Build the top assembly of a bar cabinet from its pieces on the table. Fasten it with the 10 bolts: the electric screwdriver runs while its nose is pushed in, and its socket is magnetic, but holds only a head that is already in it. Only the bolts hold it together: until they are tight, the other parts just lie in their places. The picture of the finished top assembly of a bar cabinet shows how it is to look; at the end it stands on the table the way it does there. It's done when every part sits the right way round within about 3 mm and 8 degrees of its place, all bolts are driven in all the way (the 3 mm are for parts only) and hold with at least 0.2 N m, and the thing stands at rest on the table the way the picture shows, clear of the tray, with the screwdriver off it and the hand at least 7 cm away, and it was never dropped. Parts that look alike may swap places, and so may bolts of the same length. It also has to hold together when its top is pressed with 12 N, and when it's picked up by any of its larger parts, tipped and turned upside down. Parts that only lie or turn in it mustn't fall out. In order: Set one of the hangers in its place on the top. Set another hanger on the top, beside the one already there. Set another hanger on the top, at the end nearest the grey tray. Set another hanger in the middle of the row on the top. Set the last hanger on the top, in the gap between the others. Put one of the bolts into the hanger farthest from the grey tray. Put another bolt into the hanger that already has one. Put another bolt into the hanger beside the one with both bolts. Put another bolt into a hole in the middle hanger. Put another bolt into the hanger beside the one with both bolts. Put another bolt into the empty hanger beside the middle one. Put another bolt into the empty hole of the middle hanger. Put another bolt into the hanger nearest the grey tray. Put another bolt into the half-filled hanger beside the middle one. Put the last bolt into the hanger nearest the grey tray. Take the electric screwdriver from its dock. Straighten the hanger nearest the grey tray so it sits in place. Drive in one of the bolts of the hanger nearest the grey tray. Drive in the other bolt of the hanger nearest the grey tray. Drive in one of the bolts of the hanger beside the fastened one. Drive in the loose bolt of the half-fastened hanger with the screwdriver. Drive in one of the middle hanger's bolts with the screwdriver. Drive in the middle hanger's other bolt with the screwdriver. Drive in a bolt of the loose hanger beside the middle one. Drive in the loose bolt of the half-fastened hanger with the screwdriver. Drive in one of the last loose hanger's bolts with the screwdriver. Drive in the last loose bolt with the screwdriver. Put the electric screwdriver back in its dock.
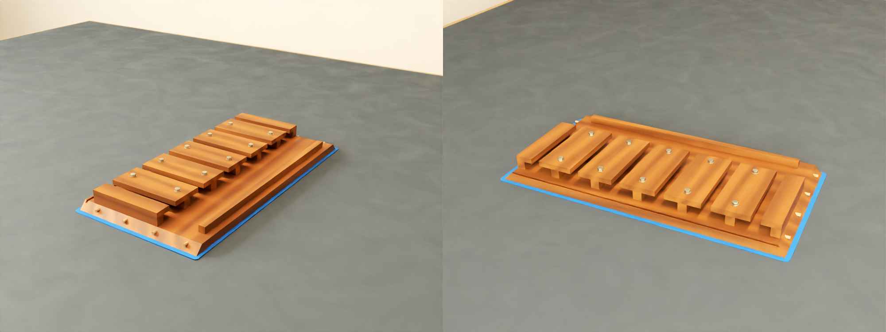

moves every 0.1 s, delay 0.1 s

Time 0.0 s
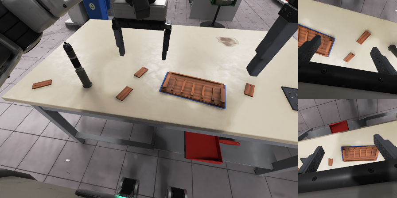C552 R553532285500600499402500518110e613510264 L495554332500600500402500518110e431528317 E510552

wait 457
E497499
E479494
E448485
E416476
E395471
E393470
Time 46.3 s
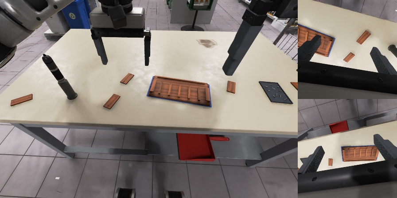C550 R547533292500600499400500504110e610512280 L484555331500600500400500505110e422529308 E496548

E412476
E446485
hold
hold
hold
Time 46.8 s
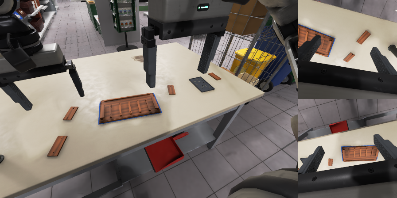C542 R515535304501600499408500460110e577513320 L441557311500600500408500460110e396530263 E475542

hold
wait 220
R500503500 L500503500
R500510500e500510500 L500510500e500510500
R500517500e500517500 L500517500
R500518500e499519500 L500518500e500519500
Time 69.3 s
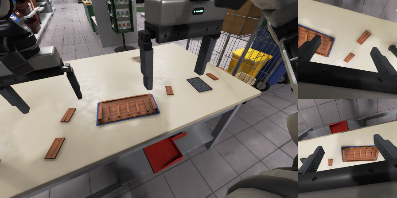C541 R513541301501600499409500459110e575520318 L439563306500600500409500459110e395538257 E475542

R500513500 L500512500
L500506500
hold
hold
hold
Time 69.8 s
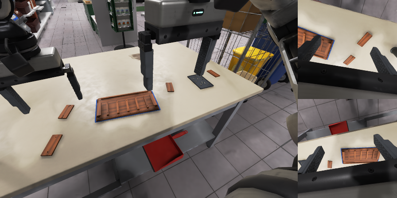C542 R515533304501600499409500458110e577511322 L441555310500600500409500458110e397528260 E475542

hold
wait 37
B504500500
B517500500
B532500500
B542500500
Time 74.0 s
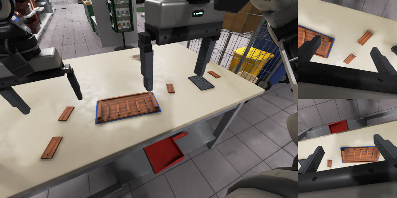C542 R514534304500600500409500458110e575512323 L439556309500600500409500458110e395530260 E475542

B542500500
B532500500
B515500500
hold
hold
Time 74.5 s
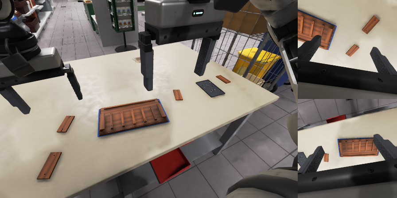C543 R515539308501600499409500458110e577517325 L440561313500600499409500458110e397534264 E475542

hold
hold
hold
hold
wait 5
E508500
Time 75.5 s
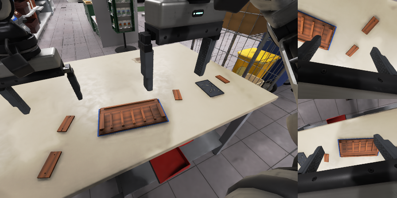C542 R513536304501600499409500458110e575514322 L439558310500600500409500458110e395532260 E475542

E532500
E564500
E594500
E609500
E605500
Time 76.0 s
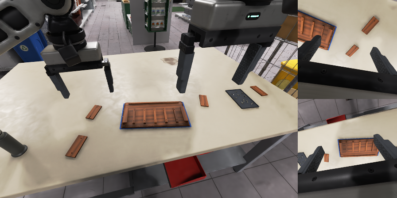C541 R530535299500600499402500479110e594513303 L458558321500600500402500479110e404531282 E495542

E581500
hold
hold
hold
hold
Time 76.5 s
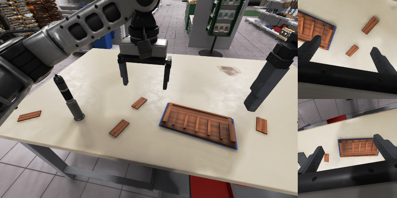C542 R554535283500600499402500518110e615513262 L496558331500600500402500518110e432531315 E511542

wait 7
L501500501
L502500502501499498500
L505501505502498497500
L507501507503497496500
L510501510504496494500e497499499
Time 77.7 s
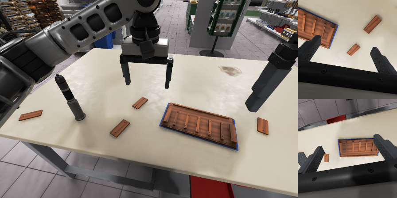C542 R554535283500600499402500519110e615513261 L499558333504600502401503516110e432531316 E511542

Re500500500 L511500513506495492500
L513500515507494490500e495499499
L515500518507494489500
L517495521509494488500e494497499
L517496523510493487500
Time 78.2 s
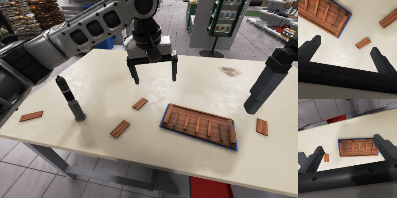C542 R553537287500600499402500518110e613514266 L505559345521596516402520507110e428532319 E511542

L518492526511493485500e493500499
L519488528511494483500e492498498
L519484529513494482500
L519481530514494481500e492500498
L518477529514496480500e491499498
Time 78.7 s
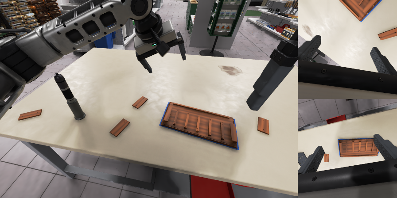C542 R554534283500600499402500519110e615513261 L517550357546580540413548504110e427530315 E511542

L516472528515497480500e491500497
Re501499500 L515469526516498479500e491501497
L514464523517500479500e490501497
L513461517518502478500e490500497
L511462512518504479500e490502497
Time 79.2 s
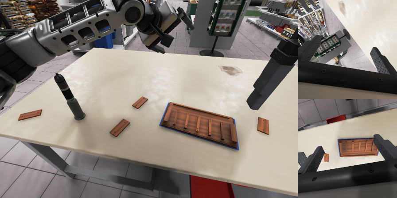C542 R554535283500600499402500519110e615513261 L525532369569542559437575521110e422530313 E511542

L509459507519507481500e490501497
L507462501521510484500e491502497
L506469497524511487500e492504497
Re501499500 L504475492526512491500
L503480486527514493500
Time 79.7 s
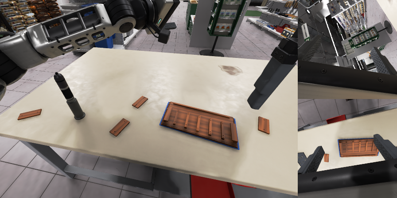C542 R555534283500600499402500519110e615512261 L529513370585497552465571561110e418530312 E511542

L503483478531516496500
L507487472541515503500
L513485466557513510500
L518490462567511514500
L518500463568510514500
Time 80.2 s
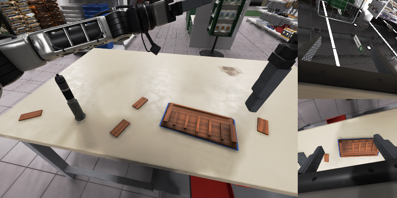C542 R555536284500600499402500519110e615514262 L534507355597478513485491598110e419529313 E511542

L515511465567511514500
L510520468566513514500
L505527472563515513500
L500534478560518513500e511483501
L494538486556520514500
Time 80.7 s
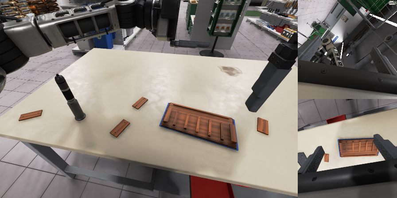C542 R554535283500600499402500519110e615513261 L538518337596511476518405525110e425521313 E511542

L488539493553521515500
L482539499549523516500
L477537504544524517500
L473533510539524517500
L469528514534524518500
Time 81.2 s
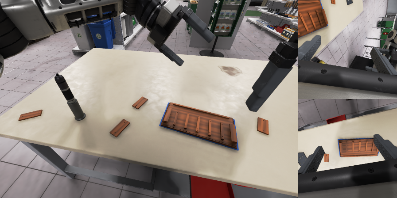C542 R554535283500600499402500519110e615513261 L528538337572563471532433433110e429513313 E511542

L466523516530524519500
L465517517526523519500
L466512518522521519500
L466508518518518518500
L468504517514517517500
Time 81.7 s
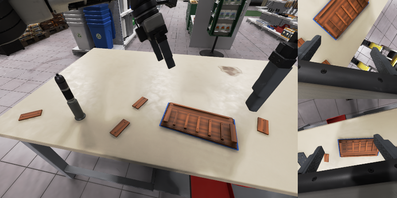C542 R554535283500600499402500519110e615513261 L509547347535592485512480403110e433506312 E511542

L470500515512515516500
L473498513510513515500
L476497511507510513500
L480496509505508511500
L483496507504507509500
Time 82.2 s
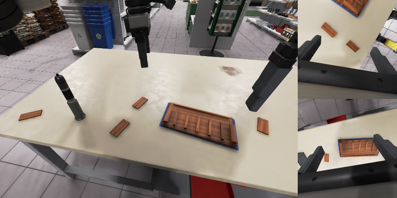C542 R554535283500600499402500519110e615513261 L495546354508600496492497400110e436501310 E511542

L487496505503505507500
L492498503502503505500
L496499502
hold
hold
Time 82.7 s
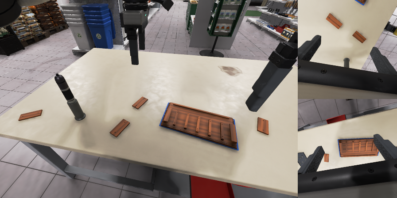C542 R554535283500600499402500519110e615513261 L491545356501600499487499401110e436500310 E511542

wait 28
L500500500500500500460
L500504501501498500460
L500511503501494500464
L499523507502487498500
L499535512503479497500
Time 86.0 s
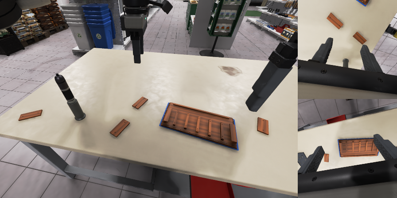C542 R555535283500600499402500519110e615513261 L491550357501600501497501400062e435502311 E511542

L498544515503474496500
L497548516503471495500
L496549517504471495500
L496549517503472495500
L497548516502473494500
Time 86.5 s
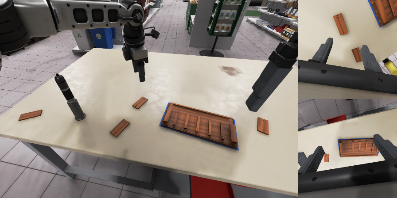C542 R554535283500600499402500519110e615513261 L489575366507599509547505412062e432513314 E511542

L498547515502475494500
L498544513502478494500
L499542511502481495500
L498538510502484496500
L499535507501489497500
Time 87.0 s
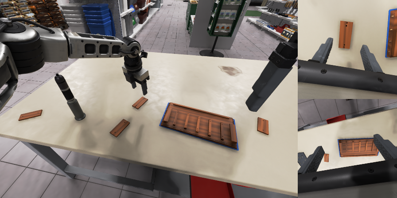C542 R554535283500600499402500519110e615513261 L489599372512598516578501437062e433525316 E511542

L499527504500494498500
L499518501
L499508500
L500503499501500500500
hold
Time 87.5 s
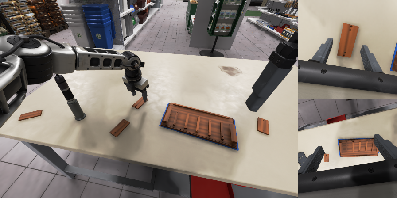C542 R554535283500600499402500519110e615513261 L488608373512598517581500442062e434530316 E511542

hold
hold
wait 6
L500504501
L500509501
L501514500
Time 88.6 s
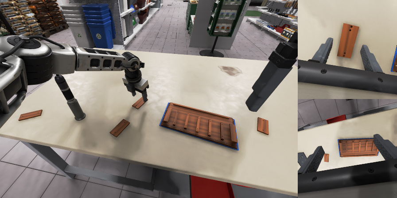C542 R554535283500600499402500519110e615513261 L488610374512598517581500442062e434531316 E511542

L501516500
L501515500
L500512500
L500507500
hold
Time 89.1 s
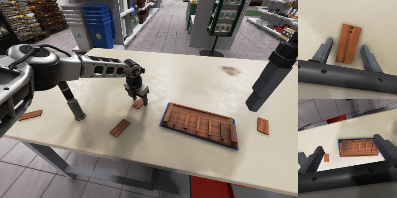C542 R554535283500600499402500519110e615513261 L488617373512598517581500442062e436535316 E511542

hold
L500500500500500500466
hold
hold
hold
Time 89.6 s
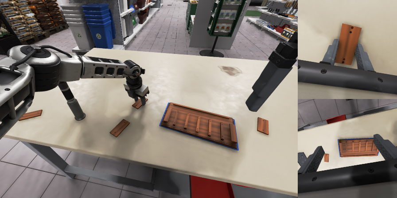C542 R554535283500600499402500519110e615513261 L488617374512598517581500442038e436535316 E511542

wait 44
R500500500500500500496 L500499500
R499503502500502502500e503499495 L501495500
R497507504501504506500e508499488 L501489499e498490500
R495512508502508512500 L503480494499500496500
R493518512502512518500 L506472488498500490500
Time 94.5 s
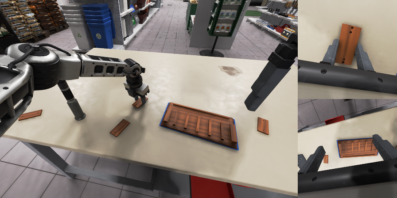C542 R554538285494600500403494523106e618515258 L489614374513598517581499442038e434532317 E511542

R491522516501515523500 L511470480498501483500
R491522517500516526500 L516470472497501477500
R491523518499516527500 L519473466496501473500
R491523518498516528500 L520476463496501470500
R491523518496515528500 L521479462495501469500
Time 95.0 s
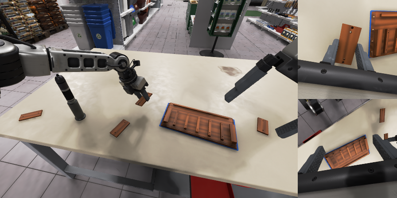C542 R549549293452587507425454549106e626529242 L497598359549586512574466442038e412531309 E511542

R491522517494514528500 L521480462495502469500
R491522517493513528500 L521480462495502470500
R491521516492511528500 L520479463496501470500
R491519516491510528500 L519479463496501470500
R491519518490509529500 L518479464496502470500
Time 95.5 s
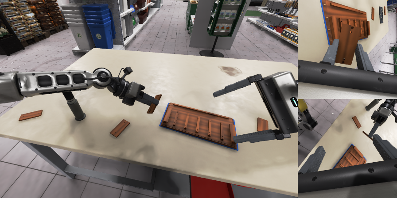C542 R544561302416553514470434569106e627539233 L508586339588548505542428445038e398547298 E511542

R489520519489507529500 L516479465496502470500
R485520519489505528500 L514480466496502472500
R479517518490504525500 L512483471496502476500
R474513516491502521500e484533520 L510486477497501480500
R472509514494501514500 L507490483498501486500
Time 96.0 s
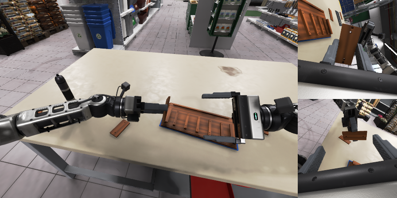C542 R536571312402509518510445583106e621557240 L515576322600501500501413450038e398570285 E511542

R472505511497501508500 L504494489499501491500
R478502506 L502497494499501495500
R486501503 L501499498500500498500
R493500501500500500500
hold
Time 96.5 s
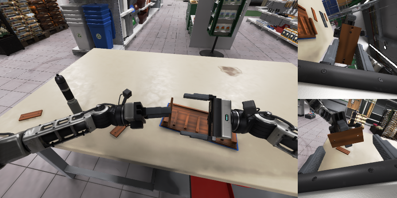C542 R524573316402499519517450585106e617563246 L517573317599489499490413451038e400575281 E511542

hold
R500500500
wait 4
R497500500
R492501500500499500500
R487501501
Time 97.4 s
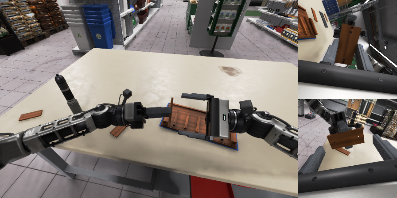C542 R523573316402499518516450585106e616563247 L517573317599489499490413451038e400575282 E511542

R485501502501499500500
R486501502
R489501502
R493500502
hold
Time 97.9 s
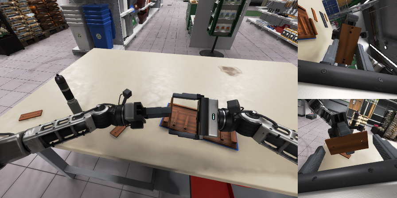C542 R516574318401499517515450585106e613566251 L517573317599489499490413451038e400575282 E511542

hold
R501501499500500500470
hold
R500500500
L500500500
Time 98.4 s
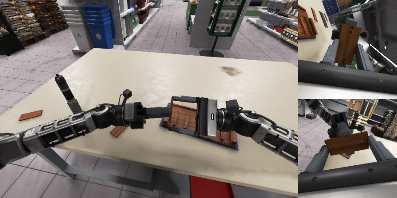C542 R516574317401499517515450585086e613566251 L517573317599489499490413451038e400575282 E511542

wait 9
L500500500500500500523
hold
hold
hold
L498500500
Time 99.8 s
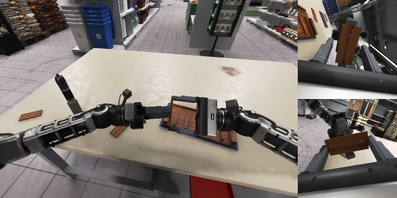C542 R516574317401499517515450585086e613566251 L517573317599489499490413451061e400575281 E511542

L491500502
L486500503
L485500504
L489500502
hold
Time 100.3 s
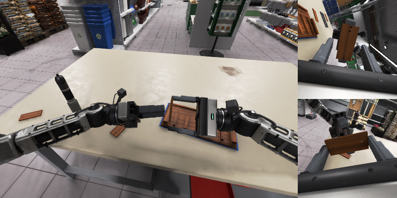C542 R516574317401499517515450585086e613566251 L511573319599489499490413451061e396573279 E511542

hold
hold
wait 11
R501500500 L499500500
R506501500499500498500 L494500502
R512503500497500496500e508487499 L487500503500500502500
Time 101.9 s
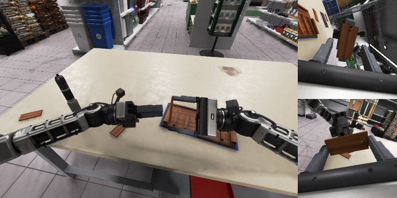C542 R517574318402500517515450585086e614565250 L509573319599489499490413451061e396573279 E511542

R515507504492500489500 L476501505500500507500
R517511509488501482500 L466501506500500513500
R517514513485503477500 L459503507500500521500
R515516514483504475500 L457505507500501527500
R513516515483505474500 L457505507500501530500
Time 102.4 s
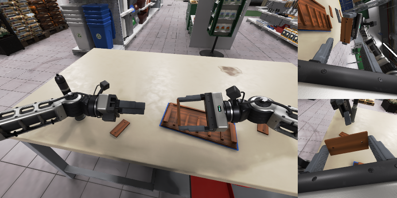C542 R525580322408536516504468595086e618547256 L491575322598519499516415451061e383553277 E511542

R512516516484506474500 L458504506500500530500
R513515516484508473500 L458504505500500531500
R513515515485509473500e481459529 L458505504500500531500
R514515516486510473500 L458505506500500532500e498485501
R514515515487511473500e471466529 L458505507500500532500
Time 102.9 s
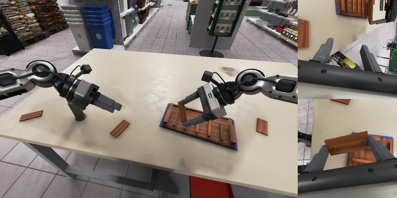C542 R530589335439578510508494599086e608528276 L466578329572570500560438450061e377538278 E511542

R515516515488512473500 L457504507500499532500
R515512516491512473500 L457500507500500531500
R513517514492512473500 L459501505500501530500
R512519514493511475500 L461501505500501528500
R509521510495509480500 L466500504500500524500
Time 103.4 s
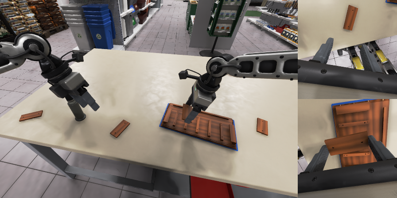C542 R538598343485599502529503596086e588517290 L443578332523597501585480451061e379535283 E511542

R507523507497507486500 L473499503499500520500
R504520504499504493500 L482499502499501514500
R502514501 L488500501500501509500
R500507500500500499500 L494500500
L499500500500500501500
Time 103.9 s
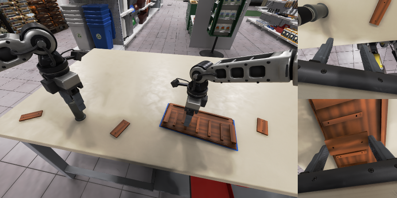C542 R540607345499600500536501593086e580520294 L434578333500600500587500451061e381535286 E511542

R499500500
hold
hold
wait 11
R500502500
R501506499500500501500e499501500
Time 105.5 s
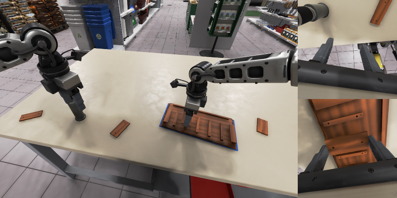C542 R539607345499600500536501593086e580520295 L434578333500600500587500451061e381535286 E511542

R501510499501499501500
R501511499501499501500
R502511499
R501509500
R500505501
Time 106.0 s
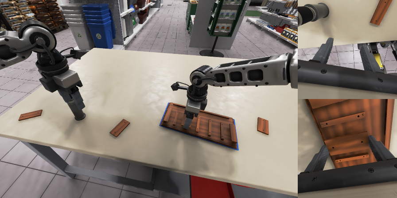C542 R542611340498600500536500593086e582522290 L436577330500600500587500450061e382535283 E511542

R500502500
hold
hold
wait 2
R500501500500500500514
hold
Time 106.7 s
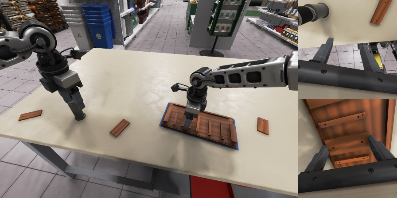C542 R542612340498600500536501593089e582522290 L436577330500600500587500450061e382535283 E511542

R500501500
hold
hold
R500497500
R500494500
R500493500
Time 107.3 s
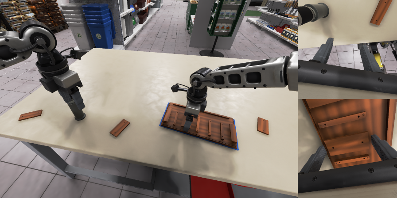C542 R542611340498600500536500593100e582521290 L436577330500600500587500450061e382535283 E511542

R500495500
hold
hold
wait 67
R500496500 L497501498500499500540
R501490499 L492502496500498500540
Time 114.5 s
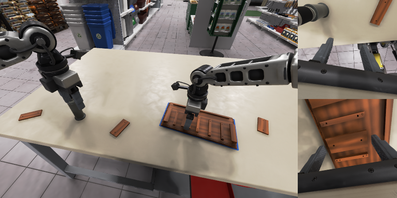C542 R542609340498600500536501593100e582520290 L436577330500600500587500451061e382535282 E511542

R505482496 L483504493501496500534
R513475490 L472506490502492501500
R522471483 L462508490502489501500
R529473477 L455510493503487501500
R534477473e537486472 L451511498503485501500
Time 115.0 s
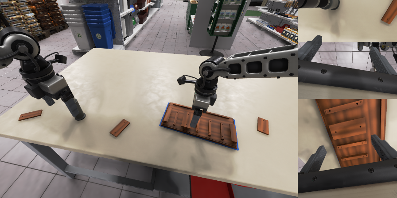C542 R549598335498600501536500593100e593511282 L422580325499600503593502463106e375532267 E511542

R537479470 L451512503504485501500
R538482469 L452513508504485500500
R539484469499500499500e537503461 L452513513504484500500
R540485470 L454512517504484500500
R542485469 L457511521504485501500
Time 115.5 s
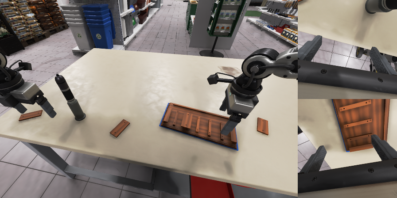C542 R569588319498600501535500593100e613510262 L395588329497600509600504492106e372529257 E511542

R541485469e528508455 L458510523504485500500
R539486470 L459511525504485500500
R535488473499500499500 L460512526504486500500
R529490477 L462514526504487500500
R521492483 L465516524504488500500
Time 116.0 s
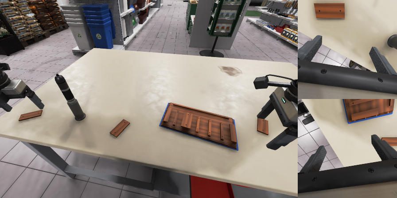C542 R589580303498600501535500594100e625514238 L373594342494599515598503519106e374532264 E511542

R514495489 L469518521504489499500
R508497494 L474520517503490499500
R504498497 L482522513503493500500
L490521509502496500500
L496516504
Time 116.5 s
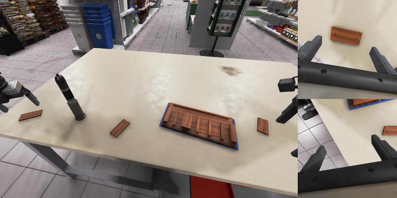C542 R595578298499600500535500594100e626516233 L358604351493598519593500536106e377537272 E511542

L499509501
L501504500
hold
hold
hold
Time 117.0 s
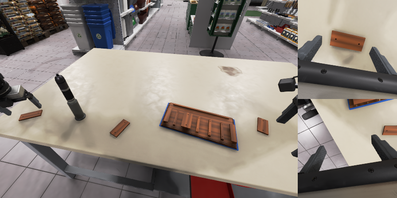C542 R595578298499600500535500594100e626516234 L358608352493598519593500537106e378538273 E511542

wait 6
L500501500
L500505501e501498502
L501511501
L501515501
L500518500
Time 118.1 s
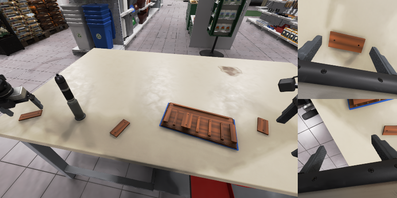C542 R595578298499600500535500594100e626516234 L358612352493598519593499537106e378539274 E511542

L499515500
L500511501
hold
hold
L500500500500500500470
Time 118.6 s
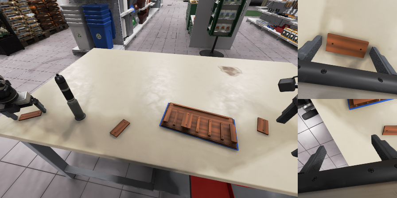C542 R595578298499600500535500594100e626516234 L358617353493598519593500537106e379540276 E511542

hold
hold
hold
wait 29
L501494500
L502487499
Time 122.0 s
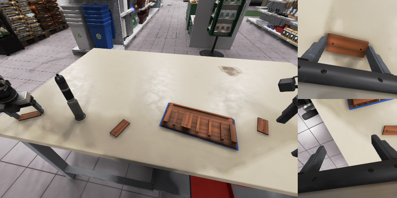C542 R595578298499600500535500594100e626516234 L358616353493598519593500537087e379540276 E511542

L509477494500501495500
L518470488499503488500
L527469483499504481500
L534472479499505476500
L540474476500507472500
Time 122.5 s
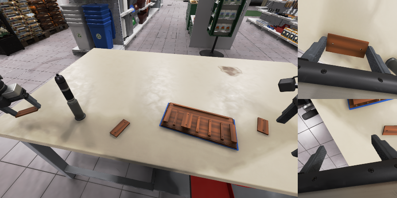C542 R595578298499600500535500594100e626516234 L369601346518597518592477532087e375534267 E511542

L545475473500507470500
L547476472500507468500
L548478471501507467500
L548478473502507467500
L547476476502506468500
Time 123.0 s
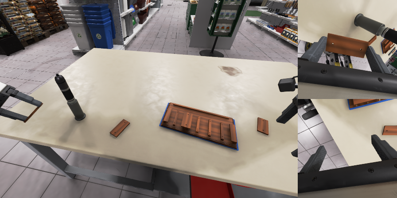C542 R595578298499600500535500594100e626516234 L394589331570570514568429521087e372529256 E511542

L548476482503506467500
L549477488503505467500
L548478496503504469500
L546478503503504471500
L539481509503503476500
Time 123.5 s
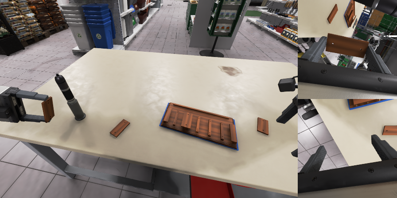C542 R595578298499600500535500594100e626516234 L420576326598520509519402512087e372531258 E511542

L530487512502502482500
L520492511502501489500
L512495508501500494500
L506497504500500497500
L502499501500500499500
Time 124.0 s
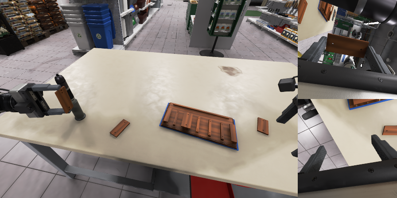C542 R595578298499600500535500594100e626516234 L430571331600500507499400509087e374536264 E511542

hold
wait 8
L501500499
L505500494502500501500
L511499486505500503500
L519497476508501506500
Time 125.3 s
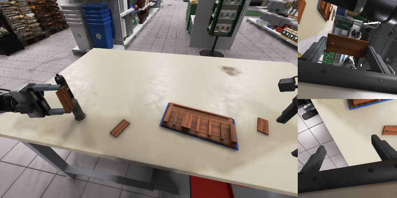C542 R595578298499600500535500594100e626516234 L431571329600501507500400507087e373534262 E511542

L525496468510501509500
L530496464512501510500
L534496464515503512500e497484471
L538499468518505514500
L541501475520506516500
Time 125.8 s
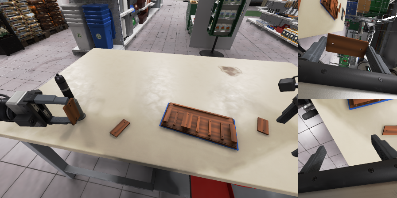C542 R595578298499600500535501594100e626517233 L447570311598518506519403483087e371525248 E511542

L544504485521507517500
L545508494521509518500
L544511503521511518500
L543512510521512517500e507525544
L542513518520513517500e515530555
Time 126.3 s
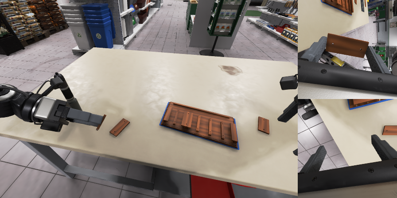C542 R595576298499600500535500594100e626515234 L471573307588547503540428444087e373530260 E511542

Re500500501 L541514523520515518500
L541516526519516518500e533527564
L540517526518516517500
L539516526517518517500
L539516526516519517500
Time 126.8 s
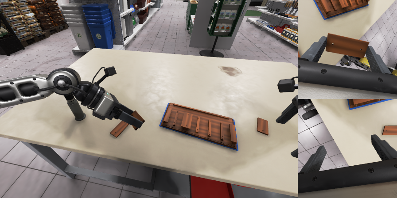C542 R593578303499600500535500594100e625516238 L491582323570571500535466413087e390544296 E511542

L538515525514520517500
L537515524513521517500
L536514524511522516500
L535514525509522515500
L533515524508521514500
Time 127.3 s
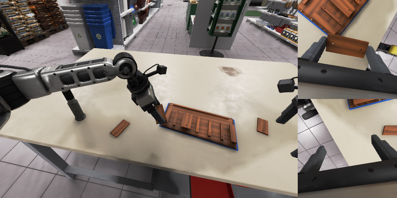C542 R593578303499600500535500594100e625516238 L512590337544590496503494400087e423544317 E511542

L530517521506520512500
L527518518505518511500
L523520516504516510500
L518521512502512507500
L512521508501508504500
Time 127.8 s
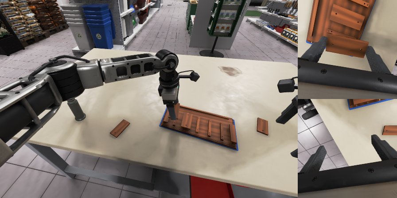C542 R593578303499600500535500594100e625516238 L527599347522597494470501405087e452543319 E511542

L505518504501504502500
L501513501
L500506500
hold
hold
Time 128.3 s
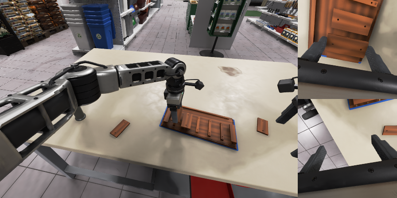C542 R593578303499600500535500594100e625516238 L529606349519598494465501406087e456545318 E511542

hold
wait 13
L500503500
L500507500499501500500
L501511500
L501512500499501500500
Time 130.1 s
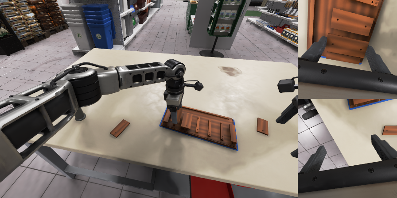C542 R593578303499600500535500594100e625516238 L529609349519598492464500407087e457546318 E511542

L500510500
L500507500
L500505499
hold
hold
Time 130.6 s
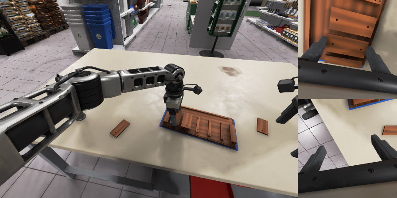C542 R593578303499600500535500594100e625516238 L529612349519598492464499407087e457548318 E511542

hold
hold
hold
L500501500500500500514
hold
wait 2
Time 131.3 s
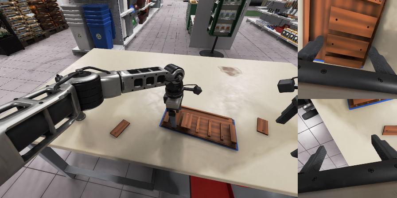C542 R593578303499600500535500594100e625516238 L529612349519598492464499407101e457548317 E511542

hold
L500497500
L500494500
L500494500
L500496500
L500497500
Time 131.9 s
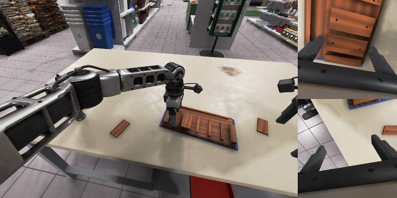C542 R593578303499600500535500594100e625516238 L529610349519598492464499407101e457547318 E511542

hold
hold
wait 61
R501501501500500500505 L500499500
R504503506500501500500 L499493500
R509506511500502500500 L496486499
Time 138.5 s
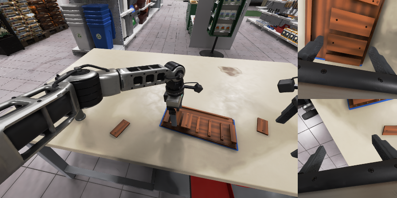C542 R594578304499600500535500594105e625516239 L529609349519598492464499407101e456546318 E511542

R516511519500503500500 L488479497
R522515527500504500500 L478476495500500501500
R525517533500506500500 L468477495500500502500
R528518535500506500500 L461481495500500503500
R529519535500506500500 L457485495501500503500
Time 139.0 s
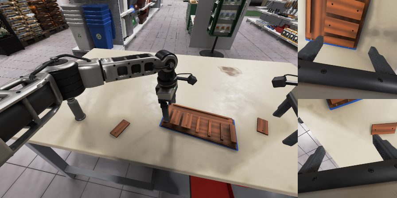C542 R606586319498600499543501590105e622517250 L515597346517598493464499407101e441541320 E511542

R528520535501506499500 L454487494501500503500
R526521533501505499500 L452488493501500503500
R524521531501505500500 L451489493500500503500
R522523528501505500500 L450490493500500503500
R519524524500504499500 L448490493501500503500e458489485
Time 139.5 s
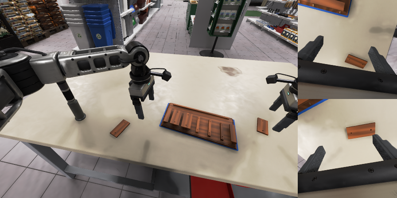C542 R619598336498600500552501585105e615523267 L490590343512599495464500407101e418537316 E511542

R514524517500503499500 L449489492501500503500
R509522512 L450490492500500503500
R505517506 L451490491500500504500
R501511502 L451489491501500504500
R500505501 L450488491501500503500
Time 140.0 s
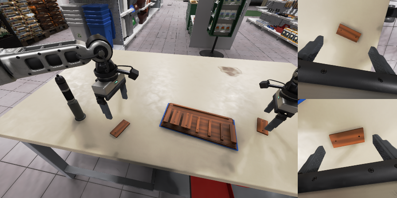C542 R624608341499600500555501584105e609531274 L463585338506600497464500407101e397532304 E511542

L451489491501500503500
L454489492501500503500
L459489493500500503500
L466491494500500503500
L473494495
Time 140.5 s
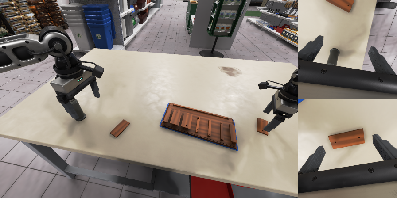C542 R624608342499600500555501584105e609531275 L439579334501600499464500407101e383530290 E511542

L482497497
L489499498500500501500
L494500499
L498500500
hold
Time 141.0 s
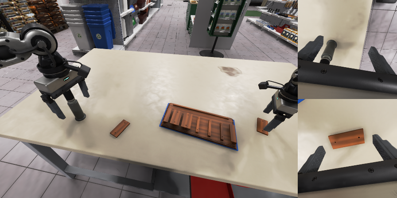C542 R624608342499600500555501584105e609531275 L434578333500600499464500407101e380530285 E511542

hold
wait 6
R500504499
R501510498
R501515498
R500517498
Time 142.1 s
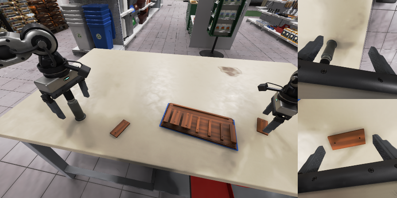C542 R624612341499600500555501584105e609533275 L434578333500600499464499407101e380530286 E511542

R500515499
R501511500
R501506500
hold
hold
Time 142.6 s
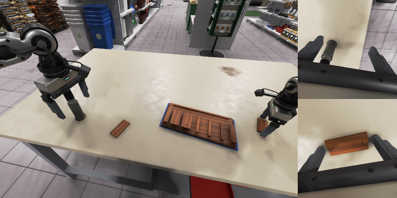C542 R624617341499600500555501584105e608536276 L434578333500600499464499407101e380530286 E511542

R501500500500500500471
hold
hold
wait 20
R499499500
R499492500
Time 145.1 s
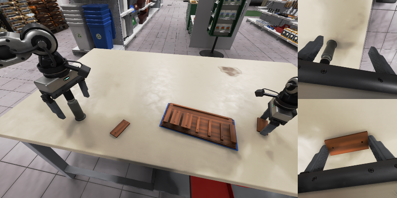C542 R624617341499600500555501584086e608536276 L434578333500600499464499407101e380530286 E511542

R498484499500501502500
R490474496499503508500
R480467493498506514500
R469466489497509521500
R461468487496511526500e510492487
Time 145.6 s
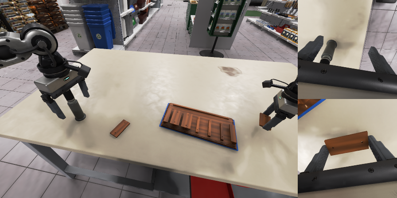C542 R614601337475597498561517577086e612530271 L434578333500600499464499407101e380530286 E511542

R457470486494511529500 Le500499500
R455473486492511530500
R455476486491510530500e506506491
R456475487490510530500
R457477486489509531500
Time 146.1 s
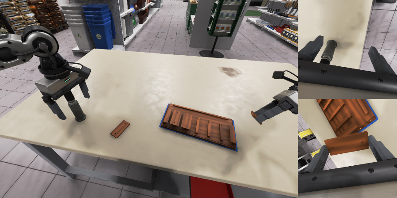C542 R593589331432573495555556562086e617532264 L434579333500600499464499407101e380530285 E511542

R458478486488508530500
R459476487488507529500
R462476488488505527500
R469480490489503523500
R477485492492502518500
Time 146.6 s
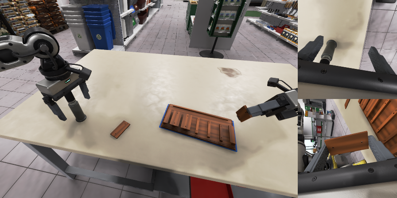C542 R573578324405529493524588540086e619540260 L434580333500600499464499407101e380531286 E511542

R485489494494502512500e503503496
R491493497496501507500
hold
R499498500500500501500
hold
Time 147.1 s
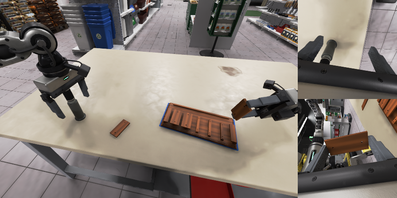C542 R568572322402516493513593534086e619538258 L434578333500600499464500407101e380530286 E511542

hold
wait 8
R500501500498500499500
R500503501495501497500
R500506502489503492500
R500508502483505488500
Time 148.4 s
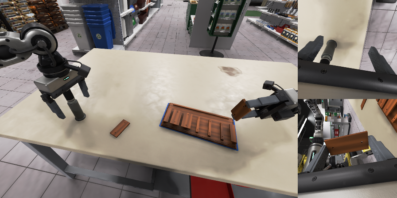C542 R568573323402520493517594529086e619537259 L434578333500600499464499407101e380530286 E511542

R501509503479507485500
R501510503477508483500
R501511504477510482500
R501511504477512482500
R502510504478514482500e498481504
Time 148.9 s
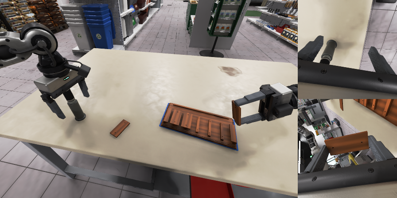C542 R568578325411545494546588486086e619531259 L434578333500600499464499407101e380530286 E511542

R502510504479515482500
R502510504480516482500
R502510504480517483500
R503509504481519483500
R503510504483520482500e495488505
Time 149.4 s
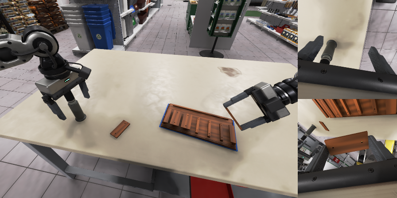C542 R570585327429570495559555441086e618522262 L434579333500600499464499407101e380530286 E511542

R503510504484521482500e496493504
R503509504485522483500
R503508505487523483500e494492507
R503509504488524483500e495495507 Le500497500
R503509504490525483500e495496507
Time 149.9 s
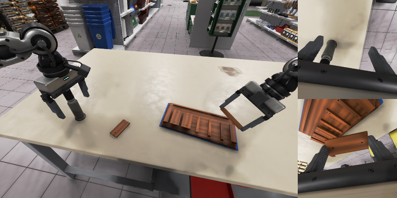C542 R571589329454589497539517410086e615518265 L434578333500600499464499407101e380530286 E511542

R503509504491526484500
R503510503492526484500e492496510
R503509503494526483500e493500510
R504512504496526484500
R503515504498526485500e488499514 L500500500
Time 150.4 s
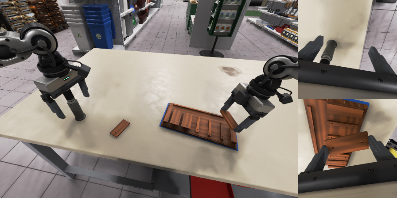C542 R576599328483598499494498400086e613520268 L437583331500600499464499407101e383534284 E511542

R502519503499522487500e490506513
R501523502500516490500
R501521502500510494500
R501515501
R501508500
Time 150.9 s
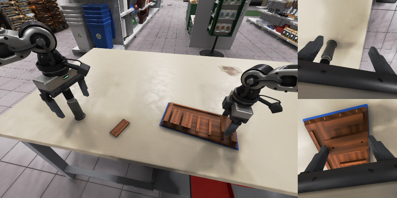C542 R576604328501600500464500407086e608518272 L435577329500600499464499407101e382530282 E511542

hold
hold
R500500500
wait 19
R499504500
R499509500
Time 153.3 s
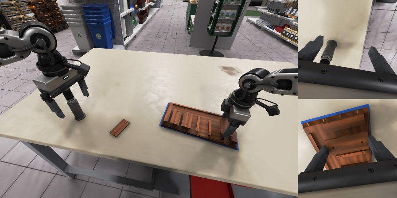C542 R576606328501600500464500407086e608519272 L436577329500600499464499407101e382530282 E511542

R500512500
R500511500500500499500
R500509500
R500507500
R500504500
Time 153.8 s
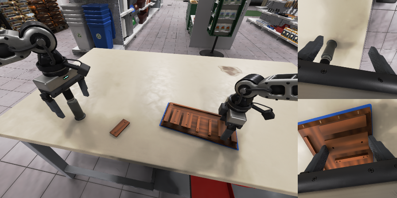C542 R575611328502600500464500407086e607521274 L435577329500600499464499407101e382530282 E511542

hold
hold
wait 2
R500502500500500501514
hold
R500501500499500500500
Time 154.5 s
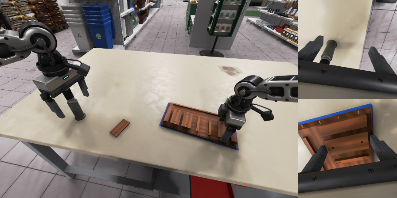C542 R576612328501600500464500407100e607522274 L436577329500600499464499407101e382530282 E511542

hold
hold
R500498500
R500495500
R500494500
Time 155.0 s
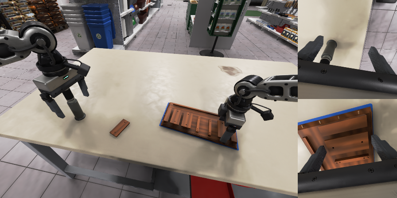C542 R575611328501600499464500407100e607521274 L436577329500600499464499407101e382530282 E511542

R500495500
R500497500
R500498500
hold
hold
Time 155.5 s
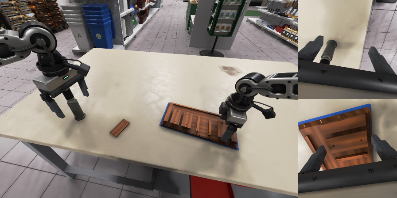C542 R575609328501600499464500407100e607520273 L436577329500600499464499407101e382530282 E511542

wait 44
R500499500
R501493499
R502485497
R505476492500499500500
R510469486500497500500
R514468480500496500500
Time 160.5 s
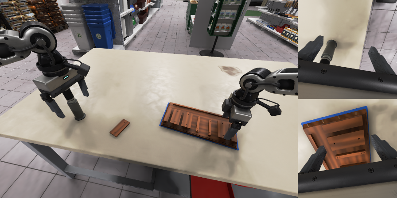C542 R578600324501600500466500406100e611516268 L436577329500600499464499407101e382530282 E511542

R517470475500496501500
R520472471500495501500e524499462
R522473468499494500500
R523475468499494500500
R521477470500495500500
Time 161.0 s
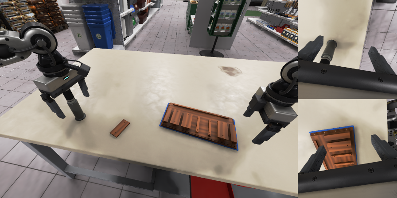C542 R587586310501600500474500403100e622514247 L436578329500600499464499407101e382530282 E511542

R518481474500496500500
R514485479499496500500
R509489486
R505493492499499500500
hold
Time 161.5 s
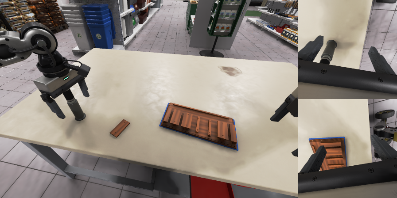C542 R595577299500600500481500402100e626517234 L436578329500600499464499407101e382530282 E511542

hold
R500500500500500500500
hold
hold
B500500501
R499500502 L498500499 B500500506
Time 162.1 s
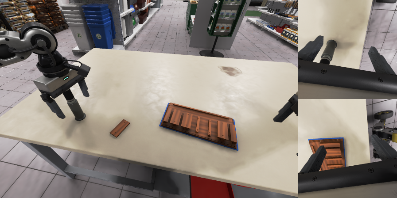C542 R595577298500600500481500402100e626517234 L436578329500600499464499407101e382530282 E511542

R497500505500499500500 L495500497500499500500 B500500512
R494500507500497500500 L492500495500498500500 B500500519
R492500509500497500500 L490500494500497500500 B500500526
R491500510500497500500 L488500493500497500500 B500500533
R491500510500497500500 L488500493500497500500 B500500539
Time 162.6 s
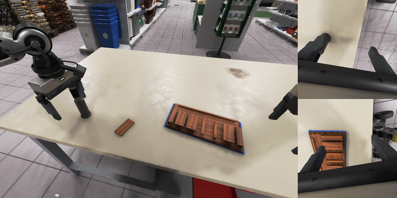C542 R591578305500600500487500401100e624516245 L429579326500600500469500405101e377531274 E511542

R491500510500497500500 L489500493500497500500 B500500545
R491500509500497500500 L490500493500497500500 B500500551
R492500509500497500500 L490500493500497500500 B500500556
R492500508500497500500 L490500494500498500500 B500500561
R492500507 L491501494500498500500 B500500566
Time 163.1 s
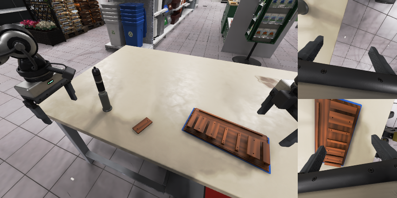C542 R586577313500600499495499400100e623512256 L424578321500600500477500403101e375530264 E511542

R493500507501498500500 L492501494500498500500 B500500570
R494500507501498500500 L493500495500498500500 B500500574
R494500506500498500500 L493499495500498500500 B500500577
R494500504500498500500 L494500496499498500500 B500500579
R495499504 L495500496 B500500581
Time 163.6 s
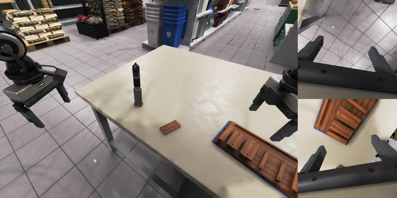C542 R578582316500600500500500400100e617517261 L415583315500600500482500402101e370535255 E511542

R497500503500499500500 L496500497500499500500 B500500583
R497500503500499500500 L497500497 B500500585
L498500498500499500500 B500500585
R499500501 L498500499 B500500584
B500500583
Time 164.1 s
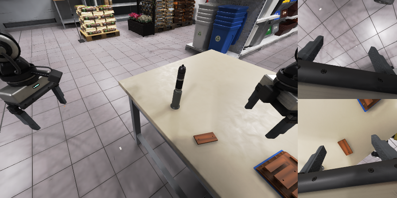C543 R575582316500600500502500400100e615516262 L413583313501600500484500401101e369535252 E511542

R501500499 L501500501 B500500582
L502500501 B500500581
R502500498 L502500501 B500500578
R503500497500501500500 L503500502500501500500 B500500575
R504500496 L505500503500502500500 B500500571
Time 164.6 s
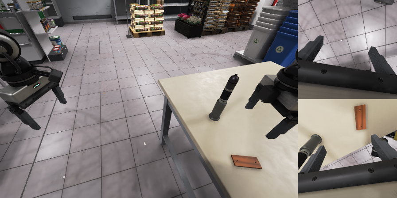C542 R578579316500600500500500400100e617514260 L416580316501600500482500402101e371532256 E511542

R505500496500502500500 L505500504 B500500568
R506500495 L506500505500502501500 B500500563
R506500494500502500500 L506500505 B500500558
R506500493500502500500 L508500505500502500500 B500500553
R507500493501502500500 L508500506500502500500 B500500548
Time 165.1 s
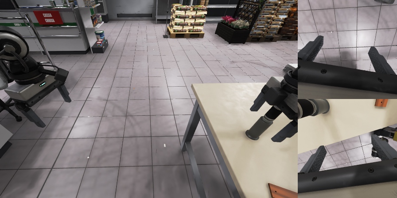C541 R581576313500600499494499400100e617511254 L418577322500600499477499403101e370529267 E511542

R507500493501503500500 L509500506500503500500 B500500542
R508500492500503500500 L509500506500503500500 B500500535
R509500491500503500500 L510500507500503500500 B500500529
R509500490500503500500 L511500507500503500500 B500500522
R509500490500503500500 L512499507500503500500 B500500515
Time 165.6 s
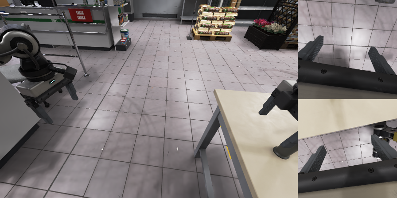C542 R589575307500600500489500401100e625513245 L427576324500600499471499404101e378528273 E511542

R509500490500503500500 L512499507500503500500 B500500508
R509500490500503500500 L512500507500503500500 B498500503
R508500491 L510500506e506496509 B490500500
R505500493500502500500 L507500504500502500500 B479500500
R502500495 B467500500
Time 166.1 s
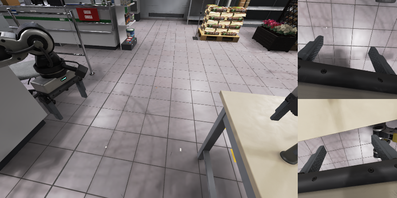C542 R595577297500600500482500402100e626516230 L435578326500600499465499406101e381530277 E511542

R501500497 L501500500 B457500500
B448500500
B441500500
B437500500
L500500499 B435500500
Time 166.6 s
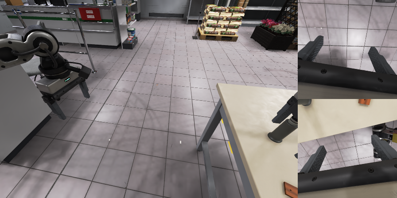C541 R595580294500600500482500402100e627519226 L435581323500600499465499406101e382533272 E511542

B435500500
B437500500
B442500500
B449500500
B457500500
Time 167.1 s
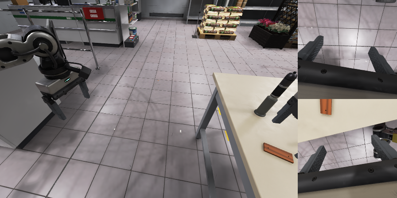C542 R595577291500600500481501402100e626516224 L435578321500600499464499407101e381529271 E511542

B466500500
B477500500
L500500501500500500500 B489500500
R501501501 L501501502 B498500497
R502501499499501500500 L503501503500501500500 B501500492
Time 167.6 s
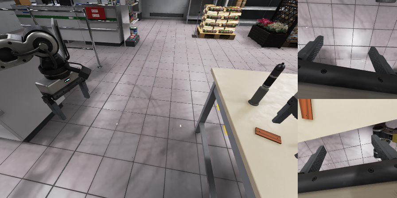C542 R592581294500600501481501402100e624520229 L432581324500600500464500407101e379533278 E511542

R505501494499502500500 L507500504500502500500 B501500484
R507500490500503500500 L510499505500503500500 B500500476
R509500489500503500500 L512499506500503500500 B499500469
R509500488500503500500 L513500506500503500500 B499500462
R508500488500503500500 L513500506500503500500 B499500455
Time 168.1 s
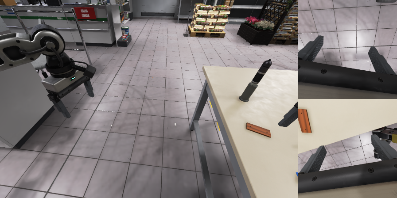C542 R602580291500600500474500403100e629522221 L444580332500600499457499410101e389532291 E511542

R508500489500503500500 L513500506500503500500 B500500449
R508500489500503500500 L512500506500503500500 B500500443
R507500490500503500500 L511500505500503500500 B500500437
R506500490500503500500 L511500505501503500500 B500500432
R506500491500502500500 L510500504501502500500e507496507 B500500428
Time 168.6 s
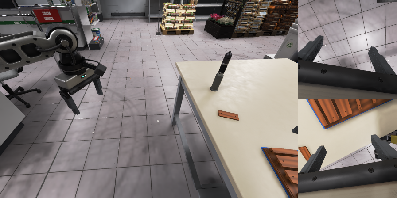C542 R610580284500600500467500406100e633526211 L456581337500600499450499413101e400533300 E511542

R505500492500502500500e500510491 L509500503500502500500 B500500425
R504500493 L508500503500502500500e505498506 B500500422
R504501493499502500500 L506501503 B500500419
R503498496e500505495 L505498503501501500500 B500500417
R502501496500501500500 L504501501500501500500 B500500417
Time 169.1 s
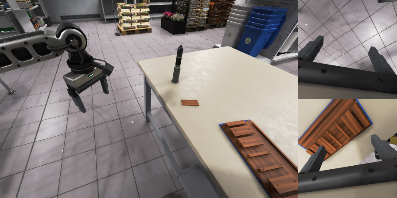C542 R609581277500600500462500408100e628531203 L458582339500600499446500416101e401534304 E511542

R501500498 L503499501 B500500417
R501499499 L502499500e501495500 B500500417
Re500500500 B500500417
R499501500 L499501499e499498499 B500500419
R498501502e500503503 L497501499 B500500422
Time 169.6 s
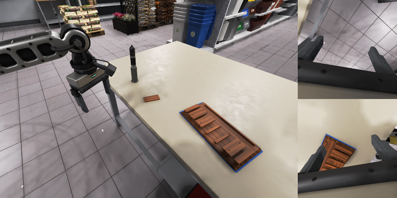C542 R612581277500600500462500408100e630530203 L461581339500600499446499416101e403533304 E511542

R498499504500499500500 L496498499 B500500426
R497500505 L494501497500499500500 B500500430
R496499506500498500500 L493499498500498500500 B500500434
R496500507500498500500 L492500497500498500500 B500500439
R495500508500498500500 L491500496500498500500 B500500445
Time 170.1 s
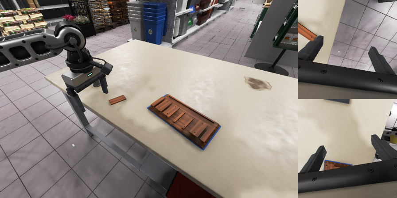C542 R606579278500600500464500407100e627528207 L454579336500600499448499415101e395531300 E511542

R494500509500498500500e499490511 L491501496500498500500 B500500451
R494500509500497500500 L490501496500497500500 B500500457
R494500510500497500500 L489500495500497500500 B500500464
R492501510500497500500 L488500494500497500500 B500500471
R492499511500497500500 L487500494500497500500 B500500478
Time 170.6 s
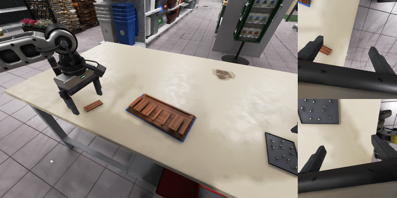C542 R604578288500600500471500404100e630522220 L448578335500600499454499411101e391530293 E511542

R491499512500497500500e497489515 L487500494500497500500 B500500486
R491500512500497500500 L487500494500497500500 B500500494
R491499512500497499500 L487500494500496500500
R493500509500497500500 L489499494
R496501506500498500500 L493500496500498500500
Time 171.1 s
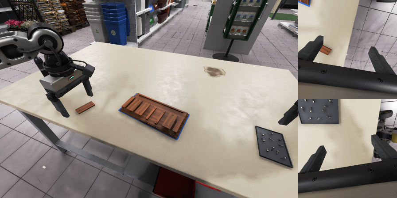C542 R595577298500600500481500402100e627517234 L436578328500600500464500407101e382530281 E511542

R498500503
hold
L500500500
R500500500
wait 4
E492500
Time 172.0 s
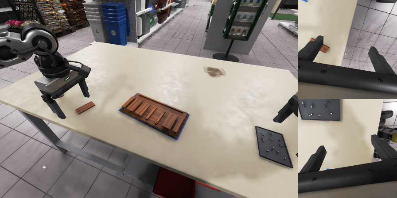C542 R595577299500600500482500402100e627517235 L434578328500600500465500406101e381530280 E511542

E471500
E447500
E435500
E446500
hold
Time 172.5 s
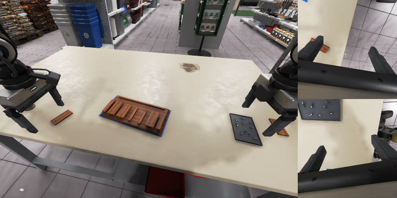C542 R582578314500600500498500400100e623517255 L419578317500600500480500402101e374531262 E497542

hold
hold
hold
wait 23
R501500501500500500505
R506502503
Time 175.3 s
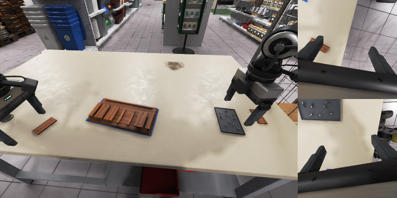C542 R571580324500600500511500401104e620520272 L410581306500600500493500400101e373533245 E494542

R514505507500501500500
R526510512500503500500
R535513517500504500500
R541515520500504500500
R544517521500504500500
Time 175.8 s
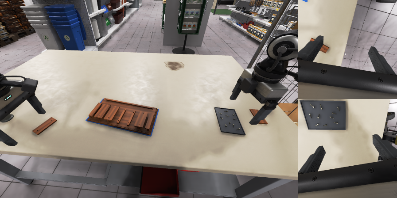C542 R584584331500600500506500400105e622523270 L410581306500600500493500400101e373533245 E494542

R546517522500504500500
R546516523501505499500
R544515522501505499500
R542515520500504500500
R540517519500504500500
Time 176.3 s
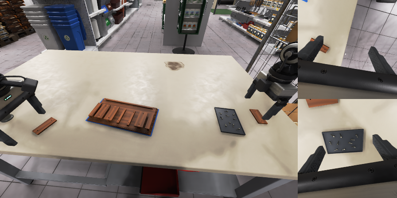C542 R608593343500600500498500400105e620526274 L410581306500600500493500400101e373533245 E494542

R538518519501504499500
R535520517501503499500
R530522515501503499500
R523523511
R515522508500501500500
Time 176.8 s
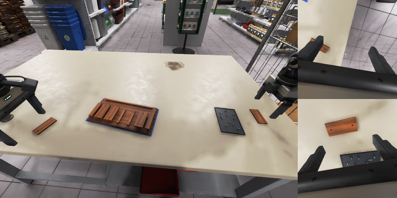C542 R627604352500600500491500400105e614531284 L410581306500600500493500400101e373533245 E494542

R507517505500501500500
R501512502
hold
hold
R500500501
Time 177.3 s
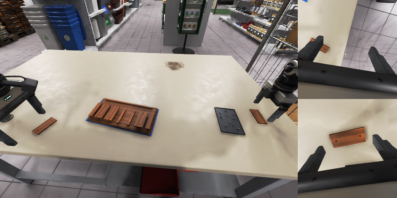C542 R629611353500600500490500400105e612534287 L410581306500600500493500400101e373533245 E494542

hold
hold
hold
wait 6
R500505499
R500511499
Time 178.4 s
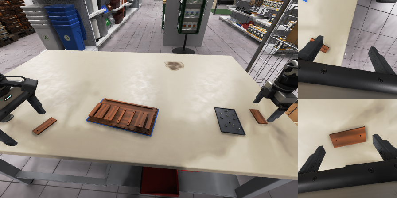C542 R629612353500600500490500400105e612535287 L410581306500600500493500400101e373533245 E494542

R500516499
R500517499
R500515499
R500510499
R500505500
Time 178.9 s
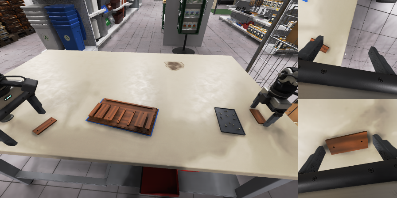C542 R629619353500600500490500400105e610539288 L410581306500600500493500400101e373533245 E494542

R500502500
hold
R500500500500500500471
R500500500
hold
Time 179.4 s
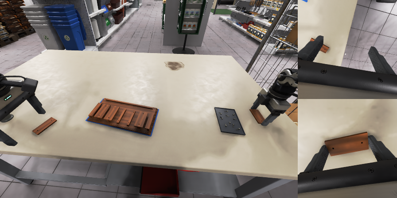C542 R629620353500600500490500400086e610539288 L410581306500600500493500400101e373533245 E494542

hold
hold
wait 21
R500495500
R499488500
R492478497498496504500
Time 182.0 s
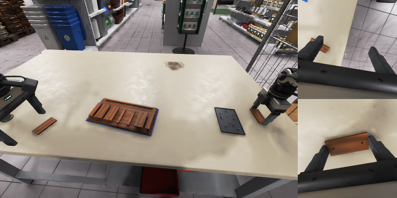C542 R629618353500600500490500400086e611538287 L410581306500600500493500400101e372533245 E494542

R482472492496492508500
R471471488495488513500
R463474484495484518500
R458477482495481521500
R456480481495481523500
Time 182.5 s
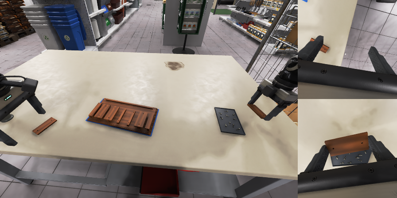C542 R613603346476596489516493402086e615533283 L410581306500600500493500400101e373533245 E494542

R453483481496481525500
R452486479498481526500e503501496
R453486478500482526500
R454484480501483527500
R455483481502484528500
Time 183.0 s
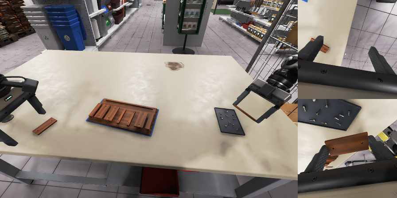C542 R589595335442576472550507413086e617534280 L410581306500600500493500400101e373533245 E494542

R454483481504486528500
R454482481505487528500
R455482482506488529500
R456482482506490530500
R456482481507492530500
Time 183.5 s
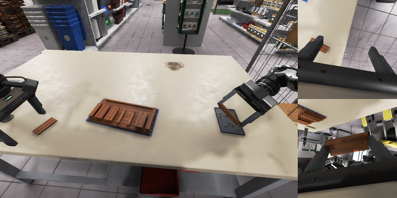C542 R565585324418541461556543429086e618539278 L410581306500600500493500400101e373533245 E494542

R458481482507494529500
R462482483507496527500e500507499
R467485486507498523500
R473487489506499519500
R481491492504499514500
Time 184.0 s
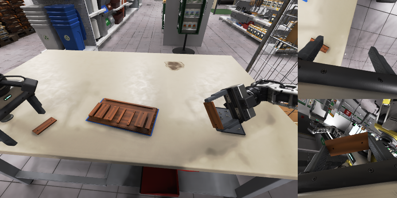C542 R546576316410506457534573440086e618543277 L410581306500600500493500400101e373533245 E494542

R489495495502500509500
R494498498501500504500
R498500499
hold
hold
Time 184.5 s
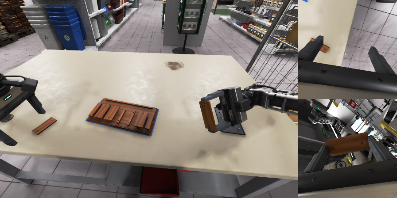C542 R542575314410500457528576442086e617544278 L410581306500600500493500400101e373533245 E494542

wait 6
R498501501499500499500
R493502503498500495500
R486505506496501489500
R475509509494501482500
R467512513492502476500
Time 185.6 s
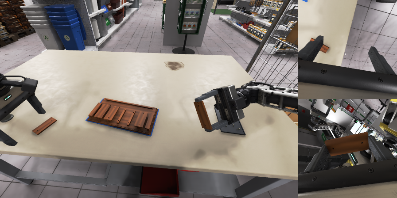C542 R536577316410512457539568437086e615543281 L410581306500600500493500400101e373533245 E494542

R464513516491505473500
R463513516491507471500
R463514517491509471500e477480527
R463514518491510471500 Le500500500
R464515518492512471500e467475530
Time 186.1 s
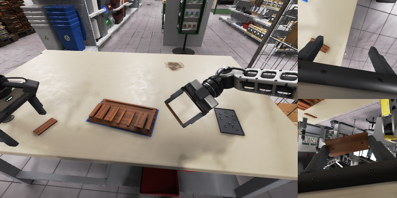C542 R516585325422550462556529423086e604536294 L410582306500600500493500400101e373533245 E494542

R464515518493514472500 Le500504500
R464512518495515473500e455469527
R464514517495516473500 Le500504500
R463510519497518473500
R463511518498519474500
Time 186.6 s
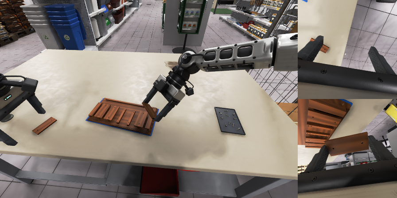C542 R496591334448581474538495408086e577518308 L410580306500600500493500400101e373533245 E494542

R463512517500520475500
R463510517501520476500e429490503
R464512518503521477500e430504499
R466515518504521478500 Le500498500
R468517517505520480500e435524491
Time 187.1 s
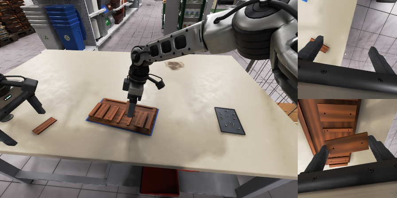C542 R476598344482598490497490401086e539515309 L410580306500600499493499400101e373533246 E494542

R473520514505517484500e446537489
R481523510504513489500
R489521506504508493500e473533490
R495517502502504496500 Le500497500
R499511500e497513499
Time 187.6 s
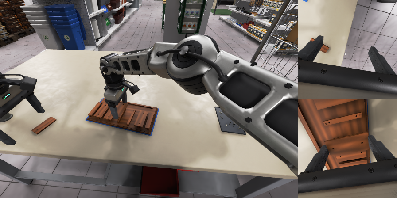C542 R469606347501600499474499403086e521530302 L412578306500600499492499400101e374532245 E494542

R501504500
hold
hold
R500500500
hold
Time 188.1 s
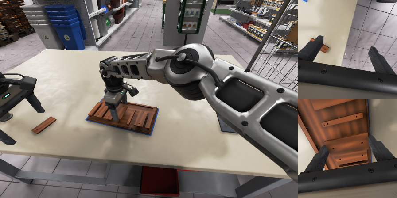C542 R470607347501600499474499403086e521531302 L412578306500600500492500400101e374531245 E494542

hold
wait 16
R500504500
R499509501501500501500
R499511501
R500510500e501510500
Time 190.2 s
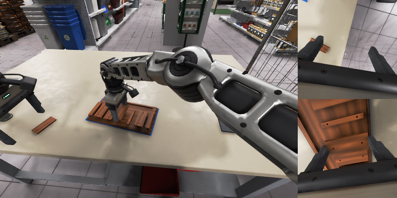C542 R469610347500600500474500403086e521533302 L412578306500600500492500400101e374531245 E494542

R499507500
R500506500
hold
R500501500500499500500
hold
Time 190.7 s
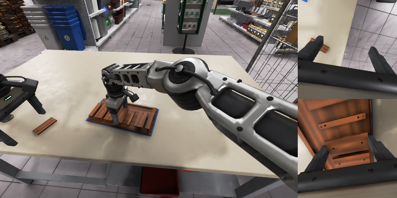C542 R467615349500600500475500403086e519539303 L410581306500600500493500400101e373533245 E494542

hold
R500501500
hold
R500501500500500500514
hold
hold
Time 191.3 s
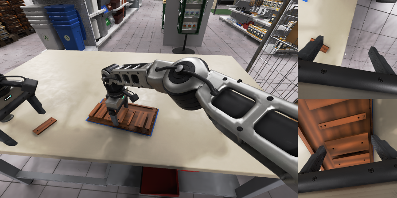C542 R467615349500600500476500403100e519539303 L410581306500600500493500400101e373533245 E494542

hold
R500499500
R500496500
R500494500
R500494500
R500496499e505500502
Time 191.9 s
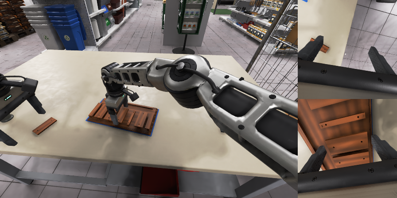C542 R467613348500600500476500403100e519537304 L410581306500600500493500400101e373533245 E494542

hold
R501500500
hold
hold
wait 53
R500499500 L500500500500500500506
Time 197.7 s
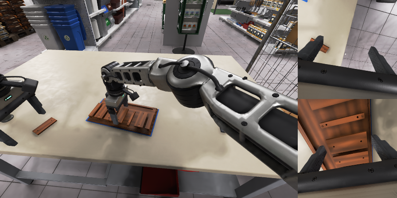C542 R467613348500600500476500403100e520538304 L410581306500600500493500400101e373533245 E494542

R500494500 L496503504500502500500
R502487500 L491507510500504500500
R509480498500499500500 L484513518500506500500
R519475495500498500500 L477518526500509500500
R530476493499497500500 L472522531500512500500
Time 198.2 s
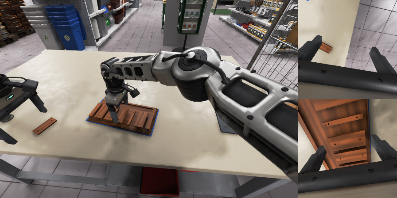C542 R470606348500600501477501403100e528529308 L405585312500600499486499401107e373535248 E494542

R538479492499496500500 L470524533500513500500
R543483491499496500500 L470525532500512500500
R545486490500496500500 L471526530501511501500
R547489489500496500500 L474526527501510501500
R548490488499495500500 L477527524501509500500
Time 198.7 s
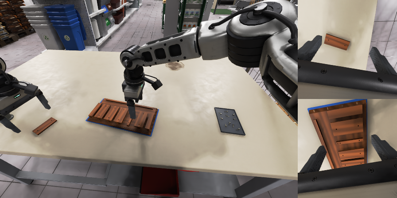C542 R491596343500600501484501401100e553515311 L389598328500600499465499407107e378539259 E494542

R550491488499495499500 L482527520501507500500
R550491488499495499500 L487526514501505501500
R549490487499495499500e544486485 L494520507501503501500
R549490488499496499500 L498513502
R548490488500496500500 L500506500
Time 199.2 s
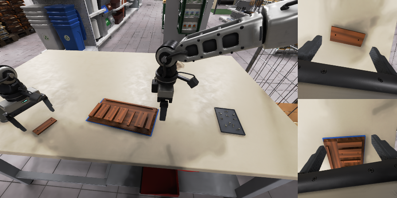C542 R517591337500600500493500400100e578507304 L382611336500600500455500411107e382544265 E494542

R548491488500495500500
R549491487499495499500
R549491487499495499500e544507473
R548491487499495499500
R548490488500496500500e542518468
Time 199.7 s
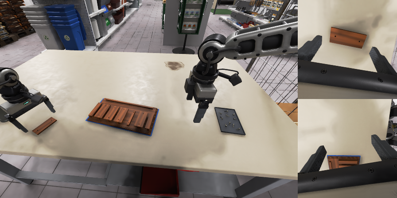C542 R544586330500600500502500400100e603508290 L381611336500600500455500410107e382544265 E494542

R547490490500496500500
R545491490499496499500e531519468
R536492491499496499500
R528494493500497499500
R520495496
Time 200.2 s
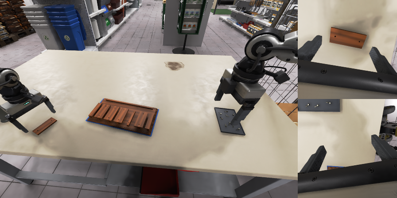C542 R566581325500600500509500400100e619518274 L382612336500600500455500410107e382544265 E494542

R513498497
R506499499
R502500500500499500500
hold
hold
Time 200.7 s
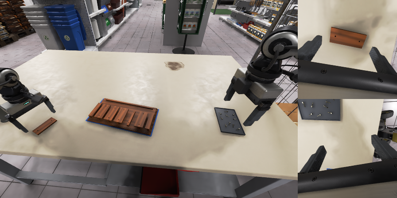C542 R571580324500600500511500401100e620519272 L382612336500600500455500410107e382544265 E494542

hold
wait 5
L500502500
L500508500499500500500
L501513500
L502516500
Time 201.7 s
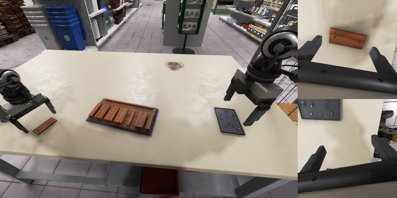C542 R571580324500600500511500401100e620519272 L382615336500600499456499410107e383545266 E494542

L501516499
L500513499
L500508499
hold
L501501500
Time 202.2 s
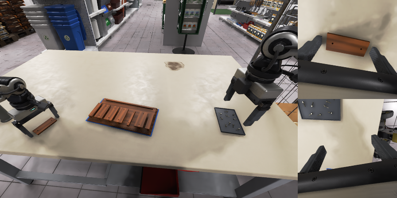C542 R571580324500600500511500401100e620519272 L382620336500600499455499410107e383547266 E494542

L500500500500500499470
hold
hold
hold
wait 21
L501494500
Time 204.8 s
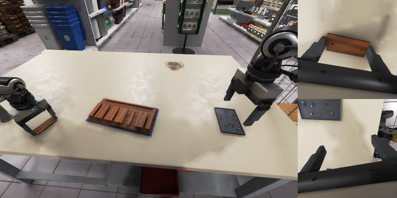C542 R571580324500600500511500401100e620519272 L382620336501600499455500410087e383547266 E494542

L502486500
L507474499499496495500
L515465497498493490500
L524461494497489484500
L530462492496485480500
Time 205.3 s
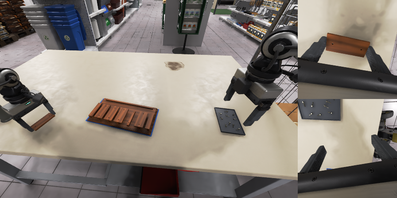C542 R571580324500600500511500401100e620519272 L387608335511599498462502407087e381543264 E494542

L534463491494483477500
L537464489491483475500
L538466489489483474500e496496494
L538468490488484474500
L538468490487485474500
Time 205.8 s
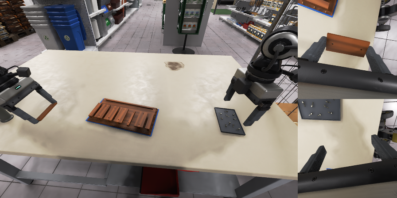C542 R571580324500600500511500401100e620519272 L406589330553585495494498400087e379541260 E494542

L538468489485486474500
L537466488483487474500
L536466489483488475500
L534467490483490476500
L531469491482492477500
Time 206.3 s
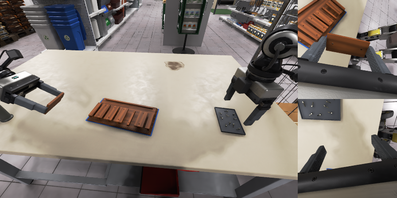C542 R571580324500600500511500401100e620519272 L426570324587549494511468406087e377543255 E494542

L527473492484495480500
L521478493488497484500
L515485495491498489500
L509491497494498493500
L505495499497499496500
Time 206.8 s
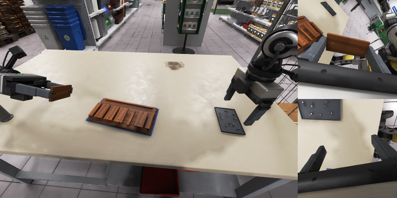C542 R571580324500600500511500401100e620519272 L438558320598519492505444417087e376545253 E494542

hold
hold
hold
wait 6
L501502500499500501500
L504504502495499504500
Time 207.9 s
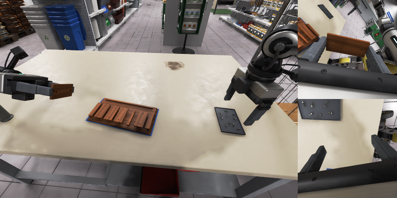C542 R571580324500600500511500401100e620519272 L439558320598518493505442419087e376545253 E494542

L508508504490497508500
L511513506484496512500
L514516508480493515500
L516518510477491517500e505489513
Re500501501 L517519510477490518500
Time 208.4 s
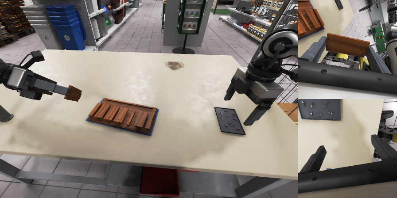C542 R571579324500600500511500401100e620518272 L445565324593537494527423441087e378542258 E494542

L517519510477488518500
L517518510478486518500
R500499500 L516516510479485518500
L516517509480484518500
L516517509480482518500
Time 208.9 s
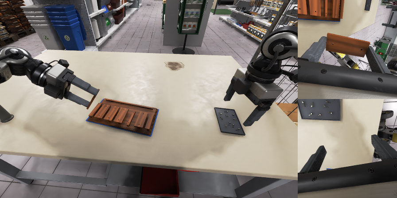C542 R571580324500600500511500401100e620520272 L455575330577563494562423486087e383538267 E494542

L516517509482481518500
L516517509483480518500
L516517509484478517500e518482521
Re499500501 L515516510485477517500
L515515510487477517500e524483522
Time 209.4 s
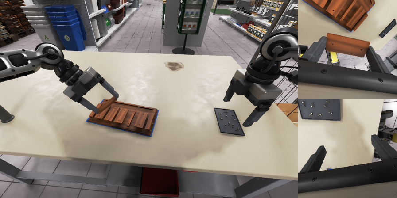C542 R571581324500600500511500401100e620520272 L463585335555584496579450536087e392531279 E494542

L515516510488476517500
L515514511490475517500
L515516510491474517500
L516515510493474517500
L516516509495474517500
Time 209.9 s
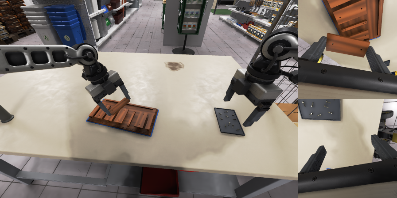C542 R571581324500600500511500401100e620520272 L472593341527596498563484576087e409523291 E494542

L515519509496474516500
L514522510498474515500
L512525508499478513500
L509526505500484509500
L506523503500490505500
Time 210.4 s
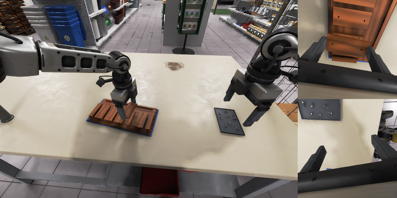C542 R571581324500600500511500401100e620520272 L478606345502600500528500596087e429524298 E494542

L502517502
L501510501
hold
hold
hold
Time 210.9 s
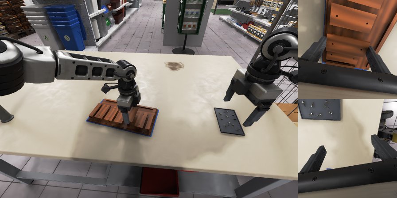C542 R571581324500600500511500401100e620520272 L479611346500600500524500597087e431527299 E494542

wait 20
L500501500
L499505499500500501500
L499509499
L499511499500500501500
L499511500
L499508501501500501500
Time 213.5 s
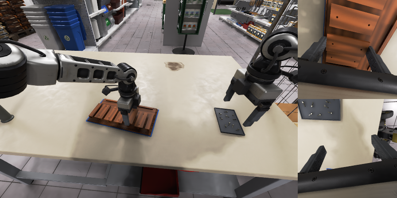C542 R571581324500600500511500401100e620520272 L479615345499600500524501597087e432529300 E494542

L500506501
hold
hold
hold
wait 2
L500502499500500499514
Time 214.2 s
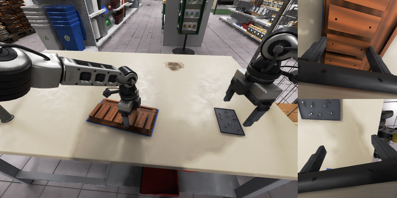C542 R571581324500600500511500401100e620520272 L478616346498600501524500597087e433530300 E494542

hold
hold
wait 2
L500498501
L500495500
L500494500
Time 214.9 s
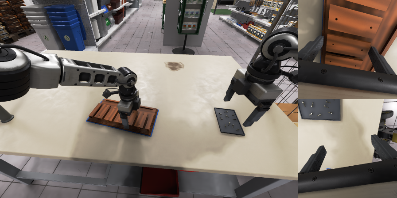C542 R571581324500600500511500401100e620520272 L478616346499600501524500597101e432530300 E494542

L500494500
hold
hold
hold
hold
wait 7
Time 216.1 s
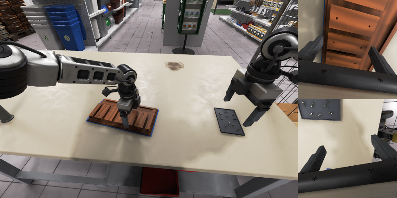C542 R571581324500600500511500401100e620520272 L479614346499600501524500597101e432529299 E494542

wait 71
R501501501499498500460 L500496500
R502502503499494500460 L500489500
R503504505500487499460 L495481497
R505507508500480499464 L486474492e484477494
R507510511499474499500 L476471487
R508511512499471499500 L468474483
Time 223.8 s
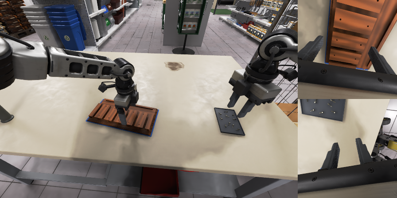C542 R573583327501600499534499406026e619521274 L475605343499600501524499597101e425519297 E494542

R507510512499469499500 L461479479
R508511513499469499500 L458482476
R508511513499469500500e496499507 L457483475499500500500
R509511512499468500500 L456484475
R508511513499468500500 L454485475
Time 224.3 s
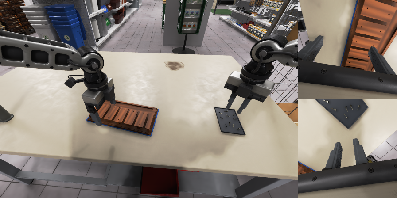C542 R578589335503600498583497445026e617520278 L451592330499600501524499597101e403509283 E494542

R508511513498469499500 L455486474e459500464
R508510513498469499500 L455486474499500500500
R508511512499468500500 L454487475e463509458
R508511513499468500500 L454487475e465517456
R508511513498469500500e493501510 L455488476
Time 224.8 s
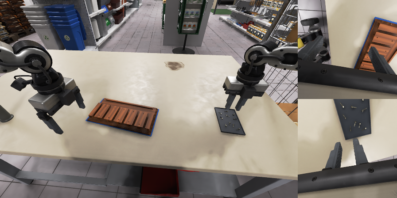C542 R582594341504600497600496495026e614523283 L429586317500600501525499597101e382513261 E494542

R508510513497469500500 L460489479
R509511513498469500500 L467491482
R509512513498469500500 L475494487499500500500
R508512513497468500500 L484496492
R508514512497469500500 L491498496
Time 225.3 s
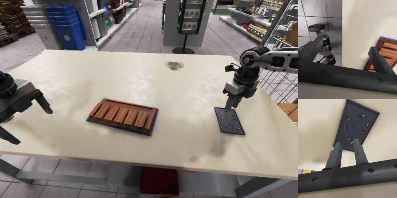C542 R586600348506600496586497551026e610525288 L412581307501600500525499597101e374518245 E494542

R508516512498471501500
R507518510498475501500
R505521508498480500500
R503520505499487500500
R502516502500494500500
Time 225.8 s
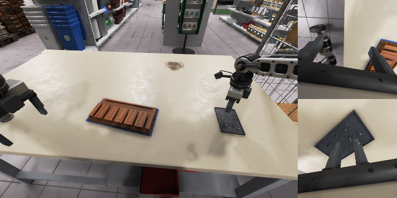C542 R589610354507600494554501584026e606530293 L410580306500600500525500597101e374519244 E494542

R501509501
R500504500
hold
hold
hold
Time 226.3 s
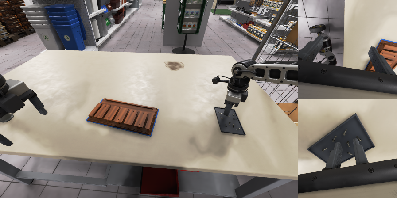C542 R589614354507600495552501585026e605531293 L410581306500600500525500597101e374519244 E494542

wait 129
R501502500500500500488
R501506499
R501509499499501500500
R501510499
R501509499e497501503
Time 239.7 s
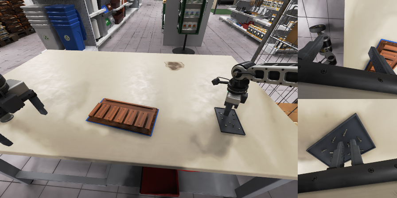C542 R590617354507600494553501585014e605533294 L410581306500600500525500597101e374519244 E494542

R501508499 Le500501500
R500505500 L500500500
hold
hold
R500501500500500500486
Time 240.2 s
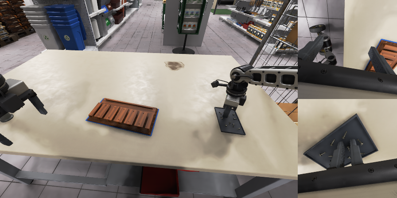C542 R590619353508600494553501585014e605534294 L410580306500600500525500597101e374518244 E494542

hold
hold
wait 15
R500499500
R499493500
R495485501501500501500
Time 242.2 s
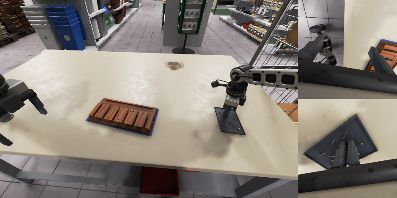C542 R590618353508600494553501585006e605533294 L410580306500600500525500597101e374519244 E494542

R485478502502500504500e502487498
R474476503502499507500
R464480502503498509500
R457486502504498511500
R452491503505498513500
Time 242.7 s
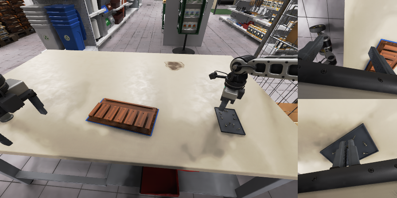C542 R575607354494600499551504586006e606528293 L410580306500600500525500597101e374519244 E494542

R448494503505498513500
R446496502505498513500
R446497503506498514500
R447498503506498514500
R447498503506498514500e491505507
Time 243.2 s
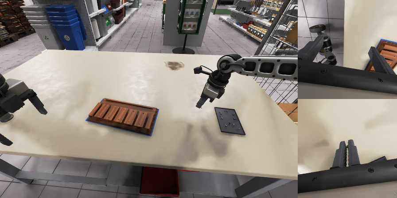C542 R549605355472596507547507588006e603531295 L410580306500600500525500597101e374519244 E494542

R445498503507497514500 Le500500500
R446497502507497514500e489508509
R445496502506498514500 Le500496501
R446498502506498514500e486514510
R445494503507498514500 Le500496500
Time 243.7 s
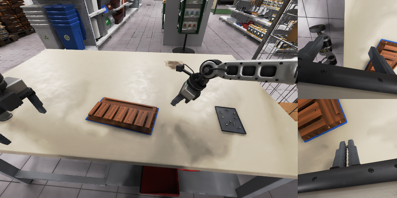C542 R519600355446583517541508591006e598531299 L412577306500600500526500597101e375516244 E494542

R447498501507498513500
R446495503508499513500
R447498503507499513500
R448495504507499514500
R451496503507498513500
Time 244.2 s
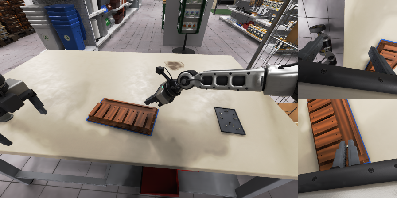C542 R490601357429566523536506593006e584542307 L410580306500600500525500597101e374518244 E494542

R452496503507499512500
R453498503507499512500
R455500502507499512500
R461505501506499510500
R469509500505500508500
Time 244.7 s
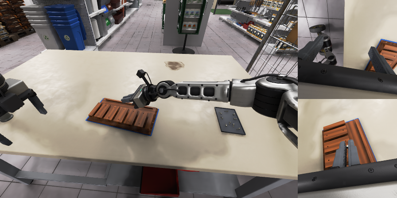C542 R465600358415545528533503594006e569556308 L410580306500600500525500597101e374518244 E494542

R479511500503500505500
R490511500502500502500
R497509500501500501500
hold
hold
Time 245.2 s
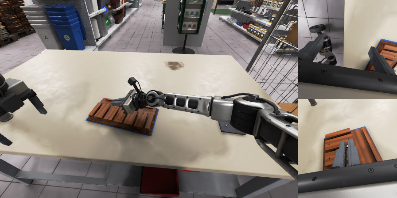C542 R457605358413538530532501595006e564565305 L410580306500600500525500597101e374518244 E494542

R500500500
hold
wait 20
R495501502
R488503505
R480504507
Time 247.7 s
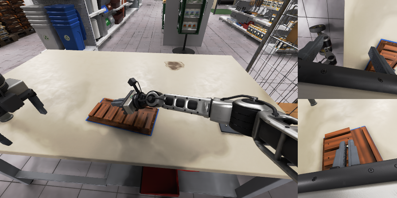C542 R455605358412538529532501595006e561566305 L410580306500600500525500597101e374518244 E494542

R475505509
R477505508
R482506506
R490504505
R496504502
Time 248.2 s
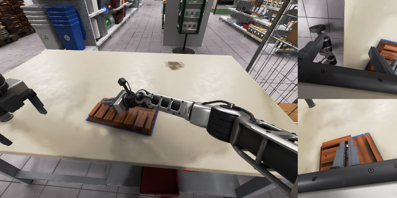C542 R444608362412538529532501595006e547570303 L410580306500600500525500597101e374518244 E494542

R500504500
R501503500
R500503501
R500504500
hold
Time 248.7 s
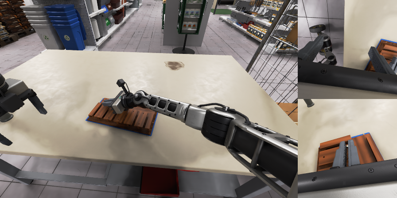C542 R444610362412538529532501595006e546571302 L410580306500600500525500597101e374518244 E494542

hold
hold
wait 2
R500500500500500500518
hold
hold
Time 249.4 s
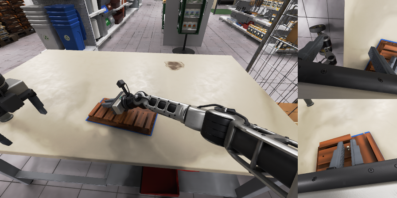C542 R444610362412538530532501595024e546571302 L410580306500600500525500597101e374518244 E494542

hold
hold
R500499500
R500497500
R500495501
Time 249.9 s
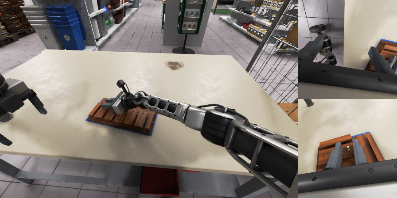C542 R444609362412538530532501595024e546571302 L410580306500600500525500597101e374518244 E494542

R500495501
R500497500
hold
hold
hold
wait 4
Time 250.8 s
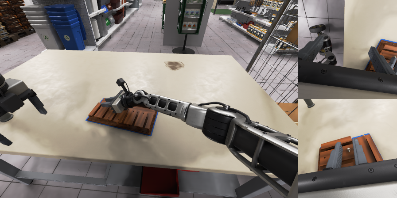C542 R444608362412538530532501595024e547570302 L410580306500600500525500597101e374518244 E494542

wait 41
R500496500
R501489500
R508482500500500498505
R520478498500499494500
R534482496500499491497
R543489495499498489500
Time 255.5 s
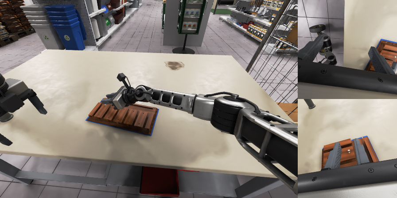C542 R450600362415543529532499595029e558556309 L410580306500600500525500597101e374518244 E494542

R548495494499498488500
R552499494499498487500
R554502494499497486500
R555503494499497486500
R555503494499497486500
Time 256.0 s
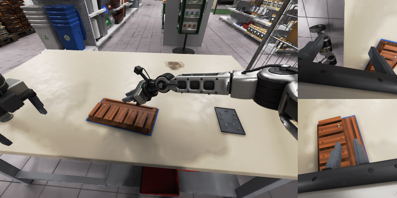C542 R477599359426562526528493596026e578542309 L410580306500600500525500597101e374518244 E494542

R556503494499496485500
R556504494498496485500e528484488
R557506493498496486500
R557506493498496486500
R556505493498496486500
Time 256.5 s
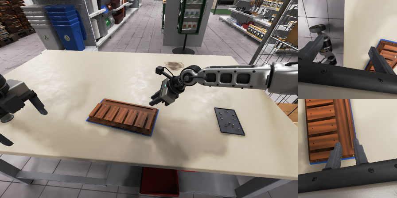C542 R508602356443580521520488597026e594536302 L410581306500600500525500597101e374518244 E494542

R556503493498496486500
R557503493498496486500
R557502494497496486500e517489486
R556502494497495486500 Le500503500
R556502494497495486500e514492486
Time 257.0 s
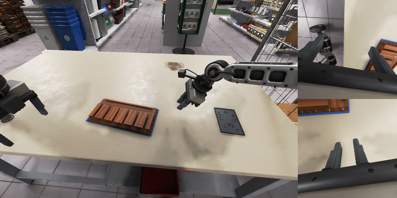C542 R538603353464592514509488599026e605532294 L410581306500600500525500597101e374518244 E494542

R557504493497496486500
R556501494497496487500
R557504494496496487500
R555504495496496487500
R552504494497496487500
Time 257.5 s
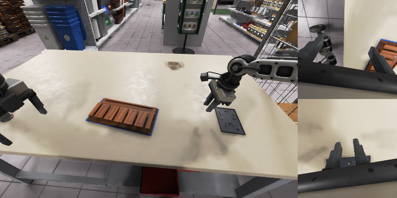C542 R569604350486599507499493600026e612529287 L410580306500600500525500597101e374518244 E494542

R549505494497496488500e506496493
R546507495497497489500 Le500500500
R539512496497497490500e502501498
R531516496497498492500 Le500503499
R519514498499498495500e498501502
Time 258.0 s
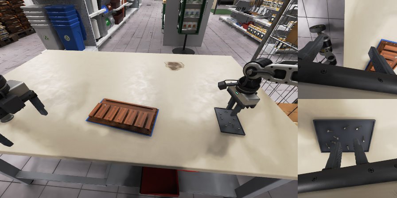C542 R593609348506600501491499600026e614530284 L410580306500600500525500597101e374518244 E494542

R509514498
R501506501
hold
R500501500
hold
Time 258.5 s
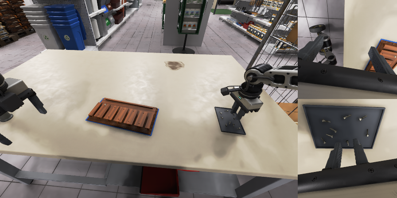C542 R599612345509600501491500600026e616529282 L412578306500600500526500597101e375517244 E494542

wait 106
R500500500499500500488
R500503500
R499507500500500500500
R499510500
R499510500
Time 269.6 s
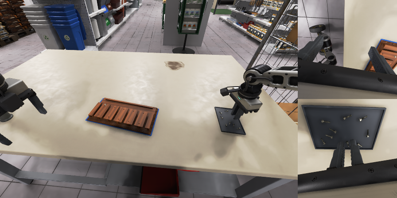C542 R599614345509600500491500600014e615530282 L412578306500600500526500597101e375517244 E494542

R499508500
R500506499
hold
R500501500
R500500500500500500486
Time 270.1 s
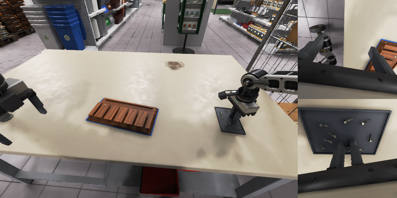C542 R599617345509600500491500600014e615531283 L412578306500600500526500597101e375517244 E494542

hold
hold
hold
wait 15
R500494500
R498487500
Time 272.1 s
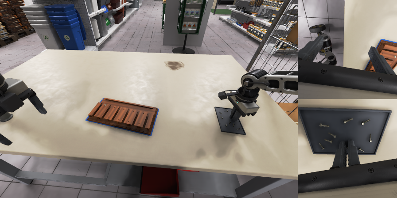C542 R599617345509600500491501600006e615530283 L412578306500600500526500597101e375517244 E494542

R487480500500501503500
R474477499500501507500
R462479500501501510500
R454485500501502512500
R450491501501502513500
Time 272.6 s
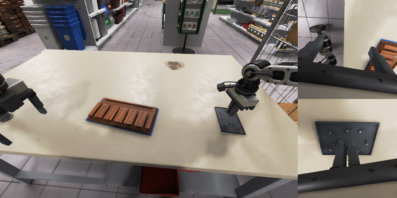C542 R586606344498600501493498600006e615528282 L412578306500600500526500597101e375517244 E494542

R448494500500501514500e493499509
R445495499500501514500
R443497499501502514500
R442498500501502515500
R442496501500502515500
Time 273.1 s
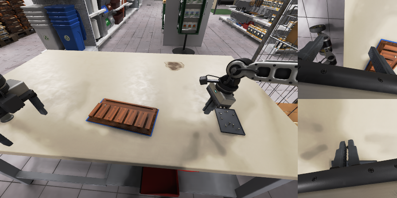C542 R554606346473596502496496600006e609531290 L410581306500600500525500597101e374519244 E494542

R442496501500502515500
R443497500501502515500e486506513
R444497500501501515500 Le500502500
R443496501500501515500e483509514
R443496501500502515500
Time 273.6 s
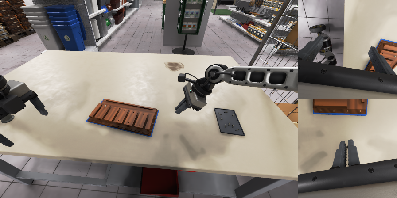C542 R523605346448585504500496600006e600537298 L410582306500600500525500597101e374520244 E494542

R443495502500502515500
R444497501500501515500
R444497501500501515500
R444496500500502515500
R445496501500502515500
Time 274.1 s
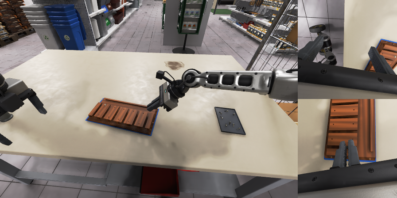C542 R491599345425566505505498600006e589543302 L412578306500600500526500597101e375517244 E494542

R447497502500501514500
R450498502500501514500
R452500501500501513500
R455503500500501512500
R462507499500501510500
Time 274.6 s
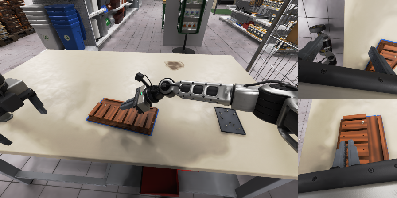C542 R467598345412547506507500600006e572558304 L412578306500600500526500597101e375517244 E494542

R471510500500501508500
R484511500500501505500
R494511500
R499507500
hold
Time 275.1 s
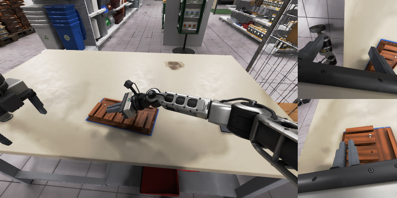C542 R456603345408538507508501600006e565567301 L412578306500600500526500597101e375517244 E494542

hold
hold
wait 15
R498501500
R492502501
R485503502
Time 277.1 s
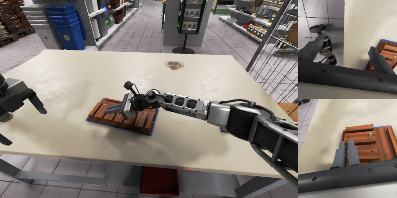C542 R456604345408538507508501600006e563567302 L412578306500600500526500597101e375517244 E494542

R477504502
R474504502
R477504502
R484504502
R492504501
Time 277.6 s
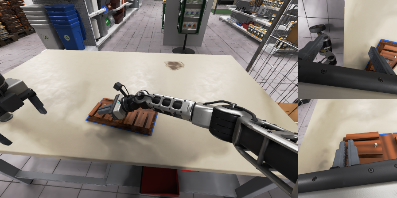C542 R444606346408538507508501600006e550568301 L412578306500600500526500597101e375517244 E494542

R497504500
R500503500
R500503500
R501503500
R501503500
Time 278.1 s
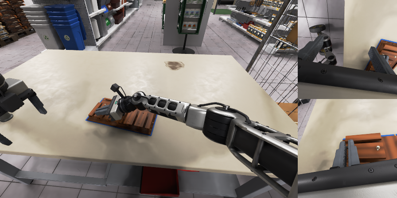C542 R443608346408538507508501600006e549569300 L412578306500600500526500597101e375517244 E494542

hold
hold
hold
hold
hold
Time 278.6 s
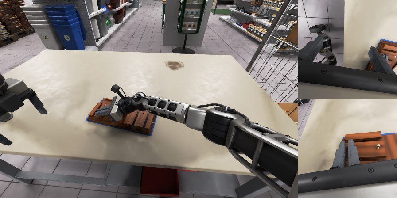C542 R443608346408538507508501600006e549569300 L412578306500600500526500597101e375517244 E494542

hold
R500500501500500500518
hold
hold
R500500499
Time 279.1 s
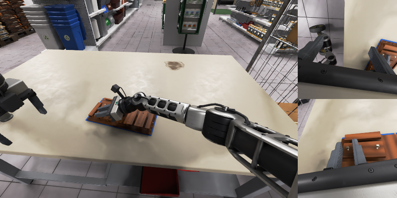C542 R443609346408538507508501600024e549569300 L412578306500600500526500597101e375517244 E494542

R500499499
R500497500
R500495500
R500495500
R500497500
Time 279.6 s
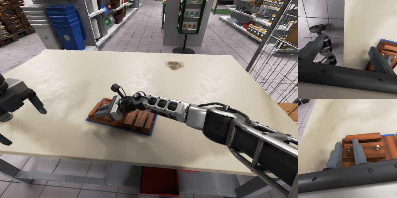C542 R443607346408538507508501600024e549568301 L412578306500600500526500597101e375517244 E494542

hold
hold
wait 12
R500497500
R501490500
R507484500502499499505e512484508
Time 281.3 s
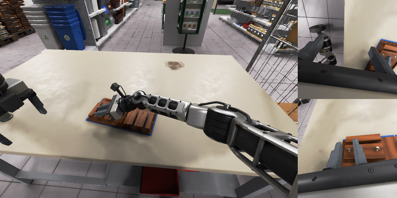C542 R443606346408538507508501600024e550567301 L412578306500600500526500597101e375517244 E494542

R519479499505498495500
R531480498508497491500
R541487496509495489497
R548493495510494487500
R552498494511493486500
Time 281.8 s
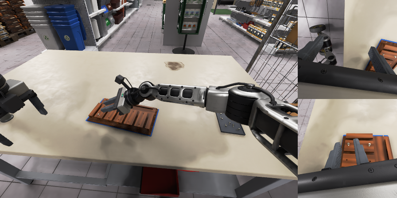C542 R455599346413550507501488599026e566552310 L410581306500600500525500597101e374519244 E494542

R554501494511492486500
R556504495511491485500
R557505496511490484500
R557506495510489484500
R558506494510489485500
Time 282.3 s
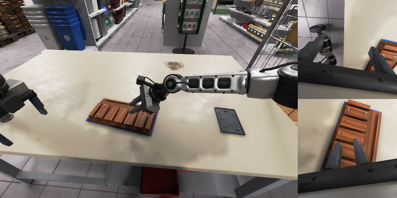C542 R485600343429570507480470593026e586539306 L410580306500600500525500597101e374519244 E494542

R559506494510489485500
R559505495509488484500e528484483
R560504496508488484500 Le500501500
R560504496507488484500e525488481
R559504495506487484500 Le500505499
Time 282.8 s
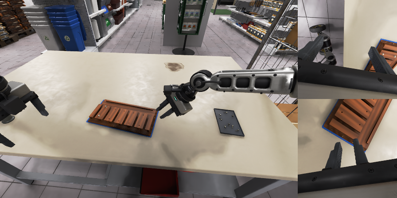C542 R519604341449585509454464581026e604534295 L412582308500600500526500597101e374519247 E494542

R557500495506486484500e520488481
R557504493505487484500
R556501495505487484500
R556504495504486484500
R554504496503486485500
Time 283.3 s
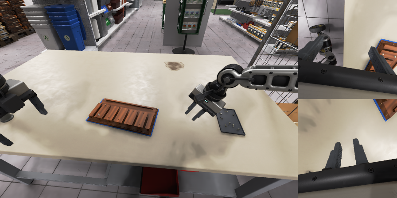C542 R548604338473596509426473561026e613529285 L410581306500600500525500597101e374519244 E494542

R553504496502487485500
R551504497502488486500e510497484
R548506496501488487500
R543509495500490488500
R535513496500492490500
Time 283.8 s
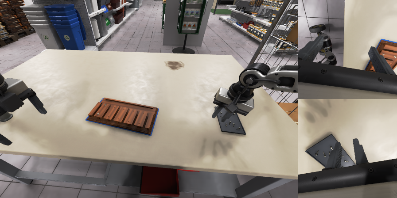C542 R577604334495600509409492541026e621527273 L412578306500600500526500597101e375517244 E494542

R524516498500494493500
R512515500
R504510501
R500505500
hold
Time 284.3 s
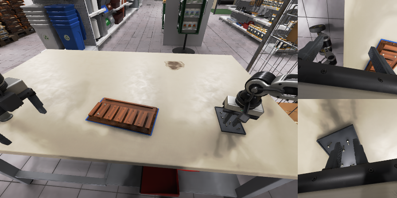C542 R586611333503600509406500535026e621528273 L412578306500600500526500597101e375517244 E494542

hold
hold
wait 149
R500501500500499500488
R500505500
R500509500500499500500
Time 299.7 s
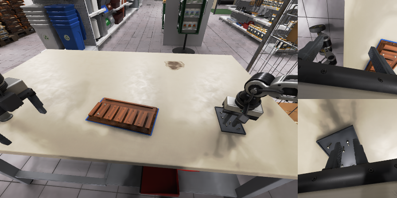C542 R586611333503600509406500535014e621529273 L412578306500600500526500597101e375517244 E494542

R500511501
R500511500500499499500
R500509500
R500506501
hold
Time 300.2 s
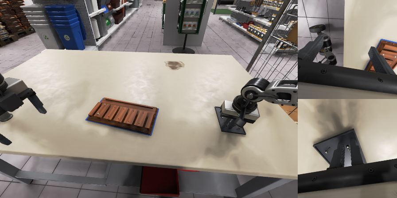C542 R586616333504600509406500533014e620530275 L412578306500600500526500597101e375517244 E494542

R500502500
R500502500500500500486
hold
hold
hold
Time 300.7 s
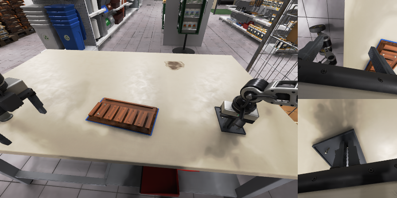C542 R586617334504600509406500533006e620530275 L412578306500600500526500597101e375517244 E494542

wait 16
R500499500
R500492500
R494483501500502503500
R483476504501506506500
R471475508501511510500
R460480509501514513500
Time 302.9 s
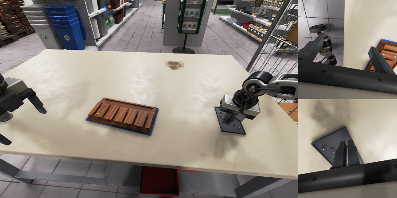C542 R579607335496599510409492542006e620528274 L412578306500600500526500597101e375517244 E494542

R452486509501516516500
R447492509500518518500e490498515
R446495509499518518500
R446496509498518519500
R445497509496518520500
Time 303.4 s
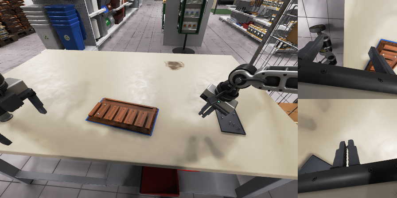C542 R551603340469594514434468568006e615529282 L412578306500600500526500597101e375517244 E494542

R444497510495518520500
R444497510494518520500e483506519
R445496511494517520500
R445495512493516520500
R445496511491516521500
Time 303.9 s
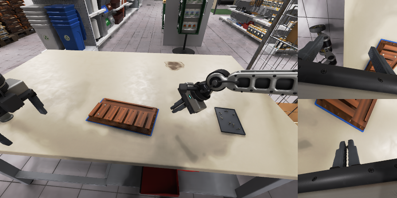C542 R518603347442580518473461588006e603535295 L410580306500600500525500597101e374519244 E494542

R445496510490515521500
R447495511490514520500
R449495511489513520500e474519515
R449497511489512520500
R450499510489510519500
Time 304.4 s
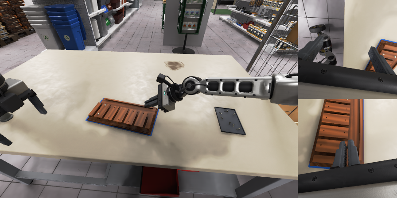C542 R492599351421558521510478597006e592544301 L412579306500600500526500597101e375517244 E494542

R453500508489509518500
R459503507490508516500
R467509507492505513500
R478512505494503509500
R490512502497502505500
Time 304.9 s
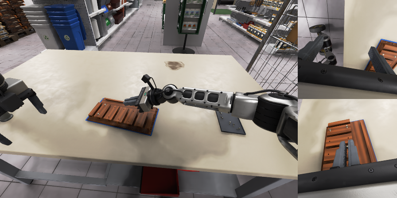C542 R472601355411539522524500597006e577561301 L412578306500600500526500597101e375517244 E494542

R498509500
hold
hold
hold
hold
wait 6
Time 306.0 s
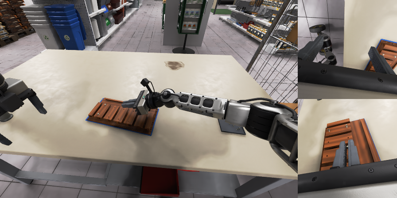C542 R472604355410538523525501597006e576564300 L412578306500600500526500597101e375517244 E494542

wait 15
R496501501
R489502503
R482503505
R476503507
R475504507
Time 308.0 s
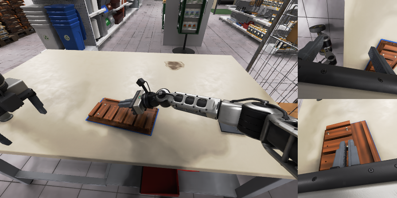C542 R463605357410538523525501597006e568565301 L412578306500600500526500597101e375517244 E494542

R479504506
R487504503
R495503501
R499504501
R500504501
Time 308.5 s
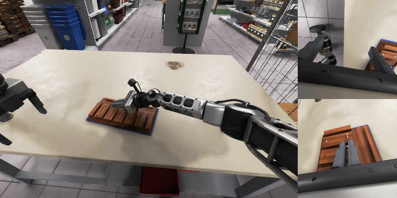C542 R458607358410538523525501597006e561567302 L412578306500600500526500597101e375517244 E494542

R500504500
R501503500
R501503500
hold
hold
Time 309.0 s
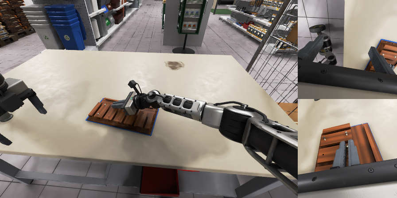C542 R458609358410538523525501597006e560568301 L412578306500600500526500597101e375517244 E494542

hold
hold
hold
R500500501500500500518
hold
hold
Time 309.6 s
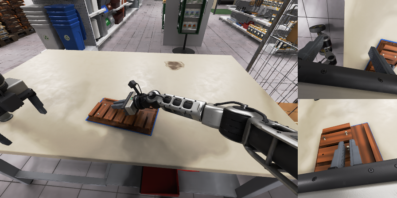C542 R458608359410538523525501597024e560568301 L412578306500600500526500597101e375517244 E494542

hold
R500499499
R500497499
R500495500
R500495500
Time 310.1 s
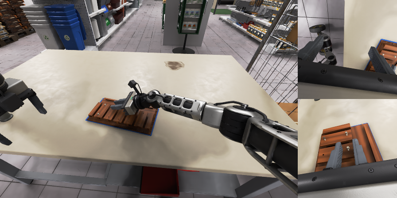C542 R458608358410538523525501597024e561568301 L412578306500600500526500597101e375517244 E494542

R500496499
hold
hold
hold
hold
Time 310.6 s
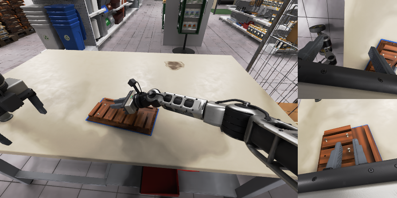C542 R458606358410538523525501597024e562567302 L412578306500600500526500597101e375517244 E494542

hold
hold
hold
hold
hold
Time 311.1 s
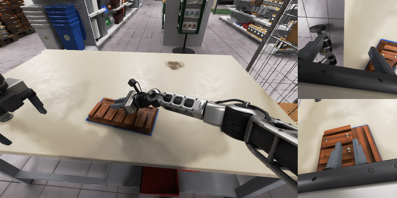C542 R458606358410538523525501597024e561567302 L412578306500600500526500597101e375517244 E494542

hold
hold
hold
hold
R500497501
R501491501
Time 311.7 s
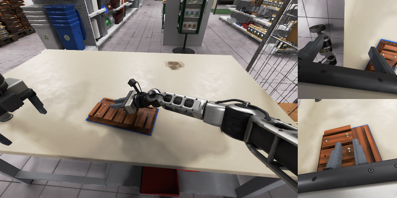C542 R458606358410538523525501597024e562567302 L412578306500600500526500597101e375517244 E494542

R506484500502499497505
R517479498506497493500
R530480496511494489497
R541487494514491486500e536461506
R548494494516489483500
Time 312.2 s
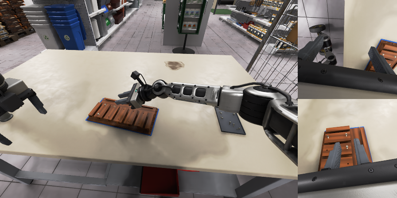C542 R470597357415548522516483597026e574551306 L412578306500600500526500597101e375517244 E494542

R551498494516488481500
R553501494516486481500
R556504494516484481500
R557505493516483480500
R557504492515482480500
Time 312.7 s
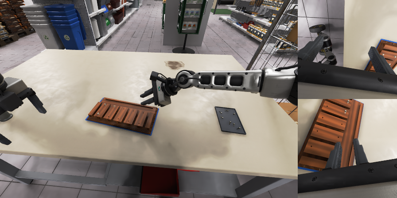C542 R499597353430568520481455587026e593538301 L412578306500600500526500597101e375517244 E494542

R557504492514481481500
R557505493513481481500
R557505494512480480500e522488484
R557504494510479480500
R557504494509478481500
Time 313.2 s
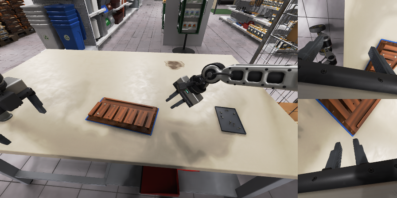C542 R533599349453587517433452557026e606532292 L412577306500600500526500597101e375517244 E494542

R557504494508477481500
R558504494507477481500e515493484
R557503494506477482500
R555504493504477483500
R553506493503478483500
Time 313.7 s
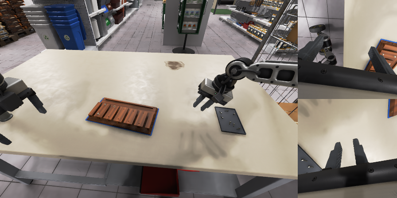C542 R561601346474596513406472520026e615530282 L412578306500600500526500597101e375517244 E494542

R550507494502478484500
R546509495501480485500
R541512497500482487500e504498495
R532515497499486490500 Le500499500
R522516498499490493500
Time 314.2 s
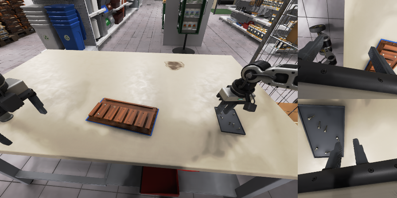C542 R581609347494599510401496484026e616532281 L410580306500600500525500597101e374518244 E494542

R512515498500495496500e500502501
R504509500
R501504500
hold
hold
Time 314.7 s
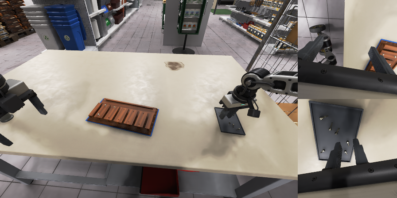C542 R584614346498600510402500480026e616533281 L410580306500600500525500597101e374519244 E494542

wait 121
R500500500500500500485
R500503500
R501507500499499500500
R501510499
R500511499500499500500
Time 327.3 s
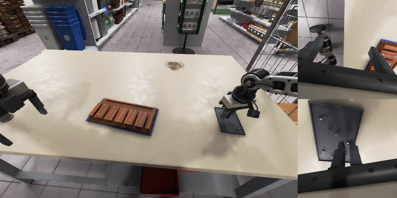C542 R585615346497600509402499479011e616534281 L410580306500600500525500597101e374519244 E494542

R500509500
R500507501
R500504500
hold
hold
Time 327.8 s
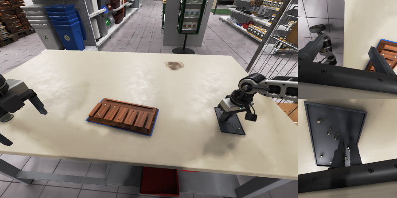C542 R585619346498600509402500478011e615535282 L410580306500600500525500597101e374519244 E494542

R500501500500500500489
hold
hold
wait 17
R499497500
R499491500
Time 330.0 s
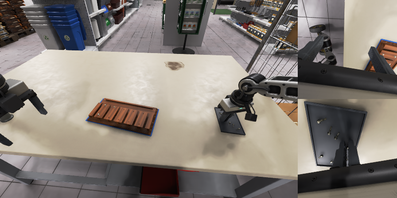C542 R584619346498600509402500478006e616535282 L410580306500600500525500597101e374519244 E494542

R493482501500504503500
R481475501501511507500
R468475501501517511500
R458481502500523515500
R452486504499526517500
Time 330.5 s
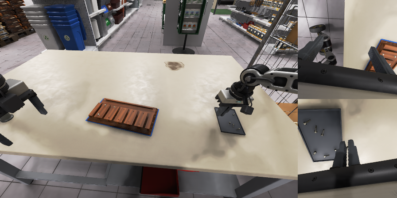C542 R572608346485598512401484502006e616533281 L410580306500600500525500597101e374519244 E494542

R451491504498526518500e495499508
R451494504497525519500
R452496505496525520500
R452497505494525520500
R452497506493525520500
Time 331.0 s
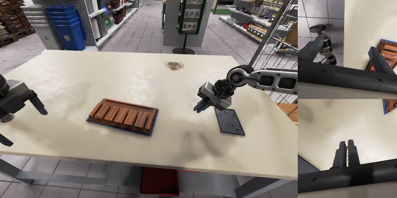C542 R545605349459589518425456548006e613535286 L410581306500600500525500597101e374519244 E494542

R452497505491524520500
R452496503490523521500e489505512
R454496502489522521500
R454496503488521521500
R454496504487519521500
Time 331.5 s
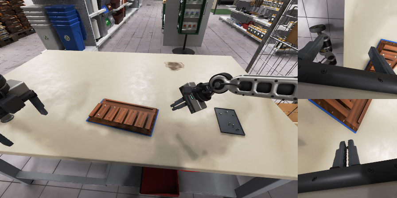C542 R517603350435572524477451584006e606539293 L410581306500600500525500597101e374519244 E494542

R454497503486518522500
R454496503485518522500
R453496502483517522500e479511515
R453497502483515522500
R455499502483513521500
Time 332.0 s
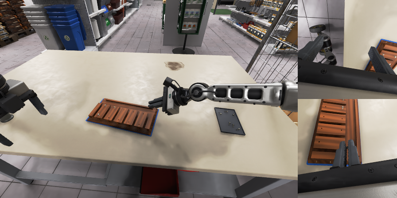C542 R494601351419552528517475595006e595546300 L410581306500600500525500597101e374519244 E494542

R460503502485511519500
R468508501488508515500
R480512500492505510500
R492512500496503505500
R499509500
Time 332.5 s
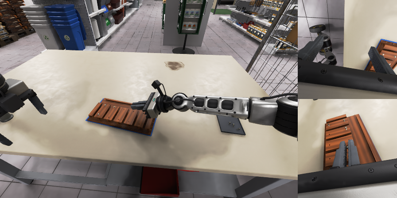C542 R480604352412538530533501595006e586561300 L410580306500600500525500597101e374519244 E494542

hold
hold
hold
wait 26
R497500501
R491501503
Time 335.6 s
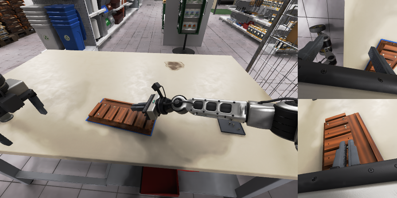C542 R480605352412538530533501595006e586562300 L410580306500600500525500597101e374519244 E494542

R484502506
R478504508
R476504508
R480504507
R487503506
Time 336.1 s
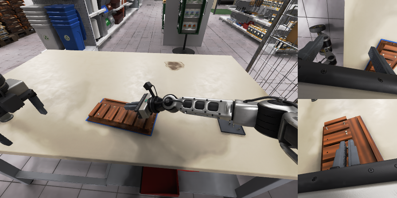C542 R470607355412538530532501595006e575564303 L410580306500600500525500597101e374519244 E494542

R494503503
R499504501
R500504500
R500504500
R500504500
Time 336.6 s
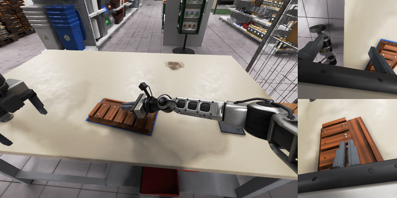C542 R467609356412538530533501595006e573566303 L410580306500600500525500597101e374519244 E494542

R500503500
R500502500
hold
hold
hold
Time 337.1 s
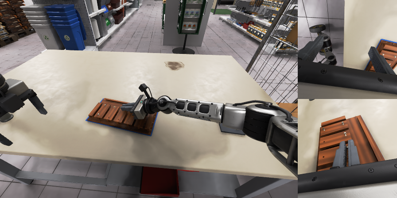C542 R467610356412538530533501595006e572567302 L410580306500600500525500597101e374519244 E494542

hold
R500500500500500500518
hold
hold
hold
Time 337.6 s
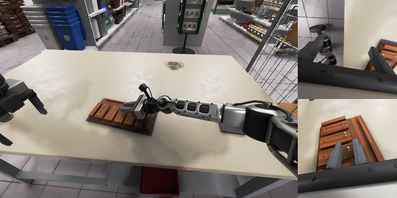C542 R467610356412538530533501595024e572567302 L410580306500600500525500597101e374519244 E494542

R500499500
R500497500
R500496500
R500496500
R500496500
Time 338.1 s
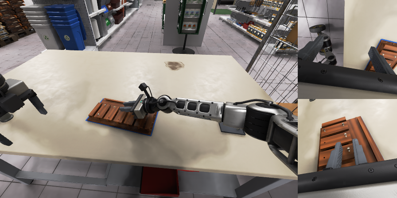C542 R467609356412538530533501595024e573566303 L410580306500600500525500597101e374519244 E494542

hold
R500499500
hold
hold
hold
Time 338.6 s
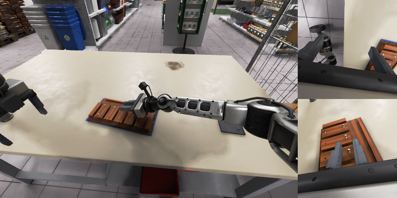C542 R467608356412538530533501594024e573565303 L410580306500600500525500597101e374519244 E494542

hold
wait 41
R500498500
R501492500
R506485500502499498505
R517481500507496493500
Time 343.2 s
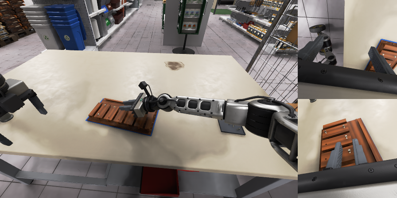C542 R468606356413538530532501595024e575561305 L410580306500600500525500597101e374519244 E494542

R530481500511493487500
R540487499514491483497
R545494499516488481500
R549499498517486479500
R550502498517485479500
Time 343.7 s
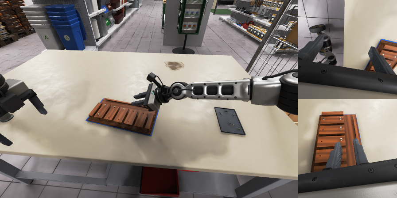C542 R487599356421554528513470595026e589542304 L410580306500600500525500597101e374519244 E494542

R550503499516484479500
R551504499515482479500
R551503499514481479500e520489487
R550504499513480480500
R550505499512480480500
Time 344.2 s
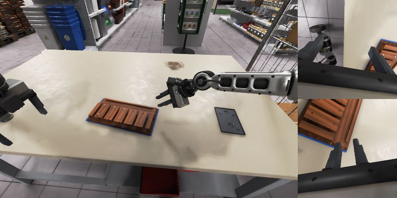C542 R514600356437574524468447578026e601537297 L410580306500600500525500597101e374518244 E494542

R551506499511479480500
R551505499510478481500
R551503499509478481500e511492489
R550502499508477481500 Le500500500
R550502498506476481500e508492492
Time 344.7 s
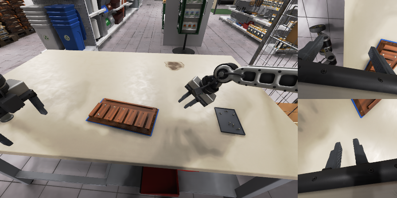C542 R542602355458589519424454545026e609534290 L410580306500600500525500597101e374518244 E494542

R551503497505475481500 Le500504499
R551500499504475482500e507492492
R550505497502476483500
R548504499502476484500
R546509498500477485500
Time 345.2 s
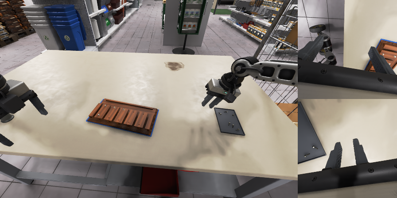C542 R569605354481597513402481501026e613532286 L410581306500600500525500597101e374519244 E494542

R541511498500480487500
R531515498499484490500
R520516498499489493500
R508514500500495496500
R502510500
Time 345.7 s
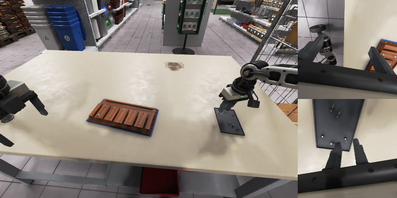C542 R586612354496600509404499471026e613534285 L410581306500600500525500597101e374519244 E494542

R500505500
R499501500500500500500
R499500500
hold
hold
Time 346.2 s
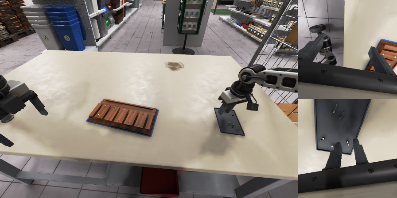C542 R586614354497600509404500471026e613535286 L410581306500600500525500597101e374519244 E494542

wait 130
R500500500500500500485
R500504500
R500508500500499500500
R500511500
R500511500500499501500
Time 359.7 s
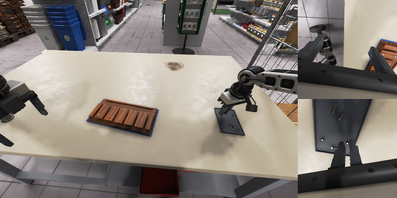C542 R586617354497600509405500470011e612536286 L410581306500600500525500597101e374519244 E494542

R500509500
R500507500
hold
hold
R500501500500500500489
hold
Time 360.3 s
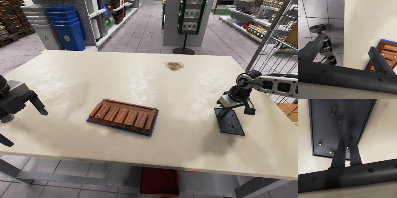C542 R586620354496599509405499469011e612537286 L410581306500600500525500597101e374519244 E494542

hold
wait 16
R500500500
R500495500
R497487499500501500500
R488479499500506503500e503490498
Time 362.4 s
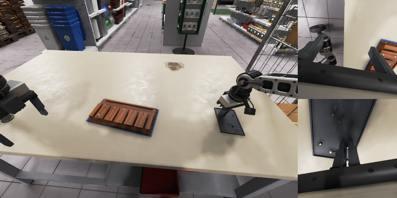C542 R586618354496599509405499470006e612536286 L410581306500600500525500597101e374519244 E494542

R477476498500511507500
R466478497499515511500
R457483497498519514500
R452489497497522515500
R449493497496523516500
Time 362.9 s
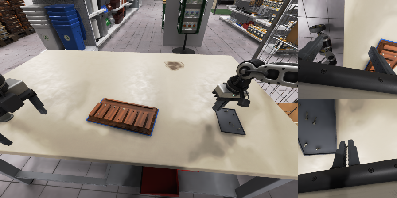C542 R567606352479597510402479500006e612533286 L410580306500600500525500597101e374518244 E494542

R448495497495523517500e494501507
R448497496493523518500
R447498496492523518500
R446498495491523518500
R446496496490522518500e489504511
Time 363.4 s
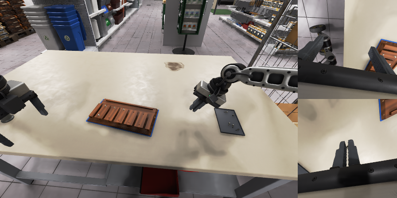C542 R538605349454588512423454544006e608536291 L410581306500600500525500597101e374519244 E494542

R447495495488521518500 Le500503499
R447496495487520518500e486507513
R446497495486520518500
R446494495485519518500
R448496494484518518500
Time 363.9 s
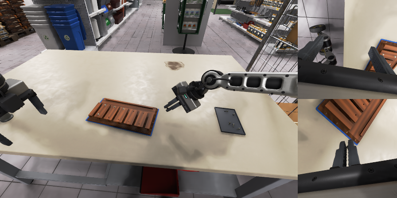C542 R512602346434574513459451577006e600539298 L410580306500600500525500597101e374518244 E494542

R448496496483517518500
R448497497482516518500
R450498497482514517500e475515512
R453499496483513517500
R455501496483512516500
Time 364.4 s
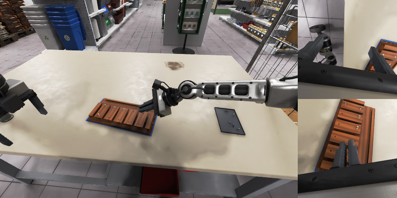C542 R484600344417554513498474596006e587547304 L410580306500600500525500597101e374518244 E494542

R458503496484510514500
R466507497486507512500
R476511498490505509500
R488512499494503505500
R496510500
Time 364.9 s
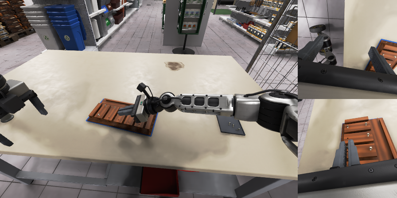C542 R466604342409539514515500599006e577562304 L410581306500600500525500597101e374518244 E494542

R500506500
R500502500
hold
hold
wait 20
R497500500
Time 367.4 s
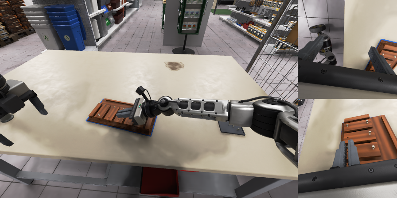C542 R465607342409538514515501599006e576563303 L410581306500600500525500597101e374518244 E494542

R491501502
R484501503
R476502504
R474503505
R478504504
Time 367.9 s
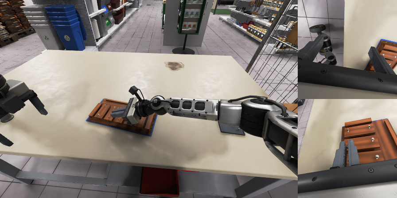C542 R456608344409538513515501599006e567565305 L410581306500600500525500597101e374518244 E494542

R486504502
R493504501
R498503500
R500504500
R501504500
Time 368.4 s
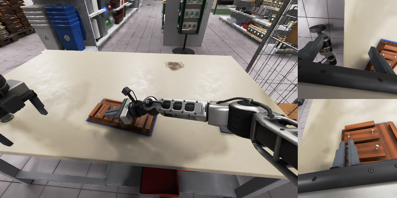C542 R452610344409538514515501599006e562567304 L410581306500600500525500597101e374518244 E494542

R501504500
hold
R500502501
hold
hold
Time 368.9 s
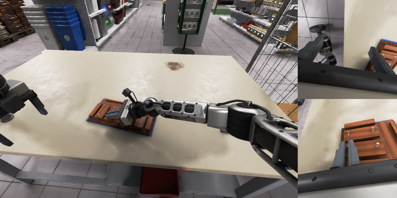C542 R452611344409538513515501599006e562568304 L410581306500600500525500597101e374518244 E494542

hold
hold
R500500501500501500518
hold
hold
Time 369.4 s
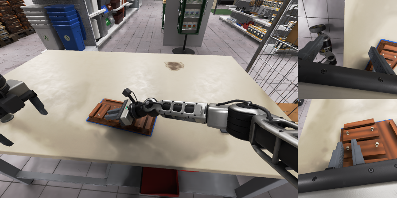C542 R452611345409538514516501599024e562568304 L410581306500600500525500597101e374518244 E494542

hold
R500499499
R500497499
R500496500
R500495500
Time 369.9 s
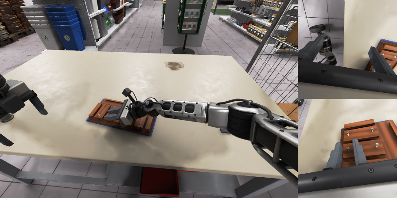C542 R452610344409538514516501599024e562567304 L410581306500600500525500597101e374518244 E494542

R500496500
hold
hold
hold
hold
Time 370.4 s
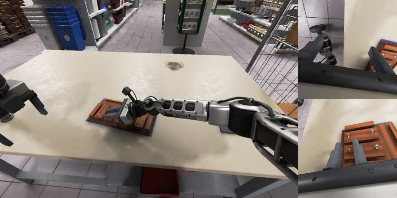C542 R452609344409538514516501599024e563566305 L410581306500600500525500597101e374518244 E494542

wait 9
R500496500
R501490500
R508483501502499498500
R519478502503498495500
R531480502504497491505
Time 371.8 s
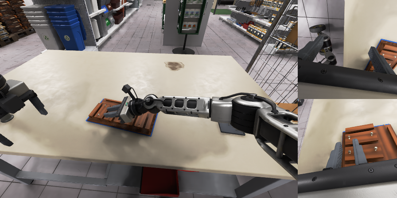C542 R454604345409540514515499599024e567557308 L410581306500600500525500597101e374518244 E494542

R540487501505497489500
R545494501506496487497
R549499501506495486500
R551501502506495486500e528471493
R553503502506494486500
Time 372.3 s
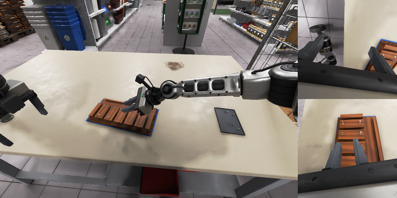C542 R478599346419558514507486599026e582538308 L410581306500600500525500597101e374519244 E494542

R553504502506493485500
R553505503505493485500
R553505503505493485500
R554505503505493485500e520486487
R555504503505493485500
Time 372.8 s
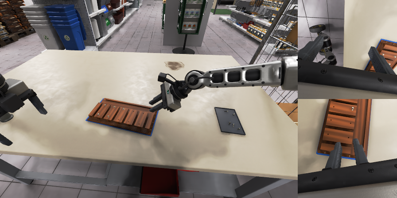C542 R509600348438577513488475596026e596529301 L410580306500600500525500597101e374518244 E494542

R555503502504492485500
R555503502503492485500
R555502503503492486500
R555503503503492486500e513493487
R556504503502491485500
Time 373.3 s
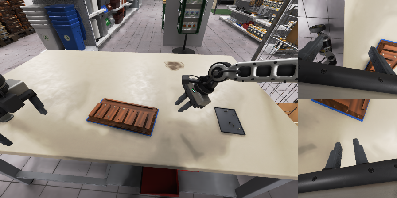C542 R536602349456589511469473591026e605525293 L410580306500600500525500597101e374519244 E494542

R555504503502491485500
R555503502501491486500
R555502502501491486500e511503489
R554502502501491486500
R553503501500492486500
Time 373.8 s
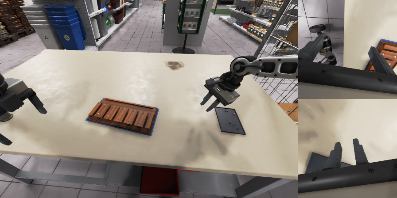C542 R569601349479597509449481584026e613523284 L412578306500600500526500597101e375516244 E494542

R551504501500492486500
R548506502500492487500e505506495
R545509502499493489500
R538513502499494490500
R528516502499495492500
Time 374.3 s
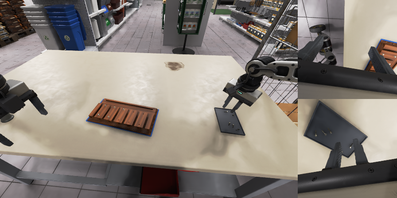C542 R592608352500600507434495575026e614528284 L410581306500600500525500597101e374518244 E494542

R517516502499497495500
R508513501
R502508500
hold
hold
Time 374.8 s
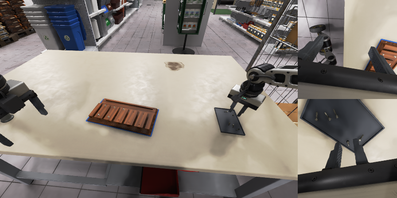C542 R599614352506600506431500572026e613530285 L410581306500600500525500597101e374518244 E494542

hold
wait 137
R500501500500500500485
R500502500499503501500
R499503500498506503500
R499505500497510505500
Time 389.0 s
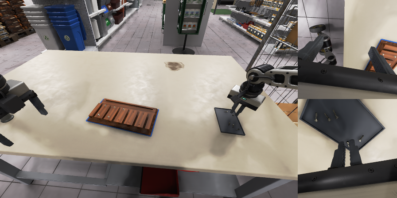C542 R598615352505600505433500574011e612531286 L410581306500600500525500597101e374518244 E494542

R499506500496512505500
R499508500497509504500
R499509501498504502500
R500509500
R500507501
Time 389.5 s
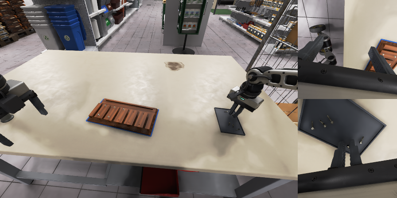C542 R598619353499600499444500583011e610534289 L410581306500600500525500597101e374518244 E494542

hold
hold
hold
R500501500500500500489
hold
hold
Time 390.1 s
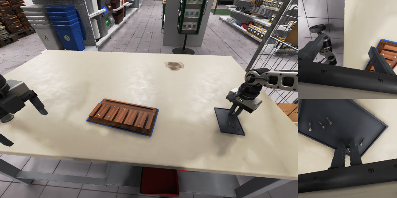C542 R598620353499600499444500583006e610534289 L410581306500600500525500597101e374518244 E494542

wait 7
R500498500
R499494500
R495492497
R491493494
R491499494
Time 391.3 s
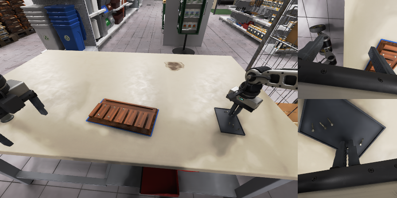C542 R596617351499600499444500583006e611532287 L410581306500600500525500597101e374518244 E494542

R493505495
R497507497
R499506499
R500504501
R500502501500500500515
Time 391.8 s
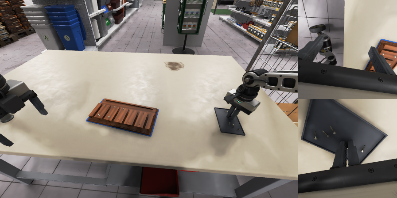C542 R594620350499600499444500583006e611533288 L410581306500600500525500597101e374518244 E494542

R500500500500500500505
hold
hold
hold
R500496500
R501491501500500500515
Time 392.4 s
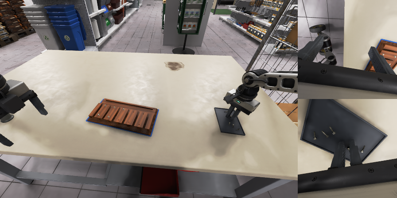C542 R594619350499600499444500583011e611533288 L410581306500600500525500597101e374518244 E494542

R501488502502500498500
R501489501504500494500
R501492500504500494500
R501495500503500496500
R501497500502500498500
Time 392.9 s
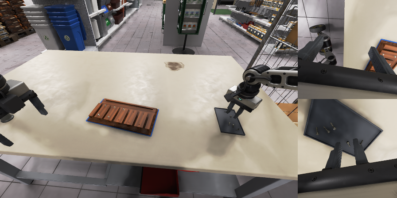C542 R595614351507600505444500583026e613530286 L410581306500600500525500597101e374518244 E494542

hold
hold
hold
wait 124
R500500500500500499488
R500502500500497499500
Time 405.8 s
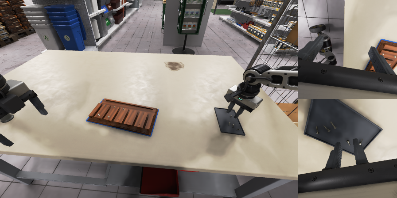C542 R595614350508600505444500583014e613530285 L410581306500600500525500597101e374518244 E494542

R500505500500494500500
R500508499499491500500
R500510499500490500500
R500510500500492500500
R500509500500495499500
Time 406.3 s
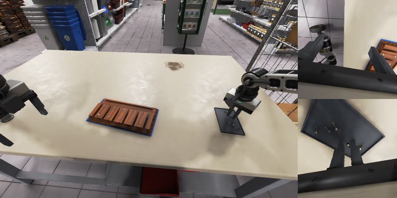C542 R595619350507600506432500573014e613532286 L410581306500600500525500597101e374518244 E494542

R500505501
R500502500
hold
hold
R500501500500500500486
hold
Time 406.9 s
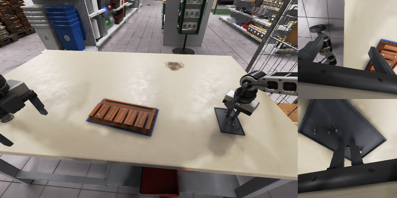C542 R595619350508599506431501573014e612532286 L410581306500600500525500597101e374518244 E494542

hold
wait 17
R500497500
R500491500
R494482500501502503500
R483476500502506507500
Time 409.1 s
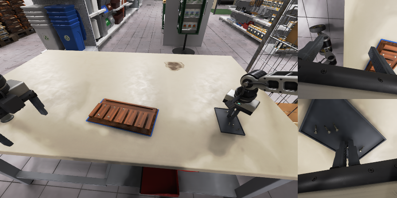C542 R595617350507600506432500573006e613531285 L410581306500600500525500597101e374518244 E494542

R471476500503509510500
R460481499504512514500
R452486499504515517500
R449489499504516519500e502498497
R447492499503516520500 Le500503500
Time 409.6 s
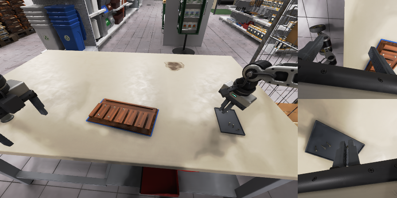C542 R575606350486598513451481585006e615529282 L410581306500600500525500597101e374518244 E494542

R445495500502516521500
R443497500501516521500e497504505
R442496500500515522500 Le500499500
R442496499500515523500e493505509
R443497500498514523500
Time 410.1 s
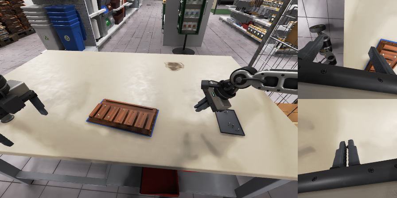C542 R545604349455586524489468594006e613533285 L410582306500600500525500597101e374519244 E494542

R443495501497513523500
R444496501496513523500
R445496500496512523500
R447497500495511523500e481510519
R450499499495509522500 Le500502500
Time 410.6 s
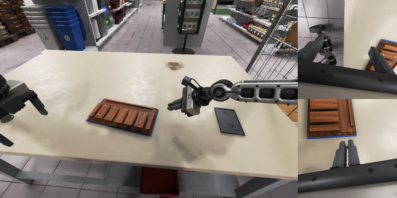C542 R515601349430563532524479595006e605537294 L410581306500600500525500597101e374520244 E494542

R452501498494508521500e472502523
R458504498495507519500e470501522
R468510499496505514500
R479511499497503510500e485518507
R490512499
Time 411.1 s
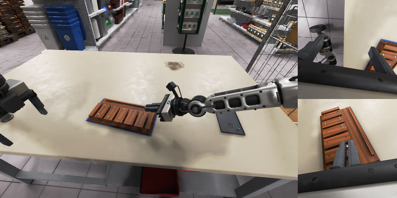C542 R493603348417541537540499592006e592542302 L410581306500600500525500597101e374519244 E494542

R497509500
R499504500500500500500
R500501500
hold
hold
hold
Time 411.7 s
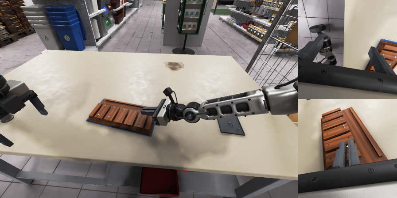C542 R491607348416539537541501591006e591544303 L410581306500600500525500597101e374519244 E494542

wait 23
R498500501
R493501504
R487502507
R480503510
R476504511
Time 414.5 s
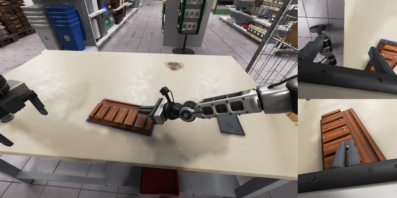C542 R486608350416539537541501591006e586546305 L410581306500600500525500597101e373519244 E494542

R479504510
R485503508
R493503504
R498503502
R500503500
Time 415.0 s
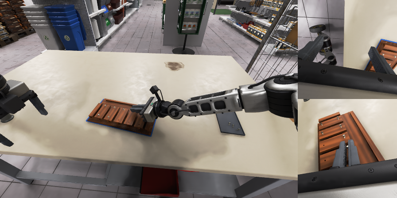C542 R479609354416539537541501591006e579549307 L410581306500600500525500597101e374519244 E494542

R500503500
R500504500
R500504500
hold
hold
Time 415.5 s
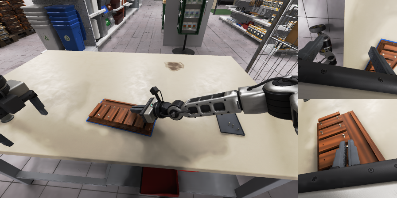C542 R479610354416538538541501591006e579550307 L410581306500600500525500597101e373519244 E494542

hold
hold
hold
hold
R500502500
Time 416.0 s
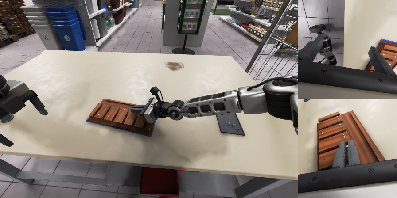C542 R479610354416538538541501591006e579550307 L410581306500600500525500597101e373519244 E494542

R500500500
R501500500
hold
hold
R500501500
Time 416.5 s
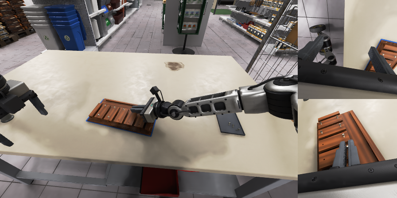C542 R479610354416539537541501591006e580549307 L410581306500600500525500597101e374519244 E494542

R500503500
R500503500
R500502500
hold
hold
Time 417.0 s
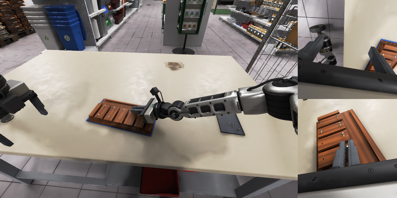C542 R479611353416539537541501591006e579550307 L410581306500600500525500597101e374519244 E494542

hold
hold
R500500500500500500518
hold
hold
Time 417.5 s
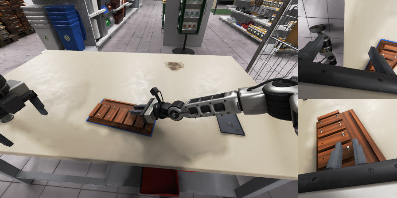C542 R479611353416539537541501591024e579550307 L410581306500600500525500597101e374519244 E494542

hold
hold
R500498500
R500495500
R501494500
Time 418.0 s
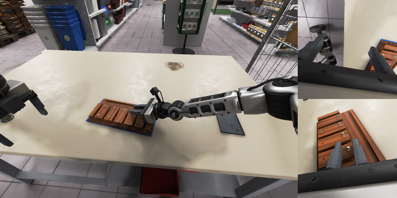C542 R479610354416539537541501591024e580549307 L410581306500600500525500597101e374519244 E494542

R501496500
R500498500
hold
hold
hold
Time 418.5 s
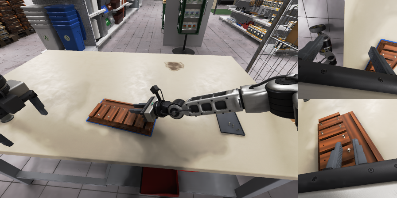C542 R479609354416539537541501591024e580549307 L410581306500600500525500597101e374519244 E494542

hold
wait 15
R500497500
R501491500
R506485499499500498500
R518482498497500495500
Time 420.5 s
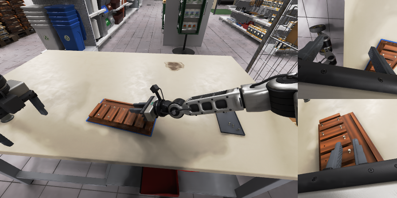C542 R480606353416539537541501591024e581544307 L410581306500600500525500597101e374519244 E494542

R530483496495501492510
R539489495493501490500
R544495494492501488500
R548500493492501487500
R550502493492501487500
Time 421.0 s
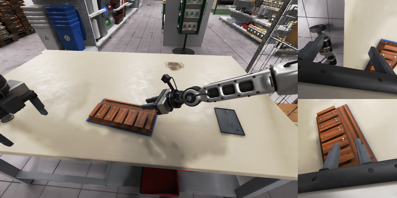C542 R499600351425557533543503590034e593527302 L410581306500600500525500597101e374519244 E494542

R551504493491501486500e525490481
R552505493491501485500e525496480
R553505493491502485500e526504478
R555505494492502486500e525508478 Le500498500
R556505495492502485500
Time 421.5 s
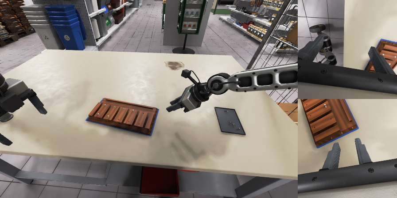C542 R527601348444579524546506588034e607525291 L410580306500600500525500597101e374519244 E494542

R556504495492502485500e516501483
R555505494492502485500
R556504494492502485500
R554503493492502485500
R553504493493502485500e509504489
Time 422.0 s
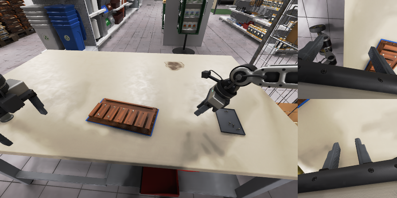C542 R557603345468594514551505586034e614525283 L410580306500600500525500597101e374519244 E494542

R551506494493503486500 Le500500500
R549509494493503487500
R546510495494502487500
R540511496495501489500
R530515496496501492500
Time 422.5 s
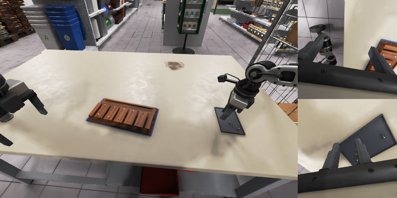C542 R583607342492600503555502583034e617528279 L410580306500600500525500597101e374519244 E494542

R518516497498501494500
R508513499
R502509500
hold
hold
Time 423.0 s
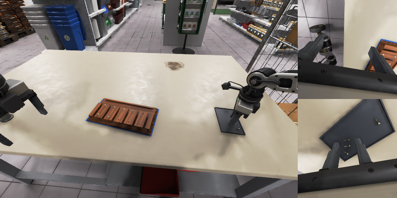C542 R590614341499600500556501583034e617529280 L410580306500600500525500597101e374519244 E494542

hold
hold
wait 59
R500500500499502500492
R500499501499506500500
R501498503500512501500
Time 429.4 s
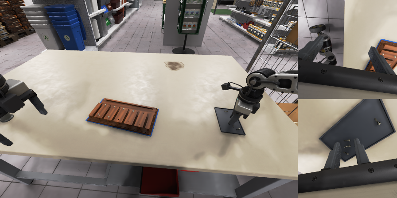C542 R590614341499600500558501581026e616529281 L410580306500600500525500597101e374519244 E494542

R501497506500520501500
R502496507500526501500
R502496508500530501500
R503497507500532501500
R503497507499532501500
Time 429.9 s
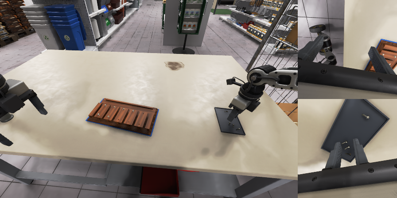C542 R590612344497600500587503548026e615529282 L410580306500600500525500597101e374519244 E494542

R503496508499531501500
R503496509499531501500
R503496508499532501500
R503496507499532501500
R503496507499532502500
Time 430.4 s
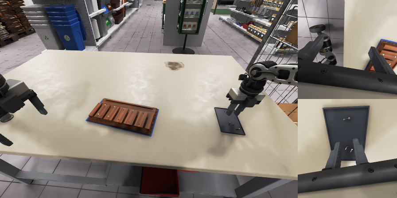C542 R592610349495600500599505491026e614529284 L410580306500600500525500597101e374519244 E494542

R504497508498531502500
R504496508498531501500
R503495508498532501500
R503495508498532501500e495496505
R503496508498532501500
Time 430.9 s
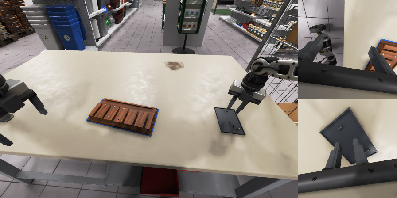C542 R594608353492600500577506436026e612529287 L410580306500600500525500597101e374519244 E494542

R502496509498531501500
R503497508497531501500
R503500507497531501500
R502502507498530501500
R503506507498527501500
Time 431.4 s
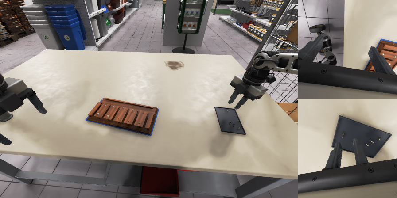C542 R598604355491600500527503404026e611527287 L412578306500600500526500597101e375517244 E494542

R502512506498522501500
R502515504499514501500
R501514502499507500500
R500509501
R500504500
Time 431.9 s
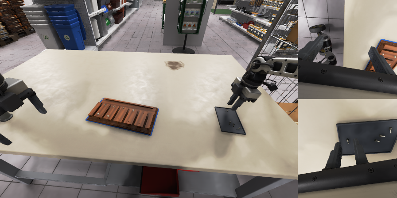C542 R599610357490599500498500400026e608530290 L412578306500600500526500597101e375517244 E494542

R501501500
hold
hold
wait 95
R500501500500500500484
R499504500
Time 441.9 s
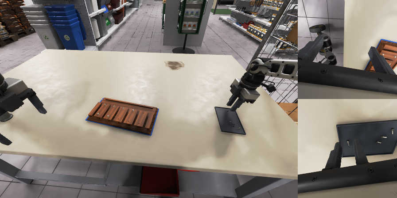C542 R599611357490599500498500400026e608530290 L412578306500600500526500597101e375517244 E494542

R499508500500501501500
R499510500
R499511500501501500500
R499509500
R501507499
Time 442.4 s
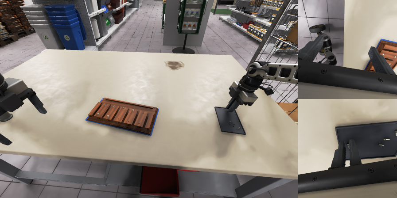C542 R598615357489599501497501400010e608532290 L412578306500600500526500597101e375517244 E494542

R501504500
hold
hold
R500501500500500501490
hold
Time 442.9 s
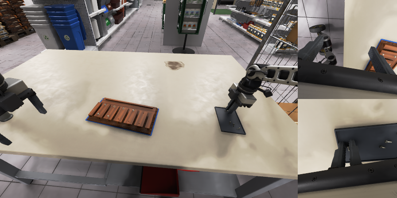C542 R599617357489599501497500400008e608533290 L412578306500600500526500597101e375517244 E494542

R500501501500500500500
hold
hold
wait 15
R499496499
R498489499500499500500
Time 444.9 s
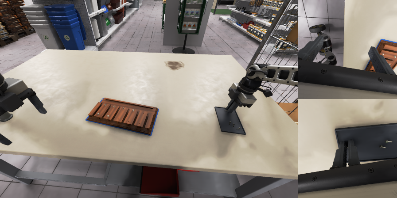C542 R599616357489599501497500400006e608533290 L412578306500600500526500597101e375517244 E494542

R491480498502494502500e505486495
R481475496503487504500
R470477494506480507500
R462483493508475508500
R457488493510473509500
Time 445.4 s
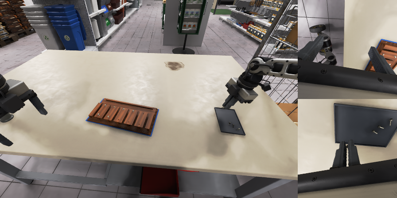C542 R584608357480598505525510404006e610529288 L410581306500600500525500597101e374519244 E494542

R456493492510473509500
R456496492511473508500
R456497493513473508500
R457498494514474507500
R458498494515474507500
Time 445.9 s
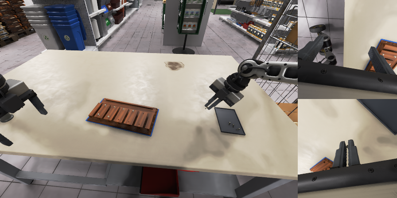C542 R560605353461592511565536433006e613531286 L410580306500600500525500597101e374519244 E494542

R458497494516474507500
R458496494517475507500
R457497493518476506500e498504503
R458498491519477505500
R458498492520477505500
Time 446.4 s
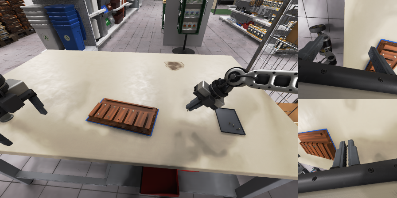C542 R537603348445581518580558483006e611534287 L410580306500600500525500597101e374519244 E494542

R458498494521478505500
R458498494522479504500
R459497493522479504500
R458497492523480504500
R458497492524481503500
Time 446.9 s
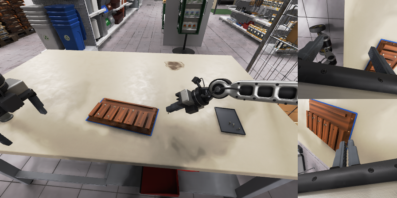C542 R515602344430567523570559539006e607540291 L410580306500600500525500597101e374519244 E494542

R458497492525482503500
R459497493525483503500e483505514
R458498492526484502500e481508514
R457498492526484502500e481522510
R459501491525486502500
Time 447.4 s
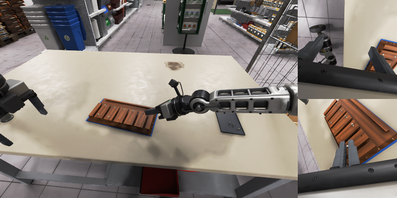C542 R491601340419551527548532582006e598547298 L410581306500600500525500597101e374519244 E494542

R463503493525488502500
R470506494522491501500
R477509495517493501500
R487511497510496501500
R495511499
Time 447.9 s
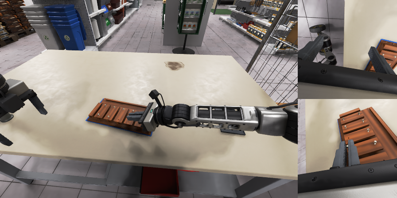C542 R477605336413539529533502594006e590564297 L410580306500600500525500597101e374519244 E494542

R499507500501500500500
hold
hold
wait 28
R499500500
R495501502
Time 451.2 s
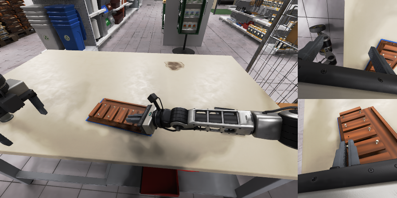C542 R477606336413539530533501594006e589565296 L410580306500600500525500597101e374519244 E494542

R488502505
R480503507
R475504509
R477504509
R482503508
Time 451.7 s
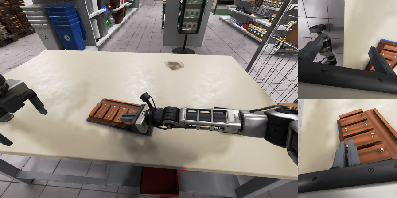C542 R467608339413539529533502595006e579567300 L410580306500600500525500597101e374519244 E494542

R490503505
R496503502
R500503501
R500503500
R500504500
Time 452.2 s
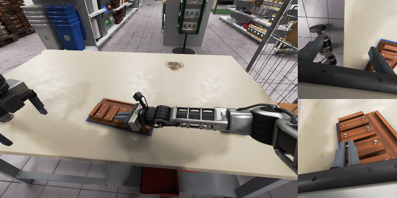C542 R464609341413539530533501594006e576568301 L410580306500600500525500597101e374519244 E494542

R501505500
R501505500500500499500
hold
hold
hold
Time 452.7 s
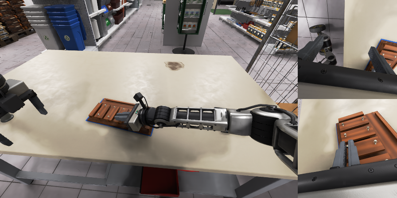C542 R464609342412538530533501595006e576568301 L410580306500600500525500597101e373519244 E494542

hold
hold
R500505500
R500503500
R500501500
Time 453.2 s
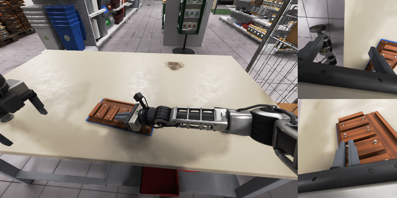C542 R463609342412538530533501595006e576568301 L410580306500600500525500597101e373519244 E494542

R500501499
hold
R500502499
R500502500
R500504501
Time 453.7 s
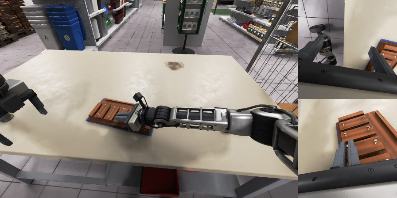C542 R464610341413539530533501594006e576568300 L410580306500600500525500597101e374519244 E494542

hold
R499501501
hold
hold
hold
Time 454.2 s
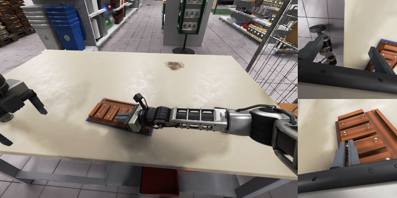C542 R464611341413539530533501595006e576568301 L410580306500600500525500597101e374519244 E494542

hold
R500500500500500500518
hold
hold
hold
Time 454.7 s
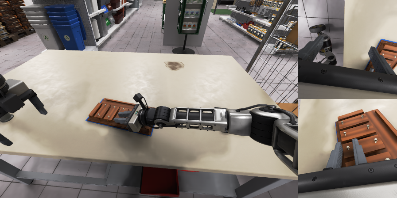C542 R464611341413539530533501595024e576568301 L410580306500600500525500597101e374519244 E494542

hold
R499498500
R499496500
R500495500e501496502
R500496500
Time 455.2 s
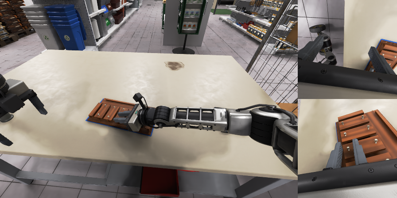C542 R463610341413539530533501595024e576568301 L410580306500600500525500597101e374519244 E494542

hold
hold
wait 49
R501496500
R501489500
R509482499495502500500
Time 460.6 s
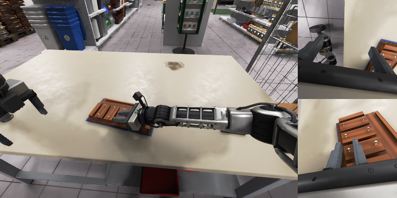C542 R464608341413539530533501595024e577566301 L410580306500600500525500597101e374519244 E494542

R522478499488505499500e521477503
R535482498481509498500
R543489498476512497500e532470497
R547496497473514496500
R550499497473515496500
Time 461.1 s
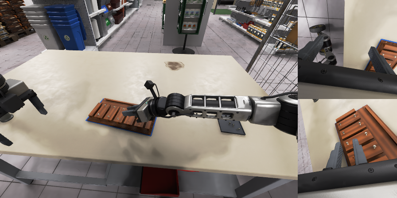C542 R480599341419551529547527584024e591553300 L410580306500600500525500597101e374519244 E494542

R551502496473516496500
R551503496474518495500
R551504495475519495500e525485482
R552504496476520495500
R552505497477521494500
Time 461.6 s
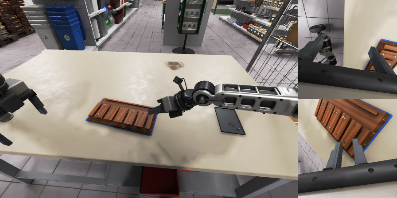C542 R507600339433570523572554544024e607545291 L410580306500600500525500597101e374518244 E494542

R552505497478522494500
R552504497479523494500
R553504496480524493500
R553503497481525492500
R552503498482525492500
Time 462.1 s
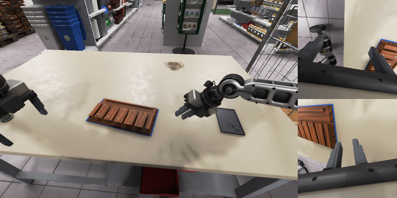C542 R536602337451586517585551487024e616540280 L410581306500600500525500597101e374519244 E494542

R552504498483526492500e509490487
R552504498485527491500 Le500501500
R552503498486527491500
R552503497487527490500
R552502497489527490500e505492491
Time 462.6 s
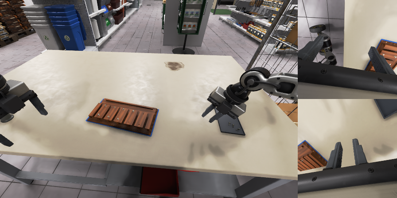C542 R564604336473596509571527435024e621537273 L410581306500600500525500597101e373519244 E494542

R551504496490527490500
R548507496492527490500
R545510496493525489500
R538512496495521491500
R530515497497516493500
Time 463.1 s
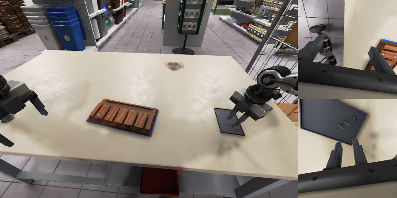C542 R590608335494600502534504406024e622537270 L410581306500600500525500597101e373519244 E494542

R519516498498510495500
R508513499
R502508500500501499500
hold
hold
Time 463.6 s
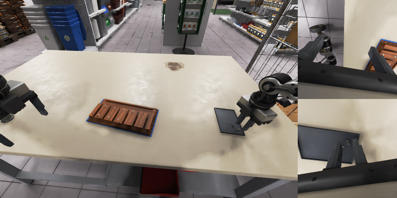C542 R597615334500600500521500402024e622538270 L410581306500600500525500597101e373519244 E494542

hold
hold
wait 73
R500502500500499502486
R501504500499497504500
R501507500499495506500
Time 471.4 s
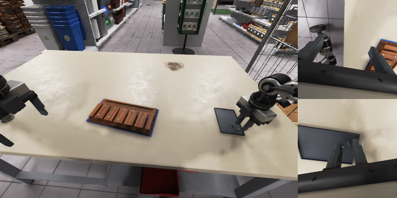C542 R597615334498600500523500403011e622538270 L410581306500600500525500597101e373519244 E494542

R500510501499494507500
R501510501499495506500
R501508500499497503500
R500505499
R500504499
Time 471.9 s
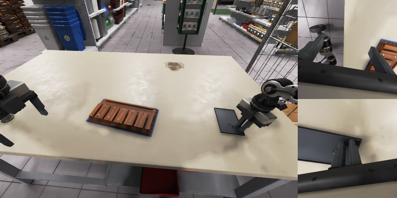C542 R597619334490599497530501405010e622539271 L410581306500600500525500597101e373519244 E494542

hold
R500504499500500500490
hold
R499507499
hold
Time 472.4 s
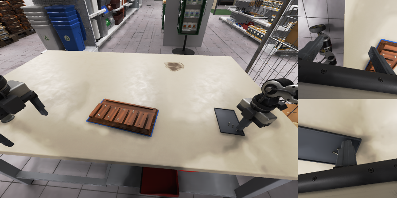C542 R597619335489599498530501405000e622539271 L410582306500600500525500597101e374519244 E494542

R500501500500500500500
hold
hold
R500501500
hold
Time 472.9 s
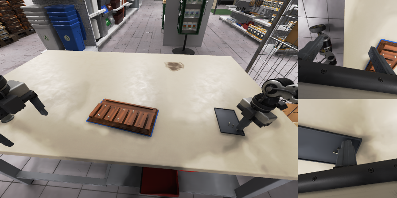C542 R597619334489599498530501405000e622539271 L410581306500600500525500597101e374519244 E494542

hold
R500501500500500500514
R500501500500500500510
hold
hold
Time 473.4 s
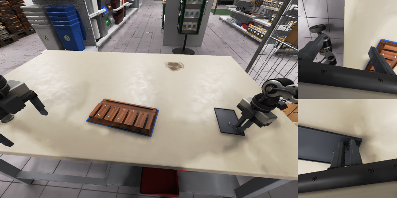C542 R597619335489599498530502405010e622539271 L410581306500600500525500597101e374519244 E494542

R500500500500500500516
R500495499
R500489499
R501486500
R501488500
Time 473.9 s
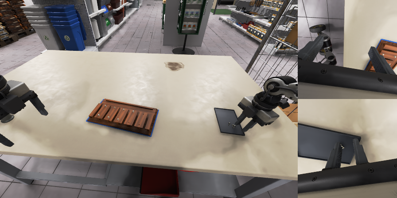C542 R597615334489599498530502405026e623538269 L410581306500600500525500597101e373519244 E494542

R500493500
hold
hold
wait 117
R500500501500501500509
R499500501500504499500
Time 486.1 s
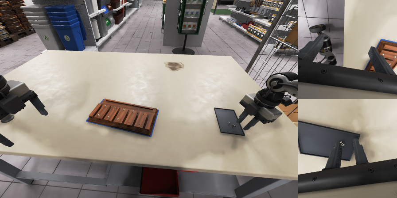C542 R597613334489599498530501405034e623538269 L410581306500600500525500597101e374519244 E494542

R497501502499508498500
R496501503499513497500
R496502505499518496500
R496502505500521495500
R496503505500520495500
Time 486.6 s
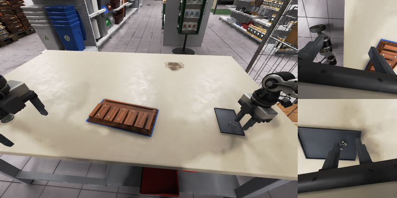C542 R596614336494600499507499400035e621539272 L410581306500600500525500597101e374519244 E494542

R496502504500517496500
R497502503500513497500
R498501502500509498500
R499500501500505499500
R500500501500502500500
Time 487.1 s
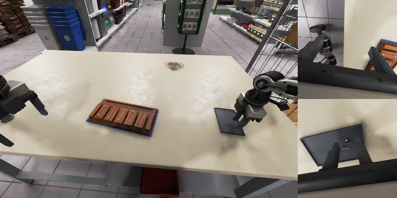C542 R594615338500600499481500402035e620539274 L410581306500600500525500597101e374519244 E494542

hold
hold
hold
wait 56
R498500502500503500500
R495499504500505500500
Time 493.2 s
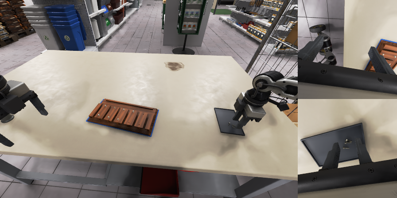C542 R594615338500600499480499402035e620539274 L410581306500600500525500597101e374519244 E494542

R491499506500507500500
R490500507500508500500
R492500506500507500500
R495500504500505500500
hold
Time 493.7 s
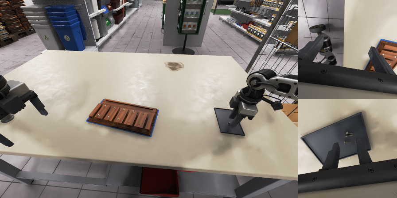C542 R590614341500600499468499405035e618540278 L410581306500600500525500597101e374519244 E494542

hold
hold
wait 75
R500500500500500500486
R500504500
R500509500
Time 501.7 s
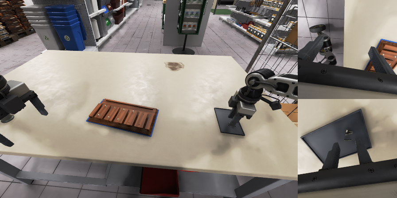C542 R590615341500600499467499406021e618540278 L410581306500600500525500597101e374519244 E494542

R500511500
R500509500
R500508500
R500508500
R500505500
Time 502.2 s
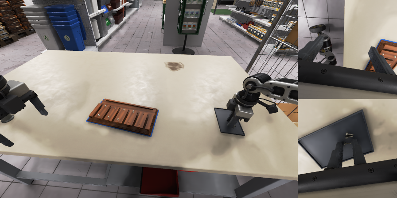C542 R590620341500600499467499406021e617542279 L410581306500600500525500597101e374519244 E494542

hold
R500502500500500500492
hold
hold
hold
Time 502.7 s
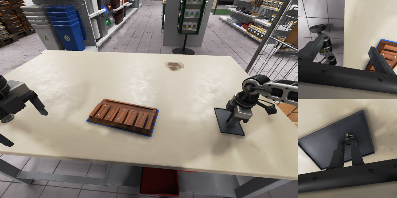C542 R590620341500600500467500406015e617542279 L410581306500600500525500597101e374519244 E494542

hold
R500502499500500500496
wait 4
R499498500
R499493500
R496491503
R491496506e495497508
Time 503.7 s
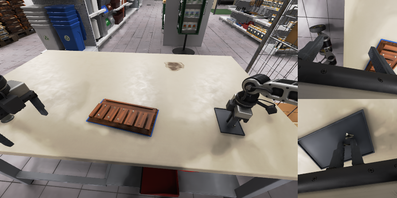C542 R589618341500600500467500406015e617541279 L410581306500600500525500597101e373519244 E494542

R490503506
R495507503
R500507500
R501503500500500500514
R500501500500500500505
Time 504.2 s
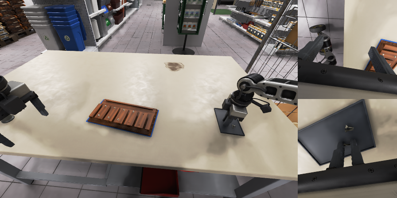C542 R586621343500600500467500406021e615542281 L410582306500600500525500597101e374519244 E494542

R500500500
hold
R500500500500500500506
R500496500
R500491500500499500500
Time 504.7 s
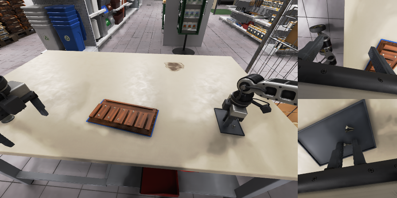C542 R586621343500600500467500406026e615542281 L410582306500600500525500597101e373519244 E494542

R500490501500493501500
R501494501499485501500
R502498502498477501500
R501499502498471502500
R501498501499469502500
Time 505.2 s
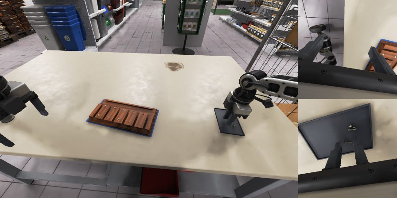C542 R587617344499600498493498400026e615541282 L410582306500600500525500597101e373519244 E494542

R502497501499468502500
R502497502499468503500
R501498502499468503500
R502498502499469503500
R501498502499470503500
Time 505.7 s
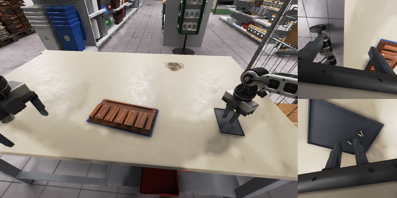C542 R588616344496600494550497414026e614542283 L410582306500600500525500597101e373519244 E494542

R501498501500473503500
R501498501500478503500
R502498501500485502500
R500499501500490501500e499496502
R499500500500494500500
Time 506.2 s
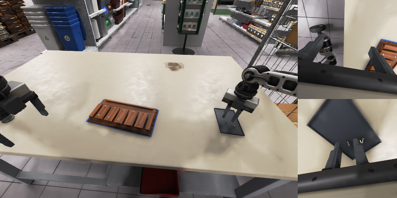C542 R588615345494599492580500441026e614541284 L410582306500600500525500597101e373519244 E494542

hold
hold
hold
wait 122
R500502500500500500488
R500506500
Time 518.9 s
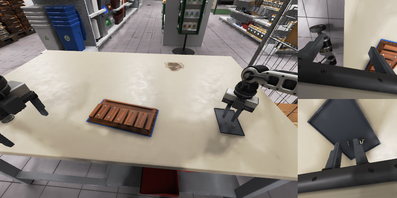C542 R588615345494599492582500443024e613541284 L410582306500600500525500597101e373519244 E494542

R500510499500500501500
R501511499
R500510500
R499508501
R499505500500499500500
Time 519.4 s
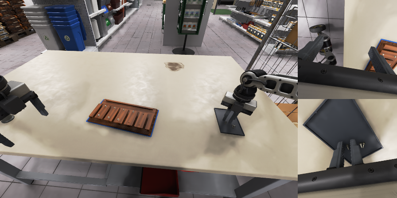C542 R588620345493599492582501443014e613543285 L410582306500600500525500597101e373519244 E494542

hold
hold
R500501500500500500486
hold
hold
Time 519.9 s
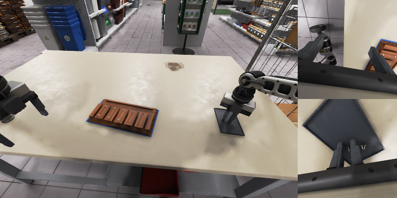C542 R588620345493599492583501444006e613543285 L410582306500600500525500597101e374519244 E494542

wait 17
R500499500
R500493499
R496485500501498502500
R486477501504493505500
R474475502507487508500
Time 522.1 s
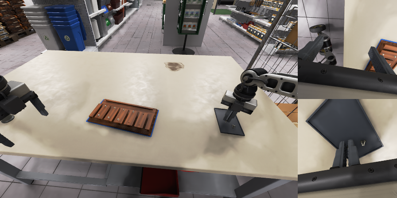C542 R584613345489599495587507450006e614541283 L410582306500600500525500597101e373519244 E494542

R463480501510482511500
R456486500513478514500
R456491500515477514500
R456494500517478513500
R455495500518478512500
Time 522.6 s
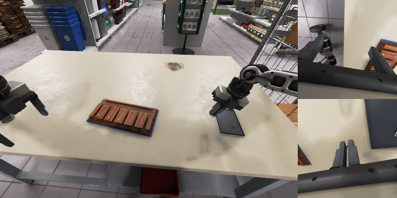C542 R563607345467594510593534489006e617541279 L410582306500600500525500597101e373519244 E494542

R455496500519478511500
R455495501520479510500
R456495501521481509500e499504501
R456495501522481508500
R456495501523482508500
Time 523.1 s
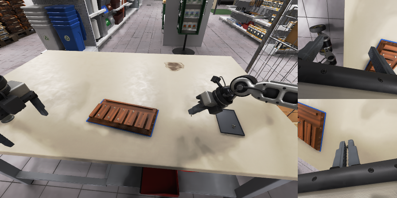C542 R539604345444579526581544539006e617544279 L410582306500600500525500597101e373519244 E494542

R457496500524483507500
R458496499526484507500
R458496499526485506500
R458497500526487505500
R459499500526489504500
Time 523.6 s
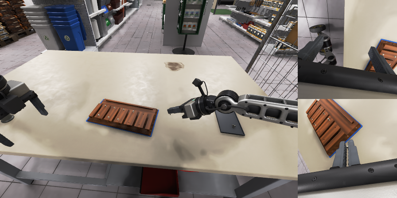C542 R516602345426555539559524577006e612552282 L410581306500600500525500597101e373519244 E494542

R463502499523490503500
R472507499519493503500
R481510499514496502500
R491511499507498501500
R498509500
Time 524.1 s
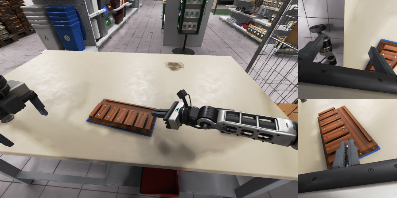C542 R502606344419538545549501587006e605565283 L410581306500600500525500597101e374519244 E494542

hold
hold
hold
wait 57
R497501502
R492502505
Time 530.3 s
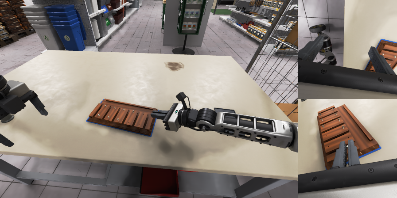C542 R502607344419538545549501587006e605565283 L410581306500600500525500597101e374519244 E494542

R485503509
R480504512
R479504512
R483504510
R488504507
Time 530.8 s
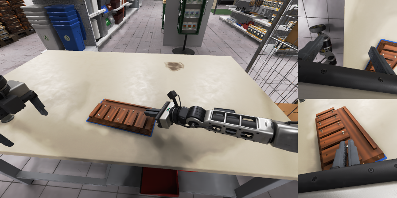C542 R493609349419538544548501587006e596569289 L410581306500600500525500597101e373519244 E494542

R494504504
R498504501
R500504500
R500503500
R500503500
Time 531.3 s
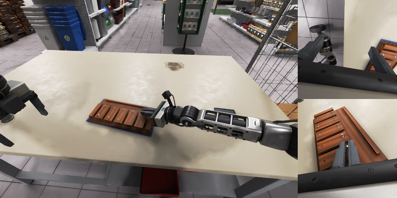C542 R491611350419538545549501587006e594570289 L410581306500600500525500597101e374519244 E494542

R501502500
hold
hold
R500500500
hold
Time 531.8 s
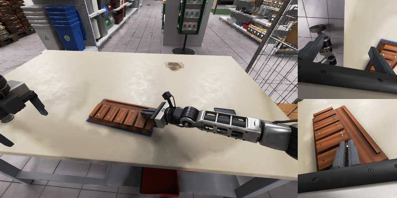C542 R491612350419538545549501587006e594571289 L410581306500600500525500597101e373519244 E494542

hold
R500500500500500500518
hold
hold
hold
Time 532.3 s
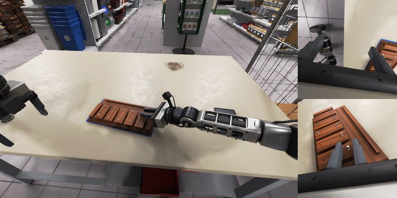C542 R491612350419538545549501587024e594571289 L410581306500600500525500597101e374519244 E494542

hold
R500497500
R500495500
R500495500
R499496500e501496503
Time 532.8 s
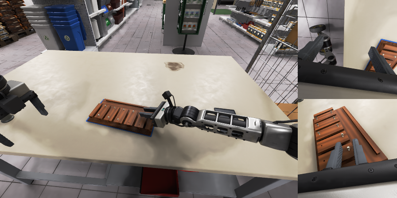C542 R491610350419538545549501587024e594570289 L410581306500600500525500597101e374519244 E494542

hold
hold
R500500500
hold
hold
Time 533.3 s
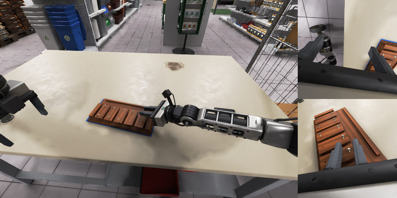C542 R491609350419538545549501587024e594569290 L410581306500600500525500597101e374519244 E494542

hold
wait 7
R500498500
R501492500
R506485500497501499505
R518480499491503498500
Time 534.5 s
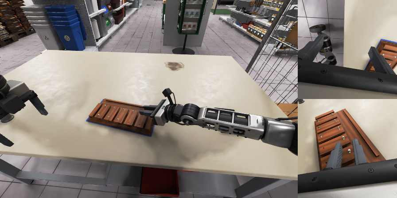C542 R492606350420540544549502587029e596567290 L410581306500600500525500597101e374519244 E494542

R531481497484505497497
R541488496479508496500
R546495496476510495500
R549499495475511495500
R550502493475513494500
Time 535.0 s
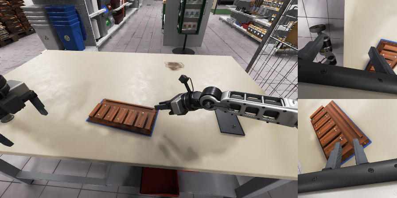C542 R514600349430561537563529572026e608552287 L410581306500600500525500597101e374519244 E494542

R553504492475514493500
R556505493475516492500
R557506494476517491500e512483489
R558506495477518490500
R558505495478519489500
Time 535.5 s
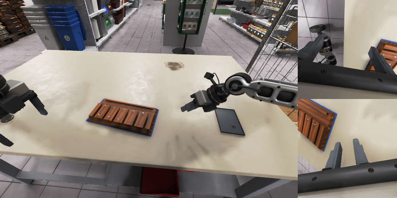C542 R543602345450584522585541533026e616543280 L410581306500600500525500597101e373519244 E494542

R558504495479520489500
R557504495480520488500
R556505495482520487500
R554506494484520486500
R551507494486520487500
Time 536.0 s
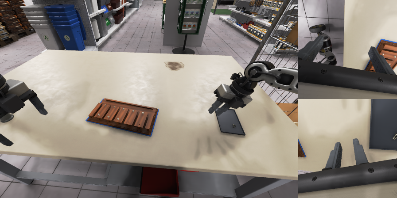C542 R573604343476597504596525487026e618539277 L410581306500600500525500597101e374519244 E494542

R547509494488518487500
R541512495489516488500
R532515496492513490500
R522516497495509493500e497500504
R511515498498504496500
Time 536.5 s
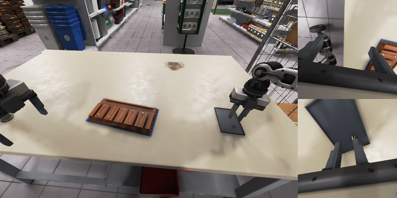C542 R593611341494599491591502459026e617540279 L410581306500600500525500597101e374518244 E494542

R503511499
hold
hold
hold
hold
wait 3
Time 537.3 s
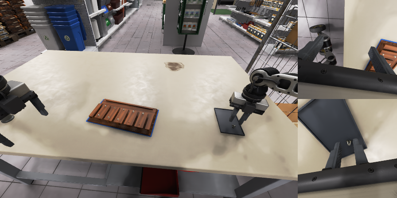C542 R593615340495599491591501458026e617541279 L410582306500600500525500597101e373519244 E494542

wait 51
R500500500500500500495
R500501500500497500500
R499501500500493500500
R498501500501487500500
R498501499502479501500
R499502499503474502500
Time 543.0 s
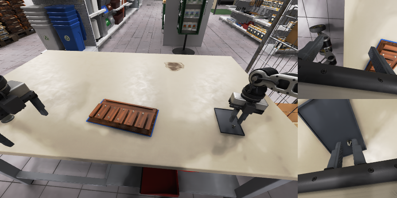C542 R593615340496600492596501472021e617541279 L410582306500600500525500597101e373519244 E494542

R499503499503471502500
R498503499503469501500
R497502499503468500500
R498502499503469500500
R498502499503469501500
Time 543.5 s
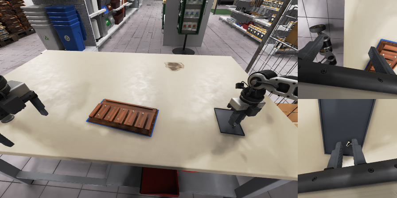C542 R592616340498600495596504528021e618542277 L410582306500600500525500597101e373519244 E494542

R498501499503469501500
R498501499503470500500
R499502500502474499500
R499502500501479499500
R499503500501485500500
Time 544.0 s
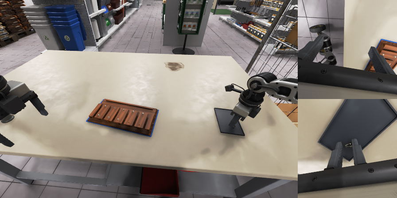C542 R591617339499600499568501573021e619542276 L410582306500600500525500597101e373519244 E494542

R499506499501492500500
R500507499500497500500
R500507500
R500506500500500500500
R500503500500500500492e499497502
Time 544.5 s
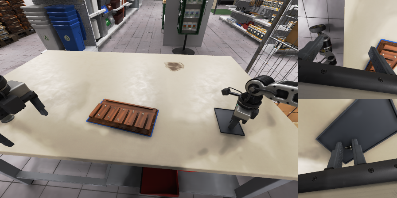C542 R591620339499600500559501581021e618543276 L410582306500600500525500597101e373519244 E494542

hold
hold
hold
R500501500500500500496
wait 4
R499498500
R499494500
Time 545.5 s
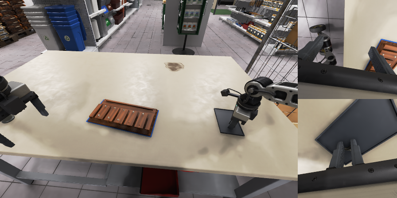C542 R591621339499600500559501581015e618542277 L410582306500600500525500597101e374519244 E494542

R500491506
R500493512
R500499513
R500505509
R500508505
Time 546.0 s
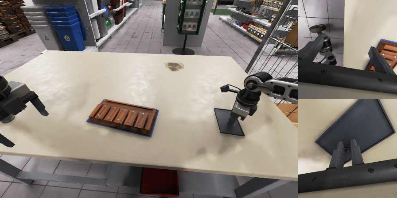C542 R591619343499600500559501581015e616543280 L410582306500600500525500597101e374519244 E494542

R500507502
R500504500
R500501499500500500515
R500501499500500500505
R500500500
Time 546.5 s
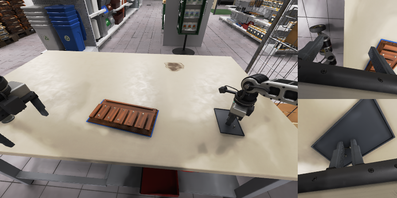C542 R590621344499600500559501581030e616543280 L410582306500600500525500597101e374519244 E494542

R500496500
R501491500500501500505
R501490500500508500500
R502494500499516501500
R502497501498522501500
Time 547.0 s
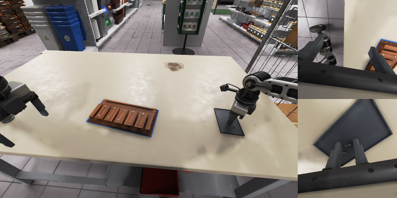C542 R591618344499600500565501576025e616542280 L410582306500600500525500597101e373519244 E494542

R502498501498527500500
R501498501498529500500
R502498501497530500500
R502499501497530500500
R502499501498529500500
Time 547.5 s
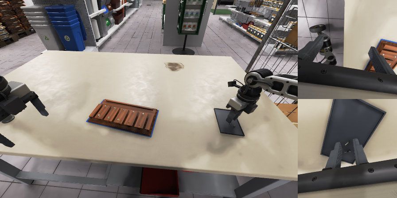C542 R592617345497600496594504533025e615543281 L410582306500600500525500597101e374519244 E494542

R502498501498529499500
R502498501497529499500
R502498501497528499500e498497504
R502498500497526499500
R501498501498522499500
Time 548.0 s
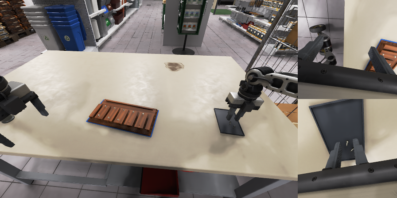C542 R593616345496600493598502480025e615542282 L410582306500600500525500597101e374519244 E494542

R501499501498517499500
R501500500499512499500
R500500500499507500500
R500500500500504500500
R500500500500501500500
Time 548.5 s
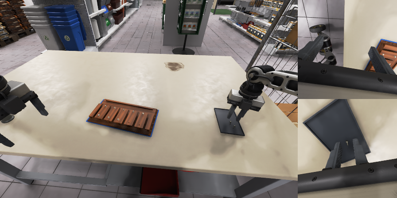C542 R593615345495599491590501456025e614542283 L410582306500600500525500597101e374519244 E494542

hold
hold
hold
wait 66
R500500500500500500488
R500503501
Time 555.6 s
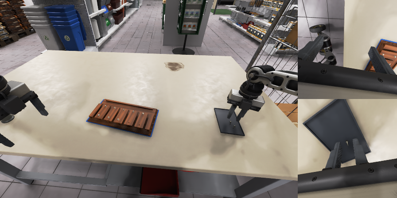C542 R593615345495599491590501456017e614542283 L410582306500600500525500597101e373519244 E494542

R499507501
R499510500
R500511500
R500510500
R500507500
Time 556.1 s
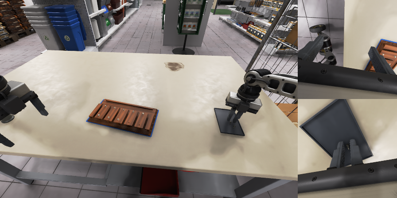C542 R593620345495599491590501456013e613544284 L410582306500600500525500597101e373519244 E494542

R500504500
hold
hold
R500502500500500500486
hold
hold
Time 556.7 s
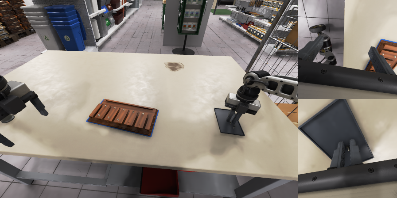C542 R593620346495599491590500456006e613544284 L410582306500600500525500597101e374519244 E494542

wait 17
R499498500
R499491500
R492482499501497503500
R479476498503491507500
R467476497506486510500
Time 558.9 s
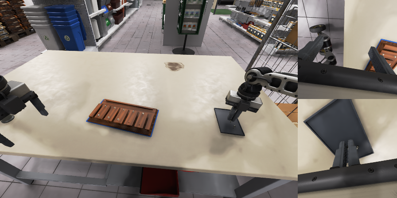C542 R589614345491599493592506461006e615542282 L410582306500600500525500597101e373519244 E494542

R457481496508482513500
R450487495510479515500
R447492495512477515500
R446494496515477515500
R444496495516477515500e501503498
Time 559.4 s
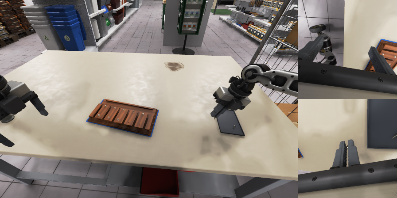C542 R560606342463593506593536508006e617543279 L410582306500600500525500597101e373519244 E494542

R443497495518478515500
R443497494519478514500
R444496494521479513500
R444495496522480513500
R444495497523481512500
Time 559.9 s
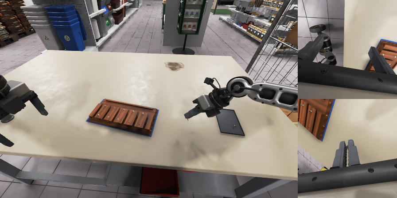C542 R532604339439578517572545553006e615547280 L410581306500600500525500597101e374519244 E494542

R444495497524482511500
R445495495525483511500e487515512
R448495495525485510500
R450497495525487509500
R452500494524489508500
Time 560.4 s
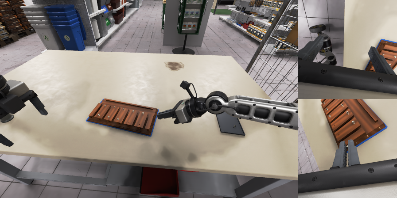C542 R501601336418551527541520589006e608555286 L410581306500600500525500597101e374519244 E494542

R459505494521491507500
R467509496517494506500
R478511498512496504500
R490511499506498502500
R498509500
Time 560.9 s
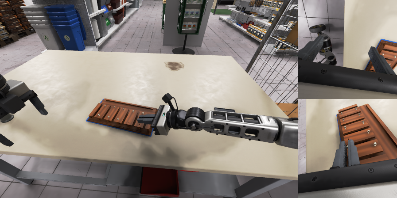C542 R488606334412538530532501595006e599565289 L410581306500600500525500597101e374519244 E494542

hold
R500500500500500499500
hold
hold
hold
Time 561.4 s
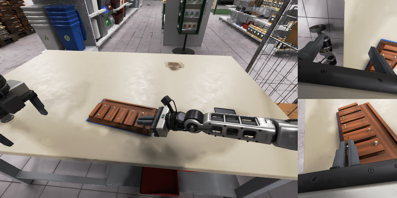C542 R488607334413539530533501595006e599566289 L410581306500600500525500597101e374519244 E494542

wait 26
R495501502
R489502504
R481503506
R476504509
R478503509
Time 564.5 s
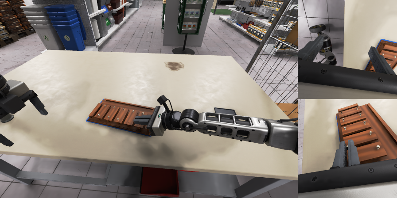C542 R482608336413538529532501595006e592570291 L410581306500600500525500597101e374519244 E494542

R483503507e483504507
R490504504
R496504502
R499504501
R499502500
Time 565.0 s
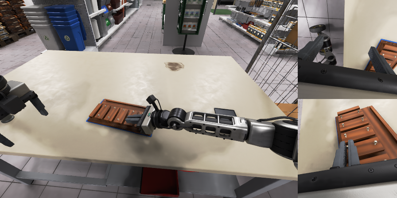C542 R476610338413539530533501595006e587572293 L410582306500600500525500597101e374519244 E494542

R499503500
R500504500
R501504500500500500500
hold
hold
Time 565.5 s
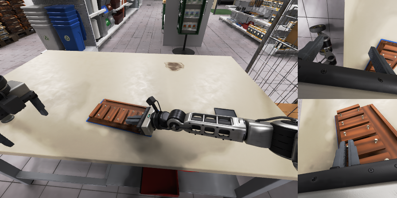C542 R475612338413538530532501595006e587572293 L410582306500600500525500597101e373519244 E494542

hold
hold
R500500500500500500518
hold
hold
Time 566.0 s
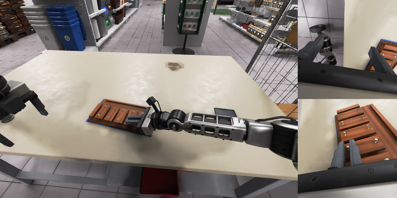C542 R475612338413538530533501595024e587572293 L410582306500600500525500597101e373519244 E494542

R500499500
R500497500
R500495500
R499496500
R499497500
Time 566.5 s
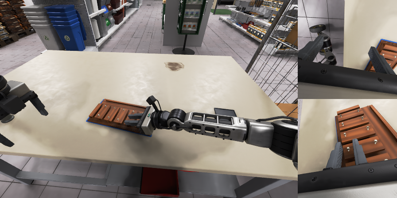C542 R475610338413538530533501595024e587572293 L410582306500600500525500597101e373519244 E494542

hold
hold
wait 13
R500496500
R501490499
R509484499496502499500
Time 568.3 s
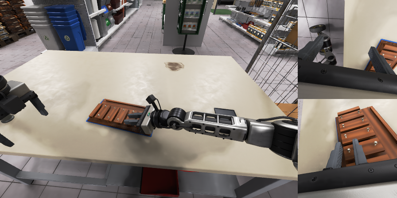C542 R475608338412538530532501595024e587572293 L410582306500600500525500597101e373519244 E494542

R520480500489504498505
R532483500483507497500
R540489500479509496500e527477495
R544496500477510495497
R547499501476512494500
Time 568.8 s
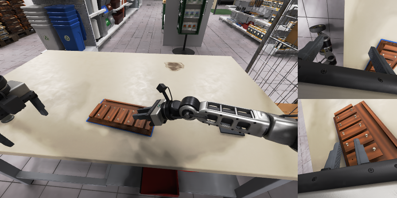C542 R490601338418551527544523587029e600563290 L410582306500600500525500597101e374519244 E494542

R550501500475514494500
R552502500475515494500
R552503500476516493500
R553504500477517492500
R555505499477519491500
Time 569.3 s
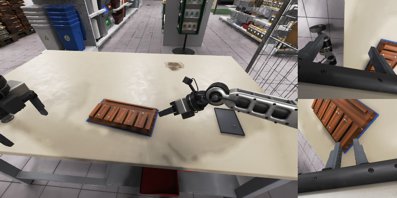C542 R518601339433571520568549554026e611553283 L410581306500600500525500597101e373519244 E494542

R555505499478520491500
R554504499480520491500
R553503501481520490500e509485492
R553503501482522490500
R554504501483523489500
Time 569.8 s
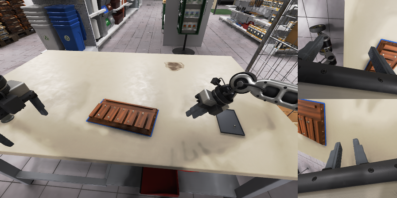C542 R547603339453587511588547504026e618546277 L410581306500600500525500597101e373519244 E494542

R554505500484522489500
R552504500485522488500
R550504499486522488500
R549505499488522488500
R547507499490521488500
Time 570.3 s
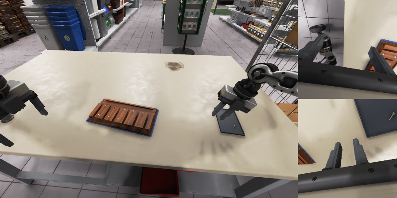C542 R575605339475597500587522456026e619543274 L410581306500600500525500597101e373519244 E494542

R544509499492519488500
R536512500494516490500
R527516499496512493500
R516516499497508495500
R506513500
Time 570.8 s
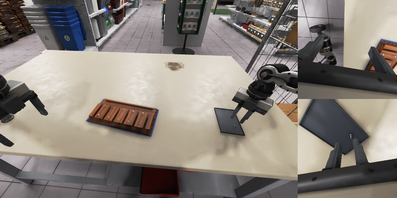C542 R595612339491599493571501430026e619544275 L410581306500600500525500597101e374519244 E494542

R500508500
hold
hold
hold
hold
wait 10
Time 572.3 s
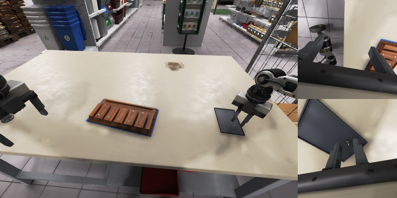C542 R595614339492599493570500429026e619544275 L410581306500600500525500597101e374519244 E494542

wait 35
R501500500500500500488
R501504500
R500508500500501500500
R499511500
R500511501
R500509500501500500500
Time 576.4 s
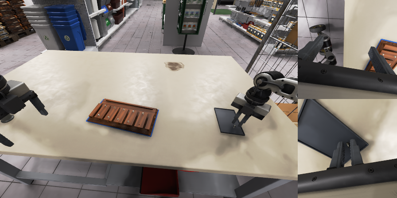C542 R595618339492599493570500428014e618546276 L410581306500600500525500597101e373519244 E494542

R500507500
hold
hold
R500502500500500500486
hold
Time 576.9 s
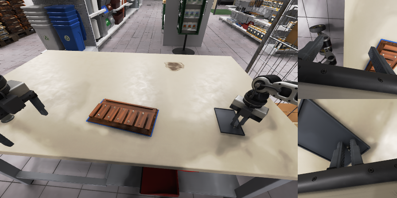C542 R595620339492599493570501428013e618546276 L410581306500600500525500597101e374519244 E494542

hold
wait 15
R500499500
R500492500
R495483500501497502500
R483476499503491506500
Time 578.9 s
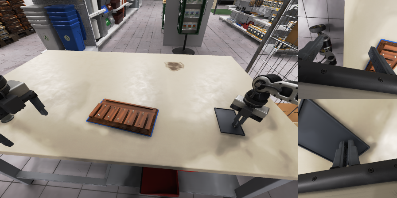C542 R595618339492599494570501429006e619545275 L410581306500600500525500597101e373519244 E494542

R472476498506484509500
R463480497509479512500e505492493
R456486497510475514500
R455492497512475514500
R456496498514475513500
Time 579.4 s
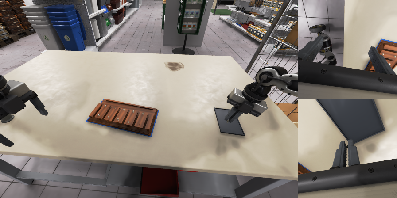C542 R577607338473596502588525460006e621543272 L410581306500600500525500597101e374519244 E494542

R457497498516476512500
R456496498517476512500
R456496496518477511500
R456496496519478511500
R456495497520478510500
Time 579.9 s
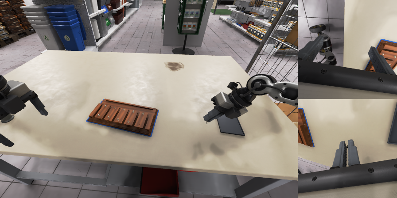C542 R553605335450585513586549512006e621545270 L410581306500600500525500597101e374519244 E494542

R455496498521479509500
R455496498522480509500
R456495497523481508500
R457495497524482508500e493510508
R457496497525483508500
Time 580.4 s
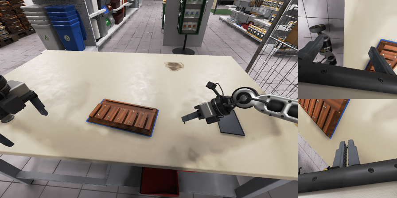C542 R529603334430568521564546562006e618551274 L410581306500600500525500597101e374519244 E494542

R457496497526485507500
R458498496527486506500
R460501496526487506500
R465505496523490505500
R472509497519493504500
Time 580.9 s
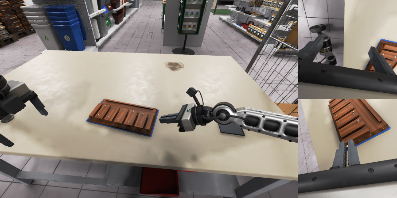C542 R507602331416546528538515591006e611562278 L410581306500600500525500597101e374519244 E494542

R481511498513495503500
R490510499507498501500
R497508500
R500504500500500500500
hold
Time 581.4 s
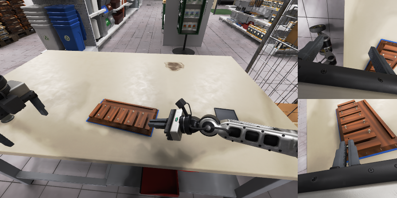C542 R500607331413538530533501594006e607568279 L410581306500600500525500597101e373519244 E494542

hold
hold
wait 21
R497501501
R491502504
R484503506
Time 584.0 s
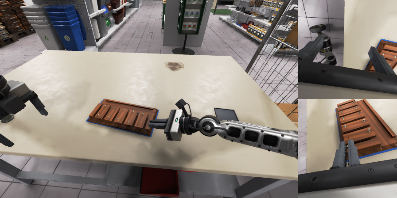C542 R498608332412538530533501594006e606568280 L410581306500600500525500597101e374519244 E494542

R477503508
R476503509
R480503508
R488504505
R495504503
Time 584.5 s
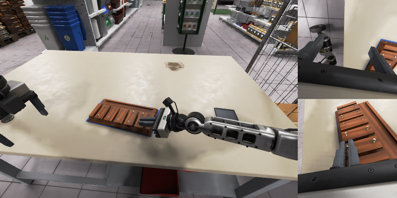C542 R488609335412538530533501594006e597573285 L410581306500600500525500597101e374519244 E494542

R499504501
R500504500
R500504500
R500504500
R500505500
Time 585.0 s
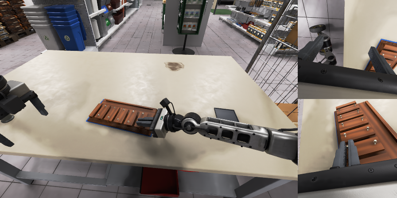C542 R487610336412537530533501594006e596573285 L410581306500600500525500597101e373519244 E494542

hold
hold
hold
hold
hold
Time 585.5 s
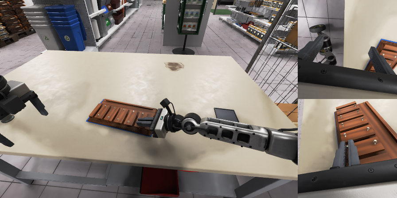C542 R487610336412537530533501594006e596573286 L410581306500600500525500597101e373519244 E494542

R500504500
R500502500
R500501500
R499500499
hold
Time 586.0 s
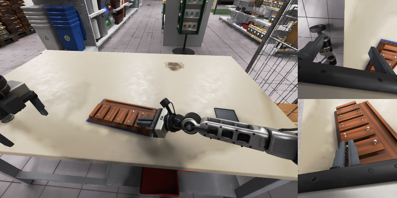C542 R487610335413538530533501594006e596573285 L410581306500600500525500597101e373519244 E494542

R500501499
R501502500
R501503500e500496503
R500503500
hold
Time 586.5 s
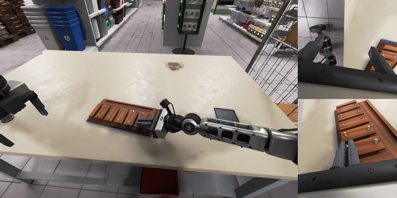C542 R487611335412538530533501594006e596572286 L410581306500600500525500597101e373519244 E494542

hold
hold
R500500501
hold
hold
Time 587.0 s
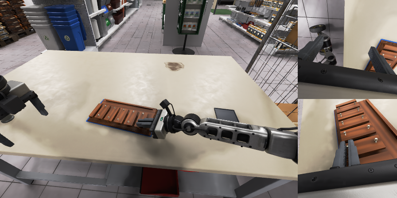C542 R487612335412538530533501594006e596572286 L410582306500600500525500597101e373519244 E494542

hold
R501500500500500500518
hold
R500500500
hold
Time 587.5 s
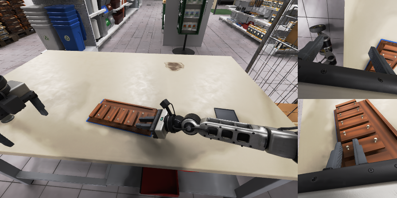C542 R487612335412538530533501594024e597572286 L410582306500600500525500597101e373519244 E494542

hold
R500498500
R500496500
R500495500
R500495500
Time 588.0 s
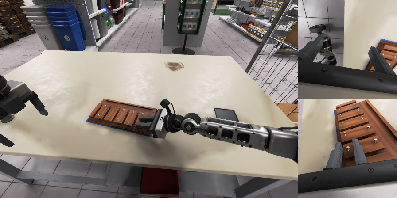C542 R487611335412538530533501594024e597572286 L410582306500600500525500597101e373519244 E494542

hold
hold
hold
hold
hold
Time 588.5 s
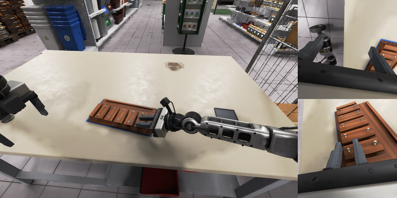C542 R487610335412538530533501594024e597572286 L410582306500600500525500597101e373519244 E494542

hold
hold
hold
hold
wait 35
R500496500
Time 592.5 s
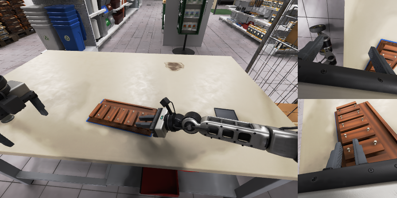C542 R487610335412538530533501594024e597572286 L410582306500600500525500597101e373519244 E494542

R500489500
R508481500499500497500
R519475499497500493500
R530475497496500488500
R539479495495500485500
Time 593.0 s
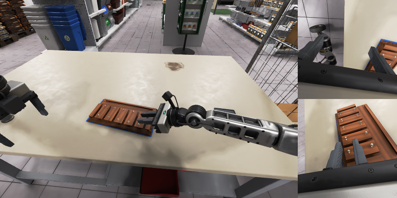C542 R493601335416545529533501594024e603566285 L410582306500600500525500597101e374519244 E494542

R546483494494500483500
R550487492492499481500
R552489492492499480500
R553489493492500479500
R554490492492500478500
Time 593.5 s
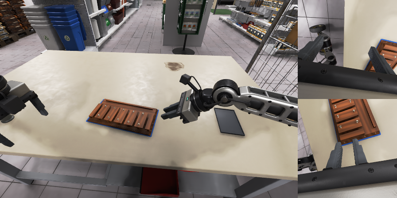C542 R519593332436574522533501594024e615550280 L410582306500600500525500597101e373519244 E494542

R555491491492499478500
R557491490492499479500
R559489491492500479500
R557488492492500479500e506483493
R553488493492500479500
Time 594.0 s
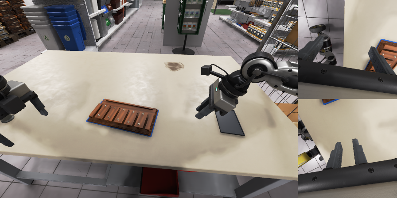C542 R549587327470595511533500594024e620540274 L410582306500600500525500597101e373519244 E494542

R547489494493500482500
R539492494494499485500
R529494496495499489500
R518496497497500493500
R510498498498500496500
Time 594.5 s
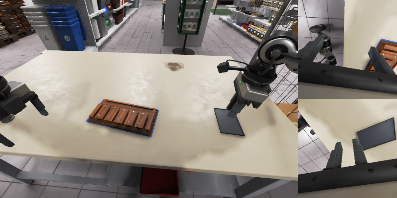C542 R570582325497600501533500595024e621537273 L410582306500600500525500597101e373519244 E494542

hold
hold
hold
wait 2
R499500500 L499500499 B500500503
R497500502500499500500 L497500497500499500500 B500500510
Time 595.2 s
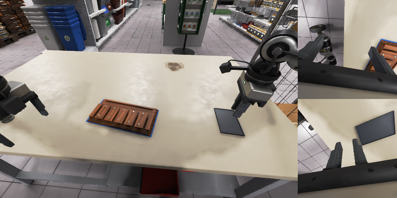C542 R571582325499600500532501595024e621537273 L410582306500600500525500597101e373519244 E494542

R492500505500498500500 L494500494500498500500 B500500518
R489500507500497500500 L492500491500497500500 B500500525
R488500507500497500500 L490500490500497500500 B500500532
R488500507500497500500 L490500489500497500500 B500500539
R488500508500497500500 L491501489500497500500 B500500546
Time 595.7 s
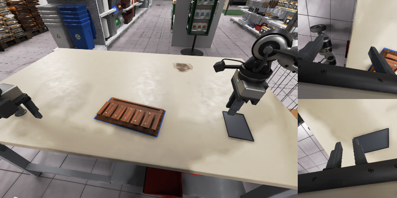C542 R564580328499600499527501596024e614536281 L404579301500600500520500598101e369520234 E494542

R488500507500497500500 L491501490500497500500 B500500552
R489500506500497500500 L491500490500497500500 B500500558
R489500506501497500500 L492499491500497500500 B500500563
R490499506501497500500 L493500491500497500500 B500500568
R491499505500498500500 L494500492500498500500 B500500572
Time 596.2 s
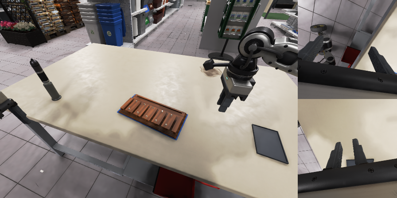C542 R557579333499600500520501598024e610536290 L400578293500600500512500599101e370523223 E494542

R492500504500498500500 L495500492500498500500 B500500576
R492500504500498500500 L495500493 B500500579
R494500503 L496500495499498500500 B500500581
R495500502500499500500 L497500496 B500500582
R497500502 L497500497 B500500583
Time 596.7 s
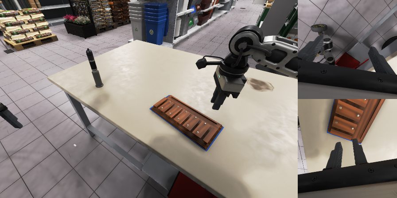C542 R548582336499600499515501599024e603539296 L394582288501600500506500600101e368529216 E494542

R498500502501499500500 L498500497500499501500 B500500584
R498500501 B500500583
L500500500500500500500 B500500582
R501500499 L501500501 B500500580
R503500498 L502500502500501500500 B500500578
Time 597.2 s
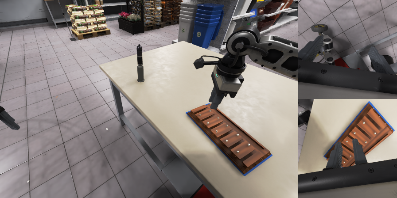C542 R552578338499600500515500599024e607535297 L397578290500600500506500600101e371526219 E494542

R504500498500501500500 L503500503 B500500575
R505500498500502500500 L503500504500501500500 B500500571
R506500497500502500500 L504500505500502500500 B500500566
R508500496500502500500 L505500507500502500500 B500500561
R509500495500502500500 L506500508500502500500 B500500555
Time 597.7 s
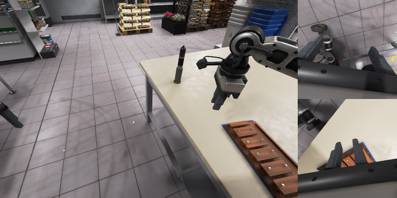C542 R553581333499600500517501599024e610539289 L398581288500600500508500600101e370527221 E494542

R509500495500502500500 L506500508500502500500 B500500549
R509500495500502500500 L507500509500503500500 B500500543
R511500494500503500500 L508500509500503500500 B500500537
R511500493500503500500 L508500510500503500500 B500500530
R512500493500503500500 L509500510500503500500 B500500522
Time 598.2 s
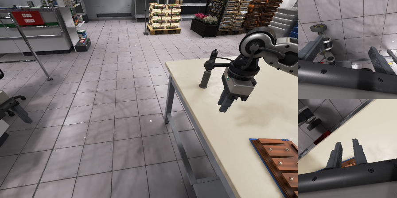C542 R565581330499600500524500597024e618538283 L406581297501600500516500599101e374523232 E494542

R512500493500503500500 L510500511500503500500 B500500514
R513500492500504500500 L510499511500503500500 B500500507
R513500492500504500500 L509499511500503500500 B505500502
R510500493 L508500509500503500500 B518500500
R506501497499501500500 L506501507 B533500500
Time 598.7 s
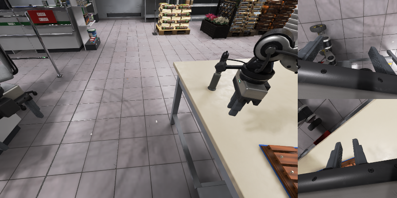C542 R570582322499600500534500594024e619538272 L408582305500600500525500597101e371521246 E494542

R503502500499501500500 L503502505500501500500 B546500500
L501501503 B554500500
L500500501 B556500500
R500500501 B553500500
B545500500
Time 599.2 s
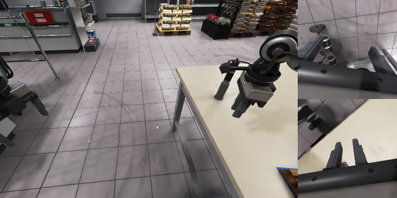C542 R572580332499600500533501594024e621535283 L411580315500600500525500597101e374518255 E494542

B533500501
B518500501
B505500499
R502499497 L502499500 B499500494
R505499496500502500500 L504499503500501500500 B498500488
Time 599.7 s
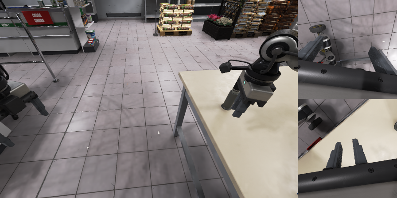C542 R573583323499600499533501594024e622539270 L412583306500600500526500597101e374522245 E494542

R508500495500503500500 L507500507500503500500 B500500481
R510501493500503500500 L509500509500503500500 B501500475
R510500492500503500500 L509500509500503500500e506492512 B501500468
R510500492 L509500508500503500500 B500500463
R510500493500502500500 L509499508500503500500 B500500457
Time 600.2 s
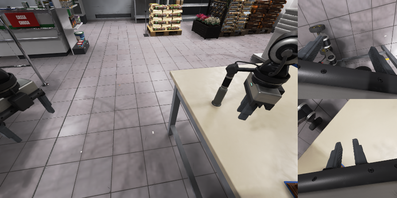C542 R580581318499600500540501591024e626536260 L418581313500600500533500595101e378516256 E494542

R509500493500503500500 L509500507500502500500 B500500452
R509500493500503500500 L508500508500502500500 B500500446
R508500493500502500500 L508500507500503500500 B500500441
R508500493500502500500 L508500506 B500500437
R507500494500502500500 L508500506501502500500 B500500433
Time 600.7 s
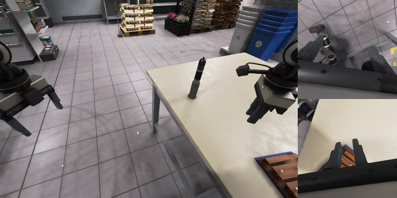C542 R587579312499600500547500589024e629533249 L425579318500600499540500592101e382513265 E494542

R507500494500502500500 L507500506501502500500 B500500429
R506500494500502500500 L506500506500502500500 B500500425
R506500495500502500500 L505500505500502500500 B500500423
R505500496500502500500 L505500504 B500500420
R504500496 L505500503500501500500 B500500418
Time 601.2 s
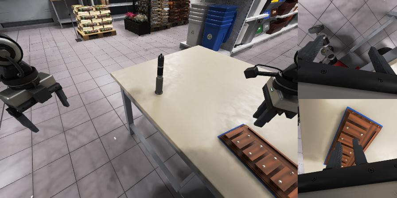C542 R589580306499600500552500586024e628532240 L427580322500600500545500590101e383513271 E494542

R504500496500501500500 L504500503500501500500 B500500416
R503500497 L503500502 B500500416
R502500498 L502500501500501500500 B500500415
B500500415
R501500499499501500500 L501500500 B500500415
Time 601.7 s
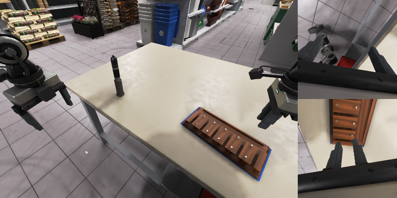C542 R590581304499600500553500585024e627532237 L428581322500600500546500589101e383513272 E494542

R500500499 B500500416
R499500500500500500500 L499500500 B500500417
R498500502 L498500499 B500500419
R498500503500499500500 L497500498500499500500 B500500422
R497500503 L497500497 B500500425
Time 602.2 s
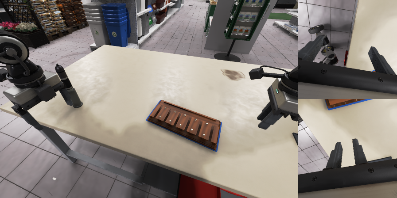C542 R594582307499600500552501585024e632534242 L432583324500600500545500589101e388515273 E494542

R496500503500499500500 L496500496501499500500 B500500428
R495500504500498500500 L495500496501498500500 B500500431
R495500505 L494500496500498500500 B500500436
R495500505500498500500 L494500496500498500500 B500500440
R494500505 L494500495500498500500 B500500445
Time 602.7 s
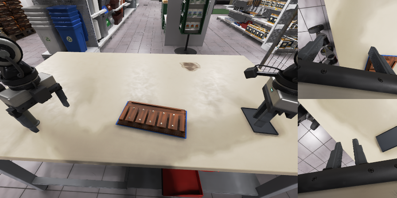C542 R588581308499600500549501587024e628534246 L426581319500600500542500591101e382515266 E494542

R493500506500498500500 L493500494500498500500 B500500450
R492500507500498500500 L492500494500498500500 B500500455
R492500507500497500500 L492500493500498500500 B500500461
R492500507 L492500493500498500500 B500500467
R491499507500498499500e496499512 L491500492500497500500 B500500473
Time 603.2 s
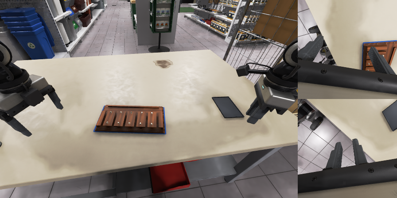C541 R586582315498600500543501590024e630536258 L424582316500600500536500593101e382517259 E494542

R490499507500497499500 L491500492500497500500 B500500479
R490500507500497500500 L491500492500497500500 B500500486
R490501507500497500500 L491500491500497500500 B500500492
R490500508500497500500 L491500491500497500500
R490500507500497500500 L492500492500498500500
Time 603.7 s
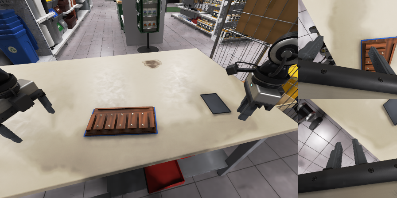C543 R574581320499600500537501593024e622536268 L413581309500600500528500596101e373518248 E494542

R493500505 L494500494500498500500
R497500503500499500500 L497500497
R499500501 L499500499
hold
hold
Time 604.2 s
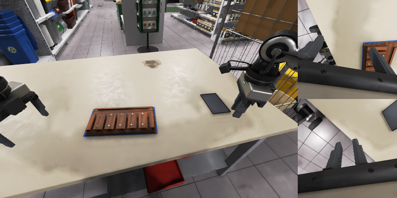C543 R572581323499600499534501594024e620537270 L410581307500600500526500597101e372519245 E494542

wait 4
E502500
E519500
E549500
E582500
E606500
E613500
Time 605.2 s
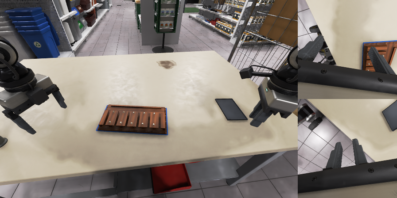C541 R586583314499600499544501590024e629538257 L424582317500600500537500593101e379520260 E507542

E600500
E569500
hold
hold
hold
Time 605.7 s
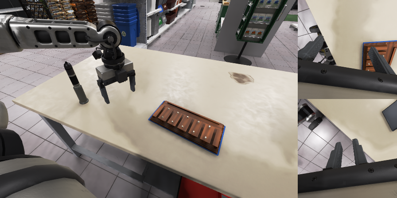C542 R615582261499600500583501556024e623537191 L475582344500600500578500563101e408520316 E531542

hold
hold
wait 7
L500500500500500500469
L496499501500502500500
L489496502500505500500
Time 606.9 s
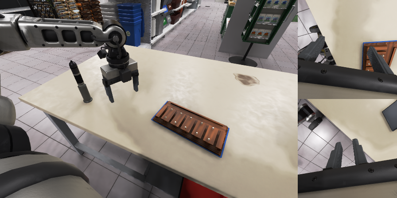C542 R615582258499600500584501554024e622537187 L478582344500600500580500560070e410520318 E532542

L478492505500510500500
L467489509500516500500
L458486512500521500500
L452485512500523500500
L449484513500524500500
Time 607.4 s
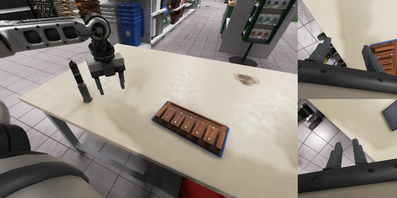C542 R615582258499600500584501554024e622537187 L462577349501600500593499536070e399527309 E532542

L448484513500524501500
L450484515500525501500
L452485518500525501500
L454484522500525501500
L457483527500525501500
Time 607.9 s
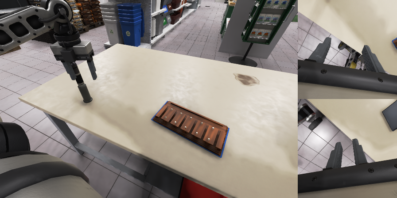C542 R615582258499600500584501554024e622537187 L435568357501600499600499491070e393533302 E532542

L463483532501524500500
L471485536501522501500
L480487536501518501500
L489490533500514501500e518478519
Re500500500 L494493526500510501500
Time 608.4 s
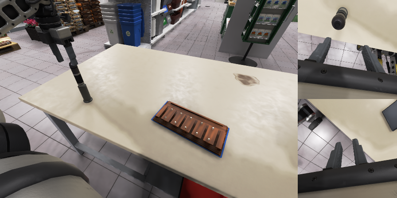C542 R616582258499600500584501554024e622537187 L418560374501600499589498454070e400525310 E532542

L497496518501506501500e512487511
L499499510
hold
hold
hold
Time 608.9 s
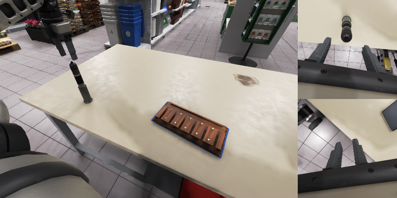C542 R617580260499600500584501554024e624535189 L418557381501600499585499448070e404519313 E532542

hold
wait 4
L500504501
L500510501
L500518501
L499525501500500500482
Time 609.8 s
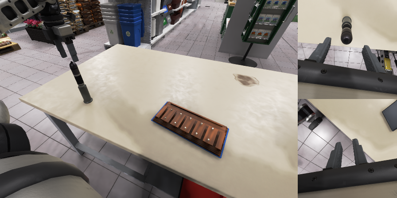C542 R617580261499600500584501554024e624535189 L418561382501600500585499448070e404521313 E532542

L499529501
L499530501
L500527500
L500523500
L500517500
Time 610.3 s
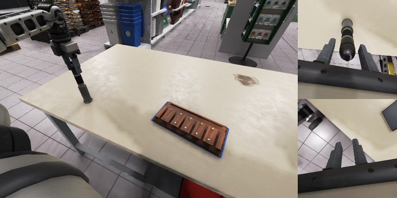C542 R617580260499600500584501554024e624535189 L418575382500600499585499448052e403524312 E532542

L500512500
L501506500
hold
L500500500
L500500500500500500460
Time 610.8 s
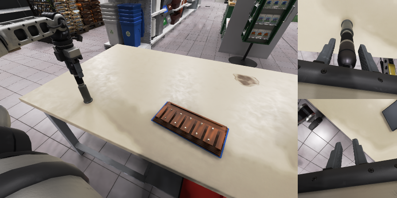C542 R617580260499600500584501554024e624535189 L418579382500600499585499448052e402525312 E532542

L500500500500500500460
L500500500500500500463
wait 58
L501499500
L501493500
L501484500
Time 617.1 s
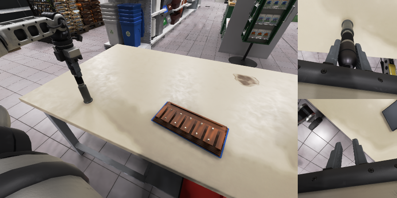C542 R617580261499600500584501554024e624535189 L418579382500600499585500448031e402525312 E532542

L500472500
L499464501
L499461501
L500461500
L501461500
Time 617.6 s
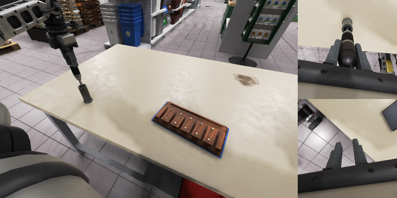C542 R617580260499600500584501554024e624535189 L417562382501600499585499448031e404521314 E532542

L503462499e507484504
L511464495
L521467490
L534479484
L543491480
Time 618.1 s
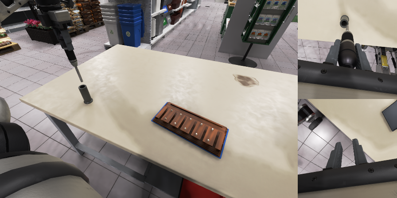C542 R617581261499600500584501554024e624535189 L424544379500600500585500448031e407516315 E532542

L546498478
L547500477
L548502476
L548503476e506494503
L548503477
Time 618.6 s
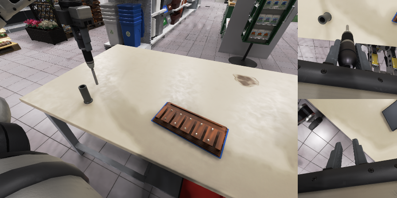C542 R617581260499600500584501554024e624535189 L449544367500600500585500448031e408515316 E532542

L549502477
L549503476
L549502476
L549501476e521485510
L549501477
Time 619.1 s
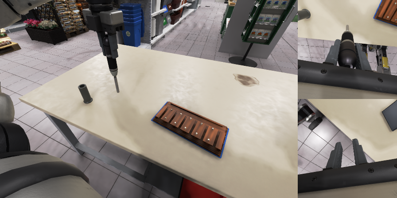C542 R617580260499600500584501554024e624535189 L475545354500600500585500448031e417509321 E532542

L548501478
L547501478
L547502478
L548502477e535485508
L548502476
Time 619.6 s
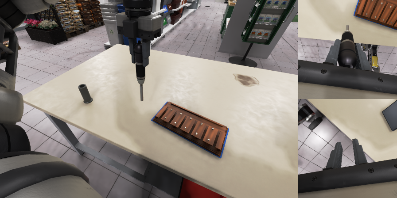C542 R617580260499600500584501554024e624535189 L501546342500600499585500448031e434501327 E532542

L548501477
L548501478
L548501478
L548501478e545490497
L548502478
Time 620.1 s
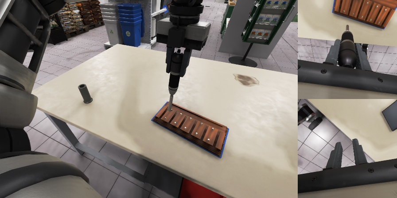C542 R617580260499600500584501554024e624535189 L527547330500600499586500448031e458496328 E532542

L546503478
L543505479
L540509482
L536514485
L531519487
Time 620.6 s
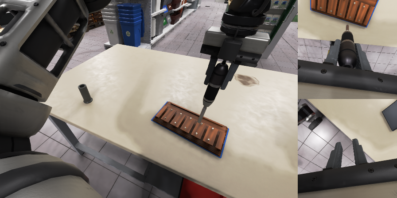C542 R617580260499600500584501554024e624535189 L551551319500600499586500448031e481497324 E532542

L525523489
L516525493
L508524497
L502518499
L500512500
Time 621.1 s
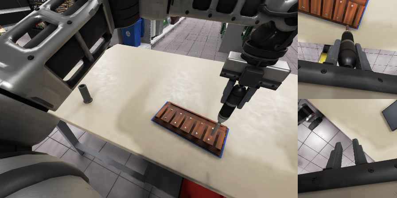C542 R617580261499600500584501554024e624535189 L560563315500600499586500448031e489502323 E532542

L499505500
hold
hold
L500499500
hold
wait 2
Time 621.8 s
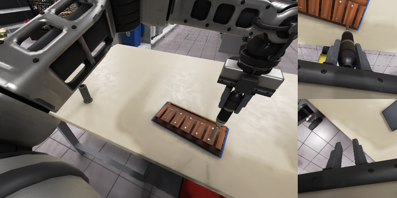C542 R617580260499600500584501554024e624535189 L560566315500600499586500448031e489503323 E532542

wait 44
L500501501
L501506503
L502511505
L502511505
L501508504
L501504502
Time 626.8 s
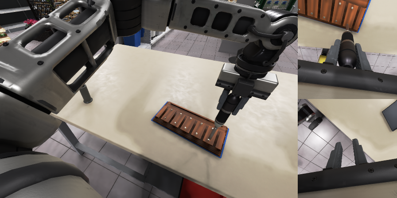C542 R617580260499600500584501554024e624535189 L561570317500600499586500448031e490506324 E532542

hold
hold
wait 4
L499500500
L499501500
L500502499
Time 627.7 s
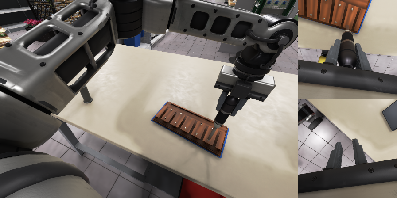C542 R617580260499600500584501554024e624535189 L561571318500600499585500448031e490506324 E532542

L501502499
L501502499
L501502499
L501503499
hold
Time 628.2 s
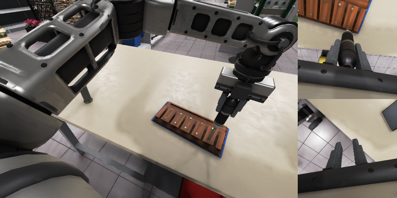C542 R617580261499600500584501554024e624535189 L561572317500600500586500448031e491507324 E532542

hold
L500503499
hold
hold
L501503499
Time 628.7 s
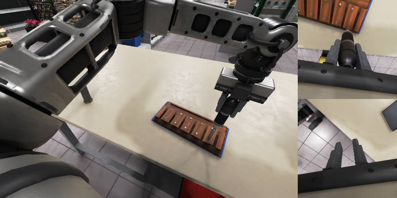C542 R617580261499600500584501554024e624535189 L561572317499600500586501448031e491507324 E532542

hold
L501503499
hold
hold
L501503499
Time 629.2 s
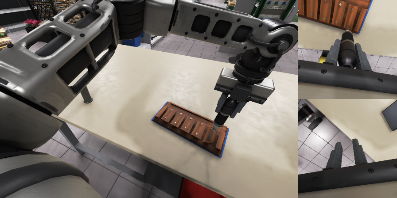C542 R617580261499600500584501554024e624535189 L561573317499600500585501448031e491507324 E532542

hold
hold
L501503499
L501504499
hold
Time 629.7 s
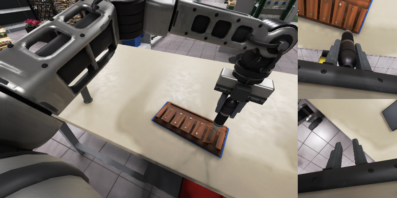C542 R617580260499600500584501554024e624535189 L561573317499600500586501448031e491507324 E532542

hold
hold
hold
hold
hold
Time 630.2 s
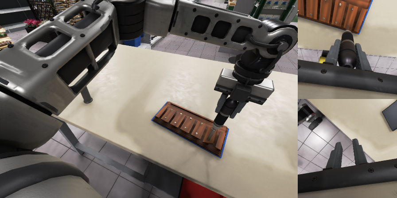C542 R617580261499600500584501554024e624535189 L561573317499600500586501448031e491507324 E532542

hold
hold
hold
L501504499
L501505499
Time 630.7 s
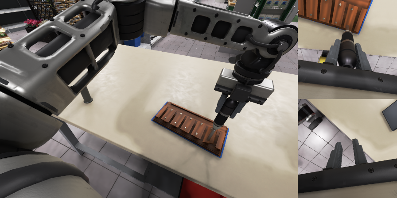C542 R617580261499600500584501554024e624535189 L561573317499600500586501448031e491507324 E532542

hold
L501505499
hold
L501505499
hold
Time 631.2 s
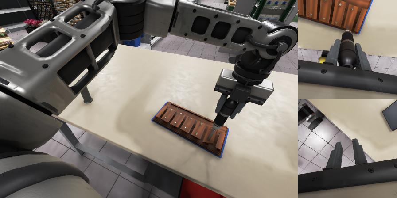C542 R617580261499600500584501554024e625535189 L561573317499600500586501448031e491507324 E532542

hold
L501505500
hold
hold
hold
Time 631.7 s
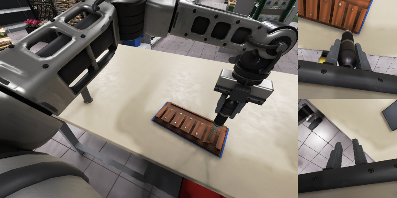C542 R617580261499600500584501554024e625535189 L561574317499600500585501448031e491507324 E532542

L500505499
L500506499
hold
L501506500
hold
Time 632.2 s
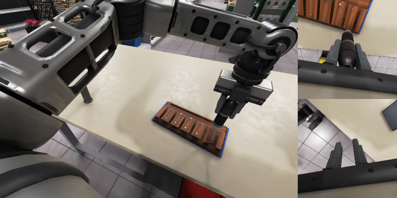C542 R617580261499600500584501554024e625535190 L561574317499600500586501448031e491507324 E532542

hold
hold
L501507499
hold
hold
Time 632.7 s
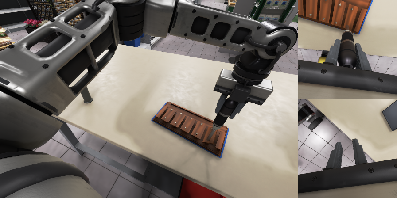C542 R617580261499600500584501554024e625535190 L561574317499600500586501448031e491507324 E532542

hold
hold
L501508500
hold
hold
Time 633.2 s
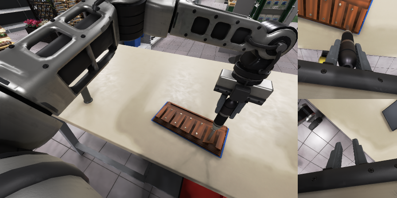C542 R617580261499600500584501554024e625535190 L561574317499600500586501448031e491507324 E532542

hold
hold
hold
hold
hold
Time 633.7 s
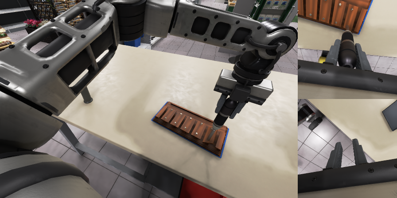C542 R617580261499600500584501554024e625535190 L561574317499600500586501448031e491507324 E532542

hold
hold
L501507499
L501505499
L501503500
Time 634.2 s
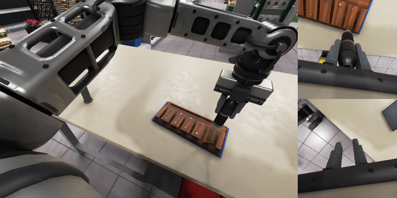C542 R617580261499600500584501554024e625535190 L561574317499600500586501448031e491507324 E532542

L501501500
L501500499
L501500499
L500497499
L500493499
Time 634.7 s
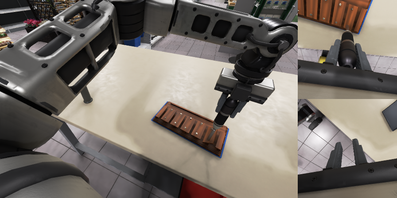C542 R617580261499600500584501554024e624535189 L561572317500600500585500448031e490507324 E532542

L500491500
L500490500
Le500494498
hold
hold
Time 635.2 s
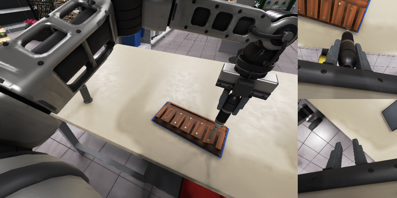C542 R617580260499600500584501554024e624534189 L561569317500600499586500448031e490505323 E532542

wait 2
L500499500
L500496499
L499492498
L498490496
L498492496
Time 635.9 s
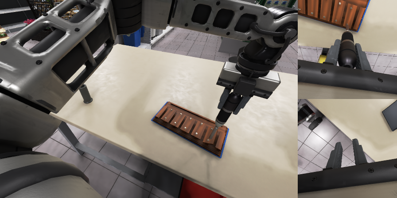C542 R617580260499600500584501554024e624535189 L561567316500600499585500448031e489504323 E532542

L498495497
hold
hold
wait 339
R500500500500500500540
R497501504500499500540 L500495500
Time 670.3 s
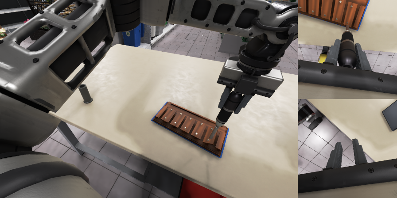C542 R617580260499600500584501554024e624535189 L560566315500600499586500448031e489503323 E532542

R492502510499498499540 L500488500
R485504518498497498540 L498479501
R478506528498495497540 L493471502
R472507535498493496513 L481475507
R469508539497493496500 L465490514
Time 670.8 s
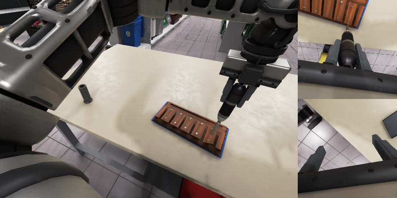C542 R609582270502600497580500560106e625538205 L558557316500600499586500448031e484498323 E532542

R467508541496493496500 L454501518
R466509541497492496500e487503557 L451504519
R466509540497492496500e484494554 L451505518
R467508539497492496500e480491553 L451506517
R468509539497492496500e476489551 L451507517
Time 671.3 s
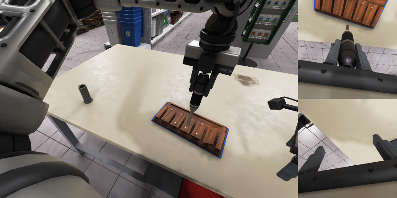C542 R592587292511599491571499570106e618538236 L533558325501600500586499448031e458500330 E532542

R468510538496493497500 L451506516e452507500
R468510538496493497500 L452506516
R469512536497493497500 L453506516
R471515534497493497500 L452507517
R473517532497494498500 L452506517
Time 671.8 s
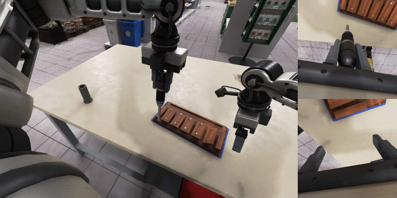C542 R575593312518597486561500579106e599538260 L507562334500600499585499448031e433506328 E532542

R477520527498495498500 L453506517
R484522520499496499500 L455506516
R492520512 L462505513e470512485
R497515505500499500500 L470503511
R499510501 L479501508
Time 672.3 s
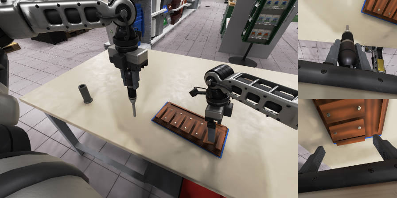C542 R566603323522596484555502583106e585542268 L484565342501600499585499448031e414514320 E532542

L486501506
L493501504
hold
L500499500
hold
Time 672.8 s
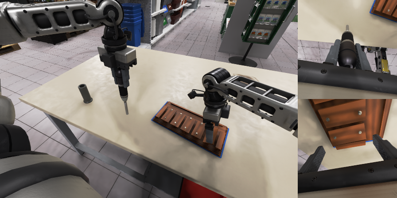C542 R565605323522596484555502584106e585542268 L478566345500600499585499448031e412515319 E532542

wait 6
R500501500
R500506501500500499500
R499511501
R499515501501499499500
R499516501
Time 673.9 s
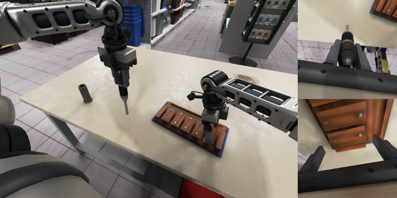C542 R565609324523596484555500584106e583544269 L478566345500600499585499448031e412515319 E532542

R499513501
R500508501
R500504500
hold
hold
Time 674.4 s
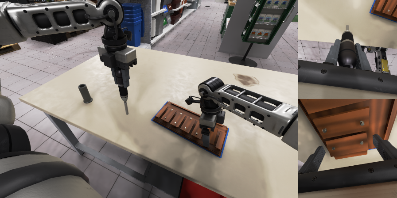C542 R565613324523596485554500584106e582546269 L478566345500600499585499448031e412515319 E532542

R500500500500500500470
hold
hold
hold
hold
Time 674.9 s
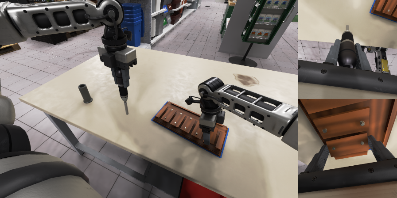C542 R565613324523596485554500584086e582546269 L478566345500600499585499448031e412515319 E532542

hold
hold
hold
hold
hold
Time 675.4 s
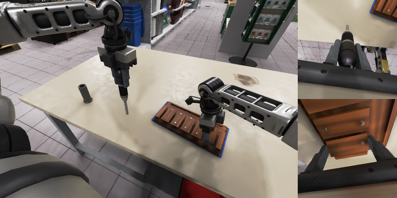C542 R565613324523596485554500584086e582546269 L478566345500600499585499448031e412515319 E532542

hold
hold
hold
hold
R500498500
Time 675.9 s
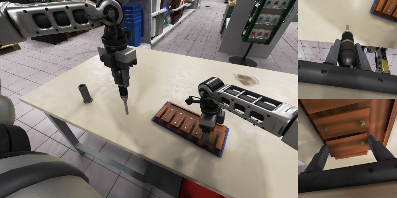C542 R565613324523596485554500584086e582546269 L478566345500600499585499448031e412515319 E532542

R501495500
R501494500
R500495500
hold
hold
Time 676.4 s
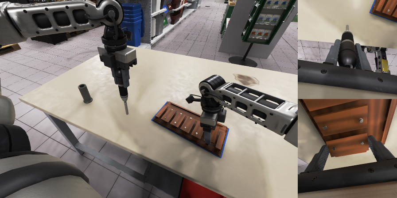C542 R565611324523596485554500584086e583545269 L478566345500600499585499448031e412515319 E532542

hold
hold
hold
hold
hold
hold
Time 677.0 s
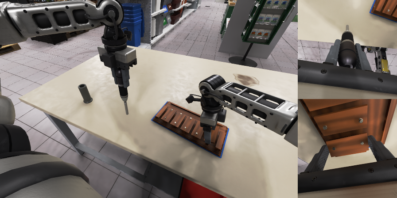C542 R565611324523596485554500584086e583545269 L478566345500600499585499448031e412515319 E532542

hold
hold
hold
hold
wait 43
R500499500501500502500
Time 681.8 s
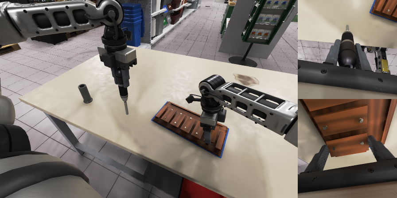C542 R565611324523596485554500584086e583545269 L478566345500600499585499448031e412515319 E532542

R500498500503501505500
R501497500507501510500
R501496500511501517500
R500495500513501520500
R500495500512501519500
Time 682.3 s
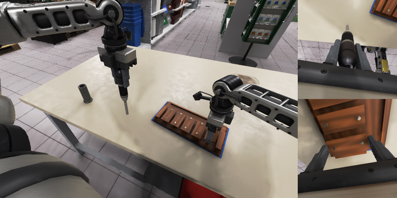C542 R565608324498600502556500583086e596546260 L479566345500600499585499448031e412515319 E532542

R500495501510501515500
R500496501507501510500
R500497500504501506500
hold
R500500500
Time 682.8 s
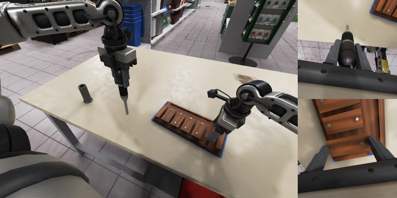C542 R565607324484598511557500582086e603549253 L478566345500600499585499448031e412515319 E532542

hold
hold
hold
hold
hold
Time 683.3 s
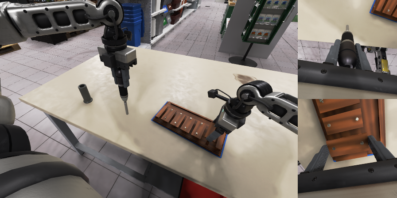C542 R565607325484598511557500582086e603549253 L478566345500600499585499448031e412515319 E532542

hold
hold
hold
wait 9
R500502500
R500507500
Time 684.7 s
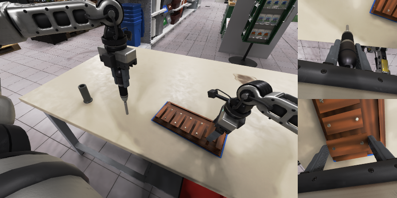C542 R565607325484598511557500582086e603549253 L478566345500600499585499448031e412515319 E532542

R500512500500499500500
R500512500
R500510500
R500508500
R500506499
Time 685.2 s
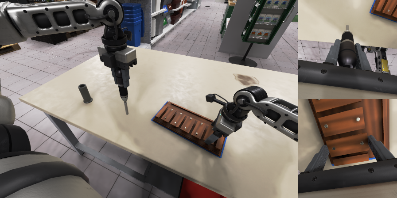C542 R565613325484598511556500583086e602552253 L478566345500600499585499448031e412515319 E532542

R500503499
hold
hold
hold
hold
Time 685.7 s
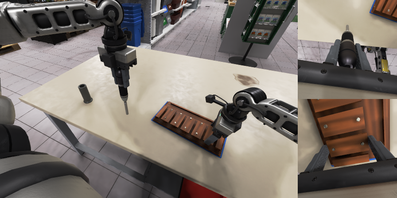C542 R565613325484598511556500583086e602552253 L478566345500600499585499448031e412515319 E532542

hold
R500502499
R500500499
R500500498
hold
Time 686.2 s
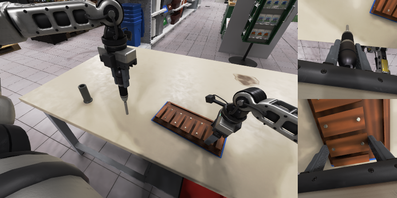C542 R565613324484598511556500583086e602552253 L478566345500600499585499448031e412515319 E532542

R500500499
hold
R501501500
R501502500
hold
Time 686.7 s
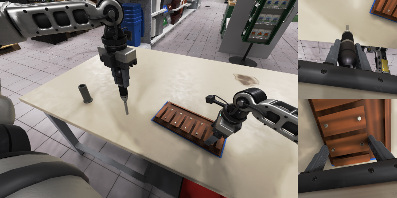C542 R565613324484598511556500583086e602552252 L478566345500600499585499448031e412515319 E532542

hold
hold
hold
hold
hold
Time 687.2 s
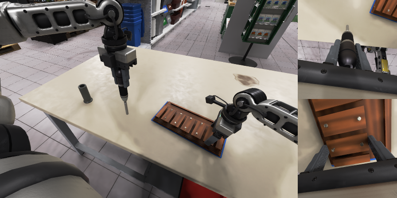C542 R565613324484598511556500583086e602552252 L478566345500600499585499448031e412515319 E532542

R501501500499500500514 L500499500
hold
R500501500500500500500
R499500500
R499498500
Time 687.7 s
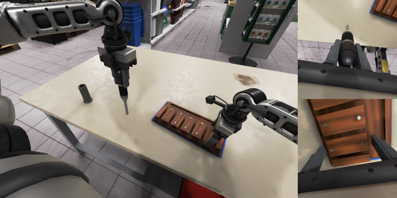C542 R565614324484598510556500583100e602552252 L478566345500600499585499448031e411515319 E532542

R499496500
R500494500
R500494500
R500495500
hold
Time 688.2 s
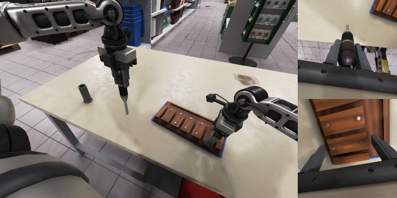C542 R565611324484598511556500583100e602551253 L478566345500600499585499448031e412515319 E532542

hold
hold
hold
hold
hold
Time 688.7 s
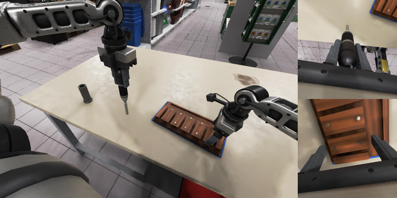C542 R565611324484598511556500583100e602551253 L478566345500600499585499448031e412515319 E532542

hold
hold
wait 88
R501496500 L503497499
R502489499 L507493498
R507480493 L518490495
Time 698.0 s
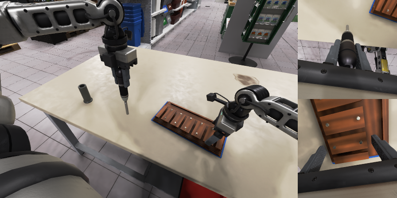C542 R566608324484598510556500583100e603550252 L481564344500600499586499448031e413515319 E532542

R513474484499500499500 L531489490
R520474476499500498500 L542489485
R525477470498500498500 L547489482e538478514
R529480464498500498500 L550489481
R531482461498500498500 L553490481
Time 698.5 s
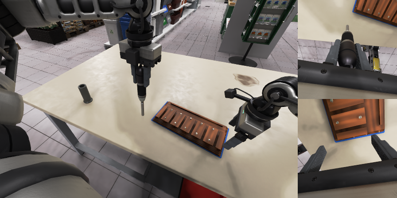C542 R577596310487599509556500583100e614543240 L502559337500600499586500448031e431505327 E532542

R532484459497500497500 L553491481
R532485458497500497500 L550490481
R533486458497500497500 L548489481e547485500
R532486459497500498500 L550488482
R533486459498500498500 L550491483
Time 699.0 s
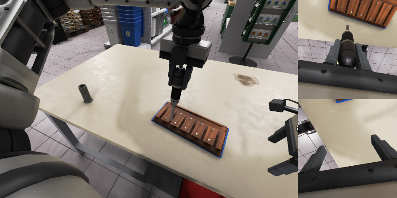C542 R594588288492600505557500582100e624538218 L529554327500600499586500448031e458497329 E532542

R534487459498500497500 L548494485
R533488459497500497500 L545498485
R531488461497500497500 L542502485
R527489466498500498500 L538508486
R522490472498500498500 L533514488
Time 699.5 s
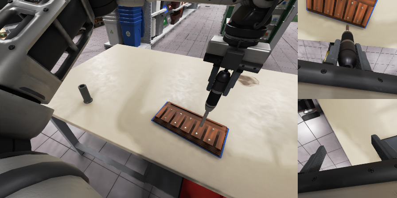C542 R611582267497600502557500582100e625534196 L553555319500600499585500448031e482498324 E532542

R516493480 L524520492
R511496487499500499500 L514524495
R507498493 L506522498
L501516500
L500508500
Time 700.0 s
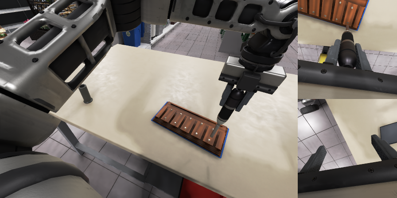C542 R617579261499600500556500583100e624532189 L561566316500600499586500448031e489503323 E532542

hold
hold
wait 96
L500502501
L501506502e501500499
L502509503
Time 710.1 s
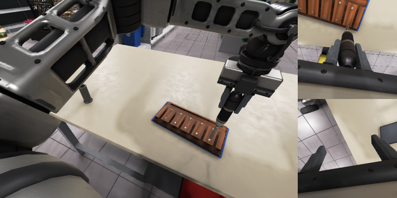C542 R617579261499600500556501583100e625532190 L561567316500600499586500448031e490504323 E532542

R500500499 L502509502
L501507501
hold
hold
hold
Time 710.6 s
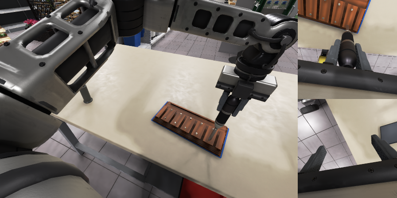C542 R617579261499600500556501583100e624532189 L562571317500600499586500448031e490505323 E532542

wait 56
L500500500
L500502500
L499503501
L499502501
L499501501
L499502500
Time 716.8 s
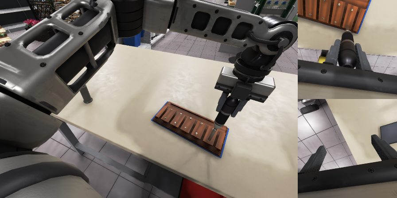C542 R617579261499600500556500583100e624532189 L561572317500600499586499448031e490506324 E532542

hold
hold
L500501500
hold
hold
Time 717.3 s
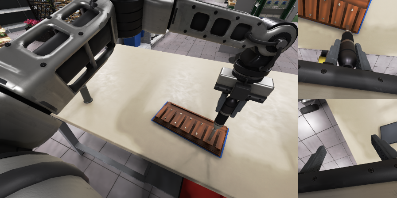C542 R617579261499600500556500583100e625532189 L561572317500600499586499448031e490506324 E532542

hold
hold
L500502500
hold
hold
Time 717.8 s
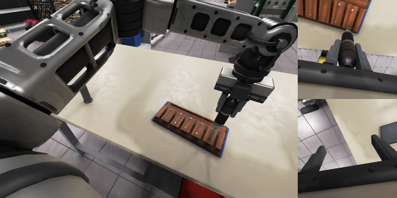C542 R617579261499600500556500583100e625532189 L561572317500600499586499448031e490506324 E532542

hold
L500503500
hold
hold
L500503500
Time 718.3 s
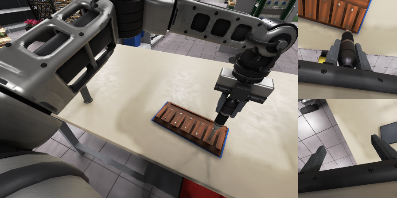C542 R617579261499600500556500583100e625532189 L561573317500600499586500448031e490506324 E532542

hold
L499503501
L499503501
L500504500
L500504500
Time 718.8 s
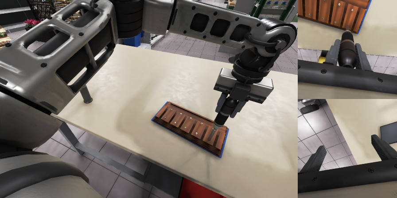C542 R617579261499600500556500583100e625532189 L561573317501600499586499448031e490506324 E532542

hold
hold
hold
hold
hold
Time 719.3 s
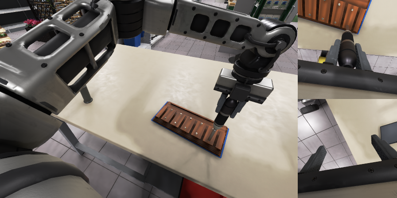C542 R617579261499600500556500583100e625532189 L561573317500600499586499448031e490506324 E532542

hold
L500504500
L500505500
hold
hold
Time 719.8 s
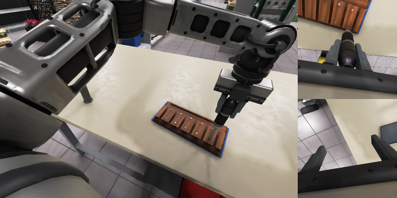C542 R617579261499600500556500583100e625532189 L561573317500600499586499448031e490506324 E532542

hold
hold
L500504500
hold
hold
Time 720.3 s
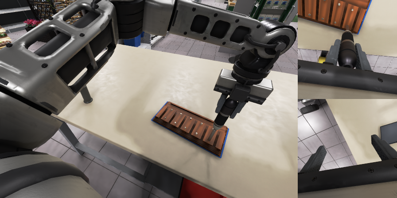C542 R617579261499600500556500583100e625532189 L561574317500600499586499448031e490506324 E532542

L500504500
hold
L500505500
hold
hold
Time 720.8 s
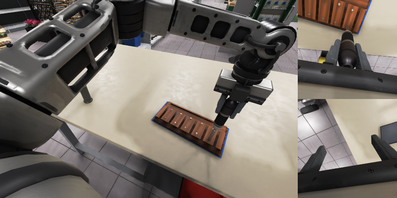C542 R617579261499600500556500583100e625532189 L561574317500600499586500448031e491507324 E532542

hold
hold
hold
hold
hold
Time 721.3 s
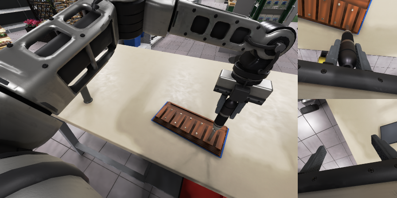C542 R617579261499600500556500583100e625532189 L561574317500600500586500448031e491507324 E532542

hold
L500505500
hold
hold
hold
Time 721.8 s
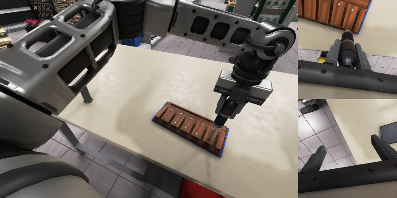C542 R617579261499600500556500583100e625532189 L561574317500600500586500448031e491507324 E532542

hold
hold
L500505500
hold
hold
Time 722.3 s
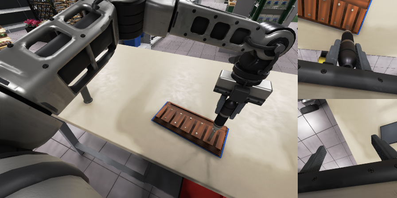C542 R617579261499600500556500583100e625532189 L561574317500600500586500448031e491507324 E532542

hold
L500504501
hold
hold
hold
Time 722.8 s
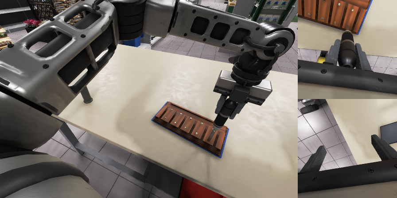C542 R617579261499600500556500583100e625532189 L561574317500600499586499449031e491507324 E532542

hold
hold
hold
hold
hold
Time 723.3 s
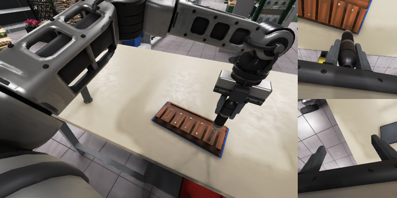C542 R617579261499600500556500583100e625532189 L561574317500600499586499448031e491507324 E532542

hold
hold
hold
hold
hold
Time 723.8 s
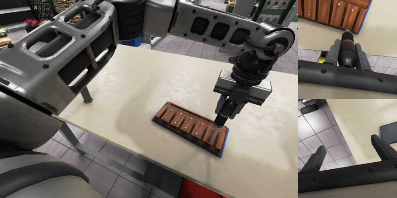C542 R617579261499600500556500583100e625532189 L561574317500600499586499448031e491507324 E532542

hold
hold
hold
hold
hold
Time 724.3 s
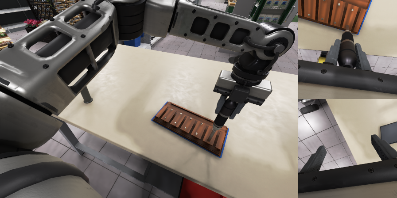C542 R617579261499600500556500583100e625532189 L561574317500600499586499448031e491507324 E532542

hold
hold
hold
hold
hold
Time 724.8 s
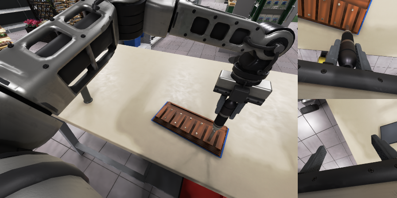C542 R617579261499600500556500583100e625532189 L561574317500600499586499448031e491507324 E532542

hold
hold
hold
hold
hold
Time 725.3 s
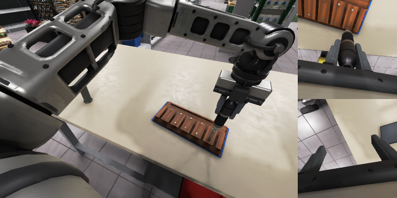C542 R617579261499600500556500583100e625532189 L561574317500600499586499448031e491507324 E532542

hold
hold
hold
hold
hold
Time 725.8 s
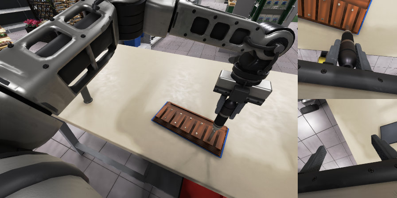C542 R617579261499600500556500583100e625532189 L561574317500600499586499448031e491507324 E532542

hold
hold
hold
hold
hold
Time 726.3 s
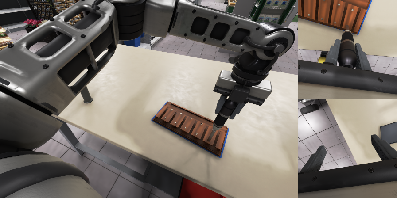C542 R617579261499600500556500583100e625532189 L561574317500600499586499448031e491507324 E532542

hold
hold
hold
hold
hold
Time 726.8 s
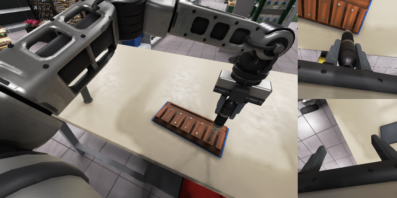C542 R617579261499600500556500583100e625532189 L561574317500600499586499448031e491507324 E532542

hold
hold
hold
L500500500
L500494500
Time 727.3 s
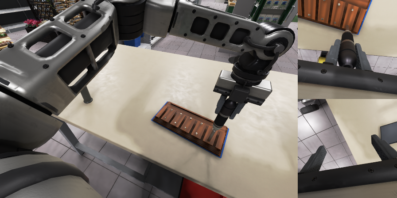C542 R617579261499600500556500583100e625532189 L561574317500600499586499448031e491507324 E532542

L500484501
L502472503
L508471510
L515481518
L517491523
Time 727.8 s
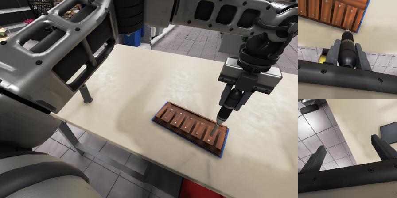C542 R617579261499600500556500583100e625532189 L564564320500600499586500448031e493504321 E532542

L515499520
L509504514
L504506508
L502504503
hold
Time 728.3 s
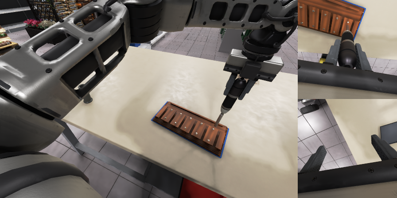C542 R617579261499600500556500583100e624532189 L569565328500600499586500448031e498508320 E532542

hold
hold
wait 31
L500501501
L500504502
L501508503
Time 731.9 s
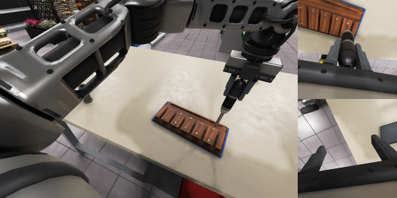C542 R617579261499600500556501583100e624532189 L569566329500600499586500448031e498508320 E532542

L502510502
L502510501
L501507501
L500504501
hold
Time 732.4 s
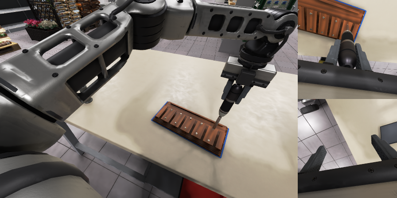C542 R617579261499600500556501583100e624532189 L570571330500600499585500448031e499511320 E532542

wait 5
L500499500
L500500500
L501502500
L501503500
L500502500
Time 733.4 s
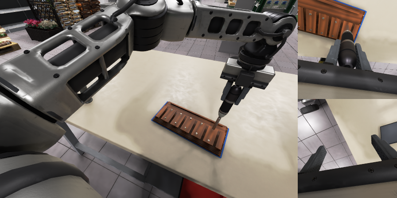C542 R617579261499600500556501583100e625532189 L570572330500600499585500448031e499511320 E532542

L500502501
hold
L500501500
L500502500
hold
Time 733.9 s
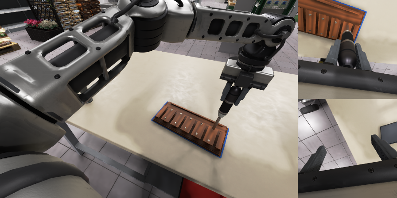C542 R617579261499600500556500583100e625532189 L570572330500600500585500448031e499512320 E532542

hold
hold
hold
hold
L500503500
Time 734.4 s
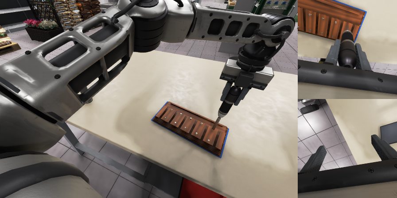C542 R617579261499600500556500583100e625532189 L570572330500600499586500448031e499512320 E532542

hold
L500503500
L500503500
hold
L500504500
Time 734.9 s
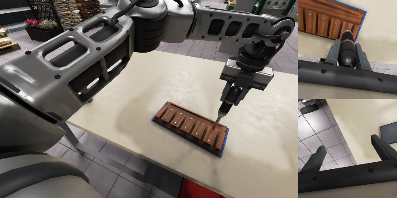C542 R617579261499600500556500583100e625532189 L570573330500600499586500448031e499512320 E532542

hold
hold
L501504500
hold
hold
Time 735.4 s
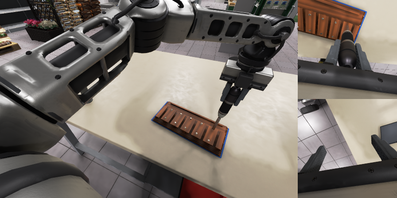C542 R617579261499600500556500583100e625532189 L570573330500600499586500448031e500512320 E532542

L500504500
L500505500
hold
hold
hold
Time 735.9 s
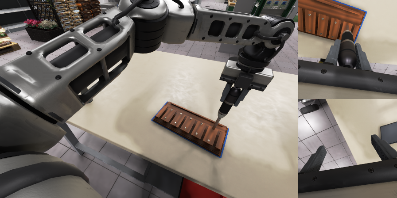C542 R617579261499600500556500583100e625532189 L570573330500600500586500448031e499512320 E532542

hold
hold
hold
L500505501
hold
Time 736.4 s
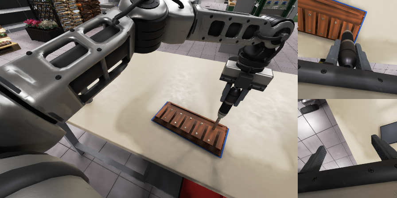C542 R617579261499600500556500583100e625532189 L570573330500600499586500448031e499512320 E532542

L500505500
hold
hold
L500505501
hold
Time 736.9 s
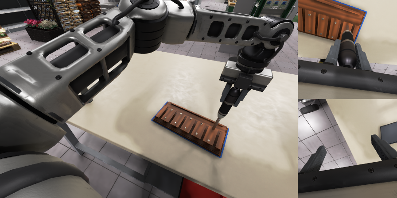C542 R617579261499600500556500583100e625532189 L570574330500600499586500448031e499512320 E532542

hold
hold
hold
L500505500
hold
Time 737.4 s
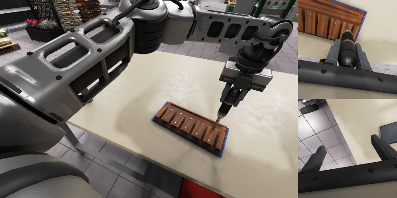C542 R617579261499600500556500583100e625532189 L570574330500600499586500448031e499513320 E532542

hold
hold
hold
L500505501
L500506501
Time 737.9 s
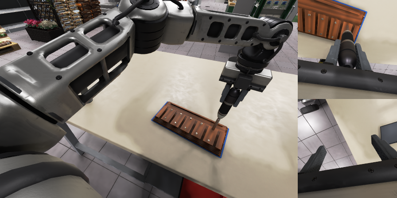C542 R617579261499600500556500583100e625532189 L570574330500600499586500448031e499513320 E532542

hold
L500505500
hold
hold
hold
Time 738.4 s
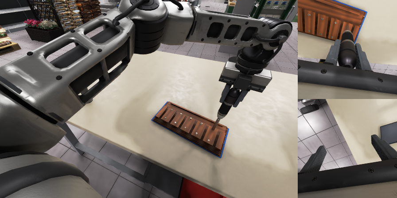C542 R617579261499600500556500583100e625532189 L570574330500600499586500448031e499513320 E532542

hold
L500505500
hold
hold
L500505501
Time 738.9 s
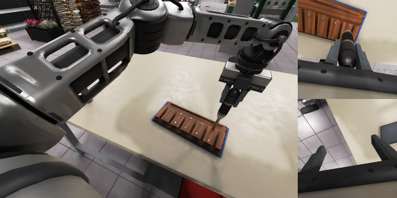C542 R617579261499600500556500583100e625532189 L570575330500600500586500448031e499513320 E532542

hold
hold
hold
hold
hold
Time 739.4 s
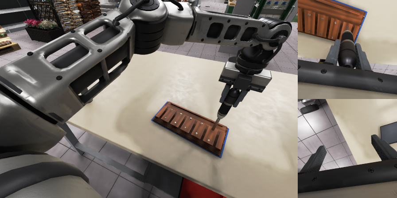C542 R617579261499600500556500583100e625532189 L570575330500600499586500448031e499513320 E532542

hold
hold
hold
hold
hold
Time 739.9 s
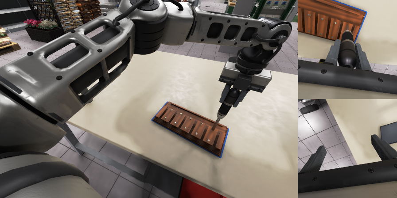C542 R617579261499600500556500583100e625532189 L570575330500600499586500448031e499513320 E532542

hold
hold
hold
hold
hold
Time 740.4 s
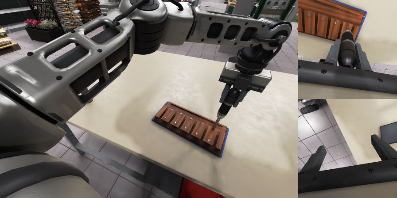C542 R617579261499600500556500583100e625532189 L570575330500600499586500448031e499513320 E532542

hold
hold
hold
hold
hold
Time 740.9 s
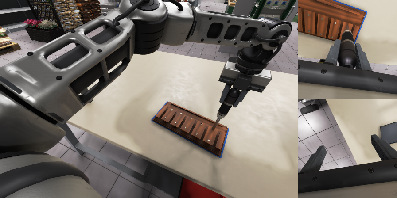C542 R617579261499600500556500583100e625532189 L570575330500600499586500448031e499513320 E532542

hold
hold
hold
hold
hold
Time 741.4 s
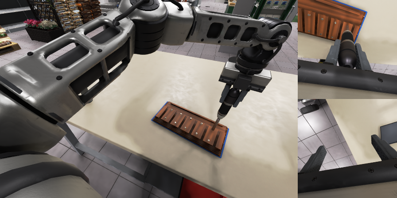C542 R617579261499600500556500583100e625532189 L570575330500600499586500448031e499513320 E532542

hold
hold
hold
hold
hold
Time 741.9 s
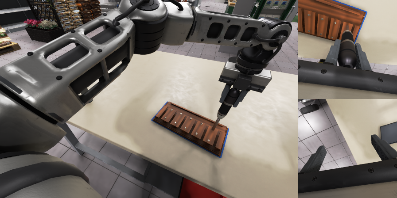C542 R617579261499600500556500583100e625532189 L570575330500600499586500448031e499513320 E532542

hold
hold
hold
hold
hold
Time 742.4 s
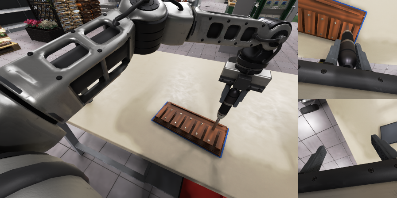C542 R617579261499600500556500583100e625532189 L570575330500600499586500448031e499513320 E532542

hold
hold
hold
hold
hold
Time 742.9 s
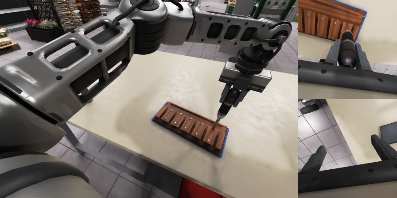C542 R617579261499600500556500583100e625532189 L570575330500600499586500448031e499513320 E532542

hold
hold
hold
hold
hold
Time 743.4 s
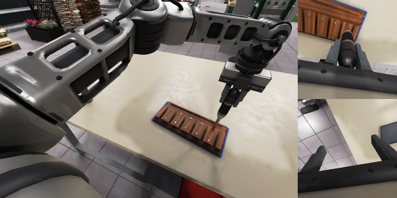C542 R617579261499600500556500583100e625532189 L570575330500600499586500448031e499513320 E532542

hold
hold
L500502500
L500497500
L499488501
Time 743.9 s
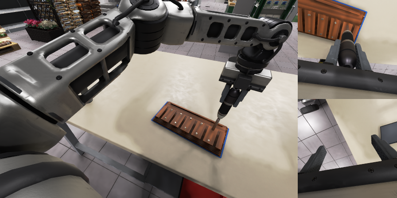C542 R617579261499600500556500583100e625532189 L570574330500600499586500448031e499512320 E532542

L498479502
L491472505
L481478508
L477488511
L478496511
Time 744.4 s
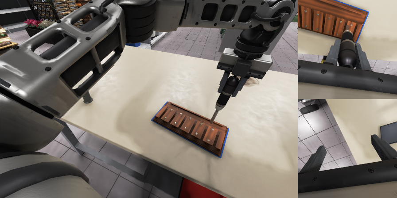C542 R617579261499600500556500583100e624532189 L562564334500600499586499448031e492507323 E532542

L485502507
L492505504
L497504502
hold
L500500500
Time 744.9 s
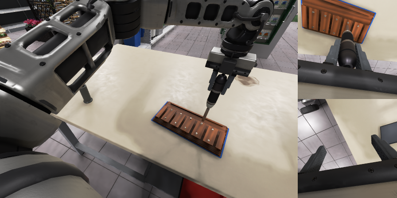C542 R617579261499600500556501583100e624532189 L559566336500600499586500448031e488507325 E532542

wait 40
L501501500
L502504501
L503508502
L503510503
L502508502
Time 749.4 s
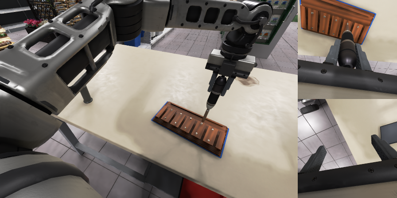C542 R617579261499600500556501583100e625532189 L560569336500600499585500448031e489509325 E532542

L501505501
L500503501
hold
hold
hold
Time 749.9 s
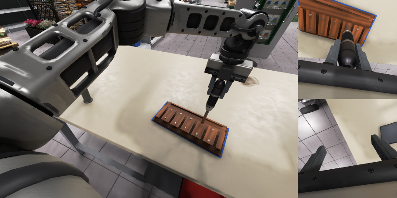C542 R617579261499600500556501583100e624532189 L560571337500600499586500448031e490510325 E532542

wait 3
L500500500
L500501500
L500503500
L500503499
L500503499
L500504499
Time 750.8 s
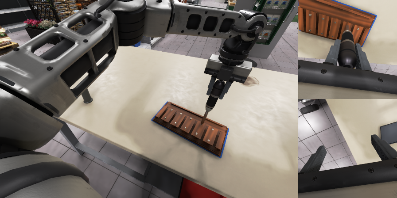C542 R617579261499600500556500583100e625532189 L560572337500600500586500448031e490510325 E532542

L499504500
L499504500
hold
L500504500
hold
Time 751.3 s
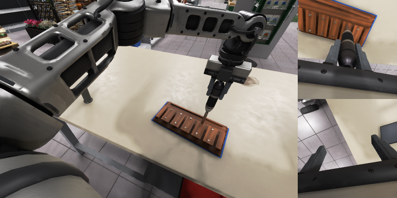C542 R617579261499600500556500583100e625532189 L560572337500600500586499448031e489511326 E532542

hold
hold
L500505501
hold
L500505500
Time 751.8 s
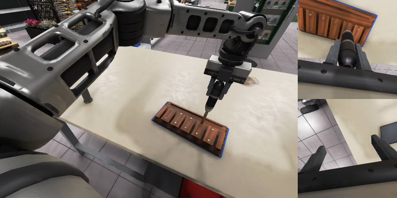C542 R617579261499600500556500583100e625532189 L560573337500600500586500448031e490511326 E532542

hold
hold
L500504500
hold
hold
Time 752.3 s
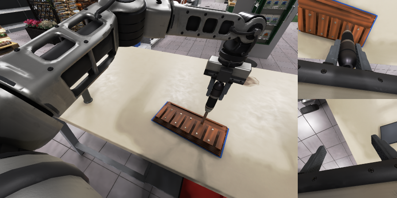C542 R617579261499600500556500583100e625532189 L560573337500600500586500448031e490511326 E532542

L500504500
hold
L500505500
hold
hold
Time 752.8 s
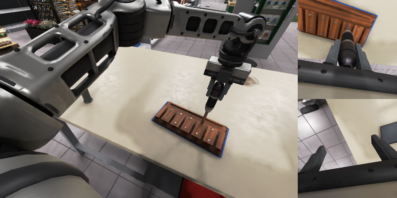C542 R617579261499600500556500583100e625532189 L560573337500600500586500448031e490511326 E532542

hold
hold
hold
hold
hold
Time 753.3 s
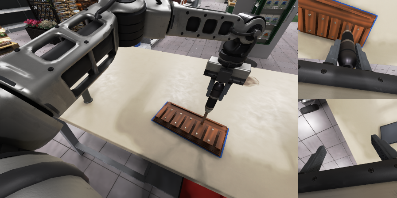C542 R617579261499600500556500583100e625532189 L560573337500600500586500448031e490511326 E532542

hold
L500505500
hold
L500505500
L500505500
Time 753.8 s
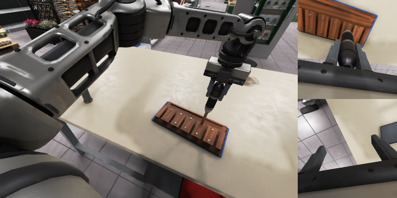C542 R617579261499600500556500583100e625532189 L560574337500600500586500448031e490511326 E532542

L501506500
hold
hold
L500505500
hold
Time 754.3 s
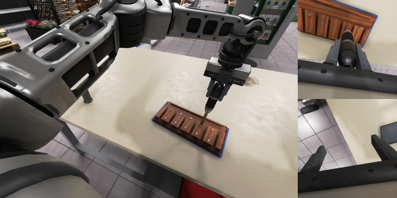C542 R617579261499600500556500583100e625532189 L561574337500600500586500448031e490512326 E532542

hold
L500505500
hold
L500505501
hold
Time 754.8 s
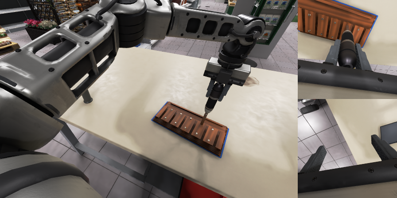C542 R617579261499600500556500583100e625532189 L560574337500600500586500448031e490512326 E532542

L500505500
hold
hold
L500505500
hold
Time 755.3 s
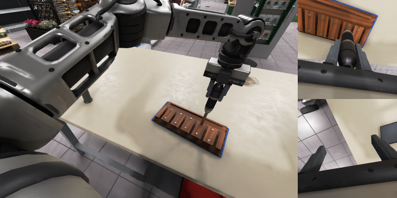C542 R617579261499600500556500583100e625532189 L560574337500600500586500448031e490512326 E532542

hold
L500505500
hold
L499506500
hold
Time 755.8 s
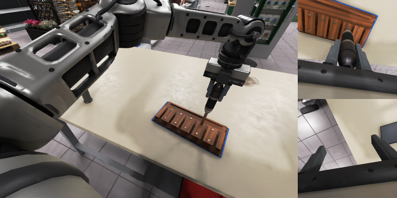C542 R617579261499600500556500583100e625532189 L560574337500600500586500448031e490512326 E532542

hold
L500505500500501500500
hold
L500506500
hold
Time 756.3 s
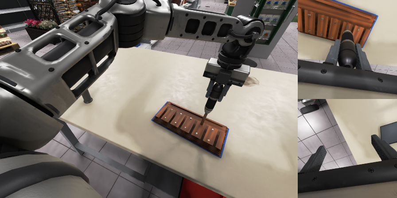C542 R617579261499600500556500583100e625532189 L560575337500600500585500448031e490512326 E532542

hold
hold
hold
hold
hold
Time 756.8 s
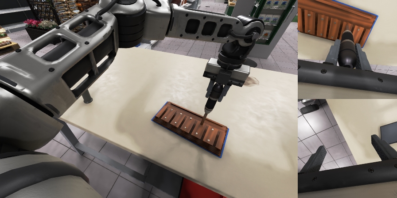C542 R617579261499600500556500583100e625532189 L560575337500600500585500448031e490512326 E532542

hold
hold
L500505501
L500500500
L500493500
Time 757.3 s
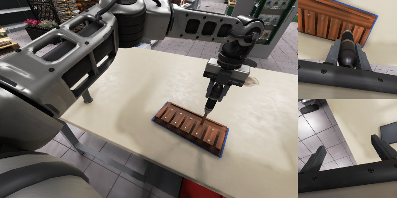C542 R617579261499600500556500583100e625532189 L560574337500600499585500448031e490511326 E532542

L498481497e497487498
L495470493
L487473482
L481486473
L480496473
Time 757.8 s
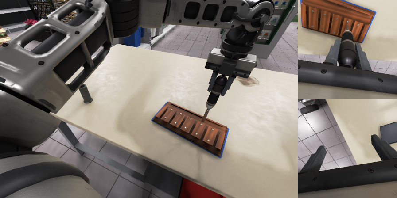C542 R617579261499600500556501583100e625532189 L556565332500600500585500448031e483504326 E532542

L484501477
L490505486
L494506493
hold
hold
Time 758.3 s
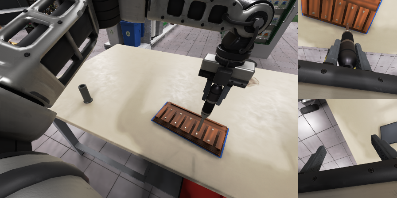C542 R617579261499600500556501583100e624532189 L550566323500600500585500448031e478503327 E532542

hold
hold
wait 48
L501503501
L502509502
L502512502
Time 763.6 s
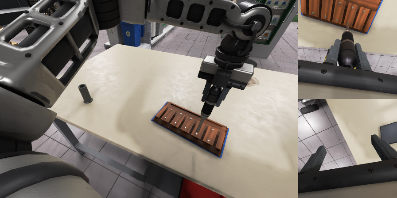C542 R617579261499600500556501583100e625532189 L551568323500600500585500448031e479504328 E532542

L502510502
L501506502
hold
L500500500
hold
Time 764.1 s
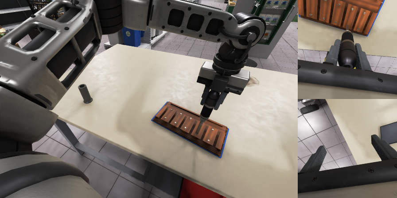C542 R617579261499600500556501583100e624532189 L551572324500600500585500448031e480505328 E532542

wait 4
L500501500
L500502500
L500503499
L501502499
L500501499
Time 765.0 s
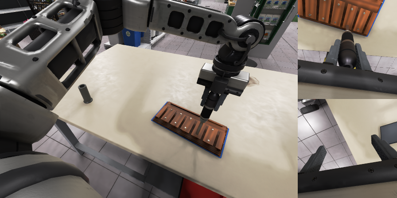C542 R617579261499600500556500583100e624532189 L551573324500600500585500448031e480506328 E532542

L500502500
hold
L500502500
hold
L500503499
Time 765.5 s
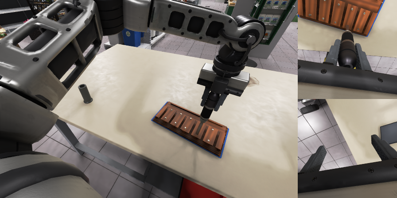C542 R617579261499600500556500583100e625532189 L552573324500600500585500448031e480506328 E532542

hold
L500503500
hold
L500503500
hold
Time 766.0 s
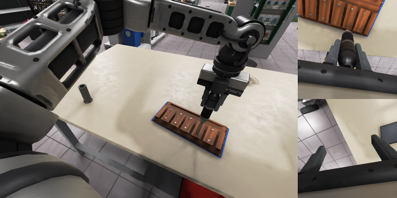C542 R617579261499600500556500583100e625532189 L552573324500600500585500448031e481506328 E532542

hold
L500504499
hold
hold
L500504500
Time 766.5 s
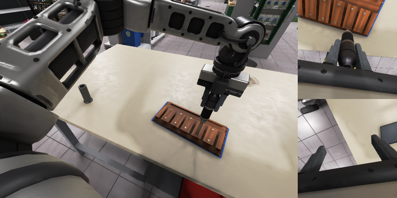C542 R617579261499600500556500583100e625532189 L552573324500600500585500448031e481506328 E532542

hold
hold
hold
hold
L500504500
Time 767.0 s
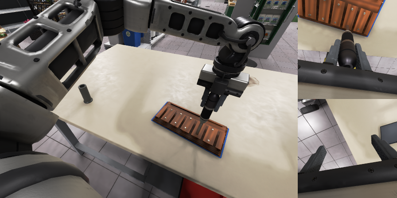C542 R617579261499600500556500583100e625532189 L552573324500600500585500448031e481506328 E532542

hold
hold
hold
hold
hold
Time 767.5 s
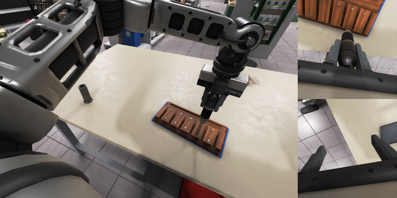C542 R617579261499600500556500583100e625532189 L552573324500600500585500448031e481506328 E532542

L499504499
hold
L500505499
L500505500
L500505500
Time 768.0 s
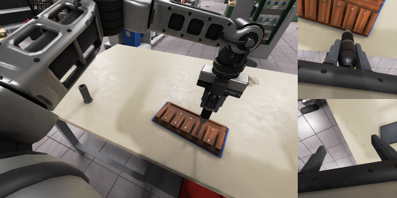C542 R617579261499600500556500583100e625532189 L552574324500600500585500448031e481506328 E532542

hold
L500505500
hold
L500505500
hold
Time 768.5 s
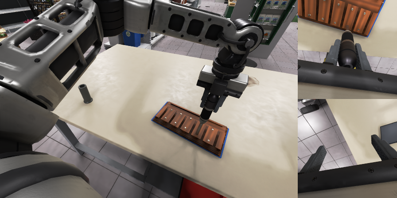C542 R617579261499600500556500583100e625532189 L552574324500600500585500448031e481507328 E532542

hold
hold
hold
hold
hold
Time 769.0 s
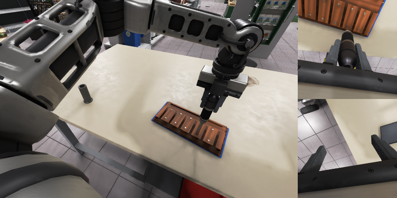C542 R617579261499600500556500583100e625532189 L552574324500600500585500448031e481507328 E532542

hold
hold
L500505500
hold
hold
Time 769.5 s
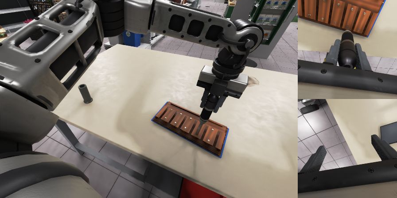C542 R617579261499600500556500583100e625532189 L552575324500600500585500448031e481507328 E532542

L499505499
hold
L500505500
hold
hold
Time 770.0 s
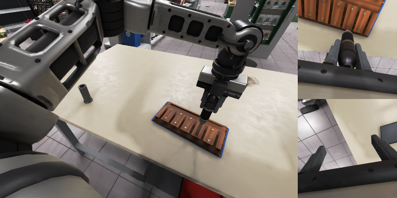C542 R617579261499600500556500583100e625532189 L552575324500600500585500448031e481507328 E532542

hold
L500505499
hold
hold
L500505500
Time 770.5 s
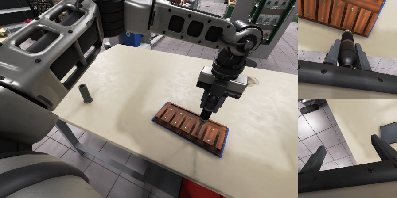C542 R617579261499600500556500583100e625532189 L552575324500600500585500448031e481507328 E532542

L500506500
hold
hold
hold
hold
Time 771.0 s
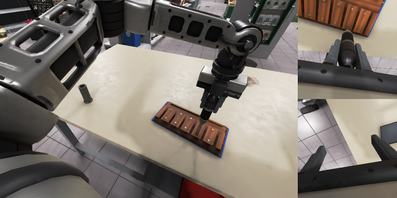C542 R617579261499600500556500583100e625532189 L552575324500600500585500448031e481507328 E532542

hold
hold
hold
hold
hold
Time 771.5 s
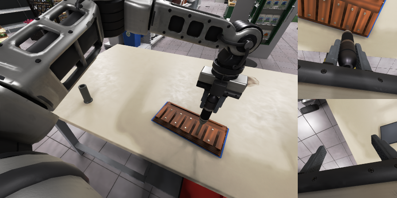C542 R617579261499600500556500583100e625532189 L552575324500600500585500448031e481507328 E532542

hold
hold
hold
hold
hold
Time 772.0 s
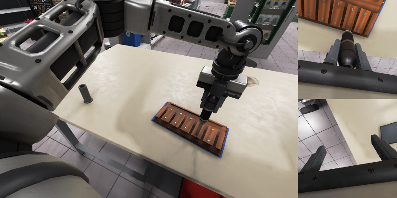C542 R617579261499600500556500583100e625532189 L552575324500600500585500448031e481507328 E532542

hold
hold
hold
hold
hold
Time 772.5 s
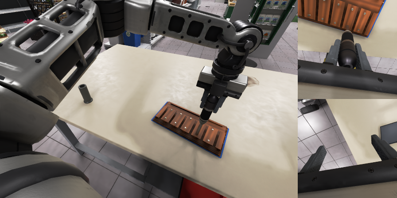C542 R617579261499600500556500583100e625532189 L552575324500600500585500448031e481507328 E532542

hold
hold
hold
hold
hold
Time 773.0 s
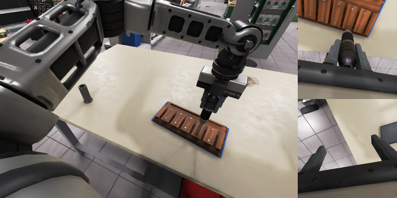C542 R617579261499600500556500583100e625532189 L552575324500600500585500448031e481507328 E532542

hold
hold
hold
hold
hold
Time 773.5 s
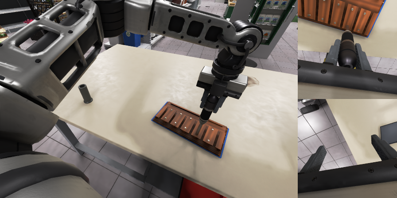C542 R617579261499600500556500583100e625532189 L552575324500600500585500448031e481507328 E532542

hold
hold
hold
hold
hold
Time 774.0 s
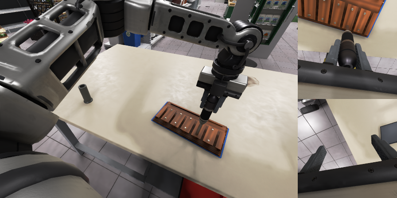C542 R617579261499600500556500583100e625532189 L552575324500600500585500448031e481507328 E532542

hold
hold
hold
hold
hold
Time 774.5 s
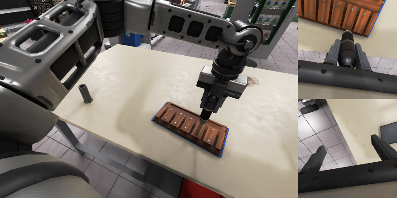C542 R617579261499600500556500583100e625532189 L552575324500600500585500448031e481507328 E532542

hold
hold
hold
hold
hold
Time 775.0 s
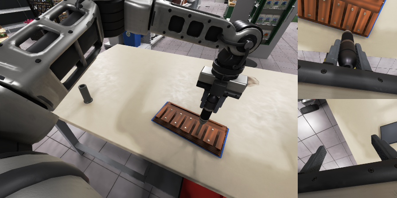C542 R617579261499600500556500583100e625532189 L552575324500600500585500448031e481507328 E532542

hold
L500505499
L500501499
L500495500
L498485500
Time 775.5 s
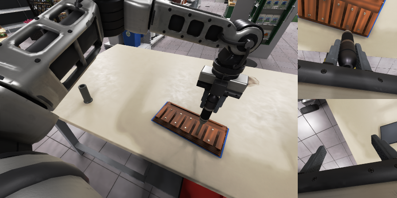C542 R617579261499600500556501583100e625532189 L552574324500600500585500448031e481506328 E532542

L496476501e493486497
L487473505
L479481510
L477491512
L480499510
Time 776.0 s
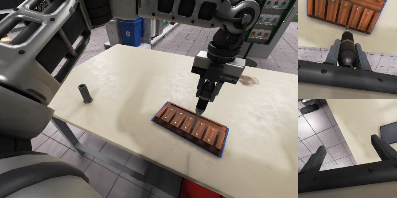C542 R617579261499600500556500583100e624532189 L544564327501600500585499448031e472501329 E532542

L487504507
L494505504
L499504501
hold
hold
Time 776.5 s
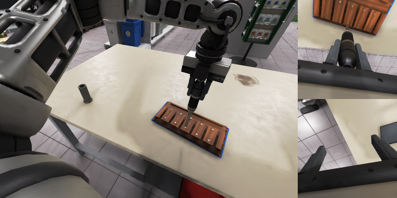C542 R617579261499600500556501583100e625532189 L540566329500600500585500448031e469502330 E532542

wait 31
L500500500
L501505502
L502510504
L502511504
L501508503
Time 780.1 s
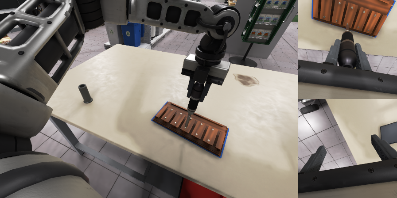C542 R617579261499600500556501583100e625532189 L541570331500600499585500448031e470504330 E532542

L501504502
hold
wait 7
L500501500
L500502500
L500502500
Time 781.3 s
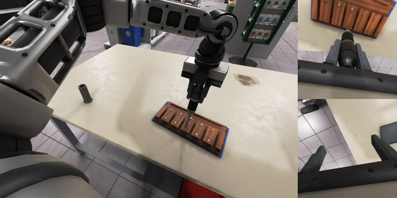C542 R617579261499600500556501583100e625532189 L541572331500600500585500448031e470505331 E532542

L500502500
L500503499
L501503499
L501503499
L501503499
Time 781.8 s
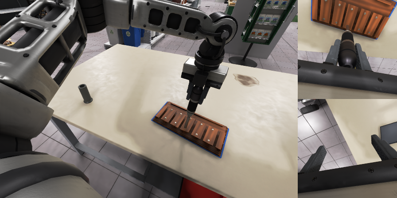C542 R617579261499600500556500583100e625532189 L541572331499600500585501448031e471505331 E532542

hold
L501503499
hold
L501504499
hold
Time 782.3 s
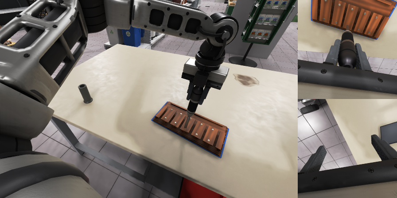C542 R617579261499600500556500583100e625532189 L541572331499600501585501448031e471505331 E532542

hold
L500504499
hold
hold
hold
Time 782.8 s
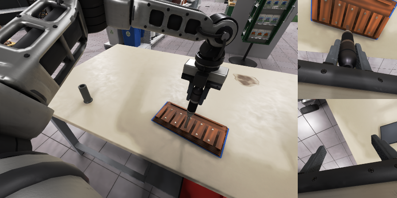C542 R617579261499600500556500583100e625532189 L541573331499600501585501448031e471505331 E532542

L501504500
hold
L501505499
hold
hold
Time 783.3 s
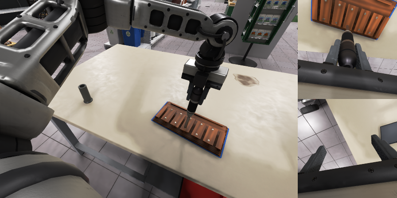C542 R617579261499600500556500583100e625532189 L541573331499600501585501448031e471506331 E532542

hold
hold
L500505499
hold
hold
hold
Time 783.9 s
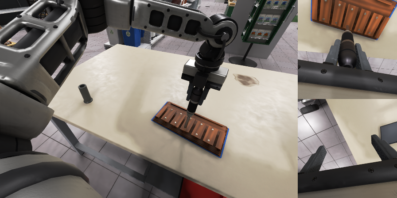C542 R617579261499600500556500583100e625532189 L541573331499600501585501448031e471506331 E532542

hold
hold
L501503499
L501502500
L500501500
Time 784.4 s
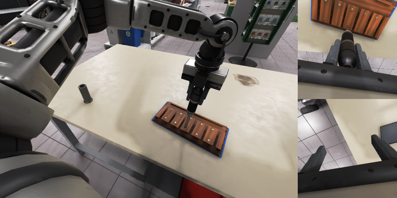C542 R617579261499600500556500583100e625532189 L541573331499600501585501448031e471506331 E532542

L500500499
L500499499
L501498499
L500496499
L500492500
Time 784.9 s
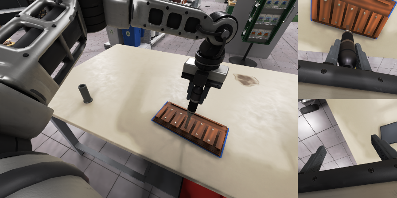C542 R617579261499600500556501583100e625532189 L541572331500600500585500448031e470505331 E532542

L500489500
L501489500
L500493500
L500497500
hold
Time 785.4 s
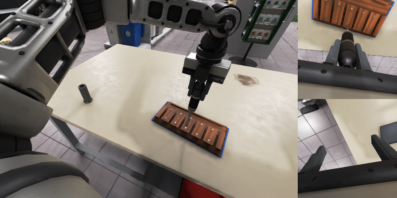C542 R617579261499600500556500583100e624532189 L541568331500600500585500448031e470504330 E532542

hold
hold
hold
L499498499
L498496498
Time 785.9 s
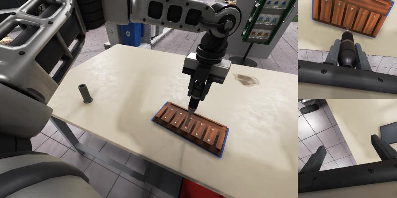C542 R617579261499600500556501583100e624532189 L541568331500600500585500448031e470504330 E532542

L498494497
L498495497
L498496497
hold
hold
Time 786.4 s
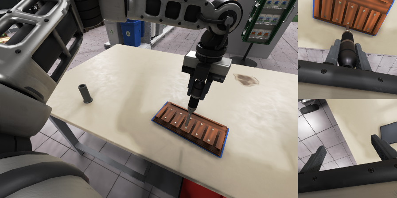C542 R617579261499600500556501583100e625532189 L540566329500600500585500448031e469503330 E532542

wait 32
L501500500
L501503501
L502507502
L503509502
L503509502
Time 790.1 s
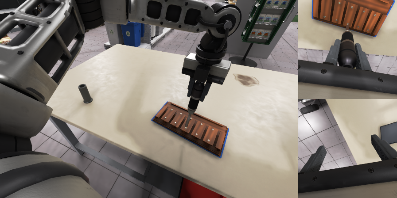C542 R617579261499600500556501583100e625532189 L541569330500600500585500448031e470504330 E532542

L502507502
L501504501
L500501500
L500500500
hold
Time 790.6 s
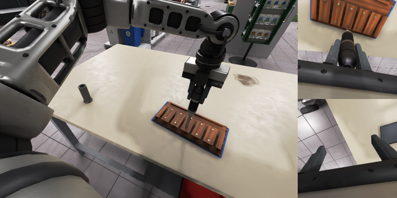C542 R617579261499600500556501583100e625532189 L542572331500600500585500448031e470505331 E532542

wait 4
L500500500
L500501500
L500502500
L499502500
L499502500
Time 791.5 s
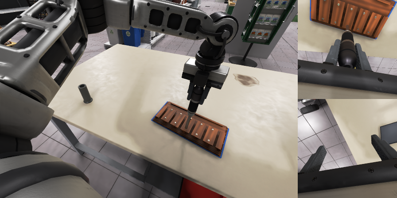C542 R617579261499600500556501583100e625532189 L542572331500600500585500448031e471506331 E532542

L499502500
hold
L500502500
L500503500
hold
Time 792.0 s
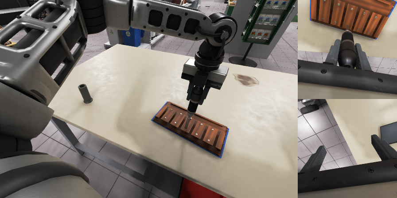C542 R617579261499600500556500583100e625532189 L542573331500600500585500448031e470506331 E532542

hold
hold
L500503499
hold
hold
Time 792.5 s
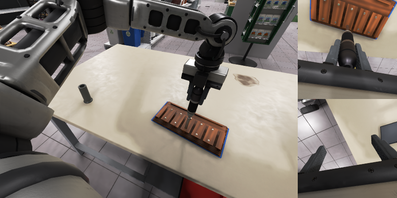C542 R617579261499600500556500583100e625532189 L542573331500600500585500448031e470506331 E532542

L500503500
hold
L500504500
hold
hold
L500504500
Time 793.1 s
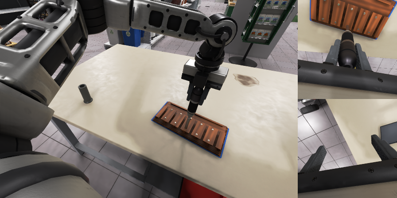C542 R617579261499600500556500583100e625532189 L542573331500600500585500448031e471506331 E532542

hold
hold
L499504500
hold
L500505500
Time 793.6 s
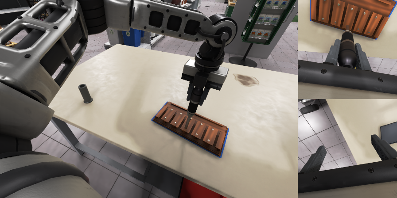C542 R617579261499600500556500583100e625532189 L542573331500600500585500448031e470506331 E532542

hold
hold
hold
hold
hold
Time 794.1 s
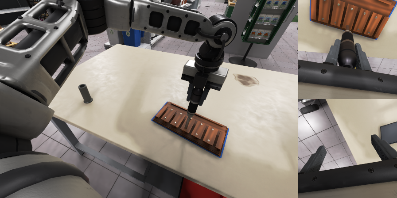C542 R617579261499600500556500583100e625532189 L542573331500600500585500448031e471506331 E532542

hold
L500505500
hold
L500505500
L500505500
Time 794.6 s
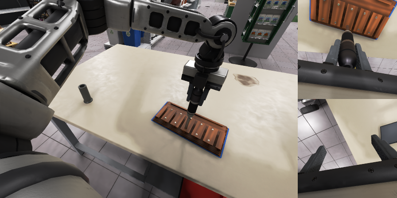C542 R617579261499600500556500583100e625532189 L542574331500600500585500448031e471507331 E532542

hold
L500505500
hold
hold
L500505500
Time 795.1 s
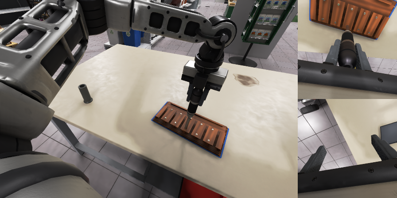C542 R617579261499600500556500583100e625532189 L542574331500600500585500448031e471507331 E532542

hold
hold
hold
L500505500
hold
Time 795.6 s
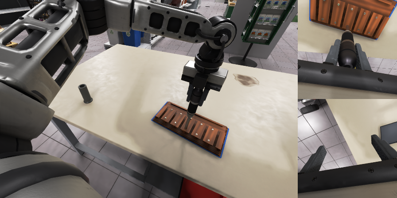C542 R617579261499600500556500583100e625532189 L542574331500600500585500448031e471507331 E532542

hold
L500505500
L499505500
hold
L500505500
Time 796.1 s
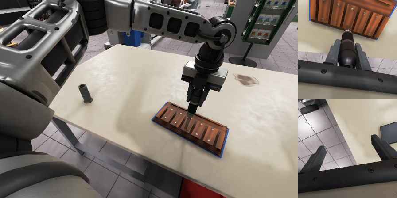C542 R617579261499600500556500583100e625532189 L542574331500600500585500448031e470507331 E532542

hold
hold
L500505500
hold
L500505500
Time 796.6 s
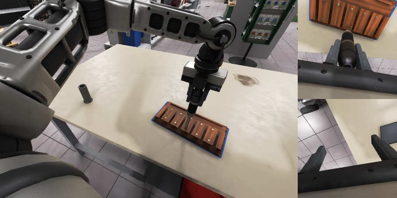C542 R617579261499600500556500583100e625532189 L542574331500600500585500448031e471507331 E532542

hold
L500506500
hold
hold
hold
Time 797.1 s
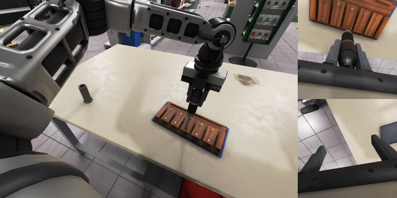C542 R617579261499600500556500583100e625532189 L542575331500600500585500448031e471507331 E532542

hold
hold
hold
hold
hold
hold
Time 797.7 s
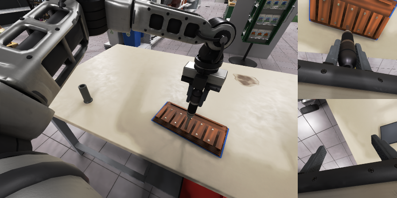C542 R617579261499600500556500583100e625532189 L542575331500600500585500448031e471507331 E532542

hold
L500503500
L500498500
L500490501e498493498
L500480502
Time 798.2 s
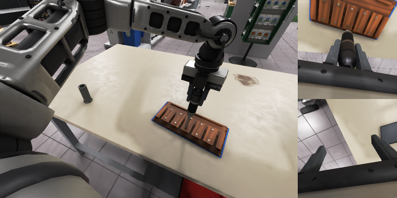C542 R617579261499600500556501583100e625532189 L542573331500600500585500448031e471506331 E532542

L504471507
L512477517
L517488523
L516497522
L512502517
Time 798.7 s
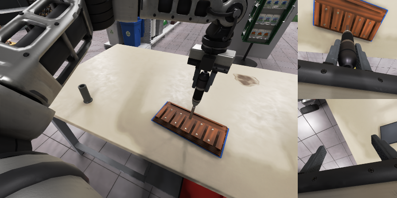C542 R617579261499600500556501583100e624532189 L547564339500600499585500448031e476505329 E532542

L507505510
L503505505
hold
hold
L500499499
hold
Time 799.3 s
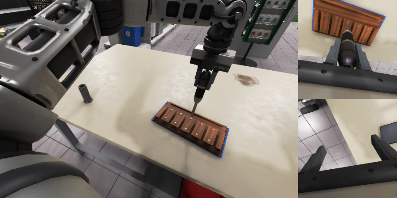C542 R617579261499600500556501583100e624532189 L549566342500600500585500448031e479506329 E532542

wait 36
L501501501
L501507503
L501511504
L501511503
L501507502
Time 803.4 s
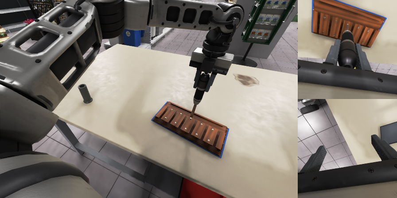C542 R617579261499600500556501583100e624532189 L550571344500600499585500448031e480509329 E532542

R500500500
hold
L500499500
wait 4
L500501500
L500502499
L500502499
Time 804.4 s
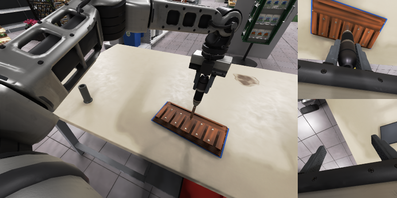C542 R617579261499600500556501583100e625532189 L550572344500600500585500448031e480509329 E532542

L500502499
L501503499
hold
L501504499
hold
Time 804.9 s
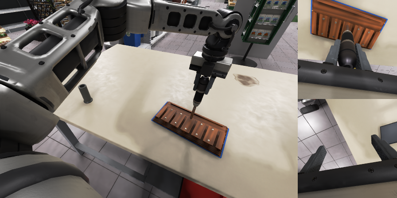C542 R617579261499600500556500583100e625532189 L550572344500600500585500448031e480510329 E532542

hold
hold
hold
L500504499
hold
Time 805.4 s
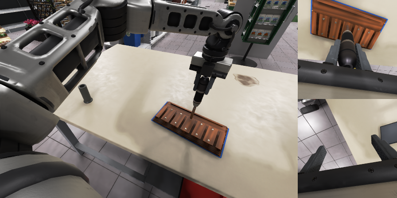C542 R617579261499600500556500583100e625532189 L550572344500600500585500448031e480510329 E532542

L500503500
hold
hold
hold
L500504500
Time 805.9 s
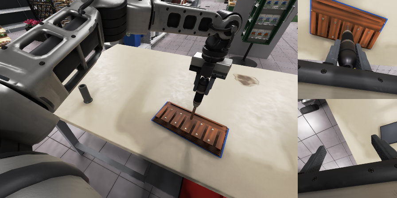C542 R617579261499600500556500583100e625532189 L550573344500600500585500448031e480510329 E532542

hold
L500504500
L500504500
L500505500
hold
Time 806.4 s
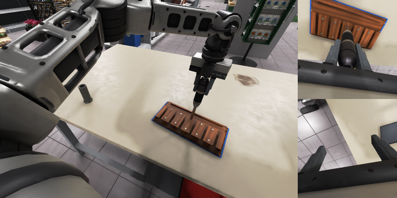C542 R617579261499600500556500583100e625532189 L550573344500600500585500448031e480510329 E532542

L500505500
hold
hold
hold
hold
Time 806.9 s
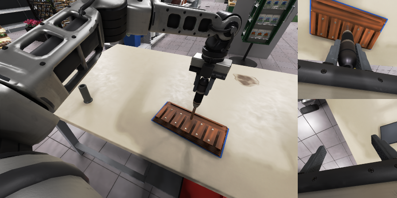C542 R617579261499600500556500583100e625532190 L550573344500600500585500448031e480510330 E532542

hold
hold
hold
L500505500
hold
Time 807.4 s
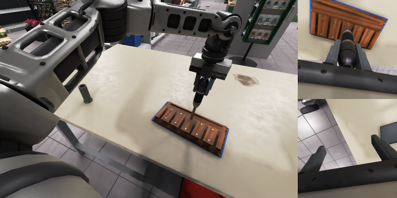C542 R617579261499600500556500583100e625532189 L550573344500600500585500448031e480510330 E532542

L500506499
hold
hold
L500505500
hold
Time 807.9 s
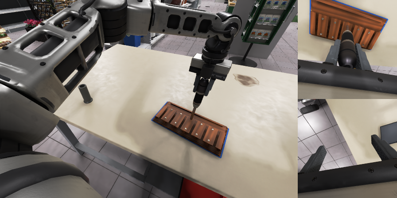C542 R617579261499600500556500583100e625532190 L550574344500600500585500448031e480510330 E532542

L500506500
hold
hold
hold
hold
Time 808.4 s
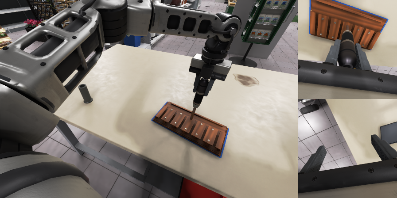C542 R617579261499600500556500583100e625532190 L550574344500600500585500448031e480510330 E532542

hold
hold
hold
L500506500
hold
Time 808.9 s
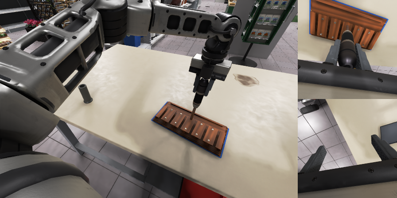C542 R617579261499600500556500583100e625532190 L550574344500600500585500448031e480511330 E532542

hold
hold
hold
hold
hold
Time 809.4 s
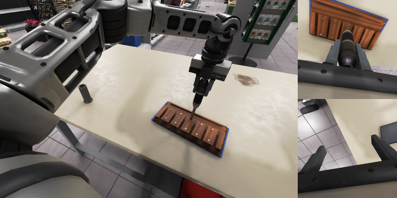C542 R617579261499600500556500583100e625532190 L550574344500600500585500448031e480511330 E532542

hold
hold
hold
L500506500
hold
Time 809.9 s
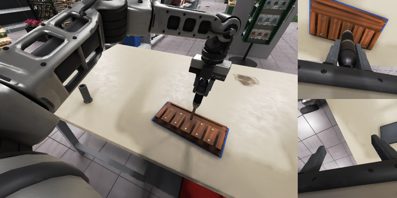C542 R617579261499600500556500583100e625532190 L550574344500600500585500448031e480511330 E532542

hold
hold
hold
L500506500
hold
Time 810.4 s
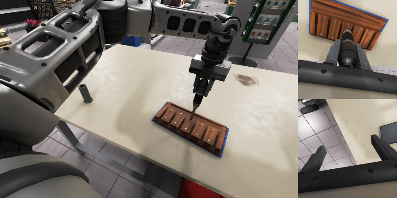C542 R617579261499600500556500583100e625532190 L550575344500600500586500449031e480511330 E532542

hold
hold
hold
hold
hold
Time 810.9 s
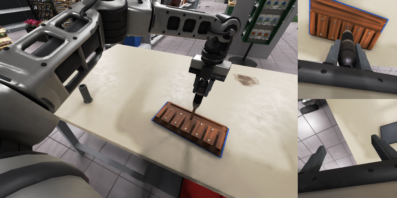C542 R617579261499600500556500583100e625532190 L550575344500600500586500448031e480511330 E532542

hold
hold
hold
hold
hold
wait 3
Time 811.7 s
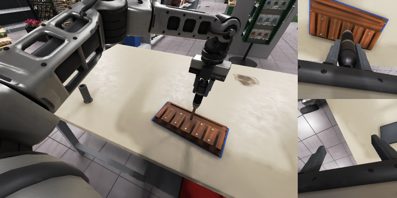C542 R617579261499600500556500583100e625532190 L550575344500600500585500448031e480511330 E532542

hold
hold
hold
hold
hold
hold
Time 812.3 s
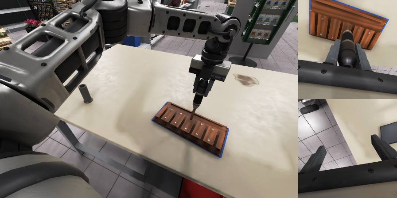C542 R617579261499600500556500583100e625532190 L550575344500600500585500448031e480511330 E532542

hold
hold
hold
hold
hold
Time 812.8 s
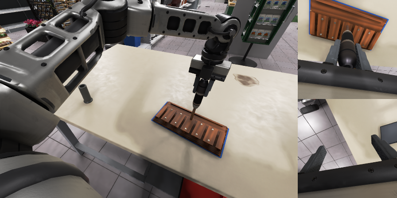C542 R617579261499600500556500583100e625532190 L550575344500600500585500448031e480511330 E532542

hold
hold
hold
hold
hold
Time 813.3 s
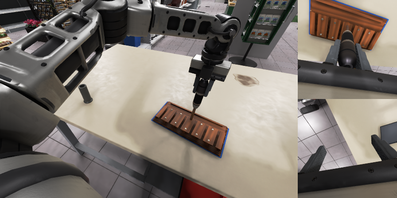C542 R617579261499600500556500583100e625532190 L550575344500600500585500448031e480511330 E532542

hold
hold
hold
hold
hold
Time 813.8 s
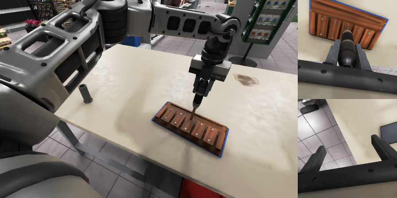C542 R617579261499600500556500583100e625532190 L550575344500600500585500448031e480511330 E532542

hold
hold
hold
hold
hold
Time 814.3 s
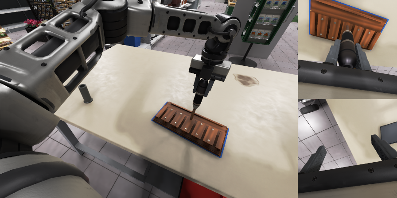C542 R617579261499600500556500583100e625532190 L550575344500600500585500448031e480511330 E532542

hold
hold
hold
hold
hold
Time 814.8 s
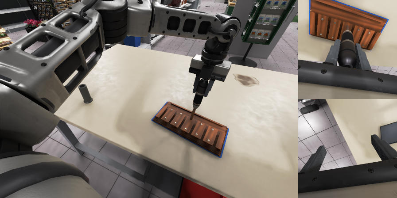C542 R617579261499600500556500583100e625532190 L550575344500600500585500448031e480511330 E532542

hold
hold
hold
hold
hold
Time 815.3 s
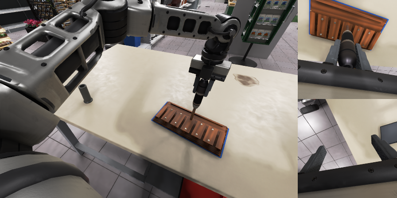C542 R617579261499600500556500583100e625532190 L550575344500600500585500448031e480511330 E532542

hold
hold
hold
hold
hold
hold
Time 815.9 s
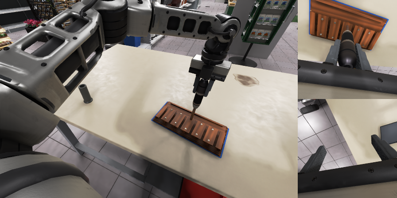C542 R617579261499600500556500583100e625532190 L550575344500600500585500448031e480511330 E532542

hold
hold
hold
hold
hold
hold
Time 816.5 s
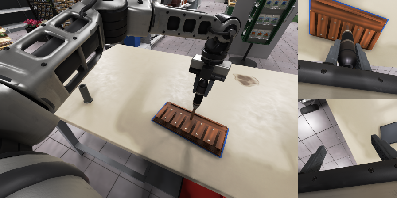C542 R617579261499600500556500583100e625532190 L550575344500600500585500448031e480511330 E532542

hold
hold
hold
hold
hold
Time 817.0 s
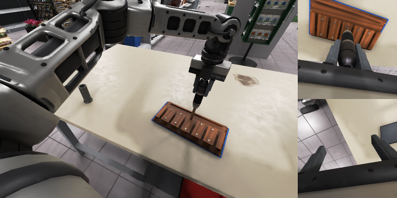C542 R617579261499600500556500583100e625532190 L550575344500600500585500448031e480511330 E532542

hold
hold
hold
hold
hold
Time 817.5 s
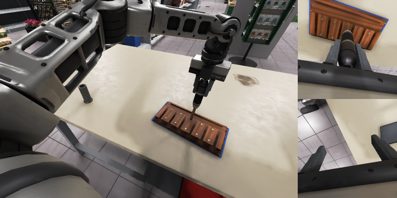C542 R617579261499600500556500583100e625532190 L550575344500600500585500448031e480511330 E532542

hold
hold
hold
hold
hold
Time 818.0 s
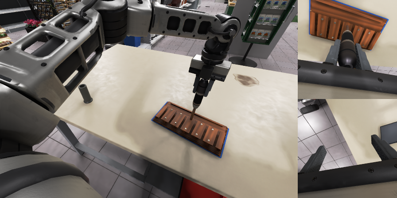C542 R617579261499600500556500583100e625532190 L550575344500600500585500448031e480511330 E532542

hold
hold
hold
hold
hold
hold
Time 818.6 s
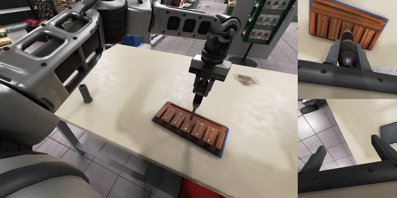C542 R617579261499600500556500583100e625532190 L550575344500600500585500448031e480511330 E532542

hold
hold
hold
hold
hold
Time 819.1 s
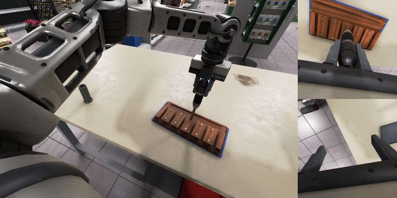C542 R617579261499600500556500583100e625532190 L550575344500600500585500448031e480511330 E532542

hold
hold
hold
hold
hold
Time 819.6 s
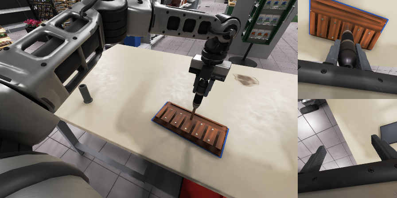C542 R617579261499600500556500583100e625532190 L550575344500600500585500448031e480511330 E532542

hold
L500504500
L500498500
L498489500
L494477498
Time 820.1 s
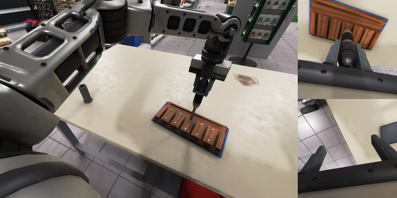C542 R617579261499600500556500583100e625532189 L550574344500600500585500448031e480510330 E532542

L487468495
L474477490e472482502
L463492487
L462500487
L470502488
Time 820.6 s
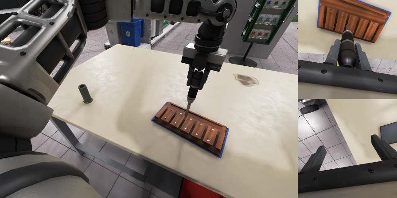C542 R617579261499600500556501583100e624532189 L538565339500600500585500448031e464503331 E532542

L482504492
L492506495
L497504498
hold
hold
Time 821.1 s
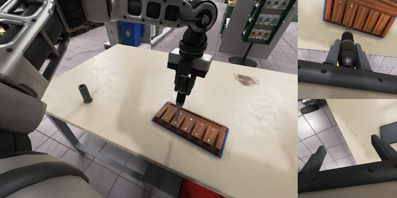C542 R617579261499600500556501583100e625532189 L531567336500600500585500448031e459504331 E532542

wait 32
L500501501
L502506503
L503510504
L502511503
L501508502
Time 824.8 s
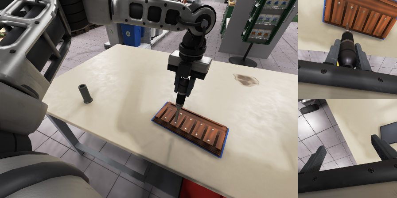C542 R617580261499600500556501583100e625532189 L532570337500600499585500448031e460506332 E532542

L501503501
hold
hold
L500499500
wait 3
L500500500
L499501500
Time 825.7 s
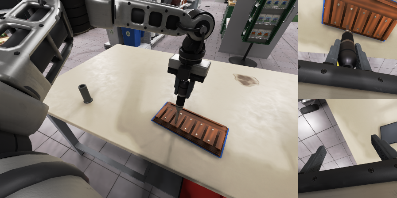C542 R617579261499600500556501583100e625532189 L532572338500600500585500448031e461506332 E532542

L499502500
L499502500
L499503500
hold
hold
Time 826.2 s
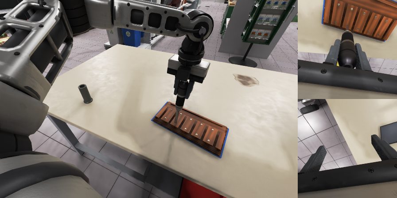C542 R617580261499600500556500583100e625532189 L531572338500600500585499448031e460507332 E532542

L500503500
hold
hold
L499503500
L499504500
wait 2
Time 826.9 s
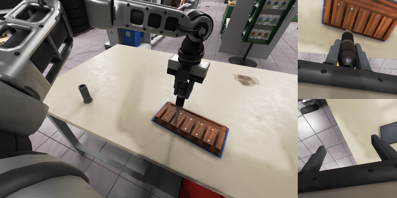C542 R617579261499600500556500583100e625532189 L531573338501600500585499448031e460507332 E532542

hold
hold
hold
L500503501
hold
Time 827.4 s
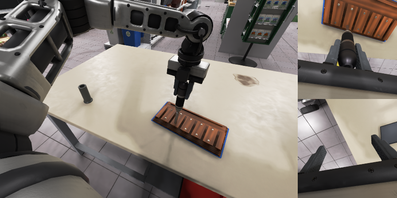C542 R617579261499600500556500583100e625532189 L531573338501600500585499448031e460507332 E532542

hold
L499503500
hold
L500504500
hold
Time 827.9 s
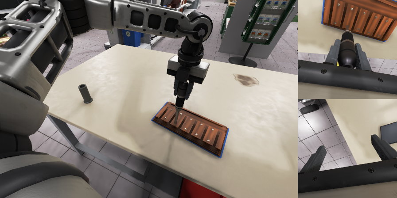C542 R617579261499600500556500583100e625532189 L531573338501600500585499448031e460507332 E532542

hold
hold
hold
hold
hold
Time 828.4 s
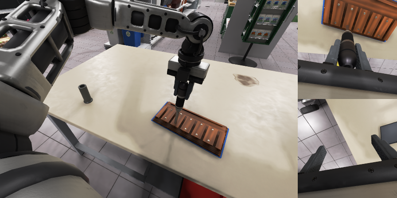C542 R617579261499600500556500583100e625532189 L532573338500600500585500448031e461507332 E532542

hold
hold
hold
L500504500
L500505500
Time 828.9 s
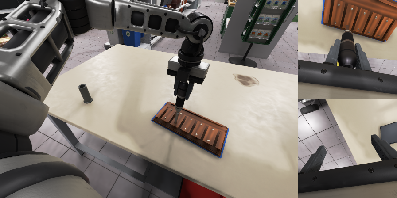C542 R617579261499600500556500583100e625532189 L532573338500600500585500448031e461507332 E532542

L500505500
L500505500
hold
hold
hold
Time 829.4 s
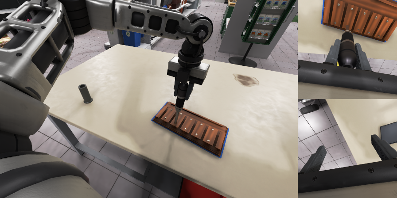C542 R617579261499600500556500583100e625532189 L532574338500600500585500448031e461507333 E532542

hold
L499505500
hold
L499505501
hold
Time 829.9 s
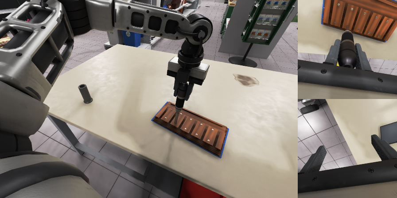C542 R617579261499600500556500583100e625532189 L532574338500600500585500448031e460507333 E532542

hold
hold
hold
hold
hold
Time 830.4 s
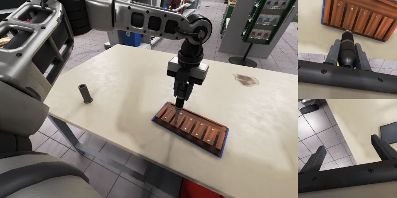C542 R617579261499600500556500583100e625532189 L532574338500600500585499448031e460507333 E532542

L499504500
hold
L499505500
L500505500
hold
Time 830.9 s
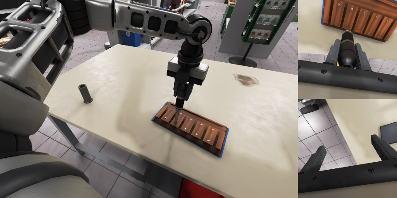C542 R617579261499600500556500583100e625532190 L531574338501600500585499448031e460508333 E532542

hold
hold
hold
hold
hold
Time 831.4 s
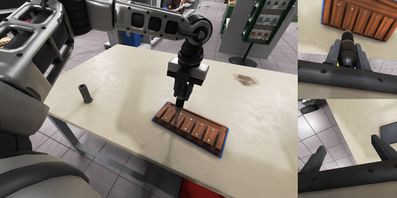C542 R617579261499600500556500583100e625532189 L532574338500600500585500448031e461508333 E532542

L500505500
hold
hold
L499505500
hold
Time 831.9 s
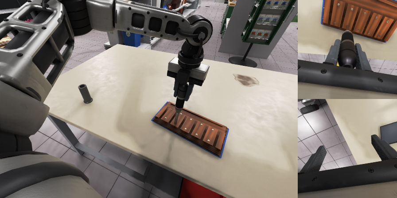C542 R617579261499600500556500583100e625532190 L532575338500600500586500449031e461508333 E532542

L500505500
L500505500
hold
hold
hold
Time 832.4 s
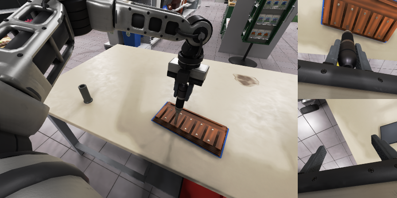C542 R617579261499600500556500583100e625532189 L532575338500600500585500448031e461508333 E532542

hold
hold
hold
hold
hold
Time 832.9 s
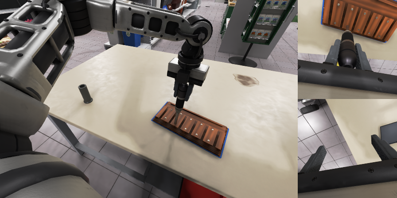C542 R617579261499600500556500583100e625532189 L532575338500600500585500448031e461508333 E532542

L500503500
L500498500
L500490501
L500479501
L504471506
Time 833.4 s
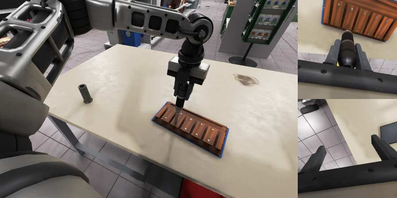C542 R617580261499600500556501583100e625532189 L532572338500600499585500448031e460506332 E532542

L511477515e512491496
L515487523
L515495523
L512501517
L508504510
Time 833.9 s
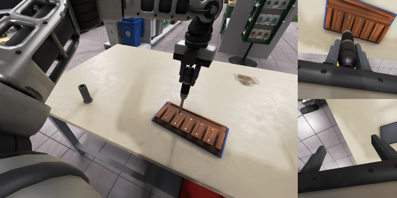C542 R617579261499600500556500583100e624532189 L538564348500600499585500448031e468505331 E532542

L504505504
hold
hold
hold
hold
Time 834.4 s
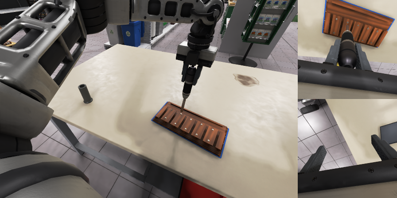C542 R617579261499600500556501583100e625532189 L539566349500600500585500448031e470506331 E532542

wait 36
L500501501
L501504503
L501508504
L502509504
L502508503
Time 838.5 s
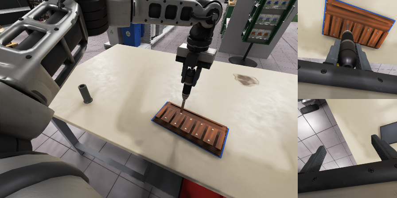C542 R617579261499600500556501583100e624532189 L540569350500600499585500448031e470508331 E532542

L501506502
L500504501
hold
hold
L500499500
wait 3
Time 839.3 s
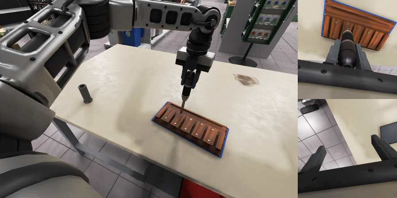C542 R617579261499600500556501583100e625532189 L540571351500600500585500448031e471509332 E532542

L500500500
L501501500
L501502499
L500502499
L500502499
L501503500
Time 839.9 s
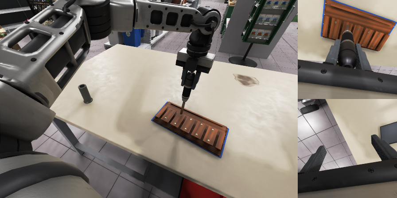C542 R617579261499600500556500583100e625532189 L540572351500600500585500448031e471509332 E532542

hold
L501503500
L500504500
hold
hold
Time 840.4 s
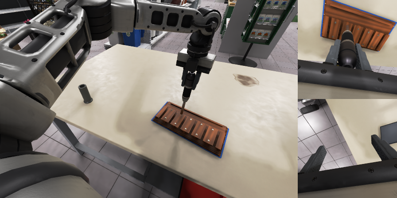C542 R617579261499600500556500583100e625532189 L541572351500600500585500448031e472510332 E532542

L499504500
hold
L500503500
hold
hold
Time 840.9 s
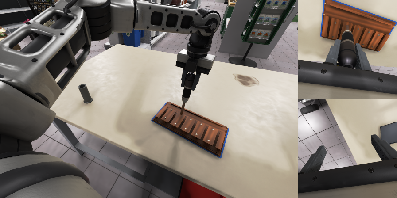C542 R617579261499600500556500583100e625532189 L540573351500600500585500448031e472510332 E532542

hold
L500503501
L500504501
hold
L500504500
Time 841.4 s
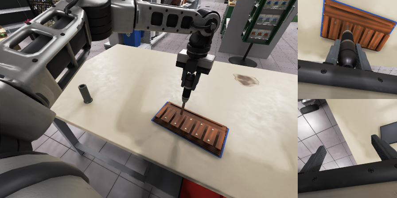C542 R617579261499600500556500583100e625532189 L540573351500600499585500448031e472510332 E532542

hold
hold
hold
L500504501
hold
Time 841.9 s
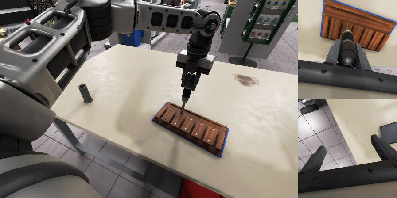C542 R617579261499600500556500583100e625532189 L540573351500600499585500448031e472510332 E532542

L500505500
hold
hold
hold
hold
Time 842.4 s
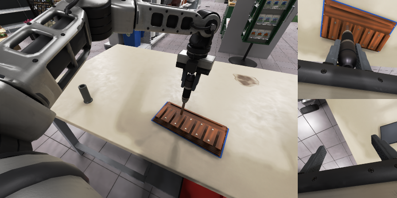C542 R617579261499600500556500583100e625532190 L541574351500600500585500448031e472510332 E532542

hold
hold
L499505500
hold
L500505500
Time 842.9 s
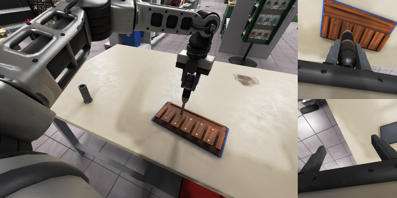C542 R617579261499600500556500583100e625532189 L540574351500600500585500448031e471510332 E532542

L500505500
hold
L500505500
hold
L500505500
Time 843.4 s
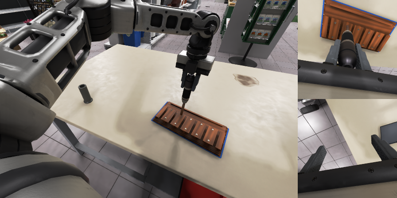C542 R617579261499600500556500583100e625532190 L540574351500600500585500448031e471510332 E532542

hold
L500506501
hold
hold
hold
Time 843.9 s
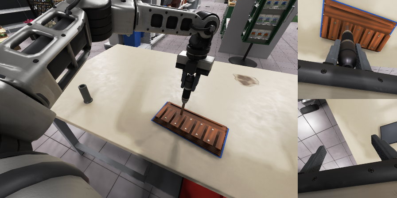C542 R617579261499600500556500583100e625532190 L540574351500600500585500448031e472511332 E532542

L499505500
hold
L500505500
hold
hold
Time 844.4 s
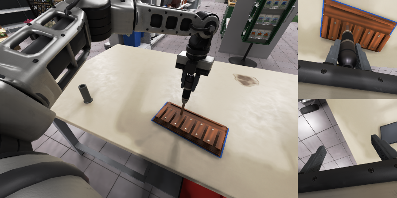C542 R617579261499600500556500583100e625532190 L540574351500600500585500448031e472511332 E532542

hold
hold
L500506500
hold
hold
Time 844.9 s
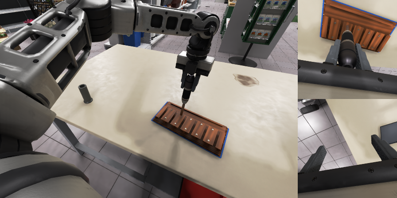C542 R617579261499600500556500583100e625532190 L540575351500600500585500448031e472511332 E532542

L500505501
hold
hold
hold
hold
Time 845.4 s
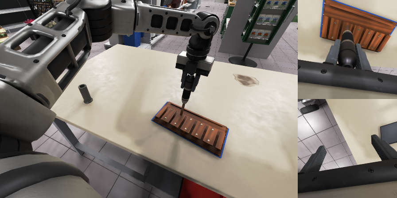C542 R617579261499600500556500583100e625532190 L540575351500600500585500448031e472511332 E532542

hold
hold
hold
hold
hold
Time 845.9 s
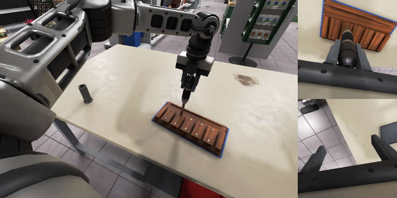C542 R617579261499600500556500583100e625532190 L540575351500600500585500448031e472511332 E532542

hold
hold
hold
hold
hold
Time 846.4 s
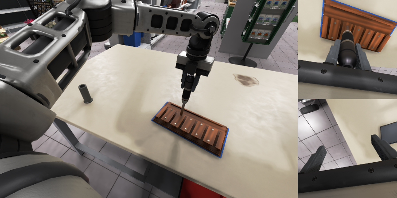C542 R617579261499600500556500583100e625532190 L540575351500600500585500448031e472511332 E532542

hold
hold
hold
hold
hold
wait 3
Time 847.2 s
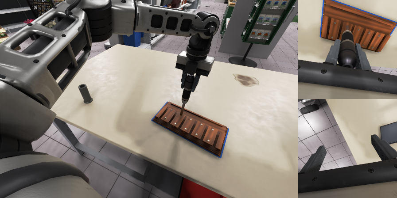C542 R617579261499600500556500583100e625532190 L540575351500600500585500448031e472511332 E532542

hold
hold
hold
hold
hold
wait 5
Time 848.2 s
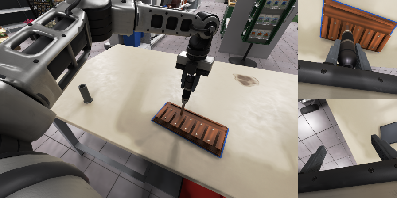C542 R617579261499600500556500583100e625532190 L541575351500600500585500448031e472511332 E532542

hold
hold
hold
hold
hold
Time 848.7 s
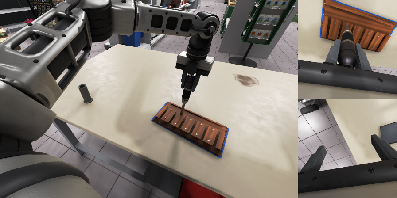C542 R617579261499600500556500583100e625532190 L541575351500600500585500448031e472511332 E532542

hold
hold
hold
hold
hold
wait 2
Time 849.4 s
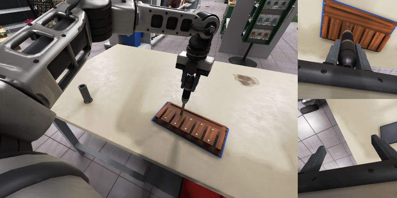C542 R617579261499600500556500583100e625532190 L541575351500600500585500448031e472511332 E532542

hold
hold
hold
hold
hold
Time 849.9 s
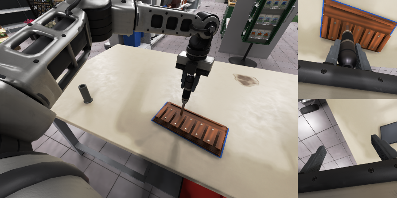C542 R617579261499600500556500583100e625532190 L541575351500600500585500448031e472511332 E532542

hold
hold
hold
hold
L500504500
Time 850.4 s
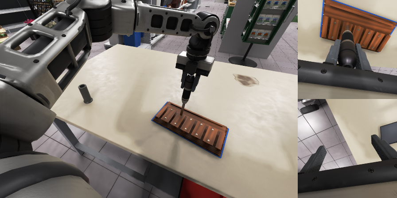C542 R617579261499600500556500583100e625532190 L541575351500600500585500448031e472511332 E532542

L499500500
L499493501
L498483501
L496473502
L487474505
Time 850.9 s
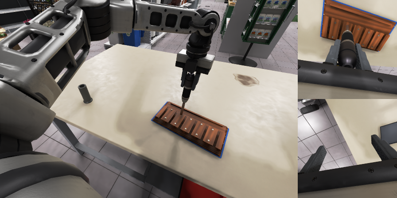C542 R617579261499600500556501583100e624532189 L540570351500600499585500448031e470508331 E532542

L479484510
L478493512
L481500509
L489504506
L495505503
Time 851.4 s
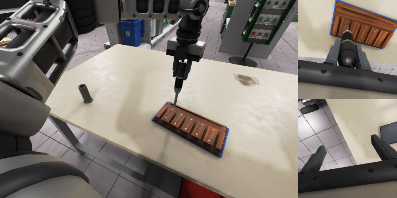C542 R617579261499600500556500583100e625532189 L530565355500600500585499448031e462507332 E532542

hold
hold
hold
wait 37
L500501501
L501507503e503500500
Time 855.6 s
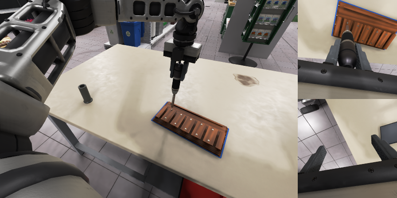C542 R617579261499600500556501583100e625532189 L530566356500600500585500448031e462508332 E532542

L502511504
L502511503
L501508502
L500503501
hold
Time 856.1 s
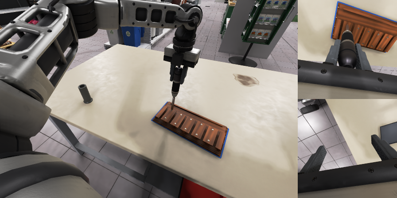C542 R617580261499600500556501583100e624532189 L530571358500600499585500448031e463509333 E532542

L500499500
hold
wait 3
L500501500
L500502500
L500502500
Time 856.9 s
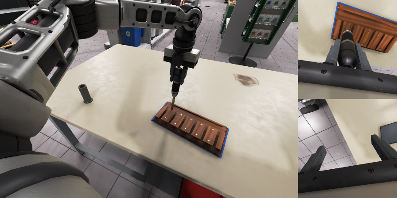C542 R617580261499600500556501583100e625532189 L530572358500600500585500448031e463510333 E532542

L500502499
L500502499
L500502500
L500503500
hold
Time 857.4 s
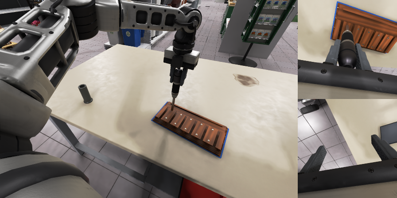C542 R617579261499600500556500583100e625532189 L530573358500600500585499448031e463510333 E532542

hold
L500503500
hold
L499504500
hold
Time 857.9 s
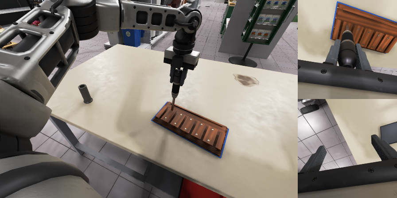C542 R617580261499600500556500583100e625532189 L530573358500600500585500448031e463510333 E532542

L500504500
L500504500
hold
hold
L500504500
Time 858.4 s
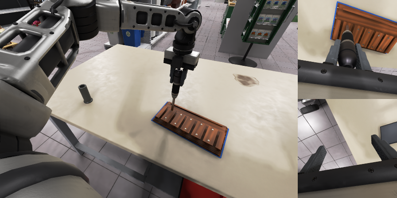C542 R617580261499600500556500583100e625532189 L530573358500600500585500448031e463510333 E532542

L500505500
hold
hold
hold
hold
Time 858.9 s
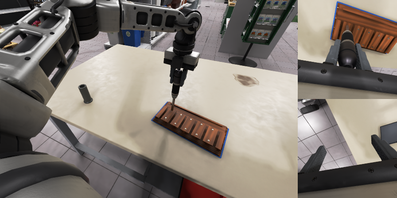C542 R617580261499600500556500583100e625532189 L530574358500600500585500448031e463510333 E532542

L500505500
hold
hold
hold
hold
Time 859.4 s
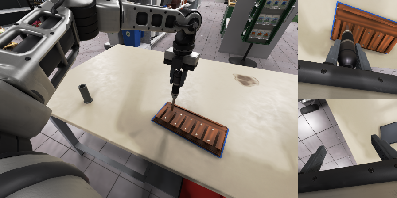C542 R617580261499600500556500583100e625532189 L531574358500600500585500448031e463510333 E532542

hold
hold
hold
hold
L500505500
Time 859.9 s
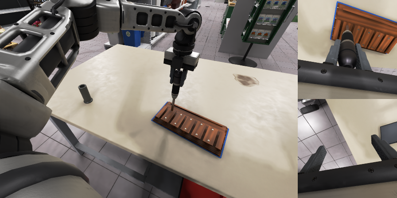C542 R617580261499600500556500583100e625532189 L531574357500600500585500448031e463510333 E532542

L500506500
hold
hold
L500505500
hold
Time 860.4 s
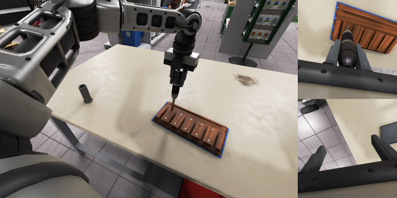C542 R617580261499600500556500583100e625532190 L531574358500600500585500448031e463511333 E532542

hold
L500505500
hold
hold
L500505500
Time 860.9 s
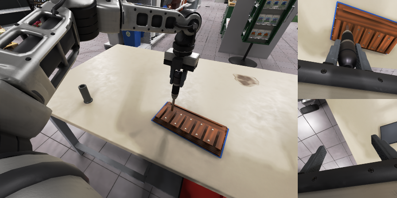C542 R617580261499600500556500583100e625532190 L531574358500600500585500448031e463511333 E532542

hold
L499506500
hold
hold
L500506500
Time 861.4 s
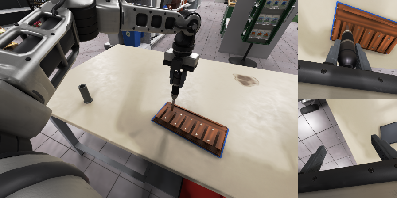C542 R617579261499600500556500583100e625532190 L530575358500600500585500448031e463511333 E532542

hold
hold
hold
hold
L500506500
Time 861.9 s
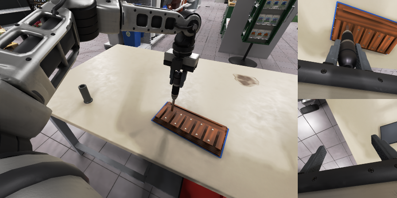C542 R617580261499600500556500583100e625532190 L530575358500600500585500448031e463511333 E532542

hold
hold
hold
L500506500
hold
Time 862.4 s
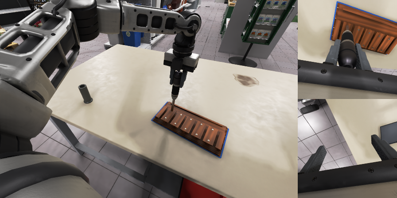C542 R617579261499600500556500583100e625532190 L531575358500600500585500448031e463511333 E532542

hold
hold
hold
hold
hold
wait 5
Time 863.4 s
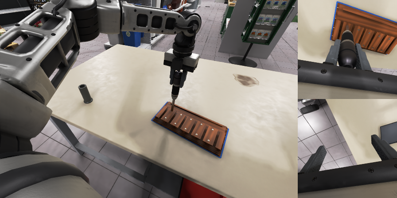C542 R617579261499600500556500583100e625532190 L531575358500600500585500448031e463511333 E532542

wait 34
L500500500
L500493499
L498482497
L495471493
L488473482
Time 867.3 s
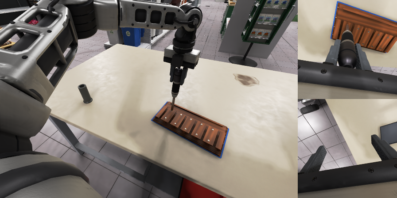C542 R617579261499600500556501583100e624532189 L529568356500600500585500448031e461508332 E532542

L482485473
L481495473
L483500478
L489505485
L494506492
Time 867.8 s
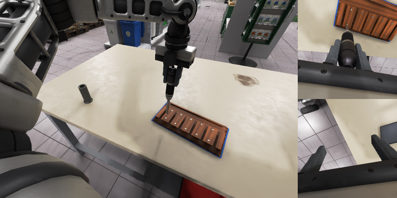C542 R617579261499600500556501583100e625532189 L521565344501600500585500448031e450505332 E532542

L498504497
hold
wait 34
L500500500
L501505501e502499500
L502510503
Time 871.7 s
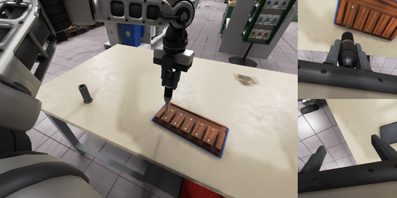C542 R617580261499600500556501583100e625532189 L521567343500600500585500448031e450506332 E532542

L503511503
L501510502
L501505501
hold
L500499500
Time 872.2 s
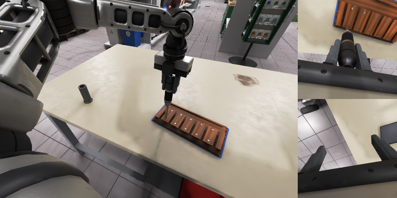C542 R617580261499600500556501583100e624532189 L521572345500600500585500448031e451507332 E532542

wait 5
L500500500
L501502501
L501502500
L501502500
L500501500
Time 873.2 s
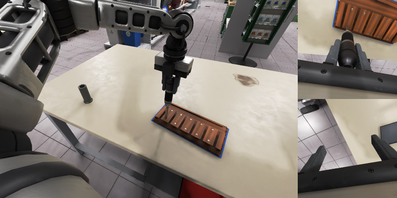C542 R617580261499600500556501583100e625532189 L522573345500600500585500448031e451508332 E532542

L500502500
hold
hold
L500503500
hold
hold
L500503500
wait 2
L500504500
hold
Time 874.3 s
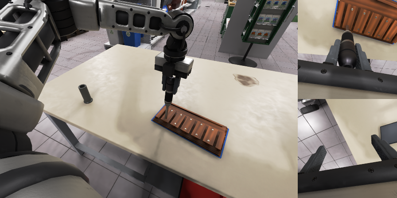C542 R617580261499600500556500583100e625532189 L522573345500600500585500448031e452508333 E532542

L499504500
hold
hold
L500504500
hold
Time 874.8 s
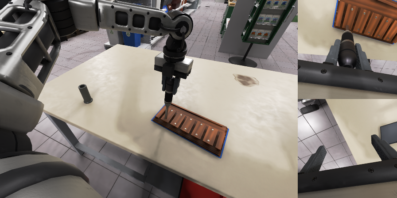C542 R617580261499600500556500583100e625532189 L522573345500600500585500448031e451508333 E532542

L500504500
hold
L500504500
L500505500
hold
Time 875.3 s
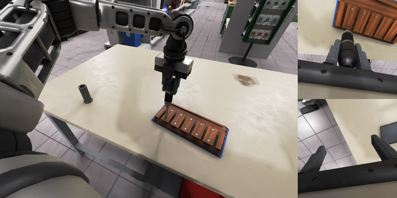C542 R617580261499600500556500583100e625532189 L522574345500600500585500448031e452508333 E532542

hold
hold
hold
hold
hold
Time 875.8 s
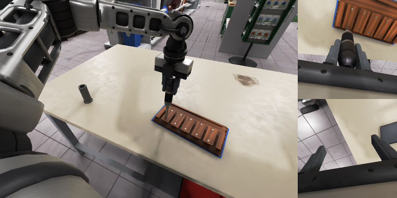C542 R617580261499600500556500583100e625532189 L522574345500600500585500448031e452508333 E532542

hold
L500505500
hold
L500505500
hold
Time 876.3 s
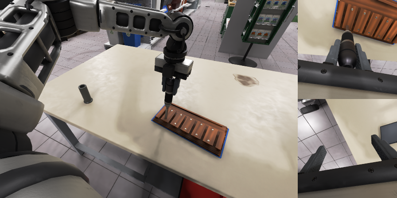C542 R617580261499600500556500583100e625532189 L522574345500600500585500448031e452508333 E532542

hold
L500505500
hold
hold
hold
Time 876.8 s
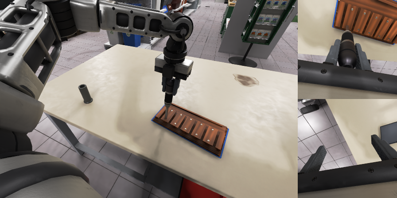C542 R617580261499600500556500583100e625532190 L522574345500600500585500448031e452508333 E532542

L500505500
hold
hold
L500505500
hold
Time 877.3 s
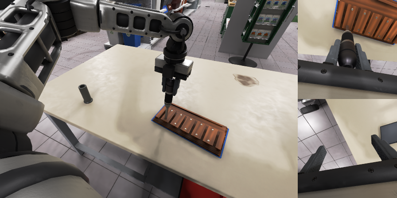C542 R617580261499600500556500583100e625532190 L522575345500600500585500448031e452509333 E532542

L500505500
hold
L500505500
L499506500
hold
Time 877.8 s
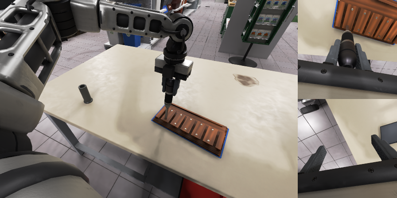C542 R617580261499600500556500583100e625532190 L522575345500600500585500448031e452509333 E532542

hold
hold
hold
hold
L500505500
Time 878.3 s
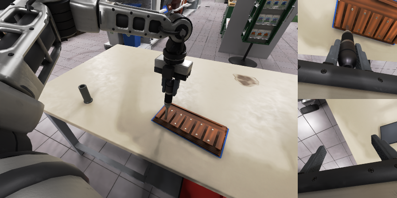C542 R617580261499600500556500583100e625532190 L522575345500600500586500449031e451509333 E532542

L500506500
hold
hold
hold
hold
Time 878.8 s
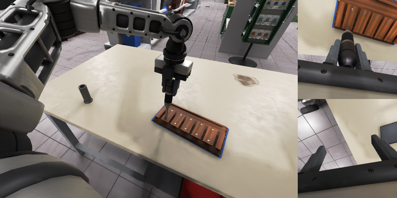C542 R617580261499600500556500583100e625532190 L522575345500600500585500448031e452509333 E532542

hold
hold
hold
hold
hold
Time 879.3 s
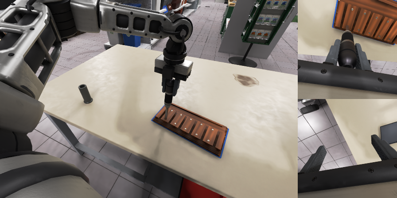C542 R617580261499600500556500583100e625532190 L522575345500600500585500448031e452509333 E532542

hold
hold
hold
hold
hold
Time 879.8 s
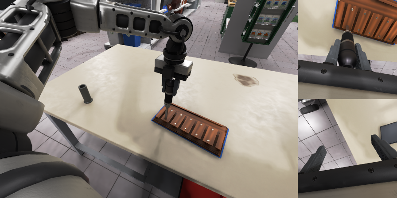C542 R617580261499600500556500583100e625532190 L522575345500600500585500448031e452509333 E532542

hold
hold
hold
hold
hold
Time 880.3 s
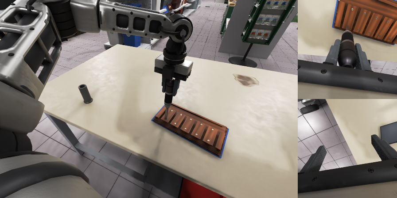C542 R617580261499600500556500583100e625532190 L522575345500600500585500448031e452509333 E532542

hold
hold
hold
hold
hold
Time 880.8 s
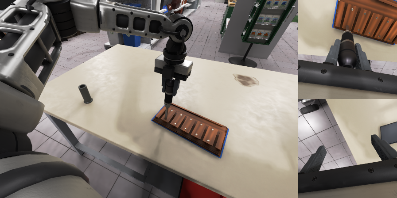C542 R617580261499600500556500583100e625532190 L522575345500600500585500448031e452509333 E532542

hold
hold
hold
hold
hold
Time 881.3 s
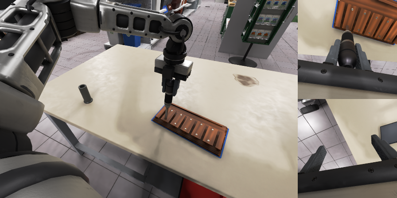C542 R617580261499600500556500583100e625532190 L522575345500600500585500448031e452509333 E532542

hold
hold
hold
hold
hold
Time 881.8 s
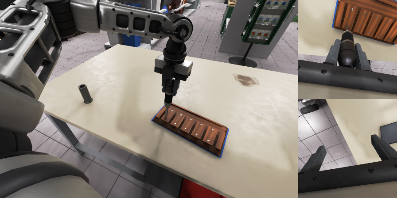C542 R617580261499600500556500583100e625532190 L522575345500600500585500448031e452509333 E532542

hold
hold
hold
hold
hold
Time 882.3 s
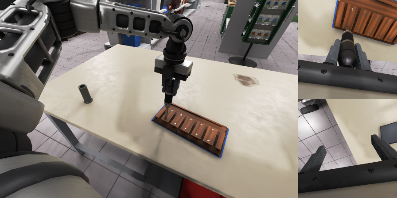C542 R617580261499600500556500583100e625532190 L522575345500600500585500448031e452509333 E532542

hold
hold
hold
hold
hold
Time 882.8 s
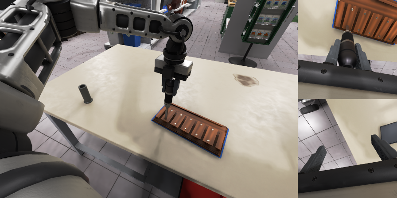C542 R617580261499600500556500583100e625532190 L522575345500600500585500448031e452509333 E532542

hold
hold
hold
hold
hold
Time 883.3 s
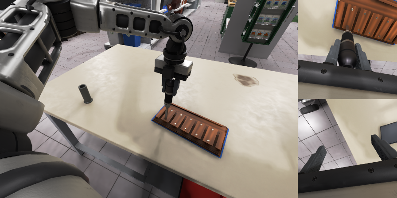C542 R617580261499600500556500583100e625532190 L522575345500600500585500448031e452509333 E532542

hold
hold
hold
hold
hold
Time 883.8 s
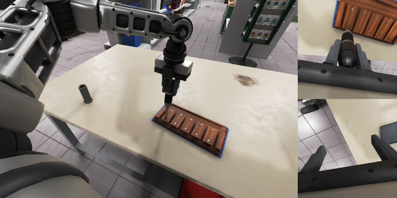C542 R617580261499600500556500583100e625532190 L522575345500600500585500448031e452509333 E532542

hold
hold
hold
hold
hold
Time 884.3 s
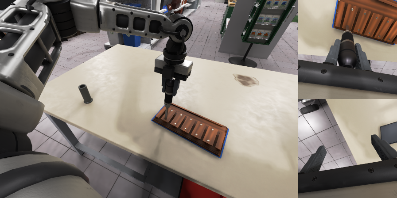C542 R617580261499600500556500583100e625532190 L522575345500600500585500448031e452509333 E532542

hold
L500500500
L499492500
L499481500
L499468500
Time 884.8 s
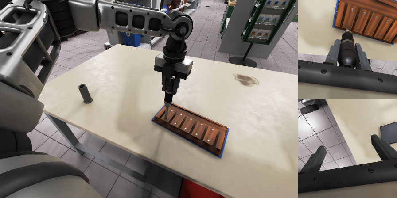C542 R617580261499600500556501583100e624532189 L521571345500600499585499448031e451507332 E532542

L496461501
L490461503
L477468509e480489493
L463478514
L454488517
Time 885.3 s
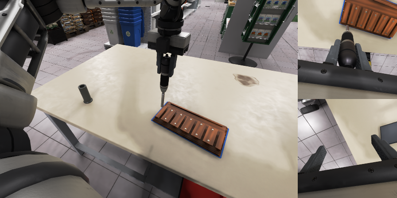C542 R617580261499600500556501583100e624532189 L512554348500600500585499448031e442502329 E532542

L451494518
L451496518
L450495518e466508489
L450495518
L451496518
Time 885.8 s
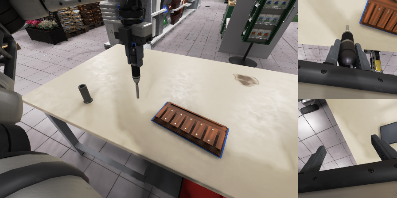C542 R617579261499600500556500583100e625532189 L485551358501600500585499448031e422507324 E532542

L451496518
L450495518
L449495518
L450495517
L451494516
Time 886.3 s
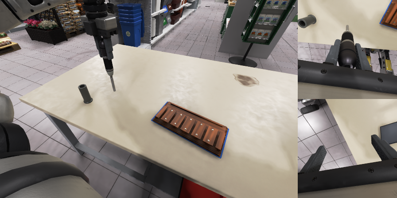C542 R617580261499600500556501583100e625532189 L458549367501600499585499448031e410514317 E532542

L451494516e488504491
L452495517
L454496518
L457498516
L459499515
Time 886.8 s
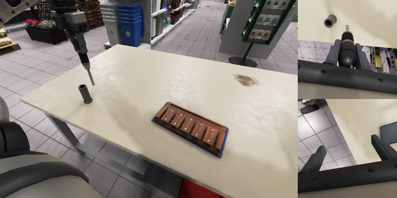C542 R617580261499600500556501583100e625532189 L432548376501600499585499448031e406516314 E532542

L464501513
L470504511
L480506508
L490507505
L496505502
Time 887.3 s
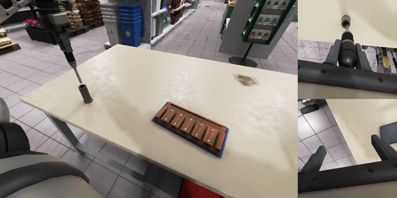C542 R617580261499600500556501583100e625532189 L418550381501600500585499448031e406517314 E532542

L499502500
hold
hold
hold
L500499500
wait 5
L501504500
L501511500
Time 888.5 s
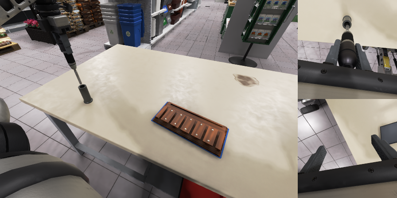C542 R617580261499600500556501583100e625532189 L418552382500600500585499448031e406518314 E532542

L500518500
L500521500
L500523500
L500525499
L499524500
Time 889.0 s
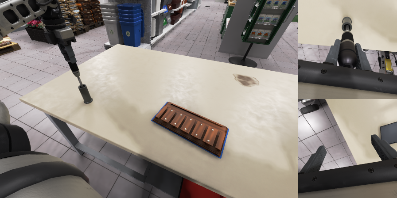C542 R617580261499600500556501583100e625532189 L418564382500600500585499448031e403522313 E532542

L499523501
L500521500
L501518500
L500515500
L499513500
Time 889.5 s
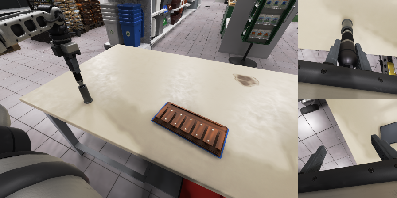C542 R617580261499600500556501583100e625532189 L418575382501600500585499448031e402524312 E532542

L499510500
L500507500
L500504500
hold
hold
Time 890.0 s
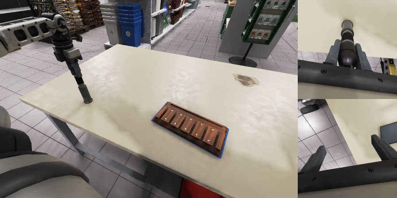C542 R617580261499600500556501583100e625532189 L417579382501600500585499448031e402525312 E532542

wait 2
L500500499500500500539
hold
L500500500
hold
L500499500
L500494499
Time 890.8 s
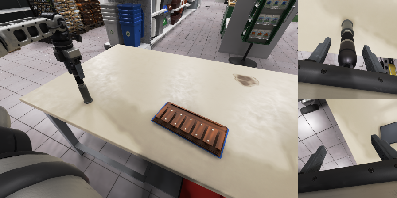C542 R617580261499600500556501583100e625532189 L417579382501600500585499448070e402525312 E532542

L500486499
L500476500
L500468501
L500464501e505488503
L500465500
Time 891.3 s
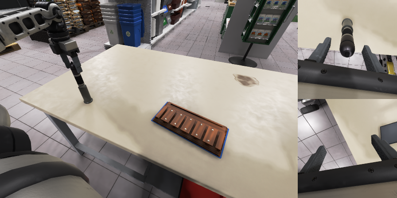C542 R617580261499600500556501583100e625533189 L417568382501600500585499448070e403522313 E532542

L500470499
L500477499
L500485500
L500491500
hold
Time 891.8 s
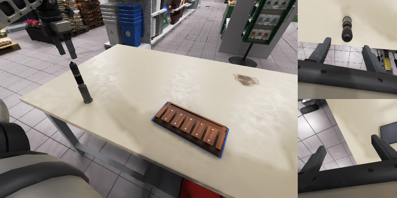C542 R617580261499600500556500583100e625532189 L417554382501600500585499448070e405518314 E532542

hold
hold
hold
hold
hold
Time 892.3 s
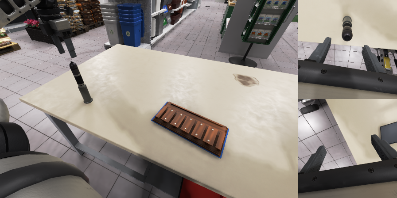C542 R617580261499600500556500583100e625532189 L417554382501600500585499448070e405518314 E532542

hold
hold
hold
hold
hold
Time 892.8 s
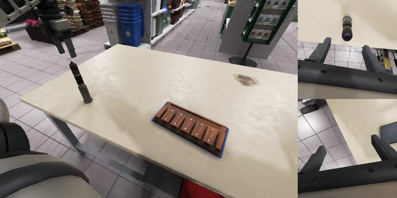C542 R617580261499600500556501583100e625532189 L417554382501600500585499448070e405518314 E532542

done
